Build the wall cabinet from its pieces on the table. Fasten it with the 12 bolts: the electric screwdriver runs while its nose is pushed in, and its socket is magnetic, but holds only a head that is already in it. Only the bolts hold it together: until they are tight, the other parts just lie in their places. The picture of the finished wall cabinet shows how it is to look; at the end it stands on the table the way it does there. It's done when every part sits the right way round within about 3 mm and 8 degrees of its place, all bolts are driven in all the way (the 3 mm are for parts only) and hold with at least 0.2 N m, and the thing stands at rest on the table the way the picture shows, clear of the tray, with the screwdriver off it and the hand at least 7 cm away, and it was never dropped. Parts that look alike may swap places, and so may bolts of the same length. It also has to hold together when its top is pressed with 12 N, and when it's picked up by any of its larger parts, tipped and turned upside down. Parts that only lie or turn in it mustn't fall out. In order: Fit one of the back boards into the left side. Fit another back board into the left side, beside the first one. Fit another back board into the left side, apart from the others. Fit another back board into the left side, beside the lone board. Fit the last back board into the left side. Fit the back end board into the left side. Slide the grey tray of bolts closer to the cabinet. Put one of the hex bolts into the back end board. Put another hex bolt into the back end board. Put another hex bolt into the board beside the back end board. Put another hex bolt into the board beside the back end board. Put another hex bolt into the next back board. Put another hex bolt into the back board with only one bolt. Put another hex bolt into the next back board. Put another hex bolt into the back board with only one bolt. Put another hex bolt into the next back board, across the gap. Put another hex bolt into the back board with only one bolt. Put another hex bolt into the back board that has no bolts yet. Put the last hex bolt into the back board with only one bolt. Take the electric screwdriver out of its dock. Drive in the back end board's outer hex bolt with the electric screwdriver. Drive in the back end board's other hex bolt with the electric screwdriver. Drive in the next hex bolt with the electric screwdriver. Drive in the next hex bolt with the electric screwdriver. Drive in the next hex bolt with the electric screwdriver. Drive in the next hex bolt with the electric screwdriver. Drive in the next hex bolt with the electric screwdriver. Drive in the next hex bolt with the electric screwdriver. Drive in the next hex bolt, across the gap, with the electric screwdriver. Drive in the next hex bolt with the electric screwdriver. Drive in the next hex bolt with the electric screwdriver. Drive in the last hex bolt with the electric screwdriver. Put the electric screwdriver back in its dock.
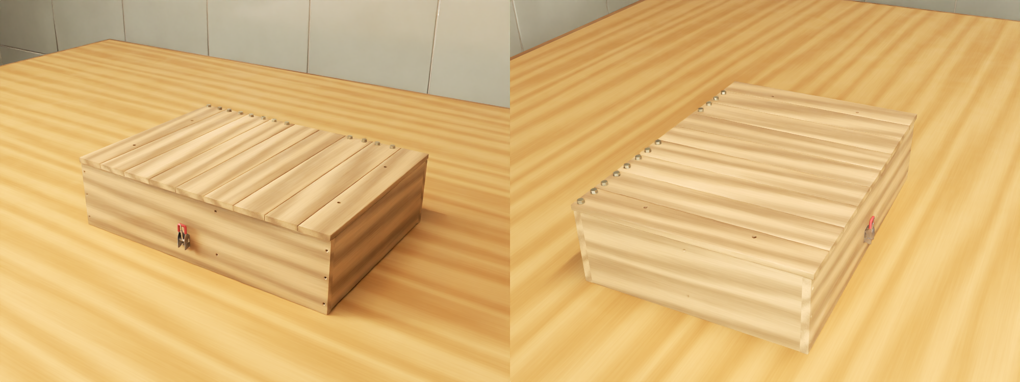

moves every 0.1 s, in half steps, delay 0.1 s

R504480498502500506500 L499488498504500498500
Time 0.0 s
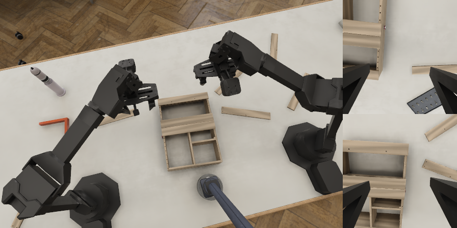C569 R531658340501600500597499523066 L466657313499600500403499477066

hold
hold
hold
hold
hold
hold
hold
hold
hold
hold
hold
hold
hold
hold
hold
hold
hold
hold
hold
hold
hold
hold
hold
hold
hold
hold
hold
hold
hold
hold
hold
hold
hold
hold
hold
hold
hold
hold
hold
hold
hold
hold
hold
hold
hold
L499486498
L500484500505500496500
hold
L500482500
hold
hold
hold
R504476498
R504474498
hold
hold
R504474498503500507500
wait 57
R504472498
hold
hold
hold
hold
hold
hold
hold
hold
hold
hold
hold
hold
hold
hold
hold
hold
hold
hold
hold
hold
hold
hold
hold
hold
hold
hold
hold
hold
hold
hold
hold
hold
hold
hold
hold
hold
hold
hold
hold
hold
hold
hold
hold
hold
hold
hold
hold
hold
L499486498
hold
hold
hold
hold
hold
hold
hold
hold
hold
hold
hold
hold
hold
hold
hold
hold
hold
hold
hold
hold
hold
hold
hold
hold
hold
hold
hold
hold
hold
hold
hold
hold
hold
hold
hold
hold
hold
hold
hold
hold
hold
hold
hold
hold
hold
hold
hold
hold
hold
hold
hold
hold
hold
hold
hold
hold
R506474499502498506480 L497484497506500498480
R511470500503496507500 L488482497507498495500
R519476503503488507500 L470480500508492494500
R530494509503474507500 L438476507512484493500
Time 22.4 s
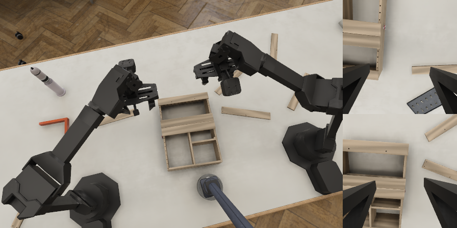C569 R531659340501600499597499525048 L465658313499600500403499476066

R548510515504458509500 L406472510516474491500
R566530517504444509500 L378474511519464490500
R582546513503436507500 L362478502521458489500
R593556508503434507500 L352484494522454491500
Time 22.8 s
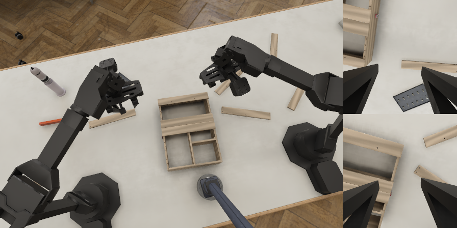C569 R539668342502600499586499552046 L449657316502600506408504461046

R601562503503434507500 L354488484522452491500
R609570495503436507500 L364494477523454492500
R612574487503438507500 L389494475519462494500
R611574481502442506500 L424494480516474496500
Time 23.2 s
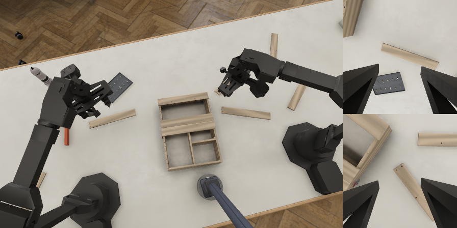C569 R555683341503600498561500579046 L428658314503599515420511441046

R610572477502446506500 L456492488512484497500
R610570473502448506500 L479492496508492499500
R605564471502452506500
R596556470502456506500 L497490499
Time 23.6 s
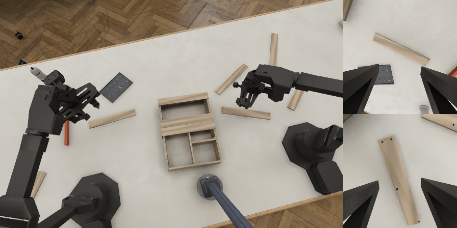C569 R572697337504600498534501594046 L423659313502598517424513436046

R576540474502466506500 L497490499504500500500
R550522481502478506500
R526506489
R509498496502496504500
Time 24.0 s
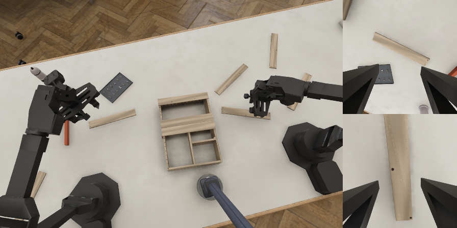C569 R582704333504600498519502598046 L423659313502598517424513436046

R500492500
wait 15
L499488498
hold
R497496503502500504500
R497506503501500502500
R495522504
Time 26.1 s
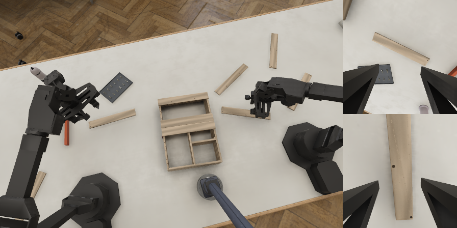C569 R582705333504600498518502598046 L423659313502598517424513436046

R493542505500502500500
R491558504
R489568505
R490564502500500500500
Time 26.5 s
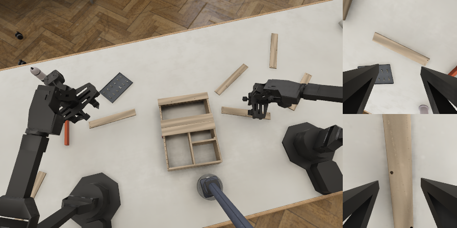C569 R581712333504600498519501598046 L423659313502598517424513436046

R494552501
R496536500
R497522499
hold
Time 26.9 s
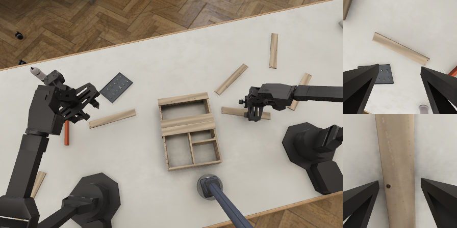C569 R580719334504600498519502598046 L423659313502598517424513436046

hold
R498498501
R496492502502500504500
R495490504
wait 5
R495490504503500503460
R495490504503500503460
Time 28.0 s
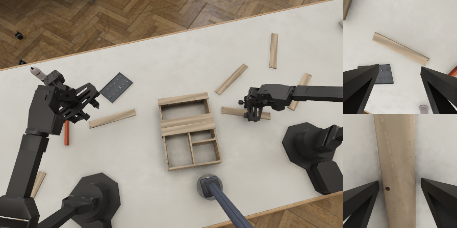C569 R580720334504600498518502598046 L423659313502598517424513436046

R495490504503500503460
R494490502502500504466
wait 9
R493488505 L502490499504500498500
R490480507504500505500 L506494504503502497500
R488468507505500507500 L521498508502502490500
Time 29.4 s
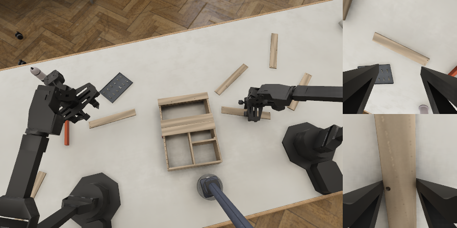C569 R580720334504600498518501598033 L423659313502598517424513436046

R489448509 L550502511501504478500
R484428509504500509500 L583506512500506463500
R475408507503498512500 L617504515498508449500
R463394505501494517500 L641500514495506437500
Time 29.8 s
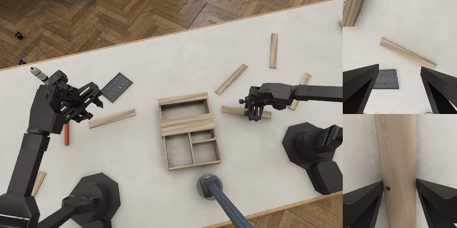C569 R580715334504600498518502598033 L431659314515597517425522437046

R445382504498490527500 L652490514494504429500
R428372500495484535500 L655478512492500425500
R418362496494478542500 L653464513489498422500
R414360491493474544500 L649452517488494420500
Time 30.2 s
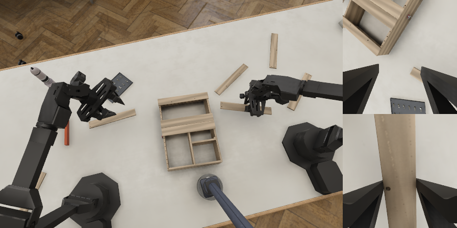C569 R572701333494600494512507599033 L453658316549586512436545438046

R410366488490470548500 L639442521485492419500
R407376485489468550500 L627434526482488423500
R403378482490464554500 L612428528480486424500
R401376481492462558500 L601424533477482425500
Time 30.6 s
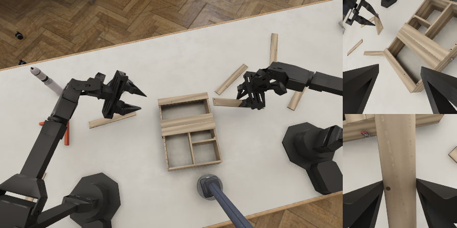C569 R559684331474595484492514599033 L474650319580560509462561431046

R395376484494462563500 L587418537475478426500
R395380488496462567500 L575416542473478427500
R395386493497464569500 L562416548473476431500
R399390497499466570500 L554420551475478437500
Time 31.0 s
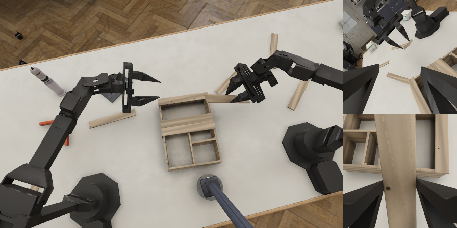C569 R546669328453585474469512594033 L486640324594531512490561421046

R401390503503470573500 L557436547479482450500
R405390508506474576500 L563450541485486465500
R411386516509480577500 L567464530492492477500
R416386523511486576500 L563472521
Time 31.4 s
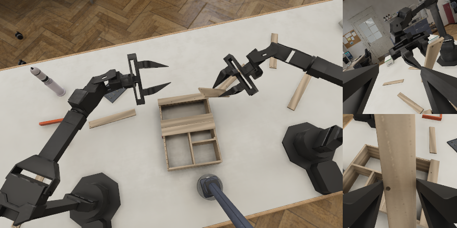C569 R529652328429560463449492585033 L496631332598505520515548414046

R420386532513492577500 L549478512
R426396540512496575500 L532480508
R432420549509502572500
R438452559507508567500 L507480501
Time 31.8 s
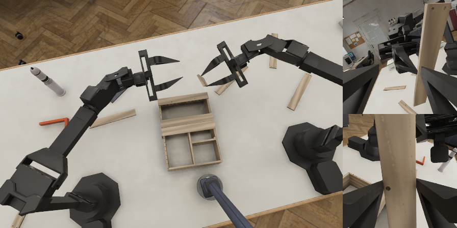C569 R517638332413532461451465580033 L503630334598502521517546413046

R447492568501516558500 L500476496
R457526573498520546500 L499474492504500498500
R467554566492520532500 L499474492506500498500
R478560555491518519500
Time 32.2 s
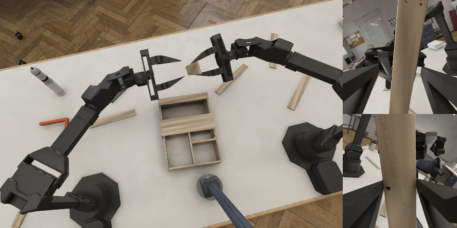C569 R509637340406508466467451581033 L504630334598503521517546413046

R488546538492514512500
R495526524
hold
R501496506
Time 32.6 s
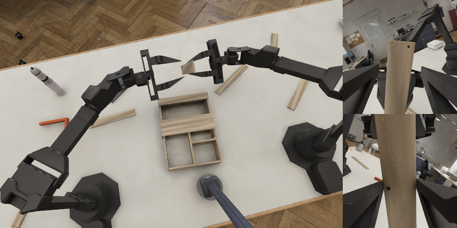C569 R506646347404499473477451584033 L504630334598503521517546413046

R503480501500500504500
R504470498502500506500
R504468498
hold
R504468498503500507500
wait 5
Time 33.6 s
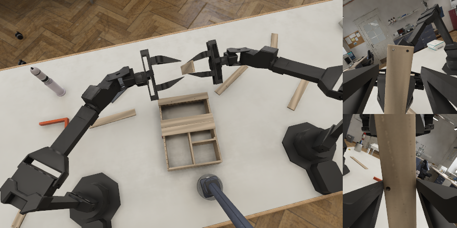C569 R506646347404498474478452585033 L504630334598503521517546413046

L499474494
L504480498506500498500
L507482501
L515482504
L523486508
L530486509505498496500
L533486510507498497500
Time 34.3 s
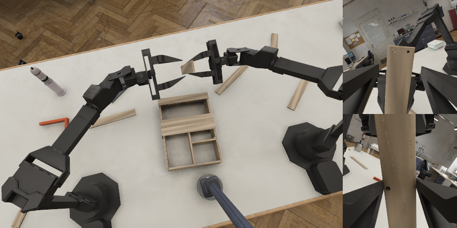C569 R506646347404498474478452585033 L505630334598503521517547413046

L532484508
L525484507
L517482504505500496500
hold
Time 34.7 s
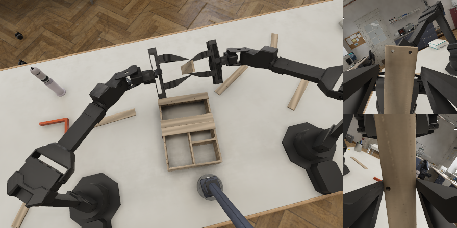C569 R506646347404498474478452585033 L510631336598503521518548414046

hold
L501480497505500496500
L498474494
L497472493
L496472491
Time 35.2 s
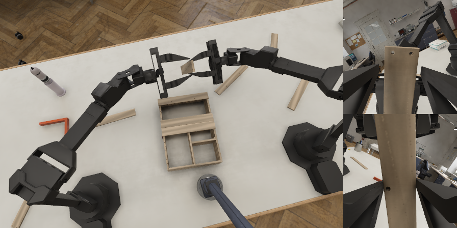C569 R506646347404498474478451585033 L511631336598502521518548414046

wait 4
L496472491506500498460
L496472491506500498460
L496472491506500498460
L496470491505500496463
hold
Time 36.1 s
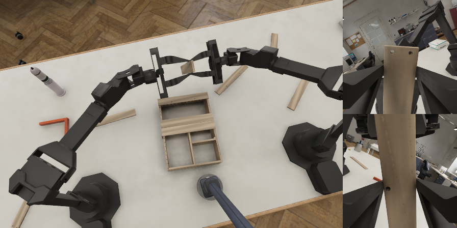C569 R506646347404498474478451585033 L511631336598502521518548414034

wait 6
R505470496502500506514
R505470496502500506513
hold
hold
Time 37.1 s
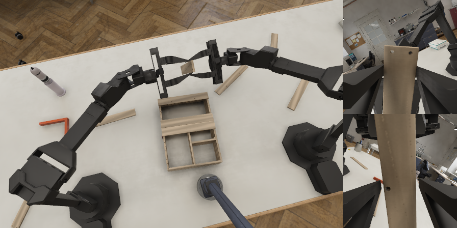C569 R506646347404498474478451585046 L511631336598502521518548414034

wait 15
R506468498
R514462496505500507500 L490464487507500495500
R524456496506500508500 L484462483
R546456502 L474462479509502496500
R569454508 L465464474514504498500
R589458514504500505500 L467472468524508505500
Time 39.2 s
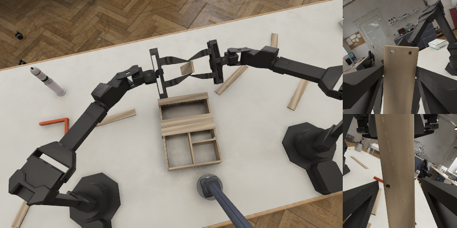C569 R509647348404498473478452585046 L509631335598503521517548414034

R597468519500500500500 L478488464534512514500
R594484521491498489500 L498510464543520525500
R585504525479498476500 L515526463550528531500
R571528535469498463500 L522534465556532535500
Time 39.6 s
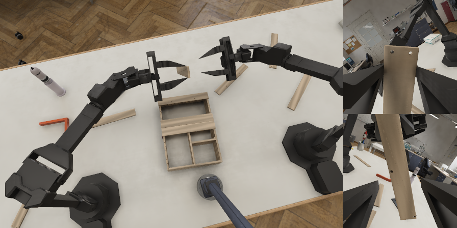C569 R521648352404502473475457587046 L507635332598510515506562422034

R562548543461500454500 L525542467559536536500
R562556548458504448500 L522548471559538536500
R561560552457510445500 L518550471558540534500
R565564555456514443500 L512550473558542534500
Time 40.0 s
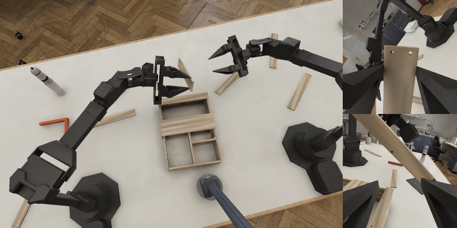C569 R531657357407520471468486594046 L510644327596527502479581445034

R567562556459518444500 L509552475558542534500
R572560556459522446500 L503552477557544532500
R574560556461526445500 L498554479557546532500
R574560557464530446500 L493552483555548533500
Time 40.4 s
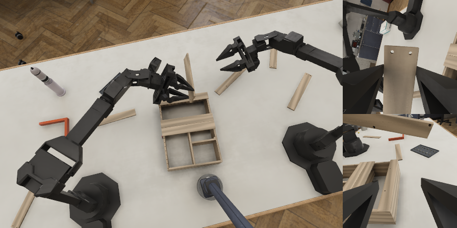C569 R542669365414541472478520595046 L511654323589546492454586478034

R578558560466534445500 L488550488554548534500
R581554563466536447500 L485548491551550533500
R585550566467540449500 L482548494549550533500
R590548568470542450500 L478546499549552533500
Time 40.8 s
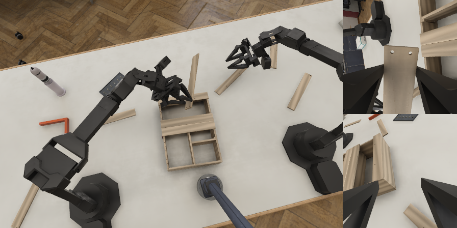C569 R554680373425561475506544590046 L509664322575564485438577516034

R593546569472544449500 L475546502547554534500
R595544570474546450500 L472544505545554535500
R596540572477550451500 L467542510543556534500
R600538571480552452500 L466538512541556535500
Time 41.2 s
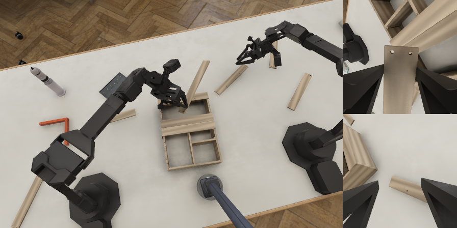C569 R568689383439576480540553575046 L504674322556581484434556551034

R604536571482554453500 L463534516539556536500
R608534574485556454500 L461530521538556538500
R611530577485558454500 L456524525536558539500
R614526578487558455500 L454520530532558541500
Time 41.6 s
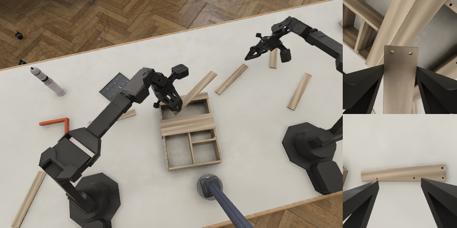C569 R582695391453587485569547555046 L498680324537592487444534576034

R615522577490560456500 L453514533531558541500
R619516575495562457500 L456512534528554540500
R622512576496564456500 L460514534525548537500
R622508578499564457500 L471526528517536530500
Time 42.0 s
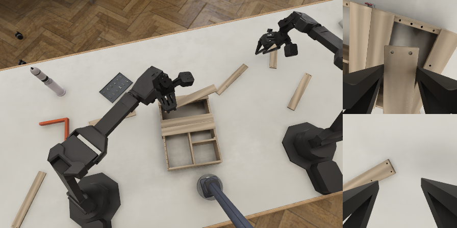C569 R600701402471595490592530524046 L490685328513599494466510594034

R621506579502564460500 L480538519511524521500
R612500574504558464500 L490542513507514510500
R599496564506550469500 L496542506
R572492547506536478500 L499532503
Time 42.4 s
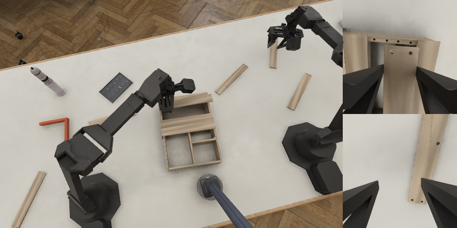C569 R620704414493600495599506486046 L486692332498600501481499598034

R546490531505522487500 L501518502
R520482517506510493500
R507474510507504497500 L503496501504502498500
L501486502
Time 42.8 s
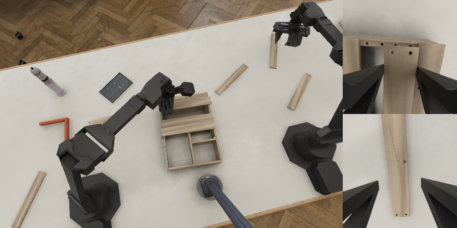C569 R627704418500600496597499474046 L486696332498600501482499598034

L502476504506500498500
L502474504
L503474503505500496500
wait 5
L503476501
L503480501
L500484500
L500488500506500498500
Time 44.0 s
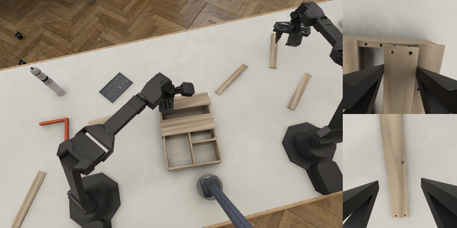C569 R627704418501600496596498474046 L486696332497600501482499598034

L500496500
L500504500504500498500
L502508499504500498500
hold
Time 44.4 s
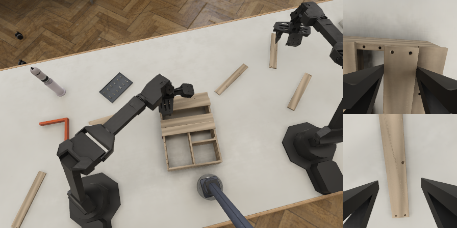C569 R627704418501600496596498474046 L485698332497600501482498598034

hold
hold
L503488501504500498500
L503478503506500498500
L503474503
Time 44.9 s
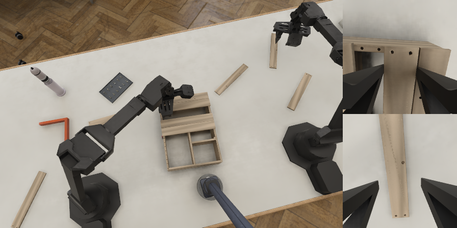C569 R627704418501600496596498474046 L485699332497600502482498598034

L503472503
L503472503505500496500
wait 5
L505472507507498495500
hold
L508472508508498492500
hold
L505472507
L503472503507500495500
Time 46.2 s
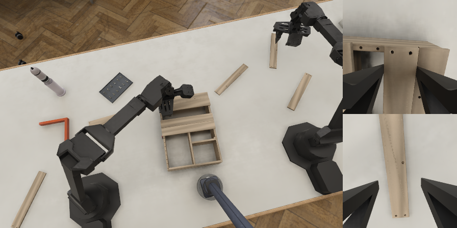C569 R627704418501600496596498474046 L485699332497600502482497598034

L501472502505500496500
hold
hold
hold
hold
hold
hold
hold
hold
L500472500
hold
hold
L501472502
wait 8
L502472504505500496514
L502472504505500496508
L502472504
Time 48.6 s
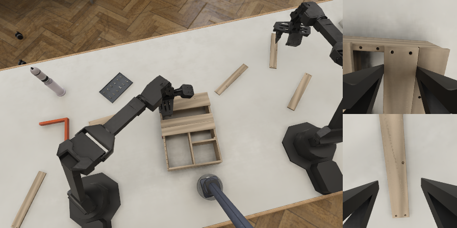C569 R627704418501600496596498474046 L485699332497600502482497598042

hold
L502466506507500495504
L503454507508500494500
L503440507510500493500
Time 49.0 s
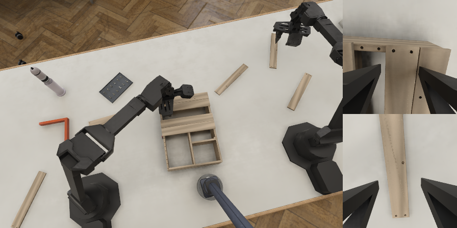C569 R627704418501600496596498474046 L485699332497600502482498598045

L503426507
L505414507
L504406505
L502410506
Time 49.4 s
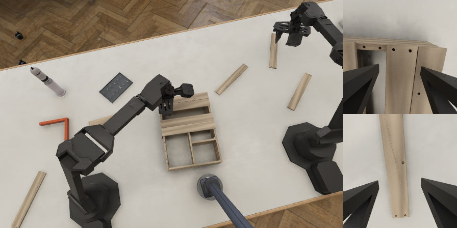C569 R627704418501600496596498474046 L485696332497600502482497598046

L502422506
L502440506
L502458504507500495500
L502466504
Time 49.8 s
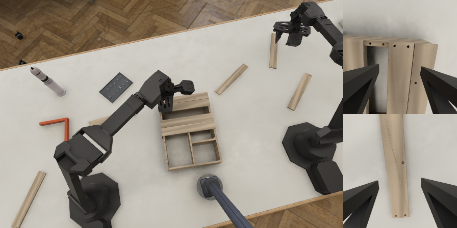C569 R627704418501600496596498474046 L485691332497600502482497598046

L502468504
L502468504507500495500
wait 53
L500468504
L494466502
L481466502
L456468504
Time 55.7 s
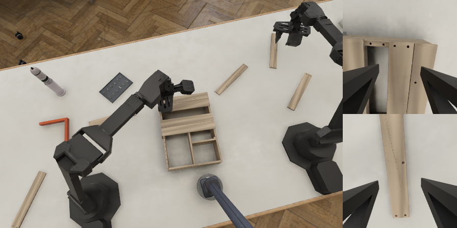C569 R627704418501600496597498474046 L485691332497600502482497598046

L426470505507498495500
L398472506507496495500
L378478504507494495500
L369482499507494495500
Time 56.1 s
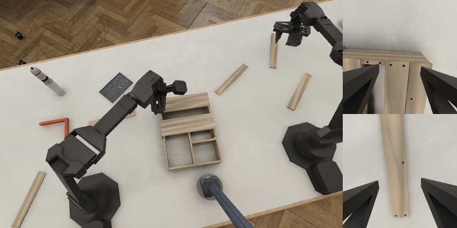C569 R627704418501600496597498474046 L476692332496600501482498598046

L366486496507494497500
L366486492507494497500
L367488489507492497500
L368492487507492497500
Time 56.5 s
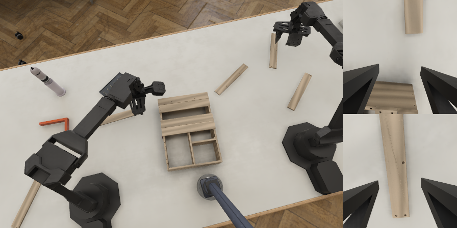C569 R627704418501600496597498474046 L456695332496600500479499598046

L371496483507492497500
L371498479507492497500
L372498476508492499500
L372498474508492499500
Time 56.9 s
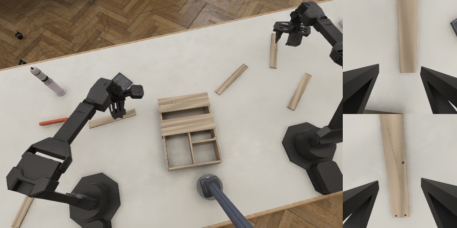C569 R627704418501600496597498474046 L433698329496600500476499597046

L373500474508492499500
L373504474509492501500
L379508476509492501500
L391506479509492501500
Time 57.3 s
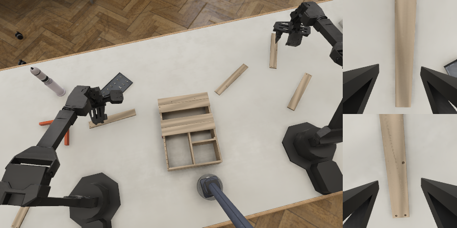C569 R627704418501600496597498474046 L414701325497600500472499596046

L410502482509492501500
L436496488
L461490495
L481488502
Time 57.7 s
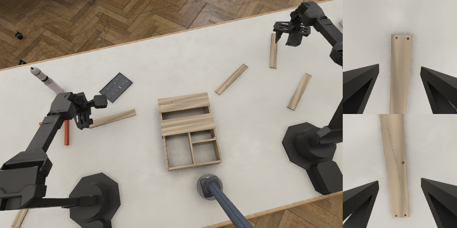C569 R627704418501600496597498474046 L401704322497600501469498595046

L492488506
hold
L498486505504500500500
hold
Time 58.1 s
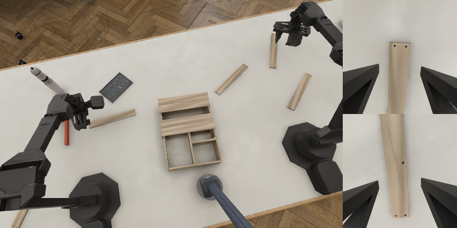C569 R627704418501600496597498474046 L399705322497600501469498595046

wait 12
L499488503
L502496504
L503506503503500501500
L504526505
L506546504
L507562501
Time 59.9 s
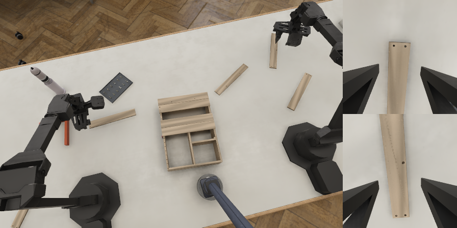C569 R627704418501600496597498474046 L400707322496600502468497595046

L507568501
L507560501
L504548500
L504530500500502500500
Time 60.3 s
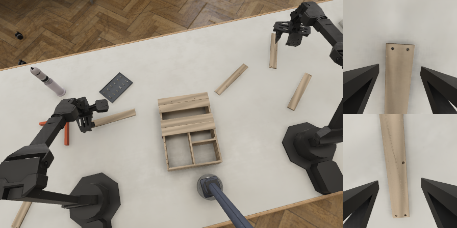C569 R627704418501600496597498474046 L400715322496600502468497595046

L503518501
L503508501
hold
L502494504503500501500
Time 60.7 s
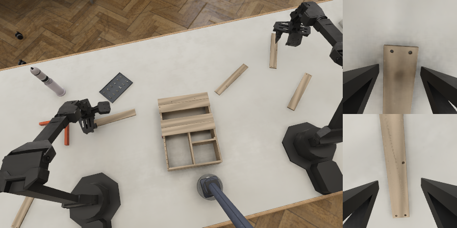C569 R627704418501600496597498474046 L401719322496600502469497595046

L501488506
L501486506504500500500
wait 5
L499486507504500500460
L499486507504500500460
L499486507504500500460
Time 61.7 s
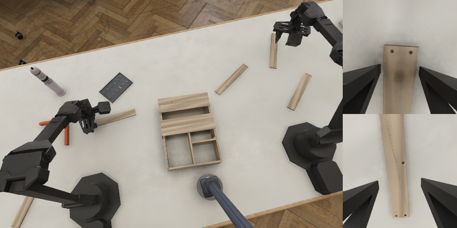C569 R627704418501600496597498474046 L401720322496600502469497595034

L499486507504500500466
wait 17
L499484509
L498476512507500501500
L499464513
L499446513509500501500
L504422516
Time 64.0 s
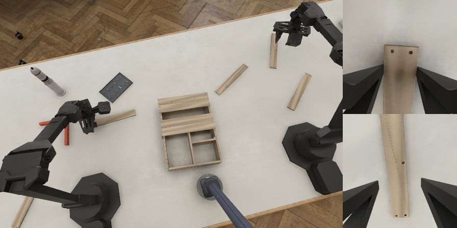C569 R627704418501600496597498474046 L401719322496600501469498595033

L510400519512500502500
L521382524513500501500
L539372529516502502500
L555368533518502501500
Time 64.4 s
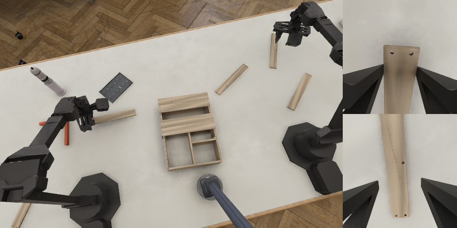C569 R627704418501600496597498474046 L402708323496600502468497595035

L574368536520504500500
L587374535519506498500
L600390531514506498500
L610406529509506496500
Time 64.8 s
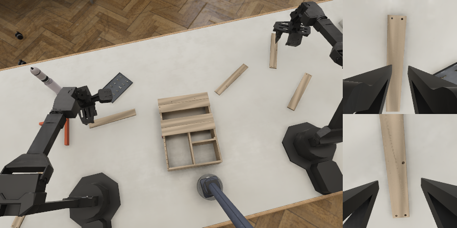C569 R627704418501600496597498474046 L411694327496600507469492595013

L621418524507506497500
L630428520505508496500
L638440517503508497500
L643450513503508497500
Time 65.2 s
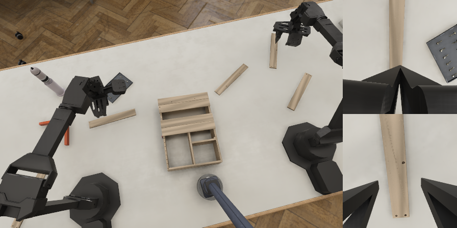C569 R627704418501600496597498474046 L431682330498600510472490596000

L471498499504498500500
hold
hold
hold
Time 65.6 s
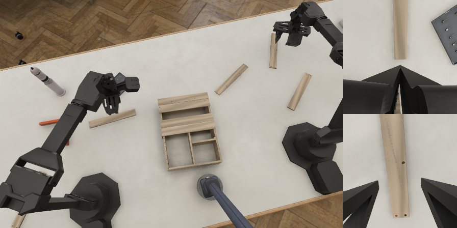C569 R627704418501600496597498474046 L433683331497600508473492596000

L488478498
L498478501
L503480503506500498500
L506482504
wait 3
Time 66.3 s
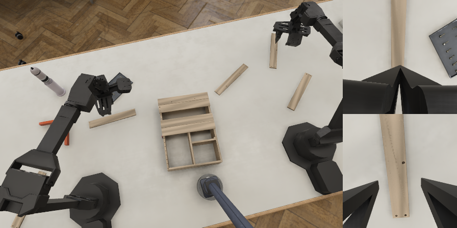C569 R627704418501600496597498474046 L431683330498600508472491596000

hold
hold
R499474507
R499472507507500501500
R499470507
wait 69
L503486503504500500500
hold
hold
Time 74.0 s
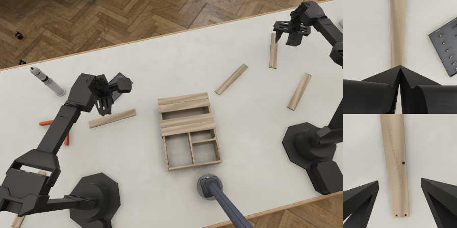C569 R627703418501600497597498474046 L431683330498600508472491596000

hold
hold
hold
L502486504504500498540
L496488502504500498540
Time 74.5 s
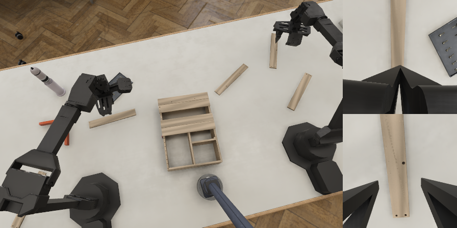C569 R627703418501600497597498474046 L431683330497600509472491596000

L489494500504500498540
L470510500502500499537
L447532499498498501500
L421550493496496502500
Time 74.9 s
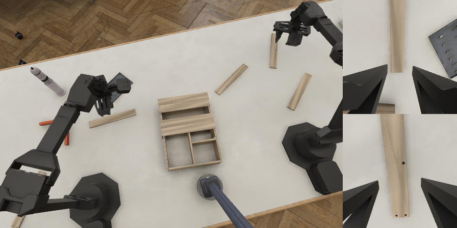C569 R627703418501600497597498474046 L428685330497600508472492596036

L402566483494496502500
L389574475494496502500
L386574468494494501500
L394566465494494501500
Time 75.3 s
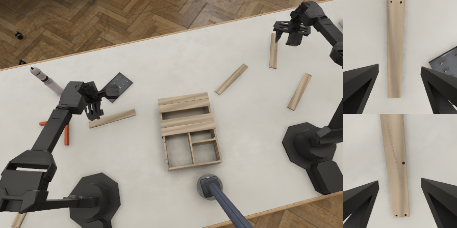C569 R627703418501600497597498474046 L415694328496600505471494596046

L406560462
L429546467496496500500
L453530477
L476510489500498500500
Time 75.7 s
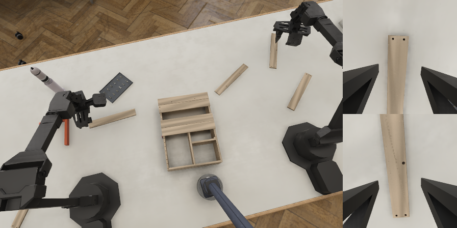C569 R627703418501600497597498474046 L400704322496600501469498595046

L488496498504500500500
L494490502
hold
hold
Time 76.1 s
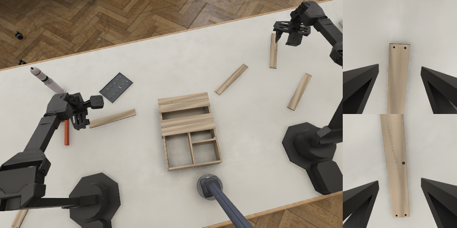C569 R627703418501600497597498474046 L399704322496600501469498595046

hold
hold
hold
hold
hold
hold
L500488504
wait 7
L502494504
L503502503503500501500
L506518504500500500500
L509538505
L510556504500502500500
L512566503
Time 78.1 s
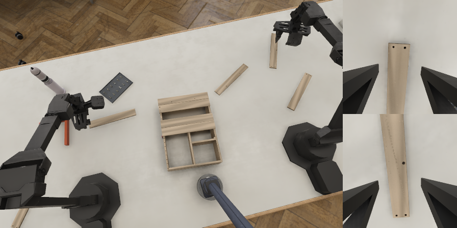C569 R627703418501600497597498474046 L399708322496600501469498595046

L512564502
L509554501
L506538499
L504522500
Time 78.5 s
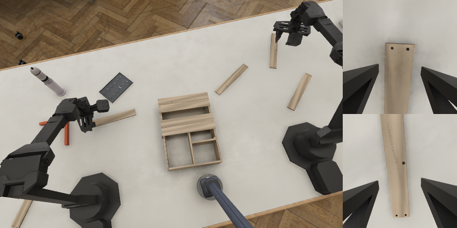C569 R627703418501600497597498474046 L401717322496600501470498595046

hold
hold
L501498502
L500492504504500500500
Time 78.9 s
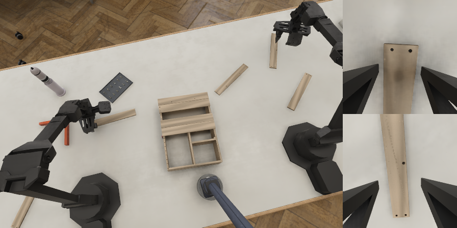C569 R627703418501600497597498474046 L401719322496600501470497595046

L499490507
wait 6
L500494504503500501500
L501500502500500500500
L501504502
L501506502498500501500
hold
L502502504500500500500
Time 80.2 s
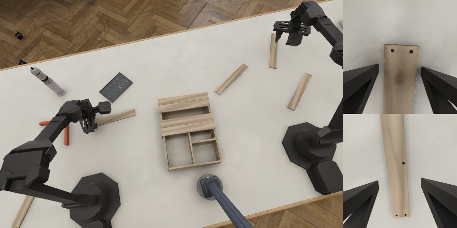C569 R627703418501600497597498474046 L401720322496600501470498595047

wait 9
L502498504
L501492506503500501500
L499488507504500500460
L499488509504500500460
L499488509504500500460
hold
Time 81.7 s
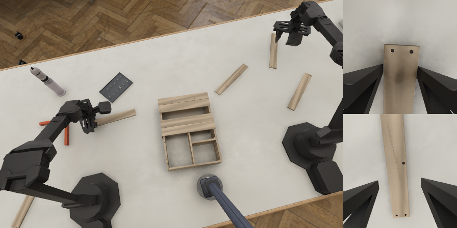C569 R627703418501600497597498474046 L401720322496600500470498595034

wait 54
L499488507
L498480510507500501500
L497470514
L497454514
L499434513509500501500
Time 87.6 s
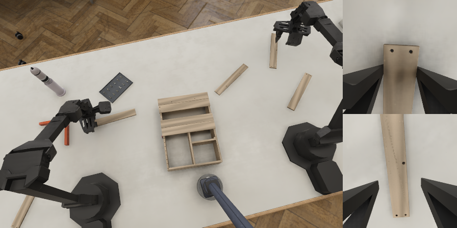C569 R627703418501600497597498474046 L401719322496600500470499595033

L503408516512500502500
L510390519
L528376525515500500500
L546368531518502501500
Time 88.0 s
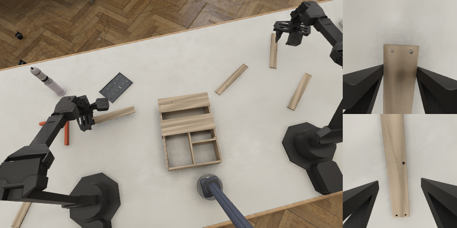C569 R627703418501600497597498474046 L402710323496600501470498595033

L567366535520502500500
L584370534519504498500
L598386532514506498500
L610404529510506498500
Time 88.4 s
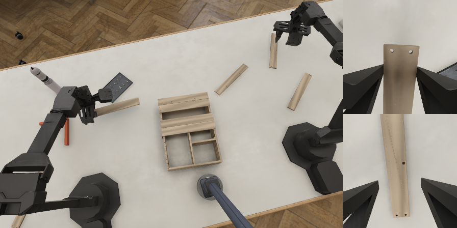C569 R627703418501600497597498474046 L411694327496600506470493595033

L621416524507508497500
L629424521507508497500
L633434517505508496500
L640446512505508496500
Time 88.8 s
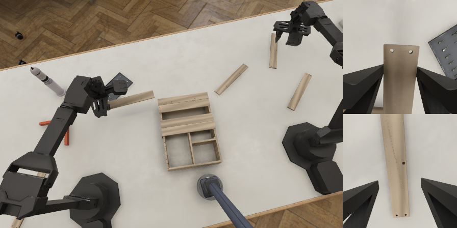C569 R627703418501600497597498474046 L429683330497600508473491596033

L642452507503508497500
L645458503503508497500
L645468499501508497500
L645480494499508498500
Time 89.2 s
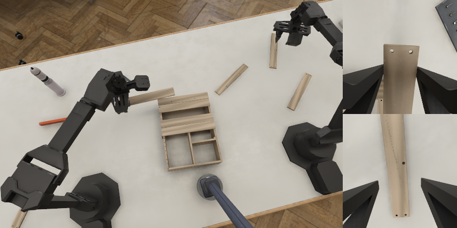C569 R627703418501600497597498474046 L450677330499600509476491597033

L645494488497508499500
L643506483496508500500
L636522477496508500500
L624536475
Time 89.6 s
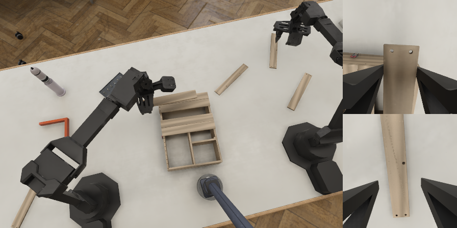C569 R627703418501600497597498474046 L474679328499600506480494598033

L596554476496506502500
L568566480496504502500
L540566487498504501500
L521560493
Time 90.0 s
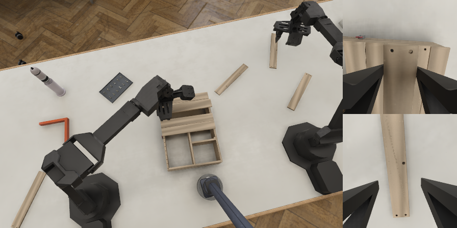C569 R627703418501600497597498474046 L486687324497600503482496598033

L509546496
L506530498
hold
hold
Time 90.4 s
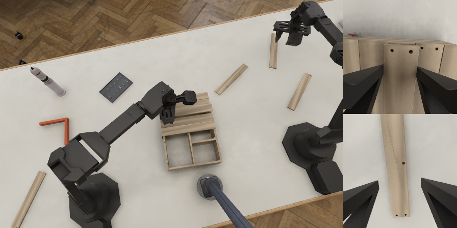C569 R627703418501600497597498474046 L487695324497600503483497598033

L503492501503500497500
L503482503505500496500
L502478506
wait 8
L502482504
L501492502502500499500
L501500502
L501506502
L501512502
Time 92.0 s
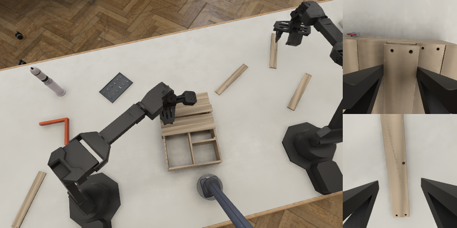C569 R627703418501600497597498474046 L487696324497600503483497598033

L501516502500502500500
L501514502
L501510502
hold
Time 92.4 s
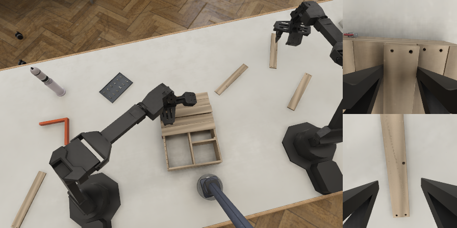C569 R627703418501600497597498474046 L487698324496600502483497599033

hold
L503492501503500497500
L503482503505500496500
L503476503
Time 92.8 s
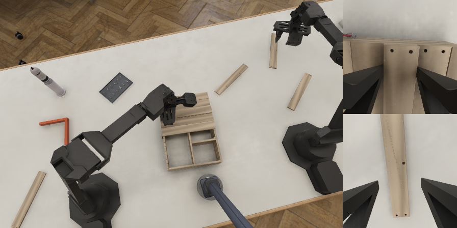C569 R627703418501600497597498474046 L487699324496600502484497599033

L503474503
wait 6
L504474505505500496514
L504474505505500496508
hold
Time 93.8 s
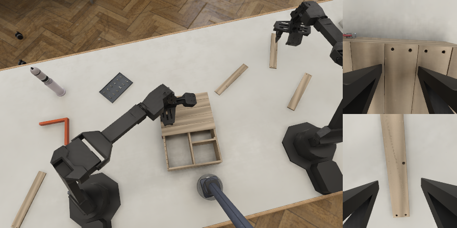C569 R627703418501600497597498474046 L487699324496600502484497599042

hold
L504470505507500495505
L505460507508500492500
L505450507
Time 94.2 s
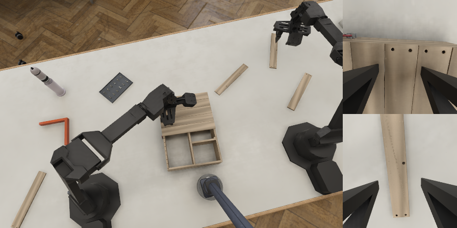C569 R627703418501600497597498474046 L487699324496600502484497599046

L505436507
L505422507
L504412505509500492500
L504412505
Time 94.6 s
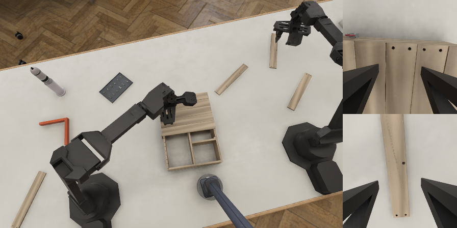C569 R627703418501600497597498474046 L487696324496600502483498599046

L504422505
hold
L503456503507500495500
L503468503505500496500
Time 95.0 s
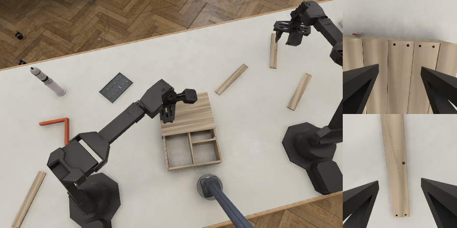C569 R627703418501600497597498474046 L487692324496600502483497599046

L503472503
L504472505
hold
hold
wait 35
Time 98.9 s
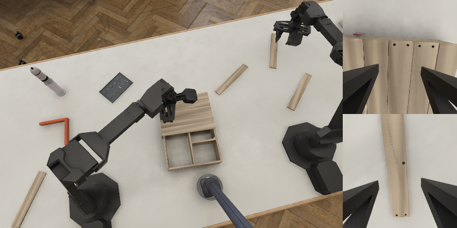C569 R627703418501600497597498474046 L487691324496600502483497599046

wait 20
R499476507
R499484507
R499496507504500500500
R497512508503498501500
R494530507500498500500
R492550508
R491562510498498501500
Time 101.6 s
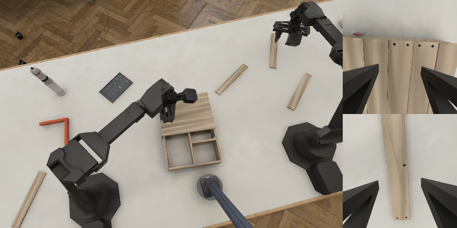C569 R627706419501600497597499474046 L487691324496600502483497599046

R493562514
R497556512500498500500
R496542510
R496526506
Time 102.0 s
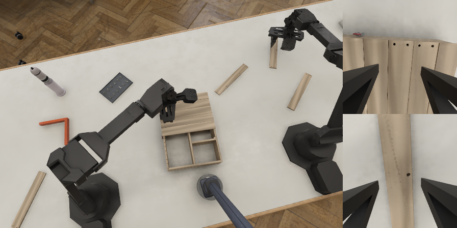C569 R626715420501600495597498475046 L487691324496600502483497599046

R497514503
hold
R499500503
R499496503
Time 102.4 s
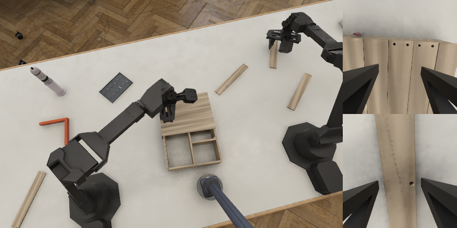C569 R626719421501600496597498475046 L487691324496600502483497599046

R498484505504498500500
R499472509507500501500
R499470509
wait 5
R499468509507500501460
R499468509507500501460
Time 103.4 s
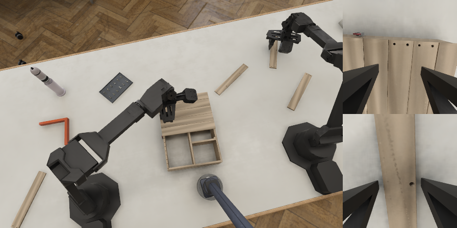C569 R626719421501600496597498475043 L487691324496600502483497599046

R499468509507500501460
R499470509507500501466
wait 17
R498464512509500501500 L503474501505498496500
R497450514512500502500 L503470501506496493500
R496432517513500501500 L504466498503490488500
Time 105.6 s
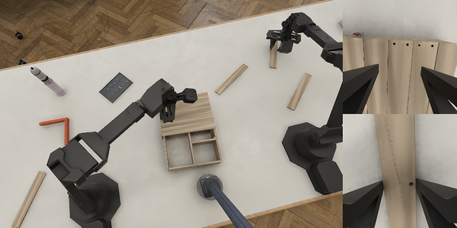C569 R626719421501600496597498475034 L487691324496600502483497598046

R496414517 L508462494500478480500
R491394515514498503500 L513458490495466474500
R477382508514492507500 L518450486490452467500
R456386495512482512500 L521444482486444462500
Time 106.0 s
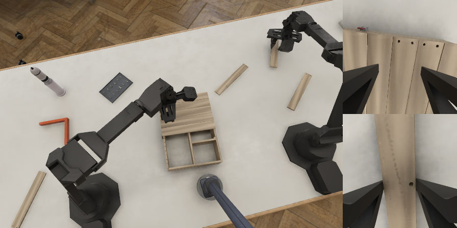C569 R626716421501600495597498475034 L488691323501600499474501597046

R428402474511468521500 L523440482483440460500
R404418454510458528500 L523438483480438458500
R386432436509450535500 L522434484478436459500
R374436430510446539500 L520430485476436460500
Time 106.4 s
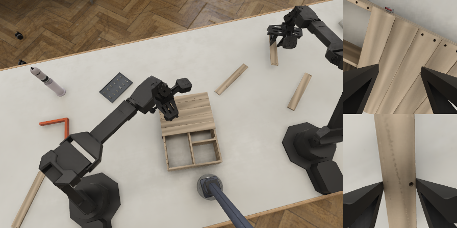C569 R616707416491599495599508492034 L492687319522597490444521580046

R368434430514444542500 L518426486475438461500
R365432429516444543500 L519424488473438462500
R368430426517444545500 L515422489471440462500
R372430424520446546500 L515420489469440463500
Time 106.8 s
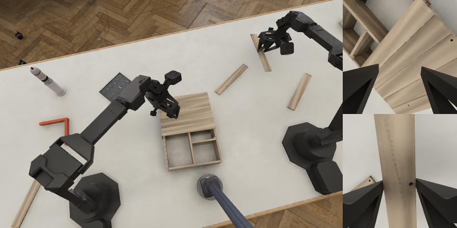C569 R599704406475596491595527518034 L495682317540590485428541555046

R375428425520446548500 L514416492469440463500
R375426427523448549500 L512412493467442464500
R374420428526448550500 L509410496465444465500
R373416426529450553500 L506408499465444463500
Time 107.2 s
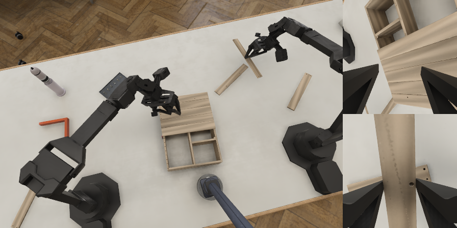C569 R580700394456589487576545547034 L497675316559579483423561520046

R375408425530450555500 L506406504463446464500
R376404424532452556500 L503404507463446464500
R378400424533454558500 L499404509460448463500
R381394425536456559500 L497402512460450463500
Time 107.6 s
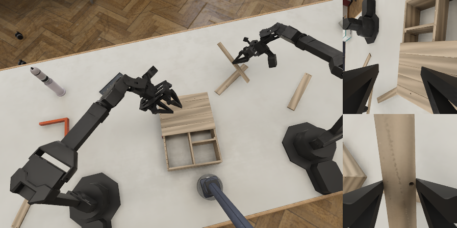C569 R559691382436575481542554573034 L499664317577563487436573477046

R386390427537458560500 L492400517458452462500
R391386429539462562500 L489396520457454460500
R396384429541464565500 L486394523456454458500
R398382428543468564500 L483392527455456456500
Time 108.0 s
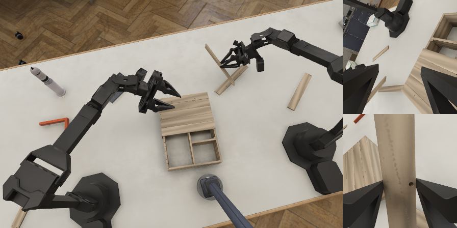C569 R541680371421557476507547588034 L499653320589546494459571443046

R402380429543472566500 L479392528455458456500
R404372428544476568500 L477390532454460454500
R407360429548480571500 L473384538456462453500
R411352429548484571500 L471386545456464453500
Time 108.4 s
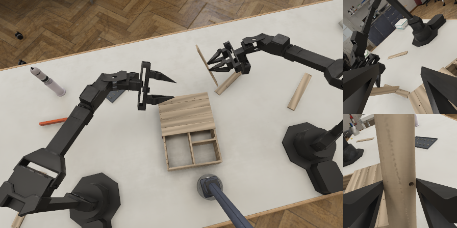C569 R526668362411535472480524595034 L497642326596526505489556418046

R417348429548488573500 L473402553454466454500
R425350432547494569500 L482416555458470457500
R438360435543498564500 L503430549470478465500
R452374444534500553500 L525446539481486476500
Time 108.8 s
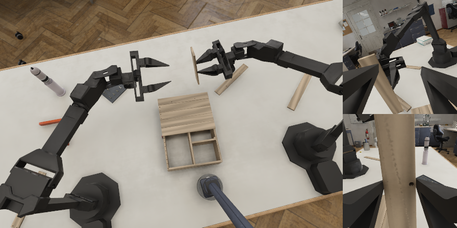C569 R514655353405514471470496595034 L494632333598510516512534407046

R471394458524502542500 L545464529491492484500
R486412473 L552474519
R497428484510502519500 L541480511
R502442490507500512500 L527482506
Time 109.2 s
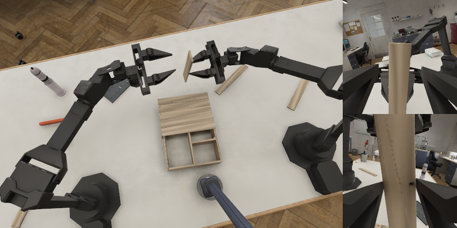C569 R507647347404499472473478594034 L498628338598503522520524405046

R503460492506500508500 L514482503
R502470495502500506500 L506480499
R502474495 L503474497505500496500
L499472494
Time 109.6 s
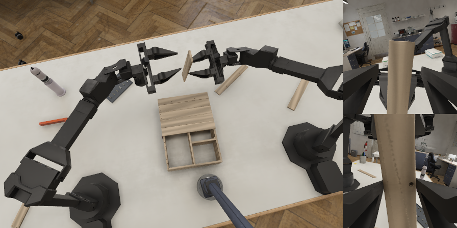C569 R506646347404498472474477594034 L502628339598502522521523405046

hold
L499472494
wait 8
L503476497
L506480499
L513480501503500497500
L521480504
L530482505
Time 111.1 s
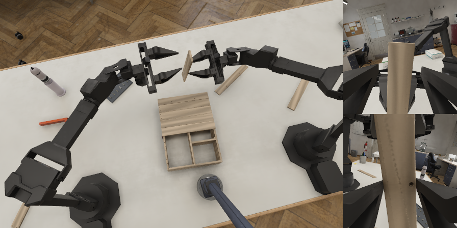C569 R506646347404498472474477594034 L503627339598502522521523405046

L535482505
L535484505
L530484505
L523484503
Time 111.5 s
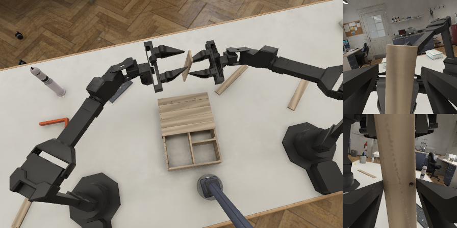C569 R506646347404498472474477594034 L508627340598502522521523405046

hold
hold
L504480498504500498500
L499474494
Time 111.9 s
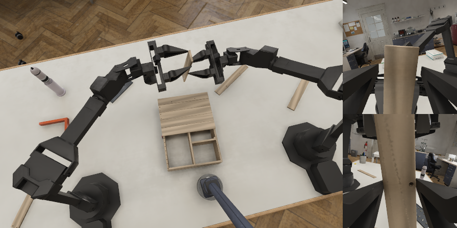C569 R506646347404498472474477594034 L509628341598502522521523405046

L499470492506500498500
L497468493
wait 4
L497466493507500495460
L497466493507500495460
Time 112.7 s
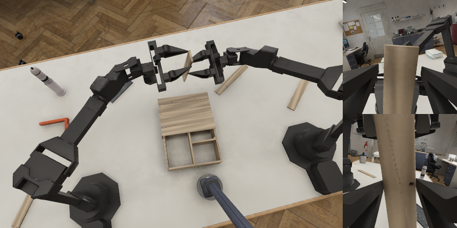C569 R506646347404498472474477594034 L509628341598503522520523405046

L497466493507500495460
hold
hold
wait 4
R503474497502500506515
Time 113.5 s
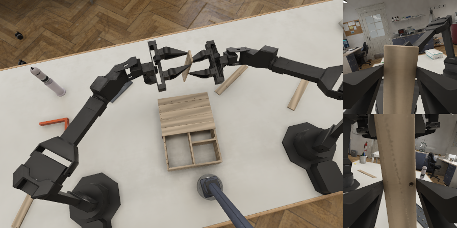C569 R506646347404498472474477594034 L509628341598503522520523405033

R503474497502500506512
hold
hold
hold
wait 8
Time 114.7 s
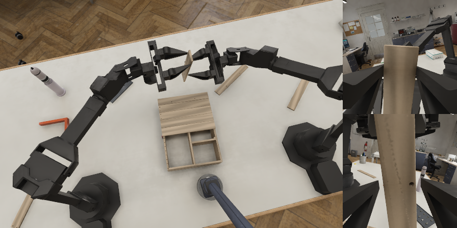C569 R506645347404497472474477594046 L509627341598502522520523405033

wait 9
L496468491
R511468495504500505500 L492462486
R520462496505500507500 L486458482
R542462502 L477458477507502497500
R564462507 L470460471506504498500
R586460513505500507500 L488466462503514503500
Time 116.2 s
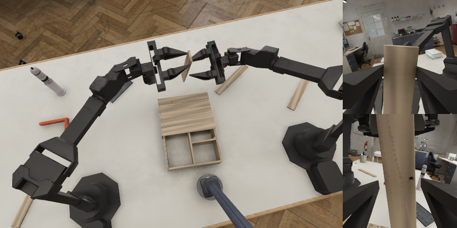C569 R508647347404498472473478594046 L509628340598503521520523405033

R600466516501500502500 L516476452501524508500
R603482517492500491500 L549484431497536519500
R600498514482502479500 L576494418495544528500
R593518510472504466500 L590520410490548539500
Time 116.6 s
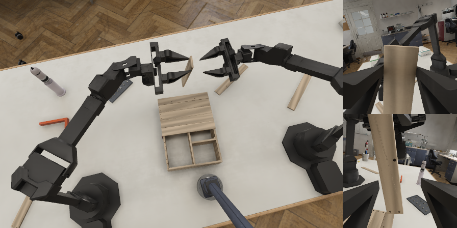C569 R523649351404503472472486595046 L513628332599512506503520402033

R588530508464508457500 L590540410487546547500
R587536506460512452500 L581558413486540554500
R587540504458514448500 L569572418486534560500
R591542505460520447500 L557584426486526565500
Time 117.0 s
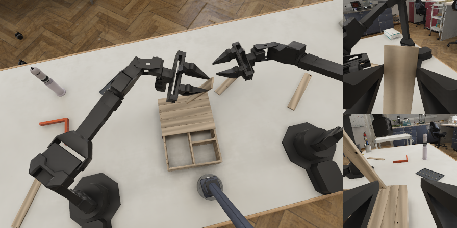C569 R536659353406522474477517596046 L525638319590539481477507403033

R594544506460522447500 L546590435490518567500
R596544505463526448500 L536590446492508569500
R597546504463530448500 L530586453495502570500
R599546503464534450500 L522580460499494570500
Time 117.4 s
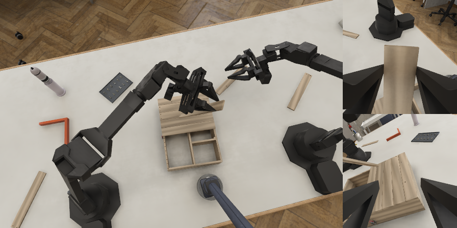C569 R550670353413544476499546589046 L531654310568568472471490405033

R601546503464538450500 L516578467506488569500
R601544503466540451500 L510574472509480568500
R601542503468542451500 L505572476514474564500
R602540500471544452500 L500568480518470562500
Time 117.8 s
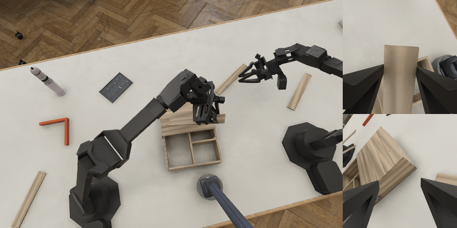C569 R565680353424562481532561573046 L533668305539590479487483402033

R604538499471548453500 L497566484521466559500
R606538498474550455500 L496566486525464554500
R610536499476552454500 L496568491527466547500
R612534498479554455500 L500570496524474535500
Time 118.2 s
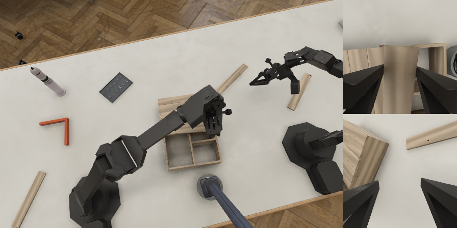C569 R581689353439578485565560548046 L532681303511599494510493401033

R613532495479556457500 L502566499518482523500
R612532493482558458500 L503542501514490507500
R611530490484558457500 L502516499510496498500
R610526488488560457500 L502496499
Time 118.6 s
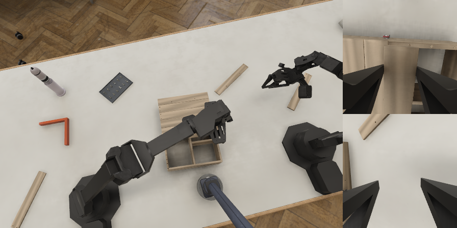C569 R598696351456589489588545515046 L532692303501600502518502402033

R608524484490560456500 L502478499
R608522484493562457500
R610520482494562459500 L504464500
R611516481497564458500 L504468500
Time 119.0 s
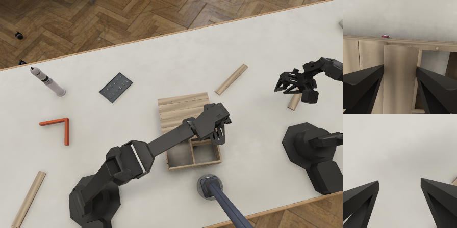C569 R613700348473596492596525485046 L532695303500600502518502402033

R611514481500562459500 L503476501504500494500
R602510480501558462500 L503476501
R588506482504550468500
R564500488506536478500
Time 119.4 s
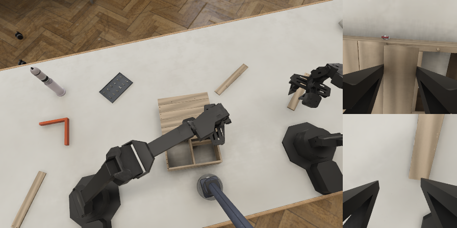C569 R630704344495600494587502450046 L532695303500600503518502402033

R541496494507522486500
R520494502506510493500
hold
R502492506
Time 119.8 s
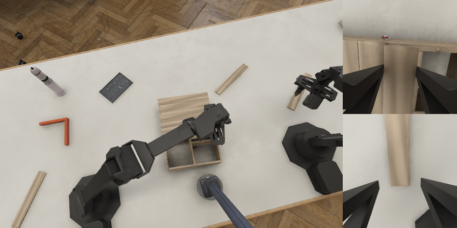C569 R635704343500600495582497443046 L532695303500600503518502402033

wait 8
L503474501
L501480502
L500494500503500497500
L500504500502500499500
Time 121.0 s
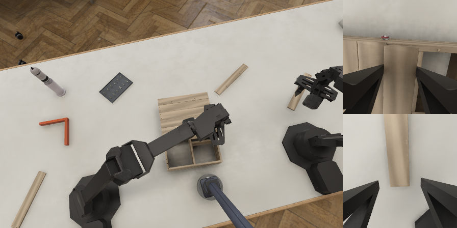C569 R635704343501600495582497442046 L532696303500600502518502402033

L502504499
L504506498
L504510498502500499500
L503508497
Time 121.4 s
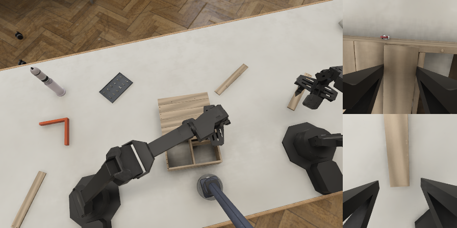C569 R635704343501600495582497442046 L532698303500600503518503402033

L501504497
hold
hold
L504488500
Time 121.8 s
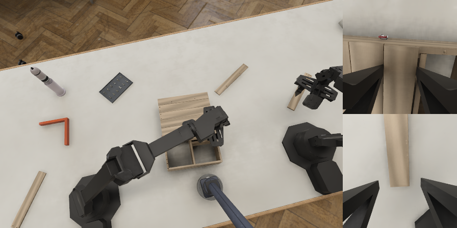C569 R635704343501600495582497442046 L532700303499600503518503402033

L504476500504500494500
L505466502
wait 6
L506466504505500491500
L509466505
hold
hold
hold
hold
L505466502
hold
hold
hold
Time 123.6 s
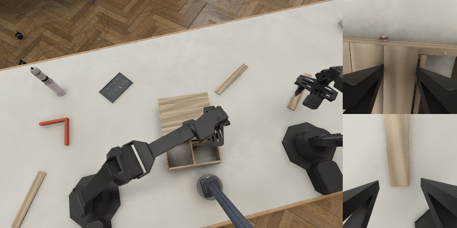C569 R635704343501600495582497442046 L532700303500600503518503402033

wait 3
L505466502504500494514
L505466502504500494508
hold
hold
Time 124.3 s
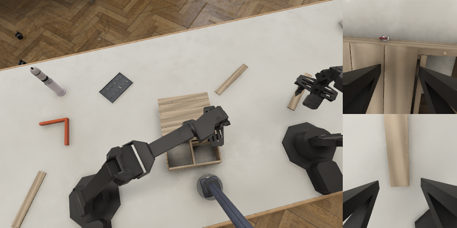C569 R635704343501600495582497442046 L532700303500600503518503402041

L505466502504500494505
L505462502
L508454503505500491500
L508432503
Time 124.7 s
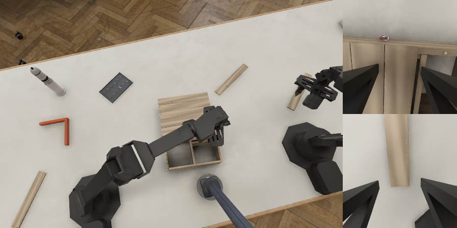C569 R635704343501600495582497442046 L532699303500600503518503402046

L508414503506500489500
L505422502503500492500
L503442501503500497500
L503454501501500497500
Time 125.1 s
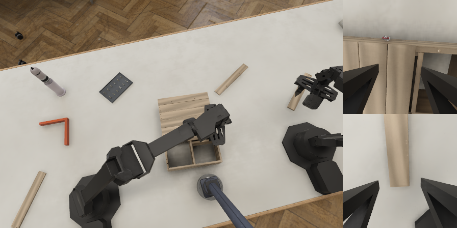C569 R635704343501600495582497442046 L532695303500600504518503402046

L503462501
L503466501502500495500
L501466502
L501468502504500494500
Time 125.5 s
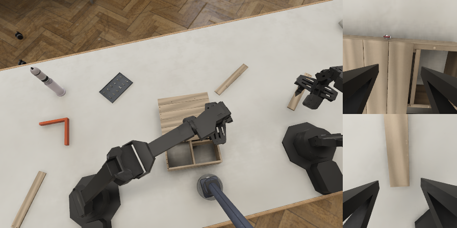C569 R635704343501600496582497442046 L532691303500600503518503402046

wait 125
R500500504502500499500
R501508502500500500500
R503526501
R503548501498502501500
R505562502
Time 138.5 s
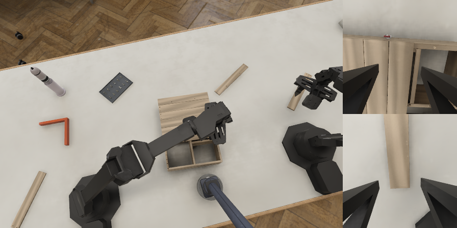C569 R636707343501600496581497442046 L532691303500600503518503402046

R503570503
R503562503500502500500
R501552502
R500536500
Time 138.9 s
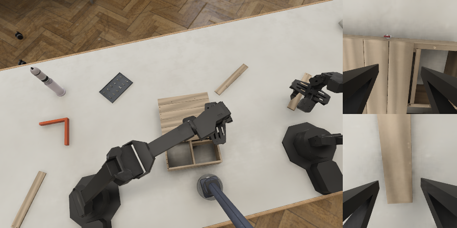C569 R636717344501600495581497442046 L532691303500600503518503402046

R500522500
hold
hold
R498500501
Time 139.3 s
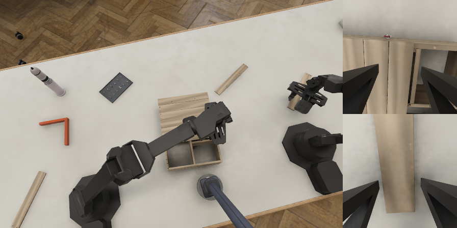C569 R636719344500600495581497441046 L532691303500600504518503402046

R497498503503500501500
R498496505
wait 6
R499498503500500500500
R499500503
hold
hold
hold
R498496505502500499500
hold
hold
hold
hold
hold
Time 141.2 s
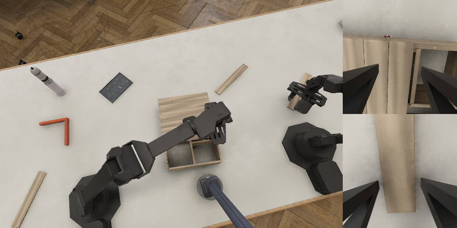C569 R636719344501600495581497441046 L532691303500600504518503402046

R500496504503500501460
R500496504503500501460
R500496504503500501460
hold
hold
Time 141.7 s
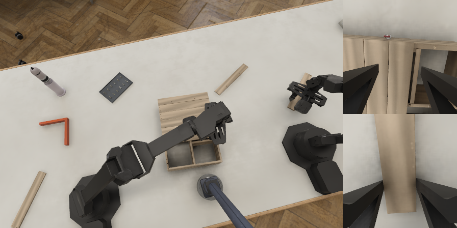C569 R636719344501600495581497441033 L532691303500600504518504402046

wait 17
R499492507 L500464504503500492500
R498486512504500500500 L496456506505502491500
R499474513 L481450517505504491500
R497456514507500501500 L458448529506506493500
R493434514509496501500 L430442545504510494500
R486418513510490502500 L404440554505512496500
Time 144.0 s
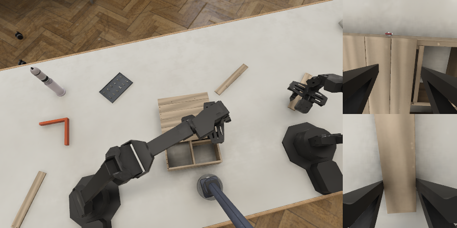C569 R636718344501600494581496441033 L530692305499600503516503401046

R472406510510476502500 L381444557503514497500
R453402507512458502500 L369450554503516497500
R432402505514444503500 L361458546501516497500
R418408500514432503500 L359466536501516497500
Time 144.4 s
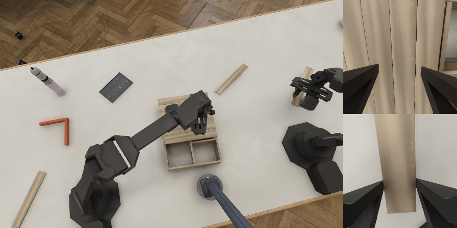C569 R632705344501600497588498453033 L511690314496600501506502400046

R407416496512426503500 L357470526499516498500
R402428494508422503500 L357472517501518497500
R397438492505422502500 L355472512501518497500
R391444490503422501500 L355470512500518496500
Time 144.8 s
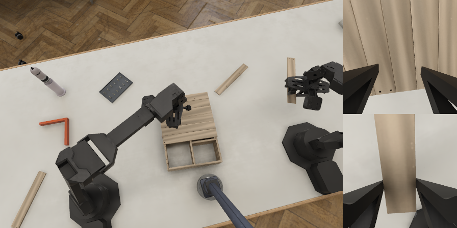C569 R620695343500600500599500485033 L492691318494600498497498400046

R387452485502422499500 L353470513502520495500
R384458482500422500500 L354472510502520495500
R379462476500422500500 L356476505502522495500
R375464471500422500500 L355480497502522495500
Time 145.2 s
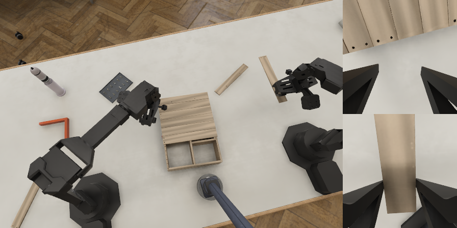C569 R604688341500600501596500526033 L470691319493600496485495401046

R369466462500424500500 L355484490502522495500
R368468456500426500500 L357488481504522494500
R367472448500428500500 L358488473504522494500
R367476439500430500500 L359488469504524494500
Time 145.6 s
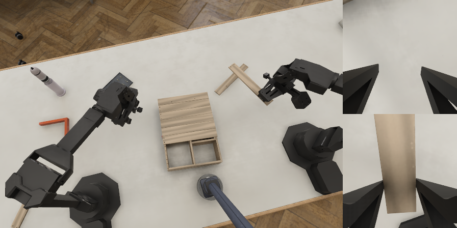C569 R585684336501600500578499563033 L447691318494600494472492404046

R368482435500432500500 L360486466504526494500
R371486427500432500500 L362486463504528494500
R377490420500434500500 L366488457506528493500
R380494412500436500500 L369492452507530495500
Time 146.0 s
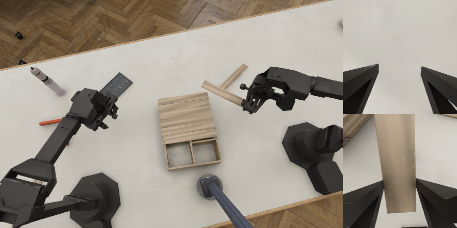C569 R563682325502600500545499589033 L423692313496600493454492411046

R386498405500440500500 L371496446507530495500
R389502397500442500500 L375498440507532495500
R396508394500444500500 L375498436507534497500
R404514393500448500500 L377498431507536497500
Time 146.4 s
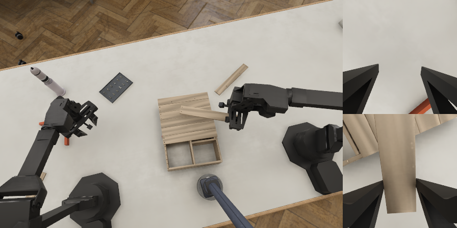C569 R548682313503600500518499598033 L406693306498600493440493420046

R422524405500456500500 L378500424508536499500
R445540428500468500500 L382502418508538499500
R467550453500480500500 L384504412507540501500
R482552477 L389504408507540501500
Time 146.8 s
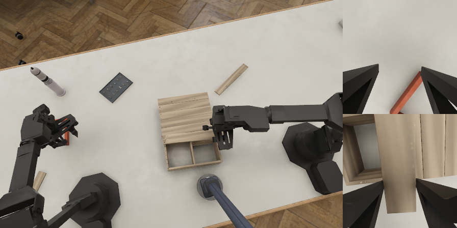C569 R536688298506600501492500600033 L385695293499600495421497439046

R490544491 L391506403505540502500
R497532497 L394510399504540500500
R497518497 L396512394503540501500
L398510393503540501500
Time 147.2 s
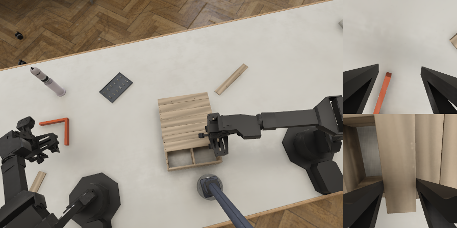C569 R534695296505600501489500599033 L370697281500600497409498458046

R497496499 L404512391501538502500
R496484500500498504500 L410512386501538502500
R496478500501500506500 L413510383502536504500
L417508377502536504500
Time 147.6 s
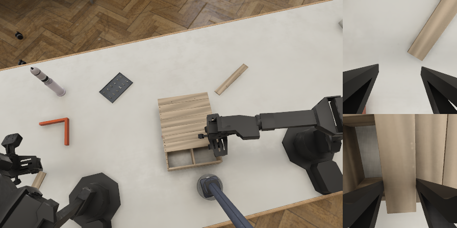C569 R534696296505600501489500599033 L355699264500600498402499481046

R494476501 L422506372500534504500
L431506369500532504500
L439506367500532504500
L446506362497532503500
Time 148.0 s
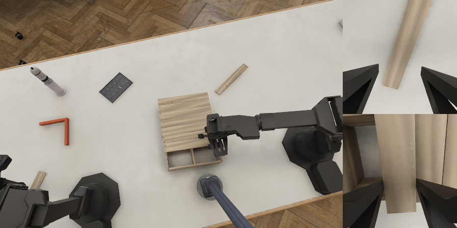C569 R534696296505600501489500599033 L344701245499600498400499503046

L453508365497528503500
L463508377497524503500
L472506399497518503500
L480502428500512504500
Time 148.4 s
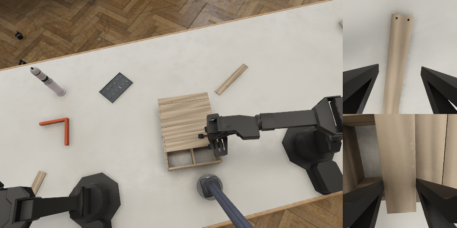C569 R534696296505600501489500599033 L337704223499600497403499522046

L488498457500506504500
L493492479
hold
hold
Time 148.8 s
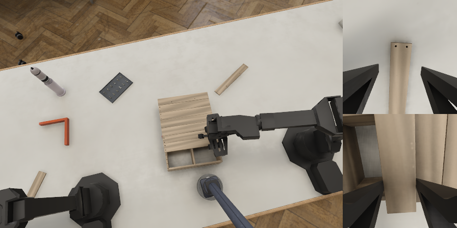C569 R534696296505600501489500599033 L337705217499600497403499526046

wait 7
R496480500
R496484502
R497492499500500504500
R497504499499500503500
R497510499
R497514499
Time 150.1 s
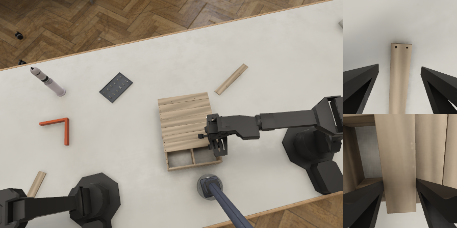C569 R533697296505600501489500599033 L337705217499600498403499526046

R497514499
hold
R498504501
hold
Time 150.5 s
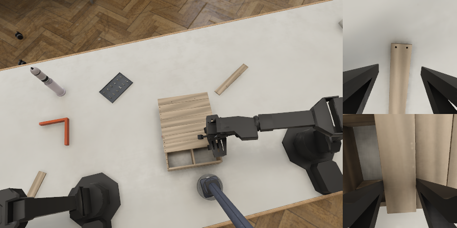C569 R533699296505600501489500599033 L337705217499600498403499526046

R496492500500500504500
R496484500501500506500
R496480500
R496480500
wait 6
R497480499500500504500
hold
R497482499
hold
hold
R496480500
hold
hold
hold
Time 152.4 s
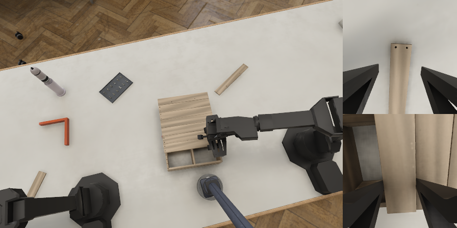C569 R533699296505600501489500599033 L336704217498600497403499526046

hold
hold
hold
R495480498501500506515
R495480498501500506508
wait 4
R493478499501500506505
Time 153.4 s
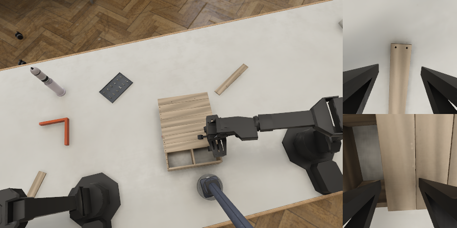C569 R533699296505600501489500599041 L336704217498600497403499526046

R491468499499500509500
R491458499
R491444499
R491430499500500511500
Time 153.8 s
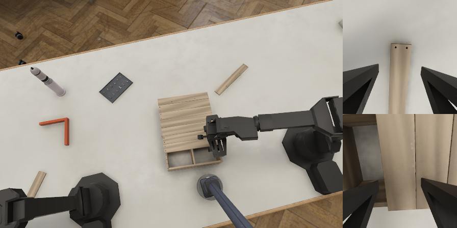C569 R533699296505600501489500599046 L336704217498600497403499526046

R491418499
R494414501
R494424501
R496440500500500511500
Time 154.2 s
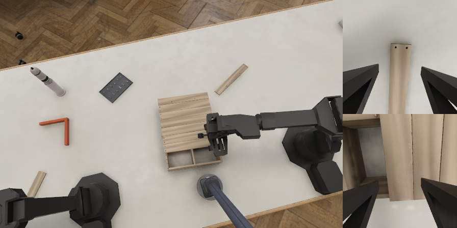C569 R533692296505600501489500599046 L336704217498600497403499526046

R496458500499500509500
R496470502501500506500
R496472502
hold
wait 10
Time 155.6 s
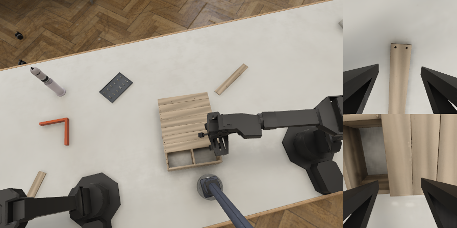C569 R533691296506600501489500599046 L336704217498600497403499526046

hold
hold
hold
hold
hold
hold
hold
hold
hold
hold
hold
hold
hold
R496474500
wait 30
L496494500
L497502503498500501500
L498516505500500500500
L501538508
L502556510500502500500
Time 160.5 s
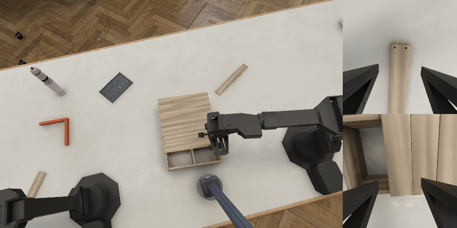C569 R533691296505600501489500599046 L336706217498600497403499526046

L501568513
L500568511500502500500
L499558509
L501544506
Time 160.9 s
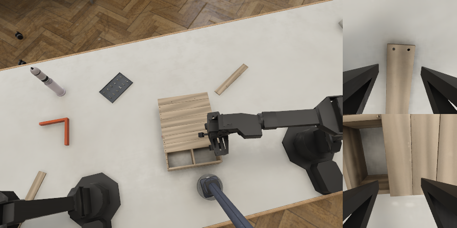C569 R533691296505600501489500599046 L336715218499600498404499527046

hold
L501514502
hold
L498500501
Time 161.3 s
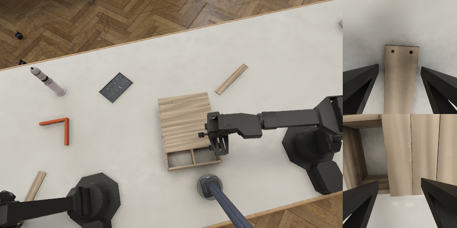C569 R533691296505600501489500599046 L337720219499600498404499527046

L496494500499500503500
L493490499
L493490499500500504500
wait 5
L492490497500500504460
L492490497500500504460
L492490497500500504460
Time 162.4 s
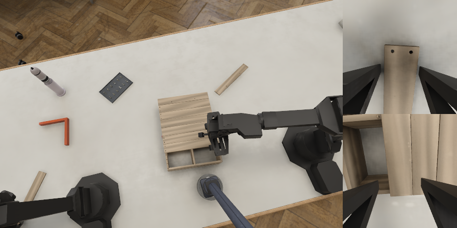C569 R533691296505600501489500599046 L337720219499600498404499527034

L492490497498500505490
L492490497497500503490
L492490497497500503490
hold
hold
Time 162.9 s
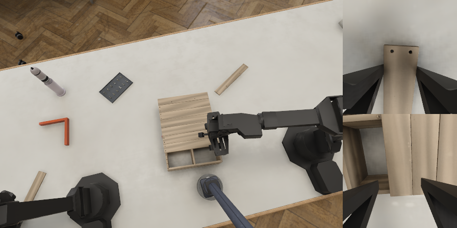C569 R533691296505600501489500599046 L337720219499600498404499527033

L492490497500500504500
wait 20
R496476502 L492488497
R498472505499504507500 L490482496498500505500
R498466512499508509500 L485470496499500507500
R498456525500524511500 L485454496
R498446540501540513500 L486434497
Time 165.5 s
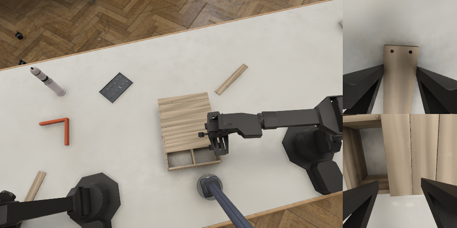C569 R533691296505600501490500599046 L337720219499600498404500527033

R500440556502556514500 L486418508498500510500
R503436568503566516500 L489410524498502510500
R508444575502572514500 L494416557498508510500
R515454576503574512500 L500426587499512507500
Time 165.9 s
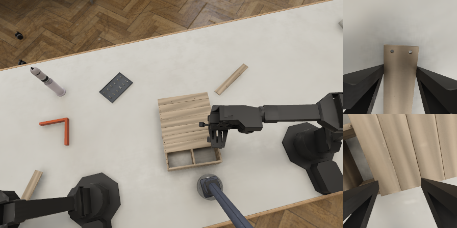C569 R534688305504600500521499598046 L337711221499600498404500527033

R518464577502576510500 L508434610499516509500
R522472578501578508500 L518438623499520509500
R520486578501578506500 L529444629499522509500
R520498578502578504500 L540452631501524508500
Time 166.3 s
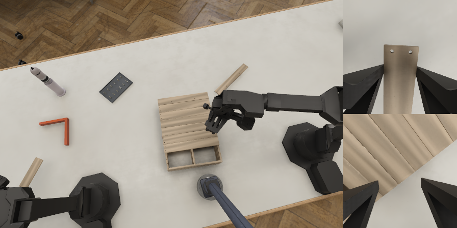C569 R536687315503600500555498584046 L338704234497600498406498533033

R519502579502578504500 L552458632502524506500
R519504581502578504500 L560460631502524506500
R519506581502578504500 L568460628502524506500
R520510583502580504500 L575460625505524507500
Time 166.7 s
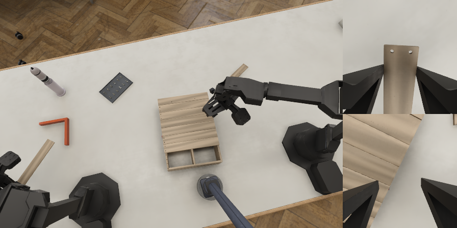C569 R539689326503600500585498553046 L345699254496600498410497544033

R518508584502580504500 L583462617504526505500
R516506584502578506500 L589466612504526505500
R517508582502578504500 L597468604504526505500
R521510580502578504500 L603468599506526504500
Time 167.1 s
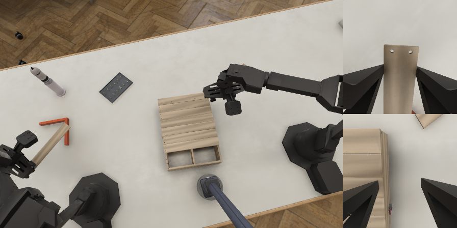C569 R543691339502600499599498512046 L357694273494600500416495554033

R521516580502576504500 L606466596506528504500
R519520581502576504500 L609462593508528503500
R521530580501576502500 L615462586508528503500
R525536579501576502500 L619462580508528503500
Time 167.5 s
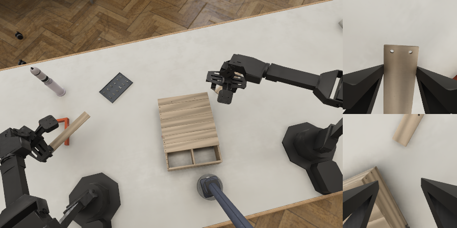C569 R547694350502600499595498470046 L373691288494600502424495565033

R525536574503570501500 L626468570506528499500
R524534566502562499500 L628474561504528500500
R519526550500544500500 L632474550504528498500
R512516534501528502500 L635476542504526498500
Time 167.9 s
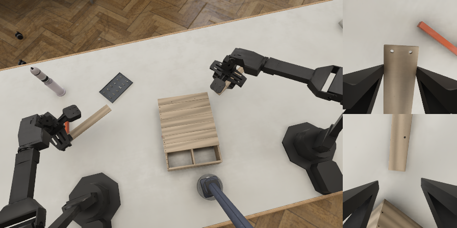C569 R552702362503600498574497433046 L395688299495600504435494576033

R505500522 L639476534504526498500
R500490511503506503500 L643480530502526499500
R501488506 L648480522502526499500
L651480512502526499500
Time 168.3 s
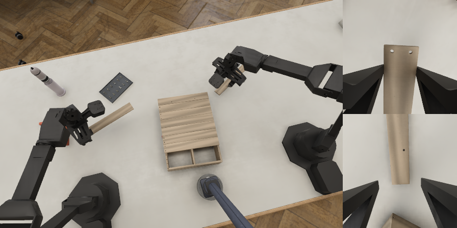C569 R553704364502600498569497427046 L413686303496600505444494583033

L652478505502526499500
L652480498502526499500
L651482492499524498500
L650484484499524498500
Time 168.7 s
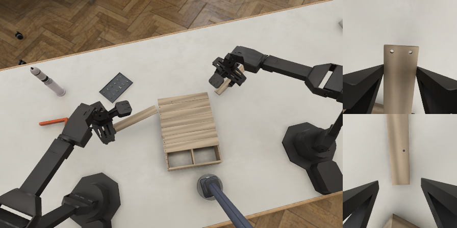C569 R553704365503600498569497427046 L439684304497600505456495590033

L648488476500522500500
L644490467502522499500
L642492457502522499500
L638494452502520499500
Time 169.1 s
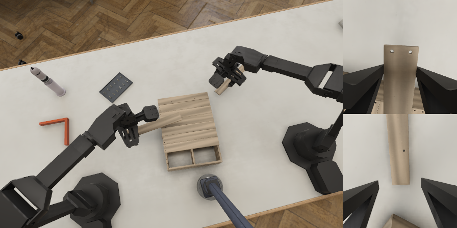C569 R553704365503600498569497427046 L460683299498600504466495594033

L635496445502520499500
L633500439502520499500
L624504434501518497500
L613512432501516497500
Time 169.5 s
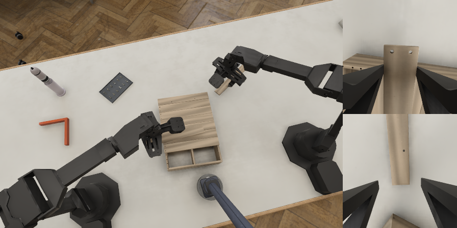C569 R553704365503600498569497427046 L478684292498600504475495597033

L584528442501512497500
L557544454500510500500
L534550472
L516552487
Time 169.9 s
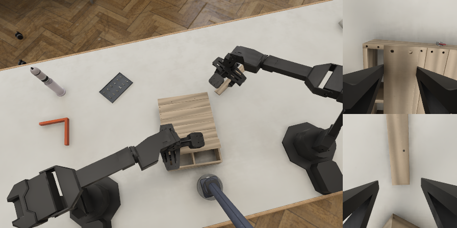C569 R553704365503600498569497427046 L492688282498600504482496598033

L507540495
L504524498
hold
hold
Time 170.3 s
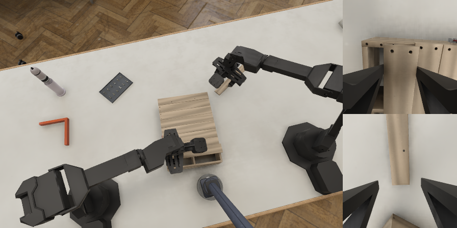C569 R553704365503600498569497427046 L493695281497600504483496598033

L503494501501500497500
L504486500502500495500
L505484502
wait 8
L503486501
L503488501
L503494501
L500506500501500497500
L500514500
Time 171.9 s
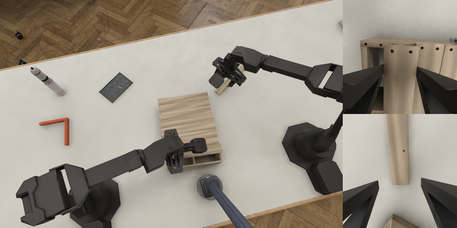C569 R553704365503600498568497427046 L494696281497600504483496598033

L500516500499502498500
L500518500
hold
L500508500
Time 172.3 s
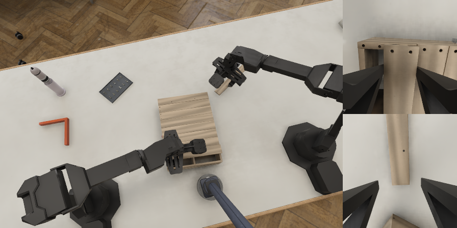C569 R553704365503600498568497427046 L493699280498600504484496599033

hold
L501498502
L503490501501500497500
L505484502503500497500
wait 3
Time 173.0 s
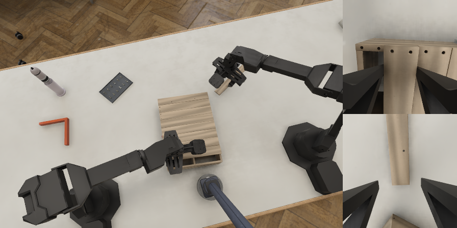C569 R553704365503600498568496427046 L493699280497600504484496599033

L505484502502500495500
hold
hold
hold
hold
hold
hold
hold
hold
L505484502502498495500
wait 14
L506486499502500495514
L506486499502500495508
hold
hold
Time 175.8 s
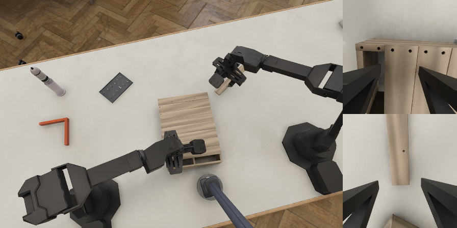C569 R553704365503600498568496427046 L493699280498600504484496599041

L506484499502500495505
L507478501
L510470502503500492500
L510456502
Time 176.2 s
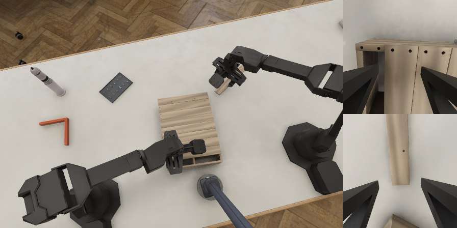C569 R553704365503600498568496427046 L493699280497600504484496599046

L510442504505500491500
L508430503
L506424504
L505430502
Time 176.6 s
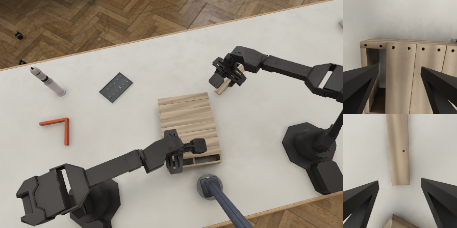C569 R553704365503600498568496427046 L493695280497600504483496599046

L506442504
L506458504503500492500
L503474503502500495500
L503480503
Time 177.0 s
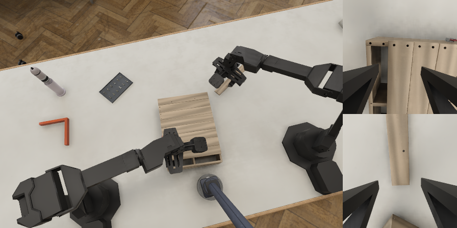C569 R553704365503600498568496427046 L493692280497600504483496599046

hold
R497486503
L503482503
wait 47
R499488503
R501496502
R502510504501500502500
R505532507
R507550510498500501500
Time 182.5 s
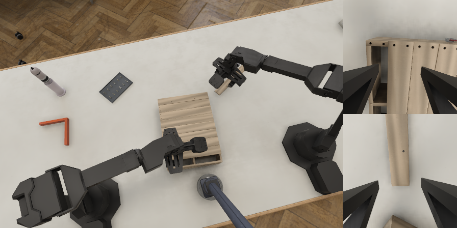C569 R554705365503600498568497427046 L493691280497600504483496599046

R507566512498502501500
R508568509
R506560508
R504544505
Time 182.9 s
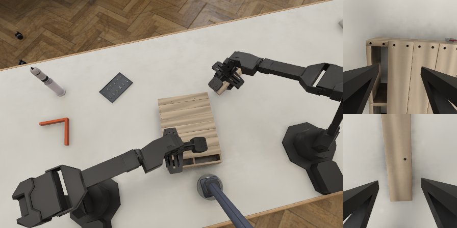C569 R555716366503600497568496427046 L493691280497600504483496599046

R502526504
R500512504
R500504504
R500498504
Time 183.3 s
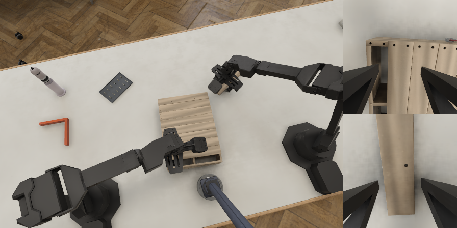C569 R555719366503600497568496427046 L493691280497600504483496599046

R495488504503500503500
R492480506
hold
R492478506504500505500
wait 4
R490480507504500505460
R490480507504500505460
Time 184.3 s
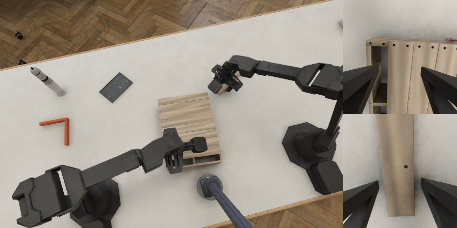C569 R555720366503600497568495427046 L493691280497600504483496599046

R490480507504500505460
R490480507504500505464
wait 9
R492480506
hold
hold
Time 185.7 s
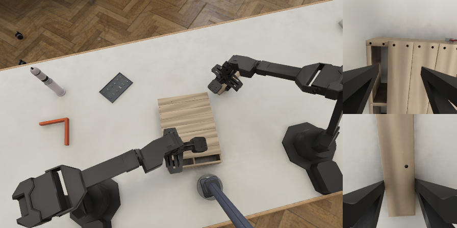C569 R555719366503600497568496427031 L493691280497600504483496599046

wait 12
R492478506
R489468509505500507500 L497482503502498495500
R485452511506500508500 L488480507502496495500
R485434511 L468470518502488495500
R486416508 L446458532503480492500
R483394501508494509500 L419444545504472490500
R479376492509486511500 L400438556504464490500
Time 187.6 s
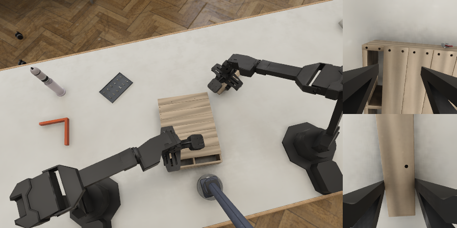C569 R555716366504600496568495427031 L489690283497600503478496597046

R469362472510470513500 L388432559506460489500
R463356455511454515500 L384432558506456489500
R458358437513442514500 L381430557508456488500
R457364425513434514500 L379428554508454488500
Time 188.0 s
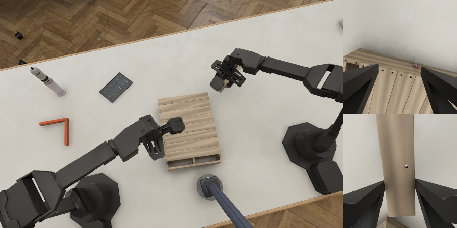C569 R552702362502600498579497439031 L472682293500600505458496591046

R459376413513428514500 L379422554510452487500
R462386410510426513500 L380416551512450486500
R463398407510426513500 L378416550514450487500
R464406406507424512500 L377414548517448488500
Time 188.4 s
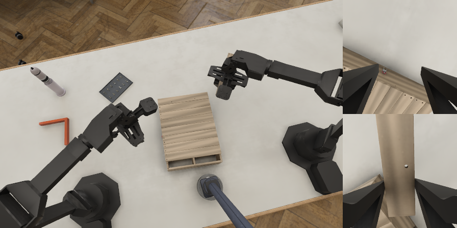C569 R546690349499600500596501473031 L454673301503600508436496577046

R468414405507424510500 L374416545515448489500
R470420404507424510500 L375416543516448491500
R473426401507426510500 L381422538514450492500
R473432401507426510500 L393430530515456494500
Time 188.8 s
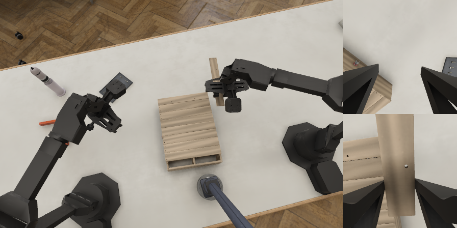C569 R542683336499600501600501509031 L438665308504599513419495559046

R474434403507426510500 L422444520513468495500
R474436404505426511500 L451458512511480495500
R477438405505426511500 L476472506507490497500
R479442405504424509500 L493484503
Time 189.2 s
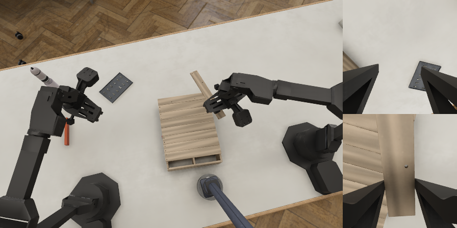C569 R538679320498600501585501553031 L423659313503599517409496541046

R480456402503424507500
R482472401502424504500 L501488502504500500500
R485484400501424502500
R487494399502424499500
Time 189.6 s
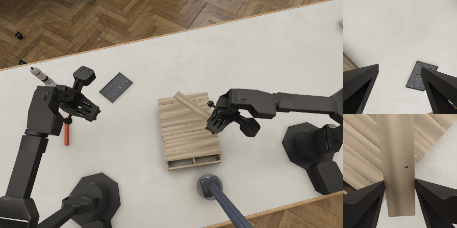C569 R535676307498600501561501580031 L423659313503598517408496540046

R492512399501426497500
R497526401500426496500
R502540408499430494500
R507552414499434494500
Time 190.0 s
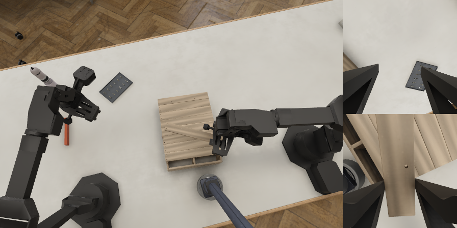C569 R534679290500600500519500598031 L423659313502598517409495540046

R509562433499448494500
R507564451500464496500
R505562472499480498500
R502556484500490500500
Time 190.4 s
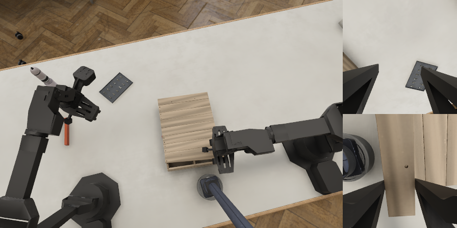C569 R535688280504600501491499600031 L423659313502598517409495540046

R499542492
R498526496
hold
R497502499
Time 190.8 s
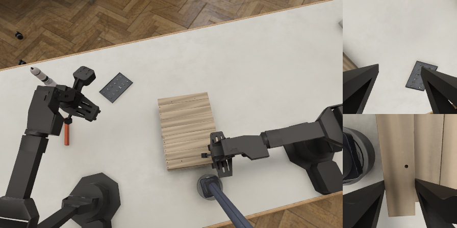C569 R535695279505600501489499599031 L423658313502598517409495540046

R496492500499498503500
R494484501498500505500
R494482501
R494480501
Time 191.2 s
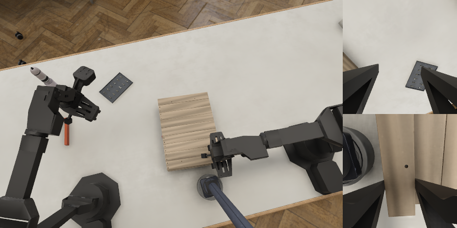C569 R535696279505600501489500599031 L423658313502598517409495540046

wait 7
R496482500
R498486501
R498496501500500504500
R496506502501500502500
R496512502
R496514502
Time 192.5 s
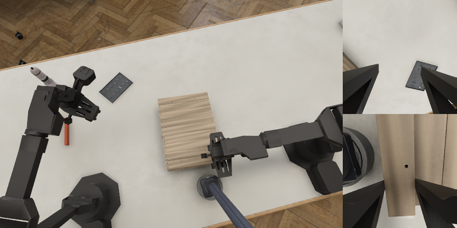C569 R535697279504600501489500599031 L423658313502598517409495540046

R496512502
R496506500
hold
hold
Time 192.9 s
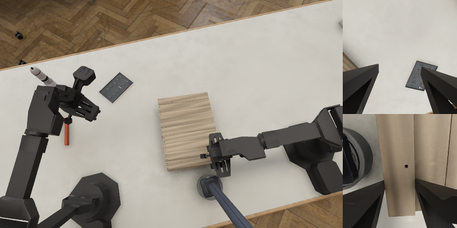C569 R535699279505600501489499599031 L423658313502598517409495540046

R496490500500500504500
R493482499499500507500
R493480499
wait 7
R496480500
R496480500500502504500
hold
hold
R496486500500500504500
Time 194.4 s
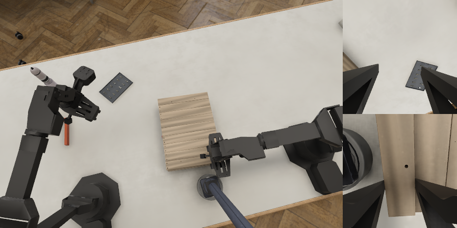C569 R535699279505600501489499599031 L423658313502598517409495540046

R496494500499500503500
hold
hold
R496490500
R496486500500500504500
R496484500
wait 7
R495484498500500504514
R495484498500500504508
hold
hold
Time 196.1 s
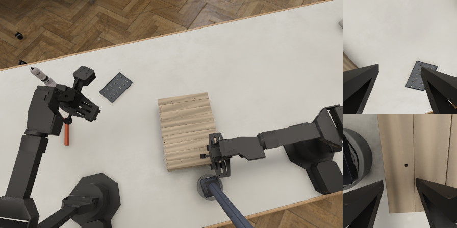C569 R535699279505600501489499599039 L423658313502598517409495540046

R495480498499500507507
R493470499
R491456499498500510500
R491442499
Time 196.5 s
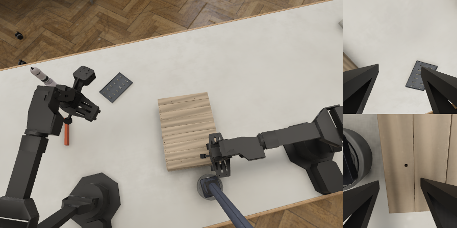C569 R535699279505600501489499599046 L423658313502598517409495540046

R491428499498500512500
R491418499
R493416499
R494426501
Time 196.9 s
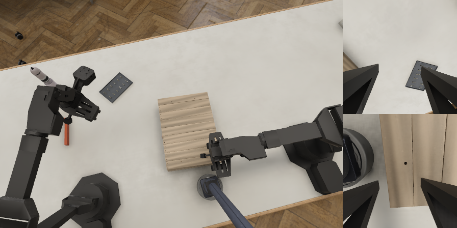C569 R535694279505600501489499599046 L423658313502598517409495540046

hold
R496458500499500509500
R496470500499500507500
R496472500
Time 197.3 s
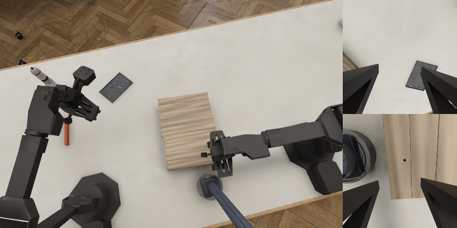C569 R535691279505600501489499599046 L423658313502598517409495540046

R496472500499500507500
hold
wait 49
L500490500504500498520
R499474503 L500490504
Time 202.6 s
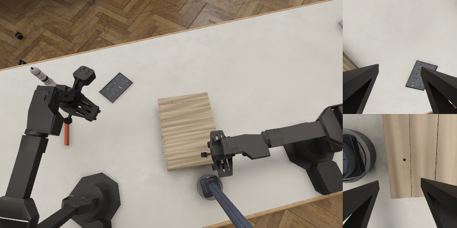C569 R535691279505600501489499599046 L423658313502598517409495540046

R501474508499502507500 L499490509503502501500
R511468526499506507500 L498494527499504503500
R523460549499512509500 L496500552498506505500
R536446574498520512500 L493512579492508508500
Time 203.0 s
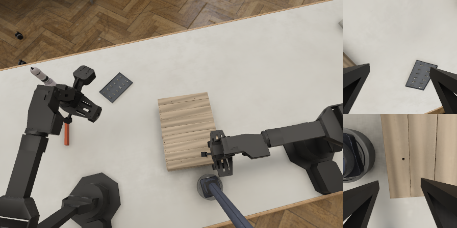C569 R536691281506600501490499600046 L423658315502599517409495541066

R547438595499526513500 L489522602491510508500
R559434608500530515500 L489536618487510510500
R569434612499534513500 L487546623487512510500
R574434612500536515500 L486558621487512510500
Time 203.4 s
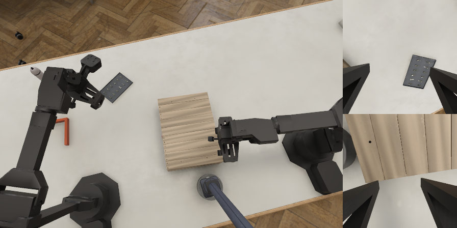C569 R543686295504600500503499600046 L422663330498599511412493547066

R576432611502538514500 L484564616487512510500
R581432609502538514500 L482572612487512510500
R585434603502540514500 L480580606487512510500
R591436600504542514500 L481588599486512508500
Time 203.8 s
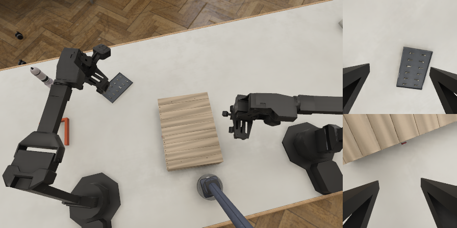C569 R553680310500600500520500598046 L421673345494600504415493552066

R594436599504544516500 L480594591486510508500
R595436596506544515500 L482590580488510507500
R597436596506546515500 L483580566490508507500
R594436593509548516500 L485560548493508505500
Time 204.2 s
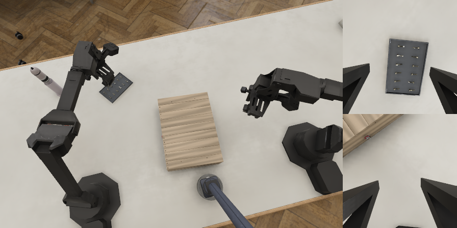C569 R568672327495600503544500590046 L418690361489599494419494559066

R594432593509548516500 L489534531
R593434591512550517500 L493508518
R596436592511550515500 L498486510504500500500
R591440587512548512500 L499476507506500499500
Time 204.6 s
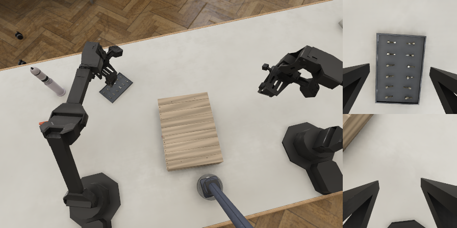C569 R582665341491599508565500576046 L417698365487599491421495561066

R584442579512544512500
R568450562511534511500
R548458541510524509500
R528470521507512506500
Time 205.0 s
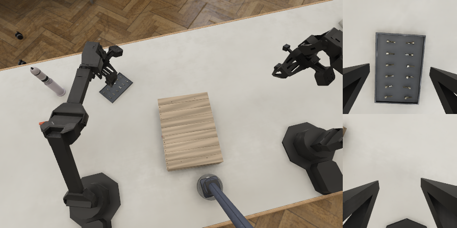C569 R594660353490599513581500559046 L417698365487599491421495561066

R512482508
R505486502503502503500 L500476504
R503486501
hold
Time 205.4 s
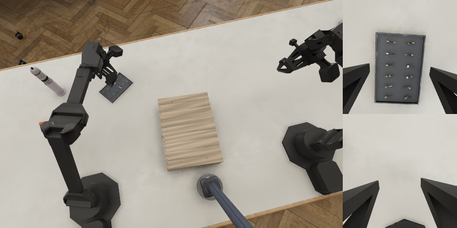C569 R597659355490599514583500556046 L417698365487599491421495561066

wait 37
L501478506506500499464
L498484512
L494492522509500496500
L487510540512502493500
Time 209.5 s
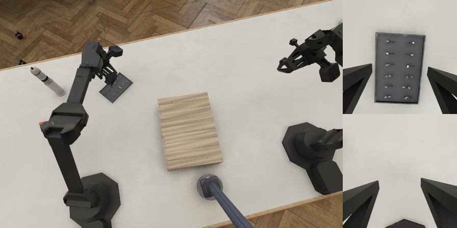C569 R597659355490598514583500556046 L417698365487599491421495561056

L477532558517502488500
L473548568519500488500
L471558569519500488500
L478560551
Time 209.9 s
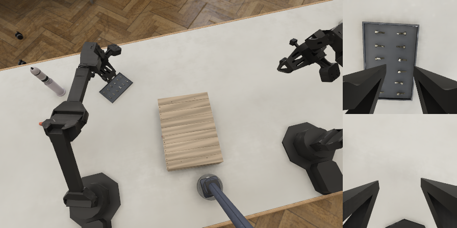C569 R597659355490598514583500556046 L415703371492600496422496562030

L485554530510500493500
L492536517
hold
L497506503
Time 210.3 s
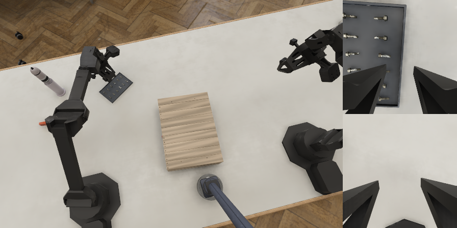C569 R597659355490598514583500556046 L412713377496600501421496561030

L498494505
L501480506504500498500
L501468508506500499500
L499464509
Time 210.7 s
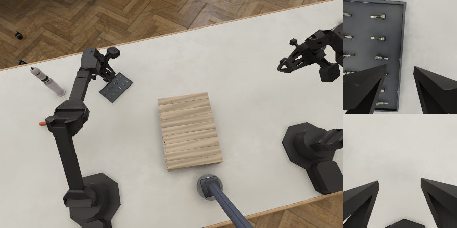C569 R597659355490598514583500556046 L412715377496600501421496561030

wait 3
L500466511
hold
L500466511509500501481
L500466511
L499474509506500499500
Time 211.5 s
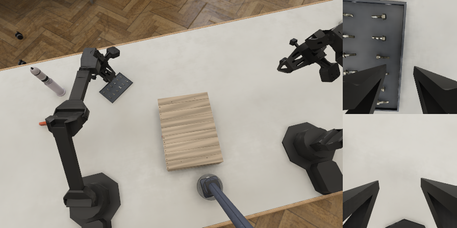C569 R597659355490598514583500556046 L412714377496600501421496561028

L498492505504500500500
L495504504502500499500
L495514504
L494518502
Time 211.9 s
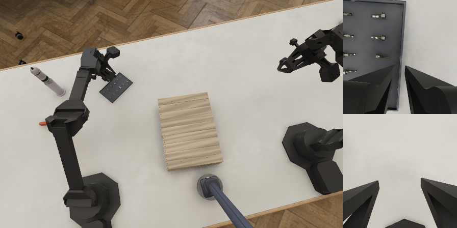C569 R597659355490598514583500556046 L412714377496600502421496561011

L494514502
L497508503
L497502503
hold
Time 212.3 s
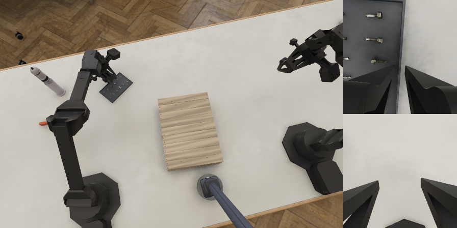C569 R597659355490598514583500556046 L412718377496600501421496561011

hold
L500486504504500500500
L501472508506500499500
L501464508
L502462510509500501500
hold
L502462510
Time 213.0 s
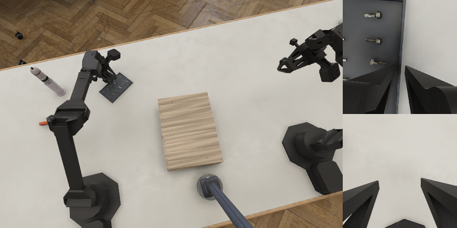C569 R597659355490598514583500556046 L412719377496600501421496561011

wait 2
L501466508506500499500
L501476508504500500500
L501484506
hold
L499482509
L500470511506500499500
L500464511508500499489
L500462511
hold
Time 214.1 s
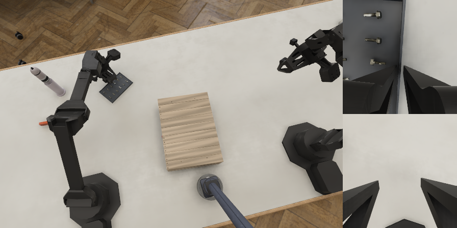C569 R597659355490598514583500556046 L412719377496600501421497561003

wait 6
L498462512509500501500
L498452512511500500500
L499444513
L502444510513498499500
L505444507
L510444498513496499500
L515446489511492500500
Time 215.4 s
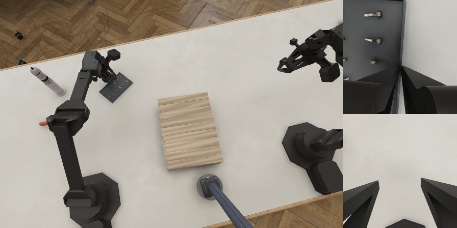C569 R597659355490598514583500556046 L412718377496600502421496561003

L523448482511490500500
L527452476510490498500
L526454474512490497500
R500492500 L496474515506502499500
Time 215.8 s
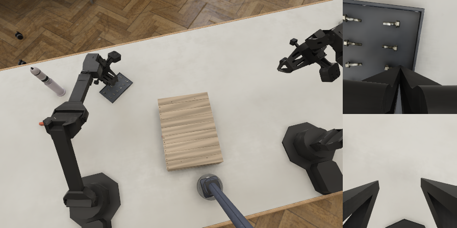C569 R597659355490598514583500556046 L414718372496600501418496556000

hold
hold
L491486515
hold
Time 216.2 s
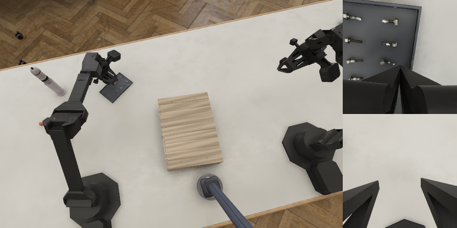C569 R597659355490598514583500556046 L414717374497600502419496558000

L497482508
L498476510506500499500
L499468509
L500466511509500501500
hold
hold
hold
hold
R500490500
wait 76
L500462511
L502448514511500500500
L503434518513500499500
L507418517
L515404509515500500522
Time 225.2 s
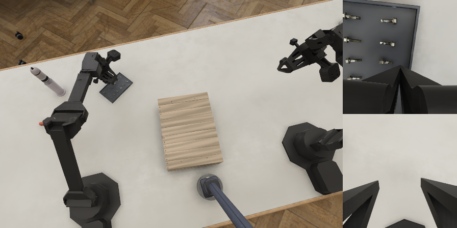C569 R597659355490598514583500556046 L414716374496600503419496558000

L525390493515502500500
L538384477
L548404455513504499500
L553434440511506500500
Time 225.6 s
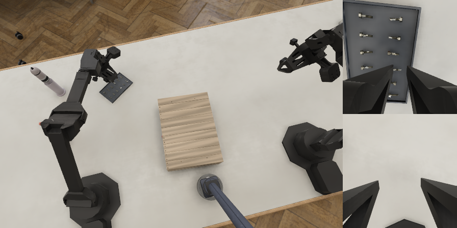C569 R597659355490598514583500556046 L417708372496600505419494559022

L552474434508506499500
L544508435504506500500
L532536447498504501500
L518542462498502501500
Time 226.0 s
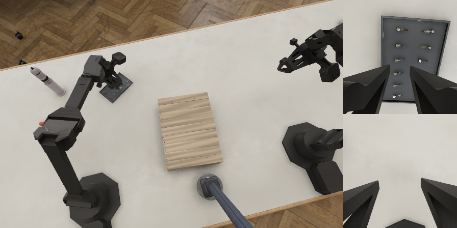C569 R597659355490598514583500556046 L424708363497600504421495561022

L509524481500502500500
L506506493
hold
L504488505
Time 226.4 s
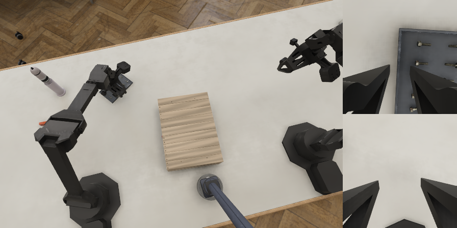C569 R597659355490598514583500556046 L425716357496600501421497562022

L501476508506500499500
L502468510508500499500
hold
L500468511
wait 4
L501474508506500499489
L502486504504500500500
L502494504
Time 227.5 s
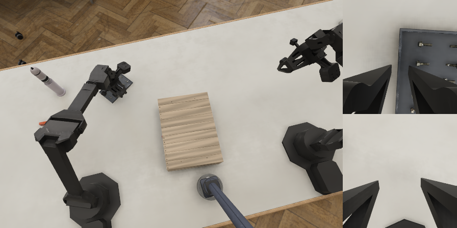C569 R597659355490598514583500556046 L426716357496600501421497562011

L506500504
L506506504
L508508503
L505508502502500499500
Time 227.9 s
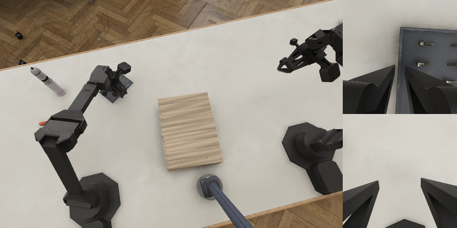C569 R597659355490598514583500556046 L426717357496600502421496562011

L503504503
hold
L502498504
L501492506504500498500
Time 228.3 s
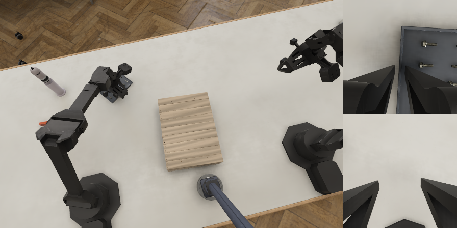C569 R597659355490598514583500556046 L426719357496600501421496562011

L499480509506500499500
L500476511
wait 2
L500474511
R498490501
L500476511
L499484509504500500500
L501492506502500499500
L501496506
L500498504
hold
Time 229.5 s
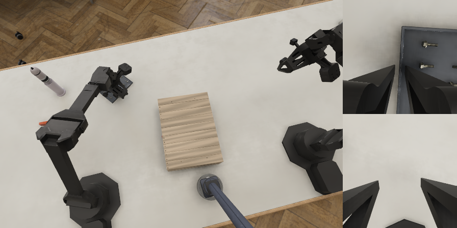C569 R597659355490598514583500556046 L426719357496600501421496562011

L501492506502500499489
L501484508504500500500
L502478510506500499500
L502476510
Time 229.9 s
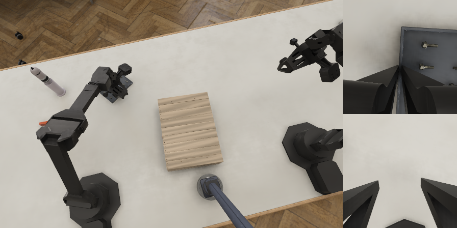C569 R597659355490598514583500556046 L426719357496600501421496562003

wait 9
L501478508
L501484506
L502480506
L507474506508500499500
L512470502510498498500
L517470495
L522470486
L529472477506496498500
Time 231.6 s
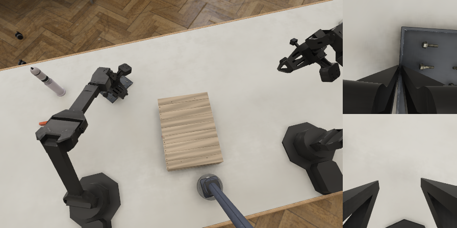C569 R597659355490598514583500556046 L426719357496600502421496561003

L533472471506496498500
L538472466
L539474464505496496500
L541474463
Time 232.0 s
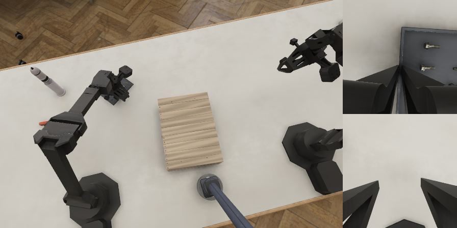C569 R597659355490598514583500556046 L428719353496600504419494559003

L541476463503498497500
L543478464503498497500
L545478463
L546478461503498497500
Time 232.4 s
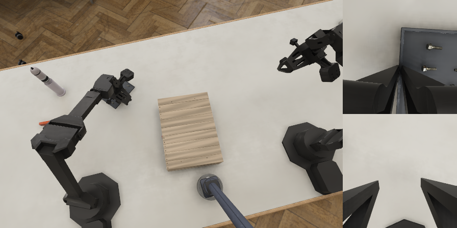C569 R597659355490598514583500556046 L430719349496600504418494557003

L548478460
L548478460502500495500
L547480463502500495500
L546480465502500495500
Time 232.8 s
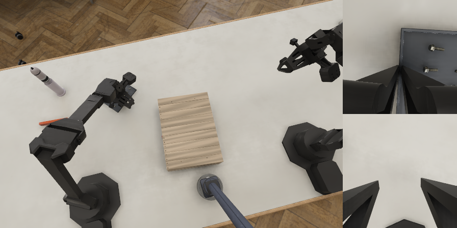C569 R597659355490598514583500556046 L433719345495600504416494555003

L543480469
L541480474
L537480480502502495500
L532480484
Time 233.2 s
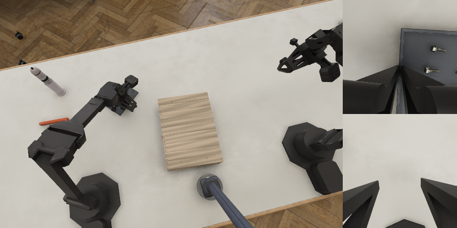C569 R597659355490598514583500556046 L436719341496600504416494553003

hold
hold
L525482492
L523486492501502497500
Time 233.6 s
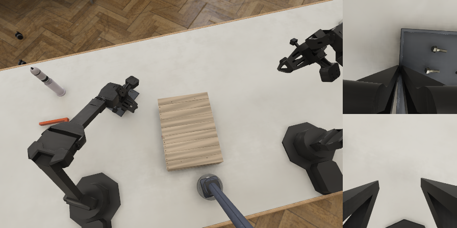C569 R597659355490598514583500556046 L437719340496600503415495553003

L521488493
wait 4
L518486497
L509482505504502498500
L502480510506500498514
L500478511506500498508
hold
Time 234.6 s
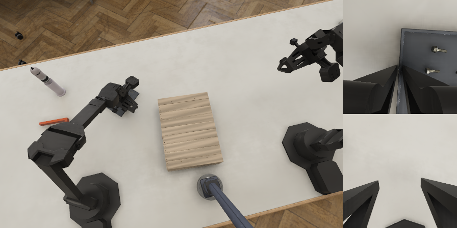C569 R597659355490598514583500556046 L437719340496600503415495553011

hold
R500490500
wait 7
L501472513508500499500
L503464516510500498500
L503452518
L503442516510500498540
L497426519508500499540
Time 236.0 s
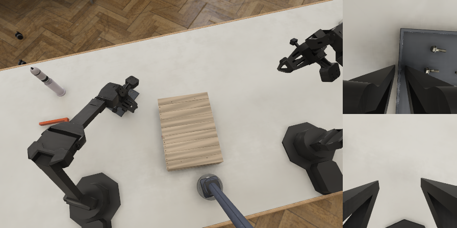C569 R597659355490598514583500556046 L437719340496600503415495553011

L490412522506500499540
L477406527502500504540
L462408534492498508536
L453410537487498510500
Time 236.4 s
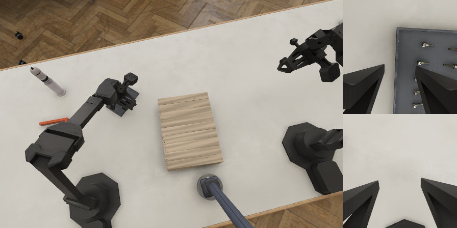C569 R597659355490598514583500556046 L435711341494600500416495553043

L448416537484498509500
L455436528486498508500
L467452520
L483464512
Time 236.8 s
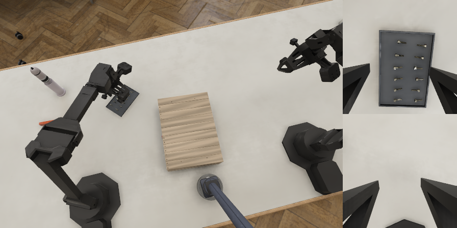C569 R597659355490598514583500556046 L428700346489599492415495553066

L494472507
L498476505504500500500
hold
hold
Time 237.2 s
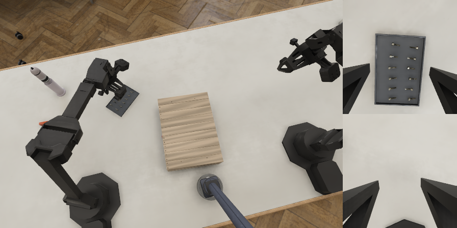C569 R597659355490598514583501556046 L427698346488599490415495553066

hold
L501480506
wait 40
L500478504506498499460
L502472504509496501460
L498474501513488505460
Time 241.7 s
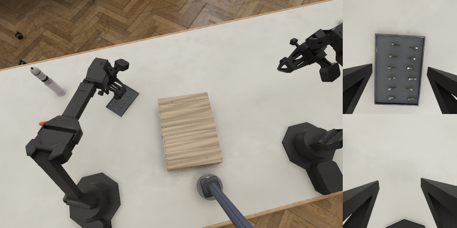C569 R597659355490598514583501556046 L427698346488599490415495552056

L495480498518474512460
L491484495526460519500
L491484493533448525500
L489486494538442527500
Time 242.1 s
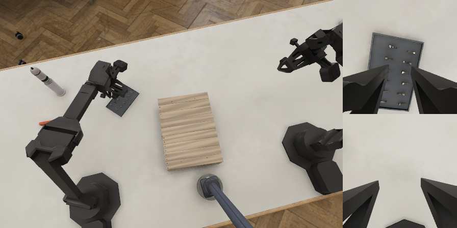C569 R597659355490598514583501556046 L426701345480598494407483533015

L489486494542440528500
L490486496548442525500
L491484495553444523500
L496484495558444519500
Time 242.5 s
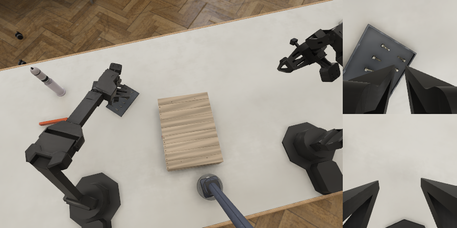C569 R597659355490598514583501556046 L423704343465594504406465495011

L498482496560446514500
L503482497562450508500
L507482497565454505500
L512482497568456497500
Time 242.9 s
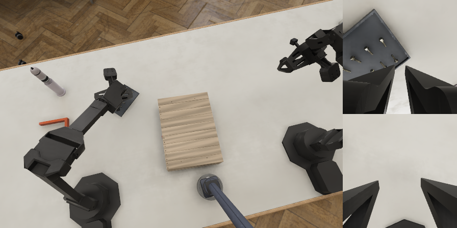C569 R597659355490598514583501556046 L423705342455587519417466456011

L516484497570458492500
L520488496568464486500
L524494494562470482500
L524508494549478483500
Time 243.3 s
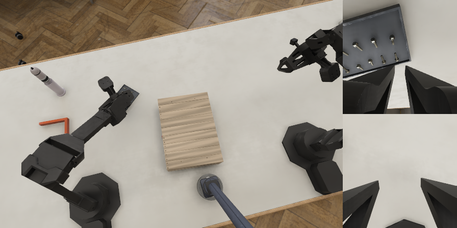C569 R597659355490598514583501556046 L425708340452580536430490429011

L518528497
L513532499517496493500
L506530499
L504522498
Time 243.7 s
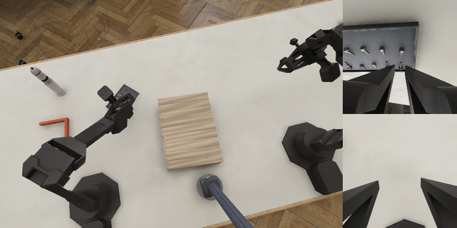C569 R597659355490598514583501556046 L427712340454577543435503424011

hold
L503500503
L504490505504500500500
L505486507
L505484507
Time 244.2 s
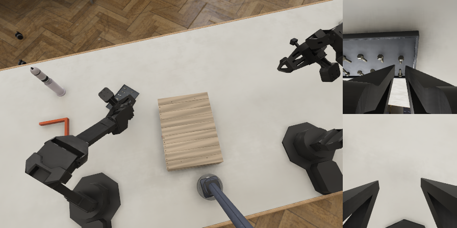C569 R597659355490598514583501556046 L427714340454577543434503425011

hold
hold
L503486507
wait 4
L503488507504500498506
L502492506502500499500
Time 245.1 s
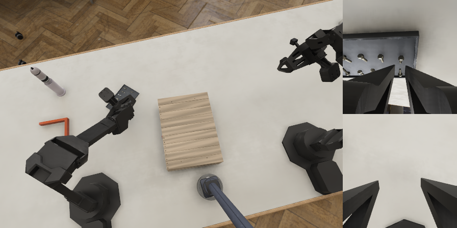C569 R597659355490598514583501556046 L427714340454577543435503424011

L502496506
L503500512
L504502514504500498500
L504504516
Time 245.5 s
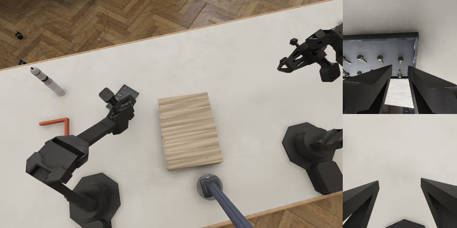C569 R597659355490598514583501556046 L427714339453577543435503424017

L504502516
L504500514
hold
hold
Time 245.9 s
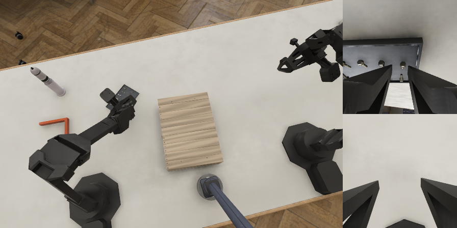C569 R597659355490598514583501556046 L427716340454577543435503424017

hold
L501486508
L501484508
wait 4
L501484508504500498491
hold
hold
hold
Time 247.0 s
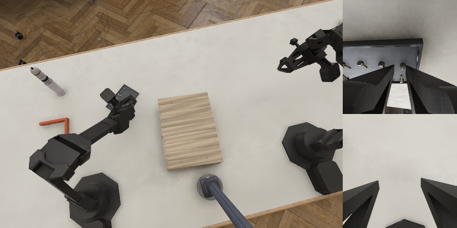C569 R597659355490598514583501556046 L427716340454577543435503424009

L501484508506500498505
hold
hold
hold
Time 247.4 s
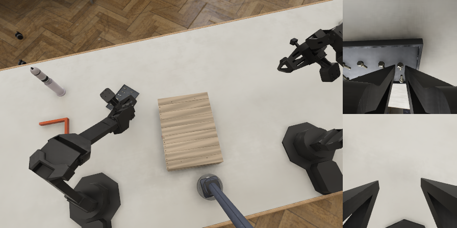C569 R597659355490598514583501556046 L427716340454577543435503424012

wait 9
L502486506504500498500
L502490506504498498500
L504494505502496499500
L504498505502492499500
L505500507502490499500
L505500507
L505496507504494500500
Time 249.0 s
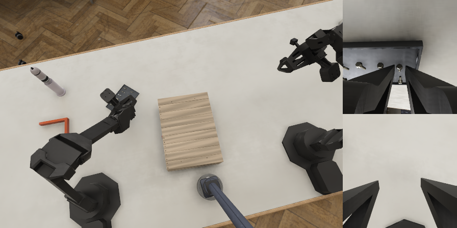C569 R597659355490598514583501556046 L427717340452578541437503423012

hold
L504490509
L502486510506500498500
L502482510
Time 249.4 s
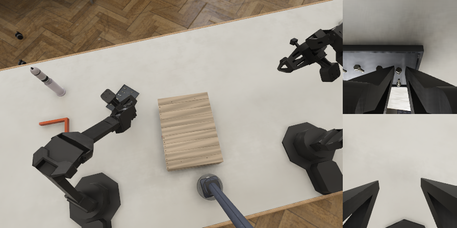C569 R597659355490598514583501556046 L427718340451577540439503421012

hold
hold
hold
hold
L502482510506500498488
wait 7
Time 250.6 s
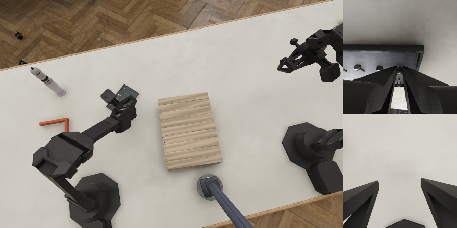C569 R597659355490598514583501556046 L427718340451577540439503421006

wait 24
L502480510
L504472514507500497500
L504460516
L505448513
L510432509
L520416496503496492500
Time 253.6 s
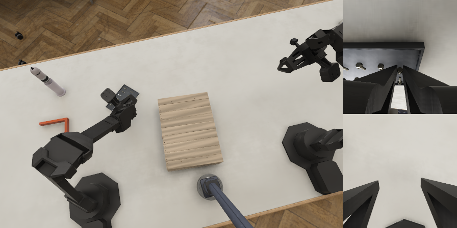C569 R597659355490598514583501556046 L427715340451578540439502421006

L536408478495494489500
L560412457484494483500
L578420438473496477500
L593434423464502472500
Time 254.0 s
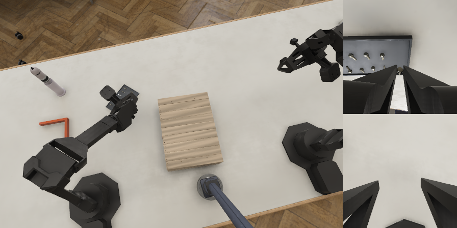C569 R597659355490598514583501556046 L432708335453582532441498419007

L600444414459506470500
L604452408455510467500
L605454405455514467500
L607452404456518464500
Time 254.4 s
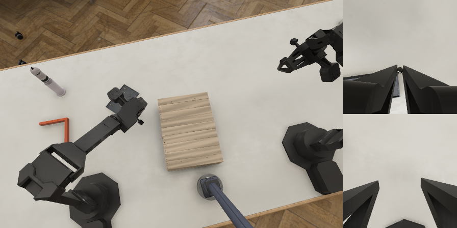C569 R597659355490598514583501556046 L448703318467594507436483425006

L607448404456522462500
L606444403457526460500
L602442402459528459500
L599438401460530456500
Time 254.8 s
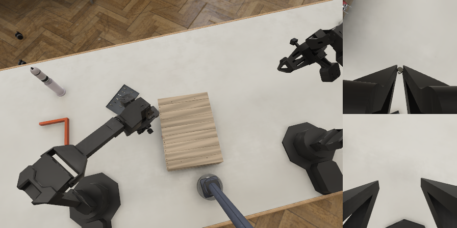C569 R597659355490598514583501556046 L463699302483597483424476440006

L597436402459530454500
L598442397454532454500
L594446395453532455500
L590452390451532456500
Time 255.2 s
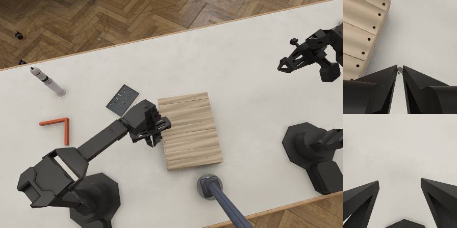C569 R597659355490598514583501556046 L475694288497593462412479457006

L581462394454530459500
L566480411461524464500
L551498430470518471500
L529518455481510482500
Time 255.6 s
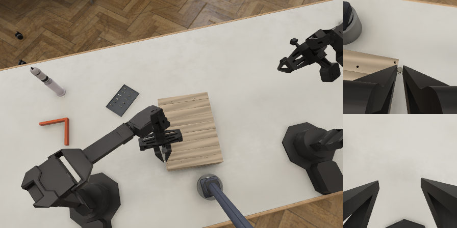C569 R597659355490598514583501556046 L487690271508579440403492476006

L513528475489506489500
L506524489
L504516494
hold
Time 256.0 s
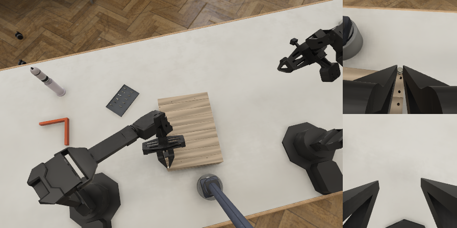C569 R597659355490598514583501556046 L489693269510576436402494479006

L503500497
L502492499501500497500
L503488501503500497500
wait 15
L503490501
L503494501501498497500
L501502502
L496508502500498500500
L494514501
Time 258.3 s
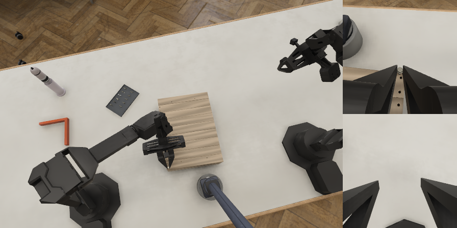C569 R597659355490598514583501556046 L489694269510576436402495479006

L492516501499500503500
L494516502499500503500
hold
L497506503
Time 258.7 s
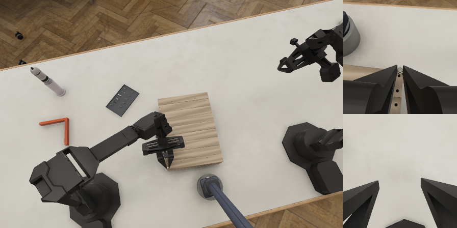C569 R597659355490598514583501556046 L488696269509576435403493479006

hold
L499498503
L503490501501500497500
L503486503503500497500
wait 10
L505486502502498495500
L506486504504498494500
hold
L506488504
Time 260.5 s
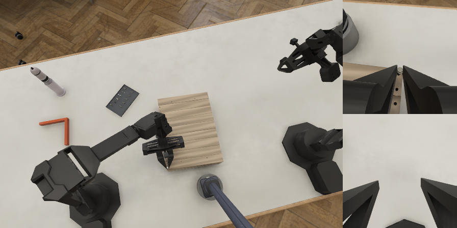C569 R597659355490598514583501556046 L488697269509576436403493478006

hold
L505486502
hold
L503486501
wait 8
L503488501501500497500
L502496499499500498500
L502504499498500501500
L502510499496500502500
L502512499
L502506499496500502500
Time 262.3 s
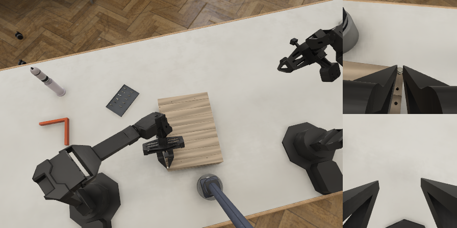C569 R597659355490598514583501556046 L488699269508575435403492478006

hold
hold
hold
L503490501501500497500
L503488501503500497500
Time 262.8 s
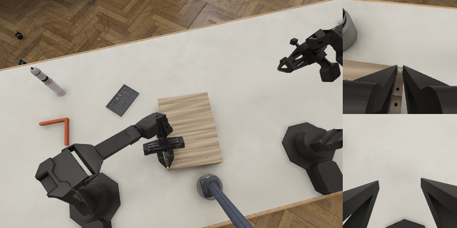C569 R597659355490598514583501556046 L488699269508575434403491478006

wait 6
L503488501503500497515
L503488501503500497505
hold
hold
hold
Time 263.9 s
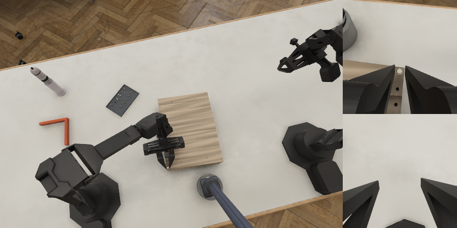C569 R597659355490598514583501556046 L488699269508575434403491478011

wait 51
L505480502504500494500
L508472503
L508462503506500493500
L507450506506498493505
L501440517514496496500
L493434534520494502500
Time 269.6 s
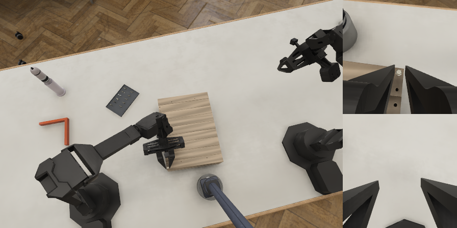C569 R597659355490598514583501556046 L488697269508575434403490478016

L477438564534488509497
L466446593546482517500
L450456613555476522500
L437466623559470527500
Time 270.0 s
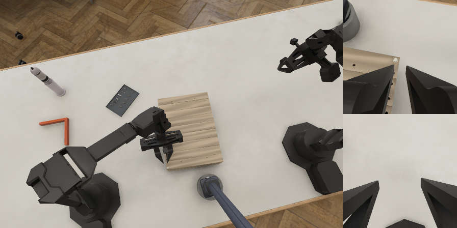C569 R597659355490598514583501556046 L485693276505583444405487472013

L426474627563468530500
L419482630561466531500
L414496624558466534500
L409512619554468536500
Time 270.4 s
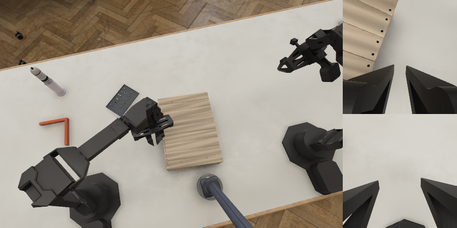C569 R597659355490598514583501556046 L472693296492596473416479450013

L406514616554470536500
L401512614555472533500
L400510612555474531500
L400504612556478528500
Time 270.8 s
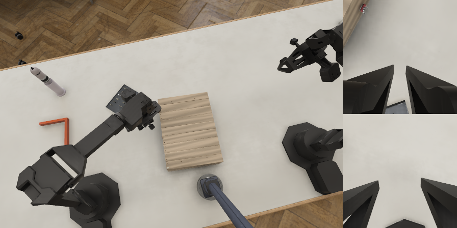C569 R597659355490598514583501556046 L458695314477597499430482431013

L404506611556482528500
L405512608555486527500
L411526601550492526500
L416540594545498524500
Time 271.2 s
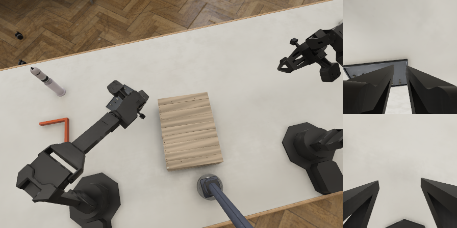C569 R597659355490598514583501556046 L444697331462589523440495420013

L426560577533504521500
L441574560523508518500
L458578540514508512500
L475570524508508508500
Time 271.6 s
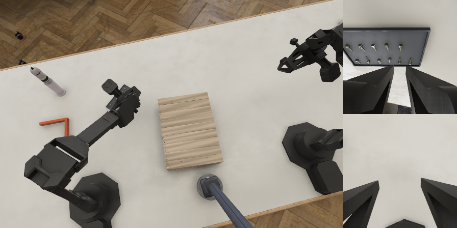C569 R597659355490598514583501556046 L434705342453580538440502420013

L488550512
L494530507
hold
hold
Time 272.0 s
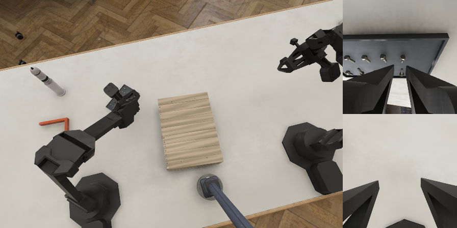C569 R597659355490598514583501556046 L431714344452577541437503422013

L500492504504500498500
L502482506506500498500
L502480506
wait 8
L502486506504500498500
L500494504502500499500
L500500500502498499500
L498506496501496502500
L497512493
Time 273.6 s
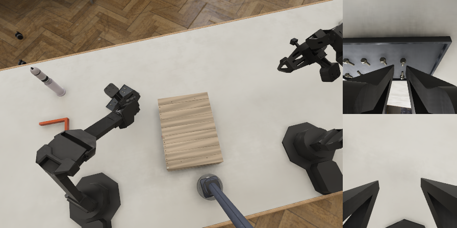C569 R597659355490598514583501556046 L431715345452577542438503422013

L497514493499496503500
L498510494
L498506496501498502500
hold
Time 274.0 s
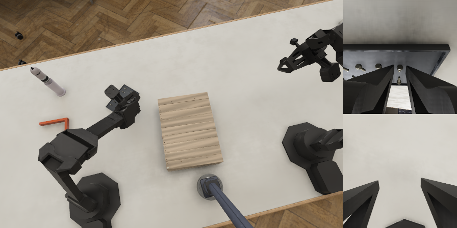C569 R597659355490598514583501556046 L431717344451577540439502421013

hold
L503492503502500499500
L505484507504500498500
L506480508
hold
L506480508506500498500
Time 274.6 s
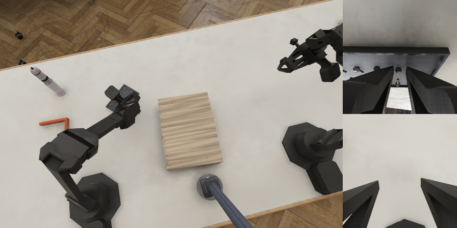C569 R597659355490598514583501556046 L431718343450577540440502420013

hold
hold
L507478510
L508472514509502496500
L509468516
L509468516509504496500
L508470514
L507476510507502497500
L504480509506502498500
L503480507
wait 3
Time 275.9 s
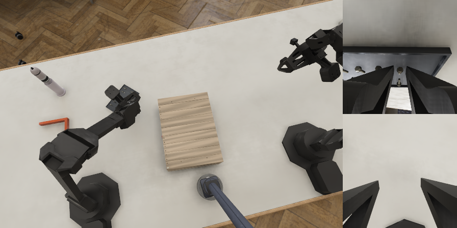C569 R597659355490598514583501556046 L431718344451577540439503421013

L503480507506500498487
hold
hold
hold
hold
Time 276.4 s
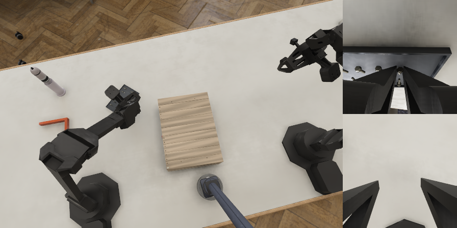C569 R597659355490598514583501556046 L431718344451577540439503420006

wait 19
L503478507
L505470511507500497500
L507458512509500496500
L507444512
L510428509
L519404503508498492500
L528388490503494488500
L545376472495492483500
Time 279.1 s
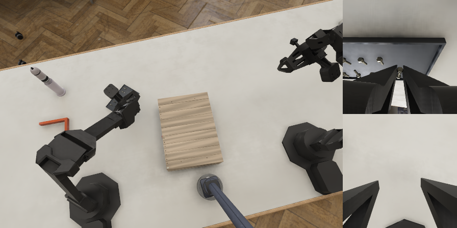C569 R597659355490598514583501556046 L432712343451578539440503420006

L559378455486492478500
L575394436477496473500
L586412422467502468500
L594432410459510465500
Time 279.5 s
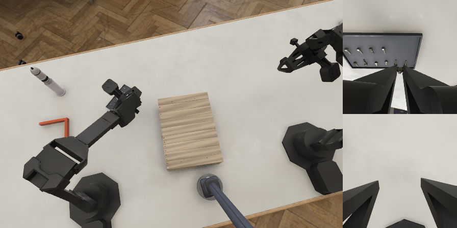C569 R597659355490598514583501556046 L439699335457586528443498418006

L597444402456516464500
L602450398453520461500
L606450396455524461500
L607446394454528459500
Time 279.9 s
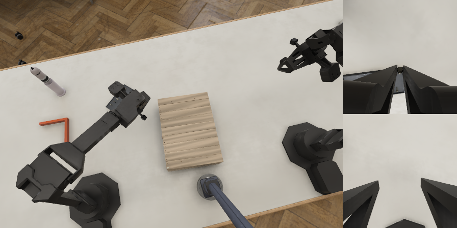C569 R597659355490598514583501556046 L453695319473596504435485425006

L605442394455532456500
L604442393456534453500
L599444390456536453500
L592458385453534455500
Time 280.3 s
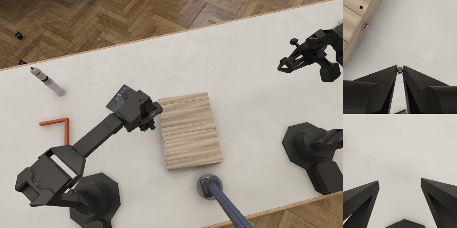C569 R597659355490598514583501556046 L468691302491597479421480442006

L584472381449534457500
L577484380449532457500
L567498382448528459500
L555516398455522467500
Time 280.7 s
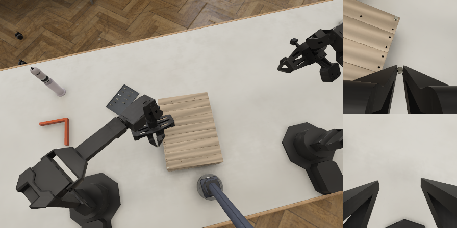C569 R597659355490598514583501556046 L481688284507588453408487463006

L541528424465514474500
L527536451478508483500
L517540473489504489500
L508532488
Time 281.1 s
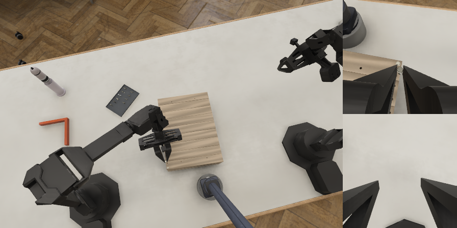C569 R597659355490598514583501556046 L487692273513577437404494473006

L504520494
hold
L504500498
L505492502501500497500
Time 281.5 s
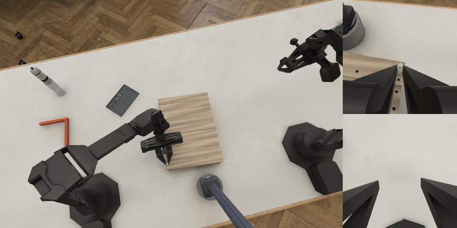C569 R597659355490598514583501556046 L487696272513576437404494473006

L504488505
L504486505503500497500
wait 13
L504490505
L504494505501500497500
L504498509
L504502516503500497500
L506502519
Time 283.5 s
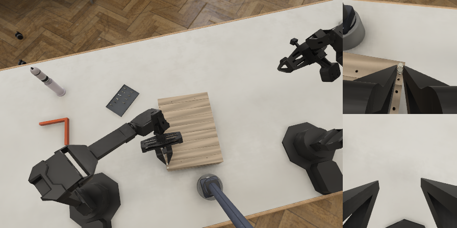C569 R597659355490598514583501556046 L487696272513576436404494474006

L506500519
hold
hold
L504494509
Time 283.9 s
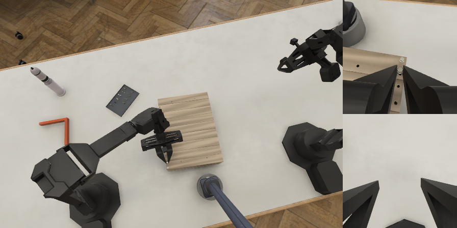C569 R597659355490598514583501556046 L487697274513576436404494474006

L502490506
L502488504
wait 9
L501486502500500496500
L502484499
hold
L502486499
L502494499499500498500
L502500499498500501500
L502502499
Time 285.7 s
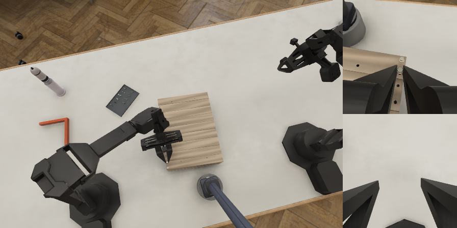C569 R597659355490598514583501556046 L487697274513576436404494474006

hold
L503494501501500497500
L503488501
L503486501
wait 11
L502484499500500496500
hold
hold
L502494499499500498500
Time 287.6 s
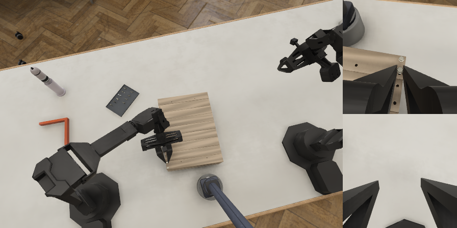C569 R597659355490598514583501556046 L487697273513575435404494474006

L502504499498500501500
L502510499496500502500
L502514499494500502500
L502510499496500502500
hold
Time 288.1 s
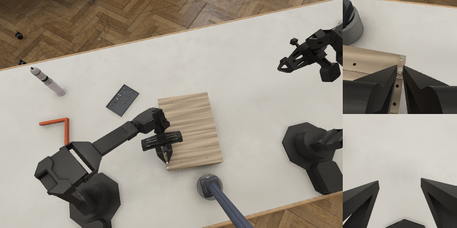C569 R597659355490598514583501556046 L487699273512574434404492474006

hold
hold
L503494501
L503490503503500497500
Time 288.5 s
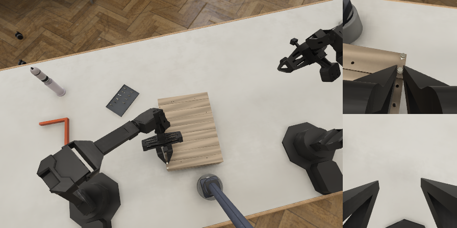C569 R597659355490598514583501556046 L487700273511574433404491474006

L503488503
hold
hold
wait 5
L503488503503500497515
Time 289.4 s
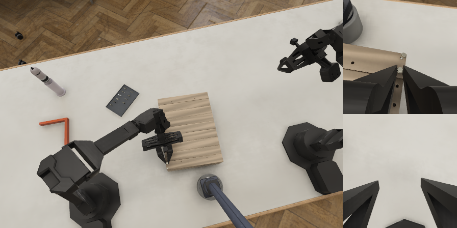C569 R597659355490598514583501556046 L487700273511574433404491474006

L503488503503500497505
hold
hold
hold
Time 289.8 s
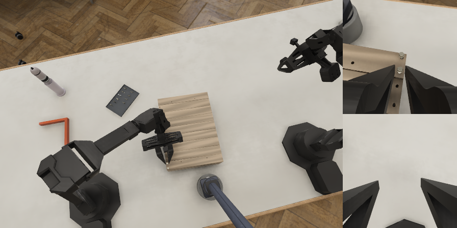C569 R597659355490598514583501556046 L487700273511574433404491474011

hold
hold
hold
hold
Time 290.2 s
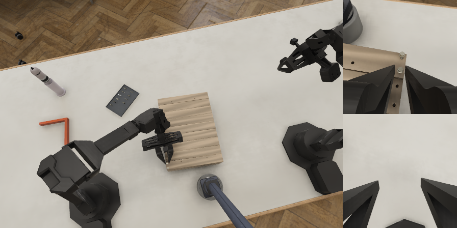C569 R597659355490598514583501556046 L487700273511574433404491474011

hold
hold
hold
hold
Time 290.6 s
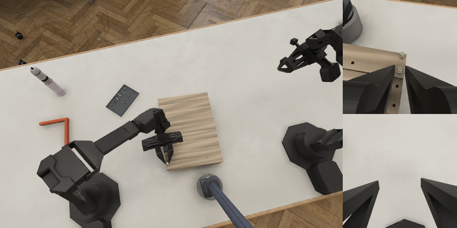C569 R597659355490598514583501556046 L487700273511574433404491474011

hold
hold
hold
hold
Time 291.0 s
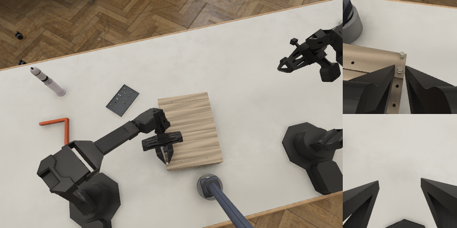C569 R597659355490598514583501556046 L487700273511574433404491474011

hold
hold
hold
hold
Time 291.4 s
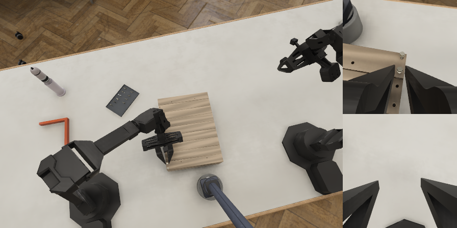C569 R597659355490598514583501556046 L487699273511574433404491474011

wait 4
L503482503
L506474504504500494500
L506464504506500493500
L507454506
L504442514511498495505
L496434526517496499500
L484434548527490508500
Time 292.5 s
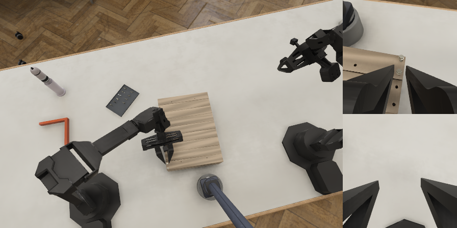C569 R597659355490598514583501556046 L487696274511575434404490473016

L469440576538486518497
L457448599548480525500
L446456612554474529500
L437470618555470533500
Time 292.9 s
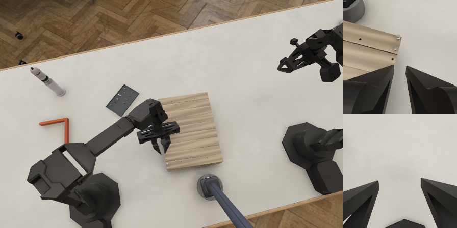C569 R597659355490598514583501556046 L481692286503587451409482462013

L432492620553468538500
L427504620553466538500
L424510622553466538500
L418512624555466537500
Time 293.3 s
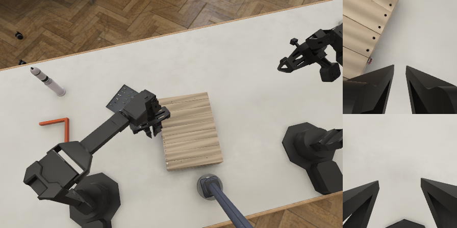C569 R597659355490598514583501556046 L471693301491596472420476444013

L414510626555468537500
L410506625557468537500
L408504622556472535500
L407506618555476533500
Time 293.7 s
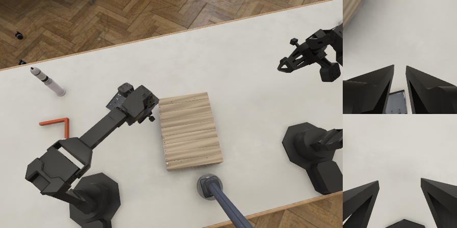C569 R597659355490598514583501556046 L458695319474596496437480425013

L408510615555480533500
L409524608553484532500
L415538601547490530500
L425554589541496526500
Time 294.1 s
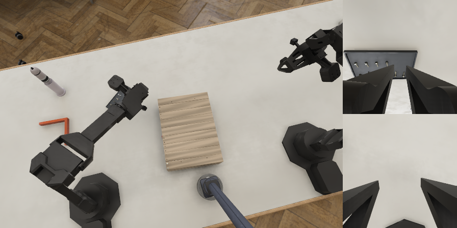C569 R597659355490598514583501556046 L444698337457588520449494414013

L437568572531502522500
L454570550522504515500
L471564530511504511500
L486548517
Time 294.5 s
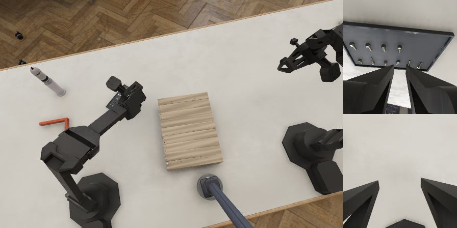C569 R597659355490598514583501556046 L435708348448579533450503414013

L493530509503502503500
L496516506
hold
L497496503
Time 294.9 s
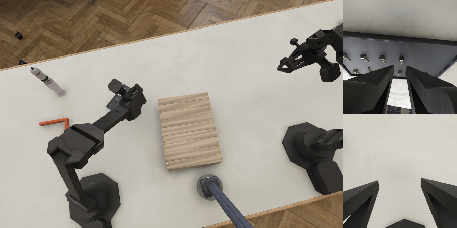C569 R597659355490598514583501556046 L434714349447577535449503414013

L501484506504500498500
L503478507506500498500
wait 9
L502486506504500498500
L500492504
L501498506504498498500
L502502510
L502506510504496498500
L504508509
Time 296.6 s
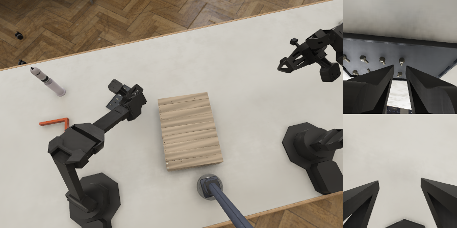C569 R597659355490598514583501556046 L434715349446577534450503414013

L503504512506496498500
hold
L500494511
hold
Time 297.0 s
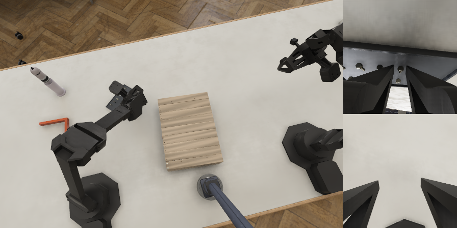C569 R597659355490598514583501556046 L434717349446577533452504413013

L499486509
L501482506
L501480506
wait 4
L500484504
L499492503502500499500
L499494503
L499496503
L500490504
L500484504504500498487
L501480506
hold
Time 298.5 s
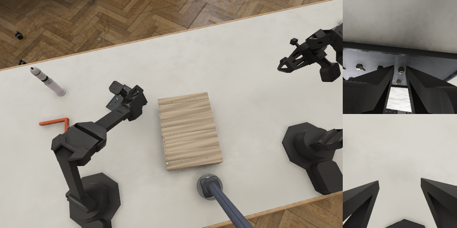C569 R597659355490598514583501556046 L434717349446577533452504413007

hold
L501480506506500498500
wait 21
L501478506
L501470508507500497500
L505458511509500496500
L505444511
L508428509
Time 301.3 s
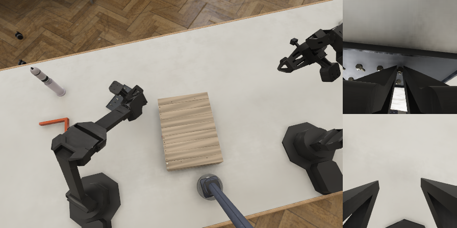C569 R597659355490598514583501556046 L434717349446577533451504413006

L516406502506498493500
L528390490503498488500
L544380470494498481500
L557378450486500473500
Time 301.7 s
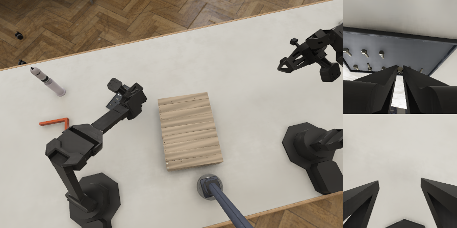C569 R597659355490598514583501556046 L437708346448580530452502412006

L571388433475504467500
L580402418469510463500
L589418408462516462500
L592430400459522461500
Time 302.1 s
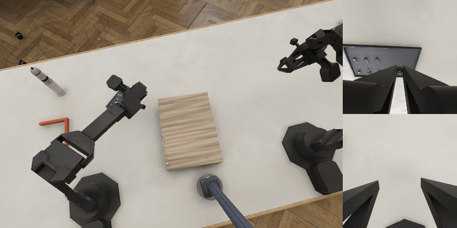C569 R597659355490598514583501556046 L445698335459590517450493414006

L595436396458526457500
L597440396457530455500
L595444392456534453500
L592446389456536453500
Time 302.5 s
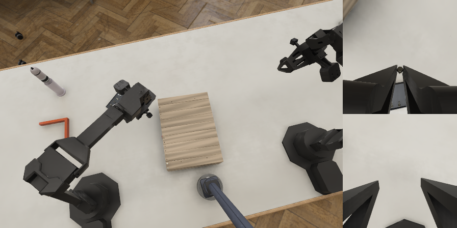C569 R597659355490598514583501556046 L460693317481598492434481428006

L589448388457536451500
L587448387461536449500
L583452389463536448500
L578458388463536448500
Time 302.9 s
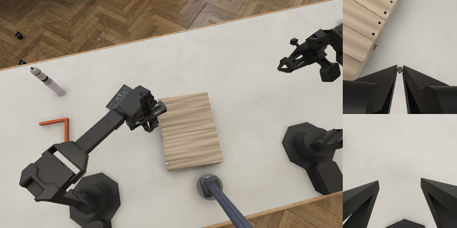C569 R597659355490598514583501556046 L474689300501595469417483447006

L574476388459532450500
L568494390456528453500
L556512402461522460500
L542526419467516468500
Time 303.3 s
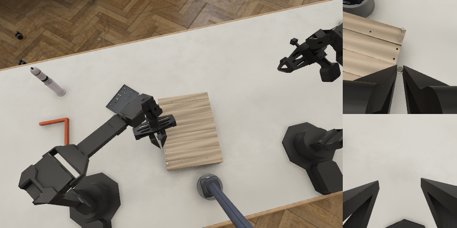C569 R597659355490598514583501556046 L484688283516583447406495465006

L527538445478510479500
L515540468
L508534483
L506522493
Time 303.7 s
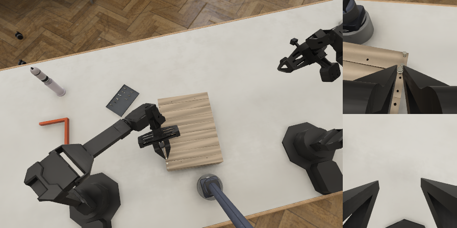C569 R597659355490598514583501556046 L487694277520576438405500469006

hold
hold
L502494499
L502488499500500496500
L502486499
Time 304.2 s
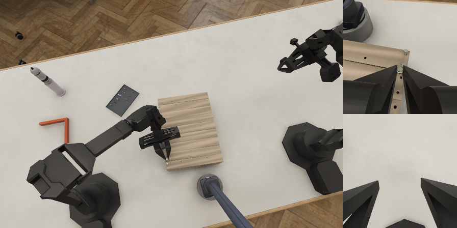C569 R597659355490598514583501556046 L487696276520576438405500469006

hold
L501486502503500497500
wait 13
L500490504506500498500
L499494509508500499500
L500496511
hold
L502496506
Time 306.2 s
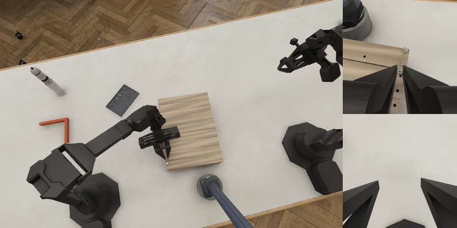C569 R597659355490598514583501556046 L487696277519577439405500470006

L502502504502500499500
L502502504500500500500
L501502502
L501498502
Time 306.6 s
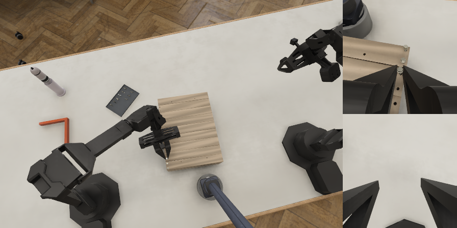C569 R597659355490598514583501556046 L487697277519577439405499469006

L502490504503500497500
L502488504
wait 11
L501488502
hold
hold
L501494502502500499500
L501502502498500501500
L500508500496500502500
L498512501
L498508501496500502500
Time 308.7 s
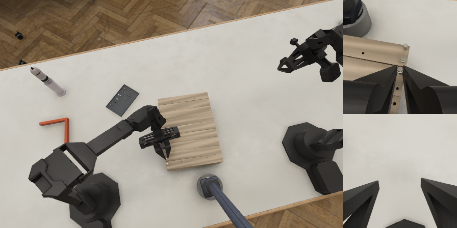C569 R597659355490598514583501556046 L487698277518577439405499470006

hold
hold
hold
L501494502
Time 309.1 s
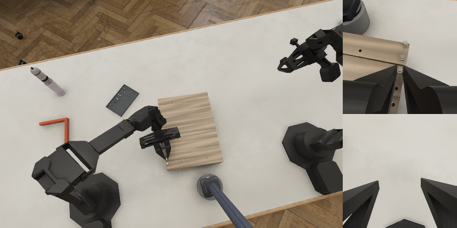C569 R597659355490598514583501556046 L486699277518576438405497470006

L501488502502500499500
L501486502503500497500
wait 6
L501486502503500497514
L501486502503500497505
hold
hold
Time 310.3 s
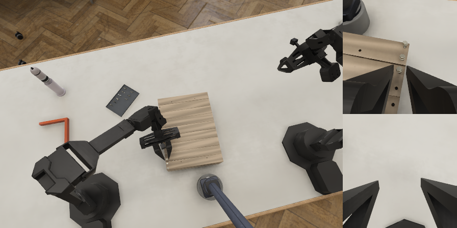C569 R597659355490598514583501556046 L486699277518576438405497470011

hold
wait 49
L504478505505500496500
L505470507
L505458507507500495500
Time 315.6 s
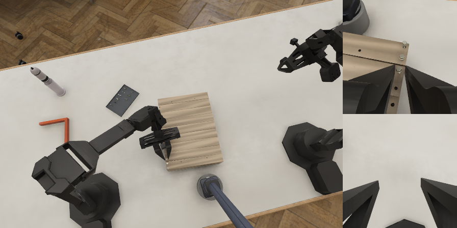C569 R597659355490598514583501556046 L486699277517576437405497470011

L503448512508498494505
L498438525515496500500
L488432542523492508500
L472434573534486518497
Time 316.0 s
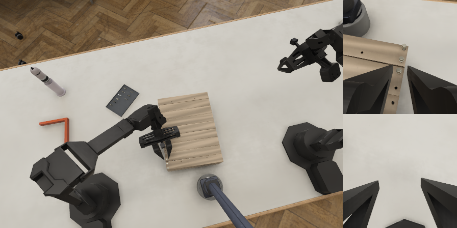C569 R597659355490598514583501556046 L486696278517577438405496469016

L457440599544480527500
L446460619551474537500
L439480626551468543500
L430494628552464545500
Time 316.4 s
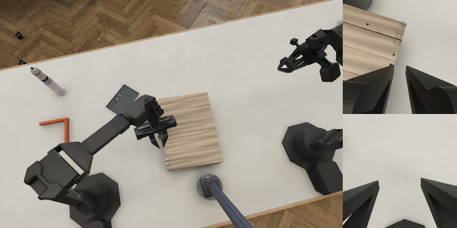C569 R597659355490598514583501556046 L479691292506590457411486457013

L424506628551462543500
L419514630551462543500
L413512633553462543500
L412508635555464542500
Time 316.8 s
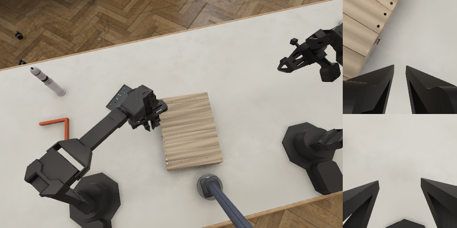C569 R597659355490598514583501556046 L467693311489598481427479435013

L412504635557464541500
L413504633558468538500
L412508631560472538500
L411522623557478537500
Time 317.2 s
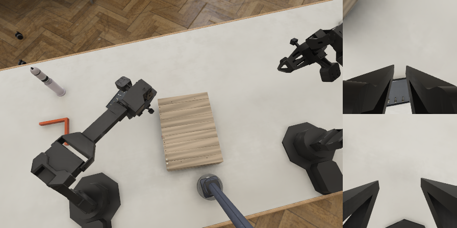C569 R597659355490598514583501556046 L454696331468595505445486417013

L412538614552482534500
L420556597542490532500
L432572579533496527500
L452574555522500521500
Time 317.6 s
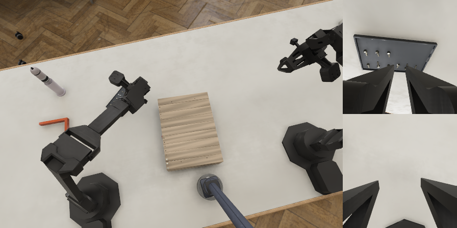C569 R597659355490598514583501556046 L443701346452584523455499411013

L470568537
L484548520507502506500
L491530510
hold
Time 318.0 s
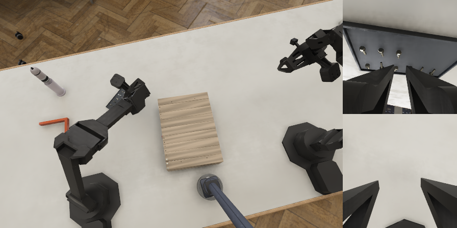C569 R597659355490598514583501556046 L437712353445578530455503411013

L497502503
L501490506504500500500
L503480507506500498500
L506478508
hold
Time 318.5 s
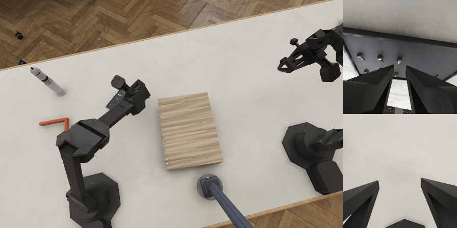C569 R597659355490598514583501556046 L437714353445577531455504411013

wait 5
L503480507
L503486507504500498500
L503494507
L503498507
L504504509503502501500
L501510508
L501512508
hold
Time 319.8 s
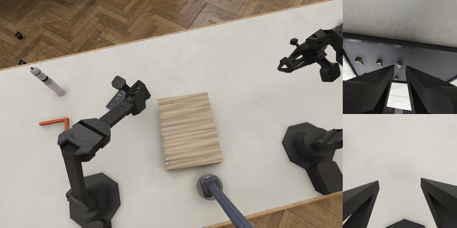C569 R597659355490598514583501556046 L437716353444577531455503411013

L502502506
hold
L502492506
L505484507504500498500
L505478507506500498500
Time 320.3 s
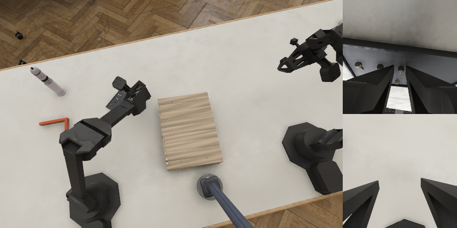C569 R597659355490598514583501556046 L437717354444577531455504411013

L505476507
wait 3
L505478507
L505486507504500498500
L504494505502500499500
L504496505
L502494506
L503484507504500498500
L504478509506500498487
hold
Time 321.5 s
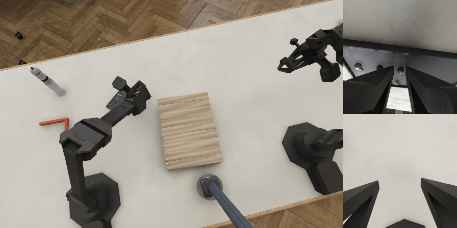C569 R597659355490598514583501556046 L437718354444577531455503411011

hold
hold
hold
hold
hold
hold
L504478509
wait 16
L505470511507500497500
L507458512509500496500
L508446514
L507432512
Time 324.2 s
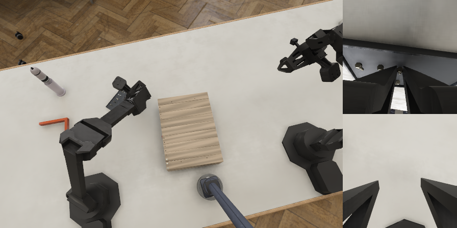C569 R597659355490598514583501556046 L437717354444577531455503411006

L511412506508500492500
L520394496505498487500
L532382478498498481500
L545376457490500476500
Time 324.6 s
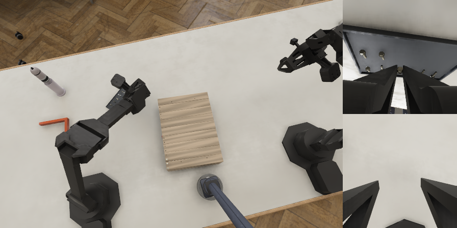C569 R597659355490598514583501556046 L438710352446579528456502410006

L560382437480504469500
L575394420472508464500
L584410407466514460500
L588422401463520459500
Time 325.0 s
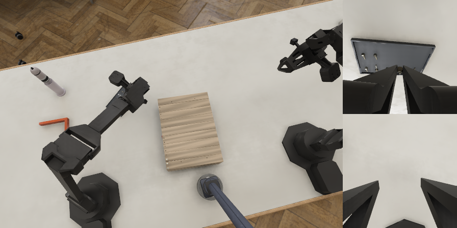C569 R597659355490598514583501556046 L447699340459590514452492412006

L588432395460524456500
L586440390458528457500
L586444385457532455500
L588444384458534453500
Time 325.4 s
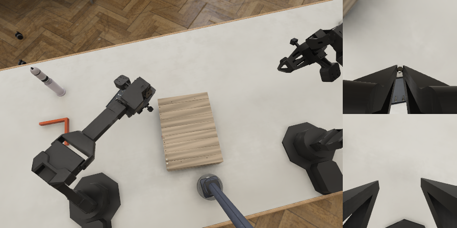C569 R597659355490598514583501556046 L460693323479598493438481424006

L585444383459536450500
L584442386461536449500
L578446386463536448500
L575450385462534447500
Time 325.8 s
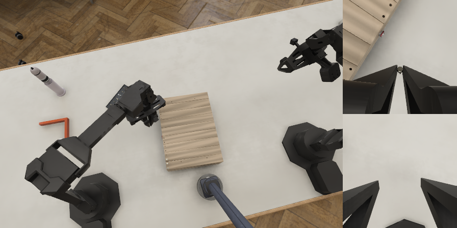C569 R597659355490598514583501556046 L471689308497596474422481440006

L571462385462532447500
L567474387462528447500
L556496398464522452500
L545520416469516463500
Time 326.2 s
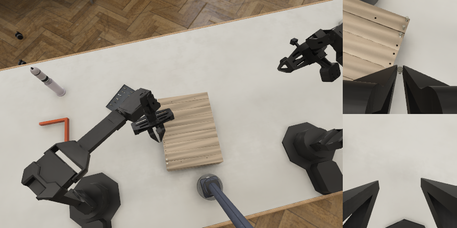C569 R597659355490598514583501556046 L482688291515586451410491458006

L530534442478510474500
L517542464485506485500
L509540481
L506526489
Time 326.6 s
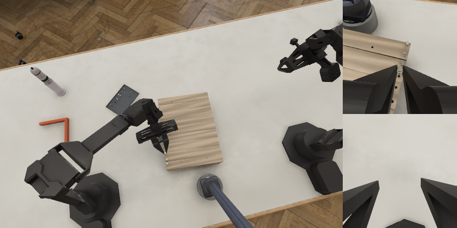C569 R597659355490598514583501556046 L486693282522577440407499464006

L504514494
hold
L504496498501500497500
L504488500503500497500
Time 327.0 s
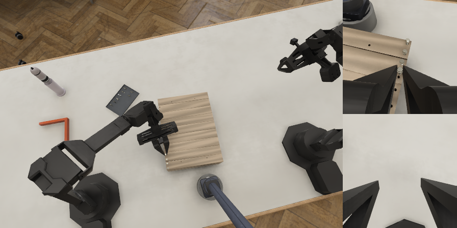C569 R597659355490598514583501556046 L486696281522576439407499464006

L505486502
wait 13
L506488504505498496500
L507492510509498496500
L507494512
hold
L504496505504500498500
L505500502500500500500
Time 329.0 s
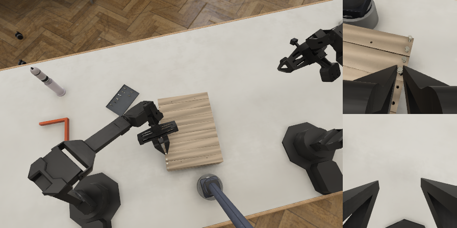C569 R597659355490598514583501556046 L486696282523577440407500464006

L504502500
hold
L505496502
L505490502503500497500
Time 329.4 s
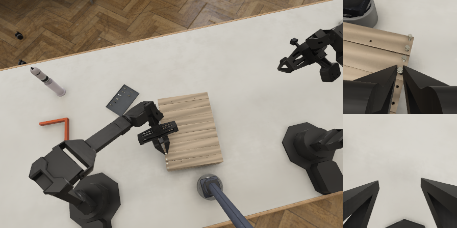C569 R597659355490598514583501556046 L486697282522577440407499464006

L505488502
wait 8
L503488501
hold
hold
hold
L503494501502500499500
L503502501498500501500
L502508499496500502500
L502512499
L502508499496500502500
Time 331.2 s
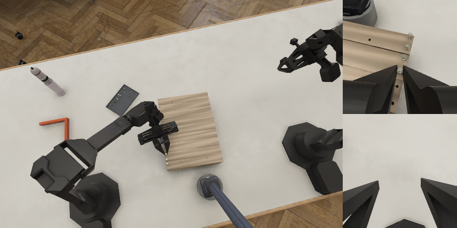C569 R597659355490598514583501556046 L486698282522576439407497464006

hold
hold
hold
L503494503502500499500
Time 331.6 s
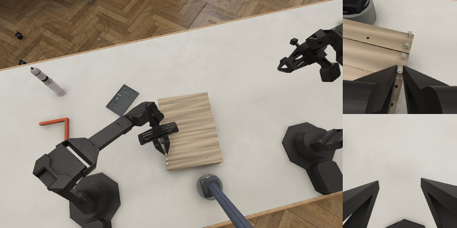C569 R597659355490598514583501556046 L486699282521575438407496464006

L503488503504500498500
hold
hold
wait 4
L505486502505500496514
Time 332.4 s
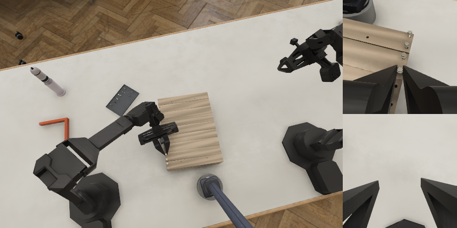C569 R597659355490598514583501556046 L486699282521576438407496464006

L505486502505500496505
hold
hold
hold
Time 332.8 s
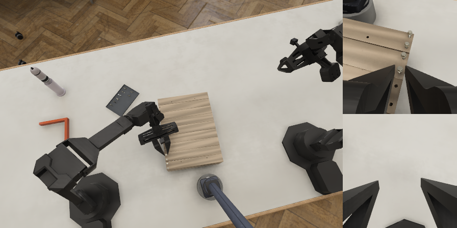C569 R597659355490598514583501556046 L486699282521576438407496464011

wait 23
L505484502
L506476504
L507468506507500495500
L505456507
L503444512509500496505
L496432526516496502500
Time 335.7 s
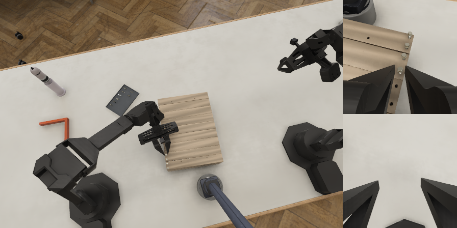C569 R597659355490598514583501556046 L486698282521576438407495463011

L485430546524494509500
L469442576532488523497
L456458601538482534500
L447470620546474541500
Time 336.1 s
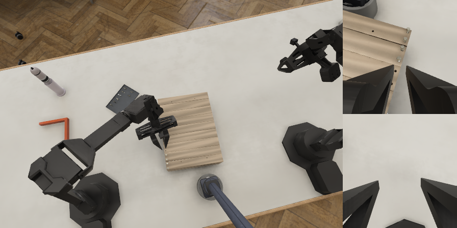C569 R597659355490598514583501556046 L482692291513584448410489458013

L440482630550470546500
L433494633549466549500
L426506634549464549500
L421510631550462546500
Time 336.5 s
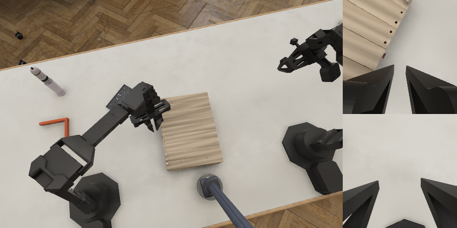C569 R597659355490598514583501556046 L474691307499595469421480442013

L417510631552462545500
L419508630554464544500
L419506632555464542500
L421508631557468541500
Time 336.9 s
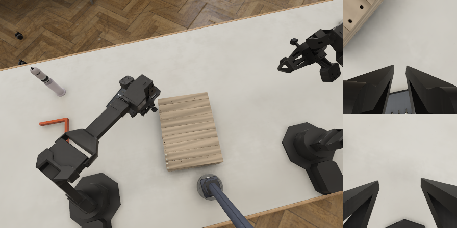C569 R597659355490598514583501556046 L459695329475597495443481420013

L421512631556470539500
L422524627555476537500
L425538619551482537500
L433556603543488534500
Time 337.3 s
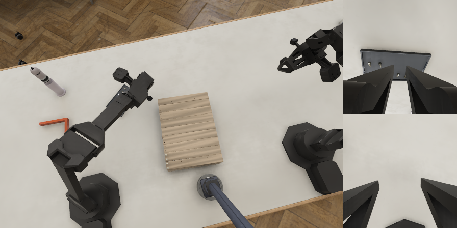C569 R597659355490598514583501556046 L449698345456589514458493410013

L444570583534494529500
L462568558523498518500
L476558536514500512500
L486540519507502506500
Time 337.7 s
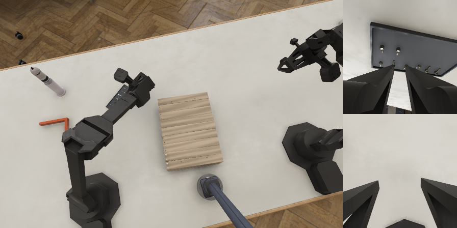C569 R597659355490598514583501556046 L441711357443578526462503407013

L491522510
hold
hold
L498486505504500500500
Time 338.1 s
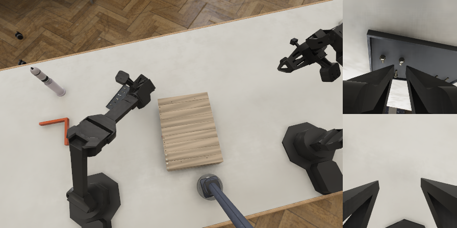C569 R597659355490598514583501556046 L440714358442577527461504408013

L501478506506500498500
L501476506
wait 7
L501478506
L501490502504500498500
L500500500502500499500
L496506502
L494510502503500501500
L492514501
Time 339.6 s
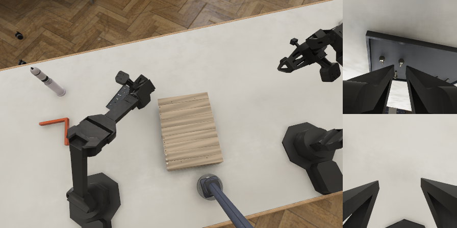C569 R597659355490598514583501556046 L440715358443577527461504408013

L490512502
L493508503
L493504505
hold
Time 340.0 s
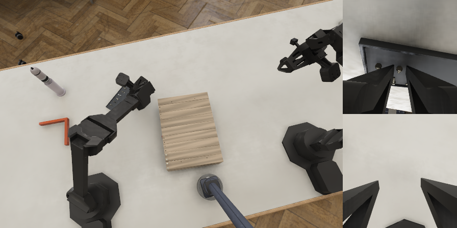C569 R597659355490598514583501556046 L439718358442577527461504408013

L495496504
L499488507504500498500
L501480508506500498500
L501478508
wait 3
L501478508506500498487
hold
hold
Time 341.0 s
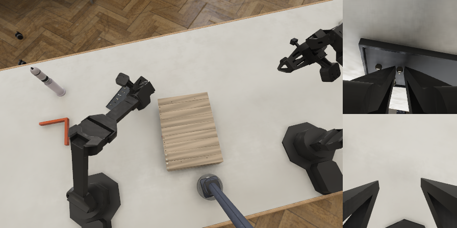C569 R597659355490598514583501556046 L439718358442577528461504408006

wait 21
L502468510507500497500
L504456514509500496500
L504444514
L505430511508498494500
L510408504507498491500
L519388494505498487500
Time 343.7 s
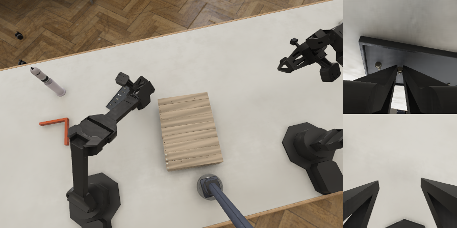C569 R597659355490598514583501556046 L439716358442577527461503408006

L534376477498500481500
L549372457489502474500
L565378438480506467500
L576388422473510462500
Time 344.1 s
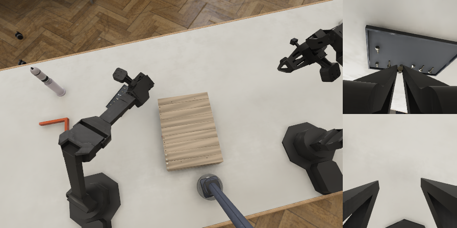C569 R597659355490598514583501556046 L445703351450584519461497408006

L580406407467516458500
L582424397460520458500
L582434391460526456500
L580440386457528455500
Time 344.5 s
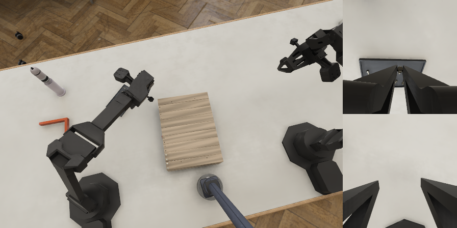C569 R597659355490598514583501556046 L456696336468595501451484414006

L581440383459532454500
L580440381460532452500
L577440380463534448500
L575440379463536448500
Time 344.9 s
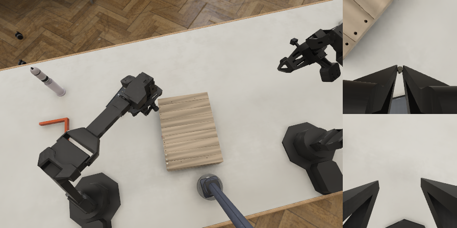C569 R597659355490598514583501556046 L468691318489597479433477430006

L571444381464536446500
L569450381464534446500
L565462383464530446500
L564474386464526446500
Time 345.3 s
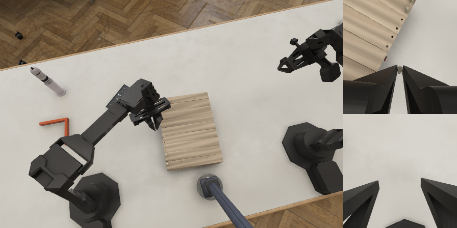C569 R597659355490598514583501556046 L477688303506592461417482446006

L553496399465520454500
L538522421470514465500
L523536447479508476500
L513544469
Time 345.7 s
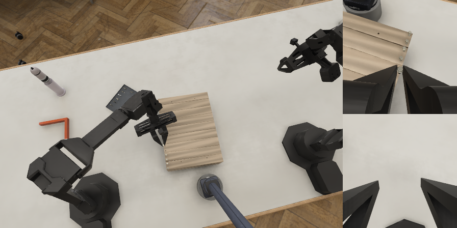C569 R597659355490598514583501556046 L485690287520578441409493459006

L508538483
L507526491
hold
hold
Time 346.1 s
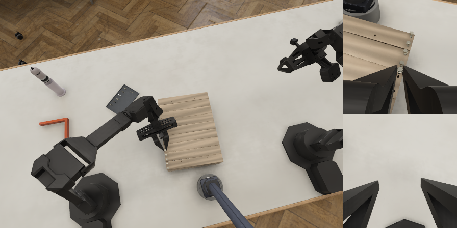C569 R597659355490598514583501556046 L485695285522576439409494460006

L504496500
L505490502503500497500
L505486502
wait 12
L504488505
L503490507507500495500
L503492512509500496500
L503494512
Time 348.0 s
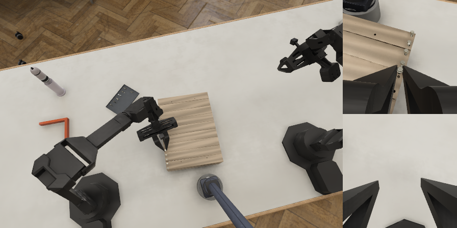C569 R597659355490598514583501556046 L485696285522577440409494460006

hold
L502498506502498499500
L503502503500498500500
L503504503
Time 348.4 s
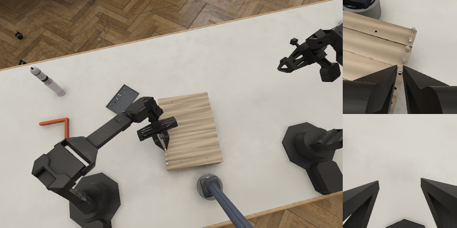C569 R597659355490598514583501556046 L485696286522577441409494459006

L503502503
L503494503501500497500
L503488503503500497500
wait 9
L501486502
L501486502503502497500
hold
L501488502
L503496501499500498500
L503504501498500501500
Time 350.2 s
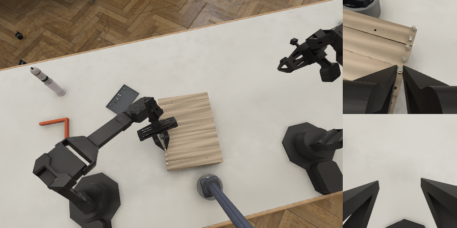C569 R597659355490598514583501556046 L485697286521577440409494460006

L503510501496500502500
L503512501494500502500
L503506501
hold
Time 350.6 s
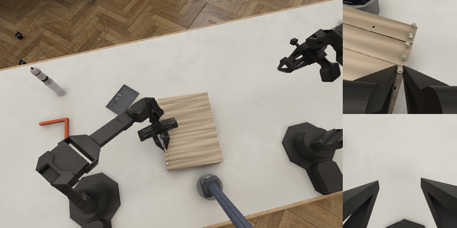C569 R597659355490598514583501556046 L485699286520576438409491460006

hold
hold
L503490503503500497500
L503486503
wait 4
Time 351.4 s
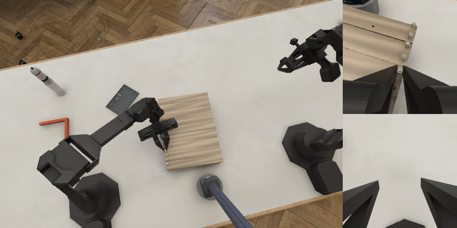C569 R597659355490598514583501556046 L485699286520576438409491460006

hold
L503486503503500497515
L503486503503500497505
hold
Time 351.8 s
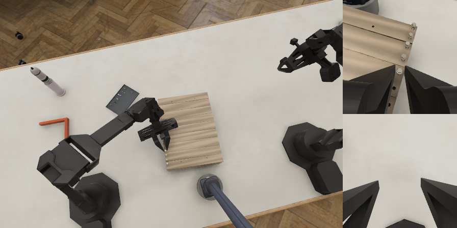C569 R597659355490598514583501556046 L485699286520576438409491460011

L504486505
hold
hold
hold
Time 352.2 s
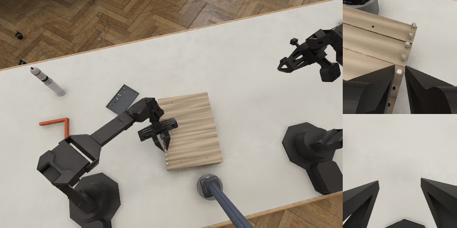C569 R597659355490598514583501556046 L485699286520576438409491460011

hold
hold
hold
hold
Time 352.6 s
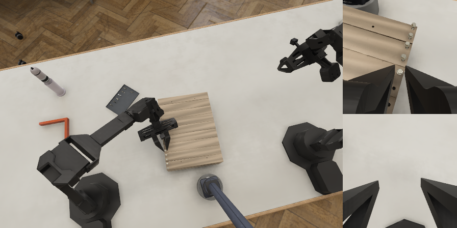C569 R597659355490598514583501556046 L485699286520576438409491460011

hold
hold
hold
hold
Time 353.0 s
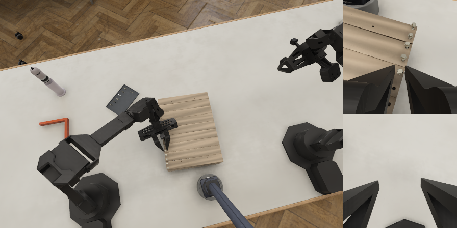C569 R597659355490598514583501556046 L485699286520576438409491460011

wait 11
L504478505505500496500
L507470506506500493500
L507458506
L503446507508500494500
L495436519515496500500
L482432538525494507500
L462438568538488517500
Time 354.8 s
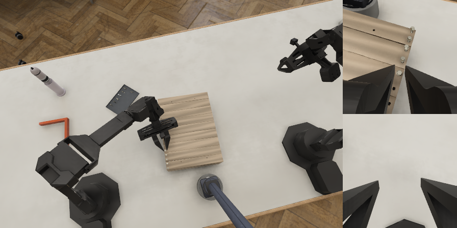C569 R597659355490598514583501556046 L485697286519576438409491460011

L441446597550482525500
L423458615557476532500
L414468624561472537500
L408478620560470540500
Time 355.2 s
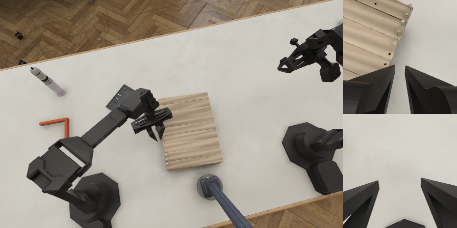C569 R597659355490598514583501556046 L475692299509591459415485449011

L404488611558470540500
L402498607557472541500
L399506606554476540500
L396504607556478539500
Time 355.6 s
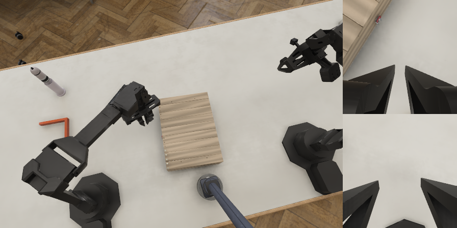C569 R597659355490598514583501556046 L461695316490598485428483432011

L393500611555480537500
L390500614557484537500
L386504616559488536500
L390518610556496535500
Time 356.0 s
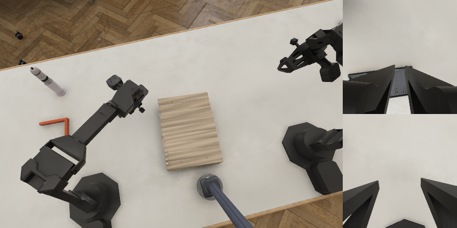C569 R597659355490598514583501556046 L445695333471595512439492421011

L398534602552504534500
L415554586539510529500
L433574568528514525500
L454578546516514517500
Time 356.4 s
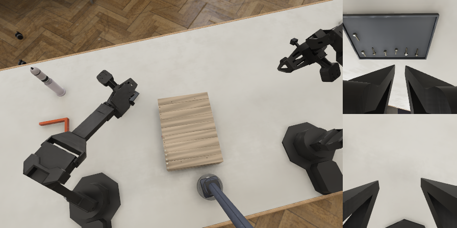C569 R597659355490598514583501556046 L431700348457583534440502420011

L472572527509512511500
L486552513
L494532507
L497516503
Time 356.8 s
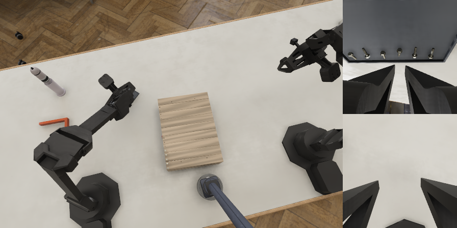C569 R597659355490598514583501556046 L426712353453577542435503424011

hold
L500492504504502498500
L503482507
L503478507506500498500
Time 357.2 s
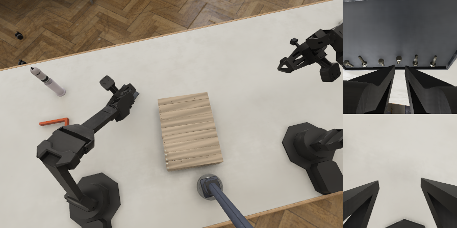C569 R597659355490598514583501556046 L426714353453577543434502425011

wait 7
L501478508
L501486506504500498500
L500494504502500499500
L500502504502502499500
L500508504502504499500
L500514504
L500516504502506499500
L500512504
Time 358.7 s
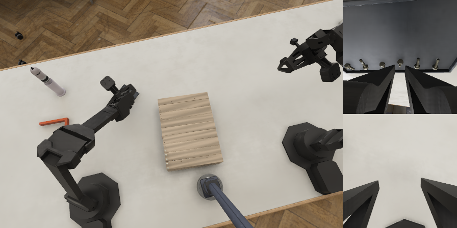C569 R597659355490598514583501556046 L426716354454577544433503425011

hold
hold
hold
L500490504
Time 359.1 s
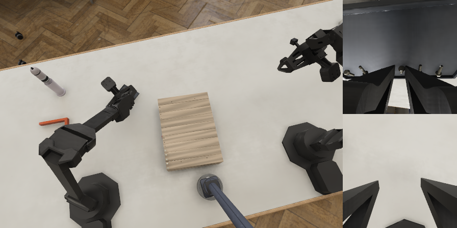C569 R597659355490598514583501556046 L427717354455577545432503427011

L501482506504500500500
L501480508
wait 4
L503486507
L502494504502500499500
L502496504
hold
L502492506
L501484508504502498489
L502480510
L502480510506500499500
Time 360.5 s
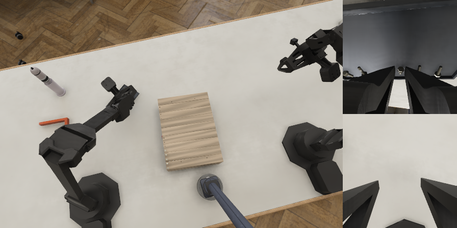C569 R597659355490598514583501556046 L426718354455577544432502427007

hold
hold
hold
hold
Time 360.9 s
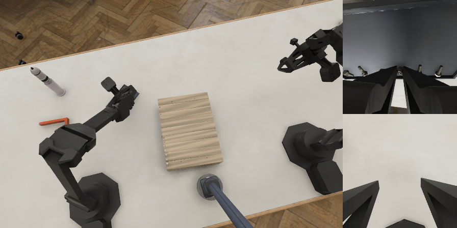C569 R597659355490598514583501556046 L426717354455577545432503426006

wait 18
L502474510506500498500
L504462514507500497500
L504450514510500498500
L505434513
L508414509511498495500
L515392504509494492500
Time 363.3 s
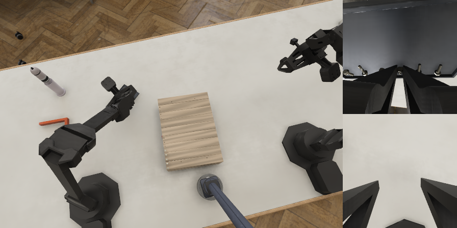C569 R597659355490598514583501556046 L426716354454577544432502426006

L527378491504488485500
L539370475496484480500
L559376455486484473500
L577392437475488467500
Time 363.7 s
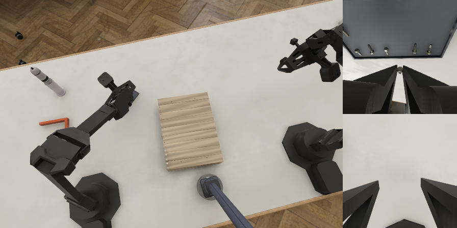C569 R597659355490598514583501556046 L429704351456581538437503422006

L590414420466494462500
L600432409459502461500
L604444403458508457500
L607448404458514457500
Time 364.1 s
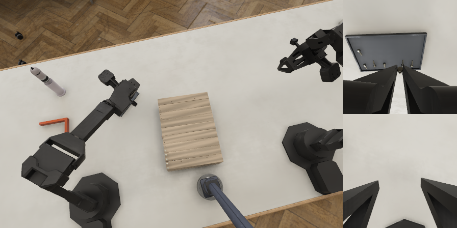C569 R597659355490598514583501556046 L442696337469594517440494420006

L607448404459518454500
L607444404461522454500
L605442405463526453500
L606438407462528451500
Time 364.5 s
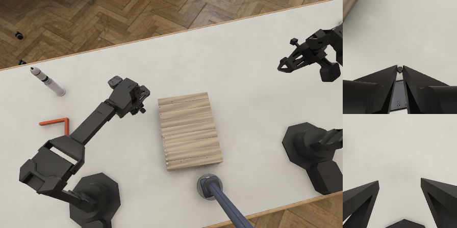C569 R597659355490598514583501556046 L455694324488599495432488428006

L603448406459528450500
L598466399455528452500
L593482397454526452500
L586492396452524453500
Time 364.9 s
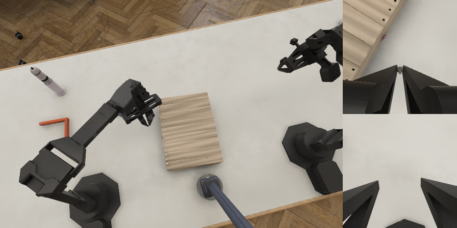C569 R597659355490598514583501556046 L470689308509595470420489442006

L574508403454520459500
L559520420464516466500
L543530443475510476500
L526536465485506485500
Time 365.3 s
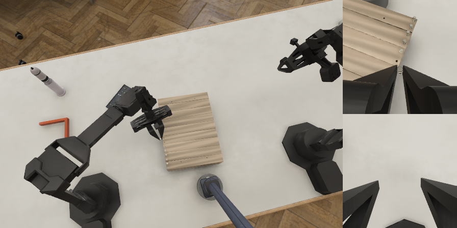C569 R597659355490598514583501556046 L483690292525580445411496455006

L514534483
L508524492
L505514496
hold
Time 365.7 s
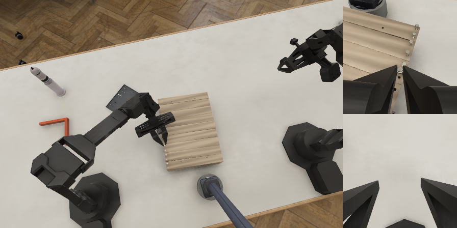C569 R597659355490598514583501556046 L485695290527576441410498456006

L504498498
L505488502503500497500
L505484502
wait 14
L505486507505500496500
L505490511507498497500
L505492513
hold
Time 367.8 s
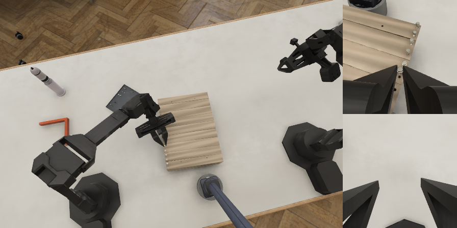C569 R597659355490598514583501556046 L485696290527576441410498456006

L504494509
L502500506502500499500
L502502504500500500500
hold
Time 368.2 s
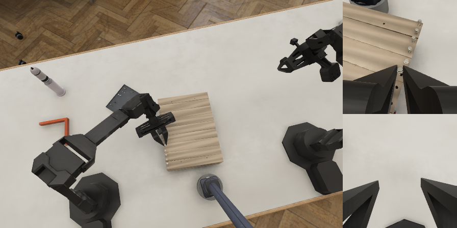C569 R597659355490598514583501556046 L485697290527577442410499456006

L503496503502500499500
L503488503504500498500
L503486503
L505486502505500496500
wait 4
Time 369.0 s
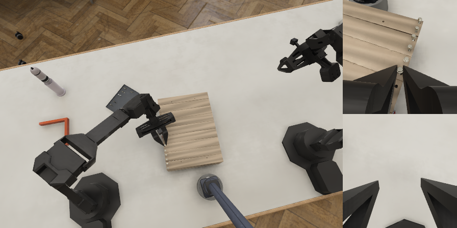C569 R597659355490598514583501556046 L485697290527577442411498455006

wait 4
L503484501503500497500
L502484499
L502484499504500498500
L502488499502500499500
L502496499500500500500
L502504499498500501500
L504508498496500502500
L504510498
L504506498
L504502500498500501500
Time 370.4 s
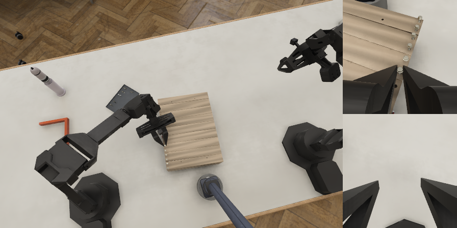C569 R597659355490598514583501556046 L485699290526576441411496455006

hold
hold
L505490502501500497500
L505486502503500497500
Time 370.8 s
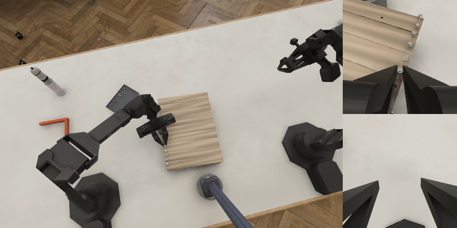C569 R597659355490598514583501556046 L485699290526576440411495455006

hold
hold
hold
hold
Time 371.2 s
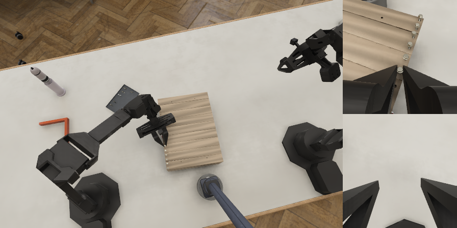C569 R597659355490598514583501556046 L485699290526576440411495455006

hold
L505486502503500497515
L505486502503500497505
hold
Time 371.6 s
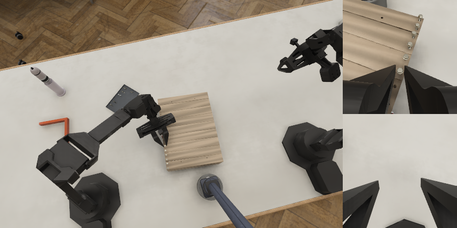C569 R597659355490598514583501556046 L485699290526576440411495455011

hold
hold
hold
hold
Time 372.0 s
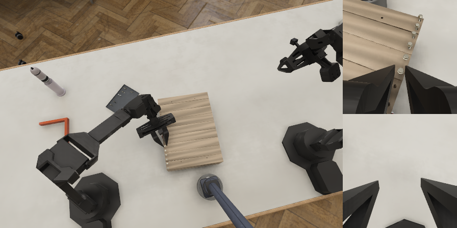C569 R597659355490598514583501556046 L485699290526576440411495455011

hold
hold
hold
hold
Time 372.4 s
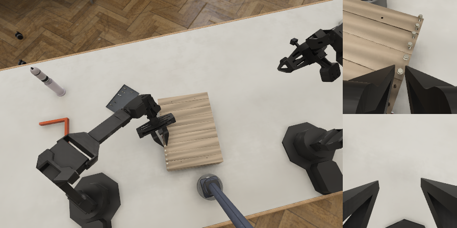C569 R597659355490598514583501556046 L485699290526576440411495455011

hold
hold
hold
hold
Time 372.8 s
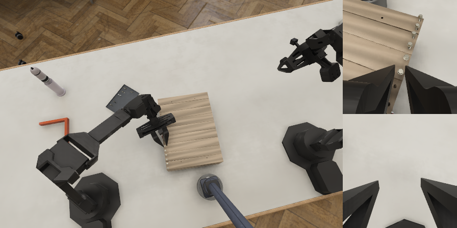C569 R597659355490598514583501556046 L485699290526576440411495455011

hold
hold
hold
hold
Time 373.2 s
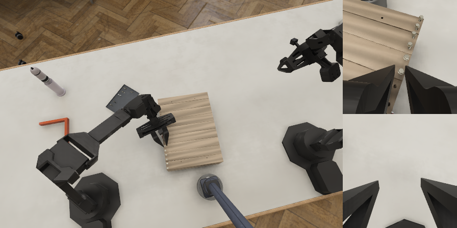C569 R597659355490598514583501556046 L485699290526576440411495455011

hold
hold
hold
hold
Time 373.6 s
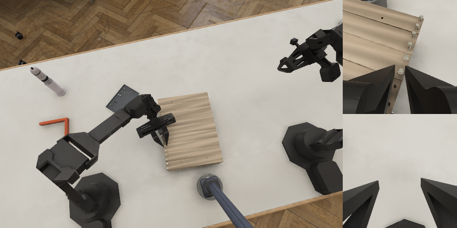C569 R597659355490598514583501556046 L485699290526576440411495455011

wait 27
L505482502505500496500
L509472505
L509462505507500495500
L508450508507500495505
L499438518513498499500
L486428534522496506500
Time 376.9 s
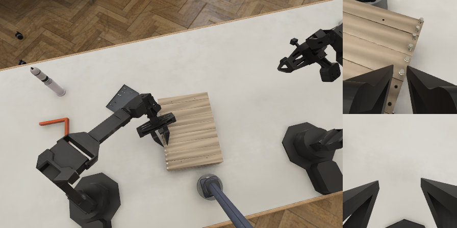C569 R597659355490598514583501556046 L485698290525576440411494455016

L469428561533490516497
L448436587544484527500
L431456608551478537500
L418482618551474543500
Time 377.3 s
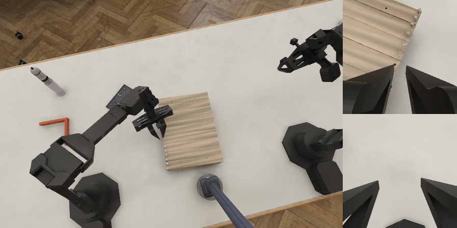C569 R597659355490598514583501556046 L478692301516588455415489448013

L409498624553472547500
L403504624555470548500
L400506623555470546500
L397508620556472546500
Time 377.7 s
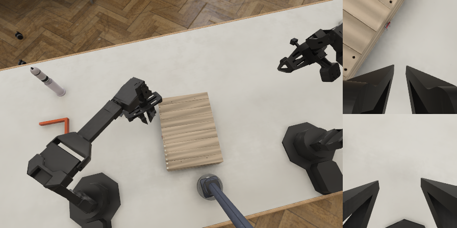C569 R597659355490598514583501556046 L464694319496598481429484432013

L396508618556474544500
L394508613553476543500
L394508608552480541500
L398512607551484539500
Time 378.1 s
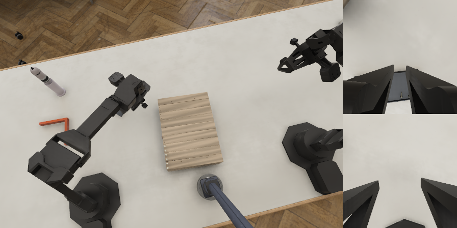C569 R597659355490598514583501556046 L450696334476597504441489420013

L401520605549490538500
L407530603546496537500
L417548592538504534500
L434566574530508529500
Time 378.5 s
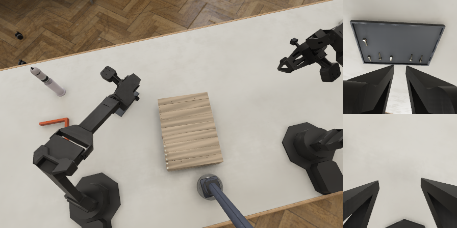C569 R597659355490598514583501556046 L434701352455584529447500415013

L453576553519510520500
L470572532512508512500
L484556518508506508500
L491534510
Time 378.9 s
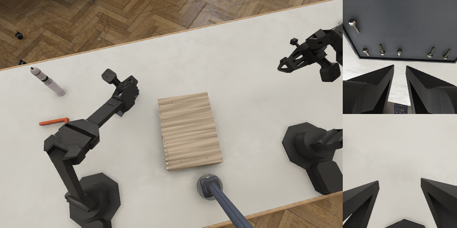C569 R597659355490598514583501556046 L429711358449578537444503417013

hold
hold
L498492505
L501480508504502498500
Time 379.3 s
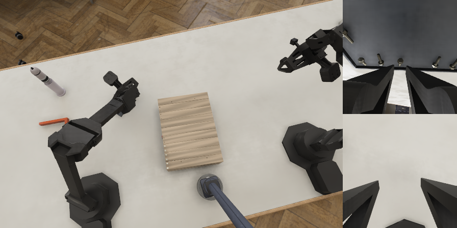C569 R597659355490598514583501556046 L428715359449577538443503418013

L502476510506502498500
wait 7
L501478508
L501480506
L500490504504502498500
L496502502502502499500
L494510502500504500500
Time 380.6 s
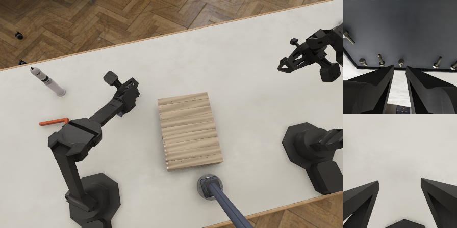C569 R597659355490598514583501556046 L428715359449577539442503418013

L494514502
L494514502502504499500
hold
hold
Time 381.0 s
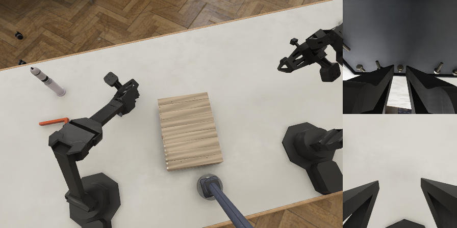C569 R597659355490598514583501556046 L428717359450577539441502419013

hold
L499492503
L501482506504500498500
L503478507
hold
hold
L503478507506500498500
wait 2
L503482507
L502490506502500499500
L502494504
hold
L502492506
L503484507504500498500
L503480507504500498487
L503478507
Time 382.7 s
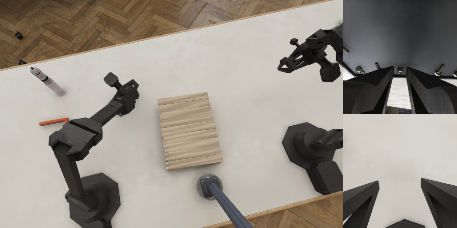C569 R597659355490598514583501556046 L428718359450577540440503420013

hold
hold
L504478509506500498500
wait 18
L504476509
L505466511507500497500
L505452513509500496500
L507436512
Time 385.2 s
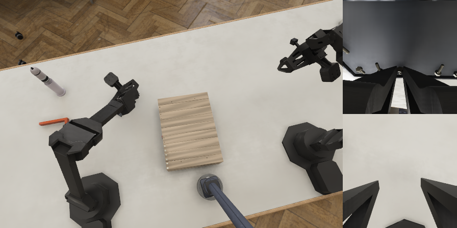C569 R597659355490598514583501556046 L428718359450577539440502420006

L510418509
L518392501507496491500
L527376486503492486500
L544370466494490476500
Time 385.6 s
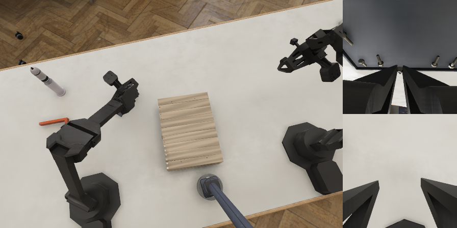C569 R597659355490598514583501556046 L429712358451579537441501419006

L561374444485490470500
L576390424473494462500
L590408410464500457500
L602424402461508454500
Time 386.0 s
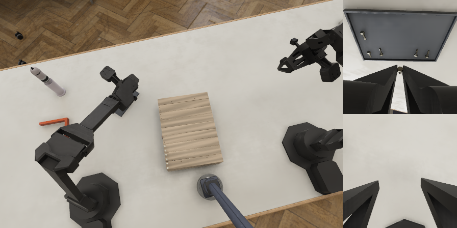C569 R597659355490598514583501556046 L435700350458587526445498417006

L609434399458514453500
L613436398459520450500
L615436397458524448500
L613432398459528446500
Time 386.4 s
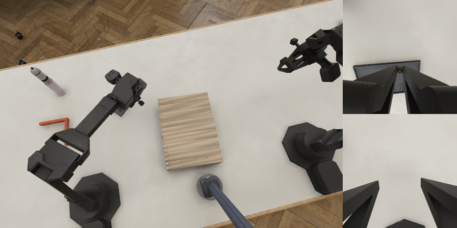C569 R597659355490598514583501556046 L450695334479598502439488421006

L612430396460532443500
L608436391460532441500
L604446386460532441500
L598468384456530443500
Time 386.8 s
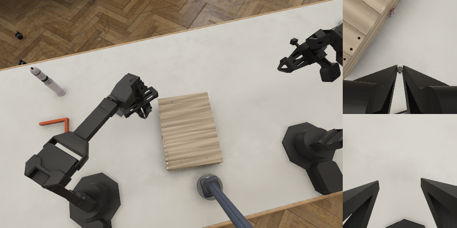C569 R597659355490598514583501556046 L469690315508596473423489437006

L590488385453526446500
L576504402458520453500
L557520424466512462500
L536534448477508477500
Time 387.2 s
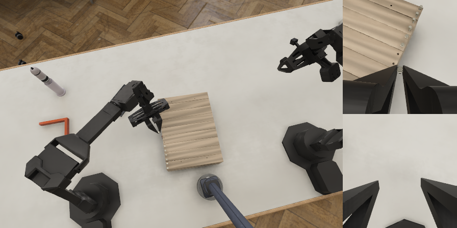C569 R597659355490598514583501556046 L482689298527582449413498451006

L522540469
L511532485495502493500
L506520493
hold
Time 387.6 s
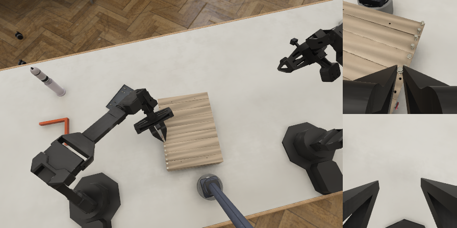C569 R597659355490598514583501556046 L485694294531576443412500453006

hold
L503492501501498497500
L502486504503498497500
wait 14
L502488506506498498500
L500492511510498498500
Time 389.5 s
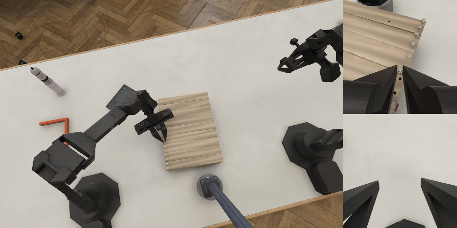C569 R597659355490598514583501556046 L485695293531575442412500453006

L499494513511498500500
L498494512
L499494507
L500498504502500499500
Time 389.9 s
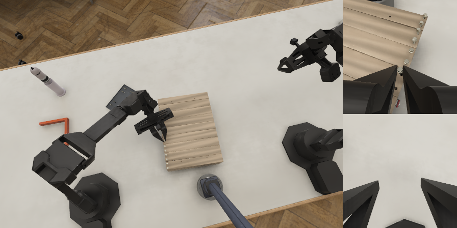C569 R597659355490598514583501556046 L484696295531577445412501452006

L499502503500500500500
hold
L501498502
L501490502501500497500
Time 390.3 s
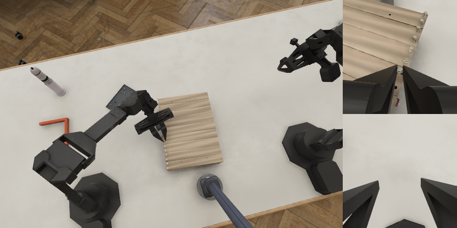C569 R597659355490598514583501556046 L484697295530577444412500453006

L502486504503500497500
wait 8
L501486502
hold
L501484502
L501488502501500497500
L501496502499500498500
L500506500498500501500
L500512500496500502500
L500514500494500502500
hold
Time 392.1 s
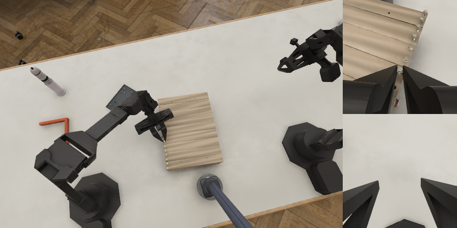C569 R597659355490598514583501556046 L484698294530577443412499453006

hold
hold
L501504502
L501500502502500499500
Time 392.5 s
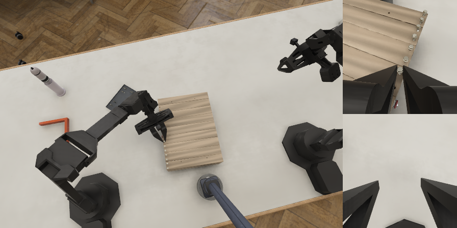C569 R597659355490598514583501556046 L484698294530576442412499452006

L501494502
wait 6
L501498502
L501504502500500500500
L501506502498500501500
hold
hold
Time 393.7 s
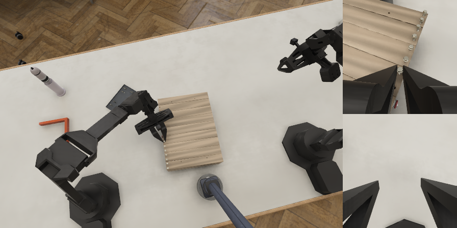C569 R597659355490598514583501556046 L484698294530576442412498452006

hold
L501502502500500500500
L503498501502500499500
L503496501
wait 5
L503490503504500498500
L504478505507500495500
L504468505508500494500
L504466505
L504468505
L504474505
L502478504505500496500
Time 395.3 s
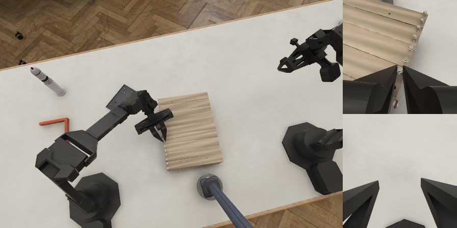C569 R597659355490598514583501556046 L484698294531576442412499452006

L502480504
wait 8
L503480503
L503482501502500495500
hold
L503484501
L502492499499500498500
L500502500498500501500
L500506500496500502500
L500510500
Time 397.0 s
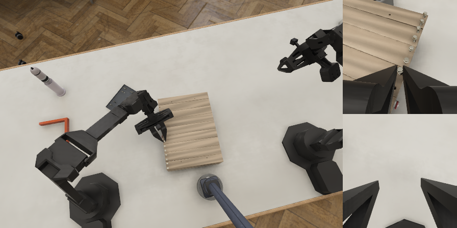C569 R597659355490598514583501556046 L484698294531575442412499452006

hold
L501502502
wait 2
L501494502
L501490502502498499500
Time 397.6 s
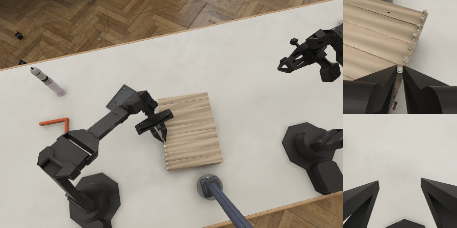C569 R597659355490598514583501556046 L484699294530574441412497452006

hold
L501488502
L501488502503500497500
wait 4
L501488502504500498515
L501488502504500498505
hold
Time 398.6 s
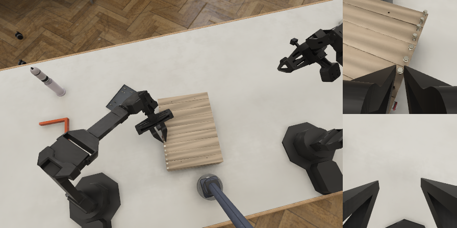C569 R597659355490598514583501556046 L484699294530575440412497452017

hold
hold
hold
hold
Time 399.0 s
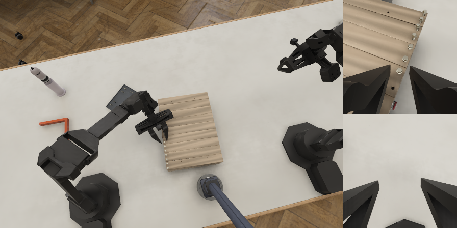C569 R597659355490598514583501556046 L484699294530575440412497452021

hold
hold
hold
hold
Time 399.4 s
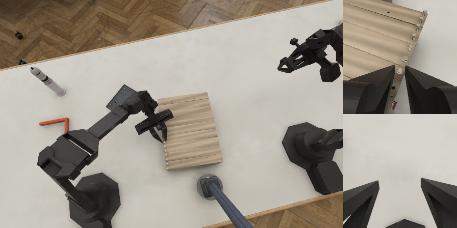C569 R597659355490598514583501556046 L484699294530574440412497452011

hold
hold
hold
hold
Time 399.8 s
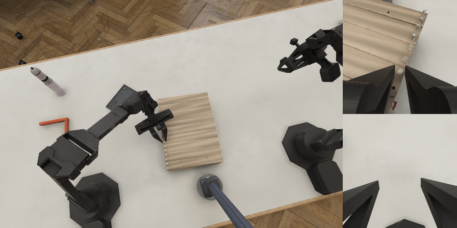C569 R597659355490598514583501556046 L484699294530574440412497452011

hold
hold
hold
hold
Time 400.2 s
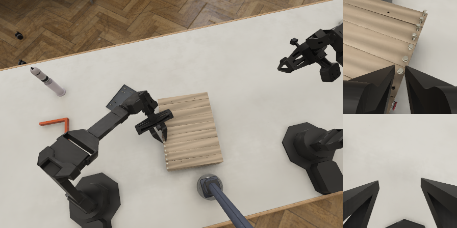C569 R597659355490598514583501556046 L484699294530574440412497452011

hold
hold
hold
hold
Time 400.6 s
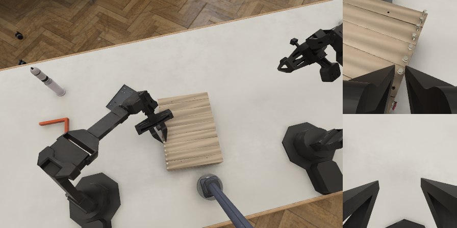C569 R597659355490598514583501556046 L484699294530574440412497452011

hold
hold
hold
hold
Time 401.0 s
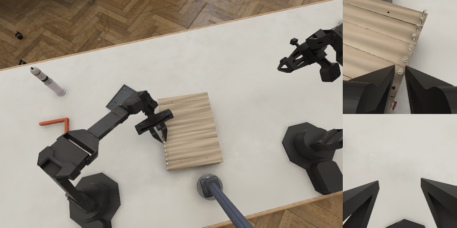C569 R597659355490598514583501556046 L484699294530574440412497452011

L502482504
L503472507507498495500
L503460507
L501450508508500494500
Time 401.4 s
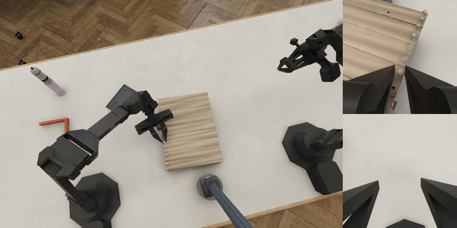C569 R597659355490598514583501556046 L484699294530574440412497452011

L498438512511504491505
L493430520516510482500
L487430530523522473500
L477432538530532463497
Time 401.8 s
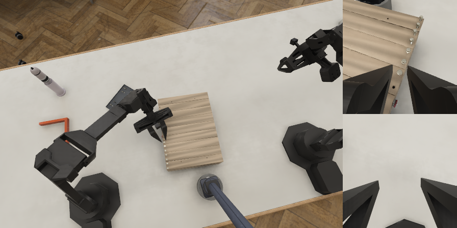C569 R597659355490598514583501556046 L483695295531575441411501455016

L468440546536542456500
L461446551539546455500
L456458556539548455500
L455474558538550456500
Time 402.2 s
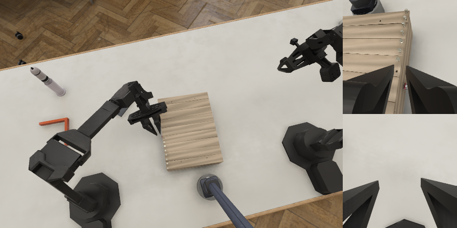C569 R597659355490598514583501556046 L478691301534576444406526478013

L453484559536550456500
L453492557536550456500
L451498558535550459500
L448498557535550459500
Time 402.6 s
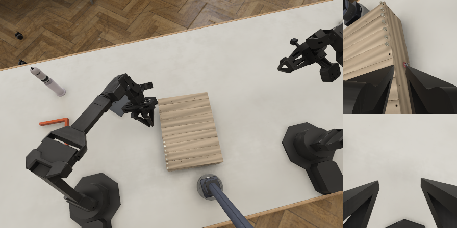C569 R597659355490598514583501556046 L470690310537577449416551516013

L446498558536552461500
L443502561537552460500
L442504562538552462500
L440506563538552462500
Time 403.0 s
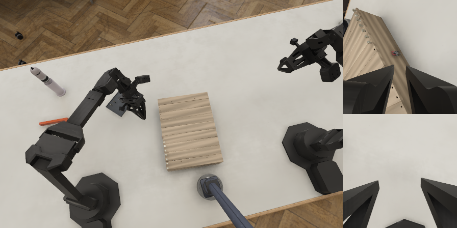C569 R597659355490598514583501556046 L463691318540578451435561545013

L436506560539552464500
L434508559539552464500
L431510558540554466500
L430512560540552466500
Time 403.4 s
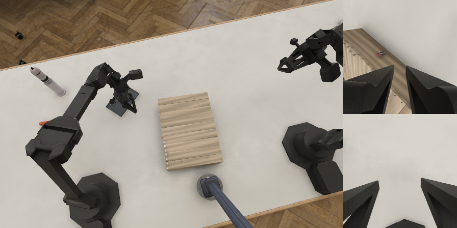C569 R597659355490598514583501556046 L454693326542579455466560572013

L428514561540554466500
L426518562541552468500
L424522561541554468500
L422524562541552469500
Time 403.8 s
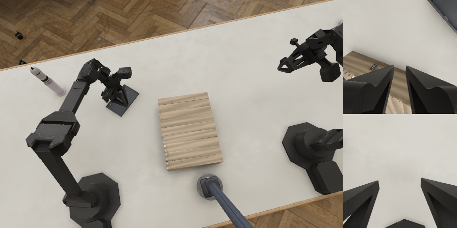C569 R597659355490598514583501556046 L443697335544579458501546589013

L418528559541554469500
L418534557542554471500
L419542554540552472500
L422550551537546475500
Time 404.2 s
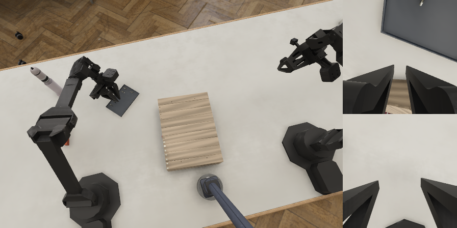C569 R597659355490598514583501556046 L431703344546580462536523591013

L436556538529536481500
L454558524519522488500
L473548514510512493500
L487528510
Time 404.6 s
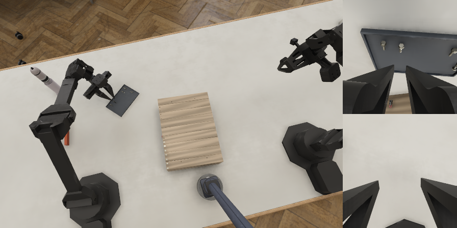C569 R597659355490598514583501556046 L422714348547580463555506583013

L495510509506502499500
L497498508
L498488510
L499478509507500501500
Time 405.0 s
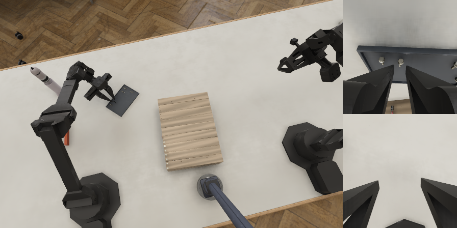C569 R597659355490598514583501556046 L421716349547580464556505583013

L500474511509500501500
hold
L502472510
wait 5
L502472510508500499503
hold
L502472510508500499496
hold
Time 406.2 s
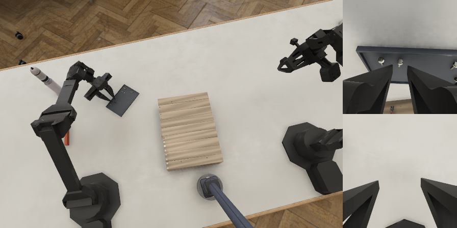C569 R597659355490598514583501556046 L421716349547580464556505583012

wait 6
L501478508506500499500
L502486506504500500500
L503492507504502498500
L504496509506504499500
L505502511506506499500
L503504512507506501500
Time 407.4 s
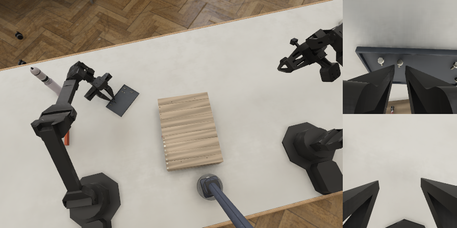C569 R597659355490598514583501556046 L422717349547580463557504582012

L503504512507506501500
hold
L502496510504504500500
hold
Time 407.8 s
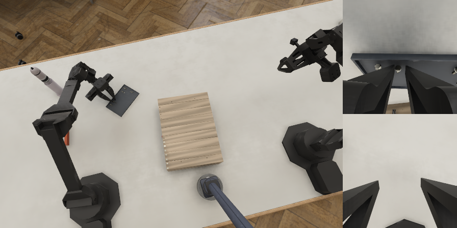C569 R597659355490598514583501556046 L422719349546581463559504581012

L501488508504502500500
L501480506
L500476504504500500500
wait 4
L500478504
L498486501502502499500
L499490498500502500500
L499492498
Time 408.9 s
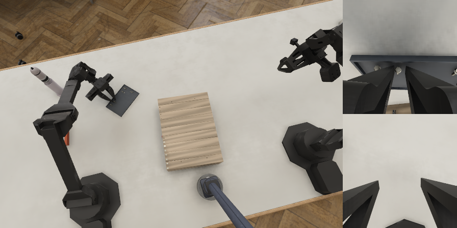C569 R597659355490598514583501556046 L422719349546581463559504581012

L498490501
L500482504504500500500
L499478507
hold
L499476507
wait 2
L499480507
L501486506504500500500
L500494504502500499500
hold
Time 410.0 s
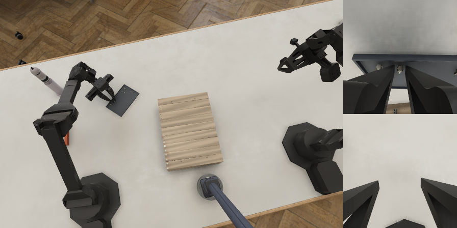C569 R597659355490598514583501556046 L422719349546580462559504580012

hold
L499484507504500500500
L499478509506500499488
L499476509
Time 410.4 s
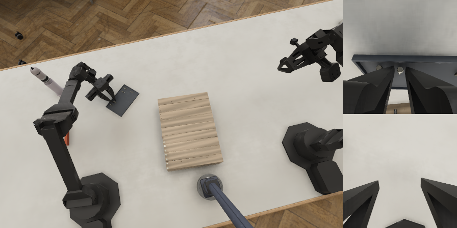C569 R597659355490598514583501556046 L422719349546580462559505580009

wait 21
L499472509507500501500
L498460512509500501500
L498446512
L501432513510498502500
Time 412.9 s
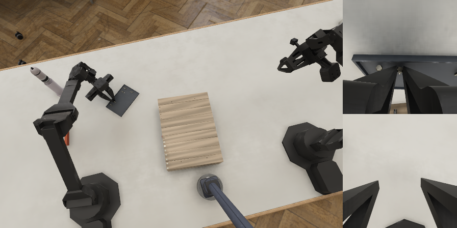C569 R597659355490598514583501556046 L422719349546580461559505580006

L510418509506492504500
L526404500499482509500
L545396487491472515500
L562396471483460520500
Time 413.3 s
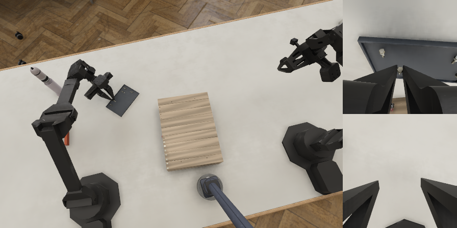C569 R597659355490598514583501556046 L424712348546580461552512585006

L575400462478452525500
L580406459475448528500
L584412458473446529500
L583418454473444529500
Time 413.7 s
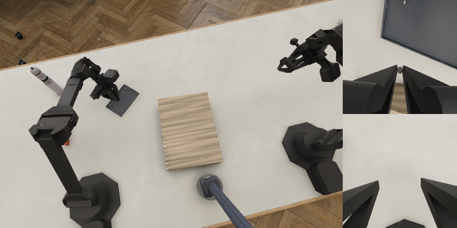C569 R597659355490598514583501556046 L435702341544580459522534591006

L581424450473444529500
L577428450473444529500
L575434451474444531500
L573438452474444531500
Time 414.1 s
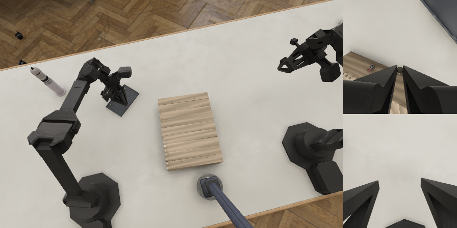C569 R597659355490598514583501556046 L446696333542580457485553583006

L572440450472444531500
L569442449472444531500
L569446447472444531500
L566446446474444531500
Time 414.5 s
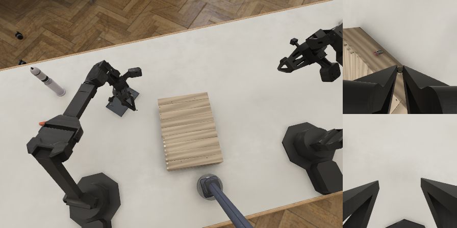C569 R597659355490598514583501556046 L455692326540579454454561565006

L564448447475444533500
L562450447475444533500
L560454448473444533500
L560458448473444533500
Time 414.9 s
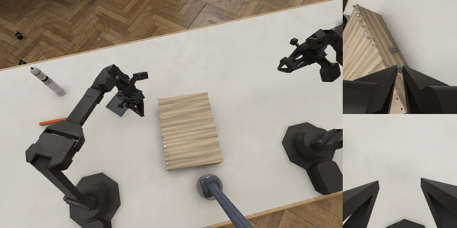C569 R597659355490598514583501556046 L465688317538579452422556529006

L558460447473446533500
L556462448475446533500
L553466447476448534500
L553472447474448535500
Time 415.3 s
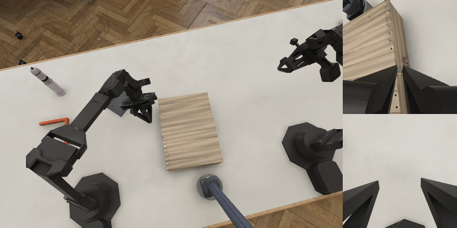C569 R597659355490598514583501556046 L473686309536578449408538493006

L552482448472448536500
L552498449471448539500
L548510454471452539500
L541520459477460532500
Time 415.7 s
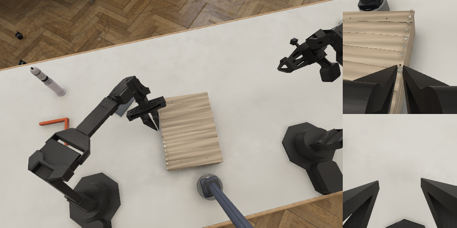C569 R597659355490598514583501556046 L481688302533577445409512461006

L530532468482470523500
L519542479488482514500
L512542488
L507530495
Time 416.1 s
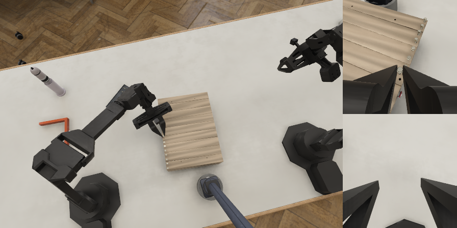C569 R597659355490598514583501556046 L484692298532576443414499450006

L506518498
hold
L504498498
L503490501504500498500
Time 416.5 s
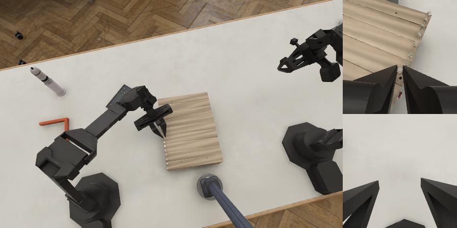C569 R597659355490598514583501556046 L484696298532576443414498449006

L503484503
hold
hold
L503484503505500496500
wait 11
L502486506506500498500
L499490509508500499500
L500492511511500500500
hold
L502494506504500500500
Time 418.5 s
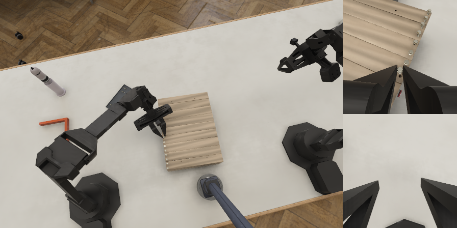C569 R597659355490598514583501556046 L484697299531577445414498449006

L501498502500500500500
L502500499
hold
L503494501
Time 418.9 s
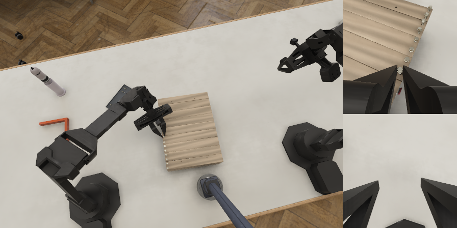C569 R597659355490598514583501556046 L483697299531578445414498449006

L503488501503500497500
L503486501
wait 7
L503484501
L503482501
L503480501
hold
L503482501
L503492501499500498500
L503502503497500499500
L503508501496500500500
L503512503496498502500
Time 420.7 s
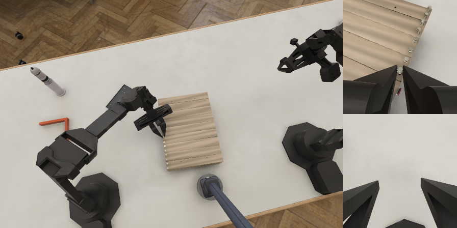C569 R597659355490598514583501556046 L483697299530577444414497449006

L503506503
hold
hold
L503496503
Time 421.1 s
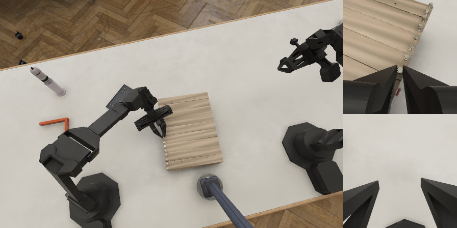C569 R597659355490598514583501556046 L483699299530576443414495449006

L503492503501500497500
L503488503503500497500
hold
hold
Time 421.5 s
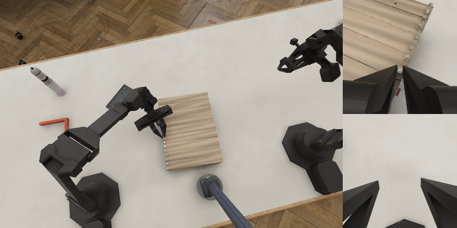C569 R597659355490598514583501556046 L483699299530576443414495449006

hold
hold
hold
L503486503503500497514
L503486503503500497505
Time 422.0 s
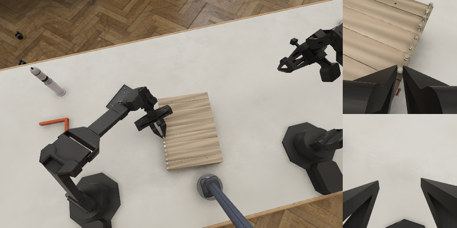C569 R597659355490598514583501556046 L483699299530576443414495449006

hold
hold
hold
hold
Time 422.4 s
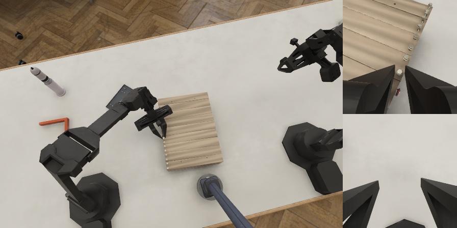C569 R597659355490598514583501556046 L483699298530576442414495449011

hold
hold
hold
hold
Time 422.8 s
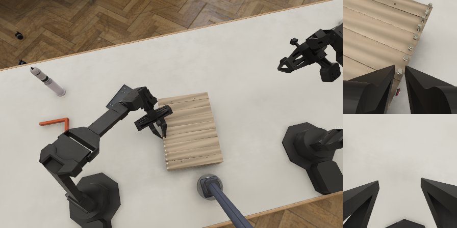C569 R597659355490598514583501556046 L483699298530576442414495449011

hold
hold
hold
hold
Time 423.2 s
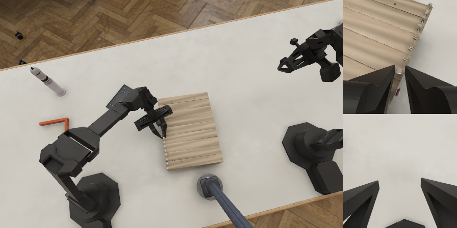C569 R597659355490598514583501556046 L483699298530576442414495449011

hold
hold
hold
hold
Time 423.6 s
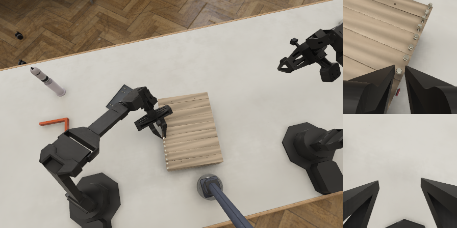C569 R597659355490598514583501556046 L483699298530576442414495449011

hold
hold
hold
L504480505505500496500
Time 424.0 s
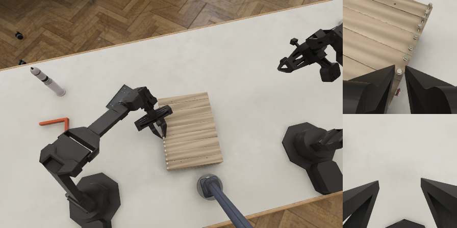C569 R597659355490598514583501556046 L483699298530576442414495449011

L505468507507500495500
L503456507
L503446507508500494505
L498436512512504488500
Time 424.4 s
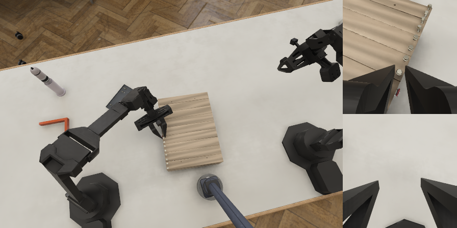C569 R597659355490598514583501556046 L483699298529576442414494449011

L491430519518512481500
L478430529525524472497
L467434540532536463500
L459440546537544458500
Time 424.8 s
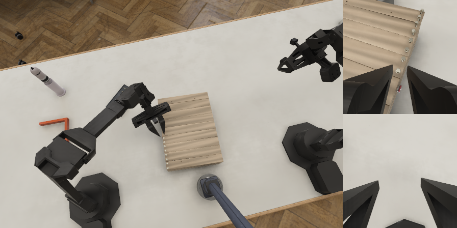C569 R597659355490598514583501556046 L481693301531577444409507459013

L455448547539550455500
L451462549538550456500
L449478550536552456500
L448486551534552457500
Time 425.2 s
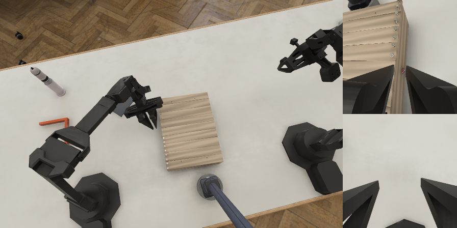C569 R597659355490598514583501556046 L473690308535578447407534489013

L448490551535552459500
L445496550535552459500
L444500548536552461500
L442502548537552460500
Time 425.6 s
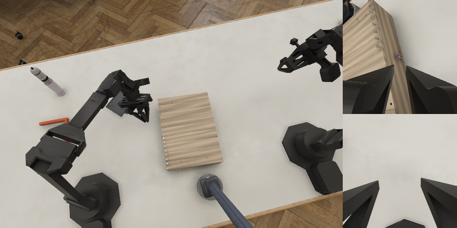C569 R597659355490598514583501556046 L466690314537579450417552520013

L441504549537554460500
L438504553538554462500
L436506553538554462500
L436508553539554464500
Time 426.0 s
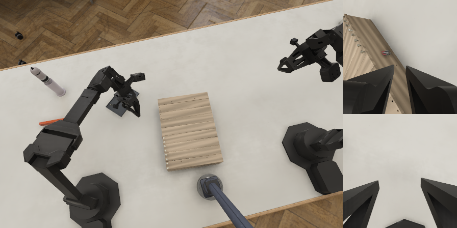C569 R597659355490598514583501556046 L456692322540579454445561557013

L433508552539554464500
L433510552540554466500
L431512551538554466500
L428514550538554466500
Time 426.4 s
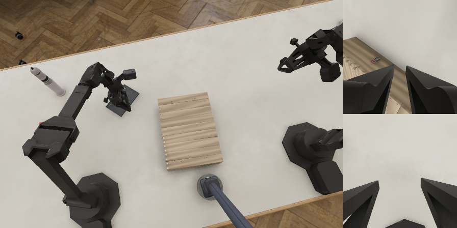C569 R597659355490598514583501556046 L446695329543580458479554581013

L425518549539554468500
L423520548541554468500
L420524547541554469500
L419528545541556469500
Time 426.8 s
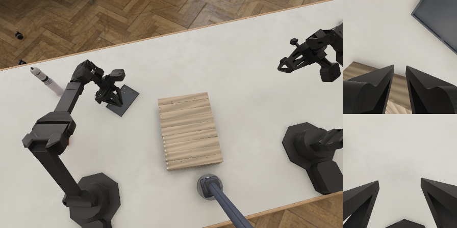C569 R597659355490598514583501556046 L435699336545580460515537592013

L417532546541556469500
L421538545538552473500
L424546541535546476500
L439550530527534482500
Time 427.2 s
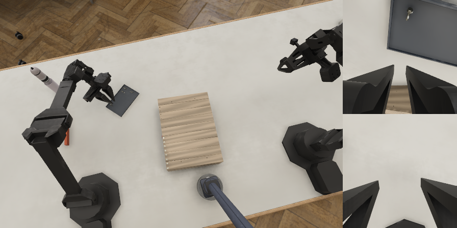C569 R597659355490598514583501556046 L424705342546580463544516588013

L458554518519522488500
L476544510
L489528509
L494514507
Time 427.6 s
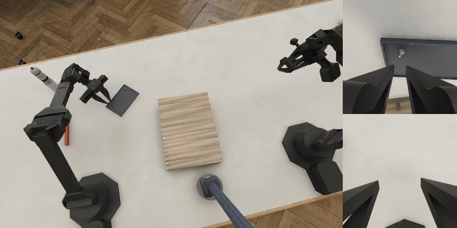C569 R597659355490598514583501556046 L418714344547580464556504583013

hold
L498494505
L499482509506500499500
L499478509
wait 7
L499484509
L501490506504502500500
L499498507
L498504510504504500500
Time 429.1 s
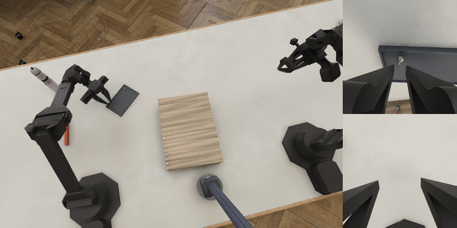C569 R597659355490598514583501556046 L418716344547580464556504583013

L498508510504506500500
L498510512504506500500
L500506511504506500500
L500502511
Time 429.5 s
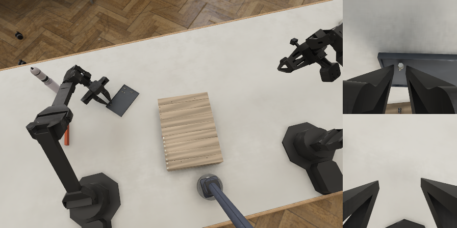C569 R597659355490598514583501556046 L418718344547580463558504581013

hold
hold
L499488509507502501500
L499480509507500501500
L499478509
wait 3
L499478509507500501487
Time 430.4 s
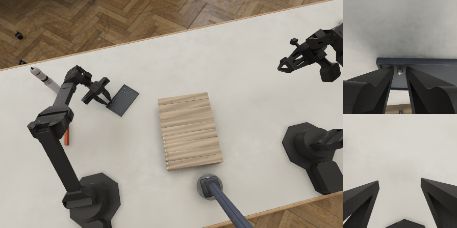C569 R597659355490598514583501556046 L418719345546580462559504581013

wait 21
L499474509
L498464512509500501500
L499454513
L501438513510498502500
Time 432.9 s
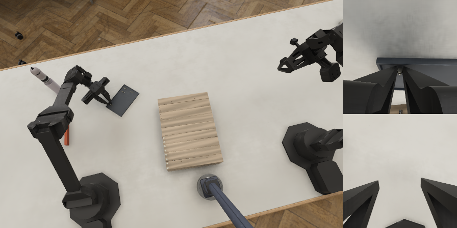C569 R597659355490598514583501556046 L418719345546580462559504581006

L508424509508494503500
L520410507501484508500
L536402502495472513500
L550400496484460520500
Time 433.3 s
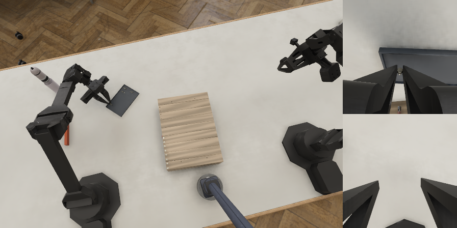C569 R597659355490598514583501556046 L419714344546580462554509583006

L561402491480450524500
L568408486476446525500
L569414484474444526500
L568420482473444524500
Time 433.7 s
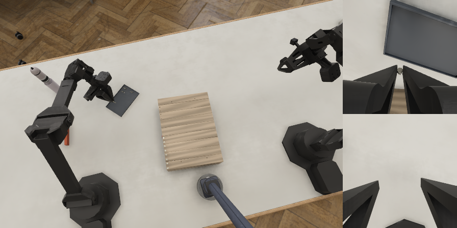C569 R597659355490598514583501556046 L427705343545581462527528592006

L568426480473442524500
L567430478473444524500
L569434477472444525500
L567436478472444527500
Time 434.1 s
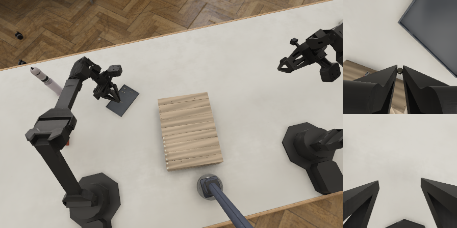C569 R597659355490598514583501556046 L436699340545580461495546589006

L566438476472444527500
L563440475472444527500
L563442475472444525500
L563442475472444525500
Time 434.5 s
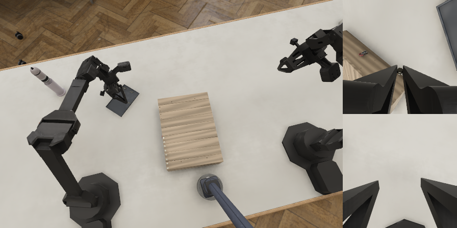C569 R597659355490598514583501556046 L445695336544580459460558571006

L565442474472444525500
L564440473472444527500
L563440473472444527500
L561438476474444526500
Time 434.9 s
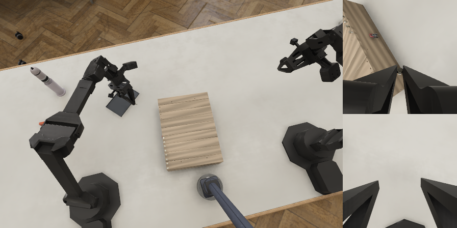C569 R597659355490598514583501556046 L454691333544579458431560540006

L562440478476446525500
L562444478476446525500
L562448478476446525500
L561452480476446525500
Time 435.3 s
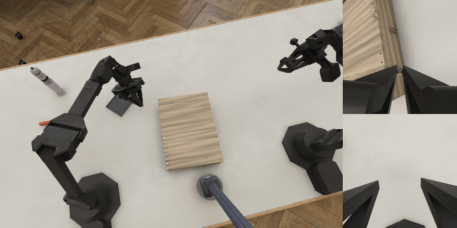C569 R597659355490598514583501556046 L463688329543579456413550504006

L561460480474446526500
L560476479471446528500
L558488478467446529500
L555498472465448530500
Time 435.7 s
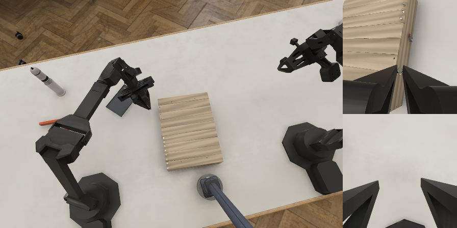C569 R597659355490598514583501556046 L472687325543578454411527464006

L550508470465452530500
L545522472470460526500
L535532476477470518500
L524538485487482510500
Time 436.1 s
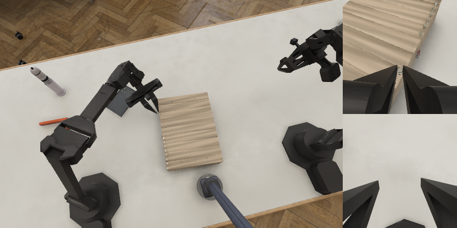C569 R597659355490598514583501556046 L479689321542576451421504439006

L514536492
L509528496
hold
hold
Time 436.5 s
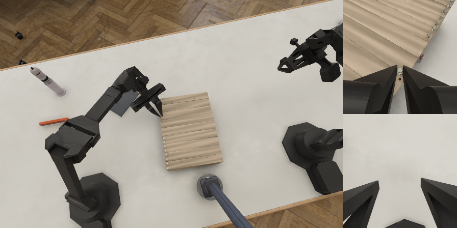C569 R597659355490598514583501556046 L481694320542576450424498435006

L504496498
L503486501504500498500
L501482502506500498500
L501480502
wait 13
L502480504
L499484507508500499500
L498486510511500500500
hold
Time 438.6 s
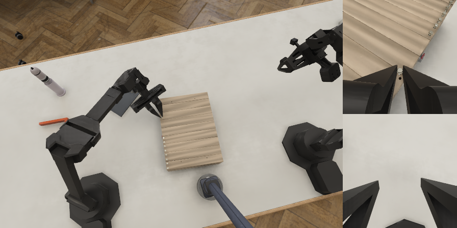C569 R597659355490598514583501556046 L481695320541576450424498435006

L499486509508498499500
L502494504504500498500
L501500502500500500500
L500502500
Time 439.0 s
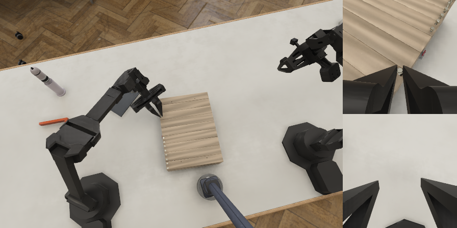C569 R597659355490598514583501556046 L481696320541577451425499434006

hold
L503492501502500499500
L503484501504500498500
hold
hold
L503482501
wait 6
L503480501503500497500
hold
hold
L503484501
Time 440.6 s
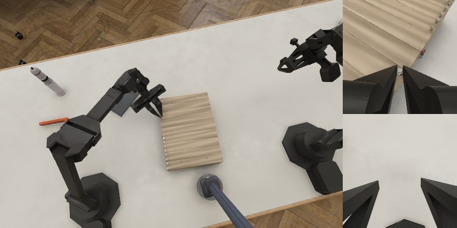C569 R597659355490598514583501556046 L481697320540577451424498434006

L503496501499500498500
L503506501498500501500
L503510501
L503510501498500501500
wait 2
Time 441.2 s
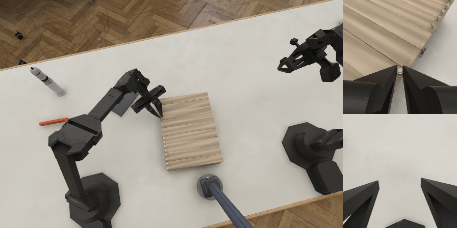C569 R597659355490598514583501556046 L481699320540577449424496435006

hold
L503492503
L503484503503500497500
L503480503
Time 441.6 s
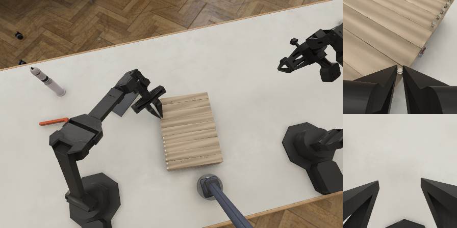C569 R597659355490598514583501556046 L481699320540576449424495435006

hold
L503480503506500498500
hold
hold
hold
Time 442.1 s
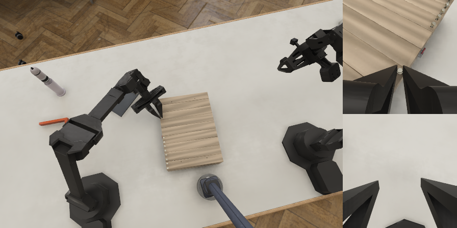C569 R597659355490598514583501556046 L480699320539576449424495435006

L504480505506500498515
L504480505506500498505
hold
hold
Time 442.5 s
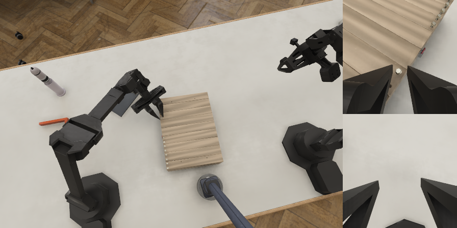C569 R597659355490598514583501556046 L480699320539576449424495435013

hold
hold
hold
hold
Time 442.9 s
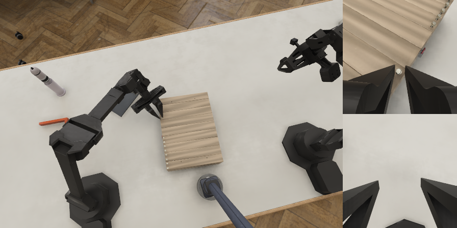C569 R597659355490598514583501556046 L480699320539576449424495435011

hold
hold
hold
hold
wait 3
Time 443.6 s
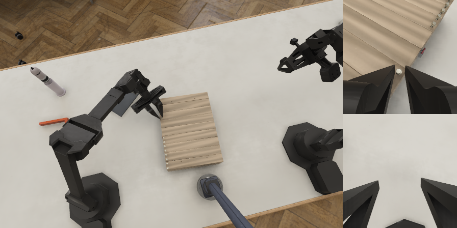C569 R597659355490598514583501556046 L480699320539576449424495435011

hold
hold
hold
hold
hold
hold
L503480503
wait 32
L504474505
L503464507509500496500
L503452507
L503440507
L502430510514504492505
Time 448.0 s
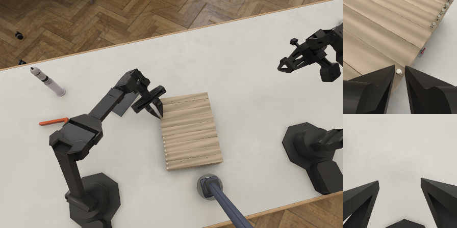C569 R597659355490598514583501556046 L481698320539576449424495435011

L496422515520512485500
L488420523527522477500
L479424533537534469497
L472436540541544463500
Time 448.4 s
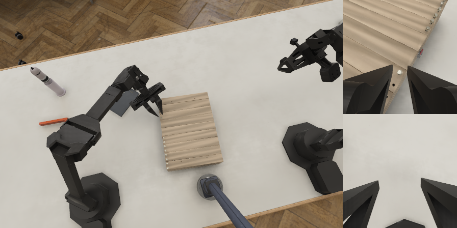C569 R597659355490598514583501556046 L479693322540577450418506443013

L466456543543550462500
L462470544541552463500
L459478546541552463500
L457486547541552463500
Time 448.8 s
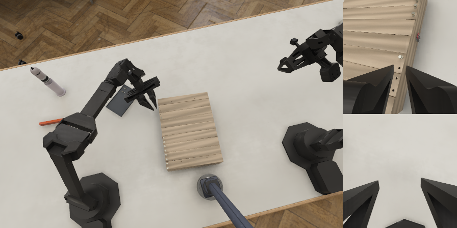C569 R597659355490598514583501556046 L474689328543578454410534473013

L457492547542552465500
L455496547542552465500
L454496546542554467500
L452498546542554467500
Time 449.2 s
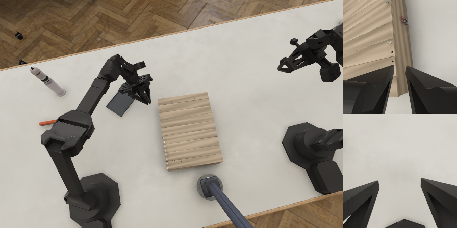C569 R597659355490598514583501556046 L467690335545579458416553509013

L451500547542556467500
L449502548545556468500
L449504548545556468500
L448504546546554470500
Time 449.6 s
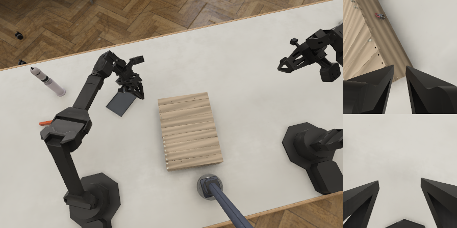C569 R597659355490598514583501556046 L460692341547579461436561546013

L446506547544554470500
L446506547545554472500
L446508547545556472500
L445510545545556472500
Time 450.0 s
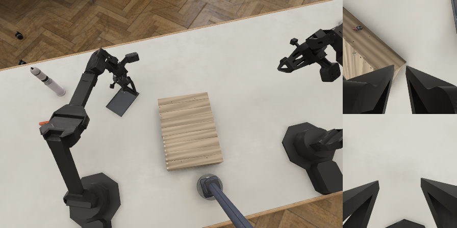C569 R597659355490598514583501556046 L452695348549580465465555576013

L443514544545556474500
L439518546545556474500
L439522546546556476500
L437528546546556476500
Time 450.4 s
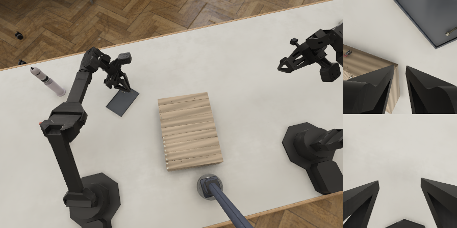C569 R597659355490598514583501556046 L445698353550580467495540591013

L437534546546554476500
L439540546545552479500
L444546541542548480500
L453552533535538485500
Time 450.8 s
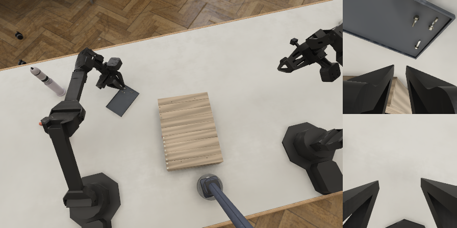C569 R597659355490598514583501556046 L435707360551581471532514594013

L467554520522524491500
L481544512513512495500
L491526508
hold
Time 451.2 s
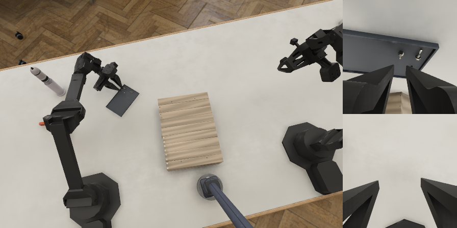C569 R597659355490598514583501556046 L431715362552581472543504590013

L497502503
L497490503504500500500
L500478504506500499500
L501472506
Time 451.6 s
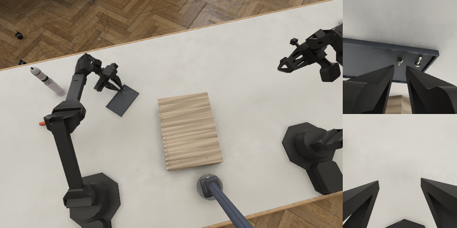C569 R597659355490598514583501556046 L431716362552581472543504590013

L501468506
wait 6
L501468508508500499500
hold
L501476508
L502492506504502500500
L502502504504502498500
L503508501
L503510501
L503506501502500499500
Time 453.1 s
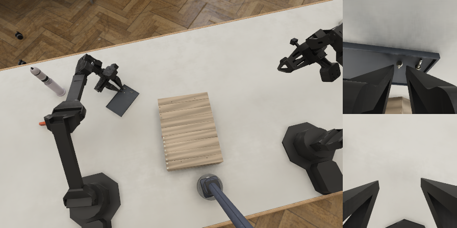C569 R597659355490598514583501556046 L431718362552581472544503590013

hold
hold
L502490504
L501480506504500500500
L501474508506500499500
L501472508
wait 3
L501476508
L501484506504500498500
L502492504502500499500
L502494504
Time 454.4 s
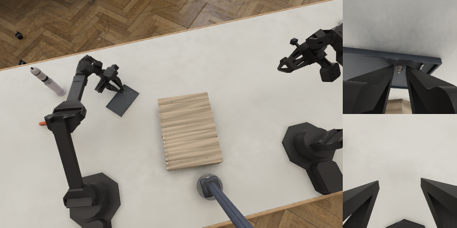C569 R597659355490598514583501556046 L431719362552581472544503590013

L502490504
L501482506504500500500
L499474509506500499487
L499472509
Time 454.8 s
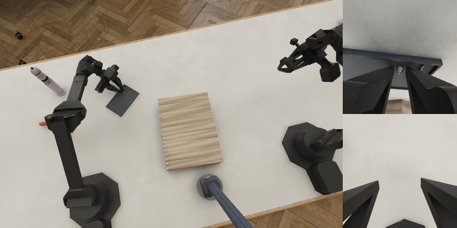C569 R597659355490598514583501556046 L431719362552581472544503590009

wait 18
L499470509
L498458512509500501500
L499442513511500500500
L502430514
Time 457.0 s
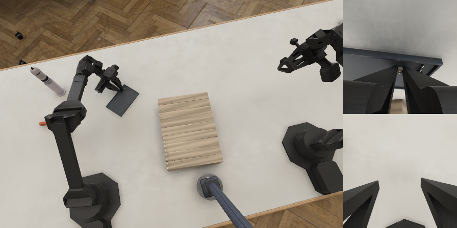C569 R597659355490598514583501556046 L431719362552580471544504590006

L505416513509496501500
L516404506503488503500
L528394499494478507500
L541390489486466513500
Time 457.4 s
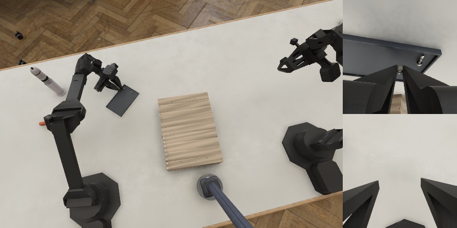C569 R597659355490598514583501556046 L432713362552580471538508592006

L552392480478458516500
L558396473473452518500
L561402470469448520500
L560406468467446520500
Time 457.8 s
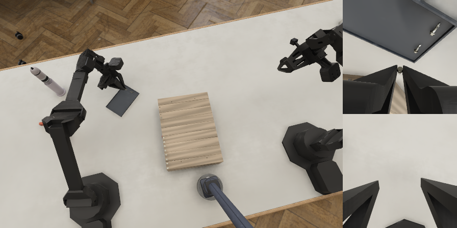C569 R597659355490598514583501556046 L439704358551580469511529595006

L559412466467446520500
L559416466467446520500
L559420464467446520500
L556424463468446522500
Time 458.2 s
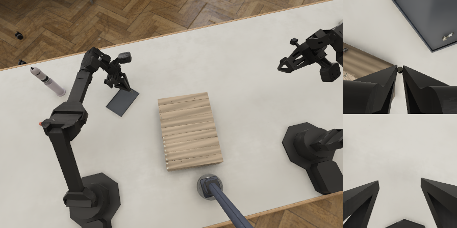C569 R597659355490598514583501556046 L447699353550580467481548586006

L555428461468448522500
L553432460468448522500
L553434460468448522500
L551434461468448522500
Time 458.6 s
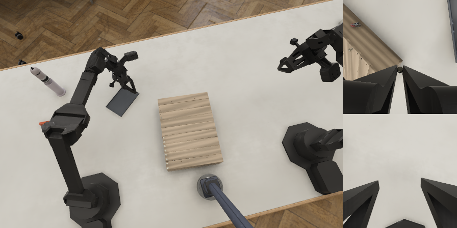C569 R597659355490598514583501556046 L454694347549579464450560562006

L551436461471450523500
L551436461471450523500
L551438461469450524500
L551440461469448524500
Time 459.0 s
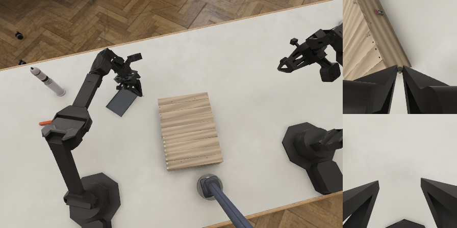C569 R597659355490598514583501556046 L462690341547579460424559526006

L550442459470448526500
L547444458468448527500
L547446458469448529500
L546452459471448528500
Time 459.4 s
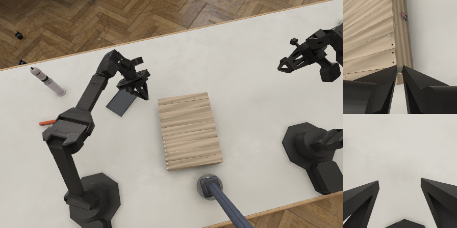C569 R597659355490598514583501556046 L469687336546578457412546489006

L546454459471448528500
L544460461471450528500
L543464462471450528500
L541472463471452530500
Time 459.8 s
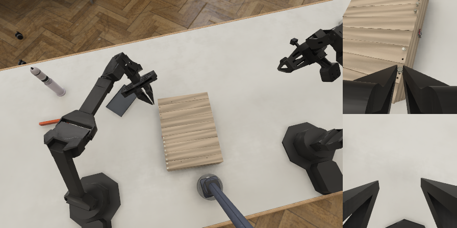C569 R597659355490598514583501556046 L474686331544577454412526459006

L537480465473454529500
L532502469476462525500
L527522476480470519500
L518534486488482512500
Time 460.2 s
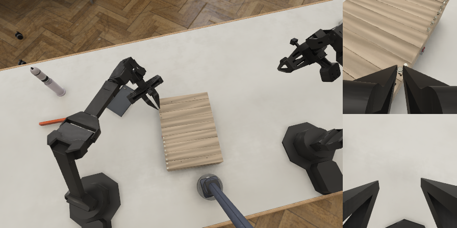C569 R597659355490598514583501556046 L479689326541577451423501436006

L512538493
L506534498
L504522498
hold
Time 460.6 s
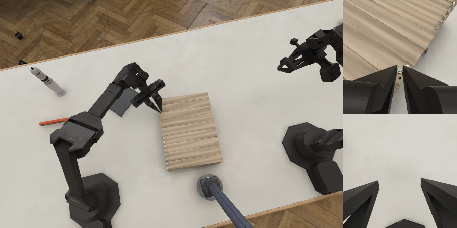C569 R597659355490598514583501556046 L481695324541576450427495432006

L504500498
L503488501504500498500
L503480501505500496500
L503478501
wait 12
L500480504506500498500
L497482508509500501500
L498484510
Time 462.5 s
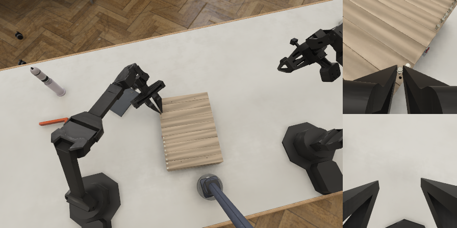C569 R597659355490598514583501556046 L481696324541576450427495432006

hold
L501488506506500499500
L502496504504500498500
L502498504502500499500
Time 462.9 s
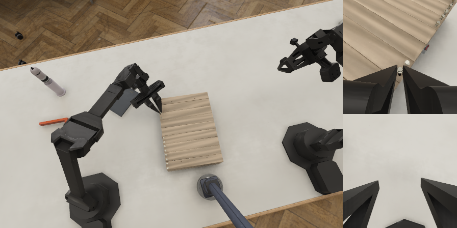C569 R597659355490598514583501556046 L480696325540577451427494432006

L501498502
L501494502
L502484504504500498500
L502480504506500498500
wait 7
L502486504504500498500
L501496502500500500500
L499504503
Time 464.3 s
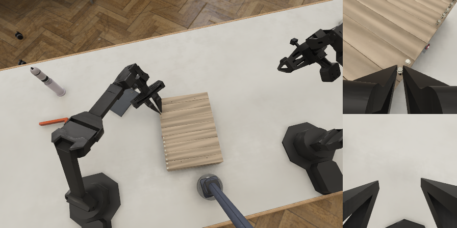C569 R597659355490598514583501556046 L480697325540577450427494432006

L501510502497500499500
L501510502497500499500
hold
hold
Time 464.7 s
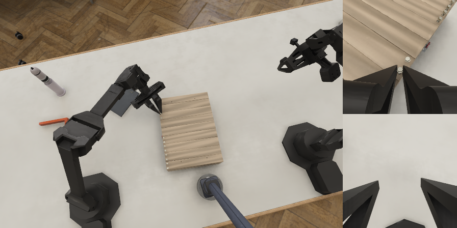C569 R597659355490598514583501556046 L480699325539577449427492432006

hold
L502490504
L502482504504500498500
L502478506506500498500
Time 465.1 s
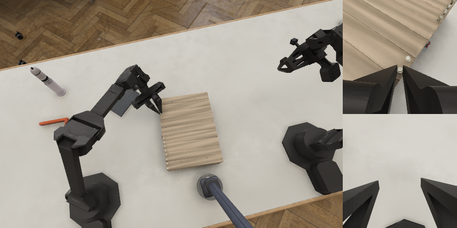C569 R597659355490598514583501556046 L480699325539577449427492432006

hold
hold
hold
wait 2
L502478506506500498515
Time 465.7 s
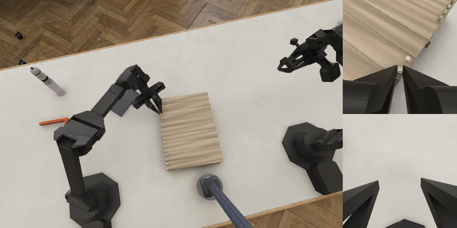C569 R597659355490598514583501556046 L480699325539577449427492432006

L502478506506500498505
hold
hold
hold
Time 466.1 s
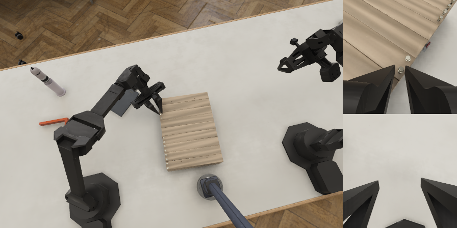C569 R597659355490598514583501556046 L480699325539577449427492432011

hold
hold
hold
hold
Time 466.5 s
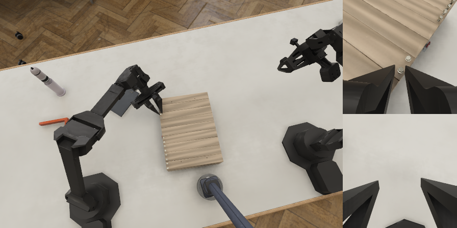C569 R597659355490598514583501556046 L480699325539577449427492432011

hold
hold
hold
hold
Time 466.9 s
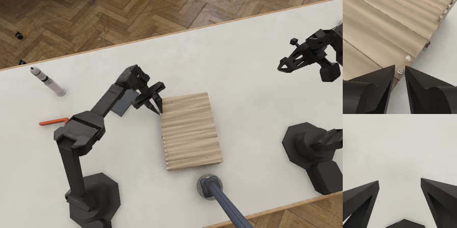C569 R597659355490598514583501556046 L480699325539577449427492432011

hold
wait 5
L502468506507500497500
L503456507509500496500
L501444508
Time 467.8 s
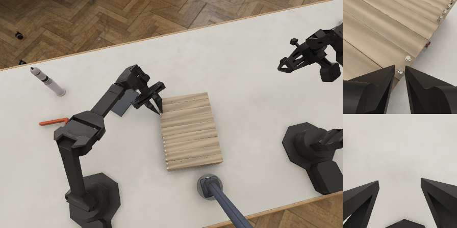C569 R597659355490598514583501556046 L480699325539577449427492432011

L499432509512500497510
L492422517517498504500
L481414528525496513500
L462418544535492526500
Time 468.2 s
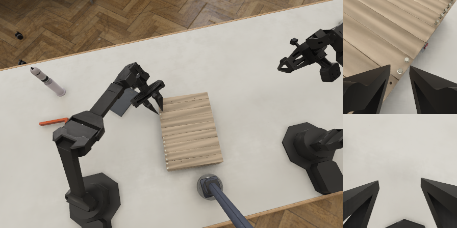C569 R597659355490598514583501556046 L479696326537578450427491432021

L444428558543488540500
L431442568549482549500
L423458574551480554500
L415484575548478558500
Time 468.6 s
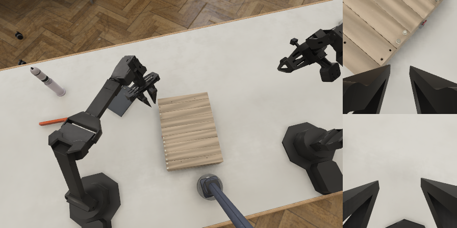C569 R597659355490598514583501556046 L469692335517594469436486424021

L410508573545478559500
L408512576546480557500
L409510578548482556500
L408508580550486555500
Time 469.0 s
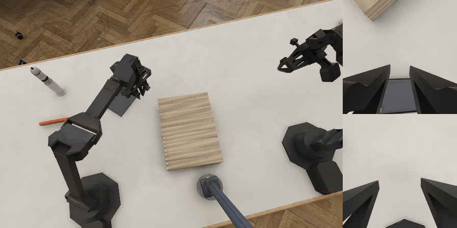C569 R597659355490598514583501556046 L454695347488599492451487414021

L409510582551490554500
L412520585553498553500
L421534584551504552500
L434552576544512547500
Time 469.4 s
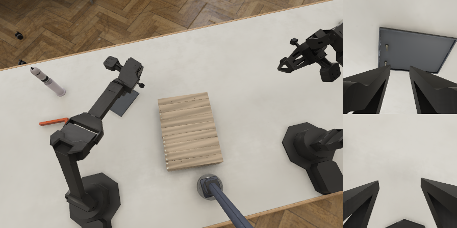C569 R597659355490598514583501556046 L440699360460590517457498410021

L452566562534518540500
L471570543523518527500
L487564525514514518500
L495544513
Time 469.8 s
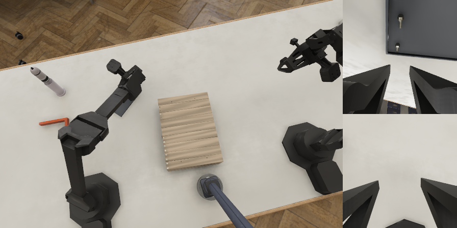C569 R597659355490598514583501556046 L434710367447578533451503413021

L501526506
hold
hold
L504486505504502498500
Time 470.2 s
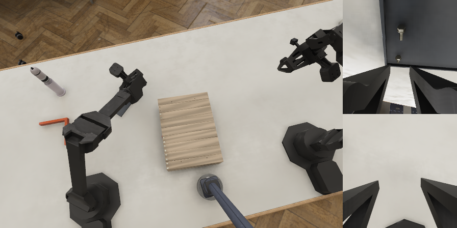C569 R597659355490598514583501556046 L433714368446577534449503414021

L505474507506502498500
L503472507
hold
hold
hold
L503470507
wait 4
L503472507
L502472506
L499468507509502496500
L497466508511504495500
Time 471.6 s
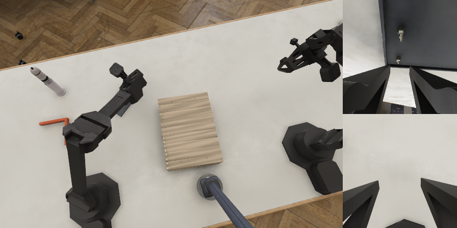C569 R597659355490598514583501556046 L433714368446577534449503414021

L495466509
L493464509512504497500
L496462510510504498500
hold
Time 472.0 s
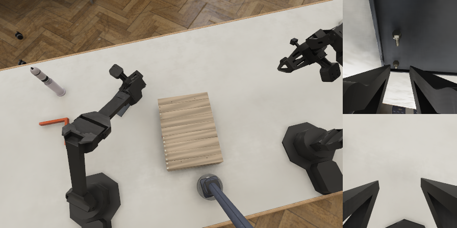C569 R597659355490598514583501556046 L433716368447577536447503415021

hold
L500460511
L504466509507502497500
L506474508506502498500
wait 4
L506476508
L503484507504502498500
L502492506502502499500
L502494506
hold
L503484507504500498500
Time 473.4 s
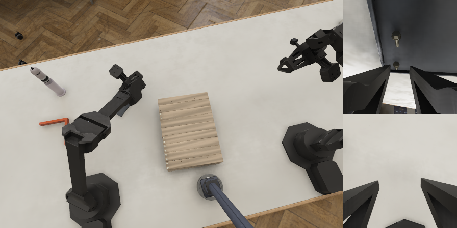C569 R597659355490598514583501556046 L433716368448577536446503416021

L503476507506500498500
L504474509
L504472509
hold
hold
L504472509506500499487
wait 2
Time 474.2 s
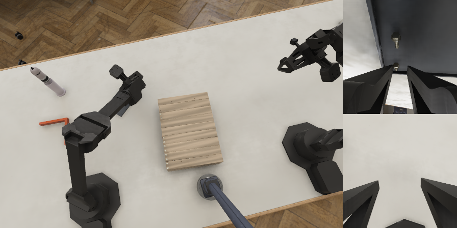C569 R597659355490598514583501556046 L433716368448577536446503416011

hold
L504472509508500499506
hold
L506474508507502497500
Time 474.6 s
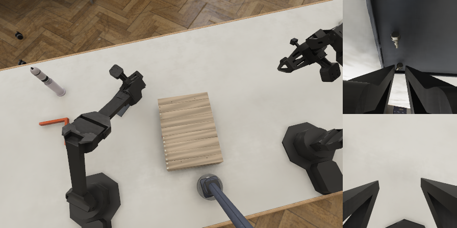C569 R597659355490598514583501556046 L433716368447577536447503416012

L506474508506502498500
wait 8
L506466508507502497500
L507458510509506496500
L505458511510512498500
L504458509508518499500
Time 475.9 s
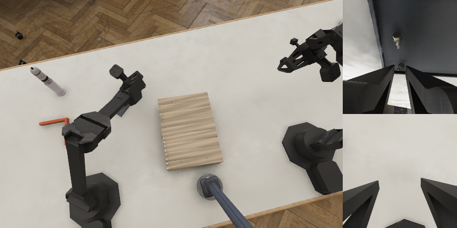C569 R597659355490598514583501556046 L433717368448577537446503416012

L501458508508524499500
L503458507508528499500
L501460508508528499500
L501462508508526499500
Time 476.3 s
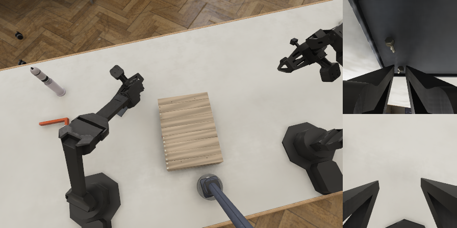C569 R597659355490598514583501556046 L434717368453577543434502425012

L499462509507520497500
hold
hold
hold
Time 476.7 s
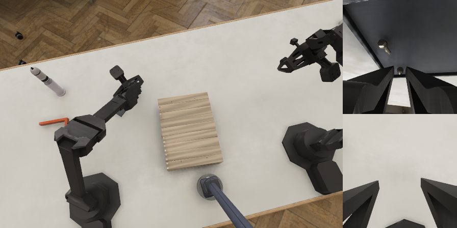C569 R597659355490598514583501556046 L434718368457577546428502430012

L501466508
L501472508
L503474507506500499500
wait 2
L503474507
hold
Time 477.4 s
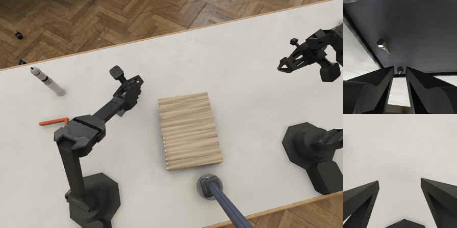C569 R597659355490598514583501556046 L433718368457577547428502430012

L503482507
L502492506502500499500
L502494504
hold
L502488506504502498500
L503480507506502498488
L503476507
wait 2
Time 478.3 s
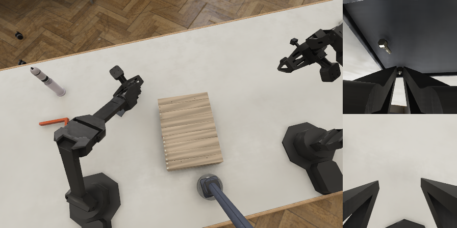C569 R597659355490598514583501556046 L434718368457577547428502431006

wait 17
L503472507
L504460509507500497500
L503446512509500496500
L504430514
L503412512511496495500
L502386510511490491500
L503370501508480483500
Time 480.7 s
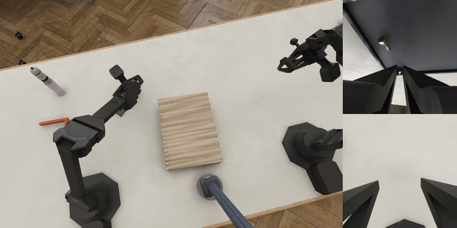C569 R597659355490598514583501556046 L434716367457578546428502431006

L512360486500472474500
L522364471489468463500
L544382455477470456500
L563406443465476450500
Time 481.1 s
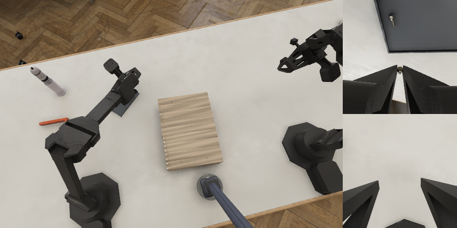C569 R597659355490598514583501556046 L435702364461585535439504421006

L579438436458484448500
L589456434454494448500
L597458437455500445500
L598458439457506445500
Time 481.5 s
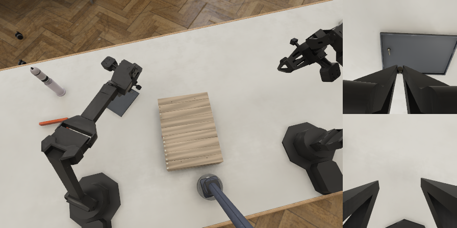C569 R597659355490598514583501556046 L445696354479597511447498416006

L599456441459512444500
L597454441460516443500
L595454442460518441500
L592460441460518441500
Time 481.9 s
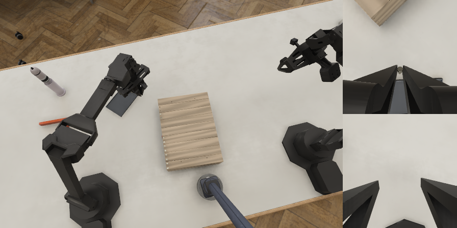C569 R597659355490598514583501556046 L460692344507599487441494420006

L587472439460516443500
L579486440462514447500
L563504449467512453500
L546522461474508463500
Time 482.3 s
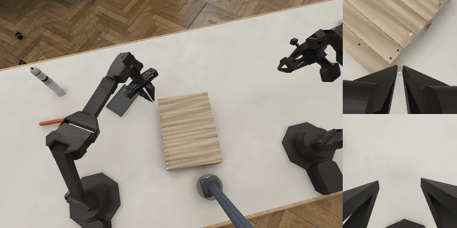C569 R597659355490598514583501556046 L474688334533587464432495427006

L528534475
L515534485
L507526495497500493500
L504514498498500496500
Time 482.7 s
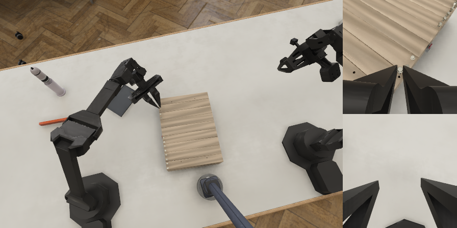C569 R597659355490598514583501556046 L479694329544576452429497430006

hold
L503496501
L503486503503498497500
L503480503506500498500
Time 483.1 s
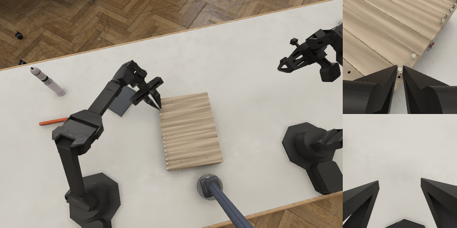C569 R597659355490598514583501556046 L480696328544576451428497430006

L503478503
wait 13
L502480506507498497500
L501482508508498499500
L500484511511498500500
hold
L502486506506500499500
L503496501502500499500
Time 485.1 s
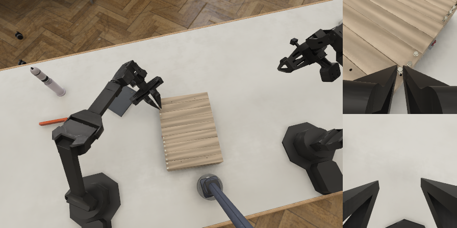C569 R597659355490598514583501556046 L480696329544577453429497430006

L502500499499500498500
L504502498
L504496500
L503486501503500497500
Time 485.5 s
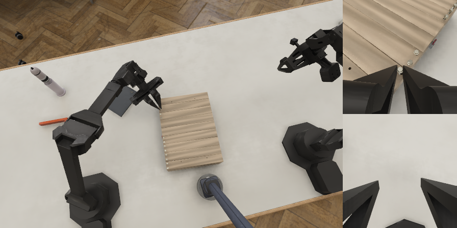C569 R597659355490598514583501556046 L480697329543577453429497430006

L503480503
hold
hold
hold
hold
hold
hold
hold
hold
L503480501
L500478500504502498500
hold
hold
hold
L503480503506500498500
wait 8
L503486503504500498500
L503498503500500500500
L503508501
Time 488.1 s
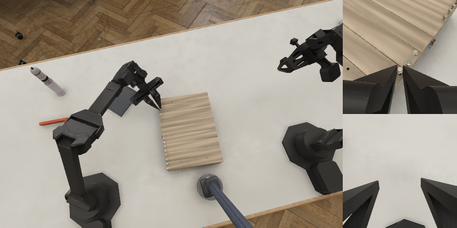C569 R597659355490598514583501556046 L479697329543576452429496430006

L503512501497500499500
L503510501497500499500
hold
hold
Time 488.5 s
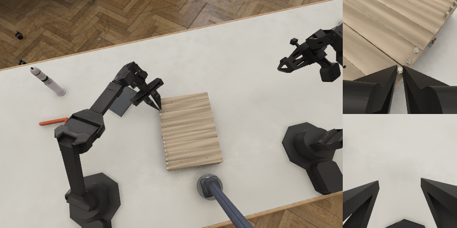C569 R597659355490598514583501556046 L479699329543576451429494430006

L503496501
L503492501502500499500
L502484504504500498500
L502480504506500498500
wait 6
L502480504506500498515
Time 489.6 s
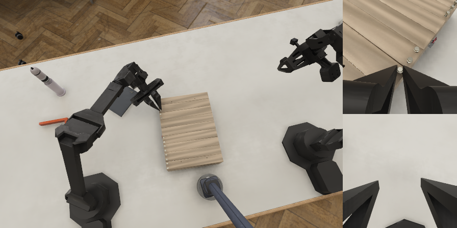C569 R597659355490598514583501556046 L479699329543576450429494430006

L502480504506500498505
hold
hold
hold
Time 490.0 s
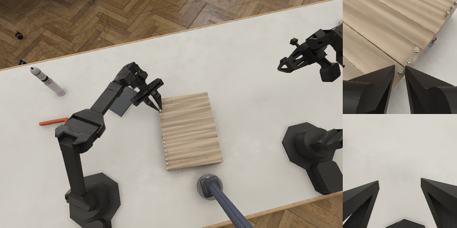C569 R597659355490598514583501556046 L479699329543576450429494430011

hold
hold
hold
hold
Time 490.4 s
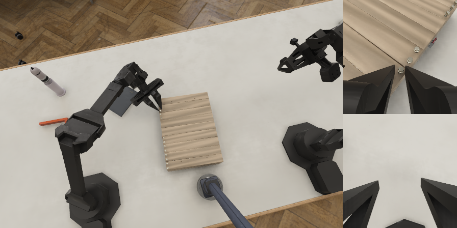C569 R597659355490598514583501556046 L479699329543576450429494430011

hold
hold
hold
hold
hold
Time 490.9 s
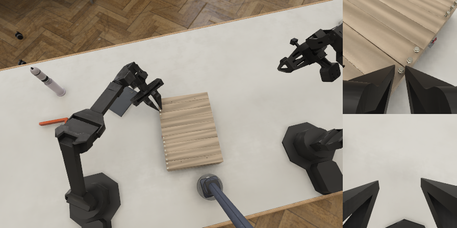C569 R597659355490598514583501556046 L479699329543576450429494430011

hold
hold
hold
hold
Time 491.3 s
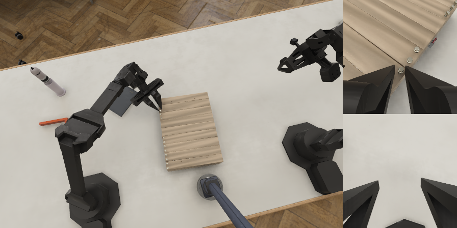C569 R597659355490598514583501556046 L479699329543576450429494430011

hold
L502474504
L505462507509500496500
L505450507
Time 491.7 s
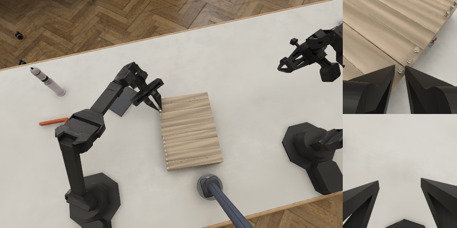C569 R597659355490598514583501556046 L479699329543576450429494430011

L505440507
L498428510514500503513
L489418515520498511500
L477414527527496523500
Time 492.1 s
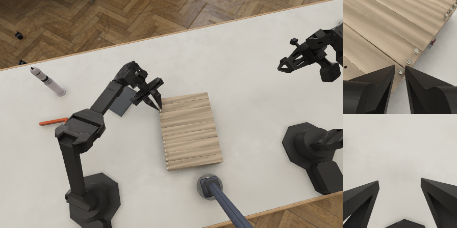C569 R597659355490598514583501556046 L479697329541577451429493430019

L463420540535492537500
L449434550543486549500
L438450555546482557500
L430464556547478558500
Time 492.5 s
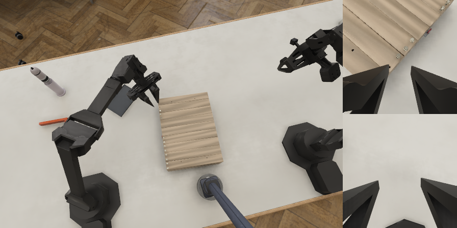C569 R597659355490598514583501556046 L474692334528588461434488426024

L425478558547478560500
L423490559547478560500
L426506560545480559500
L428510561546484557500
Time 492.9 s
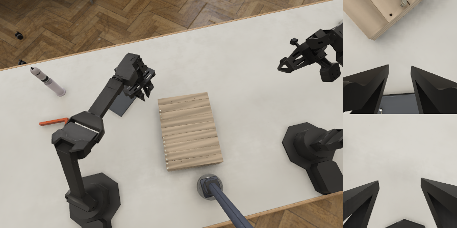C569 R597659355490598514583501556046 L461695343495599484450483415024

L432508564548488556500
L436514564550492555500
L439524567549498553500
L448540566547506549500
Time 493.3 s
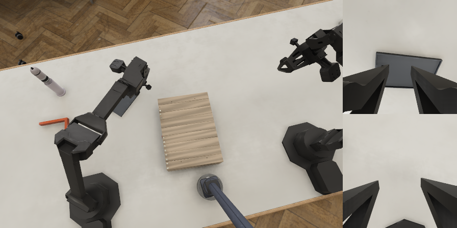C569 R597659355490598514583501556046 L450698353465594507462492408024

L460560558540512544500
L472570547532516534500
L485570530521514524500
L494556518
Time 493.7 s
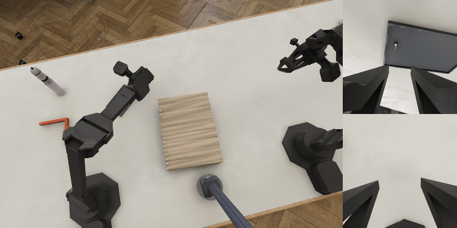C569 R597659355490598514583501556046 L443706361448582525459502409024

L499536509506506508500
hold
hold
L502492504504502498500
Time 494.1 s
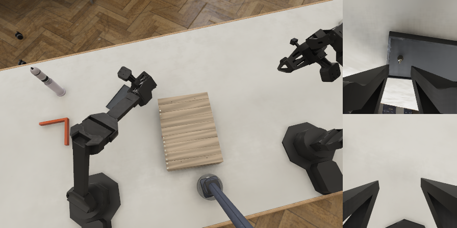C569 R597659355490598514583501556046 L442714363444577530456503410024

L502480506506502498500
L501472508
L501470508507500497500
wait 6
L501466508
L501460508509502496500
L499462507
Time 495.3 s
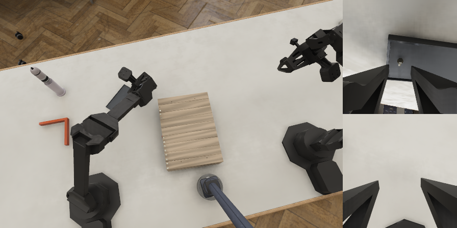C569 R597659355490598514583501556046 L442715363444577531455503411024

L496464506509504496500
L496464506511504495500
L495464504511504495500
L496464506
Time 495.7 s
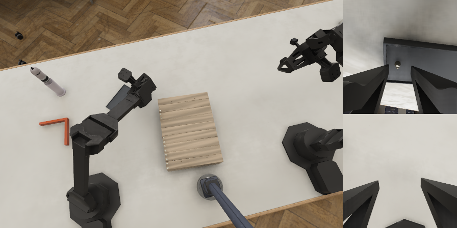C569 R597659355490598514583501556046 L442716362445577532453503412024

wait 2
L499458509
L499462509509502496500
L501470508507502497500
L501472508506502498500
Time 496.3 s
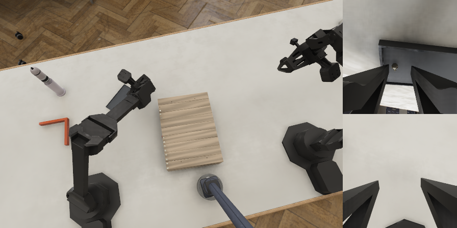C569 R597659355490598514583501556046 L442717362445577533452503412024

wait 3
L501470506506500498484
hold
L501472506
hold
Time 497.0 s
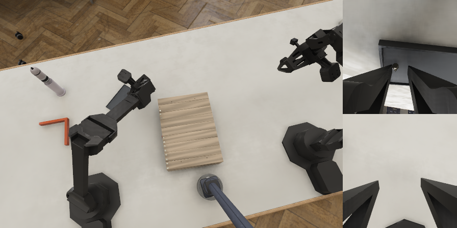C569 R597659355490598514583501556046 L442717362445577533452503412013

L501472506506500498505
L501472508
hold
L503474507
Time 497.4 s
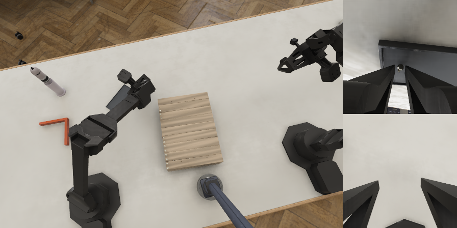C569 R597659355490598514583501556046 L442717362445577533452503412012

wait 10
L503468507507502497500
L503462507507504497500
L503460507507508497500
L503460507507514497500
L504460509509514496500
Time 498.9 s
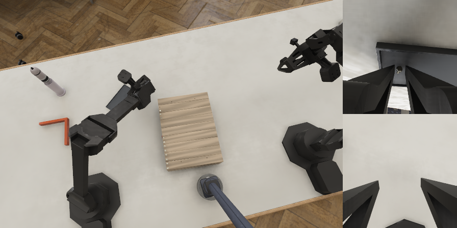C569 R597659355490598514583501556046 L442717361446577534449502414012

L504460509509512496500
hold
hold
L504462509
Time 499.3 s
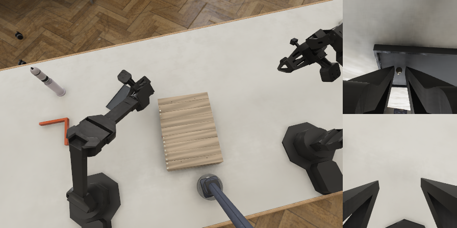C569 R597659355490598514583501556046 L442718361448577536446503416012

L504470509507502497500
L504474509
hold
hold
L503474507506500498500
hold
hold
L503474507506500498488
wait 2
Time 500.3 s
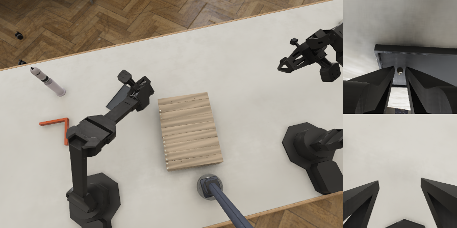C569 R597659355490598514583501556046 L442718362448577537445503416007

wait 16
L503472507
L505460511507500497500
L507446512509500496500
L505430513510498493500
L505412513509496492500
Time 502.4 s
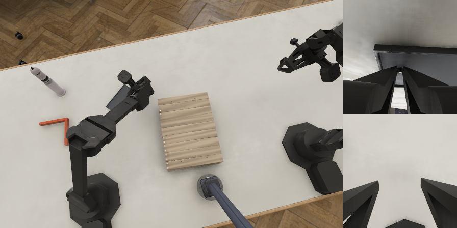C569 R597659355490598514583501556046 L442717361448577536445502416006

L507388506507490486500
L509370496501482478500
L520364481490476465500
L536368467479476455500
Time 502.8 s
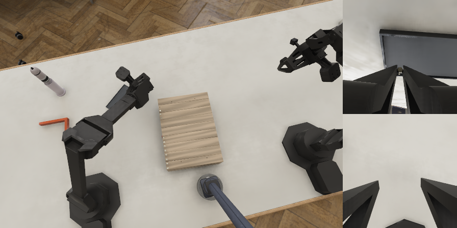C569 R597659355490598514583501556046 L442710361449580533449503414006

L553398456465480448500
L568428449457488445500
L578442449453496442500
L584446451454504439500
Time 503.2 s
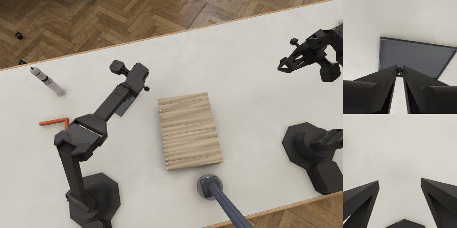C569 R597659355490598514583501556046 L450698352470595506459493409006

L587450454458512437500
L586452457460516437500
L587450459463520433500
L584450458463522433500
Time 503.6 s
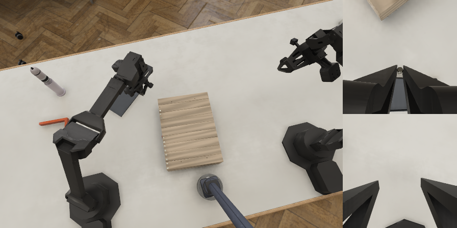C569 R597659355490598514583501556046 L463692344501598483450485415006

L577460456463522433500
L569476453464520435500
L557494460469514442500
L545512468473508453500
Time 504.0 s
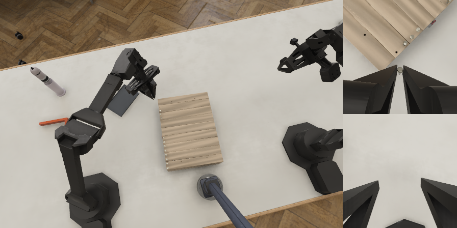C569 R597659355490598514583501556046 L475688337530587461435489425006

L529530477482504468500
L516536487490502481500
L509530496
L504518500
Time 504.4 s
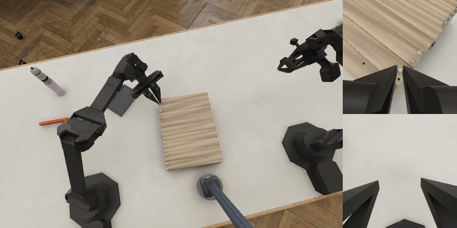C569 R597659355490598514583501556046 L480693333542576451431492428006

hold
hold
L501486502504500498500
L500478504506500498500
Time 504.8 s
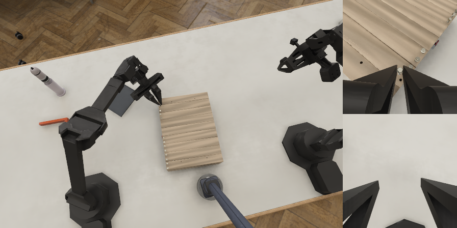C569 R597659355490598514583501556046 L480695333543576450431492428006

L500476504
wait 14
L496480506507500501500
L491484510510500502500
L492484512510500504500
L496482510
L499488507506500499500
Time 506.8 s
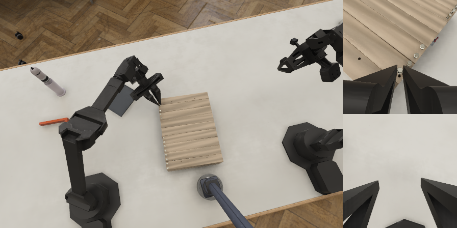C569 R597659355490598514583501556046 L479696333541577451431491428006

L502494506502500499500
L502496504
hold
L502488504504500498500
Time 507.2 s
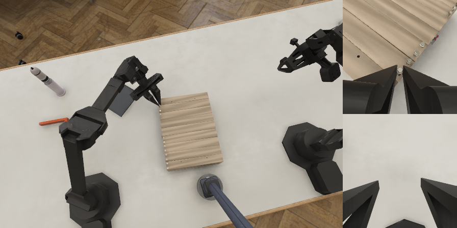C569 R597659355490598514583501556046 L479697333540577451431490428006

L503478503506500498500
L504476505
hold
hold
hold
L503476503
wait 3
L503480503
L501492502502500499500
L501502502500500500500
L501508502498500501500
L500510500
L501504502
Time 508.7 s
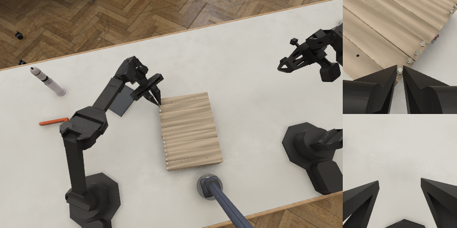C569 R597659355490598514583501556046 L479698333540577450431489428006

hold
hold
L501492502
L502484504504500498500
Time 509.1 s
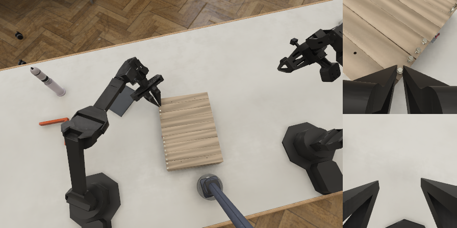C569 R597659355490598514583501556046 L479699333539577450431489429006

L502478504506500498500
L502476504
hold
hold
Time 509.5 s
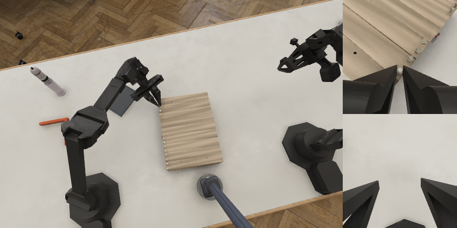C569 R597659355490598514583501556046 L479699333539577450431489429006

hold
hold
hold
L502476504506500498514
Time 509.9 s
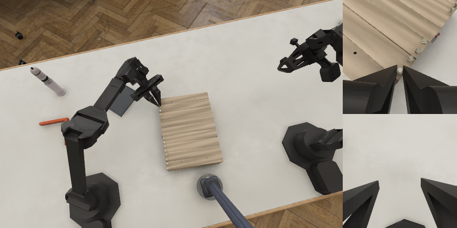C569 R597659355490598514583501556046 L479699333539577450431489429006

L502476504506500498505
L502476504
hold
hold
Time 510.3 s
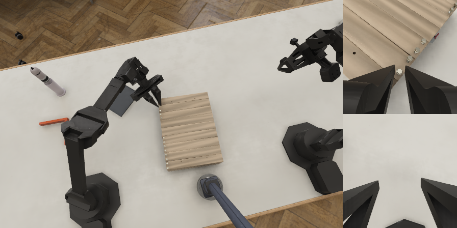C569 R597659355490598514583501556046 L479699333539577449431488429011

hold
hold
hold
hold
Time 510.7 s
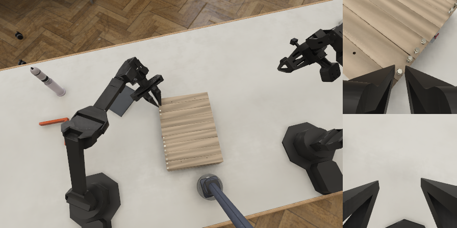C569 R597659355490598514583501556046 L479699333539577449431488429011

hold
hold
hold
hold
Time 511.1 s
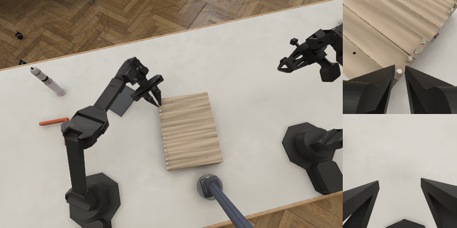C569 R597659355490598514583501556046 L479699333539577449431488429011

hold
hold
hold
hold
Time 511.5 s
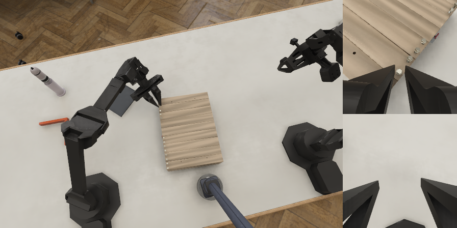C569 R597659355490598514583501556046 L479699333539577449431488429011

hold
hold
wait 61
R498492501503500503460 L502476504
R494492502503502503460 L502466506507500497500
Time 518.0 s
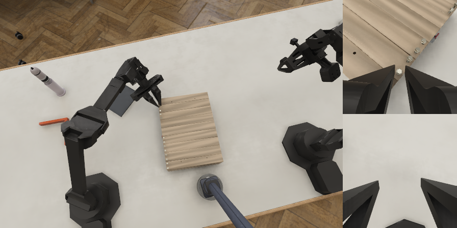C569 R597659355490598514583501556046 L479699333539577449431488429011

R486492504502506504460 L502454506509500496500
R469494498499518507463 L502442506511500495500
R449498493496530510500 L503428507511498495540
R426502486491544515500 L500408515514498492540
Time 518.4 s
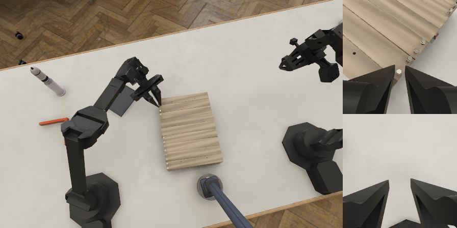C569 R595659354489598514586502551014 L479699333539577449431488429011

R408506478488554518500 L495388524518496490540
R396510475486560519500 L486370539524496485500
R388516472484564518500 L479356548531494480500
R383520470480564515500 L470342552536494478500
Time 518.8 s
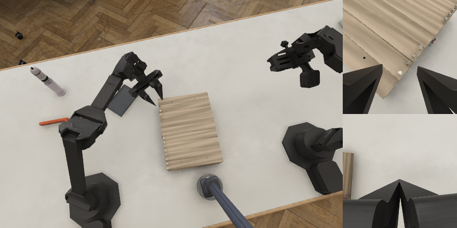C569 R582661351485598511597512521000 L478689337542578453432493427047

R379524467479564513500 L465334550538494477500
R375528462479564513500 L455326543541496478500
R373530458479564511500 L449326533541496478500
R371532453478564509500 L441326525541494478500
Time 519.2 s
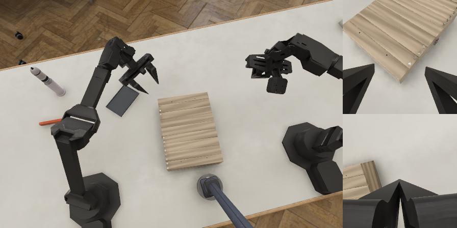C569 R565666346483598505597518482000 L473672345551579465434510425056

R370534449479562507500 L434328517541490478500
R369536443479560507500 L428332509539486479500
R369538438481558506500 L421334503539482479500
R372538435480556504500 L416340501539478479500
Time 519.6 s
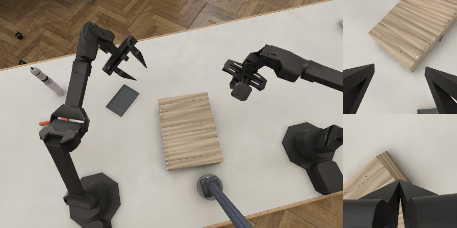C569 R546673339481598499583516446000 L463653349560577480440527424056

R375536431480554504500 L411346501538476477500
R380534427480552504500 L405356506538470477500
R382536422482552503500 L399366513537468475500
R387538418481550502500 L392378522535464476500
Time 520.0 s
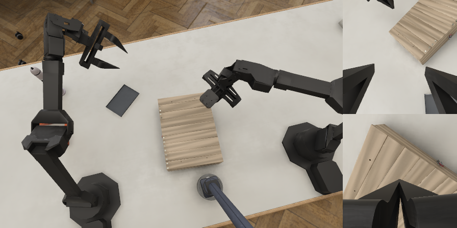C569 R528681329480598494562508422000 L449636352570572499455543422056

R394540419481546502500 L388392533534462477500
R410544427484538503500 L380416545529460477500
R430546443488530503500 L374440552524458475500
R455548461493518503500 L369454549522458475500
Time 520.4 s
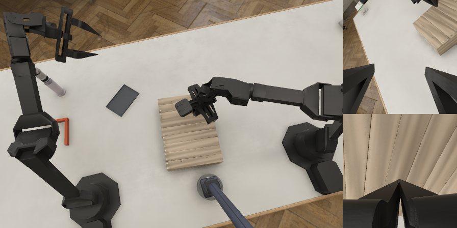C569 R513689317480597490540499408000 L432625360576561522477558422056

R476546475496510502500 L367458544520458476500
R488532488 L369452530521458478500
R495520493 L372444516521458478500
L371452503518456475500
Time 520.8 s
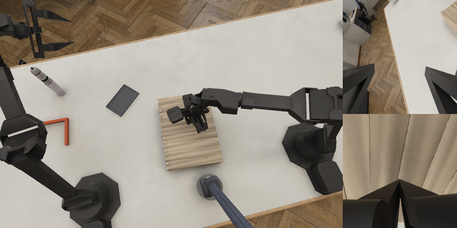C569 R509697314479597489534497406000 L412620367575548545502566425056

L372460490515454474500
R497486499 L374470475510452472500
R496474500501500506500 L377480466507450471500
R494472501 L384500462502450469500
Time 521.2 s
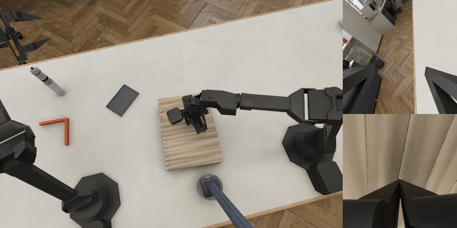C569 R509698314480597489534497406000 L391621369568536563531564430056

L391518459497452468500
L401534455493454468500
L405548451491456469500
L409570456489458468500
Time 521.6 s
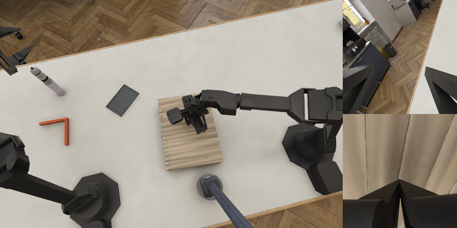C569 R509698314480597489534496406000 L372630365557529577559551437056

L413594463483460466500
L423604468482464468500
L433608470482468468500
L441614469481470467500
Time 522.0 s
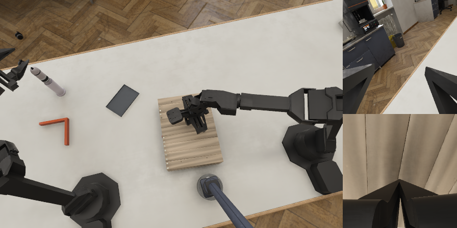C569 R509698314480597489534496406000 L360645361546529584576535446056

L446620464480470467500
L452620459480470467500
L459620459480472469500
L471610469483474470500
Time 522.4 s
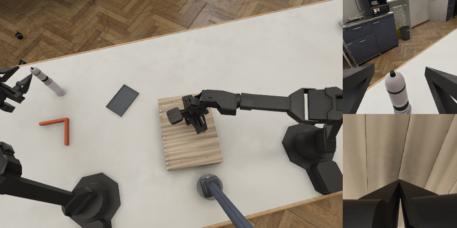C569 R509698314480597489534496406000 L352664356539532587588515455056

L484596483486480478500
L493568505492486486500
L500544520
L502522525
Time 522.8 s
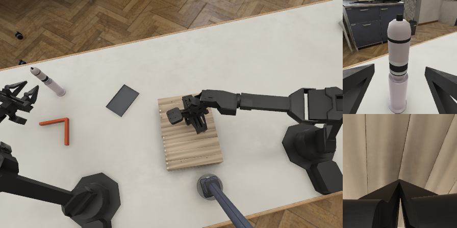C569 R509698314479597489534496406000 L348682352533535588594498466056

L505508522
L502498514503498501500
hold
L500482504
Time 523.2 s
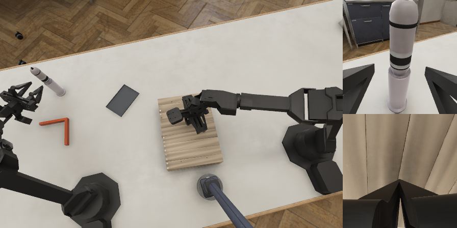C569 R509698314479597489534497406000 L349685355532536587594497466056

L503478501503500503500
L503476501
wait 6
L502480504
L502486510503500501500
L506488524
L513490540
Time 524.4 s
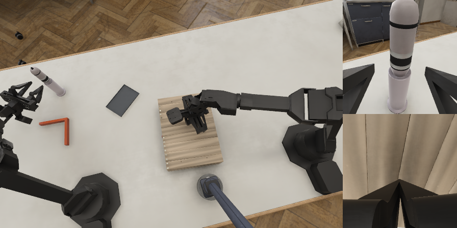C569 R509697314479597489534497406000 L349685355532536587594497467056

L517490556
L521488565
L520486561504498500500
L516486552
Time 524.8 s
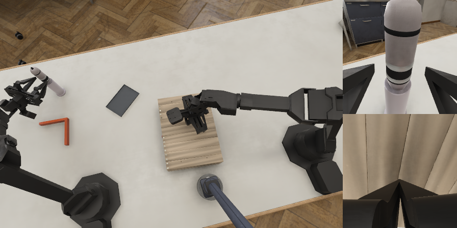C569 R509697314479597489534497406000 L353686363532536587594496467056

L508484538
L503484527
hold
L498482512
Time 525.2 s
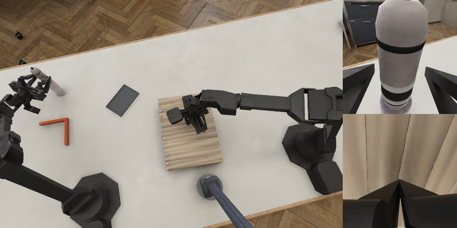C569 R509697314479597489534497406000 L354686367532536588594496467056

L497476508503500503500
L497470503506500504500
L499468503
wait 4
L499468503
L499466503507500506500
L497464503
L494462502
hold
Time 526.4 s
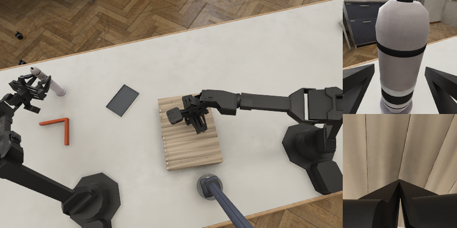C569 R509697314479597489534497406000 L354686367532536588594496467056

L493462503
hold
hold
hold
L496468502
L498468501
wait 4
L498470501506500504460
L498470501506500504460
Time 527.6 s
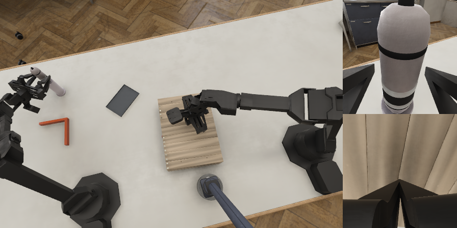C569 R509697314479597489534497406000 L354686367532536588594497467056

L498470501506500504460
L498470501506500504460
L498470501506500504466
hold
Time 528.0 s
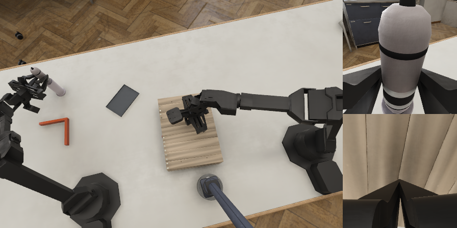C569 R509697314479597489534497406000 L354685367532536588594497467033

hold
L498470501
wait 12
R496476502 L498466501
R496488500502500504500 L499448503509500507500
R496498500501500502500 L497430503510500509500
R496502500500500500500 L500418504512502508500
R496508500499500498500 L502406504
R500510500499500498500 L503388501
R503506501498500496500 L502370499513500510500
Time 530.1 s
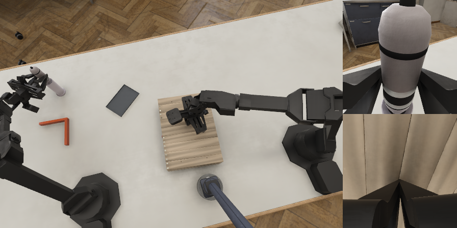C569 R509699314481598489534496406000 L354683368533536587594496466033

R504506500 L502352499
L502338499
L506328498513498510500
L507326497
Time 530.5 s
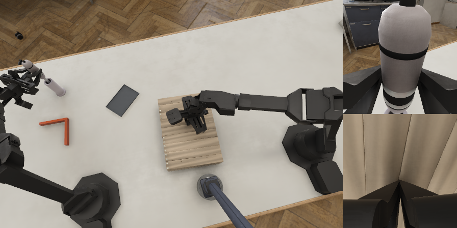C569 R509699314481598489534496406000 L354672368532536587594496467033

L516328496
L527336493513502510500
L557360486510506509500
L587384480509512505500
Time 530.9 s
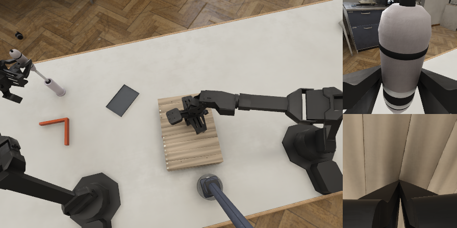C569 R509699314481598489534496406000 L355655367531536588595496468033

L620404475508516503500
L641424468507518501500
L652440459507520501500
L656448453507520501500
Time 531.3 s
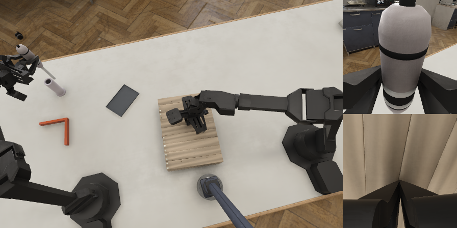C569 R509699314481598489534496406000 L370650365538537585592495461033

L654450447509520501500
L653450446509522501500
L651454442512522502500
L650458438512524502500
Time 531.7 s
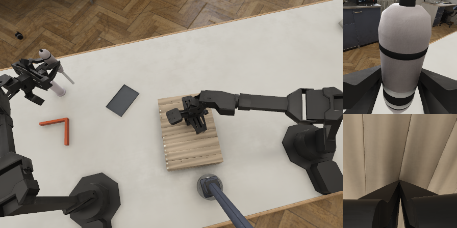C569 R509699314481598489534496406000 L395649357549537579586493449033

L646458434512524503500
L643456428513526501500
L642454426513528501500
L641456423515528500500
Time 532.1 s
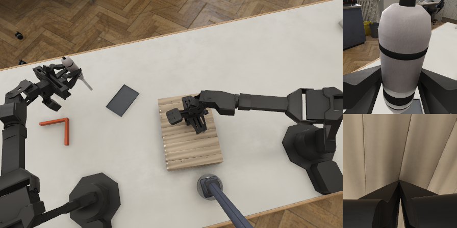C569 R509699314481598489534496406000 L414648349558536573579494439033

L640460416515530500500
L636462411515530500500
L633464409515532500500
L628466408515534500500
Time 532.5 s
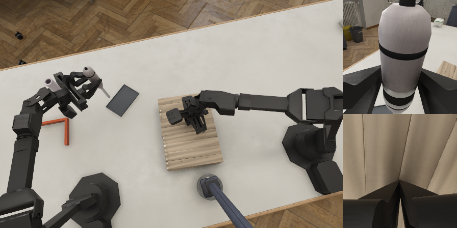C569 R509699314481598489534495406000 L434646337569534563568496427033

L622466404514534498500
L616470400514536496500
L614474395516536496500
L613480389514538496500
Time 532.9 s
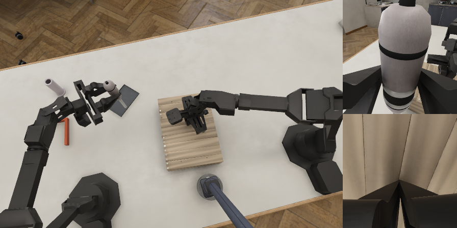C569 R509699314481598489534495406000 L453645324580532551554499416033

L609482384513540495500
L604484382510540493500
L599490380510542493500
L593494376508542494500
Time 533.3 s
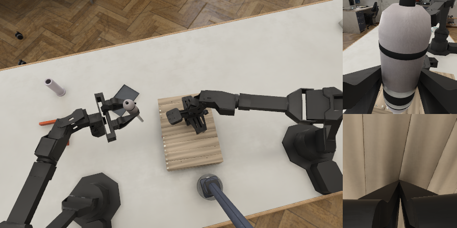C569 R509699314481598488534495406000 L469646307589530533535502406033

L587500374507544495500
L582502371502544495500
L576508368500544496500
L570514368498542496500
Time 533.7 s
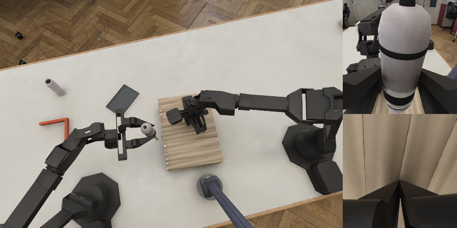C569 R509699314481598488534495406000 L484650286595530509508502400033

L561526378497540497500
L549538396496534500500
L534542427496524500500
L519544457
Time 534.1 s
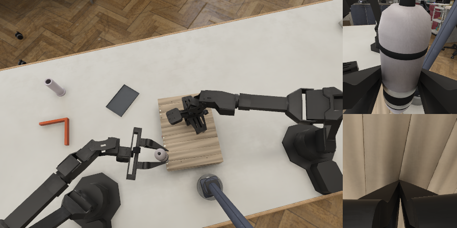C569 R509699314481598488534495406000 L492656269595531489489500401033

L508532479
L503516492
L501504497498500496500
hold
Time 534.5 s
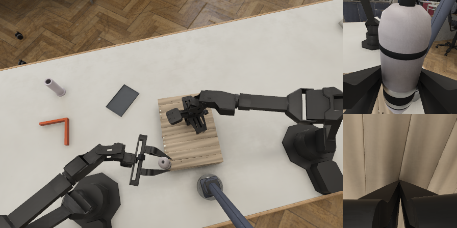C569 R509699314481598488534495406000 L493661266594531487486499401033

L500488500500500496500
L500482500502500495500
hold
hold
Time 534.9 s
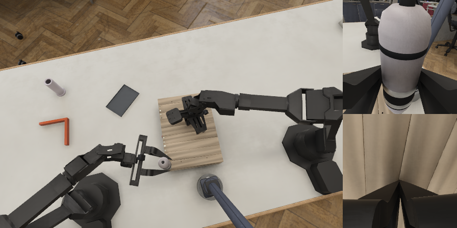C569 R509699314481598488534495406000 L493661266594531487486499401033

hold
hold
hold
hold
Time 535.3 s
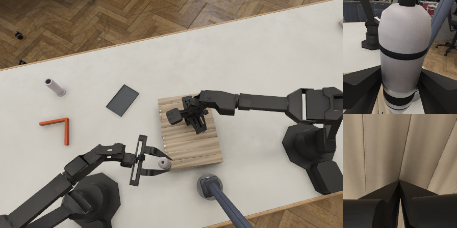C569 R509699314481598488534495406000 L493661266594531487486499401033

hold
hold
hold
L501488502501502497500
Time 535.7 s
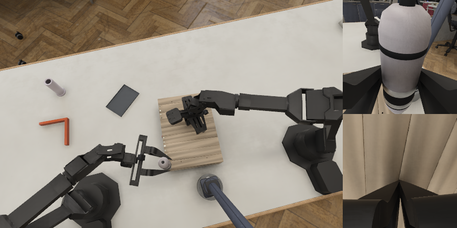C569 R509699314481598488534495406000 L493661266594531487486499401033

L503494501502502499500
L500500500503504503500
L500502500504504505500
L499500498505504502500
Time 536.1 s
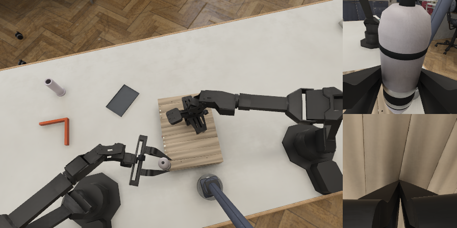C569 R509699314481597488534495406000 L492662266593533485485500401033

L499496498504504500500
hold
hold
L501488502
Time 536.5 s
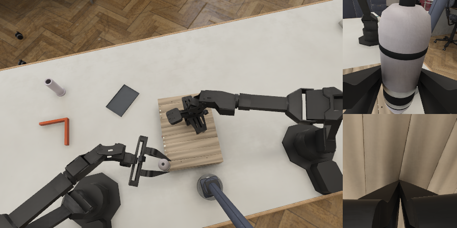C569 R509699314481597488534495406000 L492663265592535484483501401033

L501486502503500497500
L501484502
hold
hold
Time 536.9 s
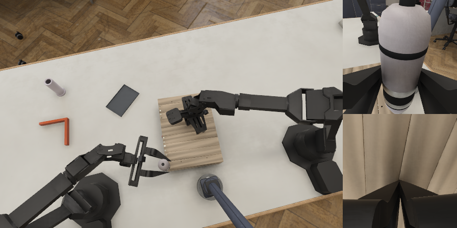C569 R509699314481597488534495406000 L492663265592535484483501402033

hold
hold
hold
L503488503500498496500
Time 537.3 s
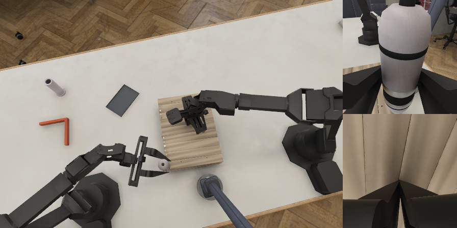C569 R509699314481597488534495406000 L492664265592536484483501402033

L504494505499498498500
L505498507497498499500
L505502507496500500500
hold
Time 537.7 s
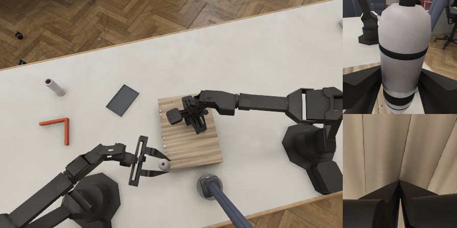C569 R509699314481597488534495406000 L492664265592536484483500401033

L504496505
L503496503499500498500
L502498504500498500500
L501502502
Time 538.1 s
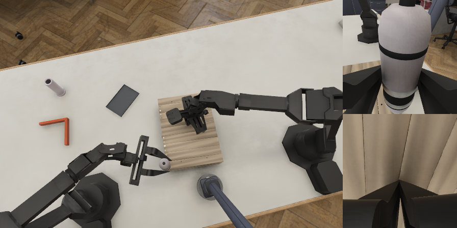C569 R509699314481597488534495406000 L492665266592536484483499402033

L499506503499498503500
L499512503
L496516502498500505500
L496518502
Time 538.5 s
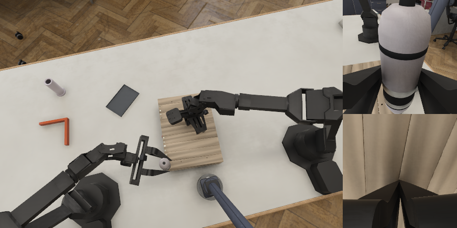C569 R509699314481597488534495406000 L492665266592536484483499401033

hold
L494516502
hold
L496516502
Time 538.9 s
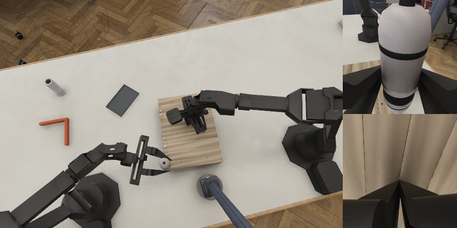C569 R509699314481597488534495406000 L492666266592537484483499401033

L496516502498500505500
L498518501
hold
hold
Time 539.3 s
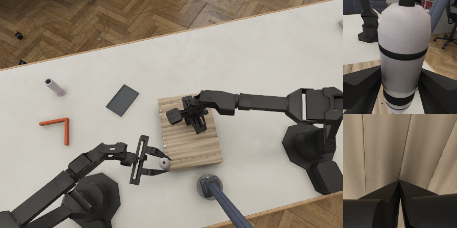C569 R509699314481597488534495406000 L492666266592537484483499401033

hold
hold
hold
hold
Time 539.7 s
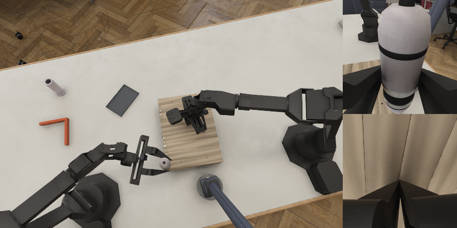C569 R509699314481597488534495406000 L492666266592537484483499401033

hold
L498516505498498505500
L499516507
L498516510497496503500
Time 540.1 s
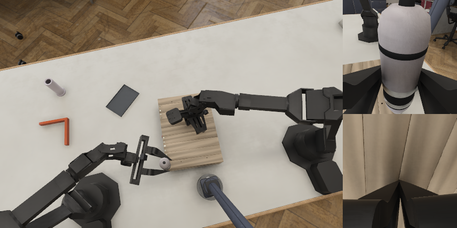C569 R509699314481597488534495406000 L492666266592537484483499401033

hold
L498516510
hold
L499516507500498504500
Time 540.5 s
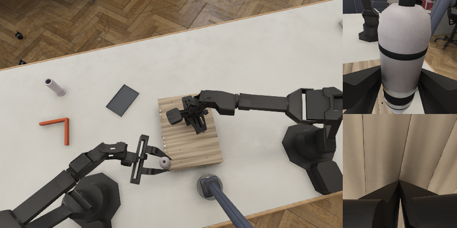C569 R509699314481597488534495406000 L492666267592537484484497401033

L501514506
hold
L500516504
hold
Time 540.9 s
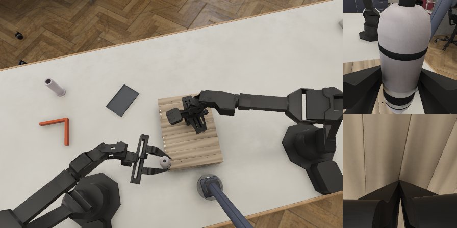C569 R509699314481597488534495406000 L492667267592537485485496401033

hold
hold
hold
L500516504
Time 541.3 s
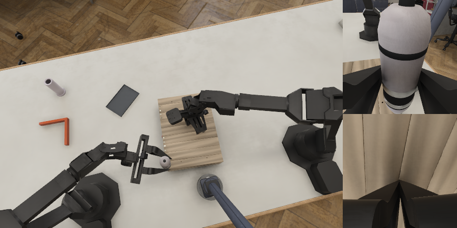C569 R509699314481597488534495406000 L492667267592537485485496401033

hold
L500518504
L500518504502500504500
hold
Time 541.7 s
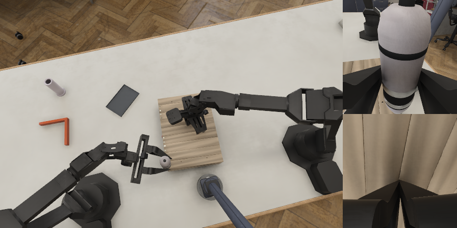C569 R509699314481597488534495406000 L492667267592537485485496401033

hold
hold
L500516504502500506500
hold
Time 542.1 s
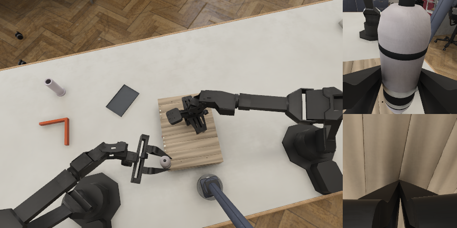C569 R509699314481597488534495406000 L492667267592537485486496401033

L500518504
hold
hold
hold
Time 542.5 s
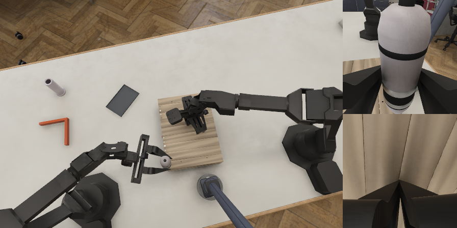C569 R509699314481597488534495406000 L492667268592537485486496401033

hold
hold
hold
L499518503
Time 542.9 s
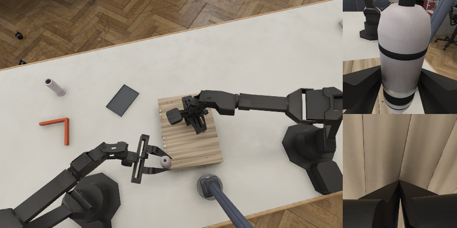C569 R509699314481597488534495406000 L492667268592537485486495401033

hold
hold
L499518503502502506500
hold
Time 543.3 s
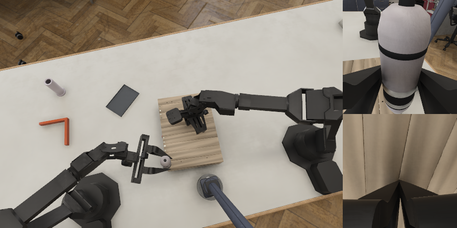C569 R509699314481597488534495406000 L492667268592537485486495401033

hold
hold
hold
hold
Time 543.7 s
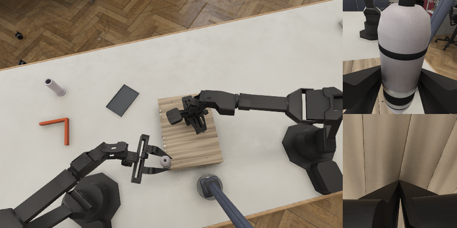C569 R509699314481597488534495406000 L492667268592537485486495401033

hold
hold
hold
hold
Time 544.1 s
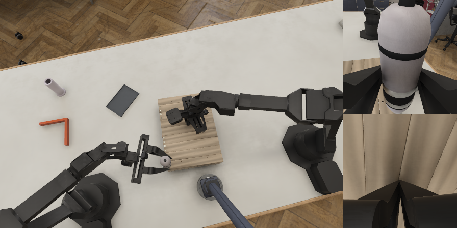C569 R509699314481597488534495406000 L492667268592537485486495401033

hold
hold
hold
hold
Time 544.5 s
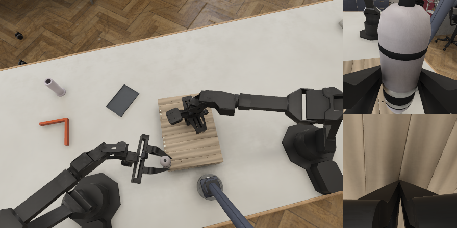C569 R509699314481597488534495406000 L492667268592537485486495401033

hold
hold
hold
hold
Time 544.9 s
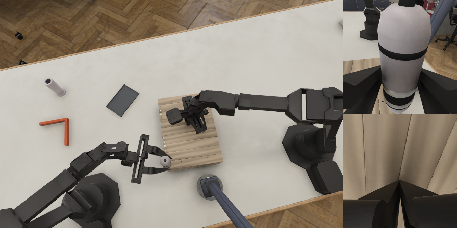C569 R509699314481597488534495406000 L492667268592537485486495401033

hold
hold
hold
hold
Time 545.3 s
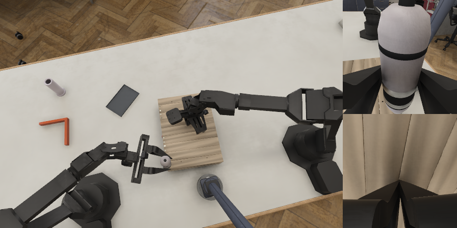C569 R509699314481597488534495406000 L492667268592537485486495401033

hold
hold
hold
hold
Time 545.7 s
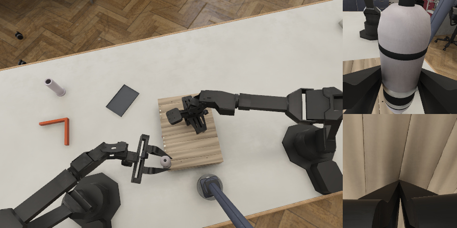C569 R509699314481597488534495406000 L492667268592537485486495401033

hold
hold
hold
hold
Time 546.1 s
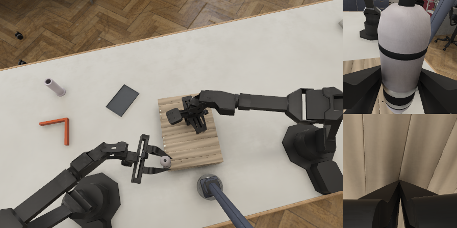C569 R509699314481597488534495406000 L492667268592537485486495401033

hold
hold
hold
hold
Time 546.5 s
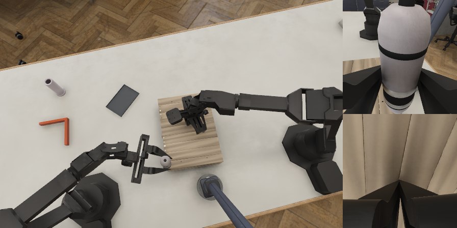C569 R509699314481597488534495406000 L492667268592537485486495401033

hold
hold
hold
hold
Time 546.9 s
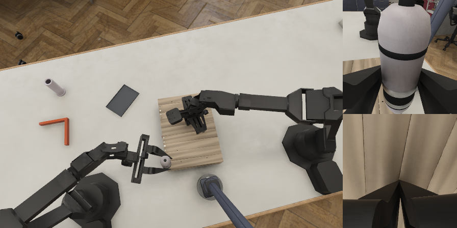C569 R509699314481597488534495406000 L492667268592537485486495401033

L499514503
L501490502504500498500
L502462499507500491500
L501446497510500487500
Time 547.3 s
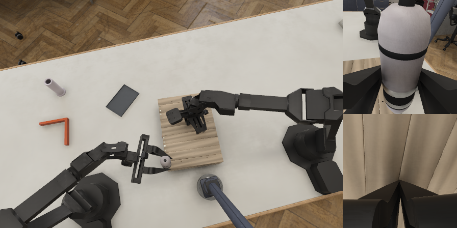C569 R509699314481597488534495406000 L492667268592537485486496401033

L500438496513500484500
L498438496514500483500
L496440495515500485500
L496450495
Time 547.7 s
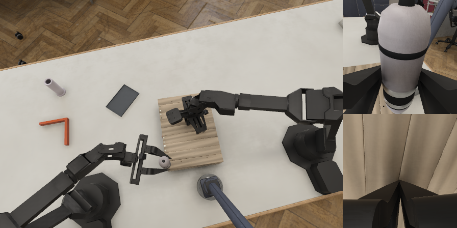C569 R509699314481597488534495406000 L492663267593534487486499401033

L494458496511500489500
L497468499508500492500
L499476503504500494500
L497480508503500497500
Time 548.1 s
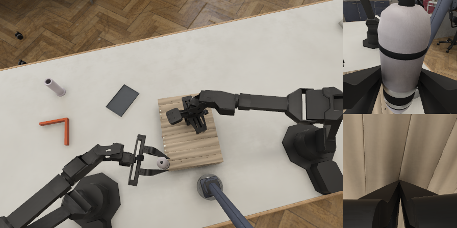C569 R509699314481597488534495406000 L491661267594533487486502401033

L497482512
L497486514501502497500
L502490514499502498500
L503494512
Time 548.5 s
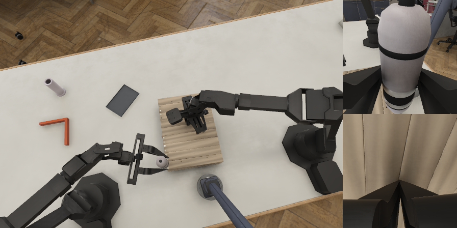C569 R509699314481597488534495406000 L490661268593533487485502401033

L504492509499500498500
hold
hold
L502486504
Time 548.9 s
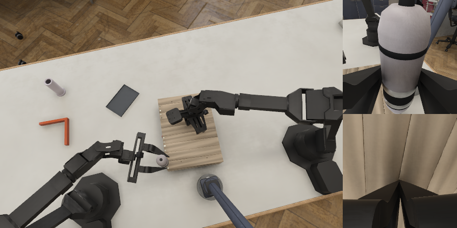C569 R509699314481597488534495406000 L491662268593534486485501401033

hold
L501484502500500496500
hold
hold
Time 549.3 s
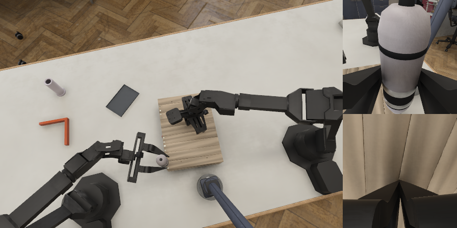C569 R509699314481597488534495406000 L490662268593534486485501401033

hold
hold
hold
hold
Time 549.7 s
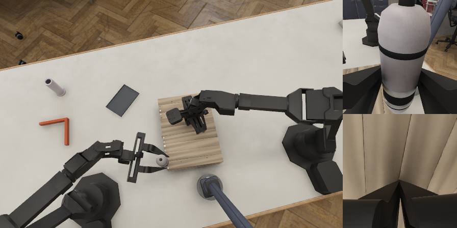C569 R509699314481597488534495406000 L490662268593534486485501401033

hold
hold
hold
hold
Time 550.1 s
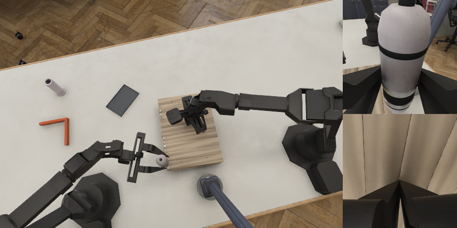C569 R509699314481597488534495406000 L490662268593534486485501401033

hold
hold
L502488506500498496500
L504490509498496496500
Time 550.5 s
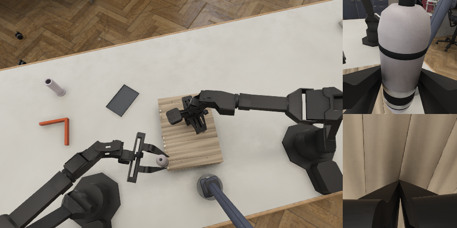C569 R509699314481597488534495406000 L490662268593534486485501401033

L505492513498494496500
L506496519499492498500
L505496522497490499500
L506496519
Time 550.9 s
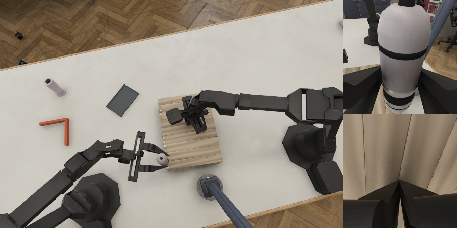C569 R509699314481597488534495406000 L491663270593535488487500401033

L504492516
L505490513498494496500
L504486509500496496500
L503484507502496495500
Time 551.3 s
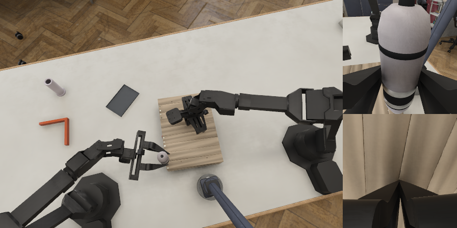C569 R509699314481597488534495406000 L491664271593535489489499401033

L502482504502498495500
hold
hold
hold
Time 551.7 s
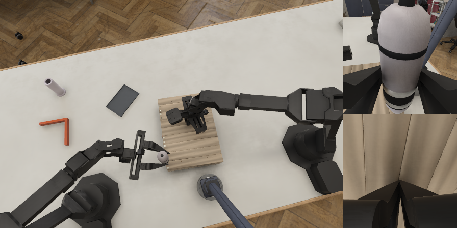C569 R509699314481597488534495406000 L491664271593535490490499401033

hold
hold
hold
L502480504501498493500
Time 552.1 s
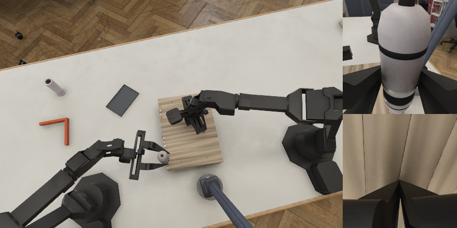C569 R509699314481597488534495406000 L491664271593535490490499401033

L502478506
hold
L502482504
hold
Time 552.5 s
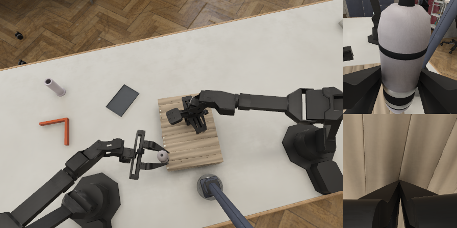C569 R509699314481597488534495406000 L491663272593534490490499400033

L503484501
hold
hold
hold
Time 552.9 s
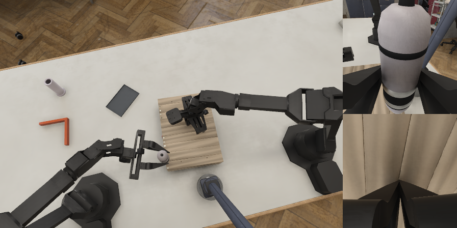C569 R509699314481597488534495406000 L491663272594534491490499400033

hold
hold
hold
L501486497
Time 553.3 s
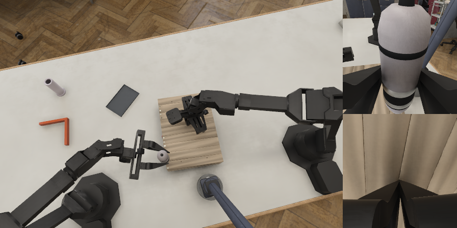C569 R509699314481597488534495406000 L491663272594534491490499400033

L501486497503502497500
hold
R503506501
L502484499502500495500
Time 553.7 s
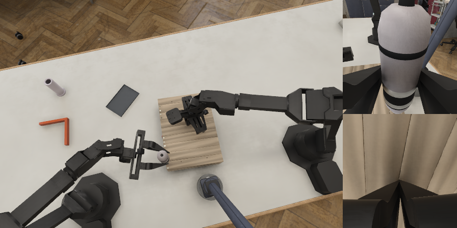C569 R509699314481597488534495406000 L491663271593534490490499401033

hold
hold
hold
L502484499
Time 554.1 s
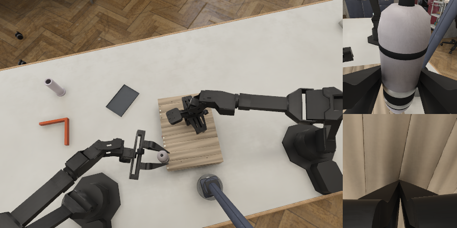C569 R509699314481597488534495406000 L491663271594534490490499401033

hold
hold
hold
L501484497
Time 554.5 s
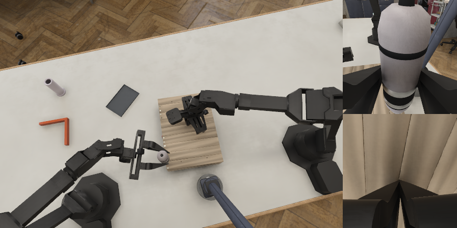C569 R509699314481597488534495406000 L491663271594534490490499401033

L501484497500502496500
hold
hold
hold
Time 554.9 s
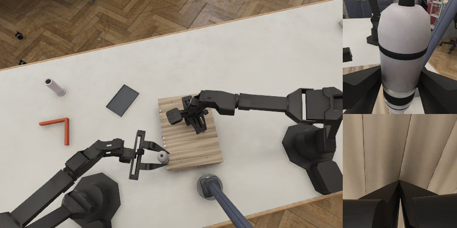C569 R509699314481598488534495406000 L491663271594534489489499401033

L501484502503498497500
hold
hold
hold
hold
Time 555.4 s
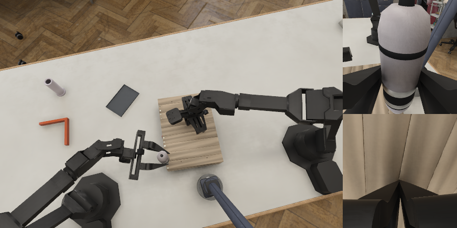C569 R509699314481598488534495406000 L491663271593534490489499401033

hold
L503484501
L503488503501500497500
L504496505497500499500
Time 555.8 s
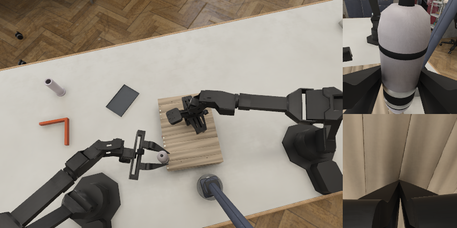C569 R509699314481598488534495406000 L491663271593534490489499401033

L506500504496500500500
L507504506
L506500504497500499500
hold
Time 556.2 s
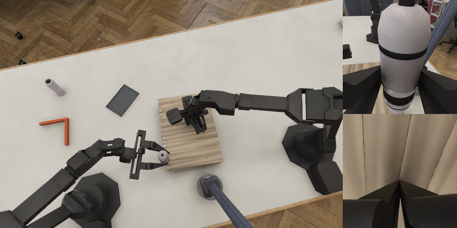C569 R509699314481598488534495406000 L491665272593535489489497401033

L503498503497500499500
L501500502498500501500
L499504503
L499510503499498503500
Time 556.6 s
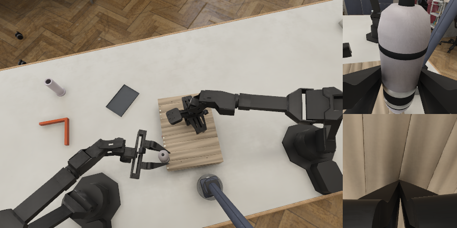C569 R509699314481598488534495406000 L491665272593535489489497401033

L497514503498498505500
L497518503
L498520501
hold
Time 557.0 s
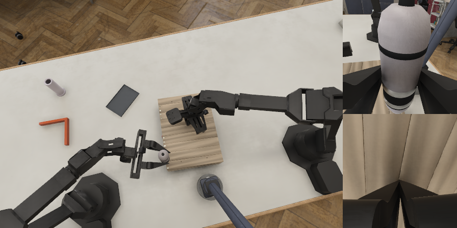C569 R509699314481598488534495406000 L491666272593536489490496401033

L498518501
hold
hold
L498518501
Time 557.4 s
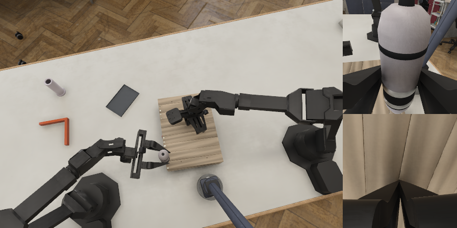C569 R509699314481598488534495406000 L491666272593535490490496401033

hold
L498518501499500507500
hold
hold
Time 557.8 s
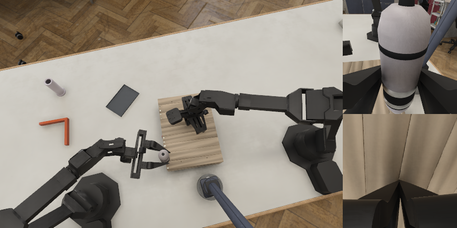C569 R509699314481598488534495406000 L491666272593536490490496401033

hold
hold
hold
L497516503
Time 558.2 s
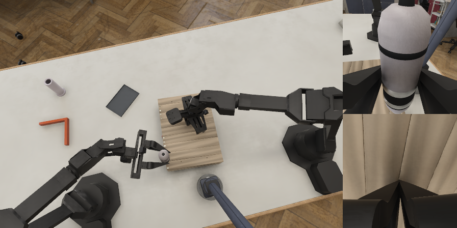C569 R509699314481598488534495406000 L491666272593536490491496401033

L497518503500500504500
L496520506500498504500
L497520508501496506500
hold
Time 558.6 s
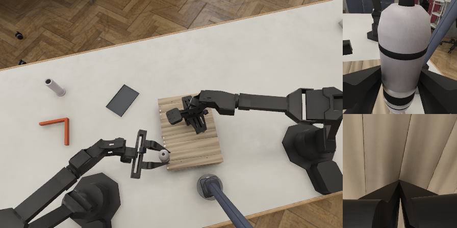C569 R509699314481598488534495406000 L491666272593536490491496401033

hold
L498520505
hold
hold
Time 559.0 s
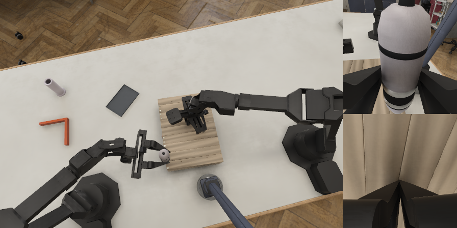C569 R509699314481598488534495406000 L492667273593536491492495400033

L496520506502500506500
hold
hold
hold
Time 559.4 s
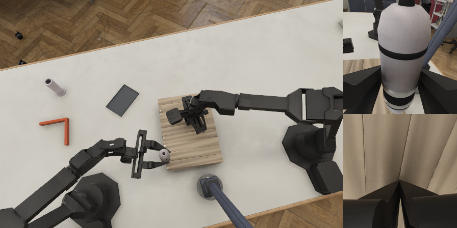C569 R509699314481598488534495406000 L492667273593536491492495400033

L495520504
hold
hold
L498520505
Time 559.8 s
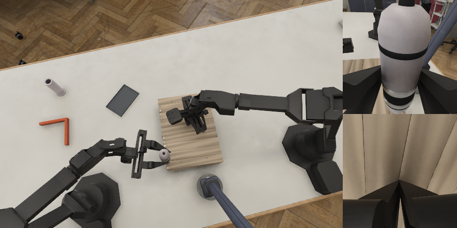C569 R509699314481598488534495406000 L492667273593536491492495400033

hold
hold
hold
L498520505502500506500
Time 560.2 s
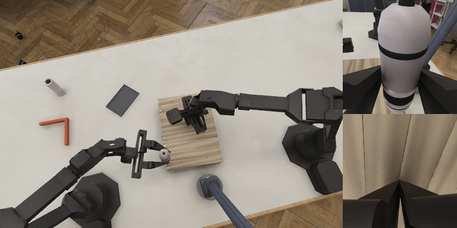C569 R509699314481598488534495406000 L492667273593536491492494400033

hold
L496522506
hold
hold
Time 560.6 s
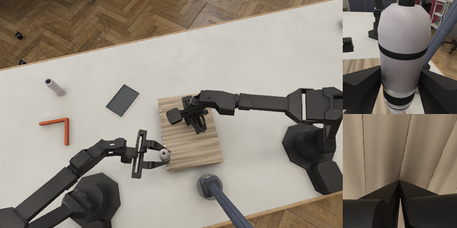C569 R509699314481598488534495406000 L492667273593536491492494400033

hold
L498522505
L498522505501500506500
hold
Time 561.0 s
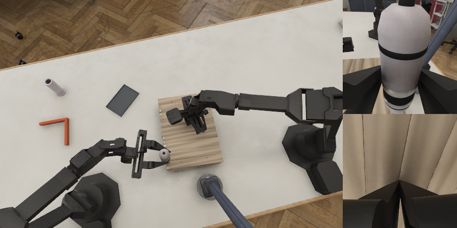C569 R509699314481598488534495406000 L492667273593536491493494400033

hold
L496522506
hold
hold
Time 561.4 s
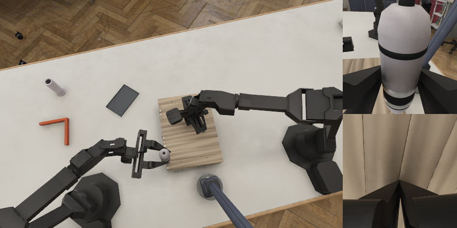C569 R509699314481598488534495406000 L492667273593536491493494400033

hold
hold
hold
hold
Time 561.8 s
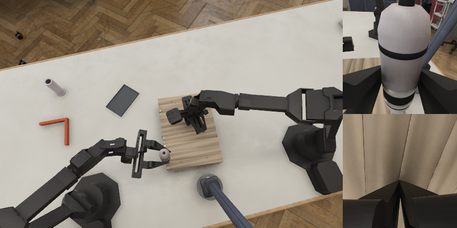C569 R509699314481598488534495406000 L492667273593536491493494400033

hold
L497502503503500503500
L498470501506500493500
L499450498508500488500
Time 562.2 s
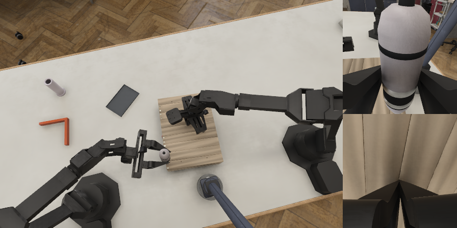C569 R509699314481598488534495406000 L492667273593536491493494400033

L498440496512500486500
L499440494513500486500
L497438493513500486500
L497448493512500488500
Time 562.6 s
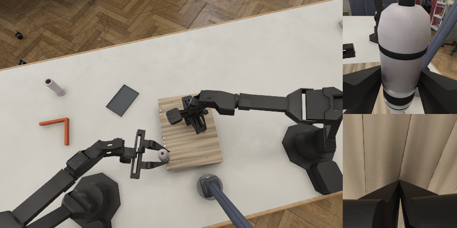C569 R509699314481598488534495406000 L491664272594534492493497400033

L497456493511500489500
L497466497509500492500
L498478501507500495500
L497484503505502496500
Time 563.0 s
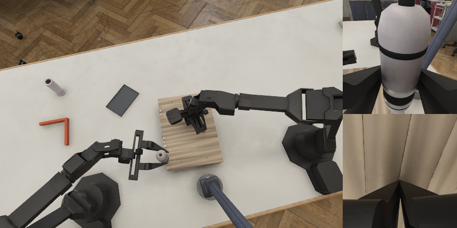C569 R509699314481598488534495406000 L491661272594532493493500400033

L496486506506506498500
L498490505504506498500
L501494508502506499500
L503494507
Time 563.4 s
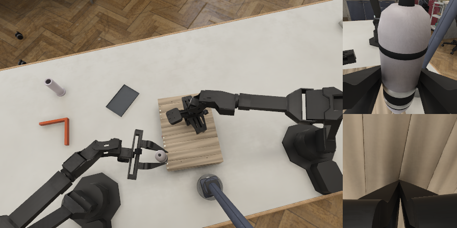C569 R509699314481598488534495406000 L490662272594533491490501401033

L506492508
L505488507501500497500
hold
hold
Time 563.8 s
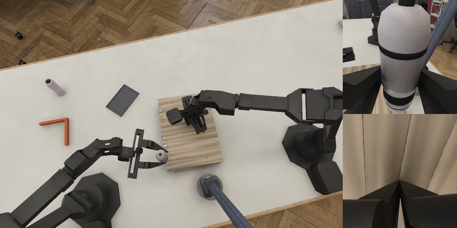C569 R509699314481598488534495406000 L490663272593534490489500401033

L501482502
hold
hold
hold
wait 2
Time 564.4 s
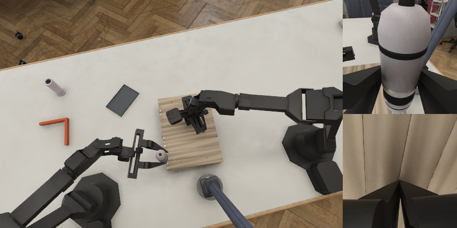C569 R509699314481598488534495406000 L490663272593534490489500401033

hold
hold
hold
hold
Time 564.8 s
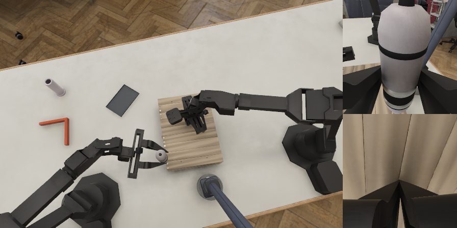C569 R509699314481598488534495406000 L490663272593534490489500401033

hold
L502484504502498495500
L503488507500496496500
L505490513498494496500
L505490517498492496500
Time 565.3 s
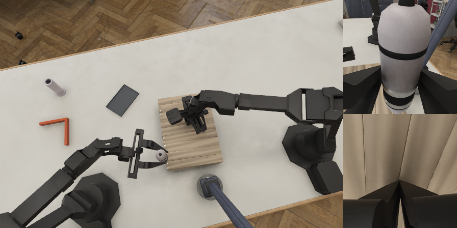C569 R509699314481598488534495406000 L490663272593534490489500401033

L506492519498490496500
L506490519498490494500
L507488517
L505490511
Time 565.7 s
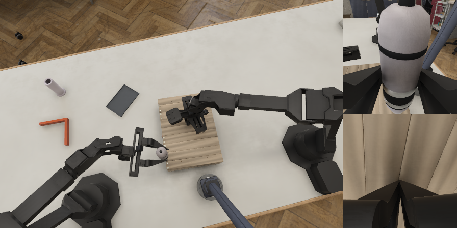C569 R509699314481598488534495406000 L490663275594534494494499400033

L503488507
L502484504503498497500
hold
hold
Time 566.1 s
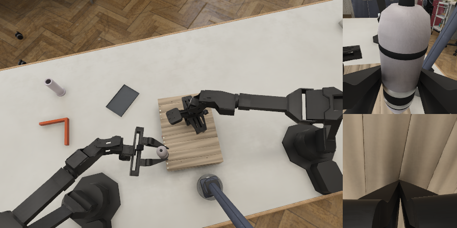C569 R509699314481598488534495406000 L490663275594534494494498400033

hold
L503482501
hold
hold
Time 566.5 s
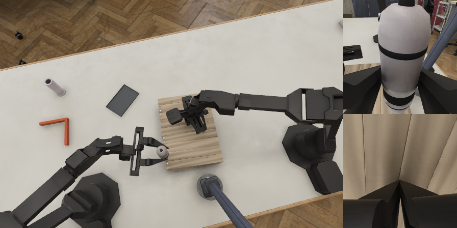C569 R509699314481598488534495406000 L491664275594534494495498400033

L503484501
L503490503500500496500
L504496505499500498500
L507500506497500499500
L507500506
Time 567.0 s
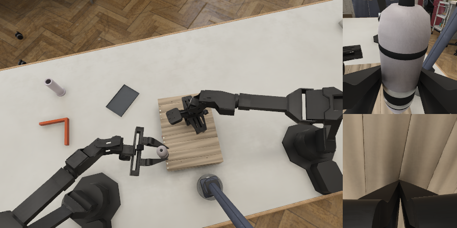C569 R509699314481598488534495406000 L491664275594534494495499400033

L504496505
L503494503499500498500
L503496503
L503500501498498501500
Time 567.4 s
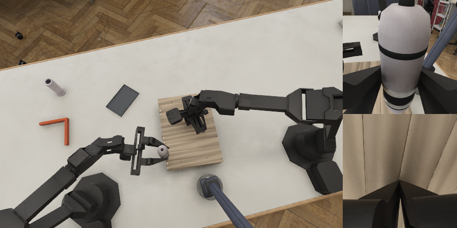C569 R509699314481598488534495406000 L491665276594535494495497400033

L501506502
L499510503499498503500
L499514503500500504500
L496518502
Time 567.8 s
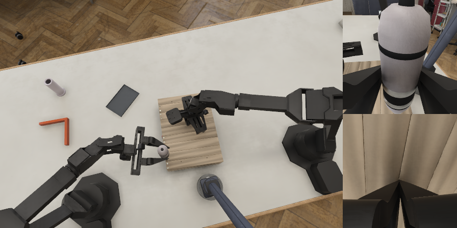C569 R509699314481598488534495406000 L491665276594535494495497400033

L499518503500500504500
hold
L499516503
hold
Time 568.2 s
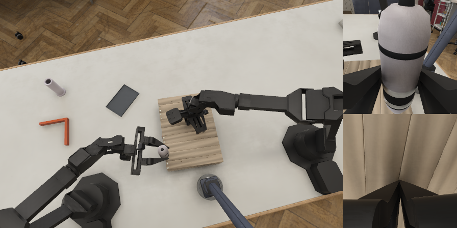C569 R509699314481598488534495406000 L491666276593535494495497400033

L498516501500500504500
hold
hold
hold
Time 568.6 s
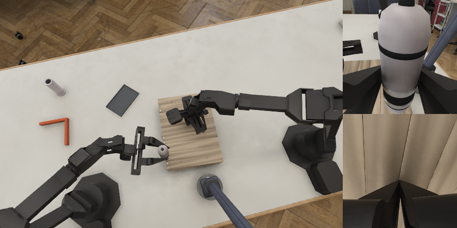C569 R509699314481598488534495406000 L491666276593535494495496400033

hold
hold
hold
hold
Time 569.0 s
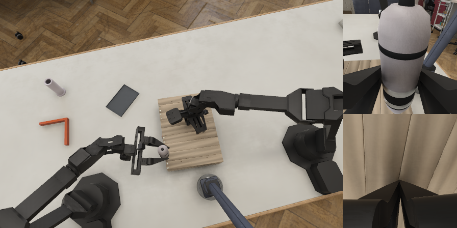C569 R509699314481598488534495406000 L491666276593536494495496400033

hold
L497516503
L497516503500498504500
hold
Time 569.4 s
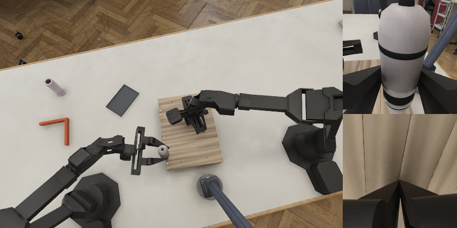C569 R509699314481598488534495406000 L491666276593536494495496400033

L497516503
L496516506
L496516506502498506500
hold
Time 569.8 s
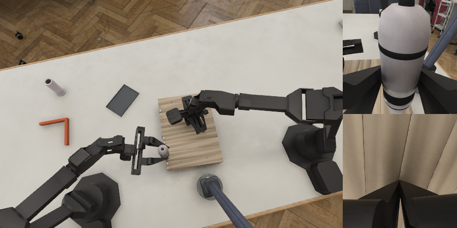C569 R509699314481598488534495406000 L491666276593536495496496400033

L497518508
hold
L496518506
L496518506502500506500
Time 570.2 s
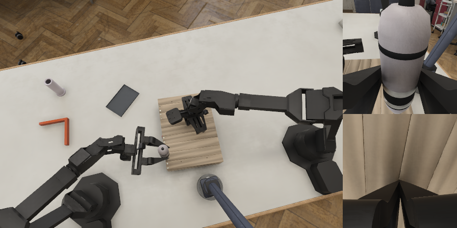C569 R509699314481598488534495406000 L491666276593536495496495400033

hold
hold
hold
L498518505
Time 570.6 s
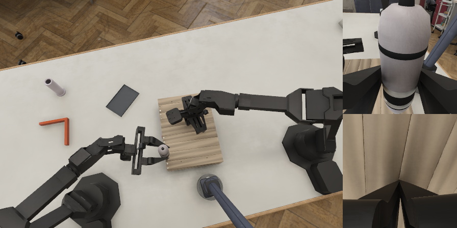C569 R509699314481598488534495406000 L491667276593536495497495400033

hold
L498518505502500506500
hold
L498518505
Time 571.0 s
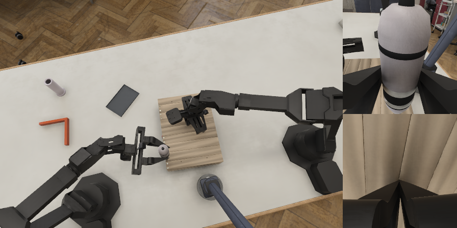C569 R509699314481598488534495406000 L491667276593536495497495400033

hold
L498520505502500506500
hold
hold
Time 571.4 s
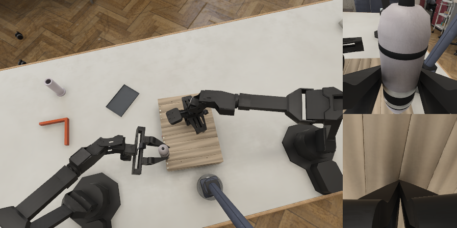C569 R509699314481598488534495406000 L491667277593536495497495400033

L498518505502500506500
hold
L498520505
hold
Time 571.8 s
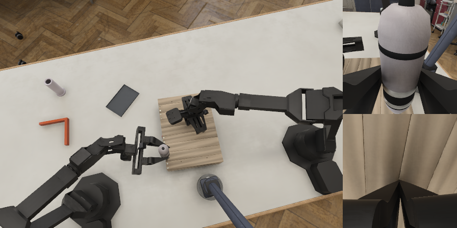C569 R509699314481598488534495406000 L491667277593536495497495400033

hold
L498520505502500506500
hold
hold
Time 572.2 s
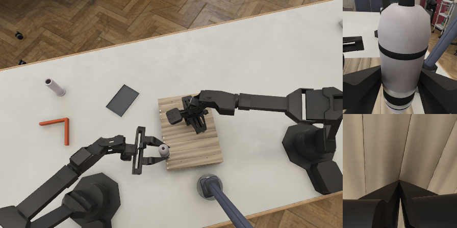C569 R509699314481598488534495406000 L491667277593536495497494400033

hold
L498522505
hold
hold
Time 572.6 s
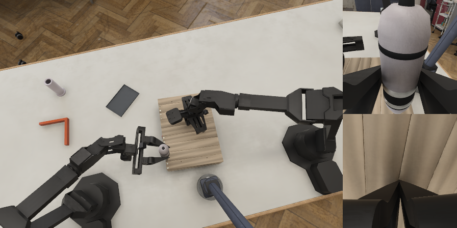C569 R509699314481598488534495406000 L491667277593536495497494400033

hold
hold
L498520505
L500496504504500500500
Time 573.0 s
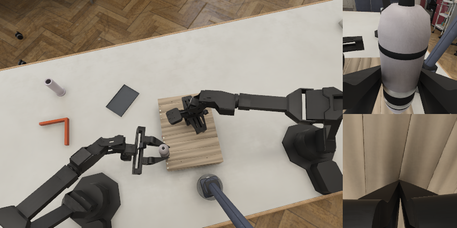C569 R509699314481598488534495406000 L491667277593536495497494400033

L501466502508500492500
L500448500510500487500
L501440497513500486500
L499440494515500485500
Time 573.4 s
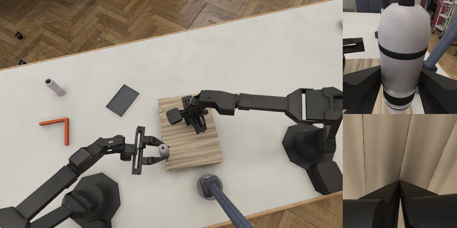C569 R509699314481598488534495406000 L491666277593536495497495400033

L497438493515500485500
L497448493514500487500
L497458493
L498468496
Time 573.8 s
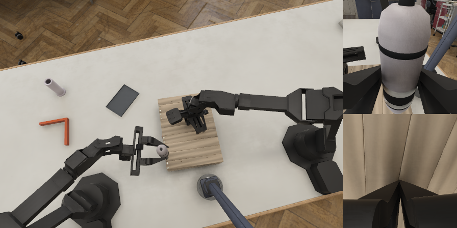C569 R509699314481598488534495406000 L491662276595532497497500400033

L498476501507500495500
L500482504506502498500
L497484508506504498500
L498486510504506498500
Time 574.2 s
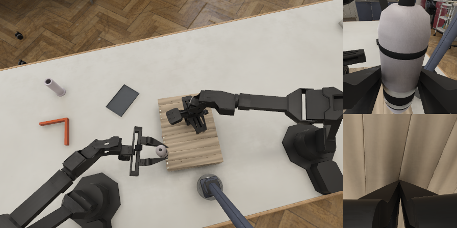C569 R509699314481598488534495406000 L490662276595532497496501400033

L500490511
L502492510500504500500
L504490509
L503488507501500497500
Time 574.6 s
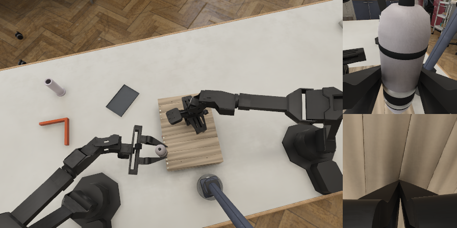C569 R509699314481598488534495406000 L490662276594534495494501400033

hold
L502484506
L502484504
L501484502
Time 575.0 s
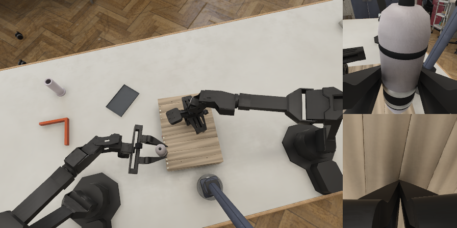C569 R509699314481598488534495406000 L490663277594534494494501400033

hold
hold
hold
hold
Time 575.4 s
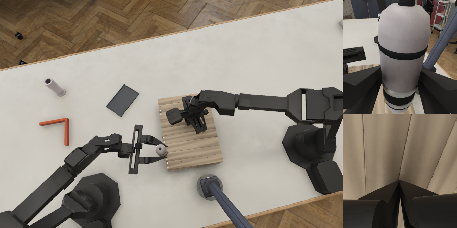C569 R509699314481598488534495406000 L490663277594534494494501400033

hold
hold
hold
hold
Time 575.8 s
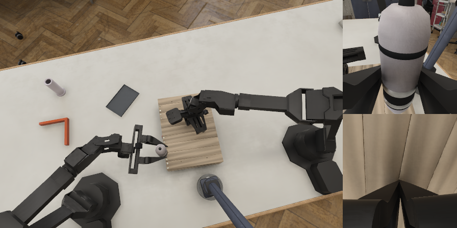C569 R509699314481598488534495406000 L490663277594534494494501400033

L502486504500498496500
L503488507500496496500
L504492514498494496500
L505494517498492496500
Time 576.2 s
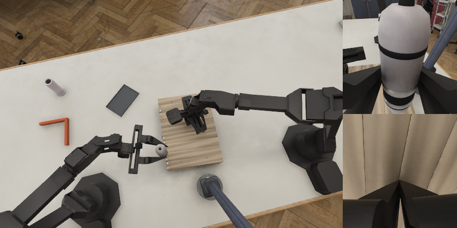C569 R509699314481598488534495406000 L490662277594534494494501400033

L506496519497490497500
L506494519
L504494514
hold
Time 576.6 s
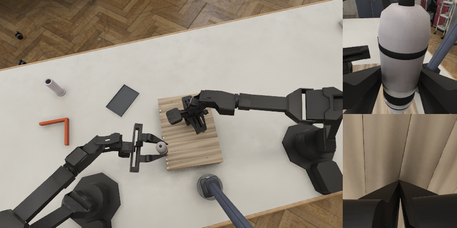C569 R509699314481598488534495406000 L490663279594534498498500400033

L502486506500496496500
L502484504502498495500
L502482504
L501482502
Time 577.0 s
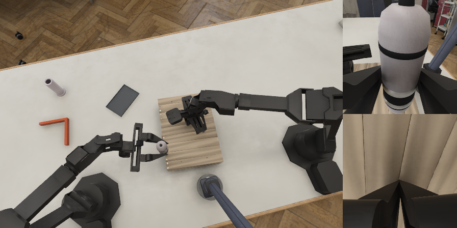C569 R509699314481598488534495406000 L490664279594534498498499400033

hold
hold
hold
hold
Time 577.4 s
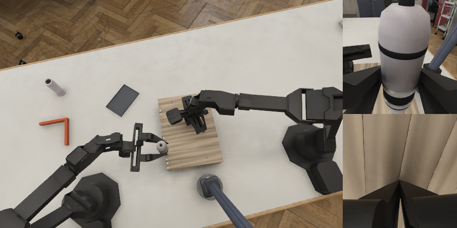C569 R509699314481598488534495406000 L490663279594534498498499400033

L502486504
L502494504499498498500
L502498506497498499500
L503502507
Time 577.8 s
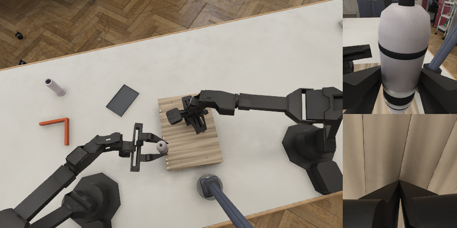C569 R509699314481598488534495406000 L490663279594534498498499400033

hold
hold
L502500506
L500504504498498501500
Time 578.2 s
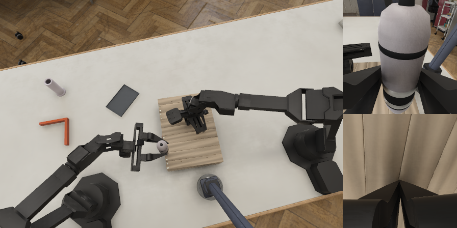C569 R509699314481598488534495406000 L490664280594534498498498400033

L500510504499498503500
L498514505
L498518505498498505500
L497522503
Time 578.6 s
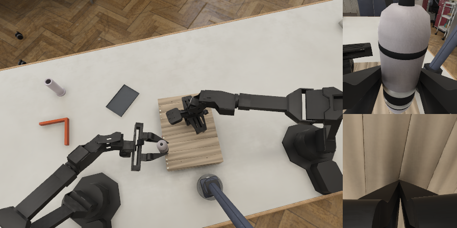C569 R509699314481598488534495406000 L490665280594534498499498400033

L496522502499498507500
L496522502
hold
hold
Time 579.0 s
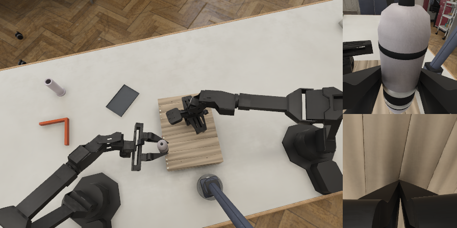C569 R509699314481598488534495406000 L490665280594535498500496400033

L496520502502502506500
hold
hold
hold
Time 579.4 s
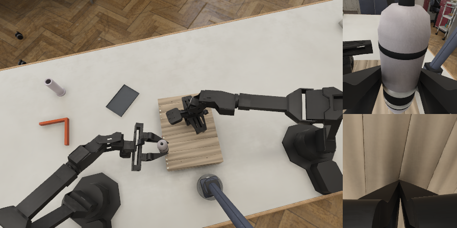C569 R509699314481598488534495406000 L490665280594535498500496400033

hold
hold
hold
hold
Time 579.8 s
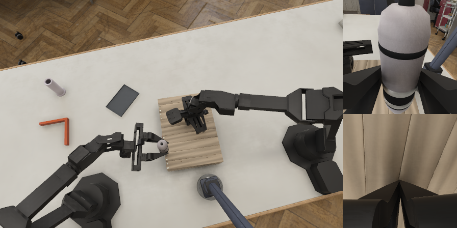C569 R509699314481598488534495406000 L490665280594535498500496400033

hold
hold
hold
L498498501504500500500
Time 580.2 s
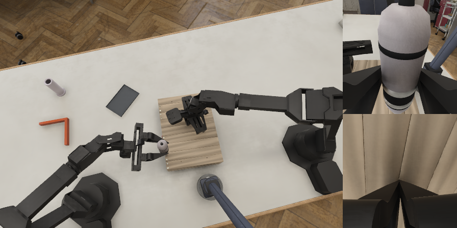C569 R509699314481598488534495406000 L490665280594535498500496400033

L500466500508500492500
L501450497509500490500
L499442498510500487500
L498446496511498489500
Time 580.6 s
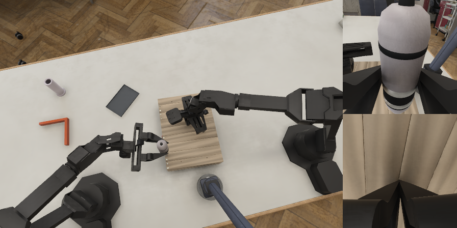C569 R509699314481598488534495406000 L490664280594534499500496400033

L497452497512498488500
L497460497511498491500
L497468497
L497478499507498495500
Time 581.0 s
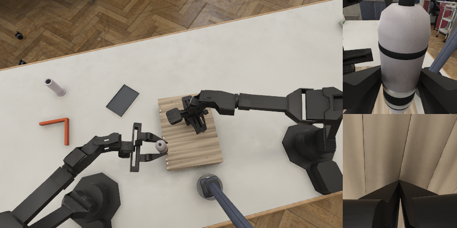C569 R509699314481598488534495406000 L490661279595532500500499400033

L499488503503498497500
L501494506500496496500
L502496510498496494500
L503496512
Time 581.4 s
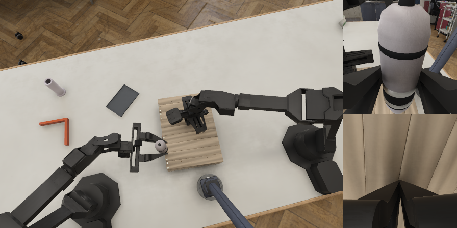C569 R509699314481598488534495406000 L490660279595531500500500400033

L505496511496496495500
hold
hold
L502490504
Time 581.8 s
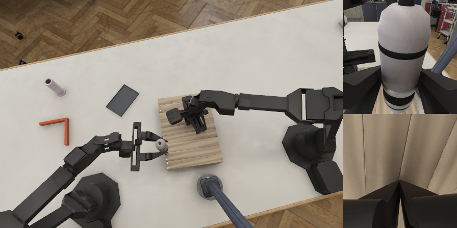C569 R509699314481598488534495406000 L490661280595530501501498400033

L501486502500498496500
hold
hold
hold
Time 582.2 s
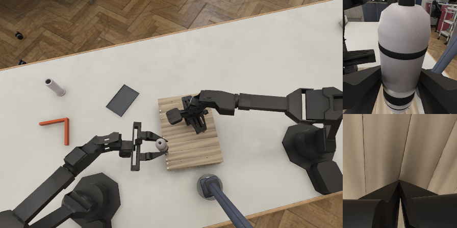C569 R509699314481598488534495406000 L490661280595530501502498400033

hold
hold
hold
hold
hold
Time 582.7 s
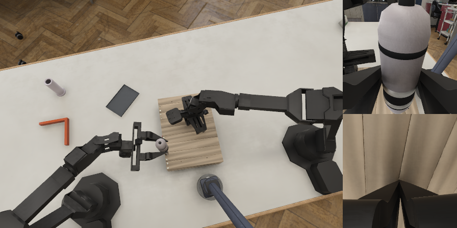C569 R509699314481598488534495406000 L490661280595530501502498400033

hold
L500488500
L501492502501500497500
L500496500502500499500
L500500500501502502500
L500504500502502504500
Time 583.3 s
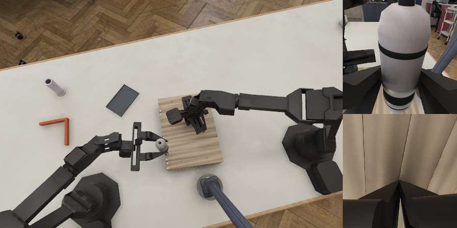C569 R509699314481598488534495406000 L490661280595530501502498400033

L500504500502502504500
L501502502
hold
L503494501
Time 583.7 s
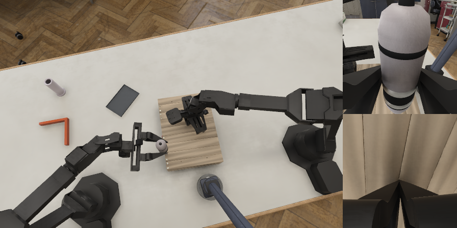C569 R509699314481598488534495406000 L490663280594533500500499400033

L501488502503500497500
L500486500
hold
hold
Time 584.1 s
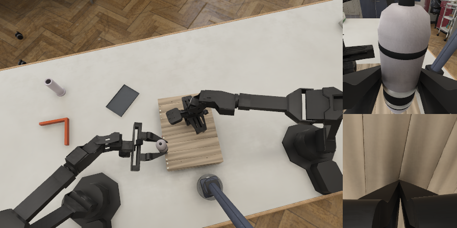C569 R509699314481598488534495406000 L490663280594533500500499400033

hold
hold
hold
hold
hold
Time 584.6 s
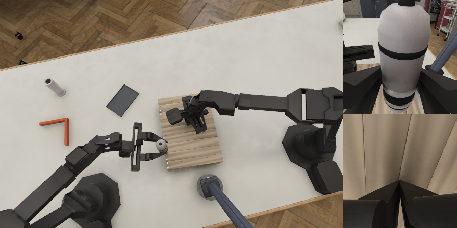C569 R509699314481598488534495406000 L490663280594533500500499400033

L499488498504502498500
hold
hold
L501484502502500495500
L501482502502498495500
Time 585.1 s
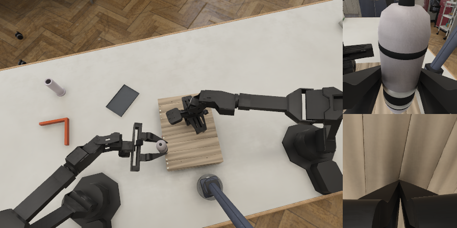C569 R509699314481598488534495406000 L490664280594534499500499400033

hold
hold
hold
hold
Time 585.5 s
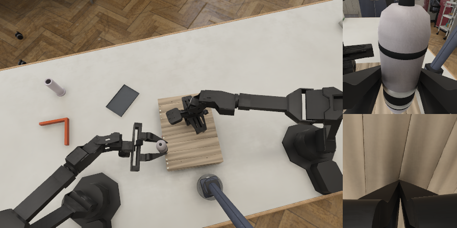C569 R509699314481598488534495406000 L490664280594534499500499400033

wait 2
L503488503500498496500
L504494505499498498500
L504498505
L504502505497500499500
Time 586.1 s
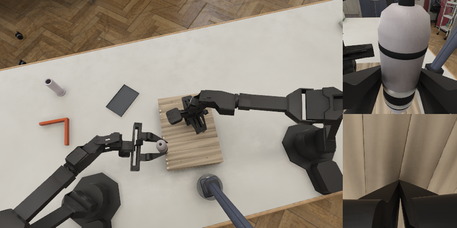C569 R509699314481598488534495406000 L490664280594534500500499400033

hold
L503498503
L502500504500500500500
L501506502
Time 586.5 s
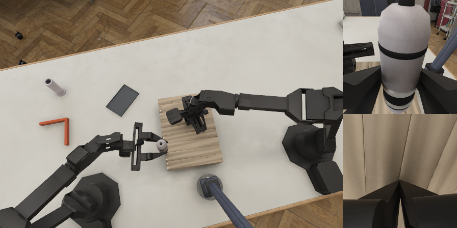C569 R509699314481598488534495406000 L490664280594534499500498400033

L499510503499500503500
L499516503500500504500
L496520502
L494522502499500507500
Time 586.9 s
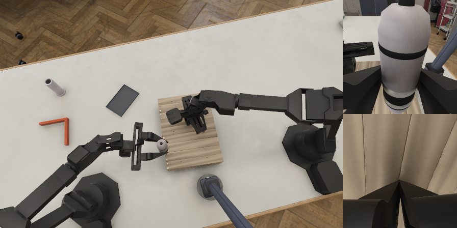C569 R509699314481598488534495406000 L490665281594534499500498400033

hold
L495520504
L497520503
L497520503
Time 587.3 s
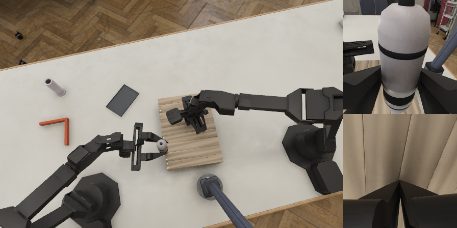C569 R509699314481598488534495406000 L490665280594535499500497400033

L497520503
hold
hold
hold
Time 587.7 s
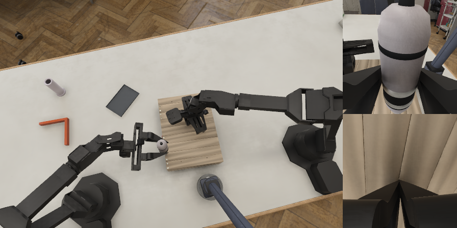C569 R509699314481598488534495406000 L490666281594535499500497400033

hold
hold
hold
hold
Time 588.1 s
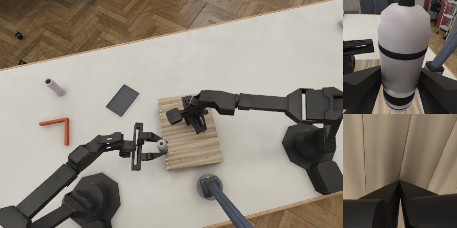C569 R509699314481598488534495406000 L490666281594535499500497400033

hold
L497518503500498504500
hold
L496518506500496504500
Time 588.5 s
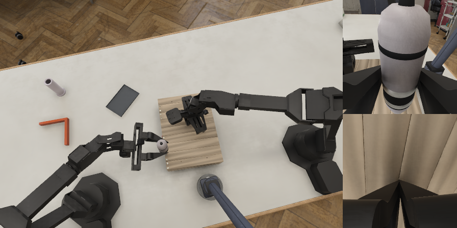C569 R509699314481598488534495406000 L490666281594535499501497400033

L497518508
hold
L499518507
hold
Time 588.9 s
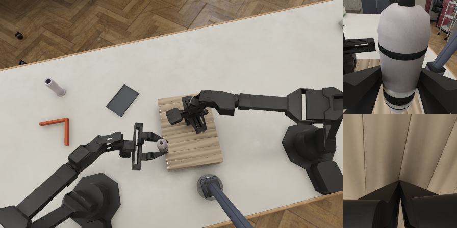C569 R509699314481598488534495406000 L490666281594535500502496400033

hold
L499516507502498506500
hold
L498516505
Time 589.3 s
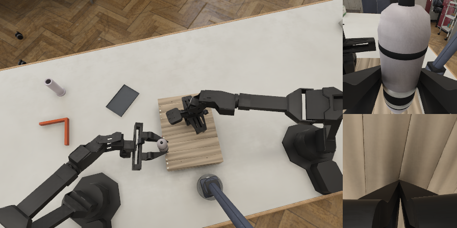C569 R509699314481598488534495406000 L490667281594535501502495400033

L498516505502500506500
L497518503
hold
hold
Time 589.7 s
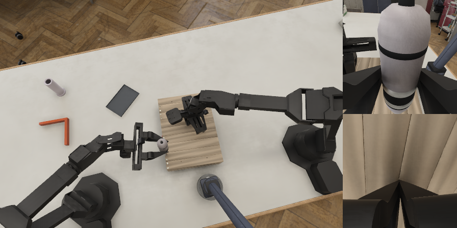C569 R509699314481598488534495406000 L490667281593536501503495400033

hold
L498518505
hold
hold
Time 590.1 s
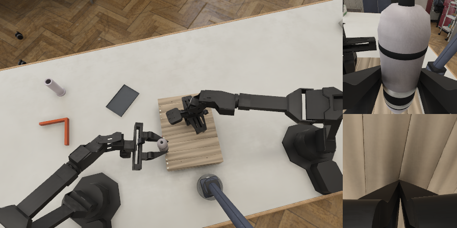C569 R509699314481598488534495406000 L490667281593536501503495400033

L498518505
hold
L498520505
hold
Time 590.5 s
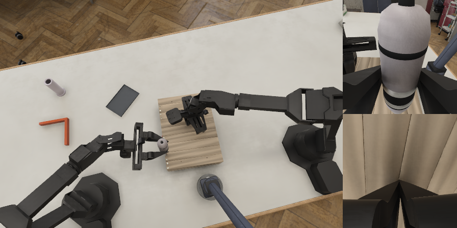C569 R509699314481598488534495406000 L490667282593536501503494400033

L496520506502502506500
hold
hold
L498520505
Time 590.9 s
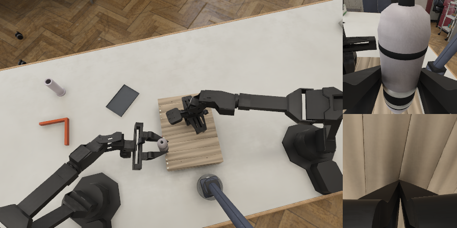C569 R509699314481598488534495406000 L490667282593536501503494400033

hold
L498522505502500506500
hold
hold
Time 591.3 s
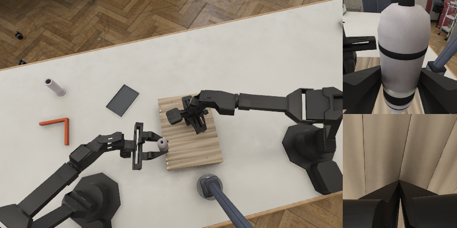C569 R509699314481598488534495406000 L490667282593536500503494400033

hold
hold
hold
hold
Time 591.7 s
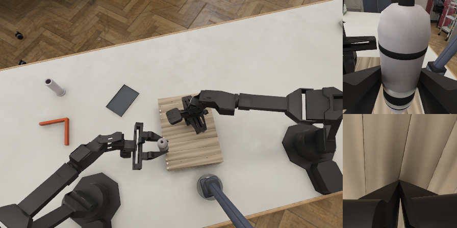C569 R509699314481598488534495406000 L490667282593536501503494400033

hold
hold
hold
hold
hold
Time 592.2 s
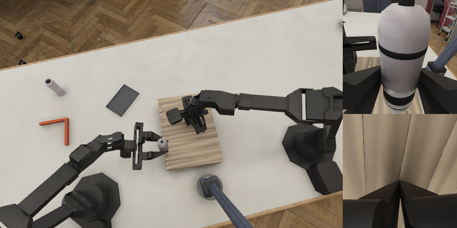C569 R509699314481598488534495406000 L490667282593535501503494400033

hold
hold
hold
hold
hold
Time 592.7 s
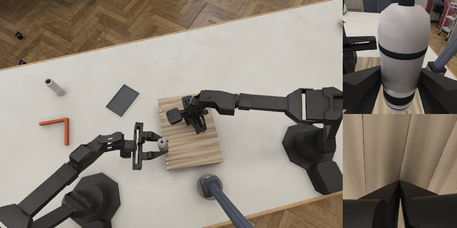C569 R509699314481598488534495406000 L490667282593535501503494400033

hold
hold
hold
hold
L497522503503502507500
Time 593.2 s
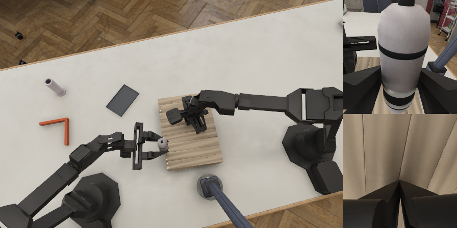C569 R509699314481598488534495406000 L490667282594535501503494400033

hold
hold
hold
hold
hold
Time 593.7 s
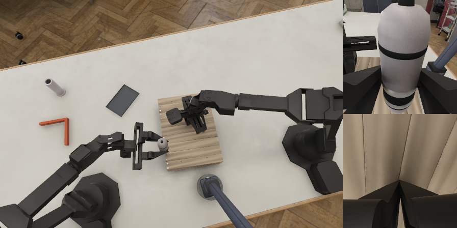C569 R509699314481598488534495406000 L490667282594535501503494400033

hold
hold
hold
hold
hold
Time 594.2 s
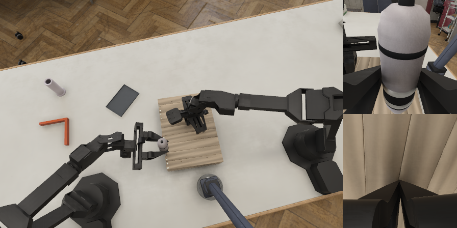C569 R509699314481598488534495406000 L490667282593535501503494400033

hold
hold
hold
hold
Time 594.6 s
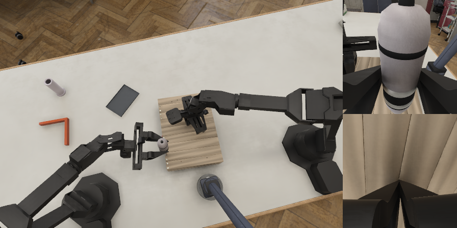C569 R509699314481598488534495406000 L490667282593535501503494400033

hold
hold
hold
hold
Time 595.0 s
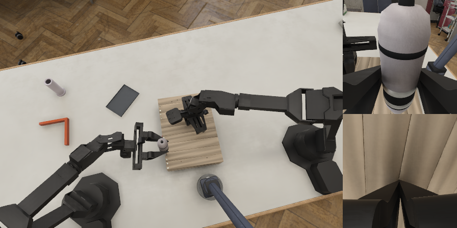C569 R509699314481598488534495406000 L490667282593535501503494400033

hold
hold
hold
hold
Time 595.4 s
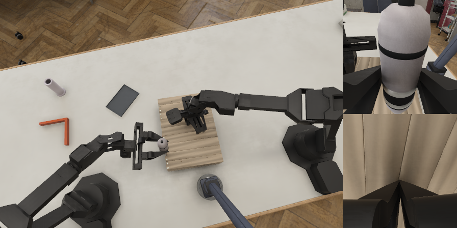C569 R509699314481598488534495406000 L490667282593535501503494400033

L497510503504502505500
L501480502507500497500
L504452498509500490500
L502440495512500486500
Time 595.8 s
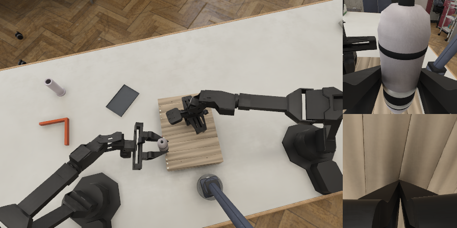C569 R509699314481598488534495406000 L490667282594535501503494400033

L502438495513500486500
L499436492515500485500
L499442492516500487500
L497452493513500490500
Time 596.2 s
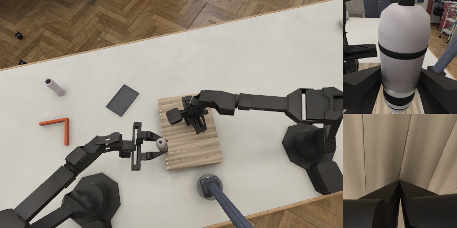C569 R509699314481598488534495406000 L490663281595532502503497400033

hold
L499472498508500494500
L499482503506502498500
L500486504506506499500
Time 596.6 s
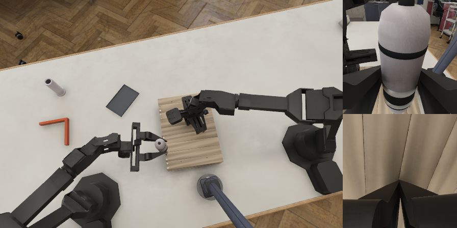C569 R509699314481598488534495406000 L490661280595531503503500400033

L498486505506508499500
L501490508504508500500
L501494508502506499500
hold
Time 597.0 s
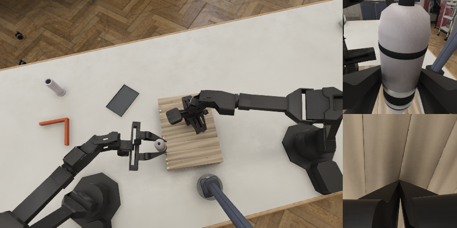C569 R509699314481598488534495406000 L489662281594533500499501400033

L503490507
hold
hold
L502484504
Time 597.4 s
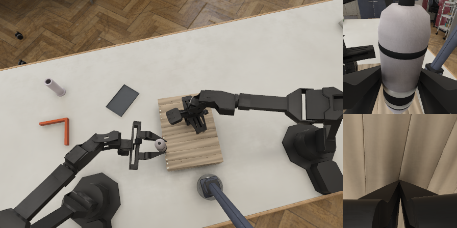C569 R509699314481598488534495406000 L489663281594534499498501400033

L501482502
hold
hold
hold
hold
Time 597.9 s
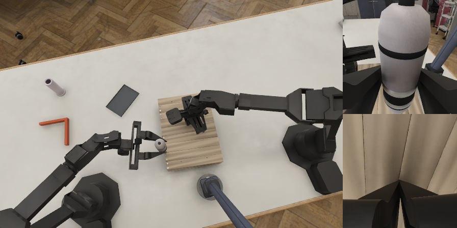C569 R509699314481598488534495406000 L489663281594534498498501400033

hold
hold
hold
hold
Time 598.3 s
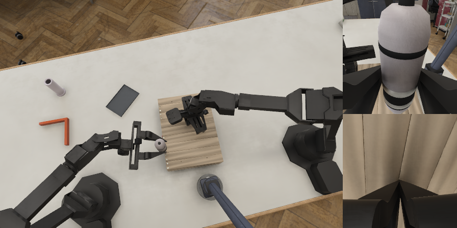C569 R509699314481598488534495406000 L489663281594534498498501400033

hold
hold
hold
hold
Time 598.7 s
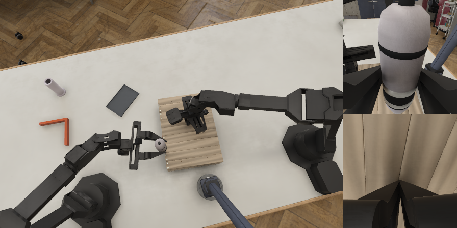C569 R509699314481598488534495406000 L489663281594534498498501400033

L502484504501498497500
L502488510501496497500
L503490516501492497500
L504490520501490497500
L504490520
L503490518500492496500
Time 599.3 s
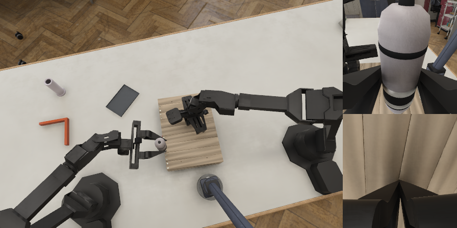C569 R509699314481598488534495406000 L489663282594534501501501400033

hold
hold
L501486508
L502482504503498497500
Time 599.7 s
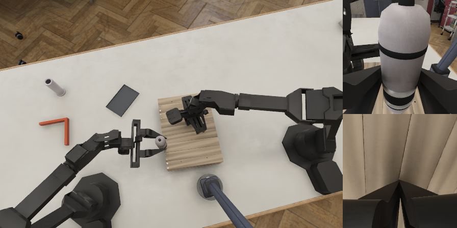C569 R509699314481598488534495406000 L489663284594534503503500400033

L501482502505498496500
hold
hold
hold
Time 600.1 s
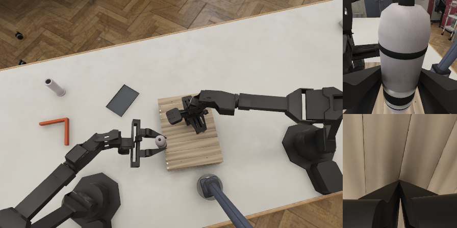C569 R509699314481598488534495406000 L489663284594534504504500400033

hold
hold
L501484502503500497500
L503492503501500497500
L504498505499500498500
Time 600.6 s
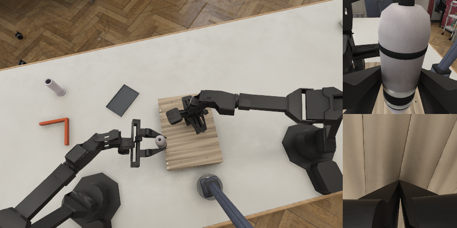C569 R509699314481598488534495406000 L489663284594534504504501400033

L504500505497500499500
L504500505
hold
L502496504
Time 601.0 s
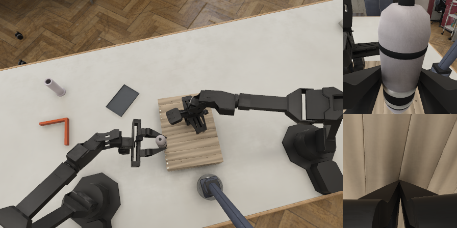C569 R509699314481598488534495406000 L489664284594534503504499400033

L500502504498500501500
L500506504
L498512505499498503500
L498516505500498504500
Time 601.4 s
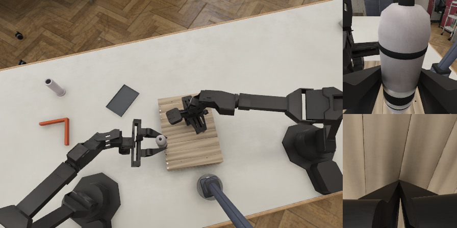C569 R509699314481598488534495406000 L489665284594534503504498400033

L495520504501498506500
L495522504
L496522502
L498522501499500507500
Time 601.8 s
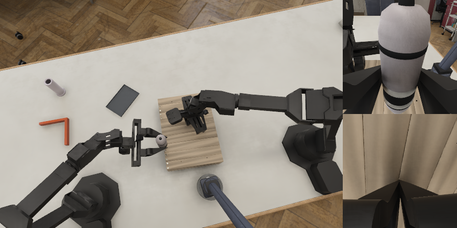C569 R509699314481598488534495406000 L489665285594535504504500400033

hold
hold
L497520499
hold
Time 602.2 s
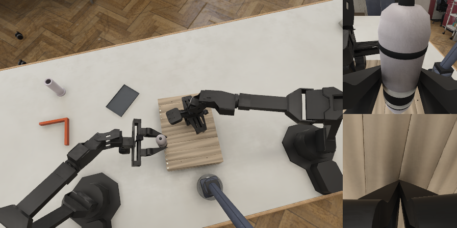C569 R509699314481598488534495406000 L489665285594535504505500400033

L497522499
hold
hold
hold
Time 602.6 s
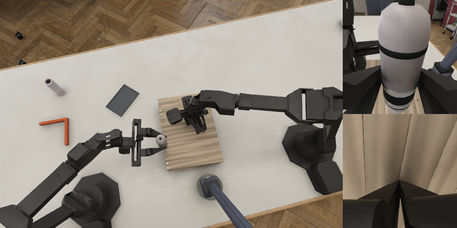C569 R509699314481598488534495406000 L489665285594535504505500400033

hold
hold
hold
L497518499
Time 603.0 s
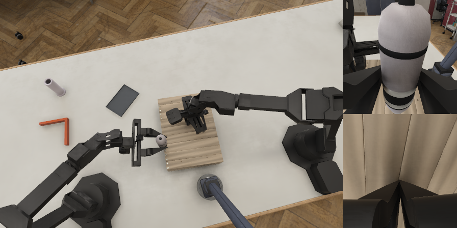C569 R509699314481598488534495406000 L489665285594535504505500400033

L499492498502500499500
L501462497508500492500
L500448496511500489500
L500446496512500488500
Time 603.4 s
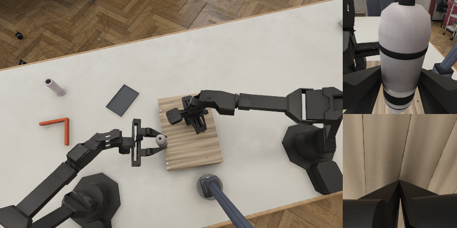C569 R509699314481598488534495406000 L489664285594534505505500400033

L499446494512500488500
L498452494513500490500
L498458494
hold
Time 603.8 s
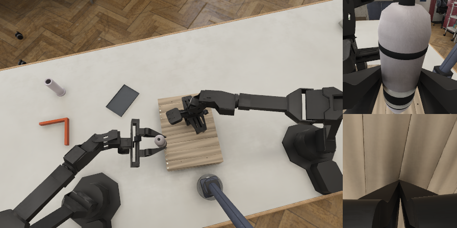C569 R509699314481598488534495406000 L489662284594532506505503400033

L499476498504500494500
L502486499498500496500
L506488504495498493500
L508486509491498493500
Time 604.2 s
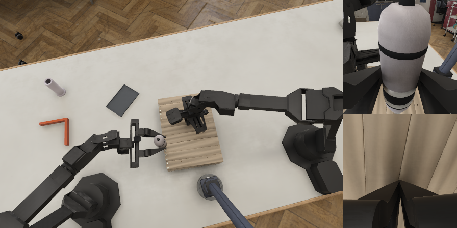C569 R509699314481598488534495406000 L489661284595532506505503400033

L508486509490498491500
L508484509
L506482508497498493500
hold
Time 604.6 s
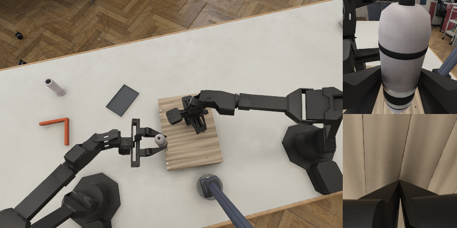C569 R509699314481598488534495406000 L490662284595531505506498400033

L504480505
L503482503
L503482501
hold
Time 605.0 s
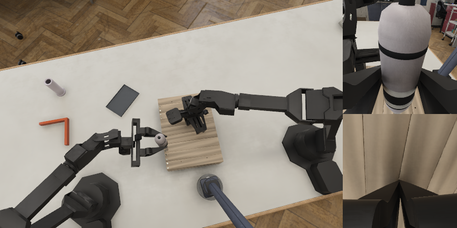C569 R509699314481598488534495406000 L490661285595531505506498400033

hold
hold
hold
hold
hold
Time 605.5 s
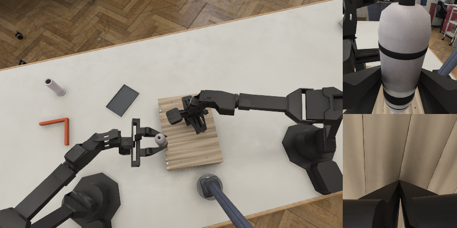C569 R509699314481598488534495406000 L490661285595530505506497400033

hold
L503484501503500497500
L502488499
L501494497502502499500
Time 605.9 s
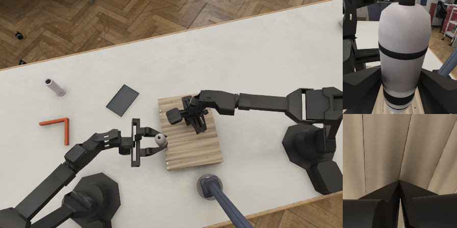C569 R509699314481598488534495406000 L490661285595530505506497400033

L500498496503504503500
L498500496504504505500
L498500496503504503500
L501496497503504501500
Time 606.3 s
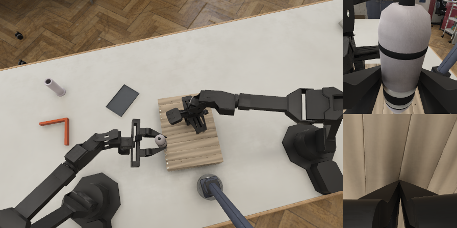C569 R509699314481598488534495406000 L489663284594533504505499400033

hold
L502490499
L501484502505500496500
L501480502
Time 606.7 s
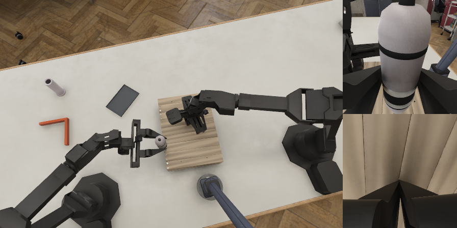C569 R509699314481598488534495406000 L489664284594534503503499400033

hold
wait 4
L502482504
L502490506500500496500
L503496507499500498500
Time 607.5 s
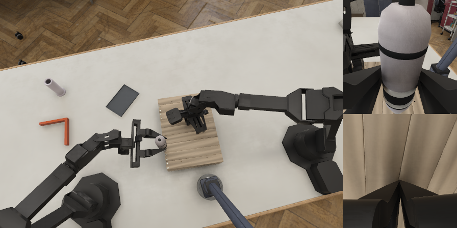C569 R509699314481598488534495406000 L489664284594534503503500400033

L505500507497500499500
L505500507
hold
L503496503499500498500
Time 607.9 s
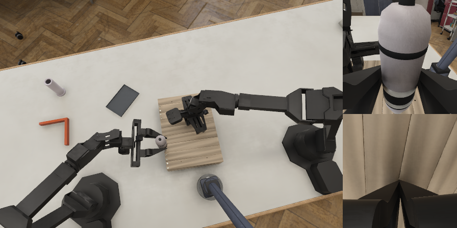C569 R509699314481598488534495406000 L489665284594535502503498400033

L502500504500500500500
L502504504
L499508503499500503500
L499514503500498504500
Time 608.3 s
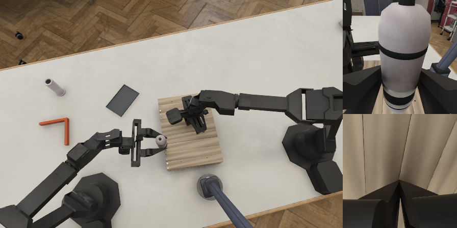C569 R509699314481598488534495406000 L489665284594535502503498400033

L497518503
L497520503499498507500
hold
L499518503
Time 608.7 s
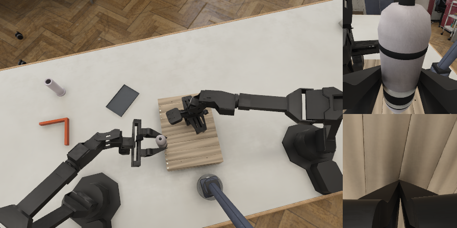C569 R509699314481598488534495406000 L489665284594535503504497400033

L497518503
hold
hold
L498518501
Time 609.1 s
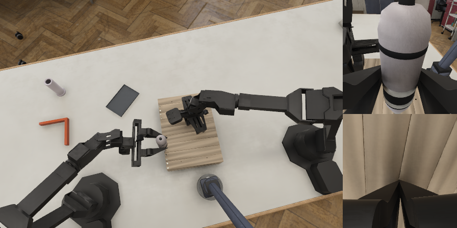C569 R509699314481598488534495406000 L489666285593536503504498400033

hold
hold
hold
hold
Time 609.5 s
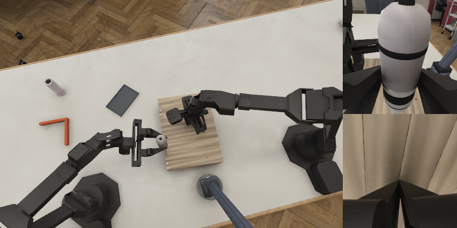C569 R509699314481598488534495406000 L489666285593536503504498400033

hold
hold
L496516502
L497516503
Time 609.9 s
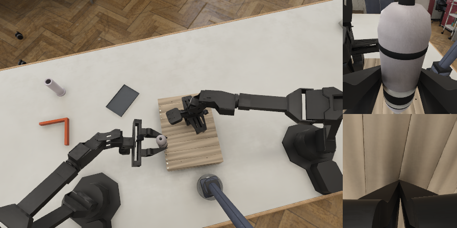C569 R509699314481598488534495406000 L489666285593536503504498400033

L496516506500498504500
L497516508500496504500
L498516510
L497516508500496504500
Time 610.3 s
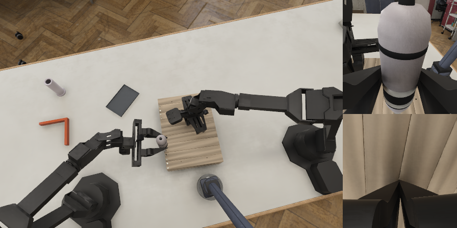C569 R509699314481598488534495406000 L489666285593536504505497400033

L497516508
hold
hold
L498516505
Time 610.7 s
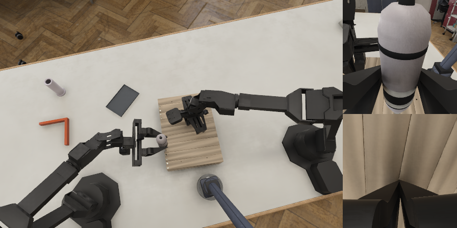C569 R509699314481598488534495406000 L490666285593536504506496400033

hold
L498516505
L498516505
L498518505
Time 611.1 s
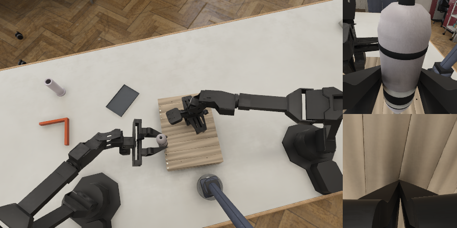C569 R509699314481598488534495406000 L490667285593536505507496400033

L498518505502500506500
hold
hold
hold
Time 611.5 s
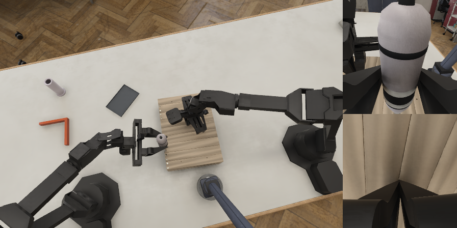C569 R509699314481598488534495406000 L490667285593536505507495400033

hold
hold
L498518505
hold
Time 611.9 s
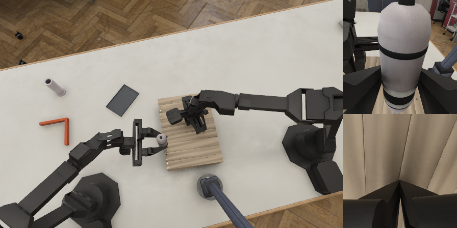C569 R509699314481598488534495406000 L490667286593536505507495400033

hold
L498518505
L498520505502500506500
hold
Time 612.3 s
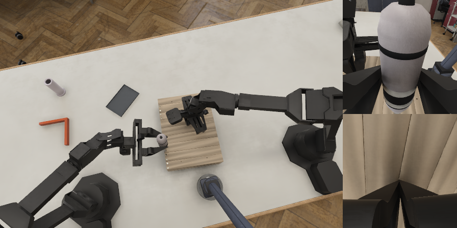C569 R509699314481598488534495406000 L490667286593536505507495400033

hold
L496520506
hold
hold
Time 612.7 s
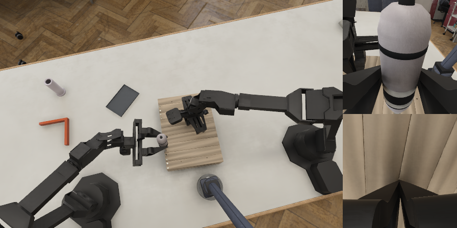C569 R509699314481598488534495406000 L490667286593537505507495400033

hold
L498520505502502506500
hold
hold
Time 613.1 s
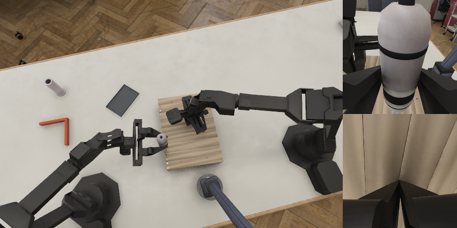C569 R509699314481598488534495406000 L490667286593537505507495400033

hold
hold
hold
hold
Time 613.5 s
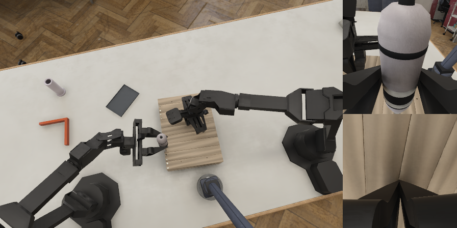C569 R509699314481598488534495406000 L490667286593537505507495400033

L497512503503502503500
L499484503506500498500
L503456501509500490500
L502442499512500486500
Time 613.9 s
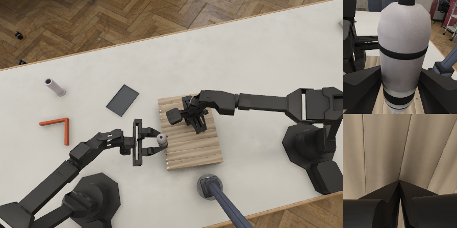C569 R509699314481598488534495406000 L490667286593536504507495400033

L500436496513500486500
L499434494516500487500
L497434493518500486500
L497448493515500489500
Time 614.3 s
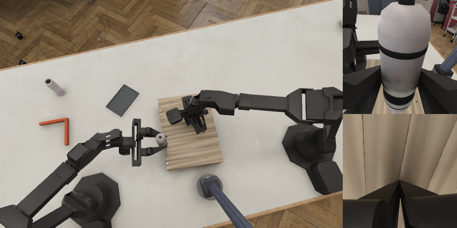C569 R509699314481598488534495406000 L489663285594534506507498400033

hold
L498470501508500494500
L498480505505500496500
L497484508504504498500
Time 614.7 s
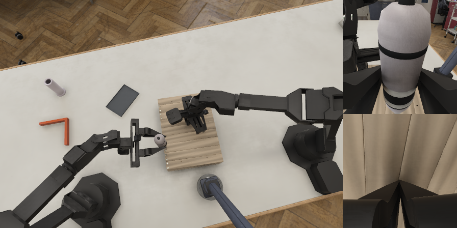C569 R509699314481598488534495406000 L489661285594532507507501400033

L498486510504506500500
L501490513503506501500
L503492512
L504490509502504499500
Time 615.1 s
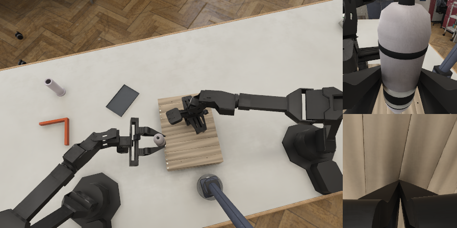C569 R509699314481598488534495406000 L488662285594534504504501400033

L503488507501502497500
hold
hold
L503482503
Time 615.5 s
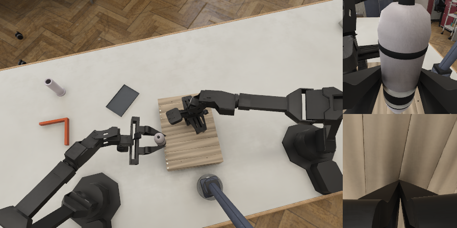C569 R509699314481598488534495406000 L488663286594535503503500400033

L503480501
hold
hold
hold
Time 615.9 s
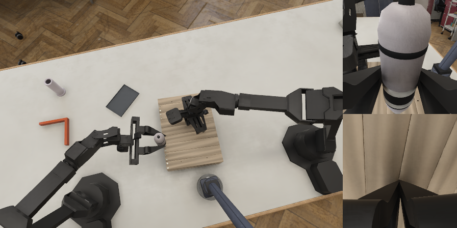C569 R509699314481598488534495406000 L488663286594535503503500400033

hold
L503480501
hold
hold
hold
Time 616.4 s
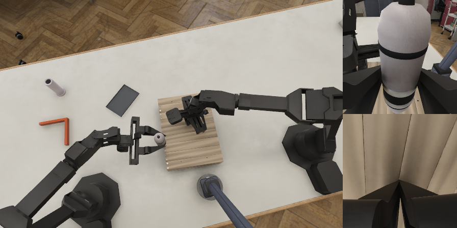C569 R509699314481598488534495406000 L488663286594535503503500400033

L502484504502498495500
L502488510500496496500
L503490516500492496500
L503492523500490496500
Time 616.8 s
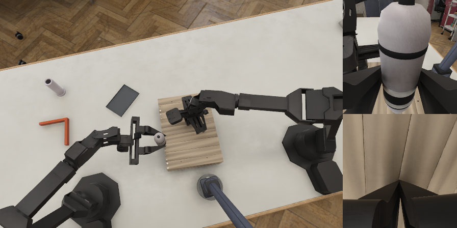C569 R509699314481598488534495406000 L488663286594534504504500400033

L501494523501490497500
L502494521501490497500
hold
hold
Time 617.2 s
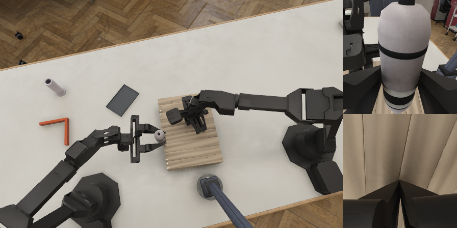C569 R509699314481598488534495406000 L488663289593535507508500400033

L502486506
L503484501502500495500
L503482501
hold
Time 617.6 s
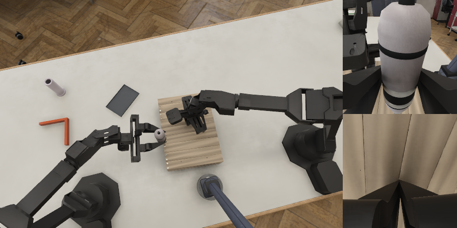C569 R509699314481598488534495406000 L488663289593535509509500400033

hold
hold
hold
hold
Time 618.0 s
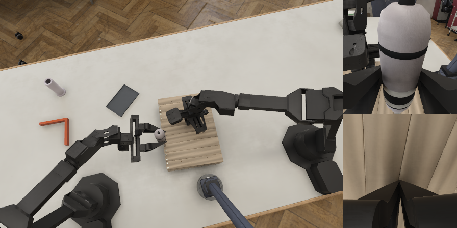C569 R509699314481598488534495406000 L488663289593535508509500400033

L502482499
L501482497503502497500
hold
hold
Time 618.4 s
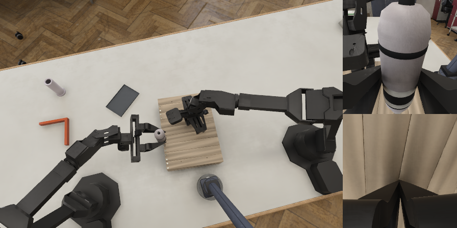C569 R509699314481598488534495406000 L488663289593535508509500400033

hold
hold
hold
hold
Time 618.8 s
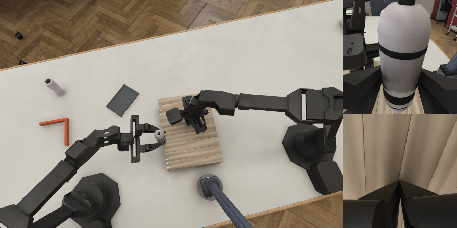C569 R509699314481598488534495406000 L488663289593535508508500400033

hold
hold
hold
L502482504
L502488506500500496500
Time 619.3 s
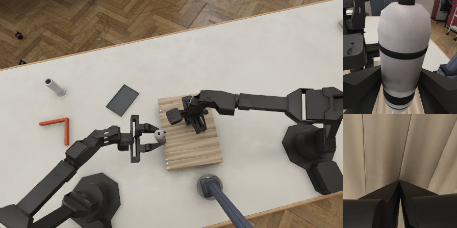C569 R509699314481598488534495406000 L488663289593535508508500400033

L503496507498500496500
L506500508497500499500
L505500507497498499500
L504496505
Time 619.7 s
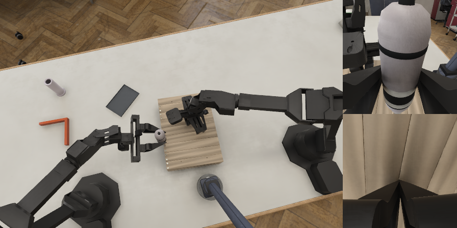C569 R509699314481598488534495406000 L489665289593536507508499400033

L504496505
L502500506
L500504504498500501500
L500510504499500503500
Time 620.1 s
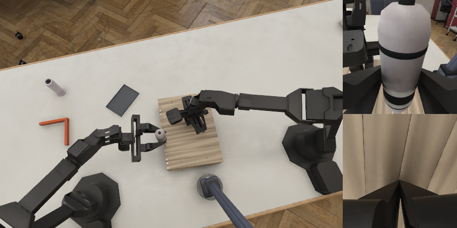C569 R509699314481598488534495406000 L489665289593535507508498400033

L499514503
L497518503498498505500
L497520503
hold
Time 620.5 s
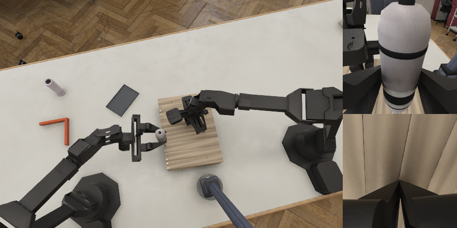C569 R509699314481598488534495406000 L489665290593536507509497400033

L496520502501500506500
hold
hold
hold
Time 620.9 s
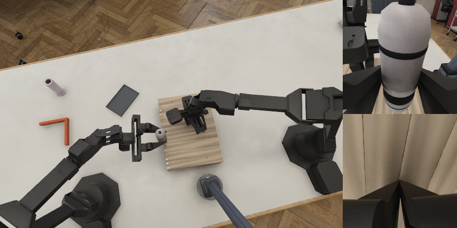C569 R509699314481598488534495406000 L489666290593536507509497400033

hold
L496518502501500506500
hold
hold
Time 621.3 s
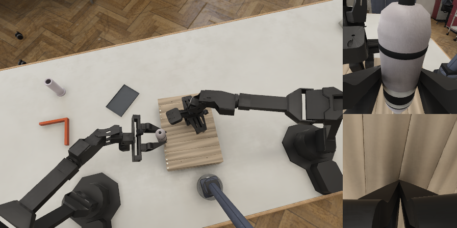C569 R509699314481598488534495406000 L489666290593536507509497400033

hold
hold
hold
hold
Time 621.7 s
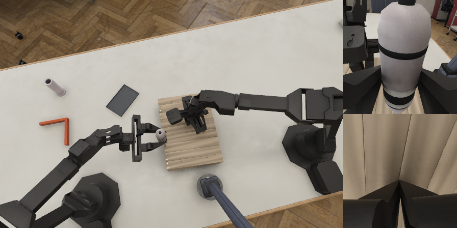C569 R509699314481598488534495406000 L489666290593536507509497400033

L495516504500500504500
L495516504500498504500
L496516506
L497516508500496504500
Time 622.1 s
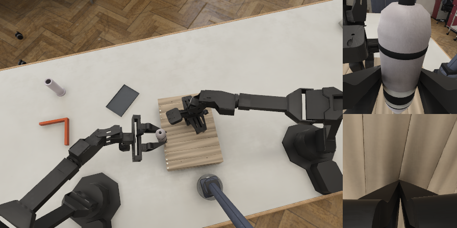C569 R509699314481598488534495406000 L489666290593536507509497400033

L497518508500496504500
L497518508
hold
hold
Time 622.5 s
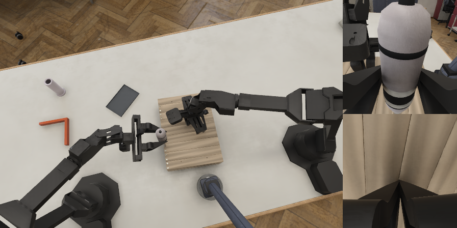C569 R509699314481598488534495406000 L489667290593536508511496401033

L496516506
L496518506
hold
hold
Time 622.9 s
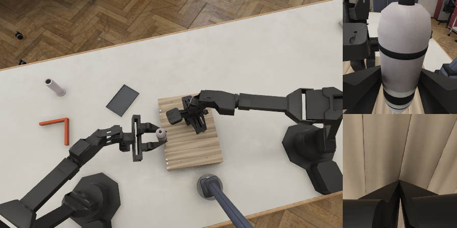C569 R509699314481598488534495406000 L489667290593536509511495401033

L496518506
hold
hold
L496516506501500506500
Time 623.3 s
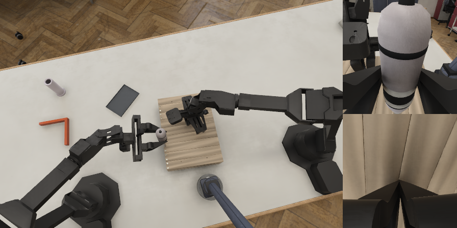C569 R509699314481598488534495406000 L489667290593536509511495401033

L496518506
hold
hold
L496518506
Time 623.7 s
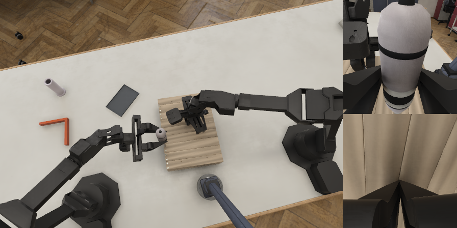C569 R509699314481598488534495406000 L489667290593536508511495401033

hold
L496518506
hold
L497520508
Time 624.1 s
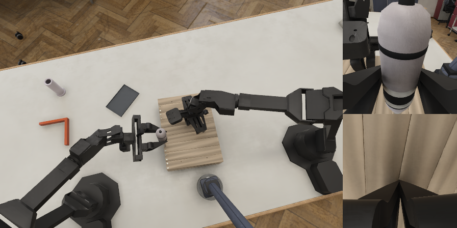C569 R509699314481598488534495406000 L489667290593537508511495401033

hold
hold
hold
L497520508501500506500
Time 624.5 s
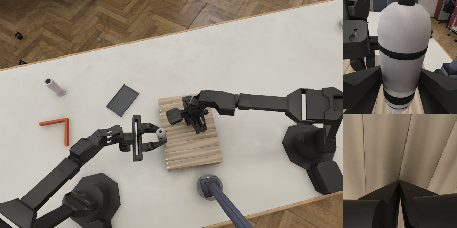C569 R509699314481598488534495406000 L489667290593537508511495401033

hold
hold
hold
L498522505501500506500
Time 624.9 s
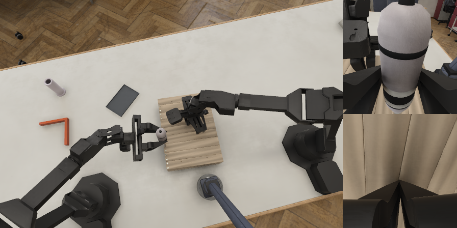C569 R509699314481598488534495406000 L489667290593537508511495401033

hold
hold
hold
hold
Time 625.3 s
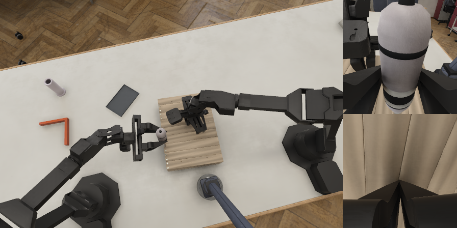C569 R509699314481598488534495406000 L489667290593537508511495401033

hold
hold
L498500505503500501500
L501468502508500492500
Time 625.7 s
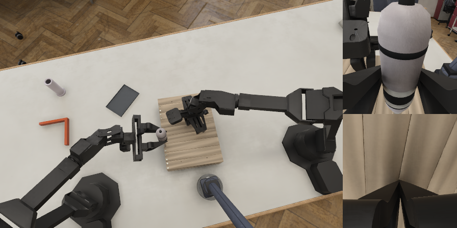C569 R509699314481598488534495406000 L489667290593537508511495401033

L502448499511500489500
L501438497513500486500
L500438496516500487500
L499434492518500486500
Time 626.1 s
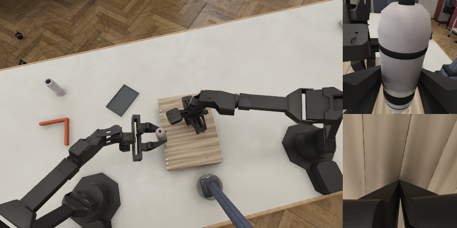C569 R509699314481598488534495406000 L489666290593535509511495401033

L497440493
L497452493513500490500
L497464497510500493500
L498474501507500495500
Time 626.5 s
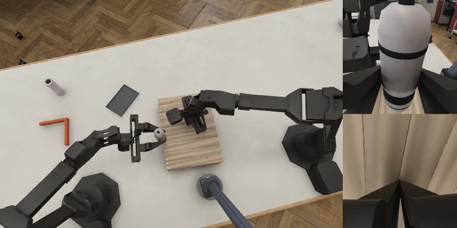C569 R509699314481598488534495406000 L489662289594532510511500401033

L500480504504502498500
L501484506504506500500
L501486508504508500500
L502490510502506499500
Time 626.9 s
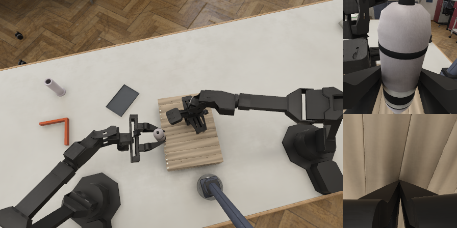C569 R509699314481598488534495406000 L488661289594533509509501400033

L502492510502504499500
hold
L503488507
hold
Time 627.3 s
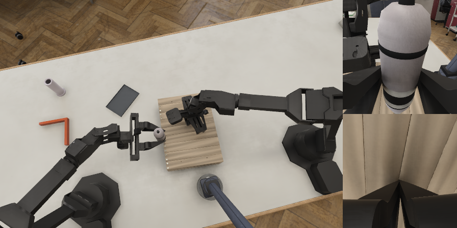C569 R509699314481598488534495406000 L488663290594534507507501400033

L504482505503500497500
L503480503
L503480501
hold
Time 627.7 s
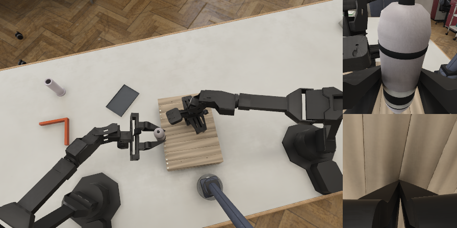C569 R509699314481598488534495406000 L488663290594535507507501400033

hold
hold
hold
hold
hold
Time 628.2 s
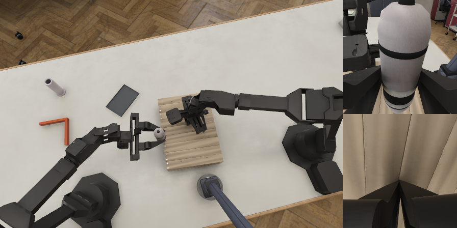C569 R509699314481598488534495406000 L488663290593535507507500400033

hold
hold
hold
L502482506502498495500
L504486509500496496500
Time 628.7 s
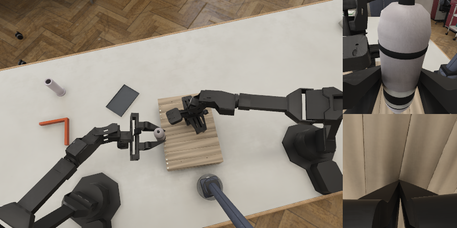C569 R509699314481598488534495406000 L488663290593535507507500400033

L502488514500494496500
L502492519500492496500
L502490519500490496500
L502490519
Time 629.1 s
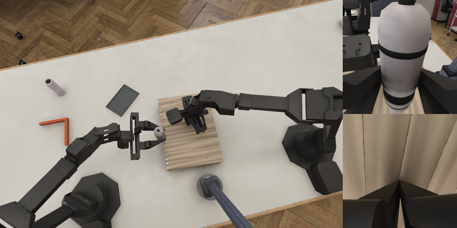C569 R509699314481598488534495406000 L488663291593534509510500400033

hold
L502490510501496497500
L501486506
L502480504503498497500
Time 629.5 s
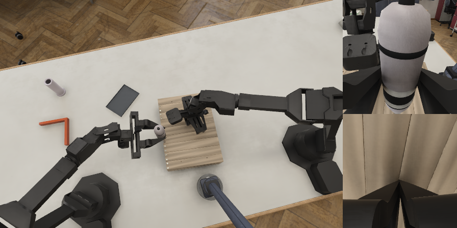C569 R509699314481598488534495406000 L488663293593534511512500401033

L501480502
hold
L501478502
hold
hold
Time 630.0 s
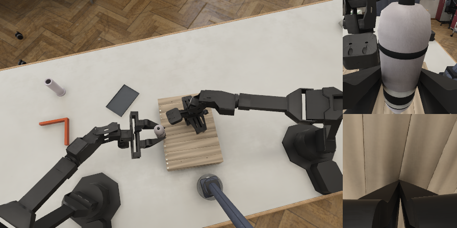C569 R509699314481598488534495406000 L488664293593535511512499401033

hold
L502478504
L501478506505498496500
hold
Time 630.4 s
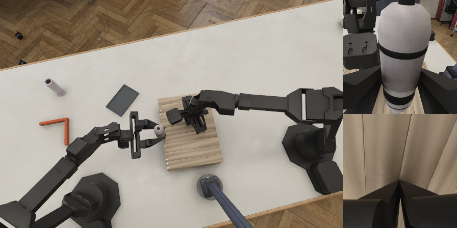C569 R509699314481598488534495406000 L488664293593535511512499401033

hold
hold
L502478504
hold
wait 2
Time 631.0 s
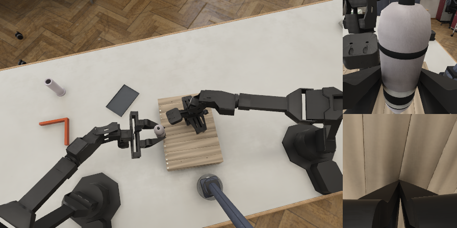C569 R509699314481598488534495406000 L488664293593535511512499401033

hold
hold
L501480502
L502488504501500497500
L502494506
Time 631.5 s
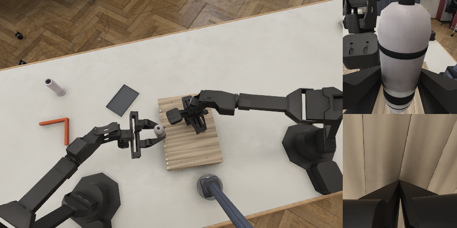C569 R509699314481598488534495406000 L488664293593535511512499401033

L504498505499500498500
L504500505
L504496505
L503494503499498498500
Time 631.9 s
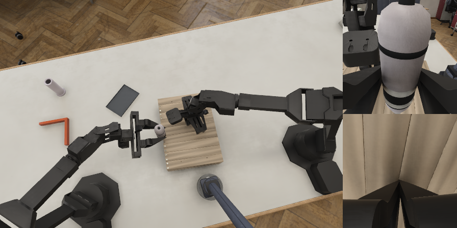C569 R509699314481598488534495406000 L488665293593536511512499401033

L502498504
L502504504498498501500
L499508503
L499514503499500503500
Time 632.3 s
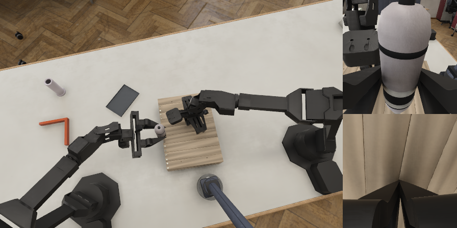C569 R509699314481598488534495406000 L488665294593535511513498401033

L499518503498500505500
L496520502
L496520502
hold
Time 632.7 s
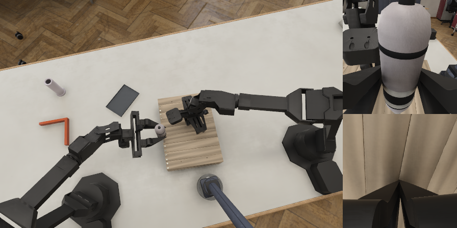C569 R509699314481598488534495406000 L488665294593536511513498401033

L496520502
L496518502498498505500
hold
hold
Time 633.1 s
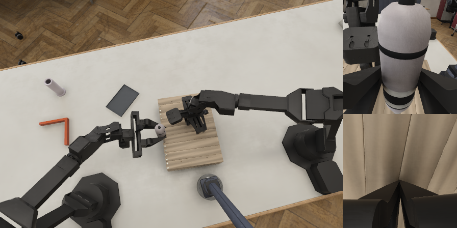C569 R509699314481598488534495406000 L488666294593536511513497401033

L496516502
L496516502
hold
hold
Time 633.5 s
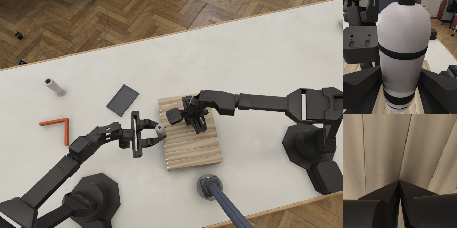C569 R509699314481598488534495406000 L488666294593536511513497401033

hold
hold
hold
L497516503
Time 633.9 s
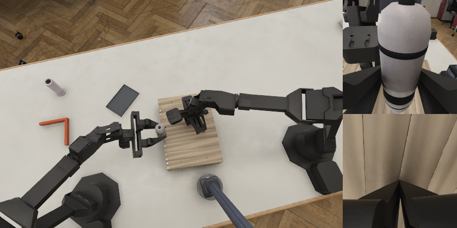C569 R509699314481598488534495406000 L488666294593536511513497401033

L495516504500498504500
L496518506
L495518509500496504500
hold
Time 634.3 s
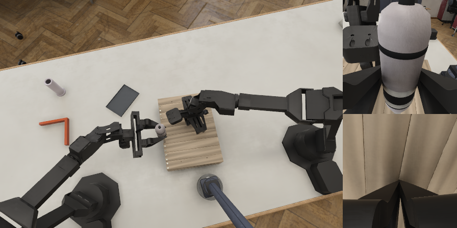C569 R509699314481598488534495406000 L488666294592536512514496401033

hold
L496516506
L496518506
hold
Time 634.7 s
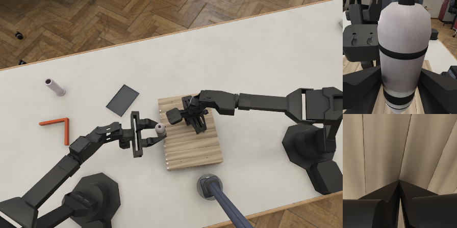C569 R509699314481598488534495406000 L488666294592536512515496401033

hold
hold
L498518505502500506500
hold
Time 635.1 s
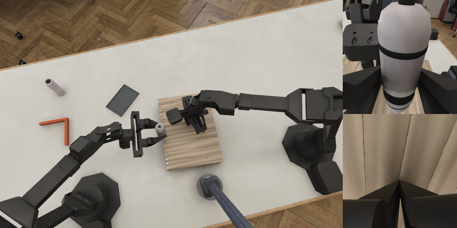C569 R509699314481598488534495406000 L488667295592536512515495401033

hold
L496518506
L496518506502500506500
hold
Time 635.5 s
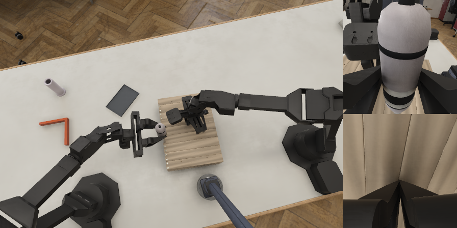C569 R509699314481598488534495406000 L488667295592536513515495401033

hold
L498518505
hold
hold
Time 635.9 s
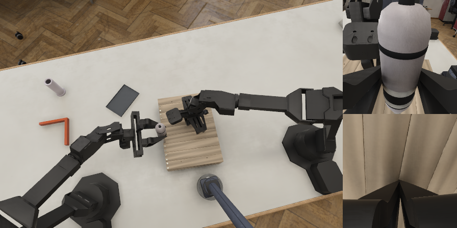C569 R509699314481598488534495406000 L489667295592537513515495401033

L498518505502500506500
hold
hold
L498518505
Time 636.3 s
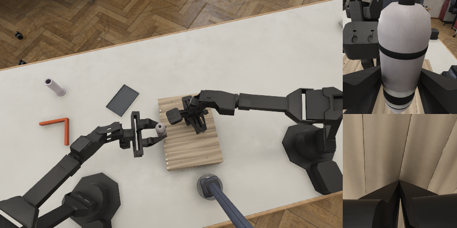C569 R509699314481598488534495406000 L489667295592537513516495401033

L496518506
hold
hold
L498520505502500506500
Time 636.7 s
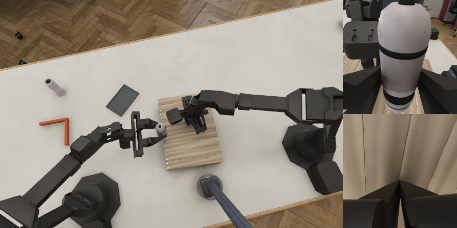C569 R509699314481598488534495406000 L489667295592537513516495401033

hold
L498520505
hold
hold
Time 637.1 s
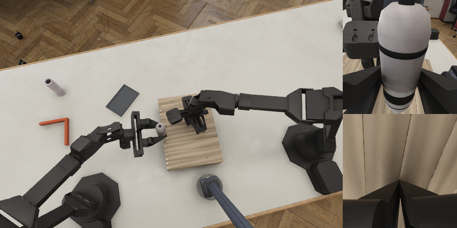C569 R509699314481598488534495406000 L489667295592537513516494401033

hold
hold
hold
hold
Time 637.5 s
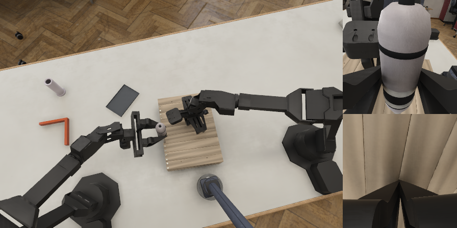C569 R509699314481598488534495406000 L489667295592537513516494401033

hold
L499502503505502502500
L503468501508500494500
L504446498512500488500
L503434497514500487500
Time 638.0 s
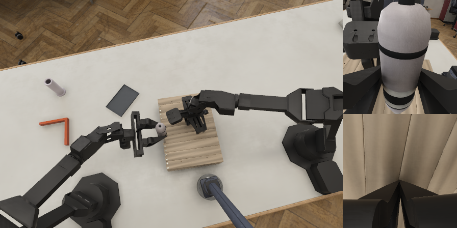C569 R509699314481598488534495406000 L489666295592536513516495401033

L502434495516500487500
L499430494519500488500
L497438493517500488500
L498450494514500492500
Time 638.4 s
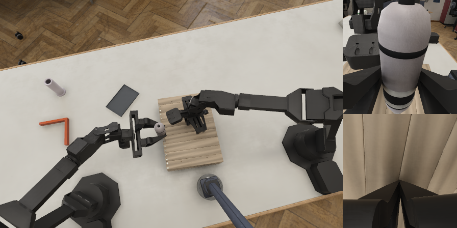C569 R509699314481598488534495406000 L488662294593533515516498401033

L497460497
L499472503507502495500
L500478504507506497500
L501478506507514497500
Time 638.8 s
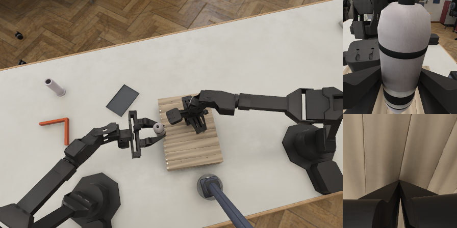C569 R509699314481598488534495406000 L488661294594532515515500401033

L501482506506522499500
L499486507504526500500
L497490508503524501500
L498494510502518499500
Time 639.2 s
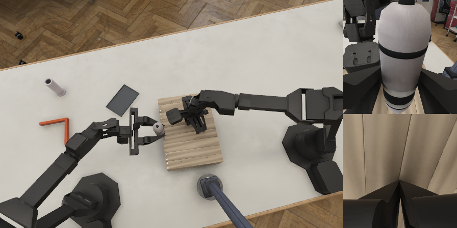C569 R509699314481598488534495406000 L487661294594533503503501400033

L499494509500510500500
L501492508
L503490507
hold
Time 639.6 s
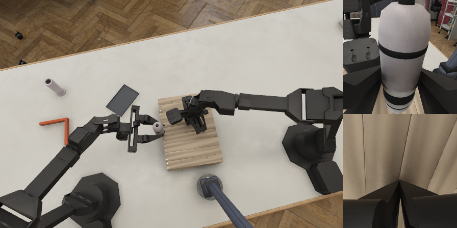C569 R509699314481598488534495406000 L487663294594535499499500400033

L504484505
L503482503
L503480501
hold
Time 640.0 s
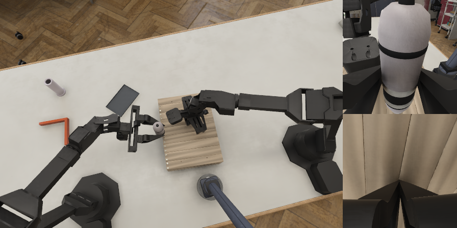C569 R509699314481598488534495406000 L487663294594535499499500400033

hold
L503480501504500494500
hold
hold
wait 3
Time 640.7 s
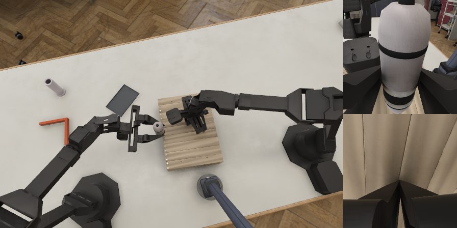C569 R509699314481598488534495406000 L487663294594535499499500400033

L503484501
L503488507500498496500
L503490512500496496500
L504494516498492496500
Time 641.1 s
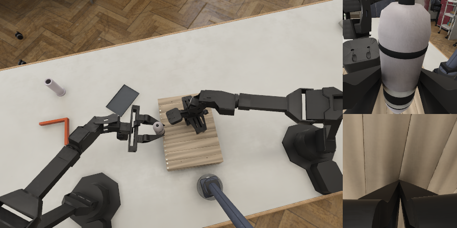C569 R509699314481598488534495406000 L487663295594535499499500400033

L504494520498490496500
L504492520
L504492516499492498500
L503490512
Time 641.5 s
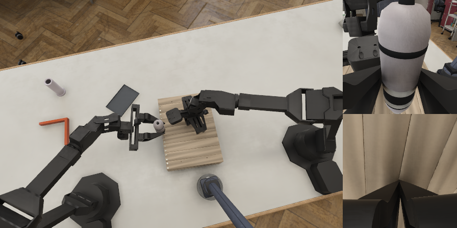C569 R509699314481598488534495406000 L488664297594535502502499400033

L503486507
L503482503502498495500
L502478499504500494500
hold
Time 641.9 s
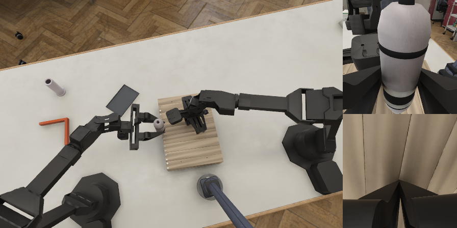C569 R509699314481598488534495406000 L488664297594535503504499400033

hold
hold
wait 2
L503482501
L505488502501500497500
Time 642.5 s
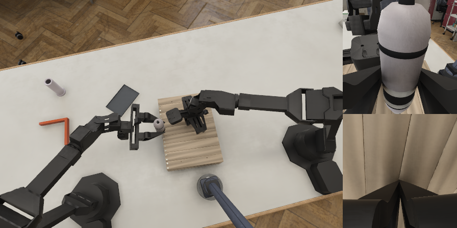C569 R509699314481598488534495406000 L488664297594535503504499400033

L506496504499500498500
L506500504
L506500504497500499500
hold
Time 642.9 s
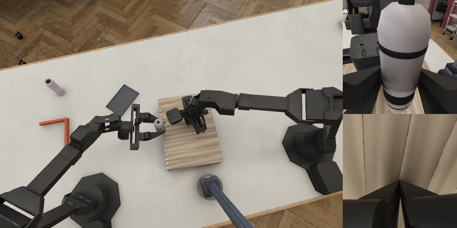C569 R509699314481598488534495406000 L488665297594535502503498400033

L503494503
L502498504
L502504504500500500500
L500508504499498503500
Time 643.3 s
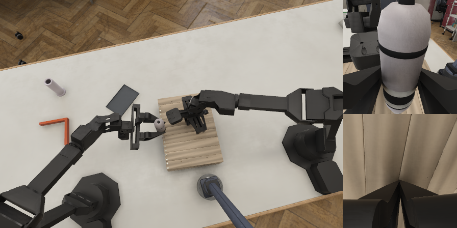C569 R509699314481598488534495406000 L488665298594535502504498400033

L498514505
L497518503500498504500
L497522503
L497520503500500504500
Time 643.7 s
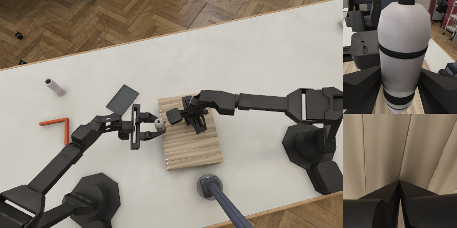C569 R509699314481598488534495406000 L488665298593535503504497400033

hold
hold
L497514503500500504500
L497514503
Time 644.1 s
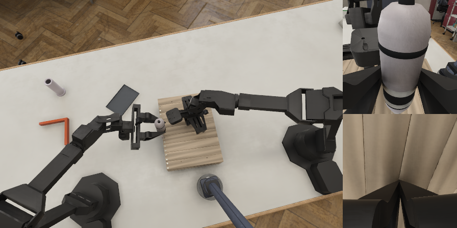C569 R509699314481598488534495406000 L488666298593536503504497400033

L497516503
hold
hold
hold
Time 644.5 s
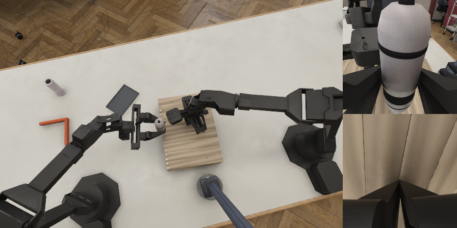C569 R509699314481598488534495406000 L488666298593536503504496400033

hold
hold
hold
hold
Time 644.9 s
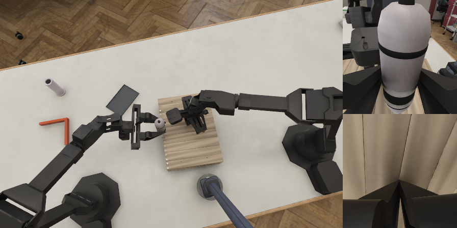C569 R509699314481598488534495406000 L488666298593536503504496400033

L497516503
L497518503500498504500
L496518506
L497518508
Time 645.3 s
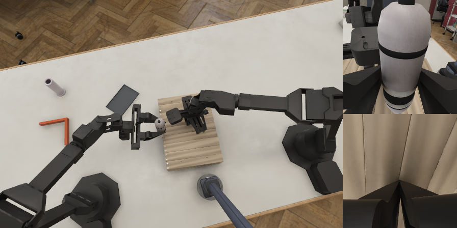C569 R509699314481598488534495406000 L488667298593536503505496400033

L496518506502498506500
L496518506
hold
hold
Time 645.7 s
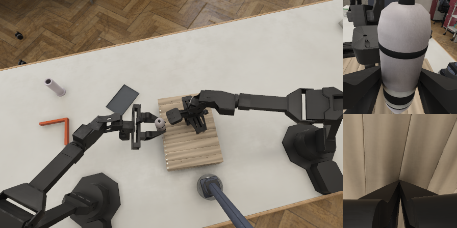C569 R509699314481598488534495406000 L488667299593536504506495400033

hold
hold
L495518504
L495518504502500506500
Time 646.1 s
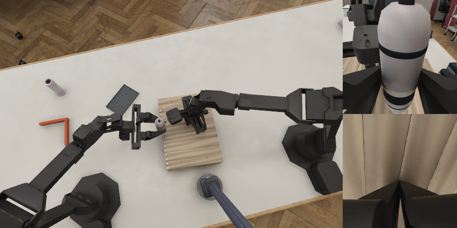C569 R509699314481598488534495406000 L488667299593536504506495400033

hold
hold
hold
hold
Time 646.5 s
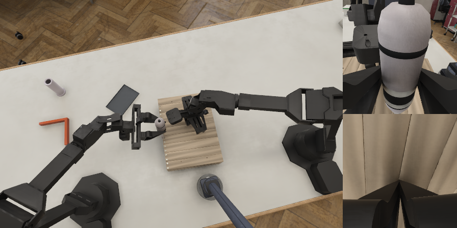C569 R509699314481598488534495406000 L488667299593536504506495400033

L495520504
hold
hold
L495520504
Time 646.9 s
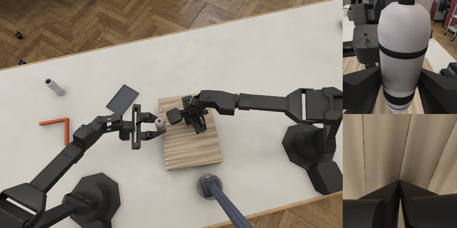C569 R509699314481598488534495406000 L488667299593536504506495400033

hold
hold
L495520504
hold
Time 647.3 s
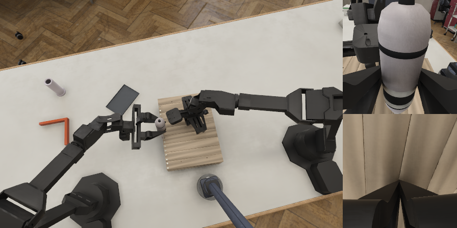C569 R509699314481598488534495406000 L488667299593536504506495400033

L496520506
hold
hold
L496520506
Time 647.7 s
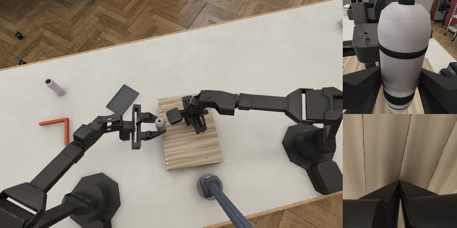C569 R509699314481598488534495406000 L488667299593536504506494400033

L495520504502500506500
hold
L495520504
hold
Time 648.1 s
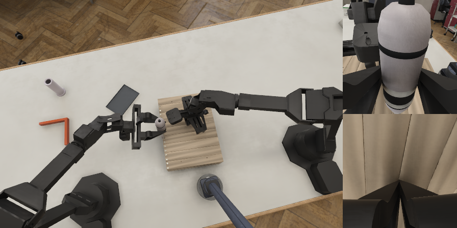C569 R509699314481598488534495406000 L488668299593536504506494400033

hold
hold
hold
hold
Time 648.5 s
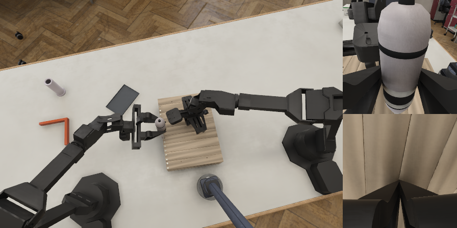C569 R509699314481598488534495406000 L488668299593536504507494400033

hold
hold
hold
hold
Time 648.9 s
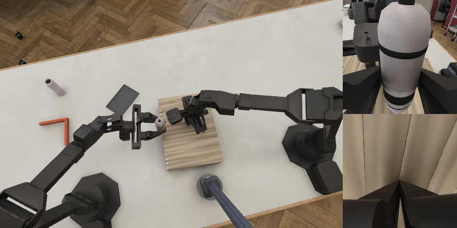C569 R509699314481598488534495406000 L488668299593536504507494400033

hold
hold
hold
hold
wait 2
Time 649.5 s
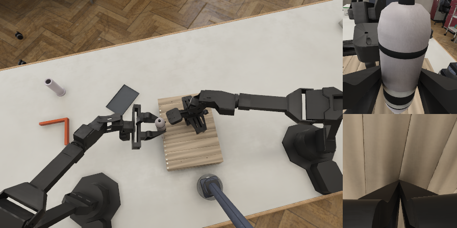C569 R509699314481598488534495406000 L488668299593536504507494400033

hold
hold
hold
hold
hold
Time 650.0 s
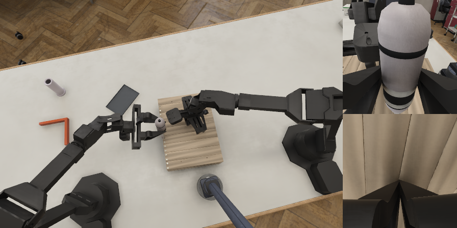C569 R509699314481598488534495406000 L488668299593536504507494400033

hold
hold
hold
hold
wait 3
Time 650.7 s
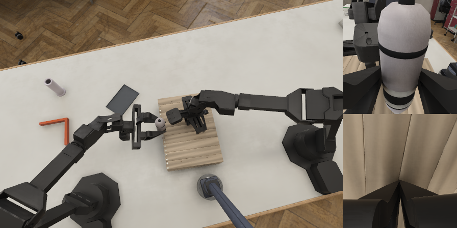C569 R509699314481598488534495406000 L488668299593536504507494400033

hold
hold
hold
hold
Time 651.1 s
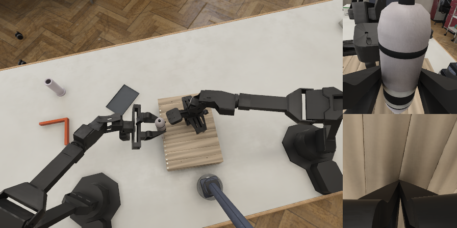C569 R509699314481598488534495406000 L488668299593536504507494400033

hold
hold
hold
hold
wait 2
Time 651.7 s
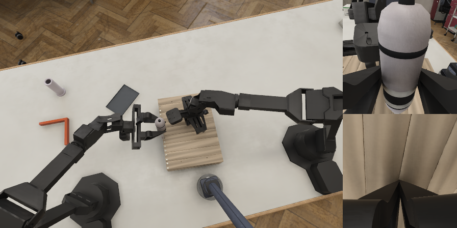C569 R509699314481598488534495406000 L488668299593536504507494400033

hold
hold
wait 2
L498498501505502502500
L503466497510502493500
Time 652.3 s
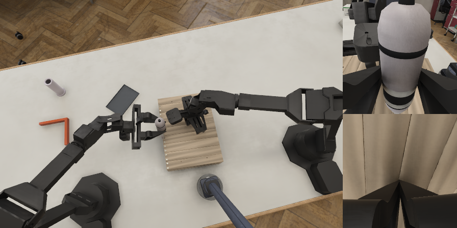C569 R509699314481598488534495406000 L488668299593536504507494400033

L504444494513502490500
L503434492516502487500
L501434493517500488500
L501430491517500488500
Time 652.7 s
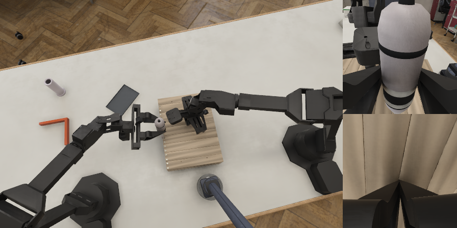C569 R509699314481598488534495406000 L488665298594535505506496400033

L499440492516500491500
L499450492514500492500
L499462498510500493500
L499474507507498495500
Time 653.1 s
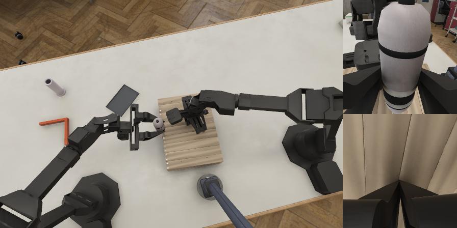C569 R509699314481598488534495406000 L488662298594533506506500400033

L498478520505496496500
L496478536506494498500
L494478557506492498500
L492482573506490498500
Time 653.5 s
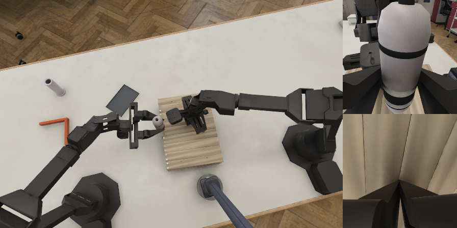C569 R509699314481598488534495406000 L487661301594533508508501400033

L490484583504488498500
L490486583503488497500
L491490571501490497500
L492494553
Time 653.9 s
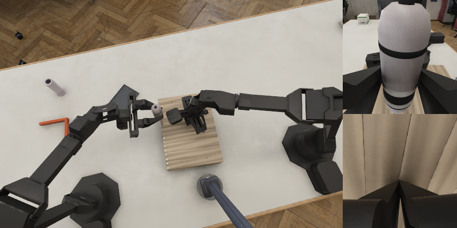C569 R509699314481598488534495406000 L486661312593533513514501401033

L496494536501496497500
hold
L501486513
L503482507503500497500
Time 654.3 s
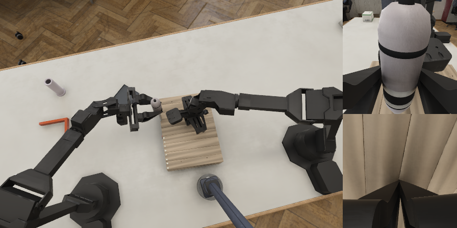C569 R509699314481598488534495406000 L485663316593534514515499401033

L502480506
L503476501505500496500
L503474501
hold
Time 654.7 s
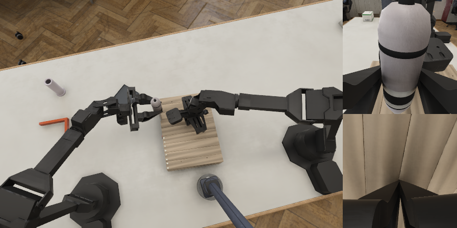C569 R509699314481598488534495406000 L485663316593534514515499401033

hold
hold
hold
hold
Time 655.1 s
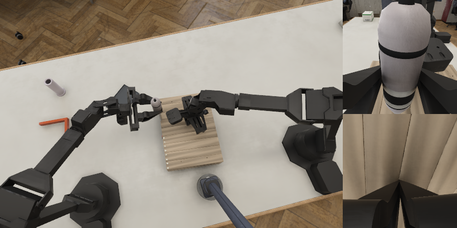C569 R509699314481598488534495406000 L485663316593534514516499401033

hold
hold
hold
hold
hold
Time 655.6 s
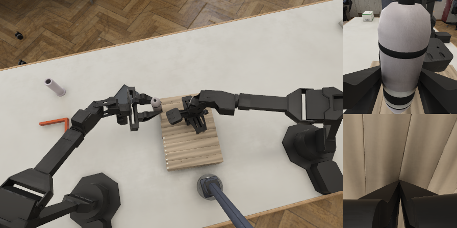C569 R509699314481598488534495406000 L485663316593534514516499401033

L502478504
L501484508503496497500
L500488515503494497500
L500488522502490495500
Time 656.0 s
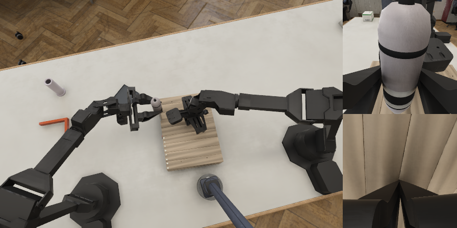C569 R509699314481598488534495406000 L485663316593534514516499401033

L499490524500488496500
L499488524
L500488520501492497500
hold
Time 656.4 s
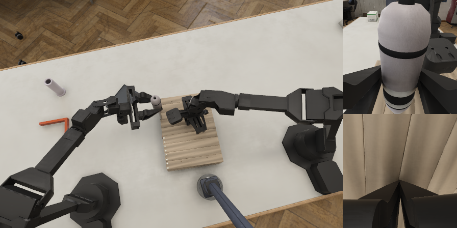C569 R509699314481598488534495406000 L485664319592534518520499402033

L502480510505496496500
L502472506
L503470503507498495500
hold
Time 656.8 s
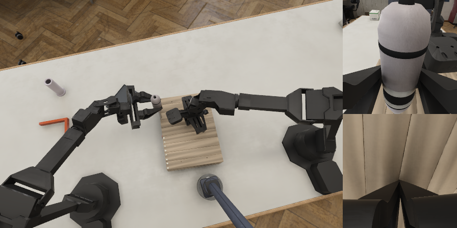C569 R509699314481598488534495406000 L485664320592534520521498402033

hold
L503470501
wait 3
L503468503506498493500
L503468503505498491500
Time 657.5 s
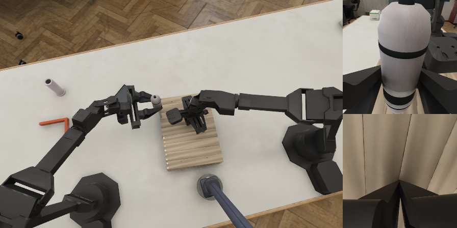C569 R509699314481598488534495406000 L485664320592534520522498402033

L503468503
hold
hold
hold
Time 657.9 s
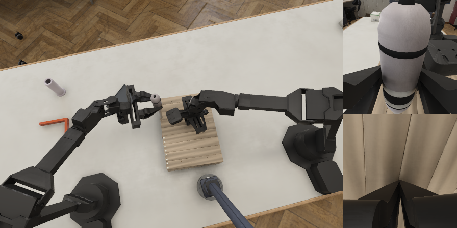C569 R509699314481598488534495406000 L485663320592533520522498403033

hold
hold
hold
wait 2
L502476499506500498500
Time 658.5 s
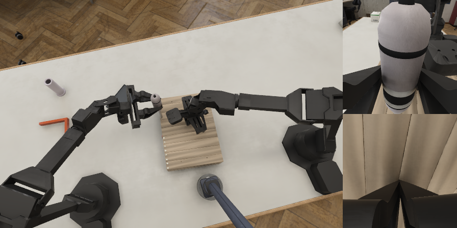C569 R509699314481598488534495406000 L485663320592533520522498403033

L503484503503500497500
L504492505501500497500
L504496505499500498500
L504498505
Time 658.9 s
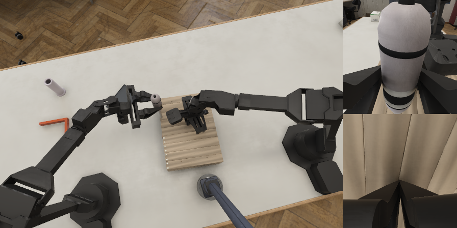C569 R509699314481598488534495406000 L485664320592534520522497403033

L504494505
L503492503501500497500
L502496504
L502502504500500500500
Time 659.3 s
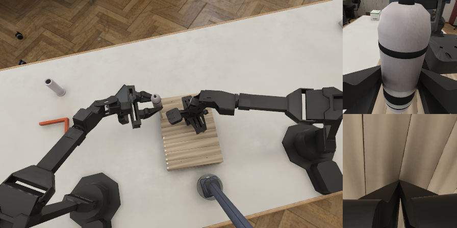C569 R509699314481598488534495406000 L485665320592534520522497403033

L500506504
L499512503499500503500
L497516503500500504500
L497518503
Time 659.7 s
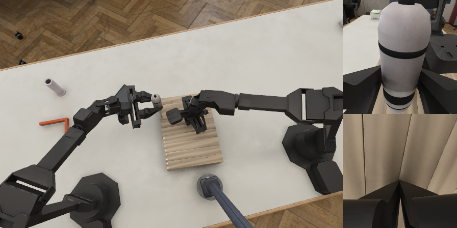C569 R509699314481598488534495406000 L485665321592534520523496403033

L496520502
hold
L496518502500500504500
L496520502
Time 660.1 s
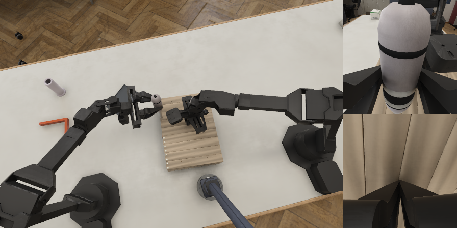C569 R509699314481598488534495406000 L485665321592534520523496403033

hold
hold
L497520503
hold
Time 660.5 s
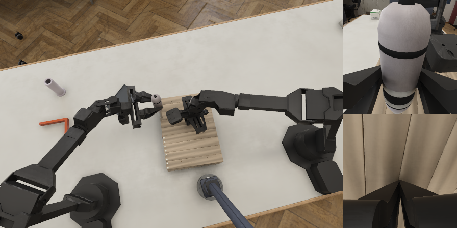C569 R509699314481598488534495406000 L485666321592534520523496403033

hold
hold
hold
hold
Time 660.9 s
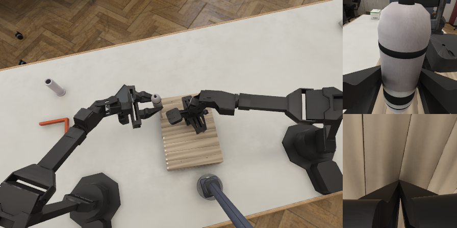C569 R509699314481598488534495406000 L485666321592534520523496403033

hold
hold
L496510502
L500478500508500499500
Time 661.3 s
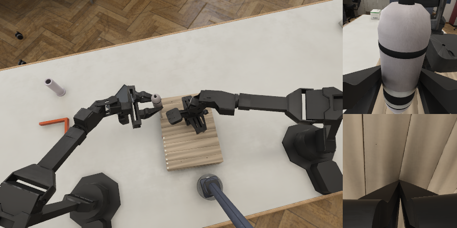C569 R509699314481598488534495406000 L485666321592534520523496403033

L501444497512500493500
L502432495516500491500
L503430492518502490500
L503432492
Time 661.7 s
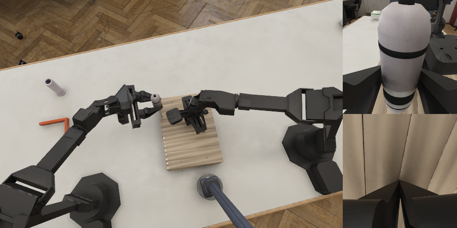C569 R509699314481598488534495406000 L485663320592533521523497403033

L501440493
L499448494513500495500
L498456496
L499470498507500495500
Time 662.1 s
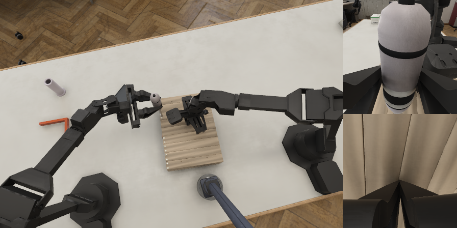C569 R509699314481598488534495406000 L485661320593532521522499402033

L503482501502500495500
L504484505
L507482506501500493500
L508482508
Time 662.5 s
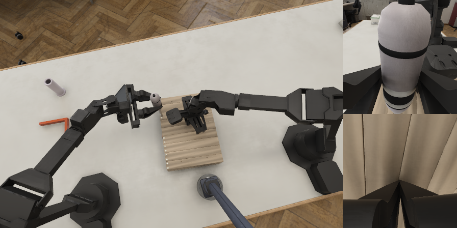C569 R509699314481598488534495406000 L485661320593531521522499403033

L507480506501500493500
hold
hold
L503476501
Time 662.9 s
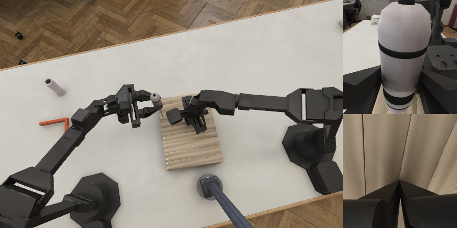C569 R509699314481598488534495406000 L485662320593531521522497403033

L502474499505500496500
L501474497
hold
hold
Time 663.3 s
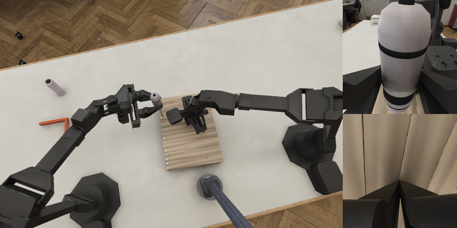C569 R509699314481598488534495406000 L485662320593531520522497403033

hold
hold
hold
hold
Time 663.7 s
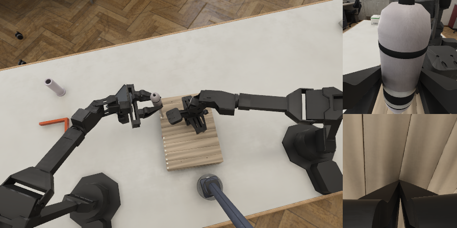C569 R509699314481598488534495406000 L485662320593531520522497403033

hold
hold
L502480499
L501488502504500498500
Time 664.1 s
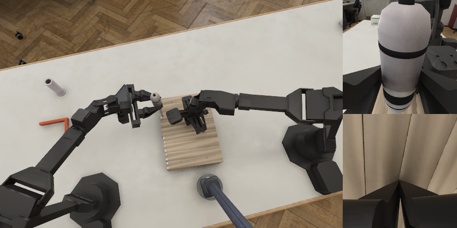C569 R509699314481598488534495406000 L485662320593531520522497403033

L501494502
L501498502503500501500
L501500502503500503500
L501500502
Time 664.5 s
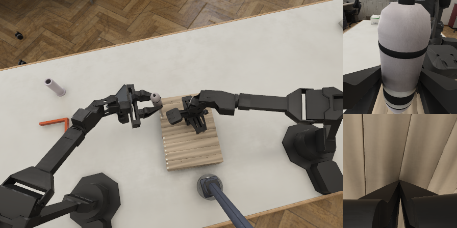C569 R509699314481598488534495406000 L485662320593532520522498402033

L501498502501500502500
hold
L502488499502500499500
L502480499505500496500
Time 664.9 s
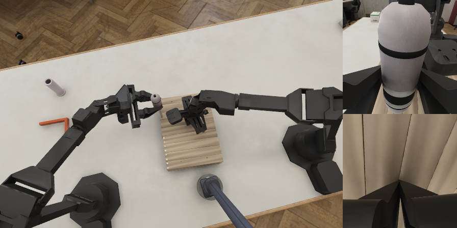C569 R509699314481598488534495406000 L485663320592533520522498402033

L503476497
hold
hold
hold
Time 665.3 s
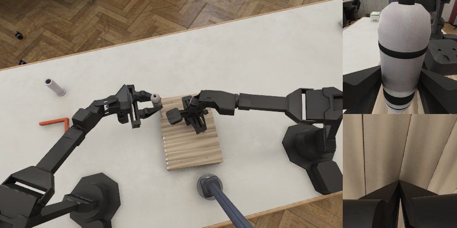C569 R509699314481598488534495406000 L485663320592533520522498402033

hold
hold
hold
L502476495505502496500
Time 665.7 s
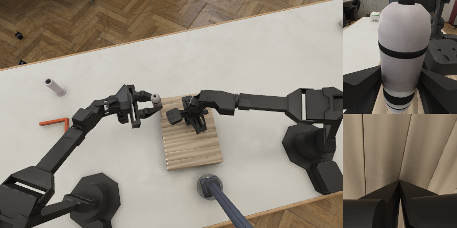C569 R509699314481598488534495406000 L485663320592533520522498402033

L501478493
hold
L502478495
hold
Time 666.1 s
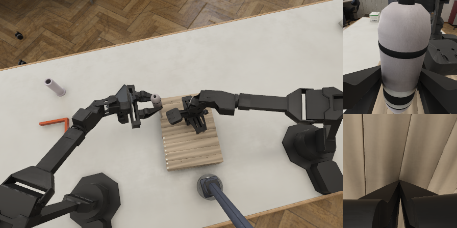C569 R509699314481598488534495406000 L485663320592533520521498402033

hold
L503476497
hold
hold
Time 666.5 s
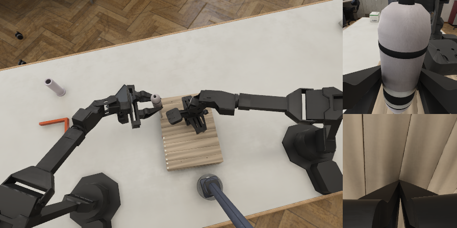C569 R509699314481598488534495406000 L485663320592533520521498402033

hold
hold
hold
L502478495506502498500
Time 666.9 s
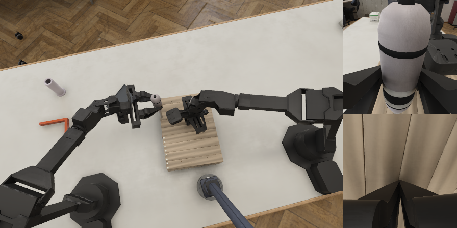C569 R509699314481598488534495406000 L485663320592533520521498402033

L501478493
hold
hold
hold
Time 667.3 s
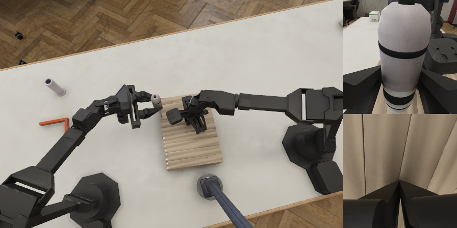C569 R509699314481598488534495406000 L485664320592534519521499402033

L503474497
hold
hold
L503474497
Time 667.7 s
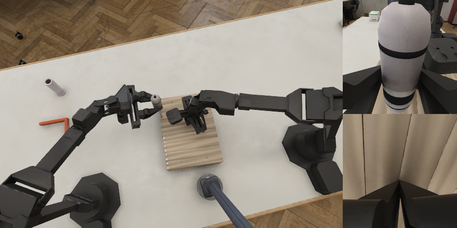C569 R509699314481598488534495406000 L485664320592534519521499402033

hold
hold
L503476497
L502484499503500497500
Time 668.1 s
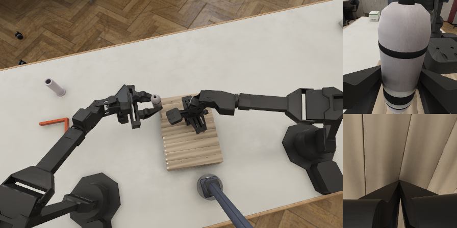C569 R509699314481598488534495406000 L485664320592534519521499402033

L503492503501500497500
L503496503499500498500
L504498505
hold
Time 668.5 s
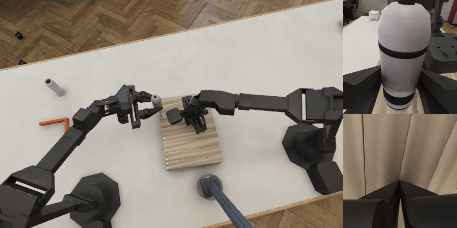C569 R509699314481598488534495406000 L485665320592534519521498402033

L503494503
L503496503
L501502502500500500500
L500504500501500502500
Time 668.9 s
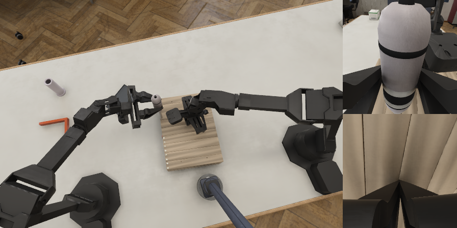C569 R509699314481598488534495406000 L485665320592534519521497402033

L500510500499500503500
L498516501500500504500
L497520499
L497520499500500504500
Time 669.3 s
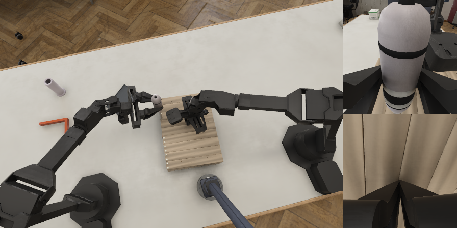C569 R509699314481598488534495406000 L485666320592535519521497402033

L497518499500500504500
hold
L498518501
L496518502
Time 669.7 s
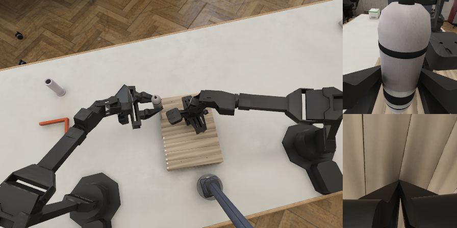C569 R509699314481598488534495406000 L485666320592535519521497402033

hold
hold
L496516502
hold
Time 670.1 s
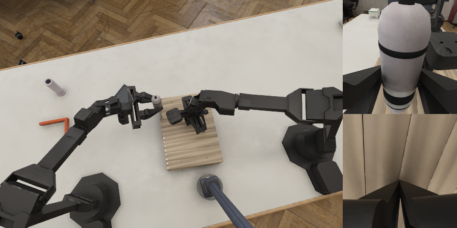C569 R509699314481598488534495406000 L485666320592535519521497402033

hold
hold
hold
hold
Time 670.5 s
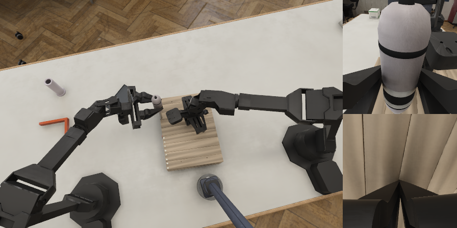C569 R509699314481598488534495406000 L485666320592535519521497402033

L496516502500500504500
L496518502
L496518502500498504500
L495520504
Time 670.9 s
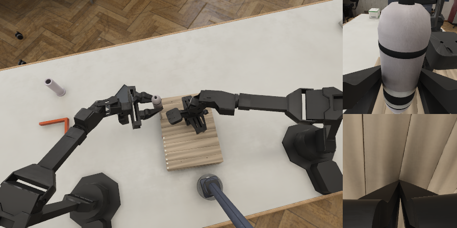C569 R509699314481598488534495406000 L485666320592535519521497402033

hold
L495518504501498506500
hold
hold
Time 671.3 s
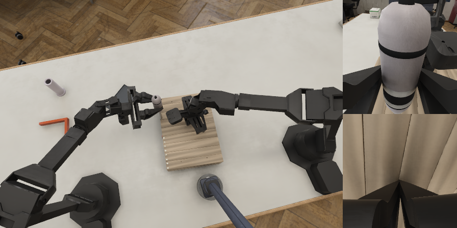C569 R509699314481598488534495406000 L485667320592535520522496403033

L494518502
hold
L496518502
L496518502501500506500
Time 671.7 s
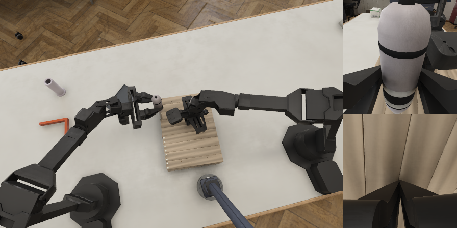C569 R509699314481598488534495406000 L485667320591535520523496403033

hold
L496520502
hold
L494520502
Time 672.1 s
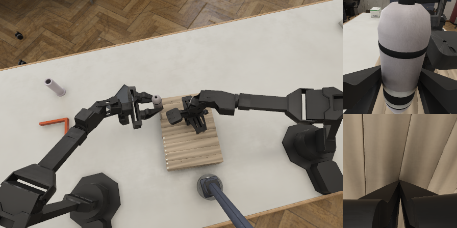C569 R509699314481598488534495406000 L485667320591535520523496403033

hold
L495520504
L495522504
hold
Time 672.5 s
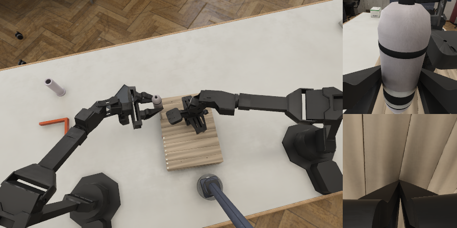C569 R509699314481598488534495406000 L485667321591535520523496403033

hold
hold
hold
L494520502
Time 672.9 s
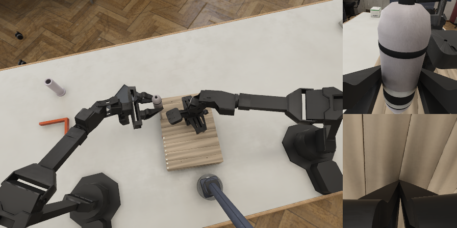C569 R509699314481598488534495406000 L485667321591536520523496403033

hold
hold
hold
L493520503
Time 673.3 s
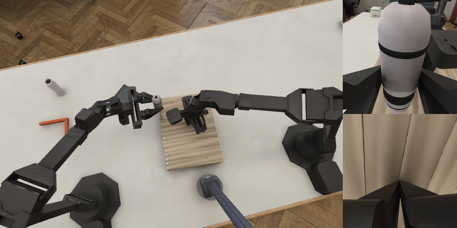C569 R509699314481598488534495406000 L485667321591536520523496403033

hold
L494520502
hold
L494520502501500506500
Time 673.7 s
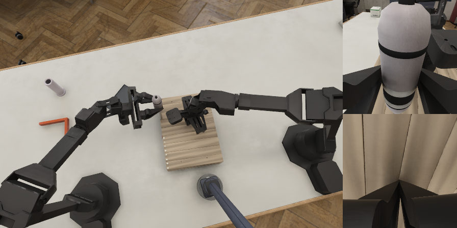C569 R509699314481598488534495406000 L485667321591536520523496403033

hold
hold
hold
hold
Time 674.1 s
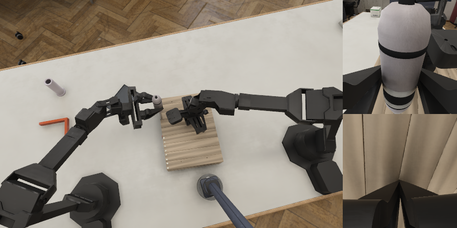C569 R509699314481598488534495406000 L485667321591536520523496403033

hold
hold
L497492499504502500500
L502456495510502493500
L503434492515502489500
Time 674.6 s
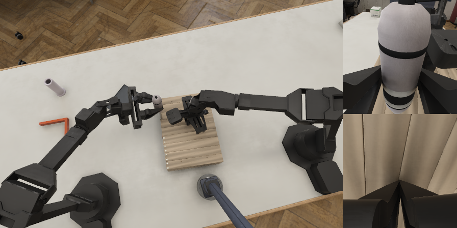C569 R509699314481598488534495406000 L485667321591536520523496403033

L504426490517500488500
L504424490518500490500
L502422488
L501436491517500493500
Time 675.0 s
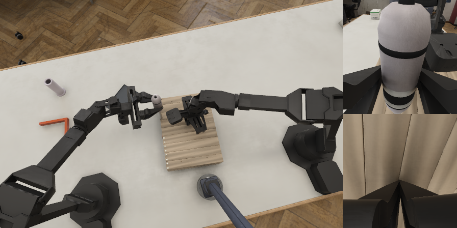C569 R509699314481598488534495406000 L485664320592533521522498403033

L498448494
L498460496511500495500
L499472503507502497500
L499478507506504498500
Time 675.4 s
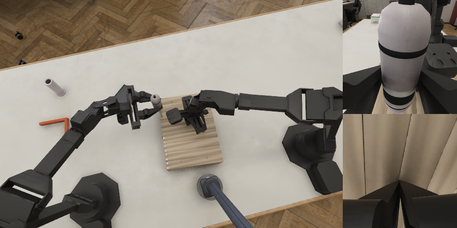C569 R509699314481598488534495406000 L485662319592532521522500403033

L498480512504506498500
L497486514502506499500
L500490515502506499500
L499490513502504499500
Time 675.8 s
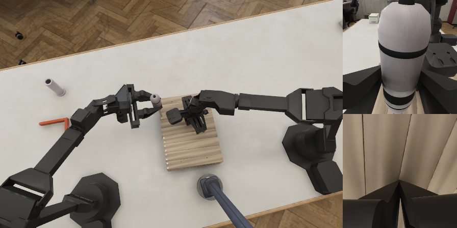C569 R509699314481598488534495406000 L485662320592533518519500402033

hold
hold
hold
L502478504
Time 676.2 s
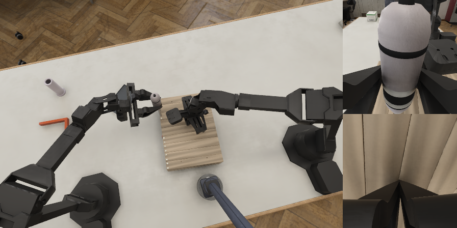C569 R509699314481598488534495406000 L484663321592534517518500402033

L502476499
L502474499505500496500
hold
hold
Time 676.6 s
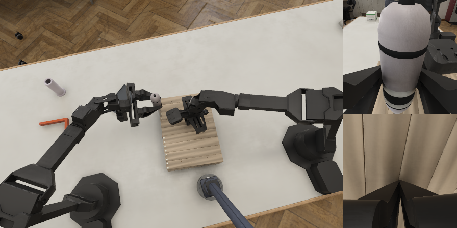C569 R509699314481598488534495406000 L484663321592535517518499402033

hold
hold
hold
hold
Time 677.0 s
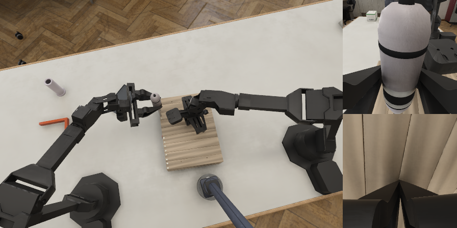C569 R509699314481598488534495406000 L484663321592535517518499402033

hold
hold
L501476502504498494500
L501482508502496495500
L501486513502494495500
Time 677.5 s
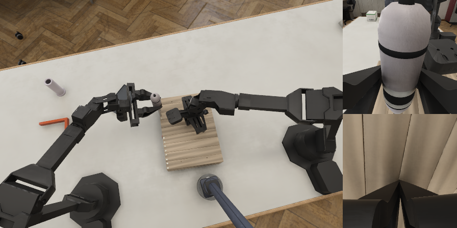C569 R509699314481598488534495406000 L484663321592534517518499402033

L500490520502490495500
L499492524500488496500
L500492522500488496500
L501490517
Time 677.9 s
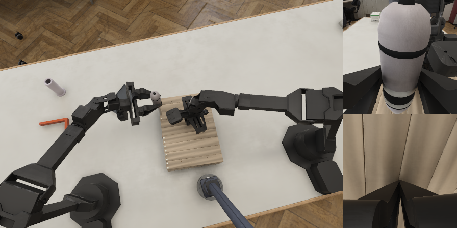C569 R509699314481598488534495406000 L484663323592534521523499403033

hold
L502486506
L503480501503498497500
L502476499505500496500
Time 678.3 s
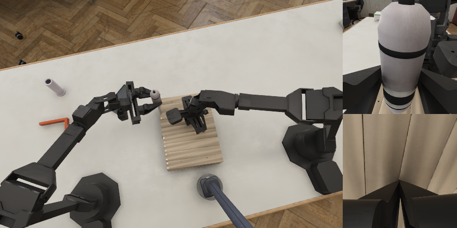C569 R509699314481598488534495406000 L484663324592533522524499403033

hold
hold
hold
hold
hold
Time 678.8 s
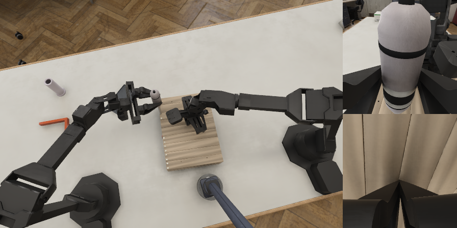C569 R509699314481598488534495406000 L484663324591534523524499403033

hold
L503482501503500497500
L503492503501500497500
L502496506498500496500
L502500506
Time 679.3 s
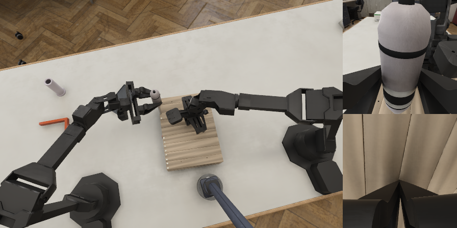C569 R509699314481598488534495406000 L484664324591534522524498403033

hold
L502490504501500497500
L501494502
L501500502500500500500
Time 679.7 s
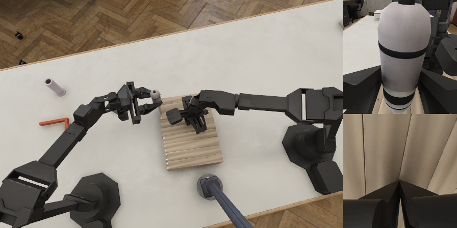C569 R509699314481598488534495406000 L484665325591534522525497403033

L501506502
L499512503499500503500
L498516501
L498520501498498505500
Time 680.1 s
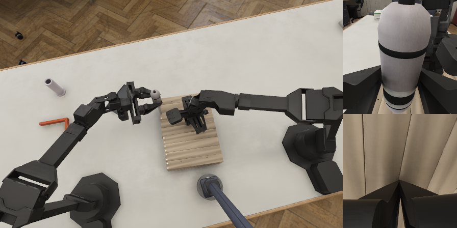C569 R509699314481598488534495406000 L484665325591534522525497403033

L498520501
L498520501
hold
hold
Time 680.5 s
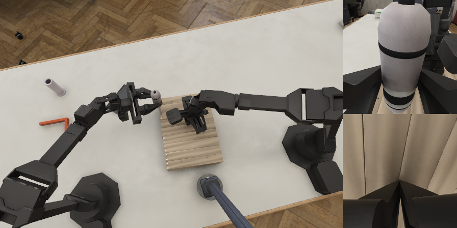C569 R509699314481598488534495406000 L484666325591535523525497403033

L498518501
hold
hold
L498518501
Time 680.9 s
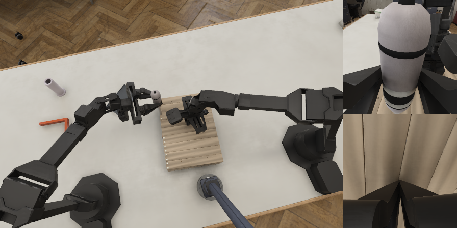C569 R509699314481598488534495406000 L484666325591535523525496403033

hold
hold
hold
hold
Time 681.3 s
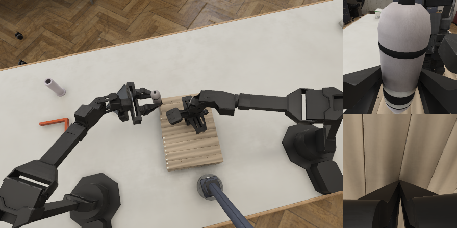C569 R509699314481598488534495406000 L484666325591535523526496403033

hold
hold
L497518503500498504500
hold
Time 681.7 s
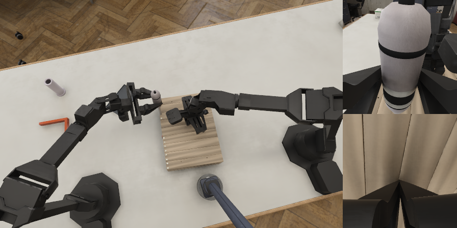C569 R509699314481598488534495406000 L484666325591535523526496403033

L496518506500496504500
L496518506
hold
hold
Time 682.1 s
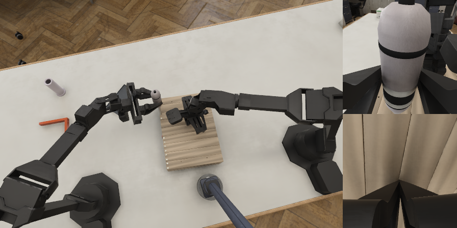C569 R509699314481598488534495406000 L484667325591535524527495404033

hold
L495518504
hold
L495520504
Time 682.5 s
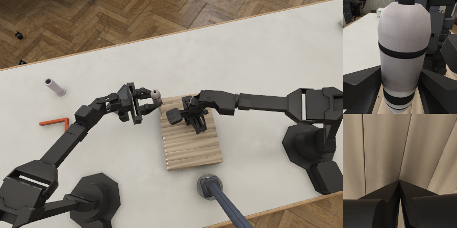C569 R509699314481598488534495406000 L484667325591535524527495404033

hold
hold
L495520504
L495520504500500504500
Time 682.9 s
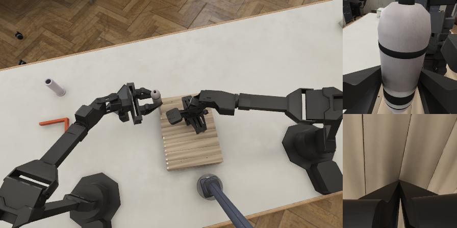C569 R509699314481598488534495406000 L484667325591535524527495404033

hold
hold
L498520505
hold
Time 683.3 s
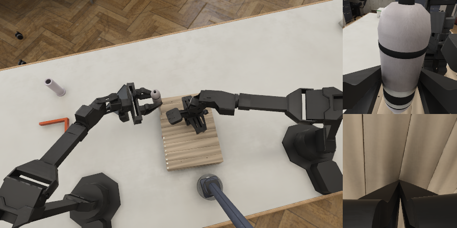C569 R509699314481598488534495406000 L484667326591535524528495404033

hold
hold
hold
hold
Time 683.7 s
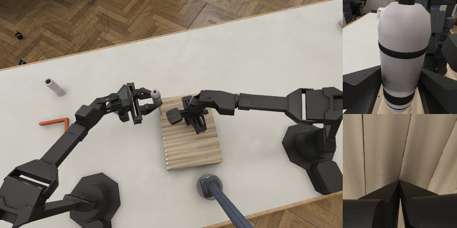C569 R509699314481598488534495406000 L484667326591535524528494404033

L497520503
hold
hold
hold
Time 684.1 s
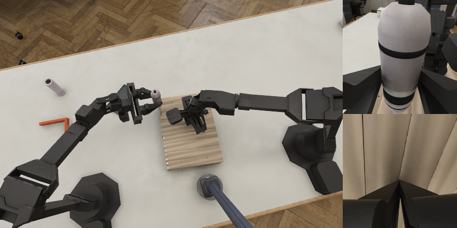C569 R509699314481598488534495406000 L484667326591535524528494404033

L497520503
hold
hold
L497520503
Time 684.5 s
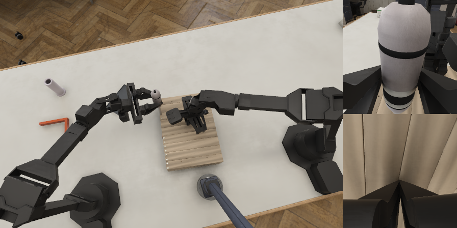C569 R509699314481598488534495406000 L484667326591535524528494404033

hold
hold
hold
hold
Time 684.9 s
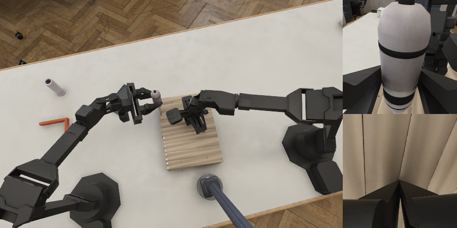C569 R509699314481598488534495406000 L484667326591535524528494404033

hold
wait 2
L498498501505500502500
L500458500511500495500
L501432497516500491500
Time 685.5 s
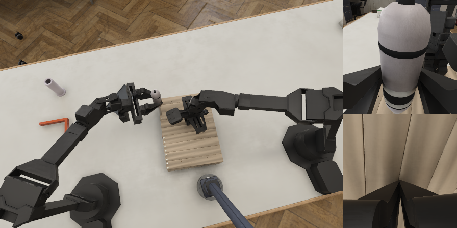C569 R509699314481598488534495406000 L484667326591535524528494404033

L500422496517500488500
L499422494518502490500
L501418491519500490500
L499426492518500492500
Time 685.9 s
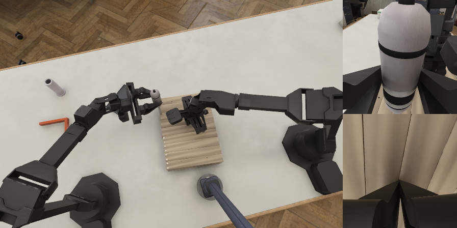C569 R509699314481598488534495406000 L484665325591534525528495404033

L497440493
L498456496
L498470501509500496500
L500478504506504499500
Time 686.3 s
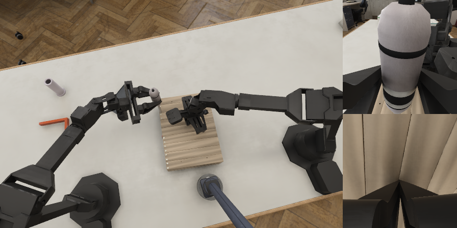C569 R509699314481598488534495406000 L484661325591531525527499404033

L501480506506508499500
L501484508504512500500
L502490510503510501500
L502492510
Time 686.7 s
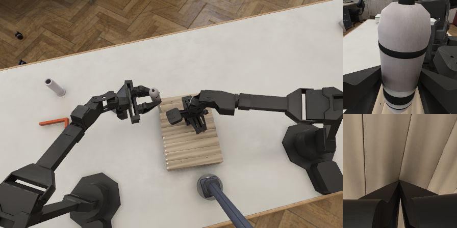C569 R509699314481598488534495406000 L484661325592532523524500403033

hold
hold
L502482506
L502480504
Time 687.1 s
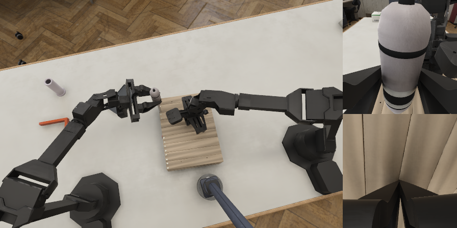C569 R509699314481598488534495406000 L484663325592534520521500402033

L503476501505500496500
L504474498
hold
hold
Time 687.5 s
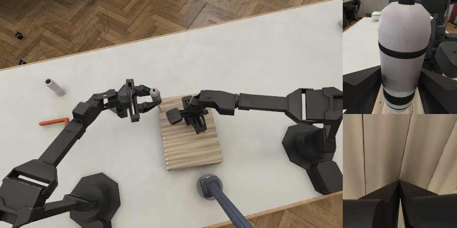C569 R509699314481598488534495406000 L484663325592534520521500402033

hold
hold
hold
hold
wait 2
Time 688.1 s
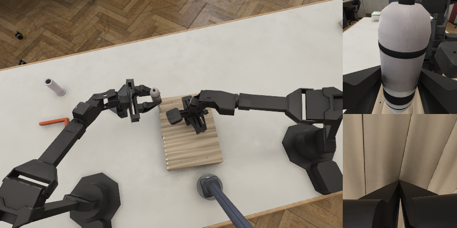C569 R509699314481598488534495406000 L484663325592534520521500402033

hold
hold
L502478504504498494500
L501484508502496495500
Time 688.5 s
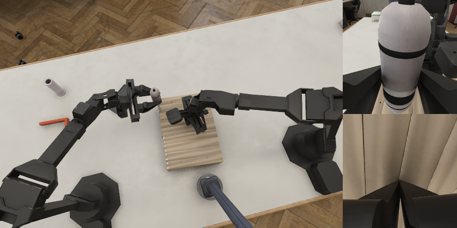C569 R509699314481598488534495406000 L484663325592534520521500402033

L501488513500494496500
L500492515500492496500
L501492517500492496500
L500490515500492496500
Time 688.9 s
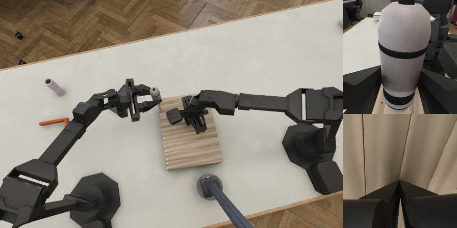C569 R509699314481598488534495406000 L484663327592533522524499403033

hold
hold
L502482504503498497500
L502476499505500496500
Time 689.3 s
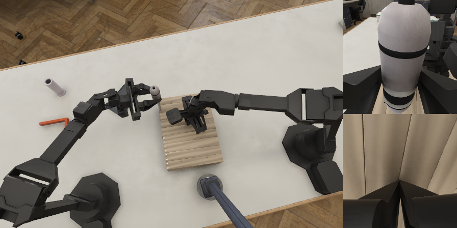C569 R509699314481598488534495406000 L484663328591533524526499403033

hold
hold
hold
hold
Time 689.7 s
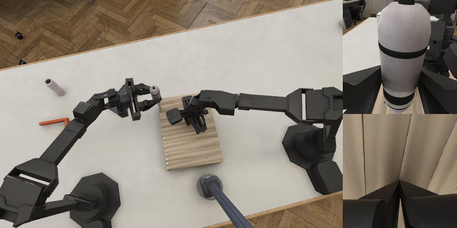C569 R509699314481598488534495406000 L484663328591533524526499403033

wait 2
L500476500506500498500
hold
L500478500
L500476500
hold
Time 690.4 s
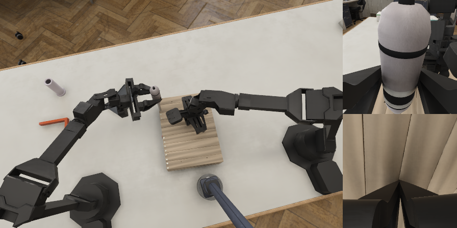C569 R509699314481598488534495406000 L484663328591534524525499403033

L501474497
hold
hold
hold
hold
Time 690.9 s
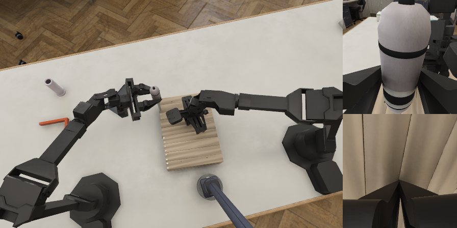C569 R509699314481598488534495406000 L484663328591534524525499403033

hold
hold
L502480499
L501490502501500497500
L502496504
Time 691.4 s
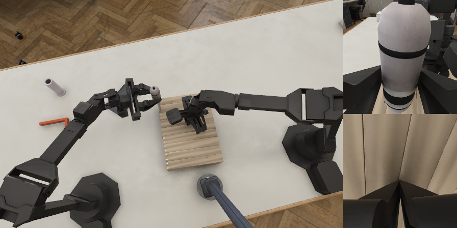C569 R509699314481598488534495406000 L484663328591534524525499403033

L502500504499500498500
L502498504
L502494504
L501494502499500498500
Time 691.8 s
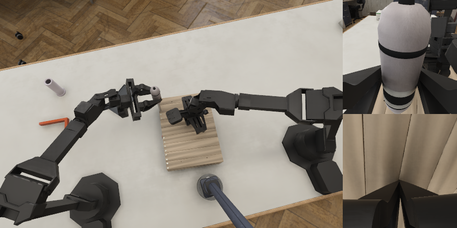C569 R509699314481598488534495406000 L484665328591534523525498403033

L501498502
L499504503498500501500
L499510503
L496516502497498503500
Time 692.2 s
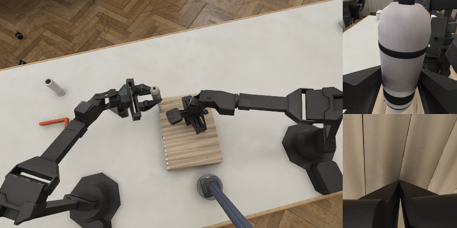C569 R509699314481598488534495406000 L484665328591534523525498403033

L496520502
L496522502498498505500
L496520502
hold
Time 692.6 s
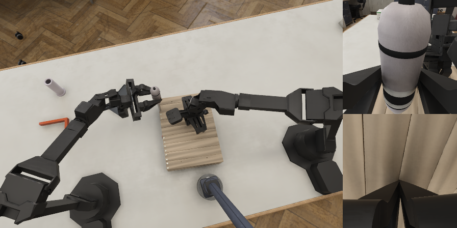C569 R509699314481598488534495406000 L484666328591535524526498403033

hold
L498520501
hold
L496520500495500504500
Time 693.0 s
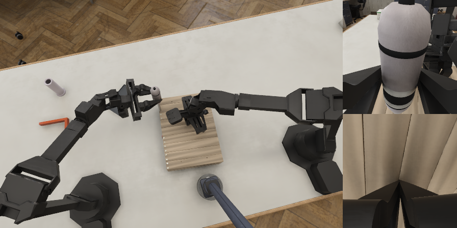C569 R509699314481598488534495406000 L484666328591535524526498403033

hold
hold
hold
hold
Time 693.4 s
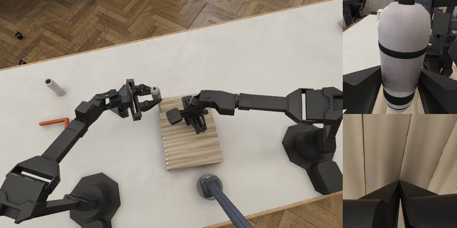C569 R509699314481598488534495406000 L484666329591535524526498403033

hold
hold
L496518500
L496518502497498503500
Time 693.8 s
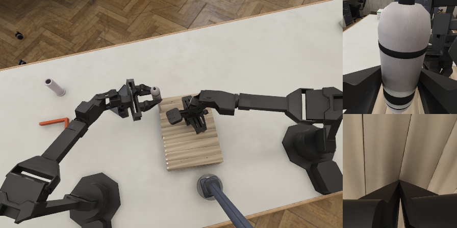C569 R509699314481598488534495406000 L484666329591535524526498403033

L494518502
L495518504498496505500
L494518507
hold
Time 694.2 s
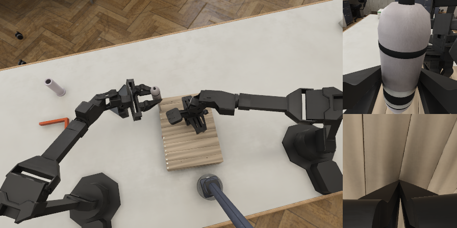C569 R509699314481598488534495406000 L484666329591535524527497404033

L493518505500498504500
hold
hold
L495520504
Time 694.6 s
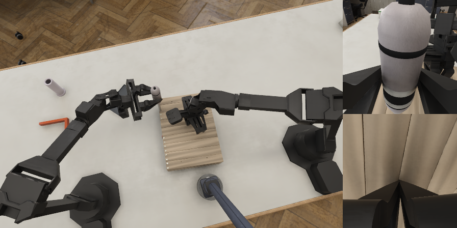C569 R509699314481598488534495406000 L484667329590535525528497404033

hold
hold
hold
hold
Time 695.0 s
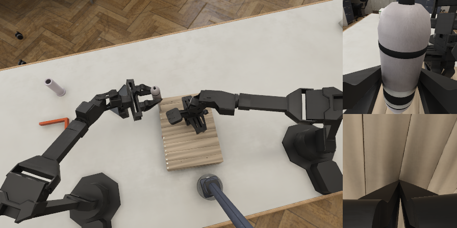C569 R509699314481598488534495406000 L484667329590535525528496404033

hold
L496518502
L496520502
hold
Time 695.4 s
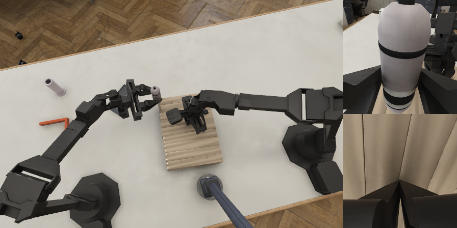C569 R509699314481598488534495406000 L484667329590535525528496404033

L496520502
hold
L497520503
hold
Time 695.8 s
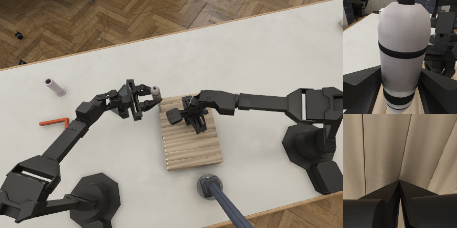C569 R509699314481598488534495406000 L484667329590535525528496404033

L495520504500500504500
hold
hold
hold
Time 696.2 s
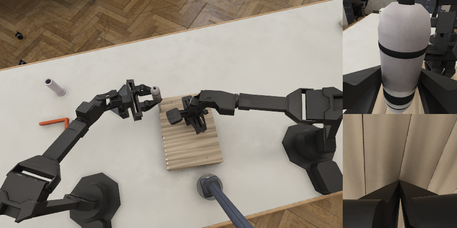C569 R509699314481598488534495406000 L484667329590535525528496404033

L494520502
hold
L497520503
hold
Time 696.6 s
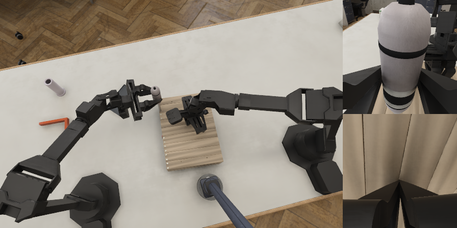C569 R509699314481598488534495406000 L484667329590535525528496404033

L497522503
hold
L495522504501502506500
hold
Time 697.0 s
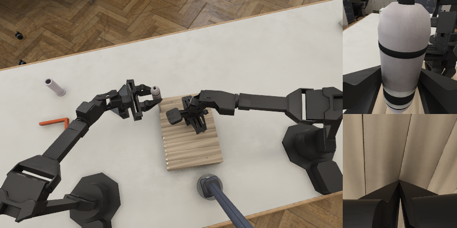C569 R509699314481598488534495406000 L484667329590535525529496404033

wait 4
L496514502
L497478499506500499500
L499440494512500493500
L499422492518500490500
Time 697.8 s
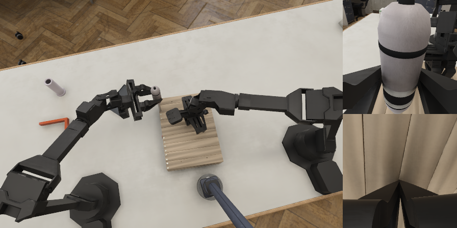C569 R509699314481598488534495406000 L484667329590535525528496404033

L501420491518502490500
L498418490519500490500
L499426492
L498438494517498493500
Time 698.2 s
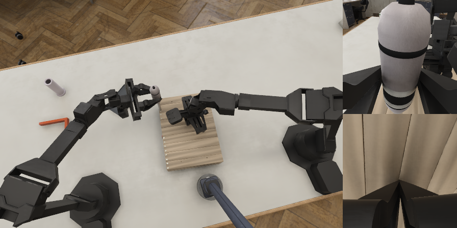C569 R509699314481598488534495406000 L484663328591532526528499404033

L498448494513500495500
L498464501509500496500
L498476505506502498500
L500480511504504498500
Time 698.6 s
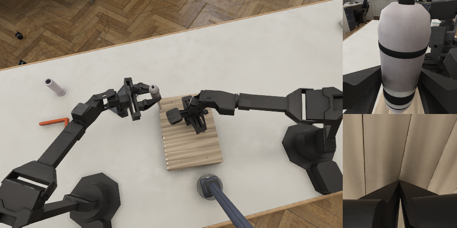C569 R509699314481598488534495406000 L483661328591532527528500404033

L500482515502506499500
L500488515500506500500
L499492513500506500500
L502490510
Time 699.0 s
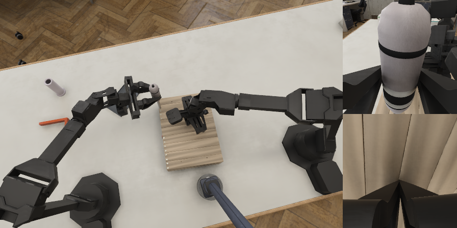C569 R509699314481598488534495406000 L483661329591533524525500403033

hold
L502484506
hold
L501476502505500496500
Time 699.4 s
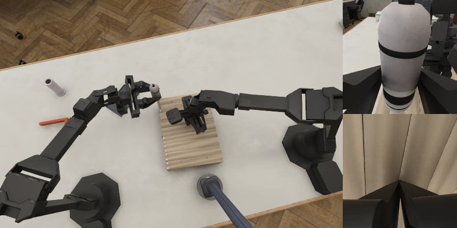C569 R509699314481598488534495406000 L483663330591534522524499403033

L502472499
L502472499507500495500
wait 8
L502474499
L502480504503498497500
L500486511502496495500
L500488515500492496500
L498490520500490496500
L498490520501490497500
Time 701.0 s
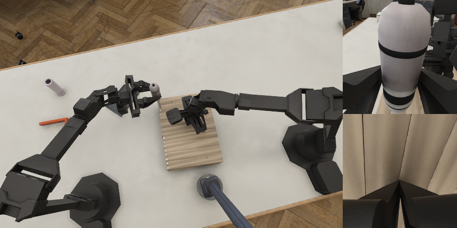C569 R509699314481598488534495406000 L483663331591534524526499403033

L499488518501490497500
L499486513
L501482508502496495500
L502476504504498494500
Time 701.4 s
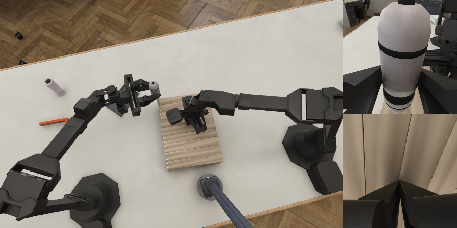C569 R509699314481598488534495406000 L483664333590534527529499404033

L502472499507500495500
L502472499
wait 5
L503478501503500497500
L503488503501500497500
L504496505
L504500505499500498500
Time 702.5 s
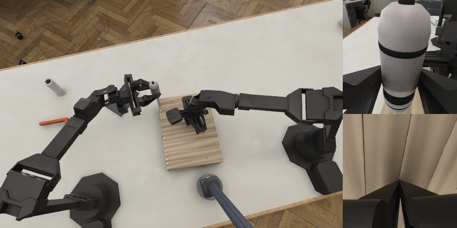C569 R509699314481598488534495406000 L483663333590534527529499404033

L504498505
hold
L502492504501500497500
L501498502
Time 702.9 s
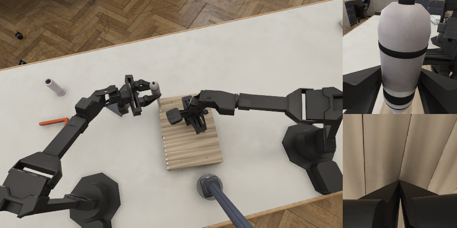C569 R509699314481598488534495406000 L483665333590534527529498404033

L499504503500500500500
L499508503499500503500
L496514502
L496518502498498505500
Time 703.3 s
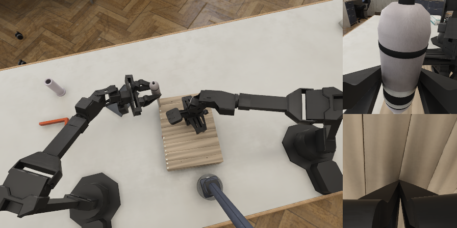C569 R509699314481598488534495406000 L483665333590534527529497404033

L496520502
L496520502
L496520502
hold
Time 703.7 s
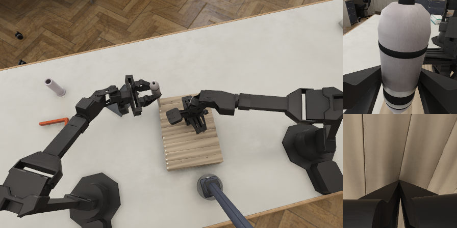C569 R509699314481598488534495406000 L483666334590535527530497405033

hold
hold
L496520502
hold
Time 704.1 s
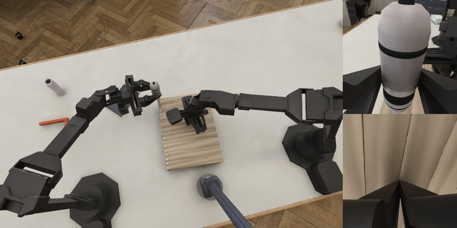C569 R509699314481598488534495406000 L483666334590535527530497405033

hold
hold
hold
hold
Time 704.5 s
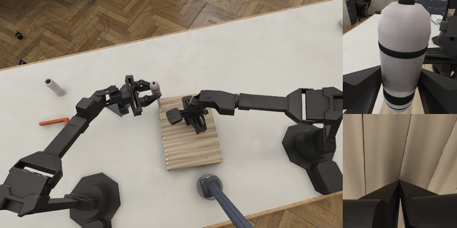C569 R509699314481598488534495406000 L483666334590535527530497405033

hold
hold
L496518502
L497518503498498505500
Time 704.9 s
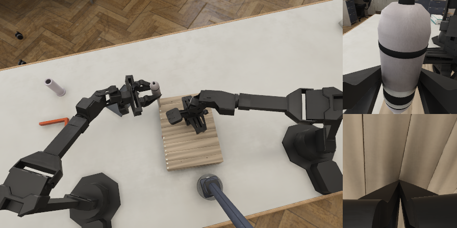C569 R509699314481598488534495406000 L483666334590535527530497405033

hold
L495520504
hold
L493520505
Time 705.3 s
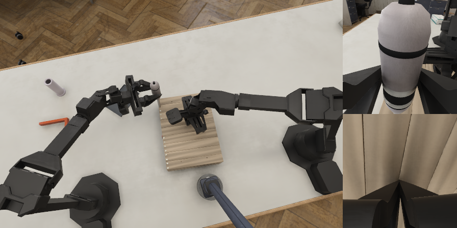C569 R509699314481598488534495406000 L483667334589535528531496405033

L493520505500498504500
L495520504
L495520504
hold
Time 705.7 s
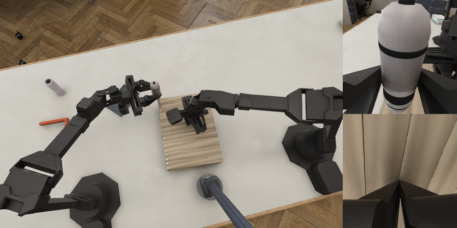C569 R509699314481598488534495406000 L483667334589535528532496405033

L494520502501500506500
hold
hold
L495520504
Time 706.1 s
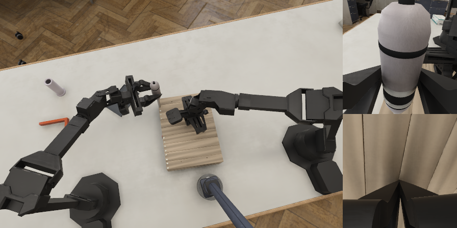C569 R509699314481598488534495406000 L483667334589535528532495405033

hold
L495522504
hold
hold
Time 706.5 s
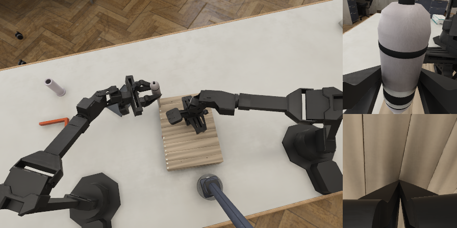C569 R509699314481598488534495406000 L483667334589535528532495405033

L495522504
hold
hold
L495522504501500506500
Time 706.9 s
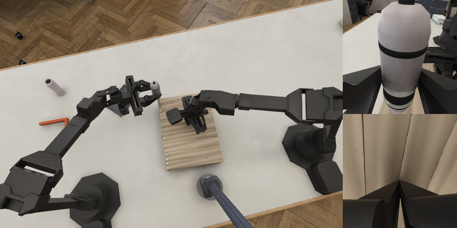C569 R509699314481598488534495406000 L483667334589535528532495405033

hold
hold
L495522504
hold
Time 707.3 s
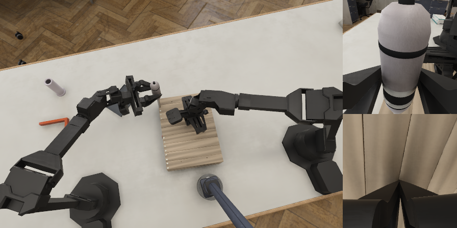C569 R509699314481598488534495406000 L483667334589535528532495405033

L495522504
hold
L495524504501500506500
hold
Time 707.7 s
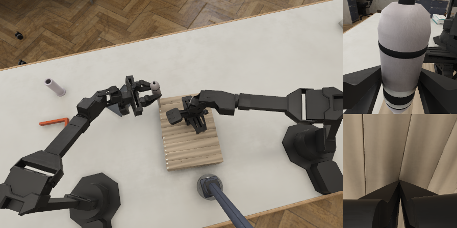C569 R509699314481598488534495406000 L483667334589535528532495405033

hold
hold
hold
hold
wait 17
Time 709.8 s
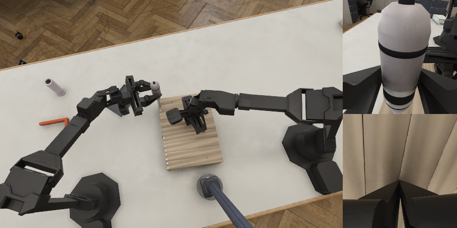C569 R509699314481598488534495406000 L483667334589535528532495405033

hold
hold
hold
hold
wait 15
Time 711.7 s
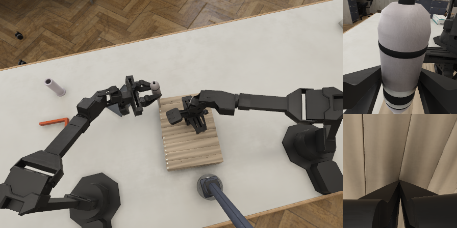C569 R509699314481598488534495406000 L483667334589535528532495405033

hold
L496520502
L500484500506500499500
L503444497513500495500
L504424494516500491500
L505416491518502490500
L503414492519500490500
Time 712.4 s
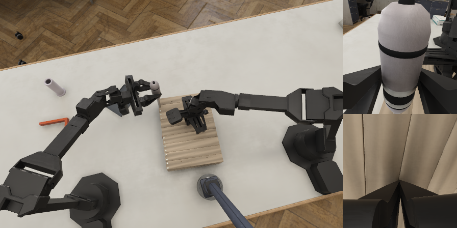C569 R509699314481598488534495406000 L483666334589535529532496405033

L502414490
L502428488517500493500
R503502501 L501442491
R496478502502500504500 L501446491514500496500
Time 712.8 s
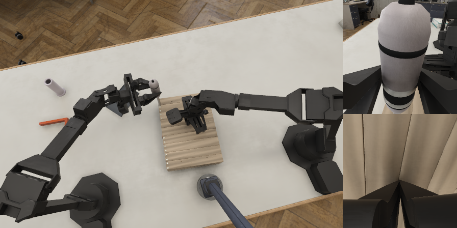C569 R509699314481598488534495406000 L483662334590532530532498405033

R492450501502500510500 L499444494
R491430504503500512500 L496432495
R492416506 L487420499511496495500
R498400512 L465412510511490495500
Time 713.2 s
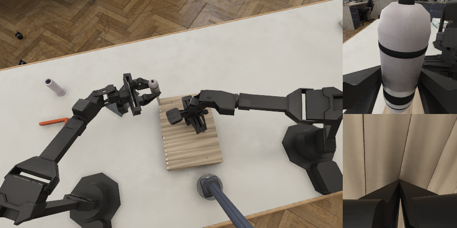C569 R509698314482598488534495406000 L483660333590533530532499405033

R509390520505500513530 L437414520511484495500
R531388537507498512500 L409428530507476497500
R553394553508496509500 L385442536505470496500
R576402566510496509500 L371444540507468497500
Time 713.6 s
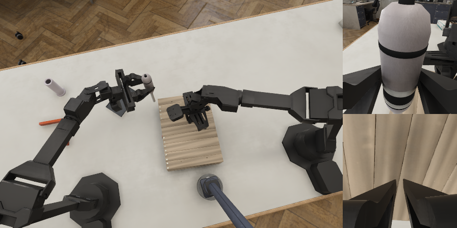C569 R512690317481598489535497406016 L474655337587533537540498408033

R594412573509496507500 L363444541507466497500
R603416573512494508500 L358458545506466498500
R609420573512494508500 L354472549501466497500
R613424567514494507500 L352474550501466497500
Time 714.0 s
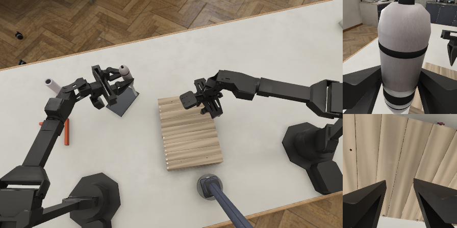C569 R525682327482598493538500408030 L453653345579534552556496417033

R615426562513494505500 L352474550501466497500
R620428557515492504500 L352478550501468497500
R621428555515492504500 L352476550502468499500
R625430553515492504500 L353476548502470499500
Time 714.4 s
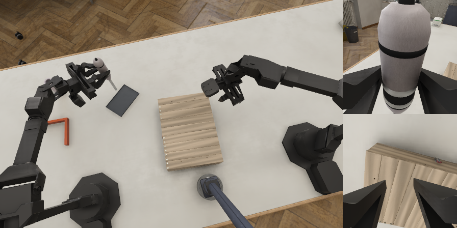C569 R540676335482598497542504409030 L433652352570534563568495427033

R625430549515492504500 L354476545504470498500
R627434548516494502500 L356476540504472498500
R628436545516494502500 L354476536504472500500
R629438543517492499500 L353474532504472500500
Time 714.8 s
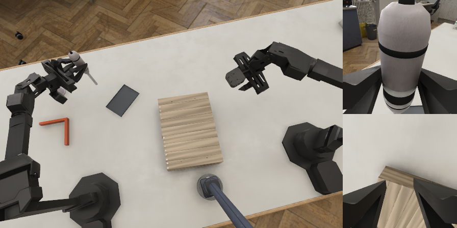C569 R558669343483599502547510412030 L411652359559535573579494439033

R629440538517492499500 L352472530505474502500
R632446535516492497500 L351470527507474501500
R631454531517492495500 L349468523507476501500
R623462528515492494500 L347468518508476503500
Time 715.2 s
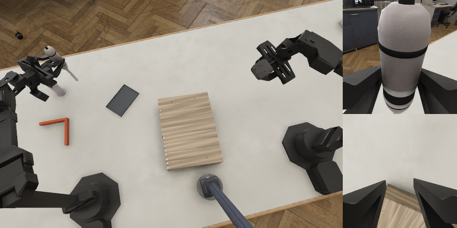C569 R580662351486599509553515416030 L386651365547535581588494452033

R607468522513494495500 L348470515508476503500
R582474515511496495500 L357474511509478505500
R555480507 L372480507509482505500
R529484503 L403496502506486504500
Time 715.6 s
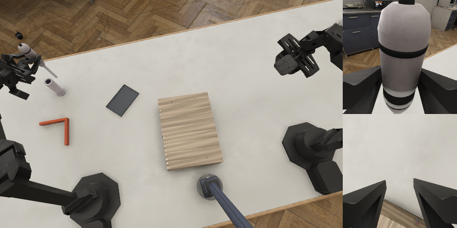C569 R594659354489599513557517419030 L366650367537534586592496462033

R512486502 L436508499505490502500
R504486500503500503500 L466508497
L483498501
L494490501506498499500
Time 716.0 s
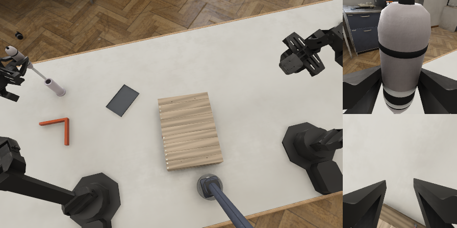C569 R597659355490599514557517420030 L354654367532535588594497467033

L497486499
L501474497507498501500
L503462497508498503500
L504458498
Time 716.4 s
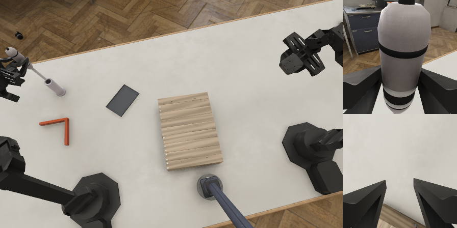C569 R597659355490599514557517420030 L353655367532534589594497467033

hold
L506456498
hold
L506456498509500505500
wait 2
L506458498
L506462498508500503500
L506472498
L503490501505500502500
L503508501504500500500
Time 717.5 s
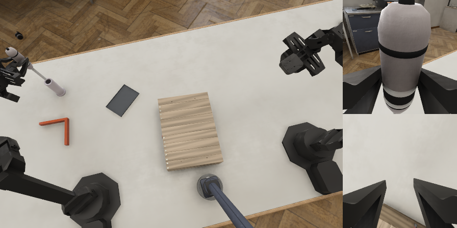C569 R597659355490599514557517420030 L353655367531534589594498467033

L503524501
L503542501
L503554501
L501562502
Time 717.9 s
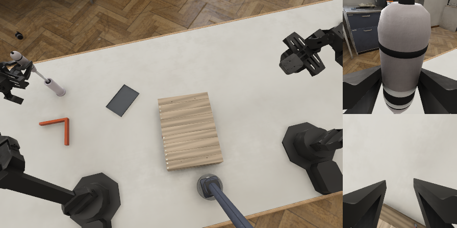C569 R597659355490599514557517420030 L353662367532534589594498467033

L501568502
L501568502
L500564500
L500552500
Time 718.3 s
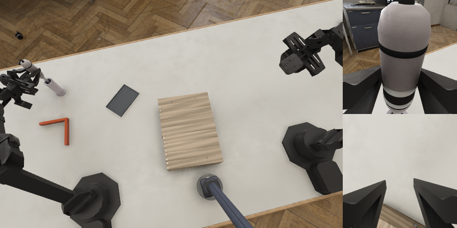C569 R597659355490599514557517420030 L354676367532534589594498467033

L499538503
L499526503
L497516503504500498500
L498508501
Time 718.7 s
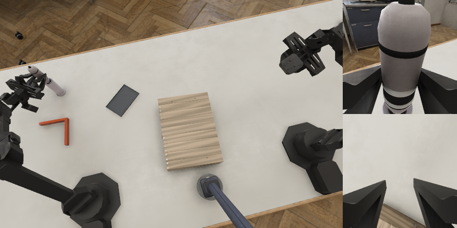C569 R597659355490599514557517420030 L354684367532534588594497467033

L498500501
hold
hold
L498480501
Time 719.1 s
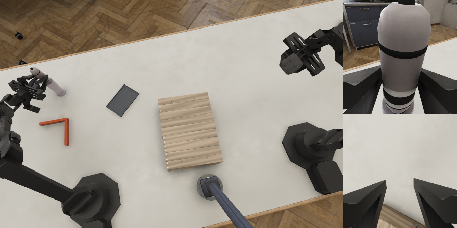C569 R597659355490599514557517420030 L354685367533534588594497466033

L498468501506500504500
L498462501
hold
L499460503
hold
hold
L499460503508500503523
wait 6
L498462501
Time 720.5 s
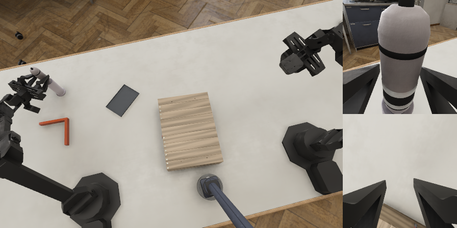C569 R597659355490599514557517420030 L354685367533533588594497466053

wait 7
L498462501
L498458496
L498454490507500506500
L492450475
L487446460
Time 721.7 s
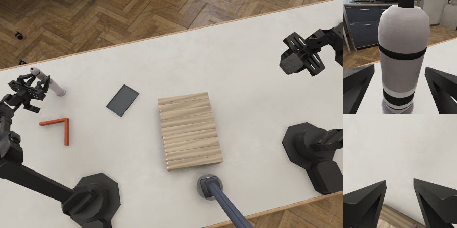C569 R597659355490599514557517420030 L354685367533533588594496466056

L482440442
L477436431
L476438430
L479442435
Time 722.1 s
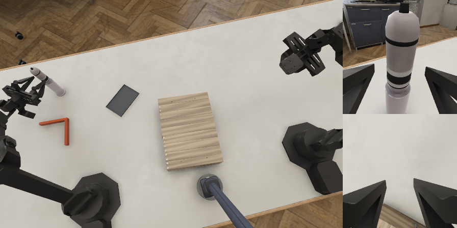C569 R597659355490599514557517420030 L350682358533533588594496466056

L486448452
L493454468505500507500
L497462484
L499468494504500505500
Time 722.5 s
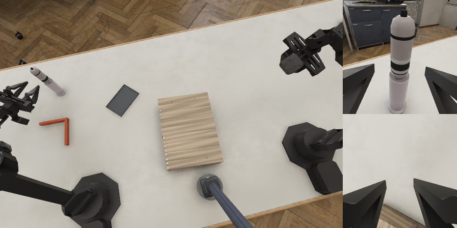C569 R597659355490599514557517420030 L348681352533533588594497466056

L499470498
hold
hold
hold
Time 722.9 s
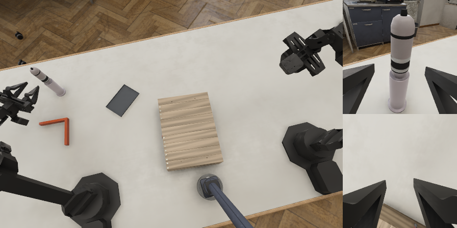C569 R597659355490599514557517420030 L348681352533534588594497466056

hold
hold
hold
hold
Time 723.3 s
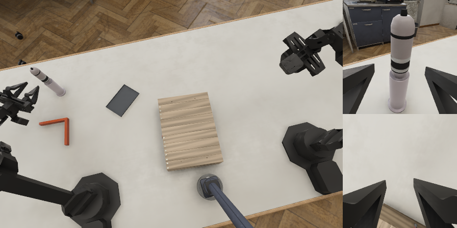C569 R597659355490599514557517420030 L348681352533534588594497466056

done
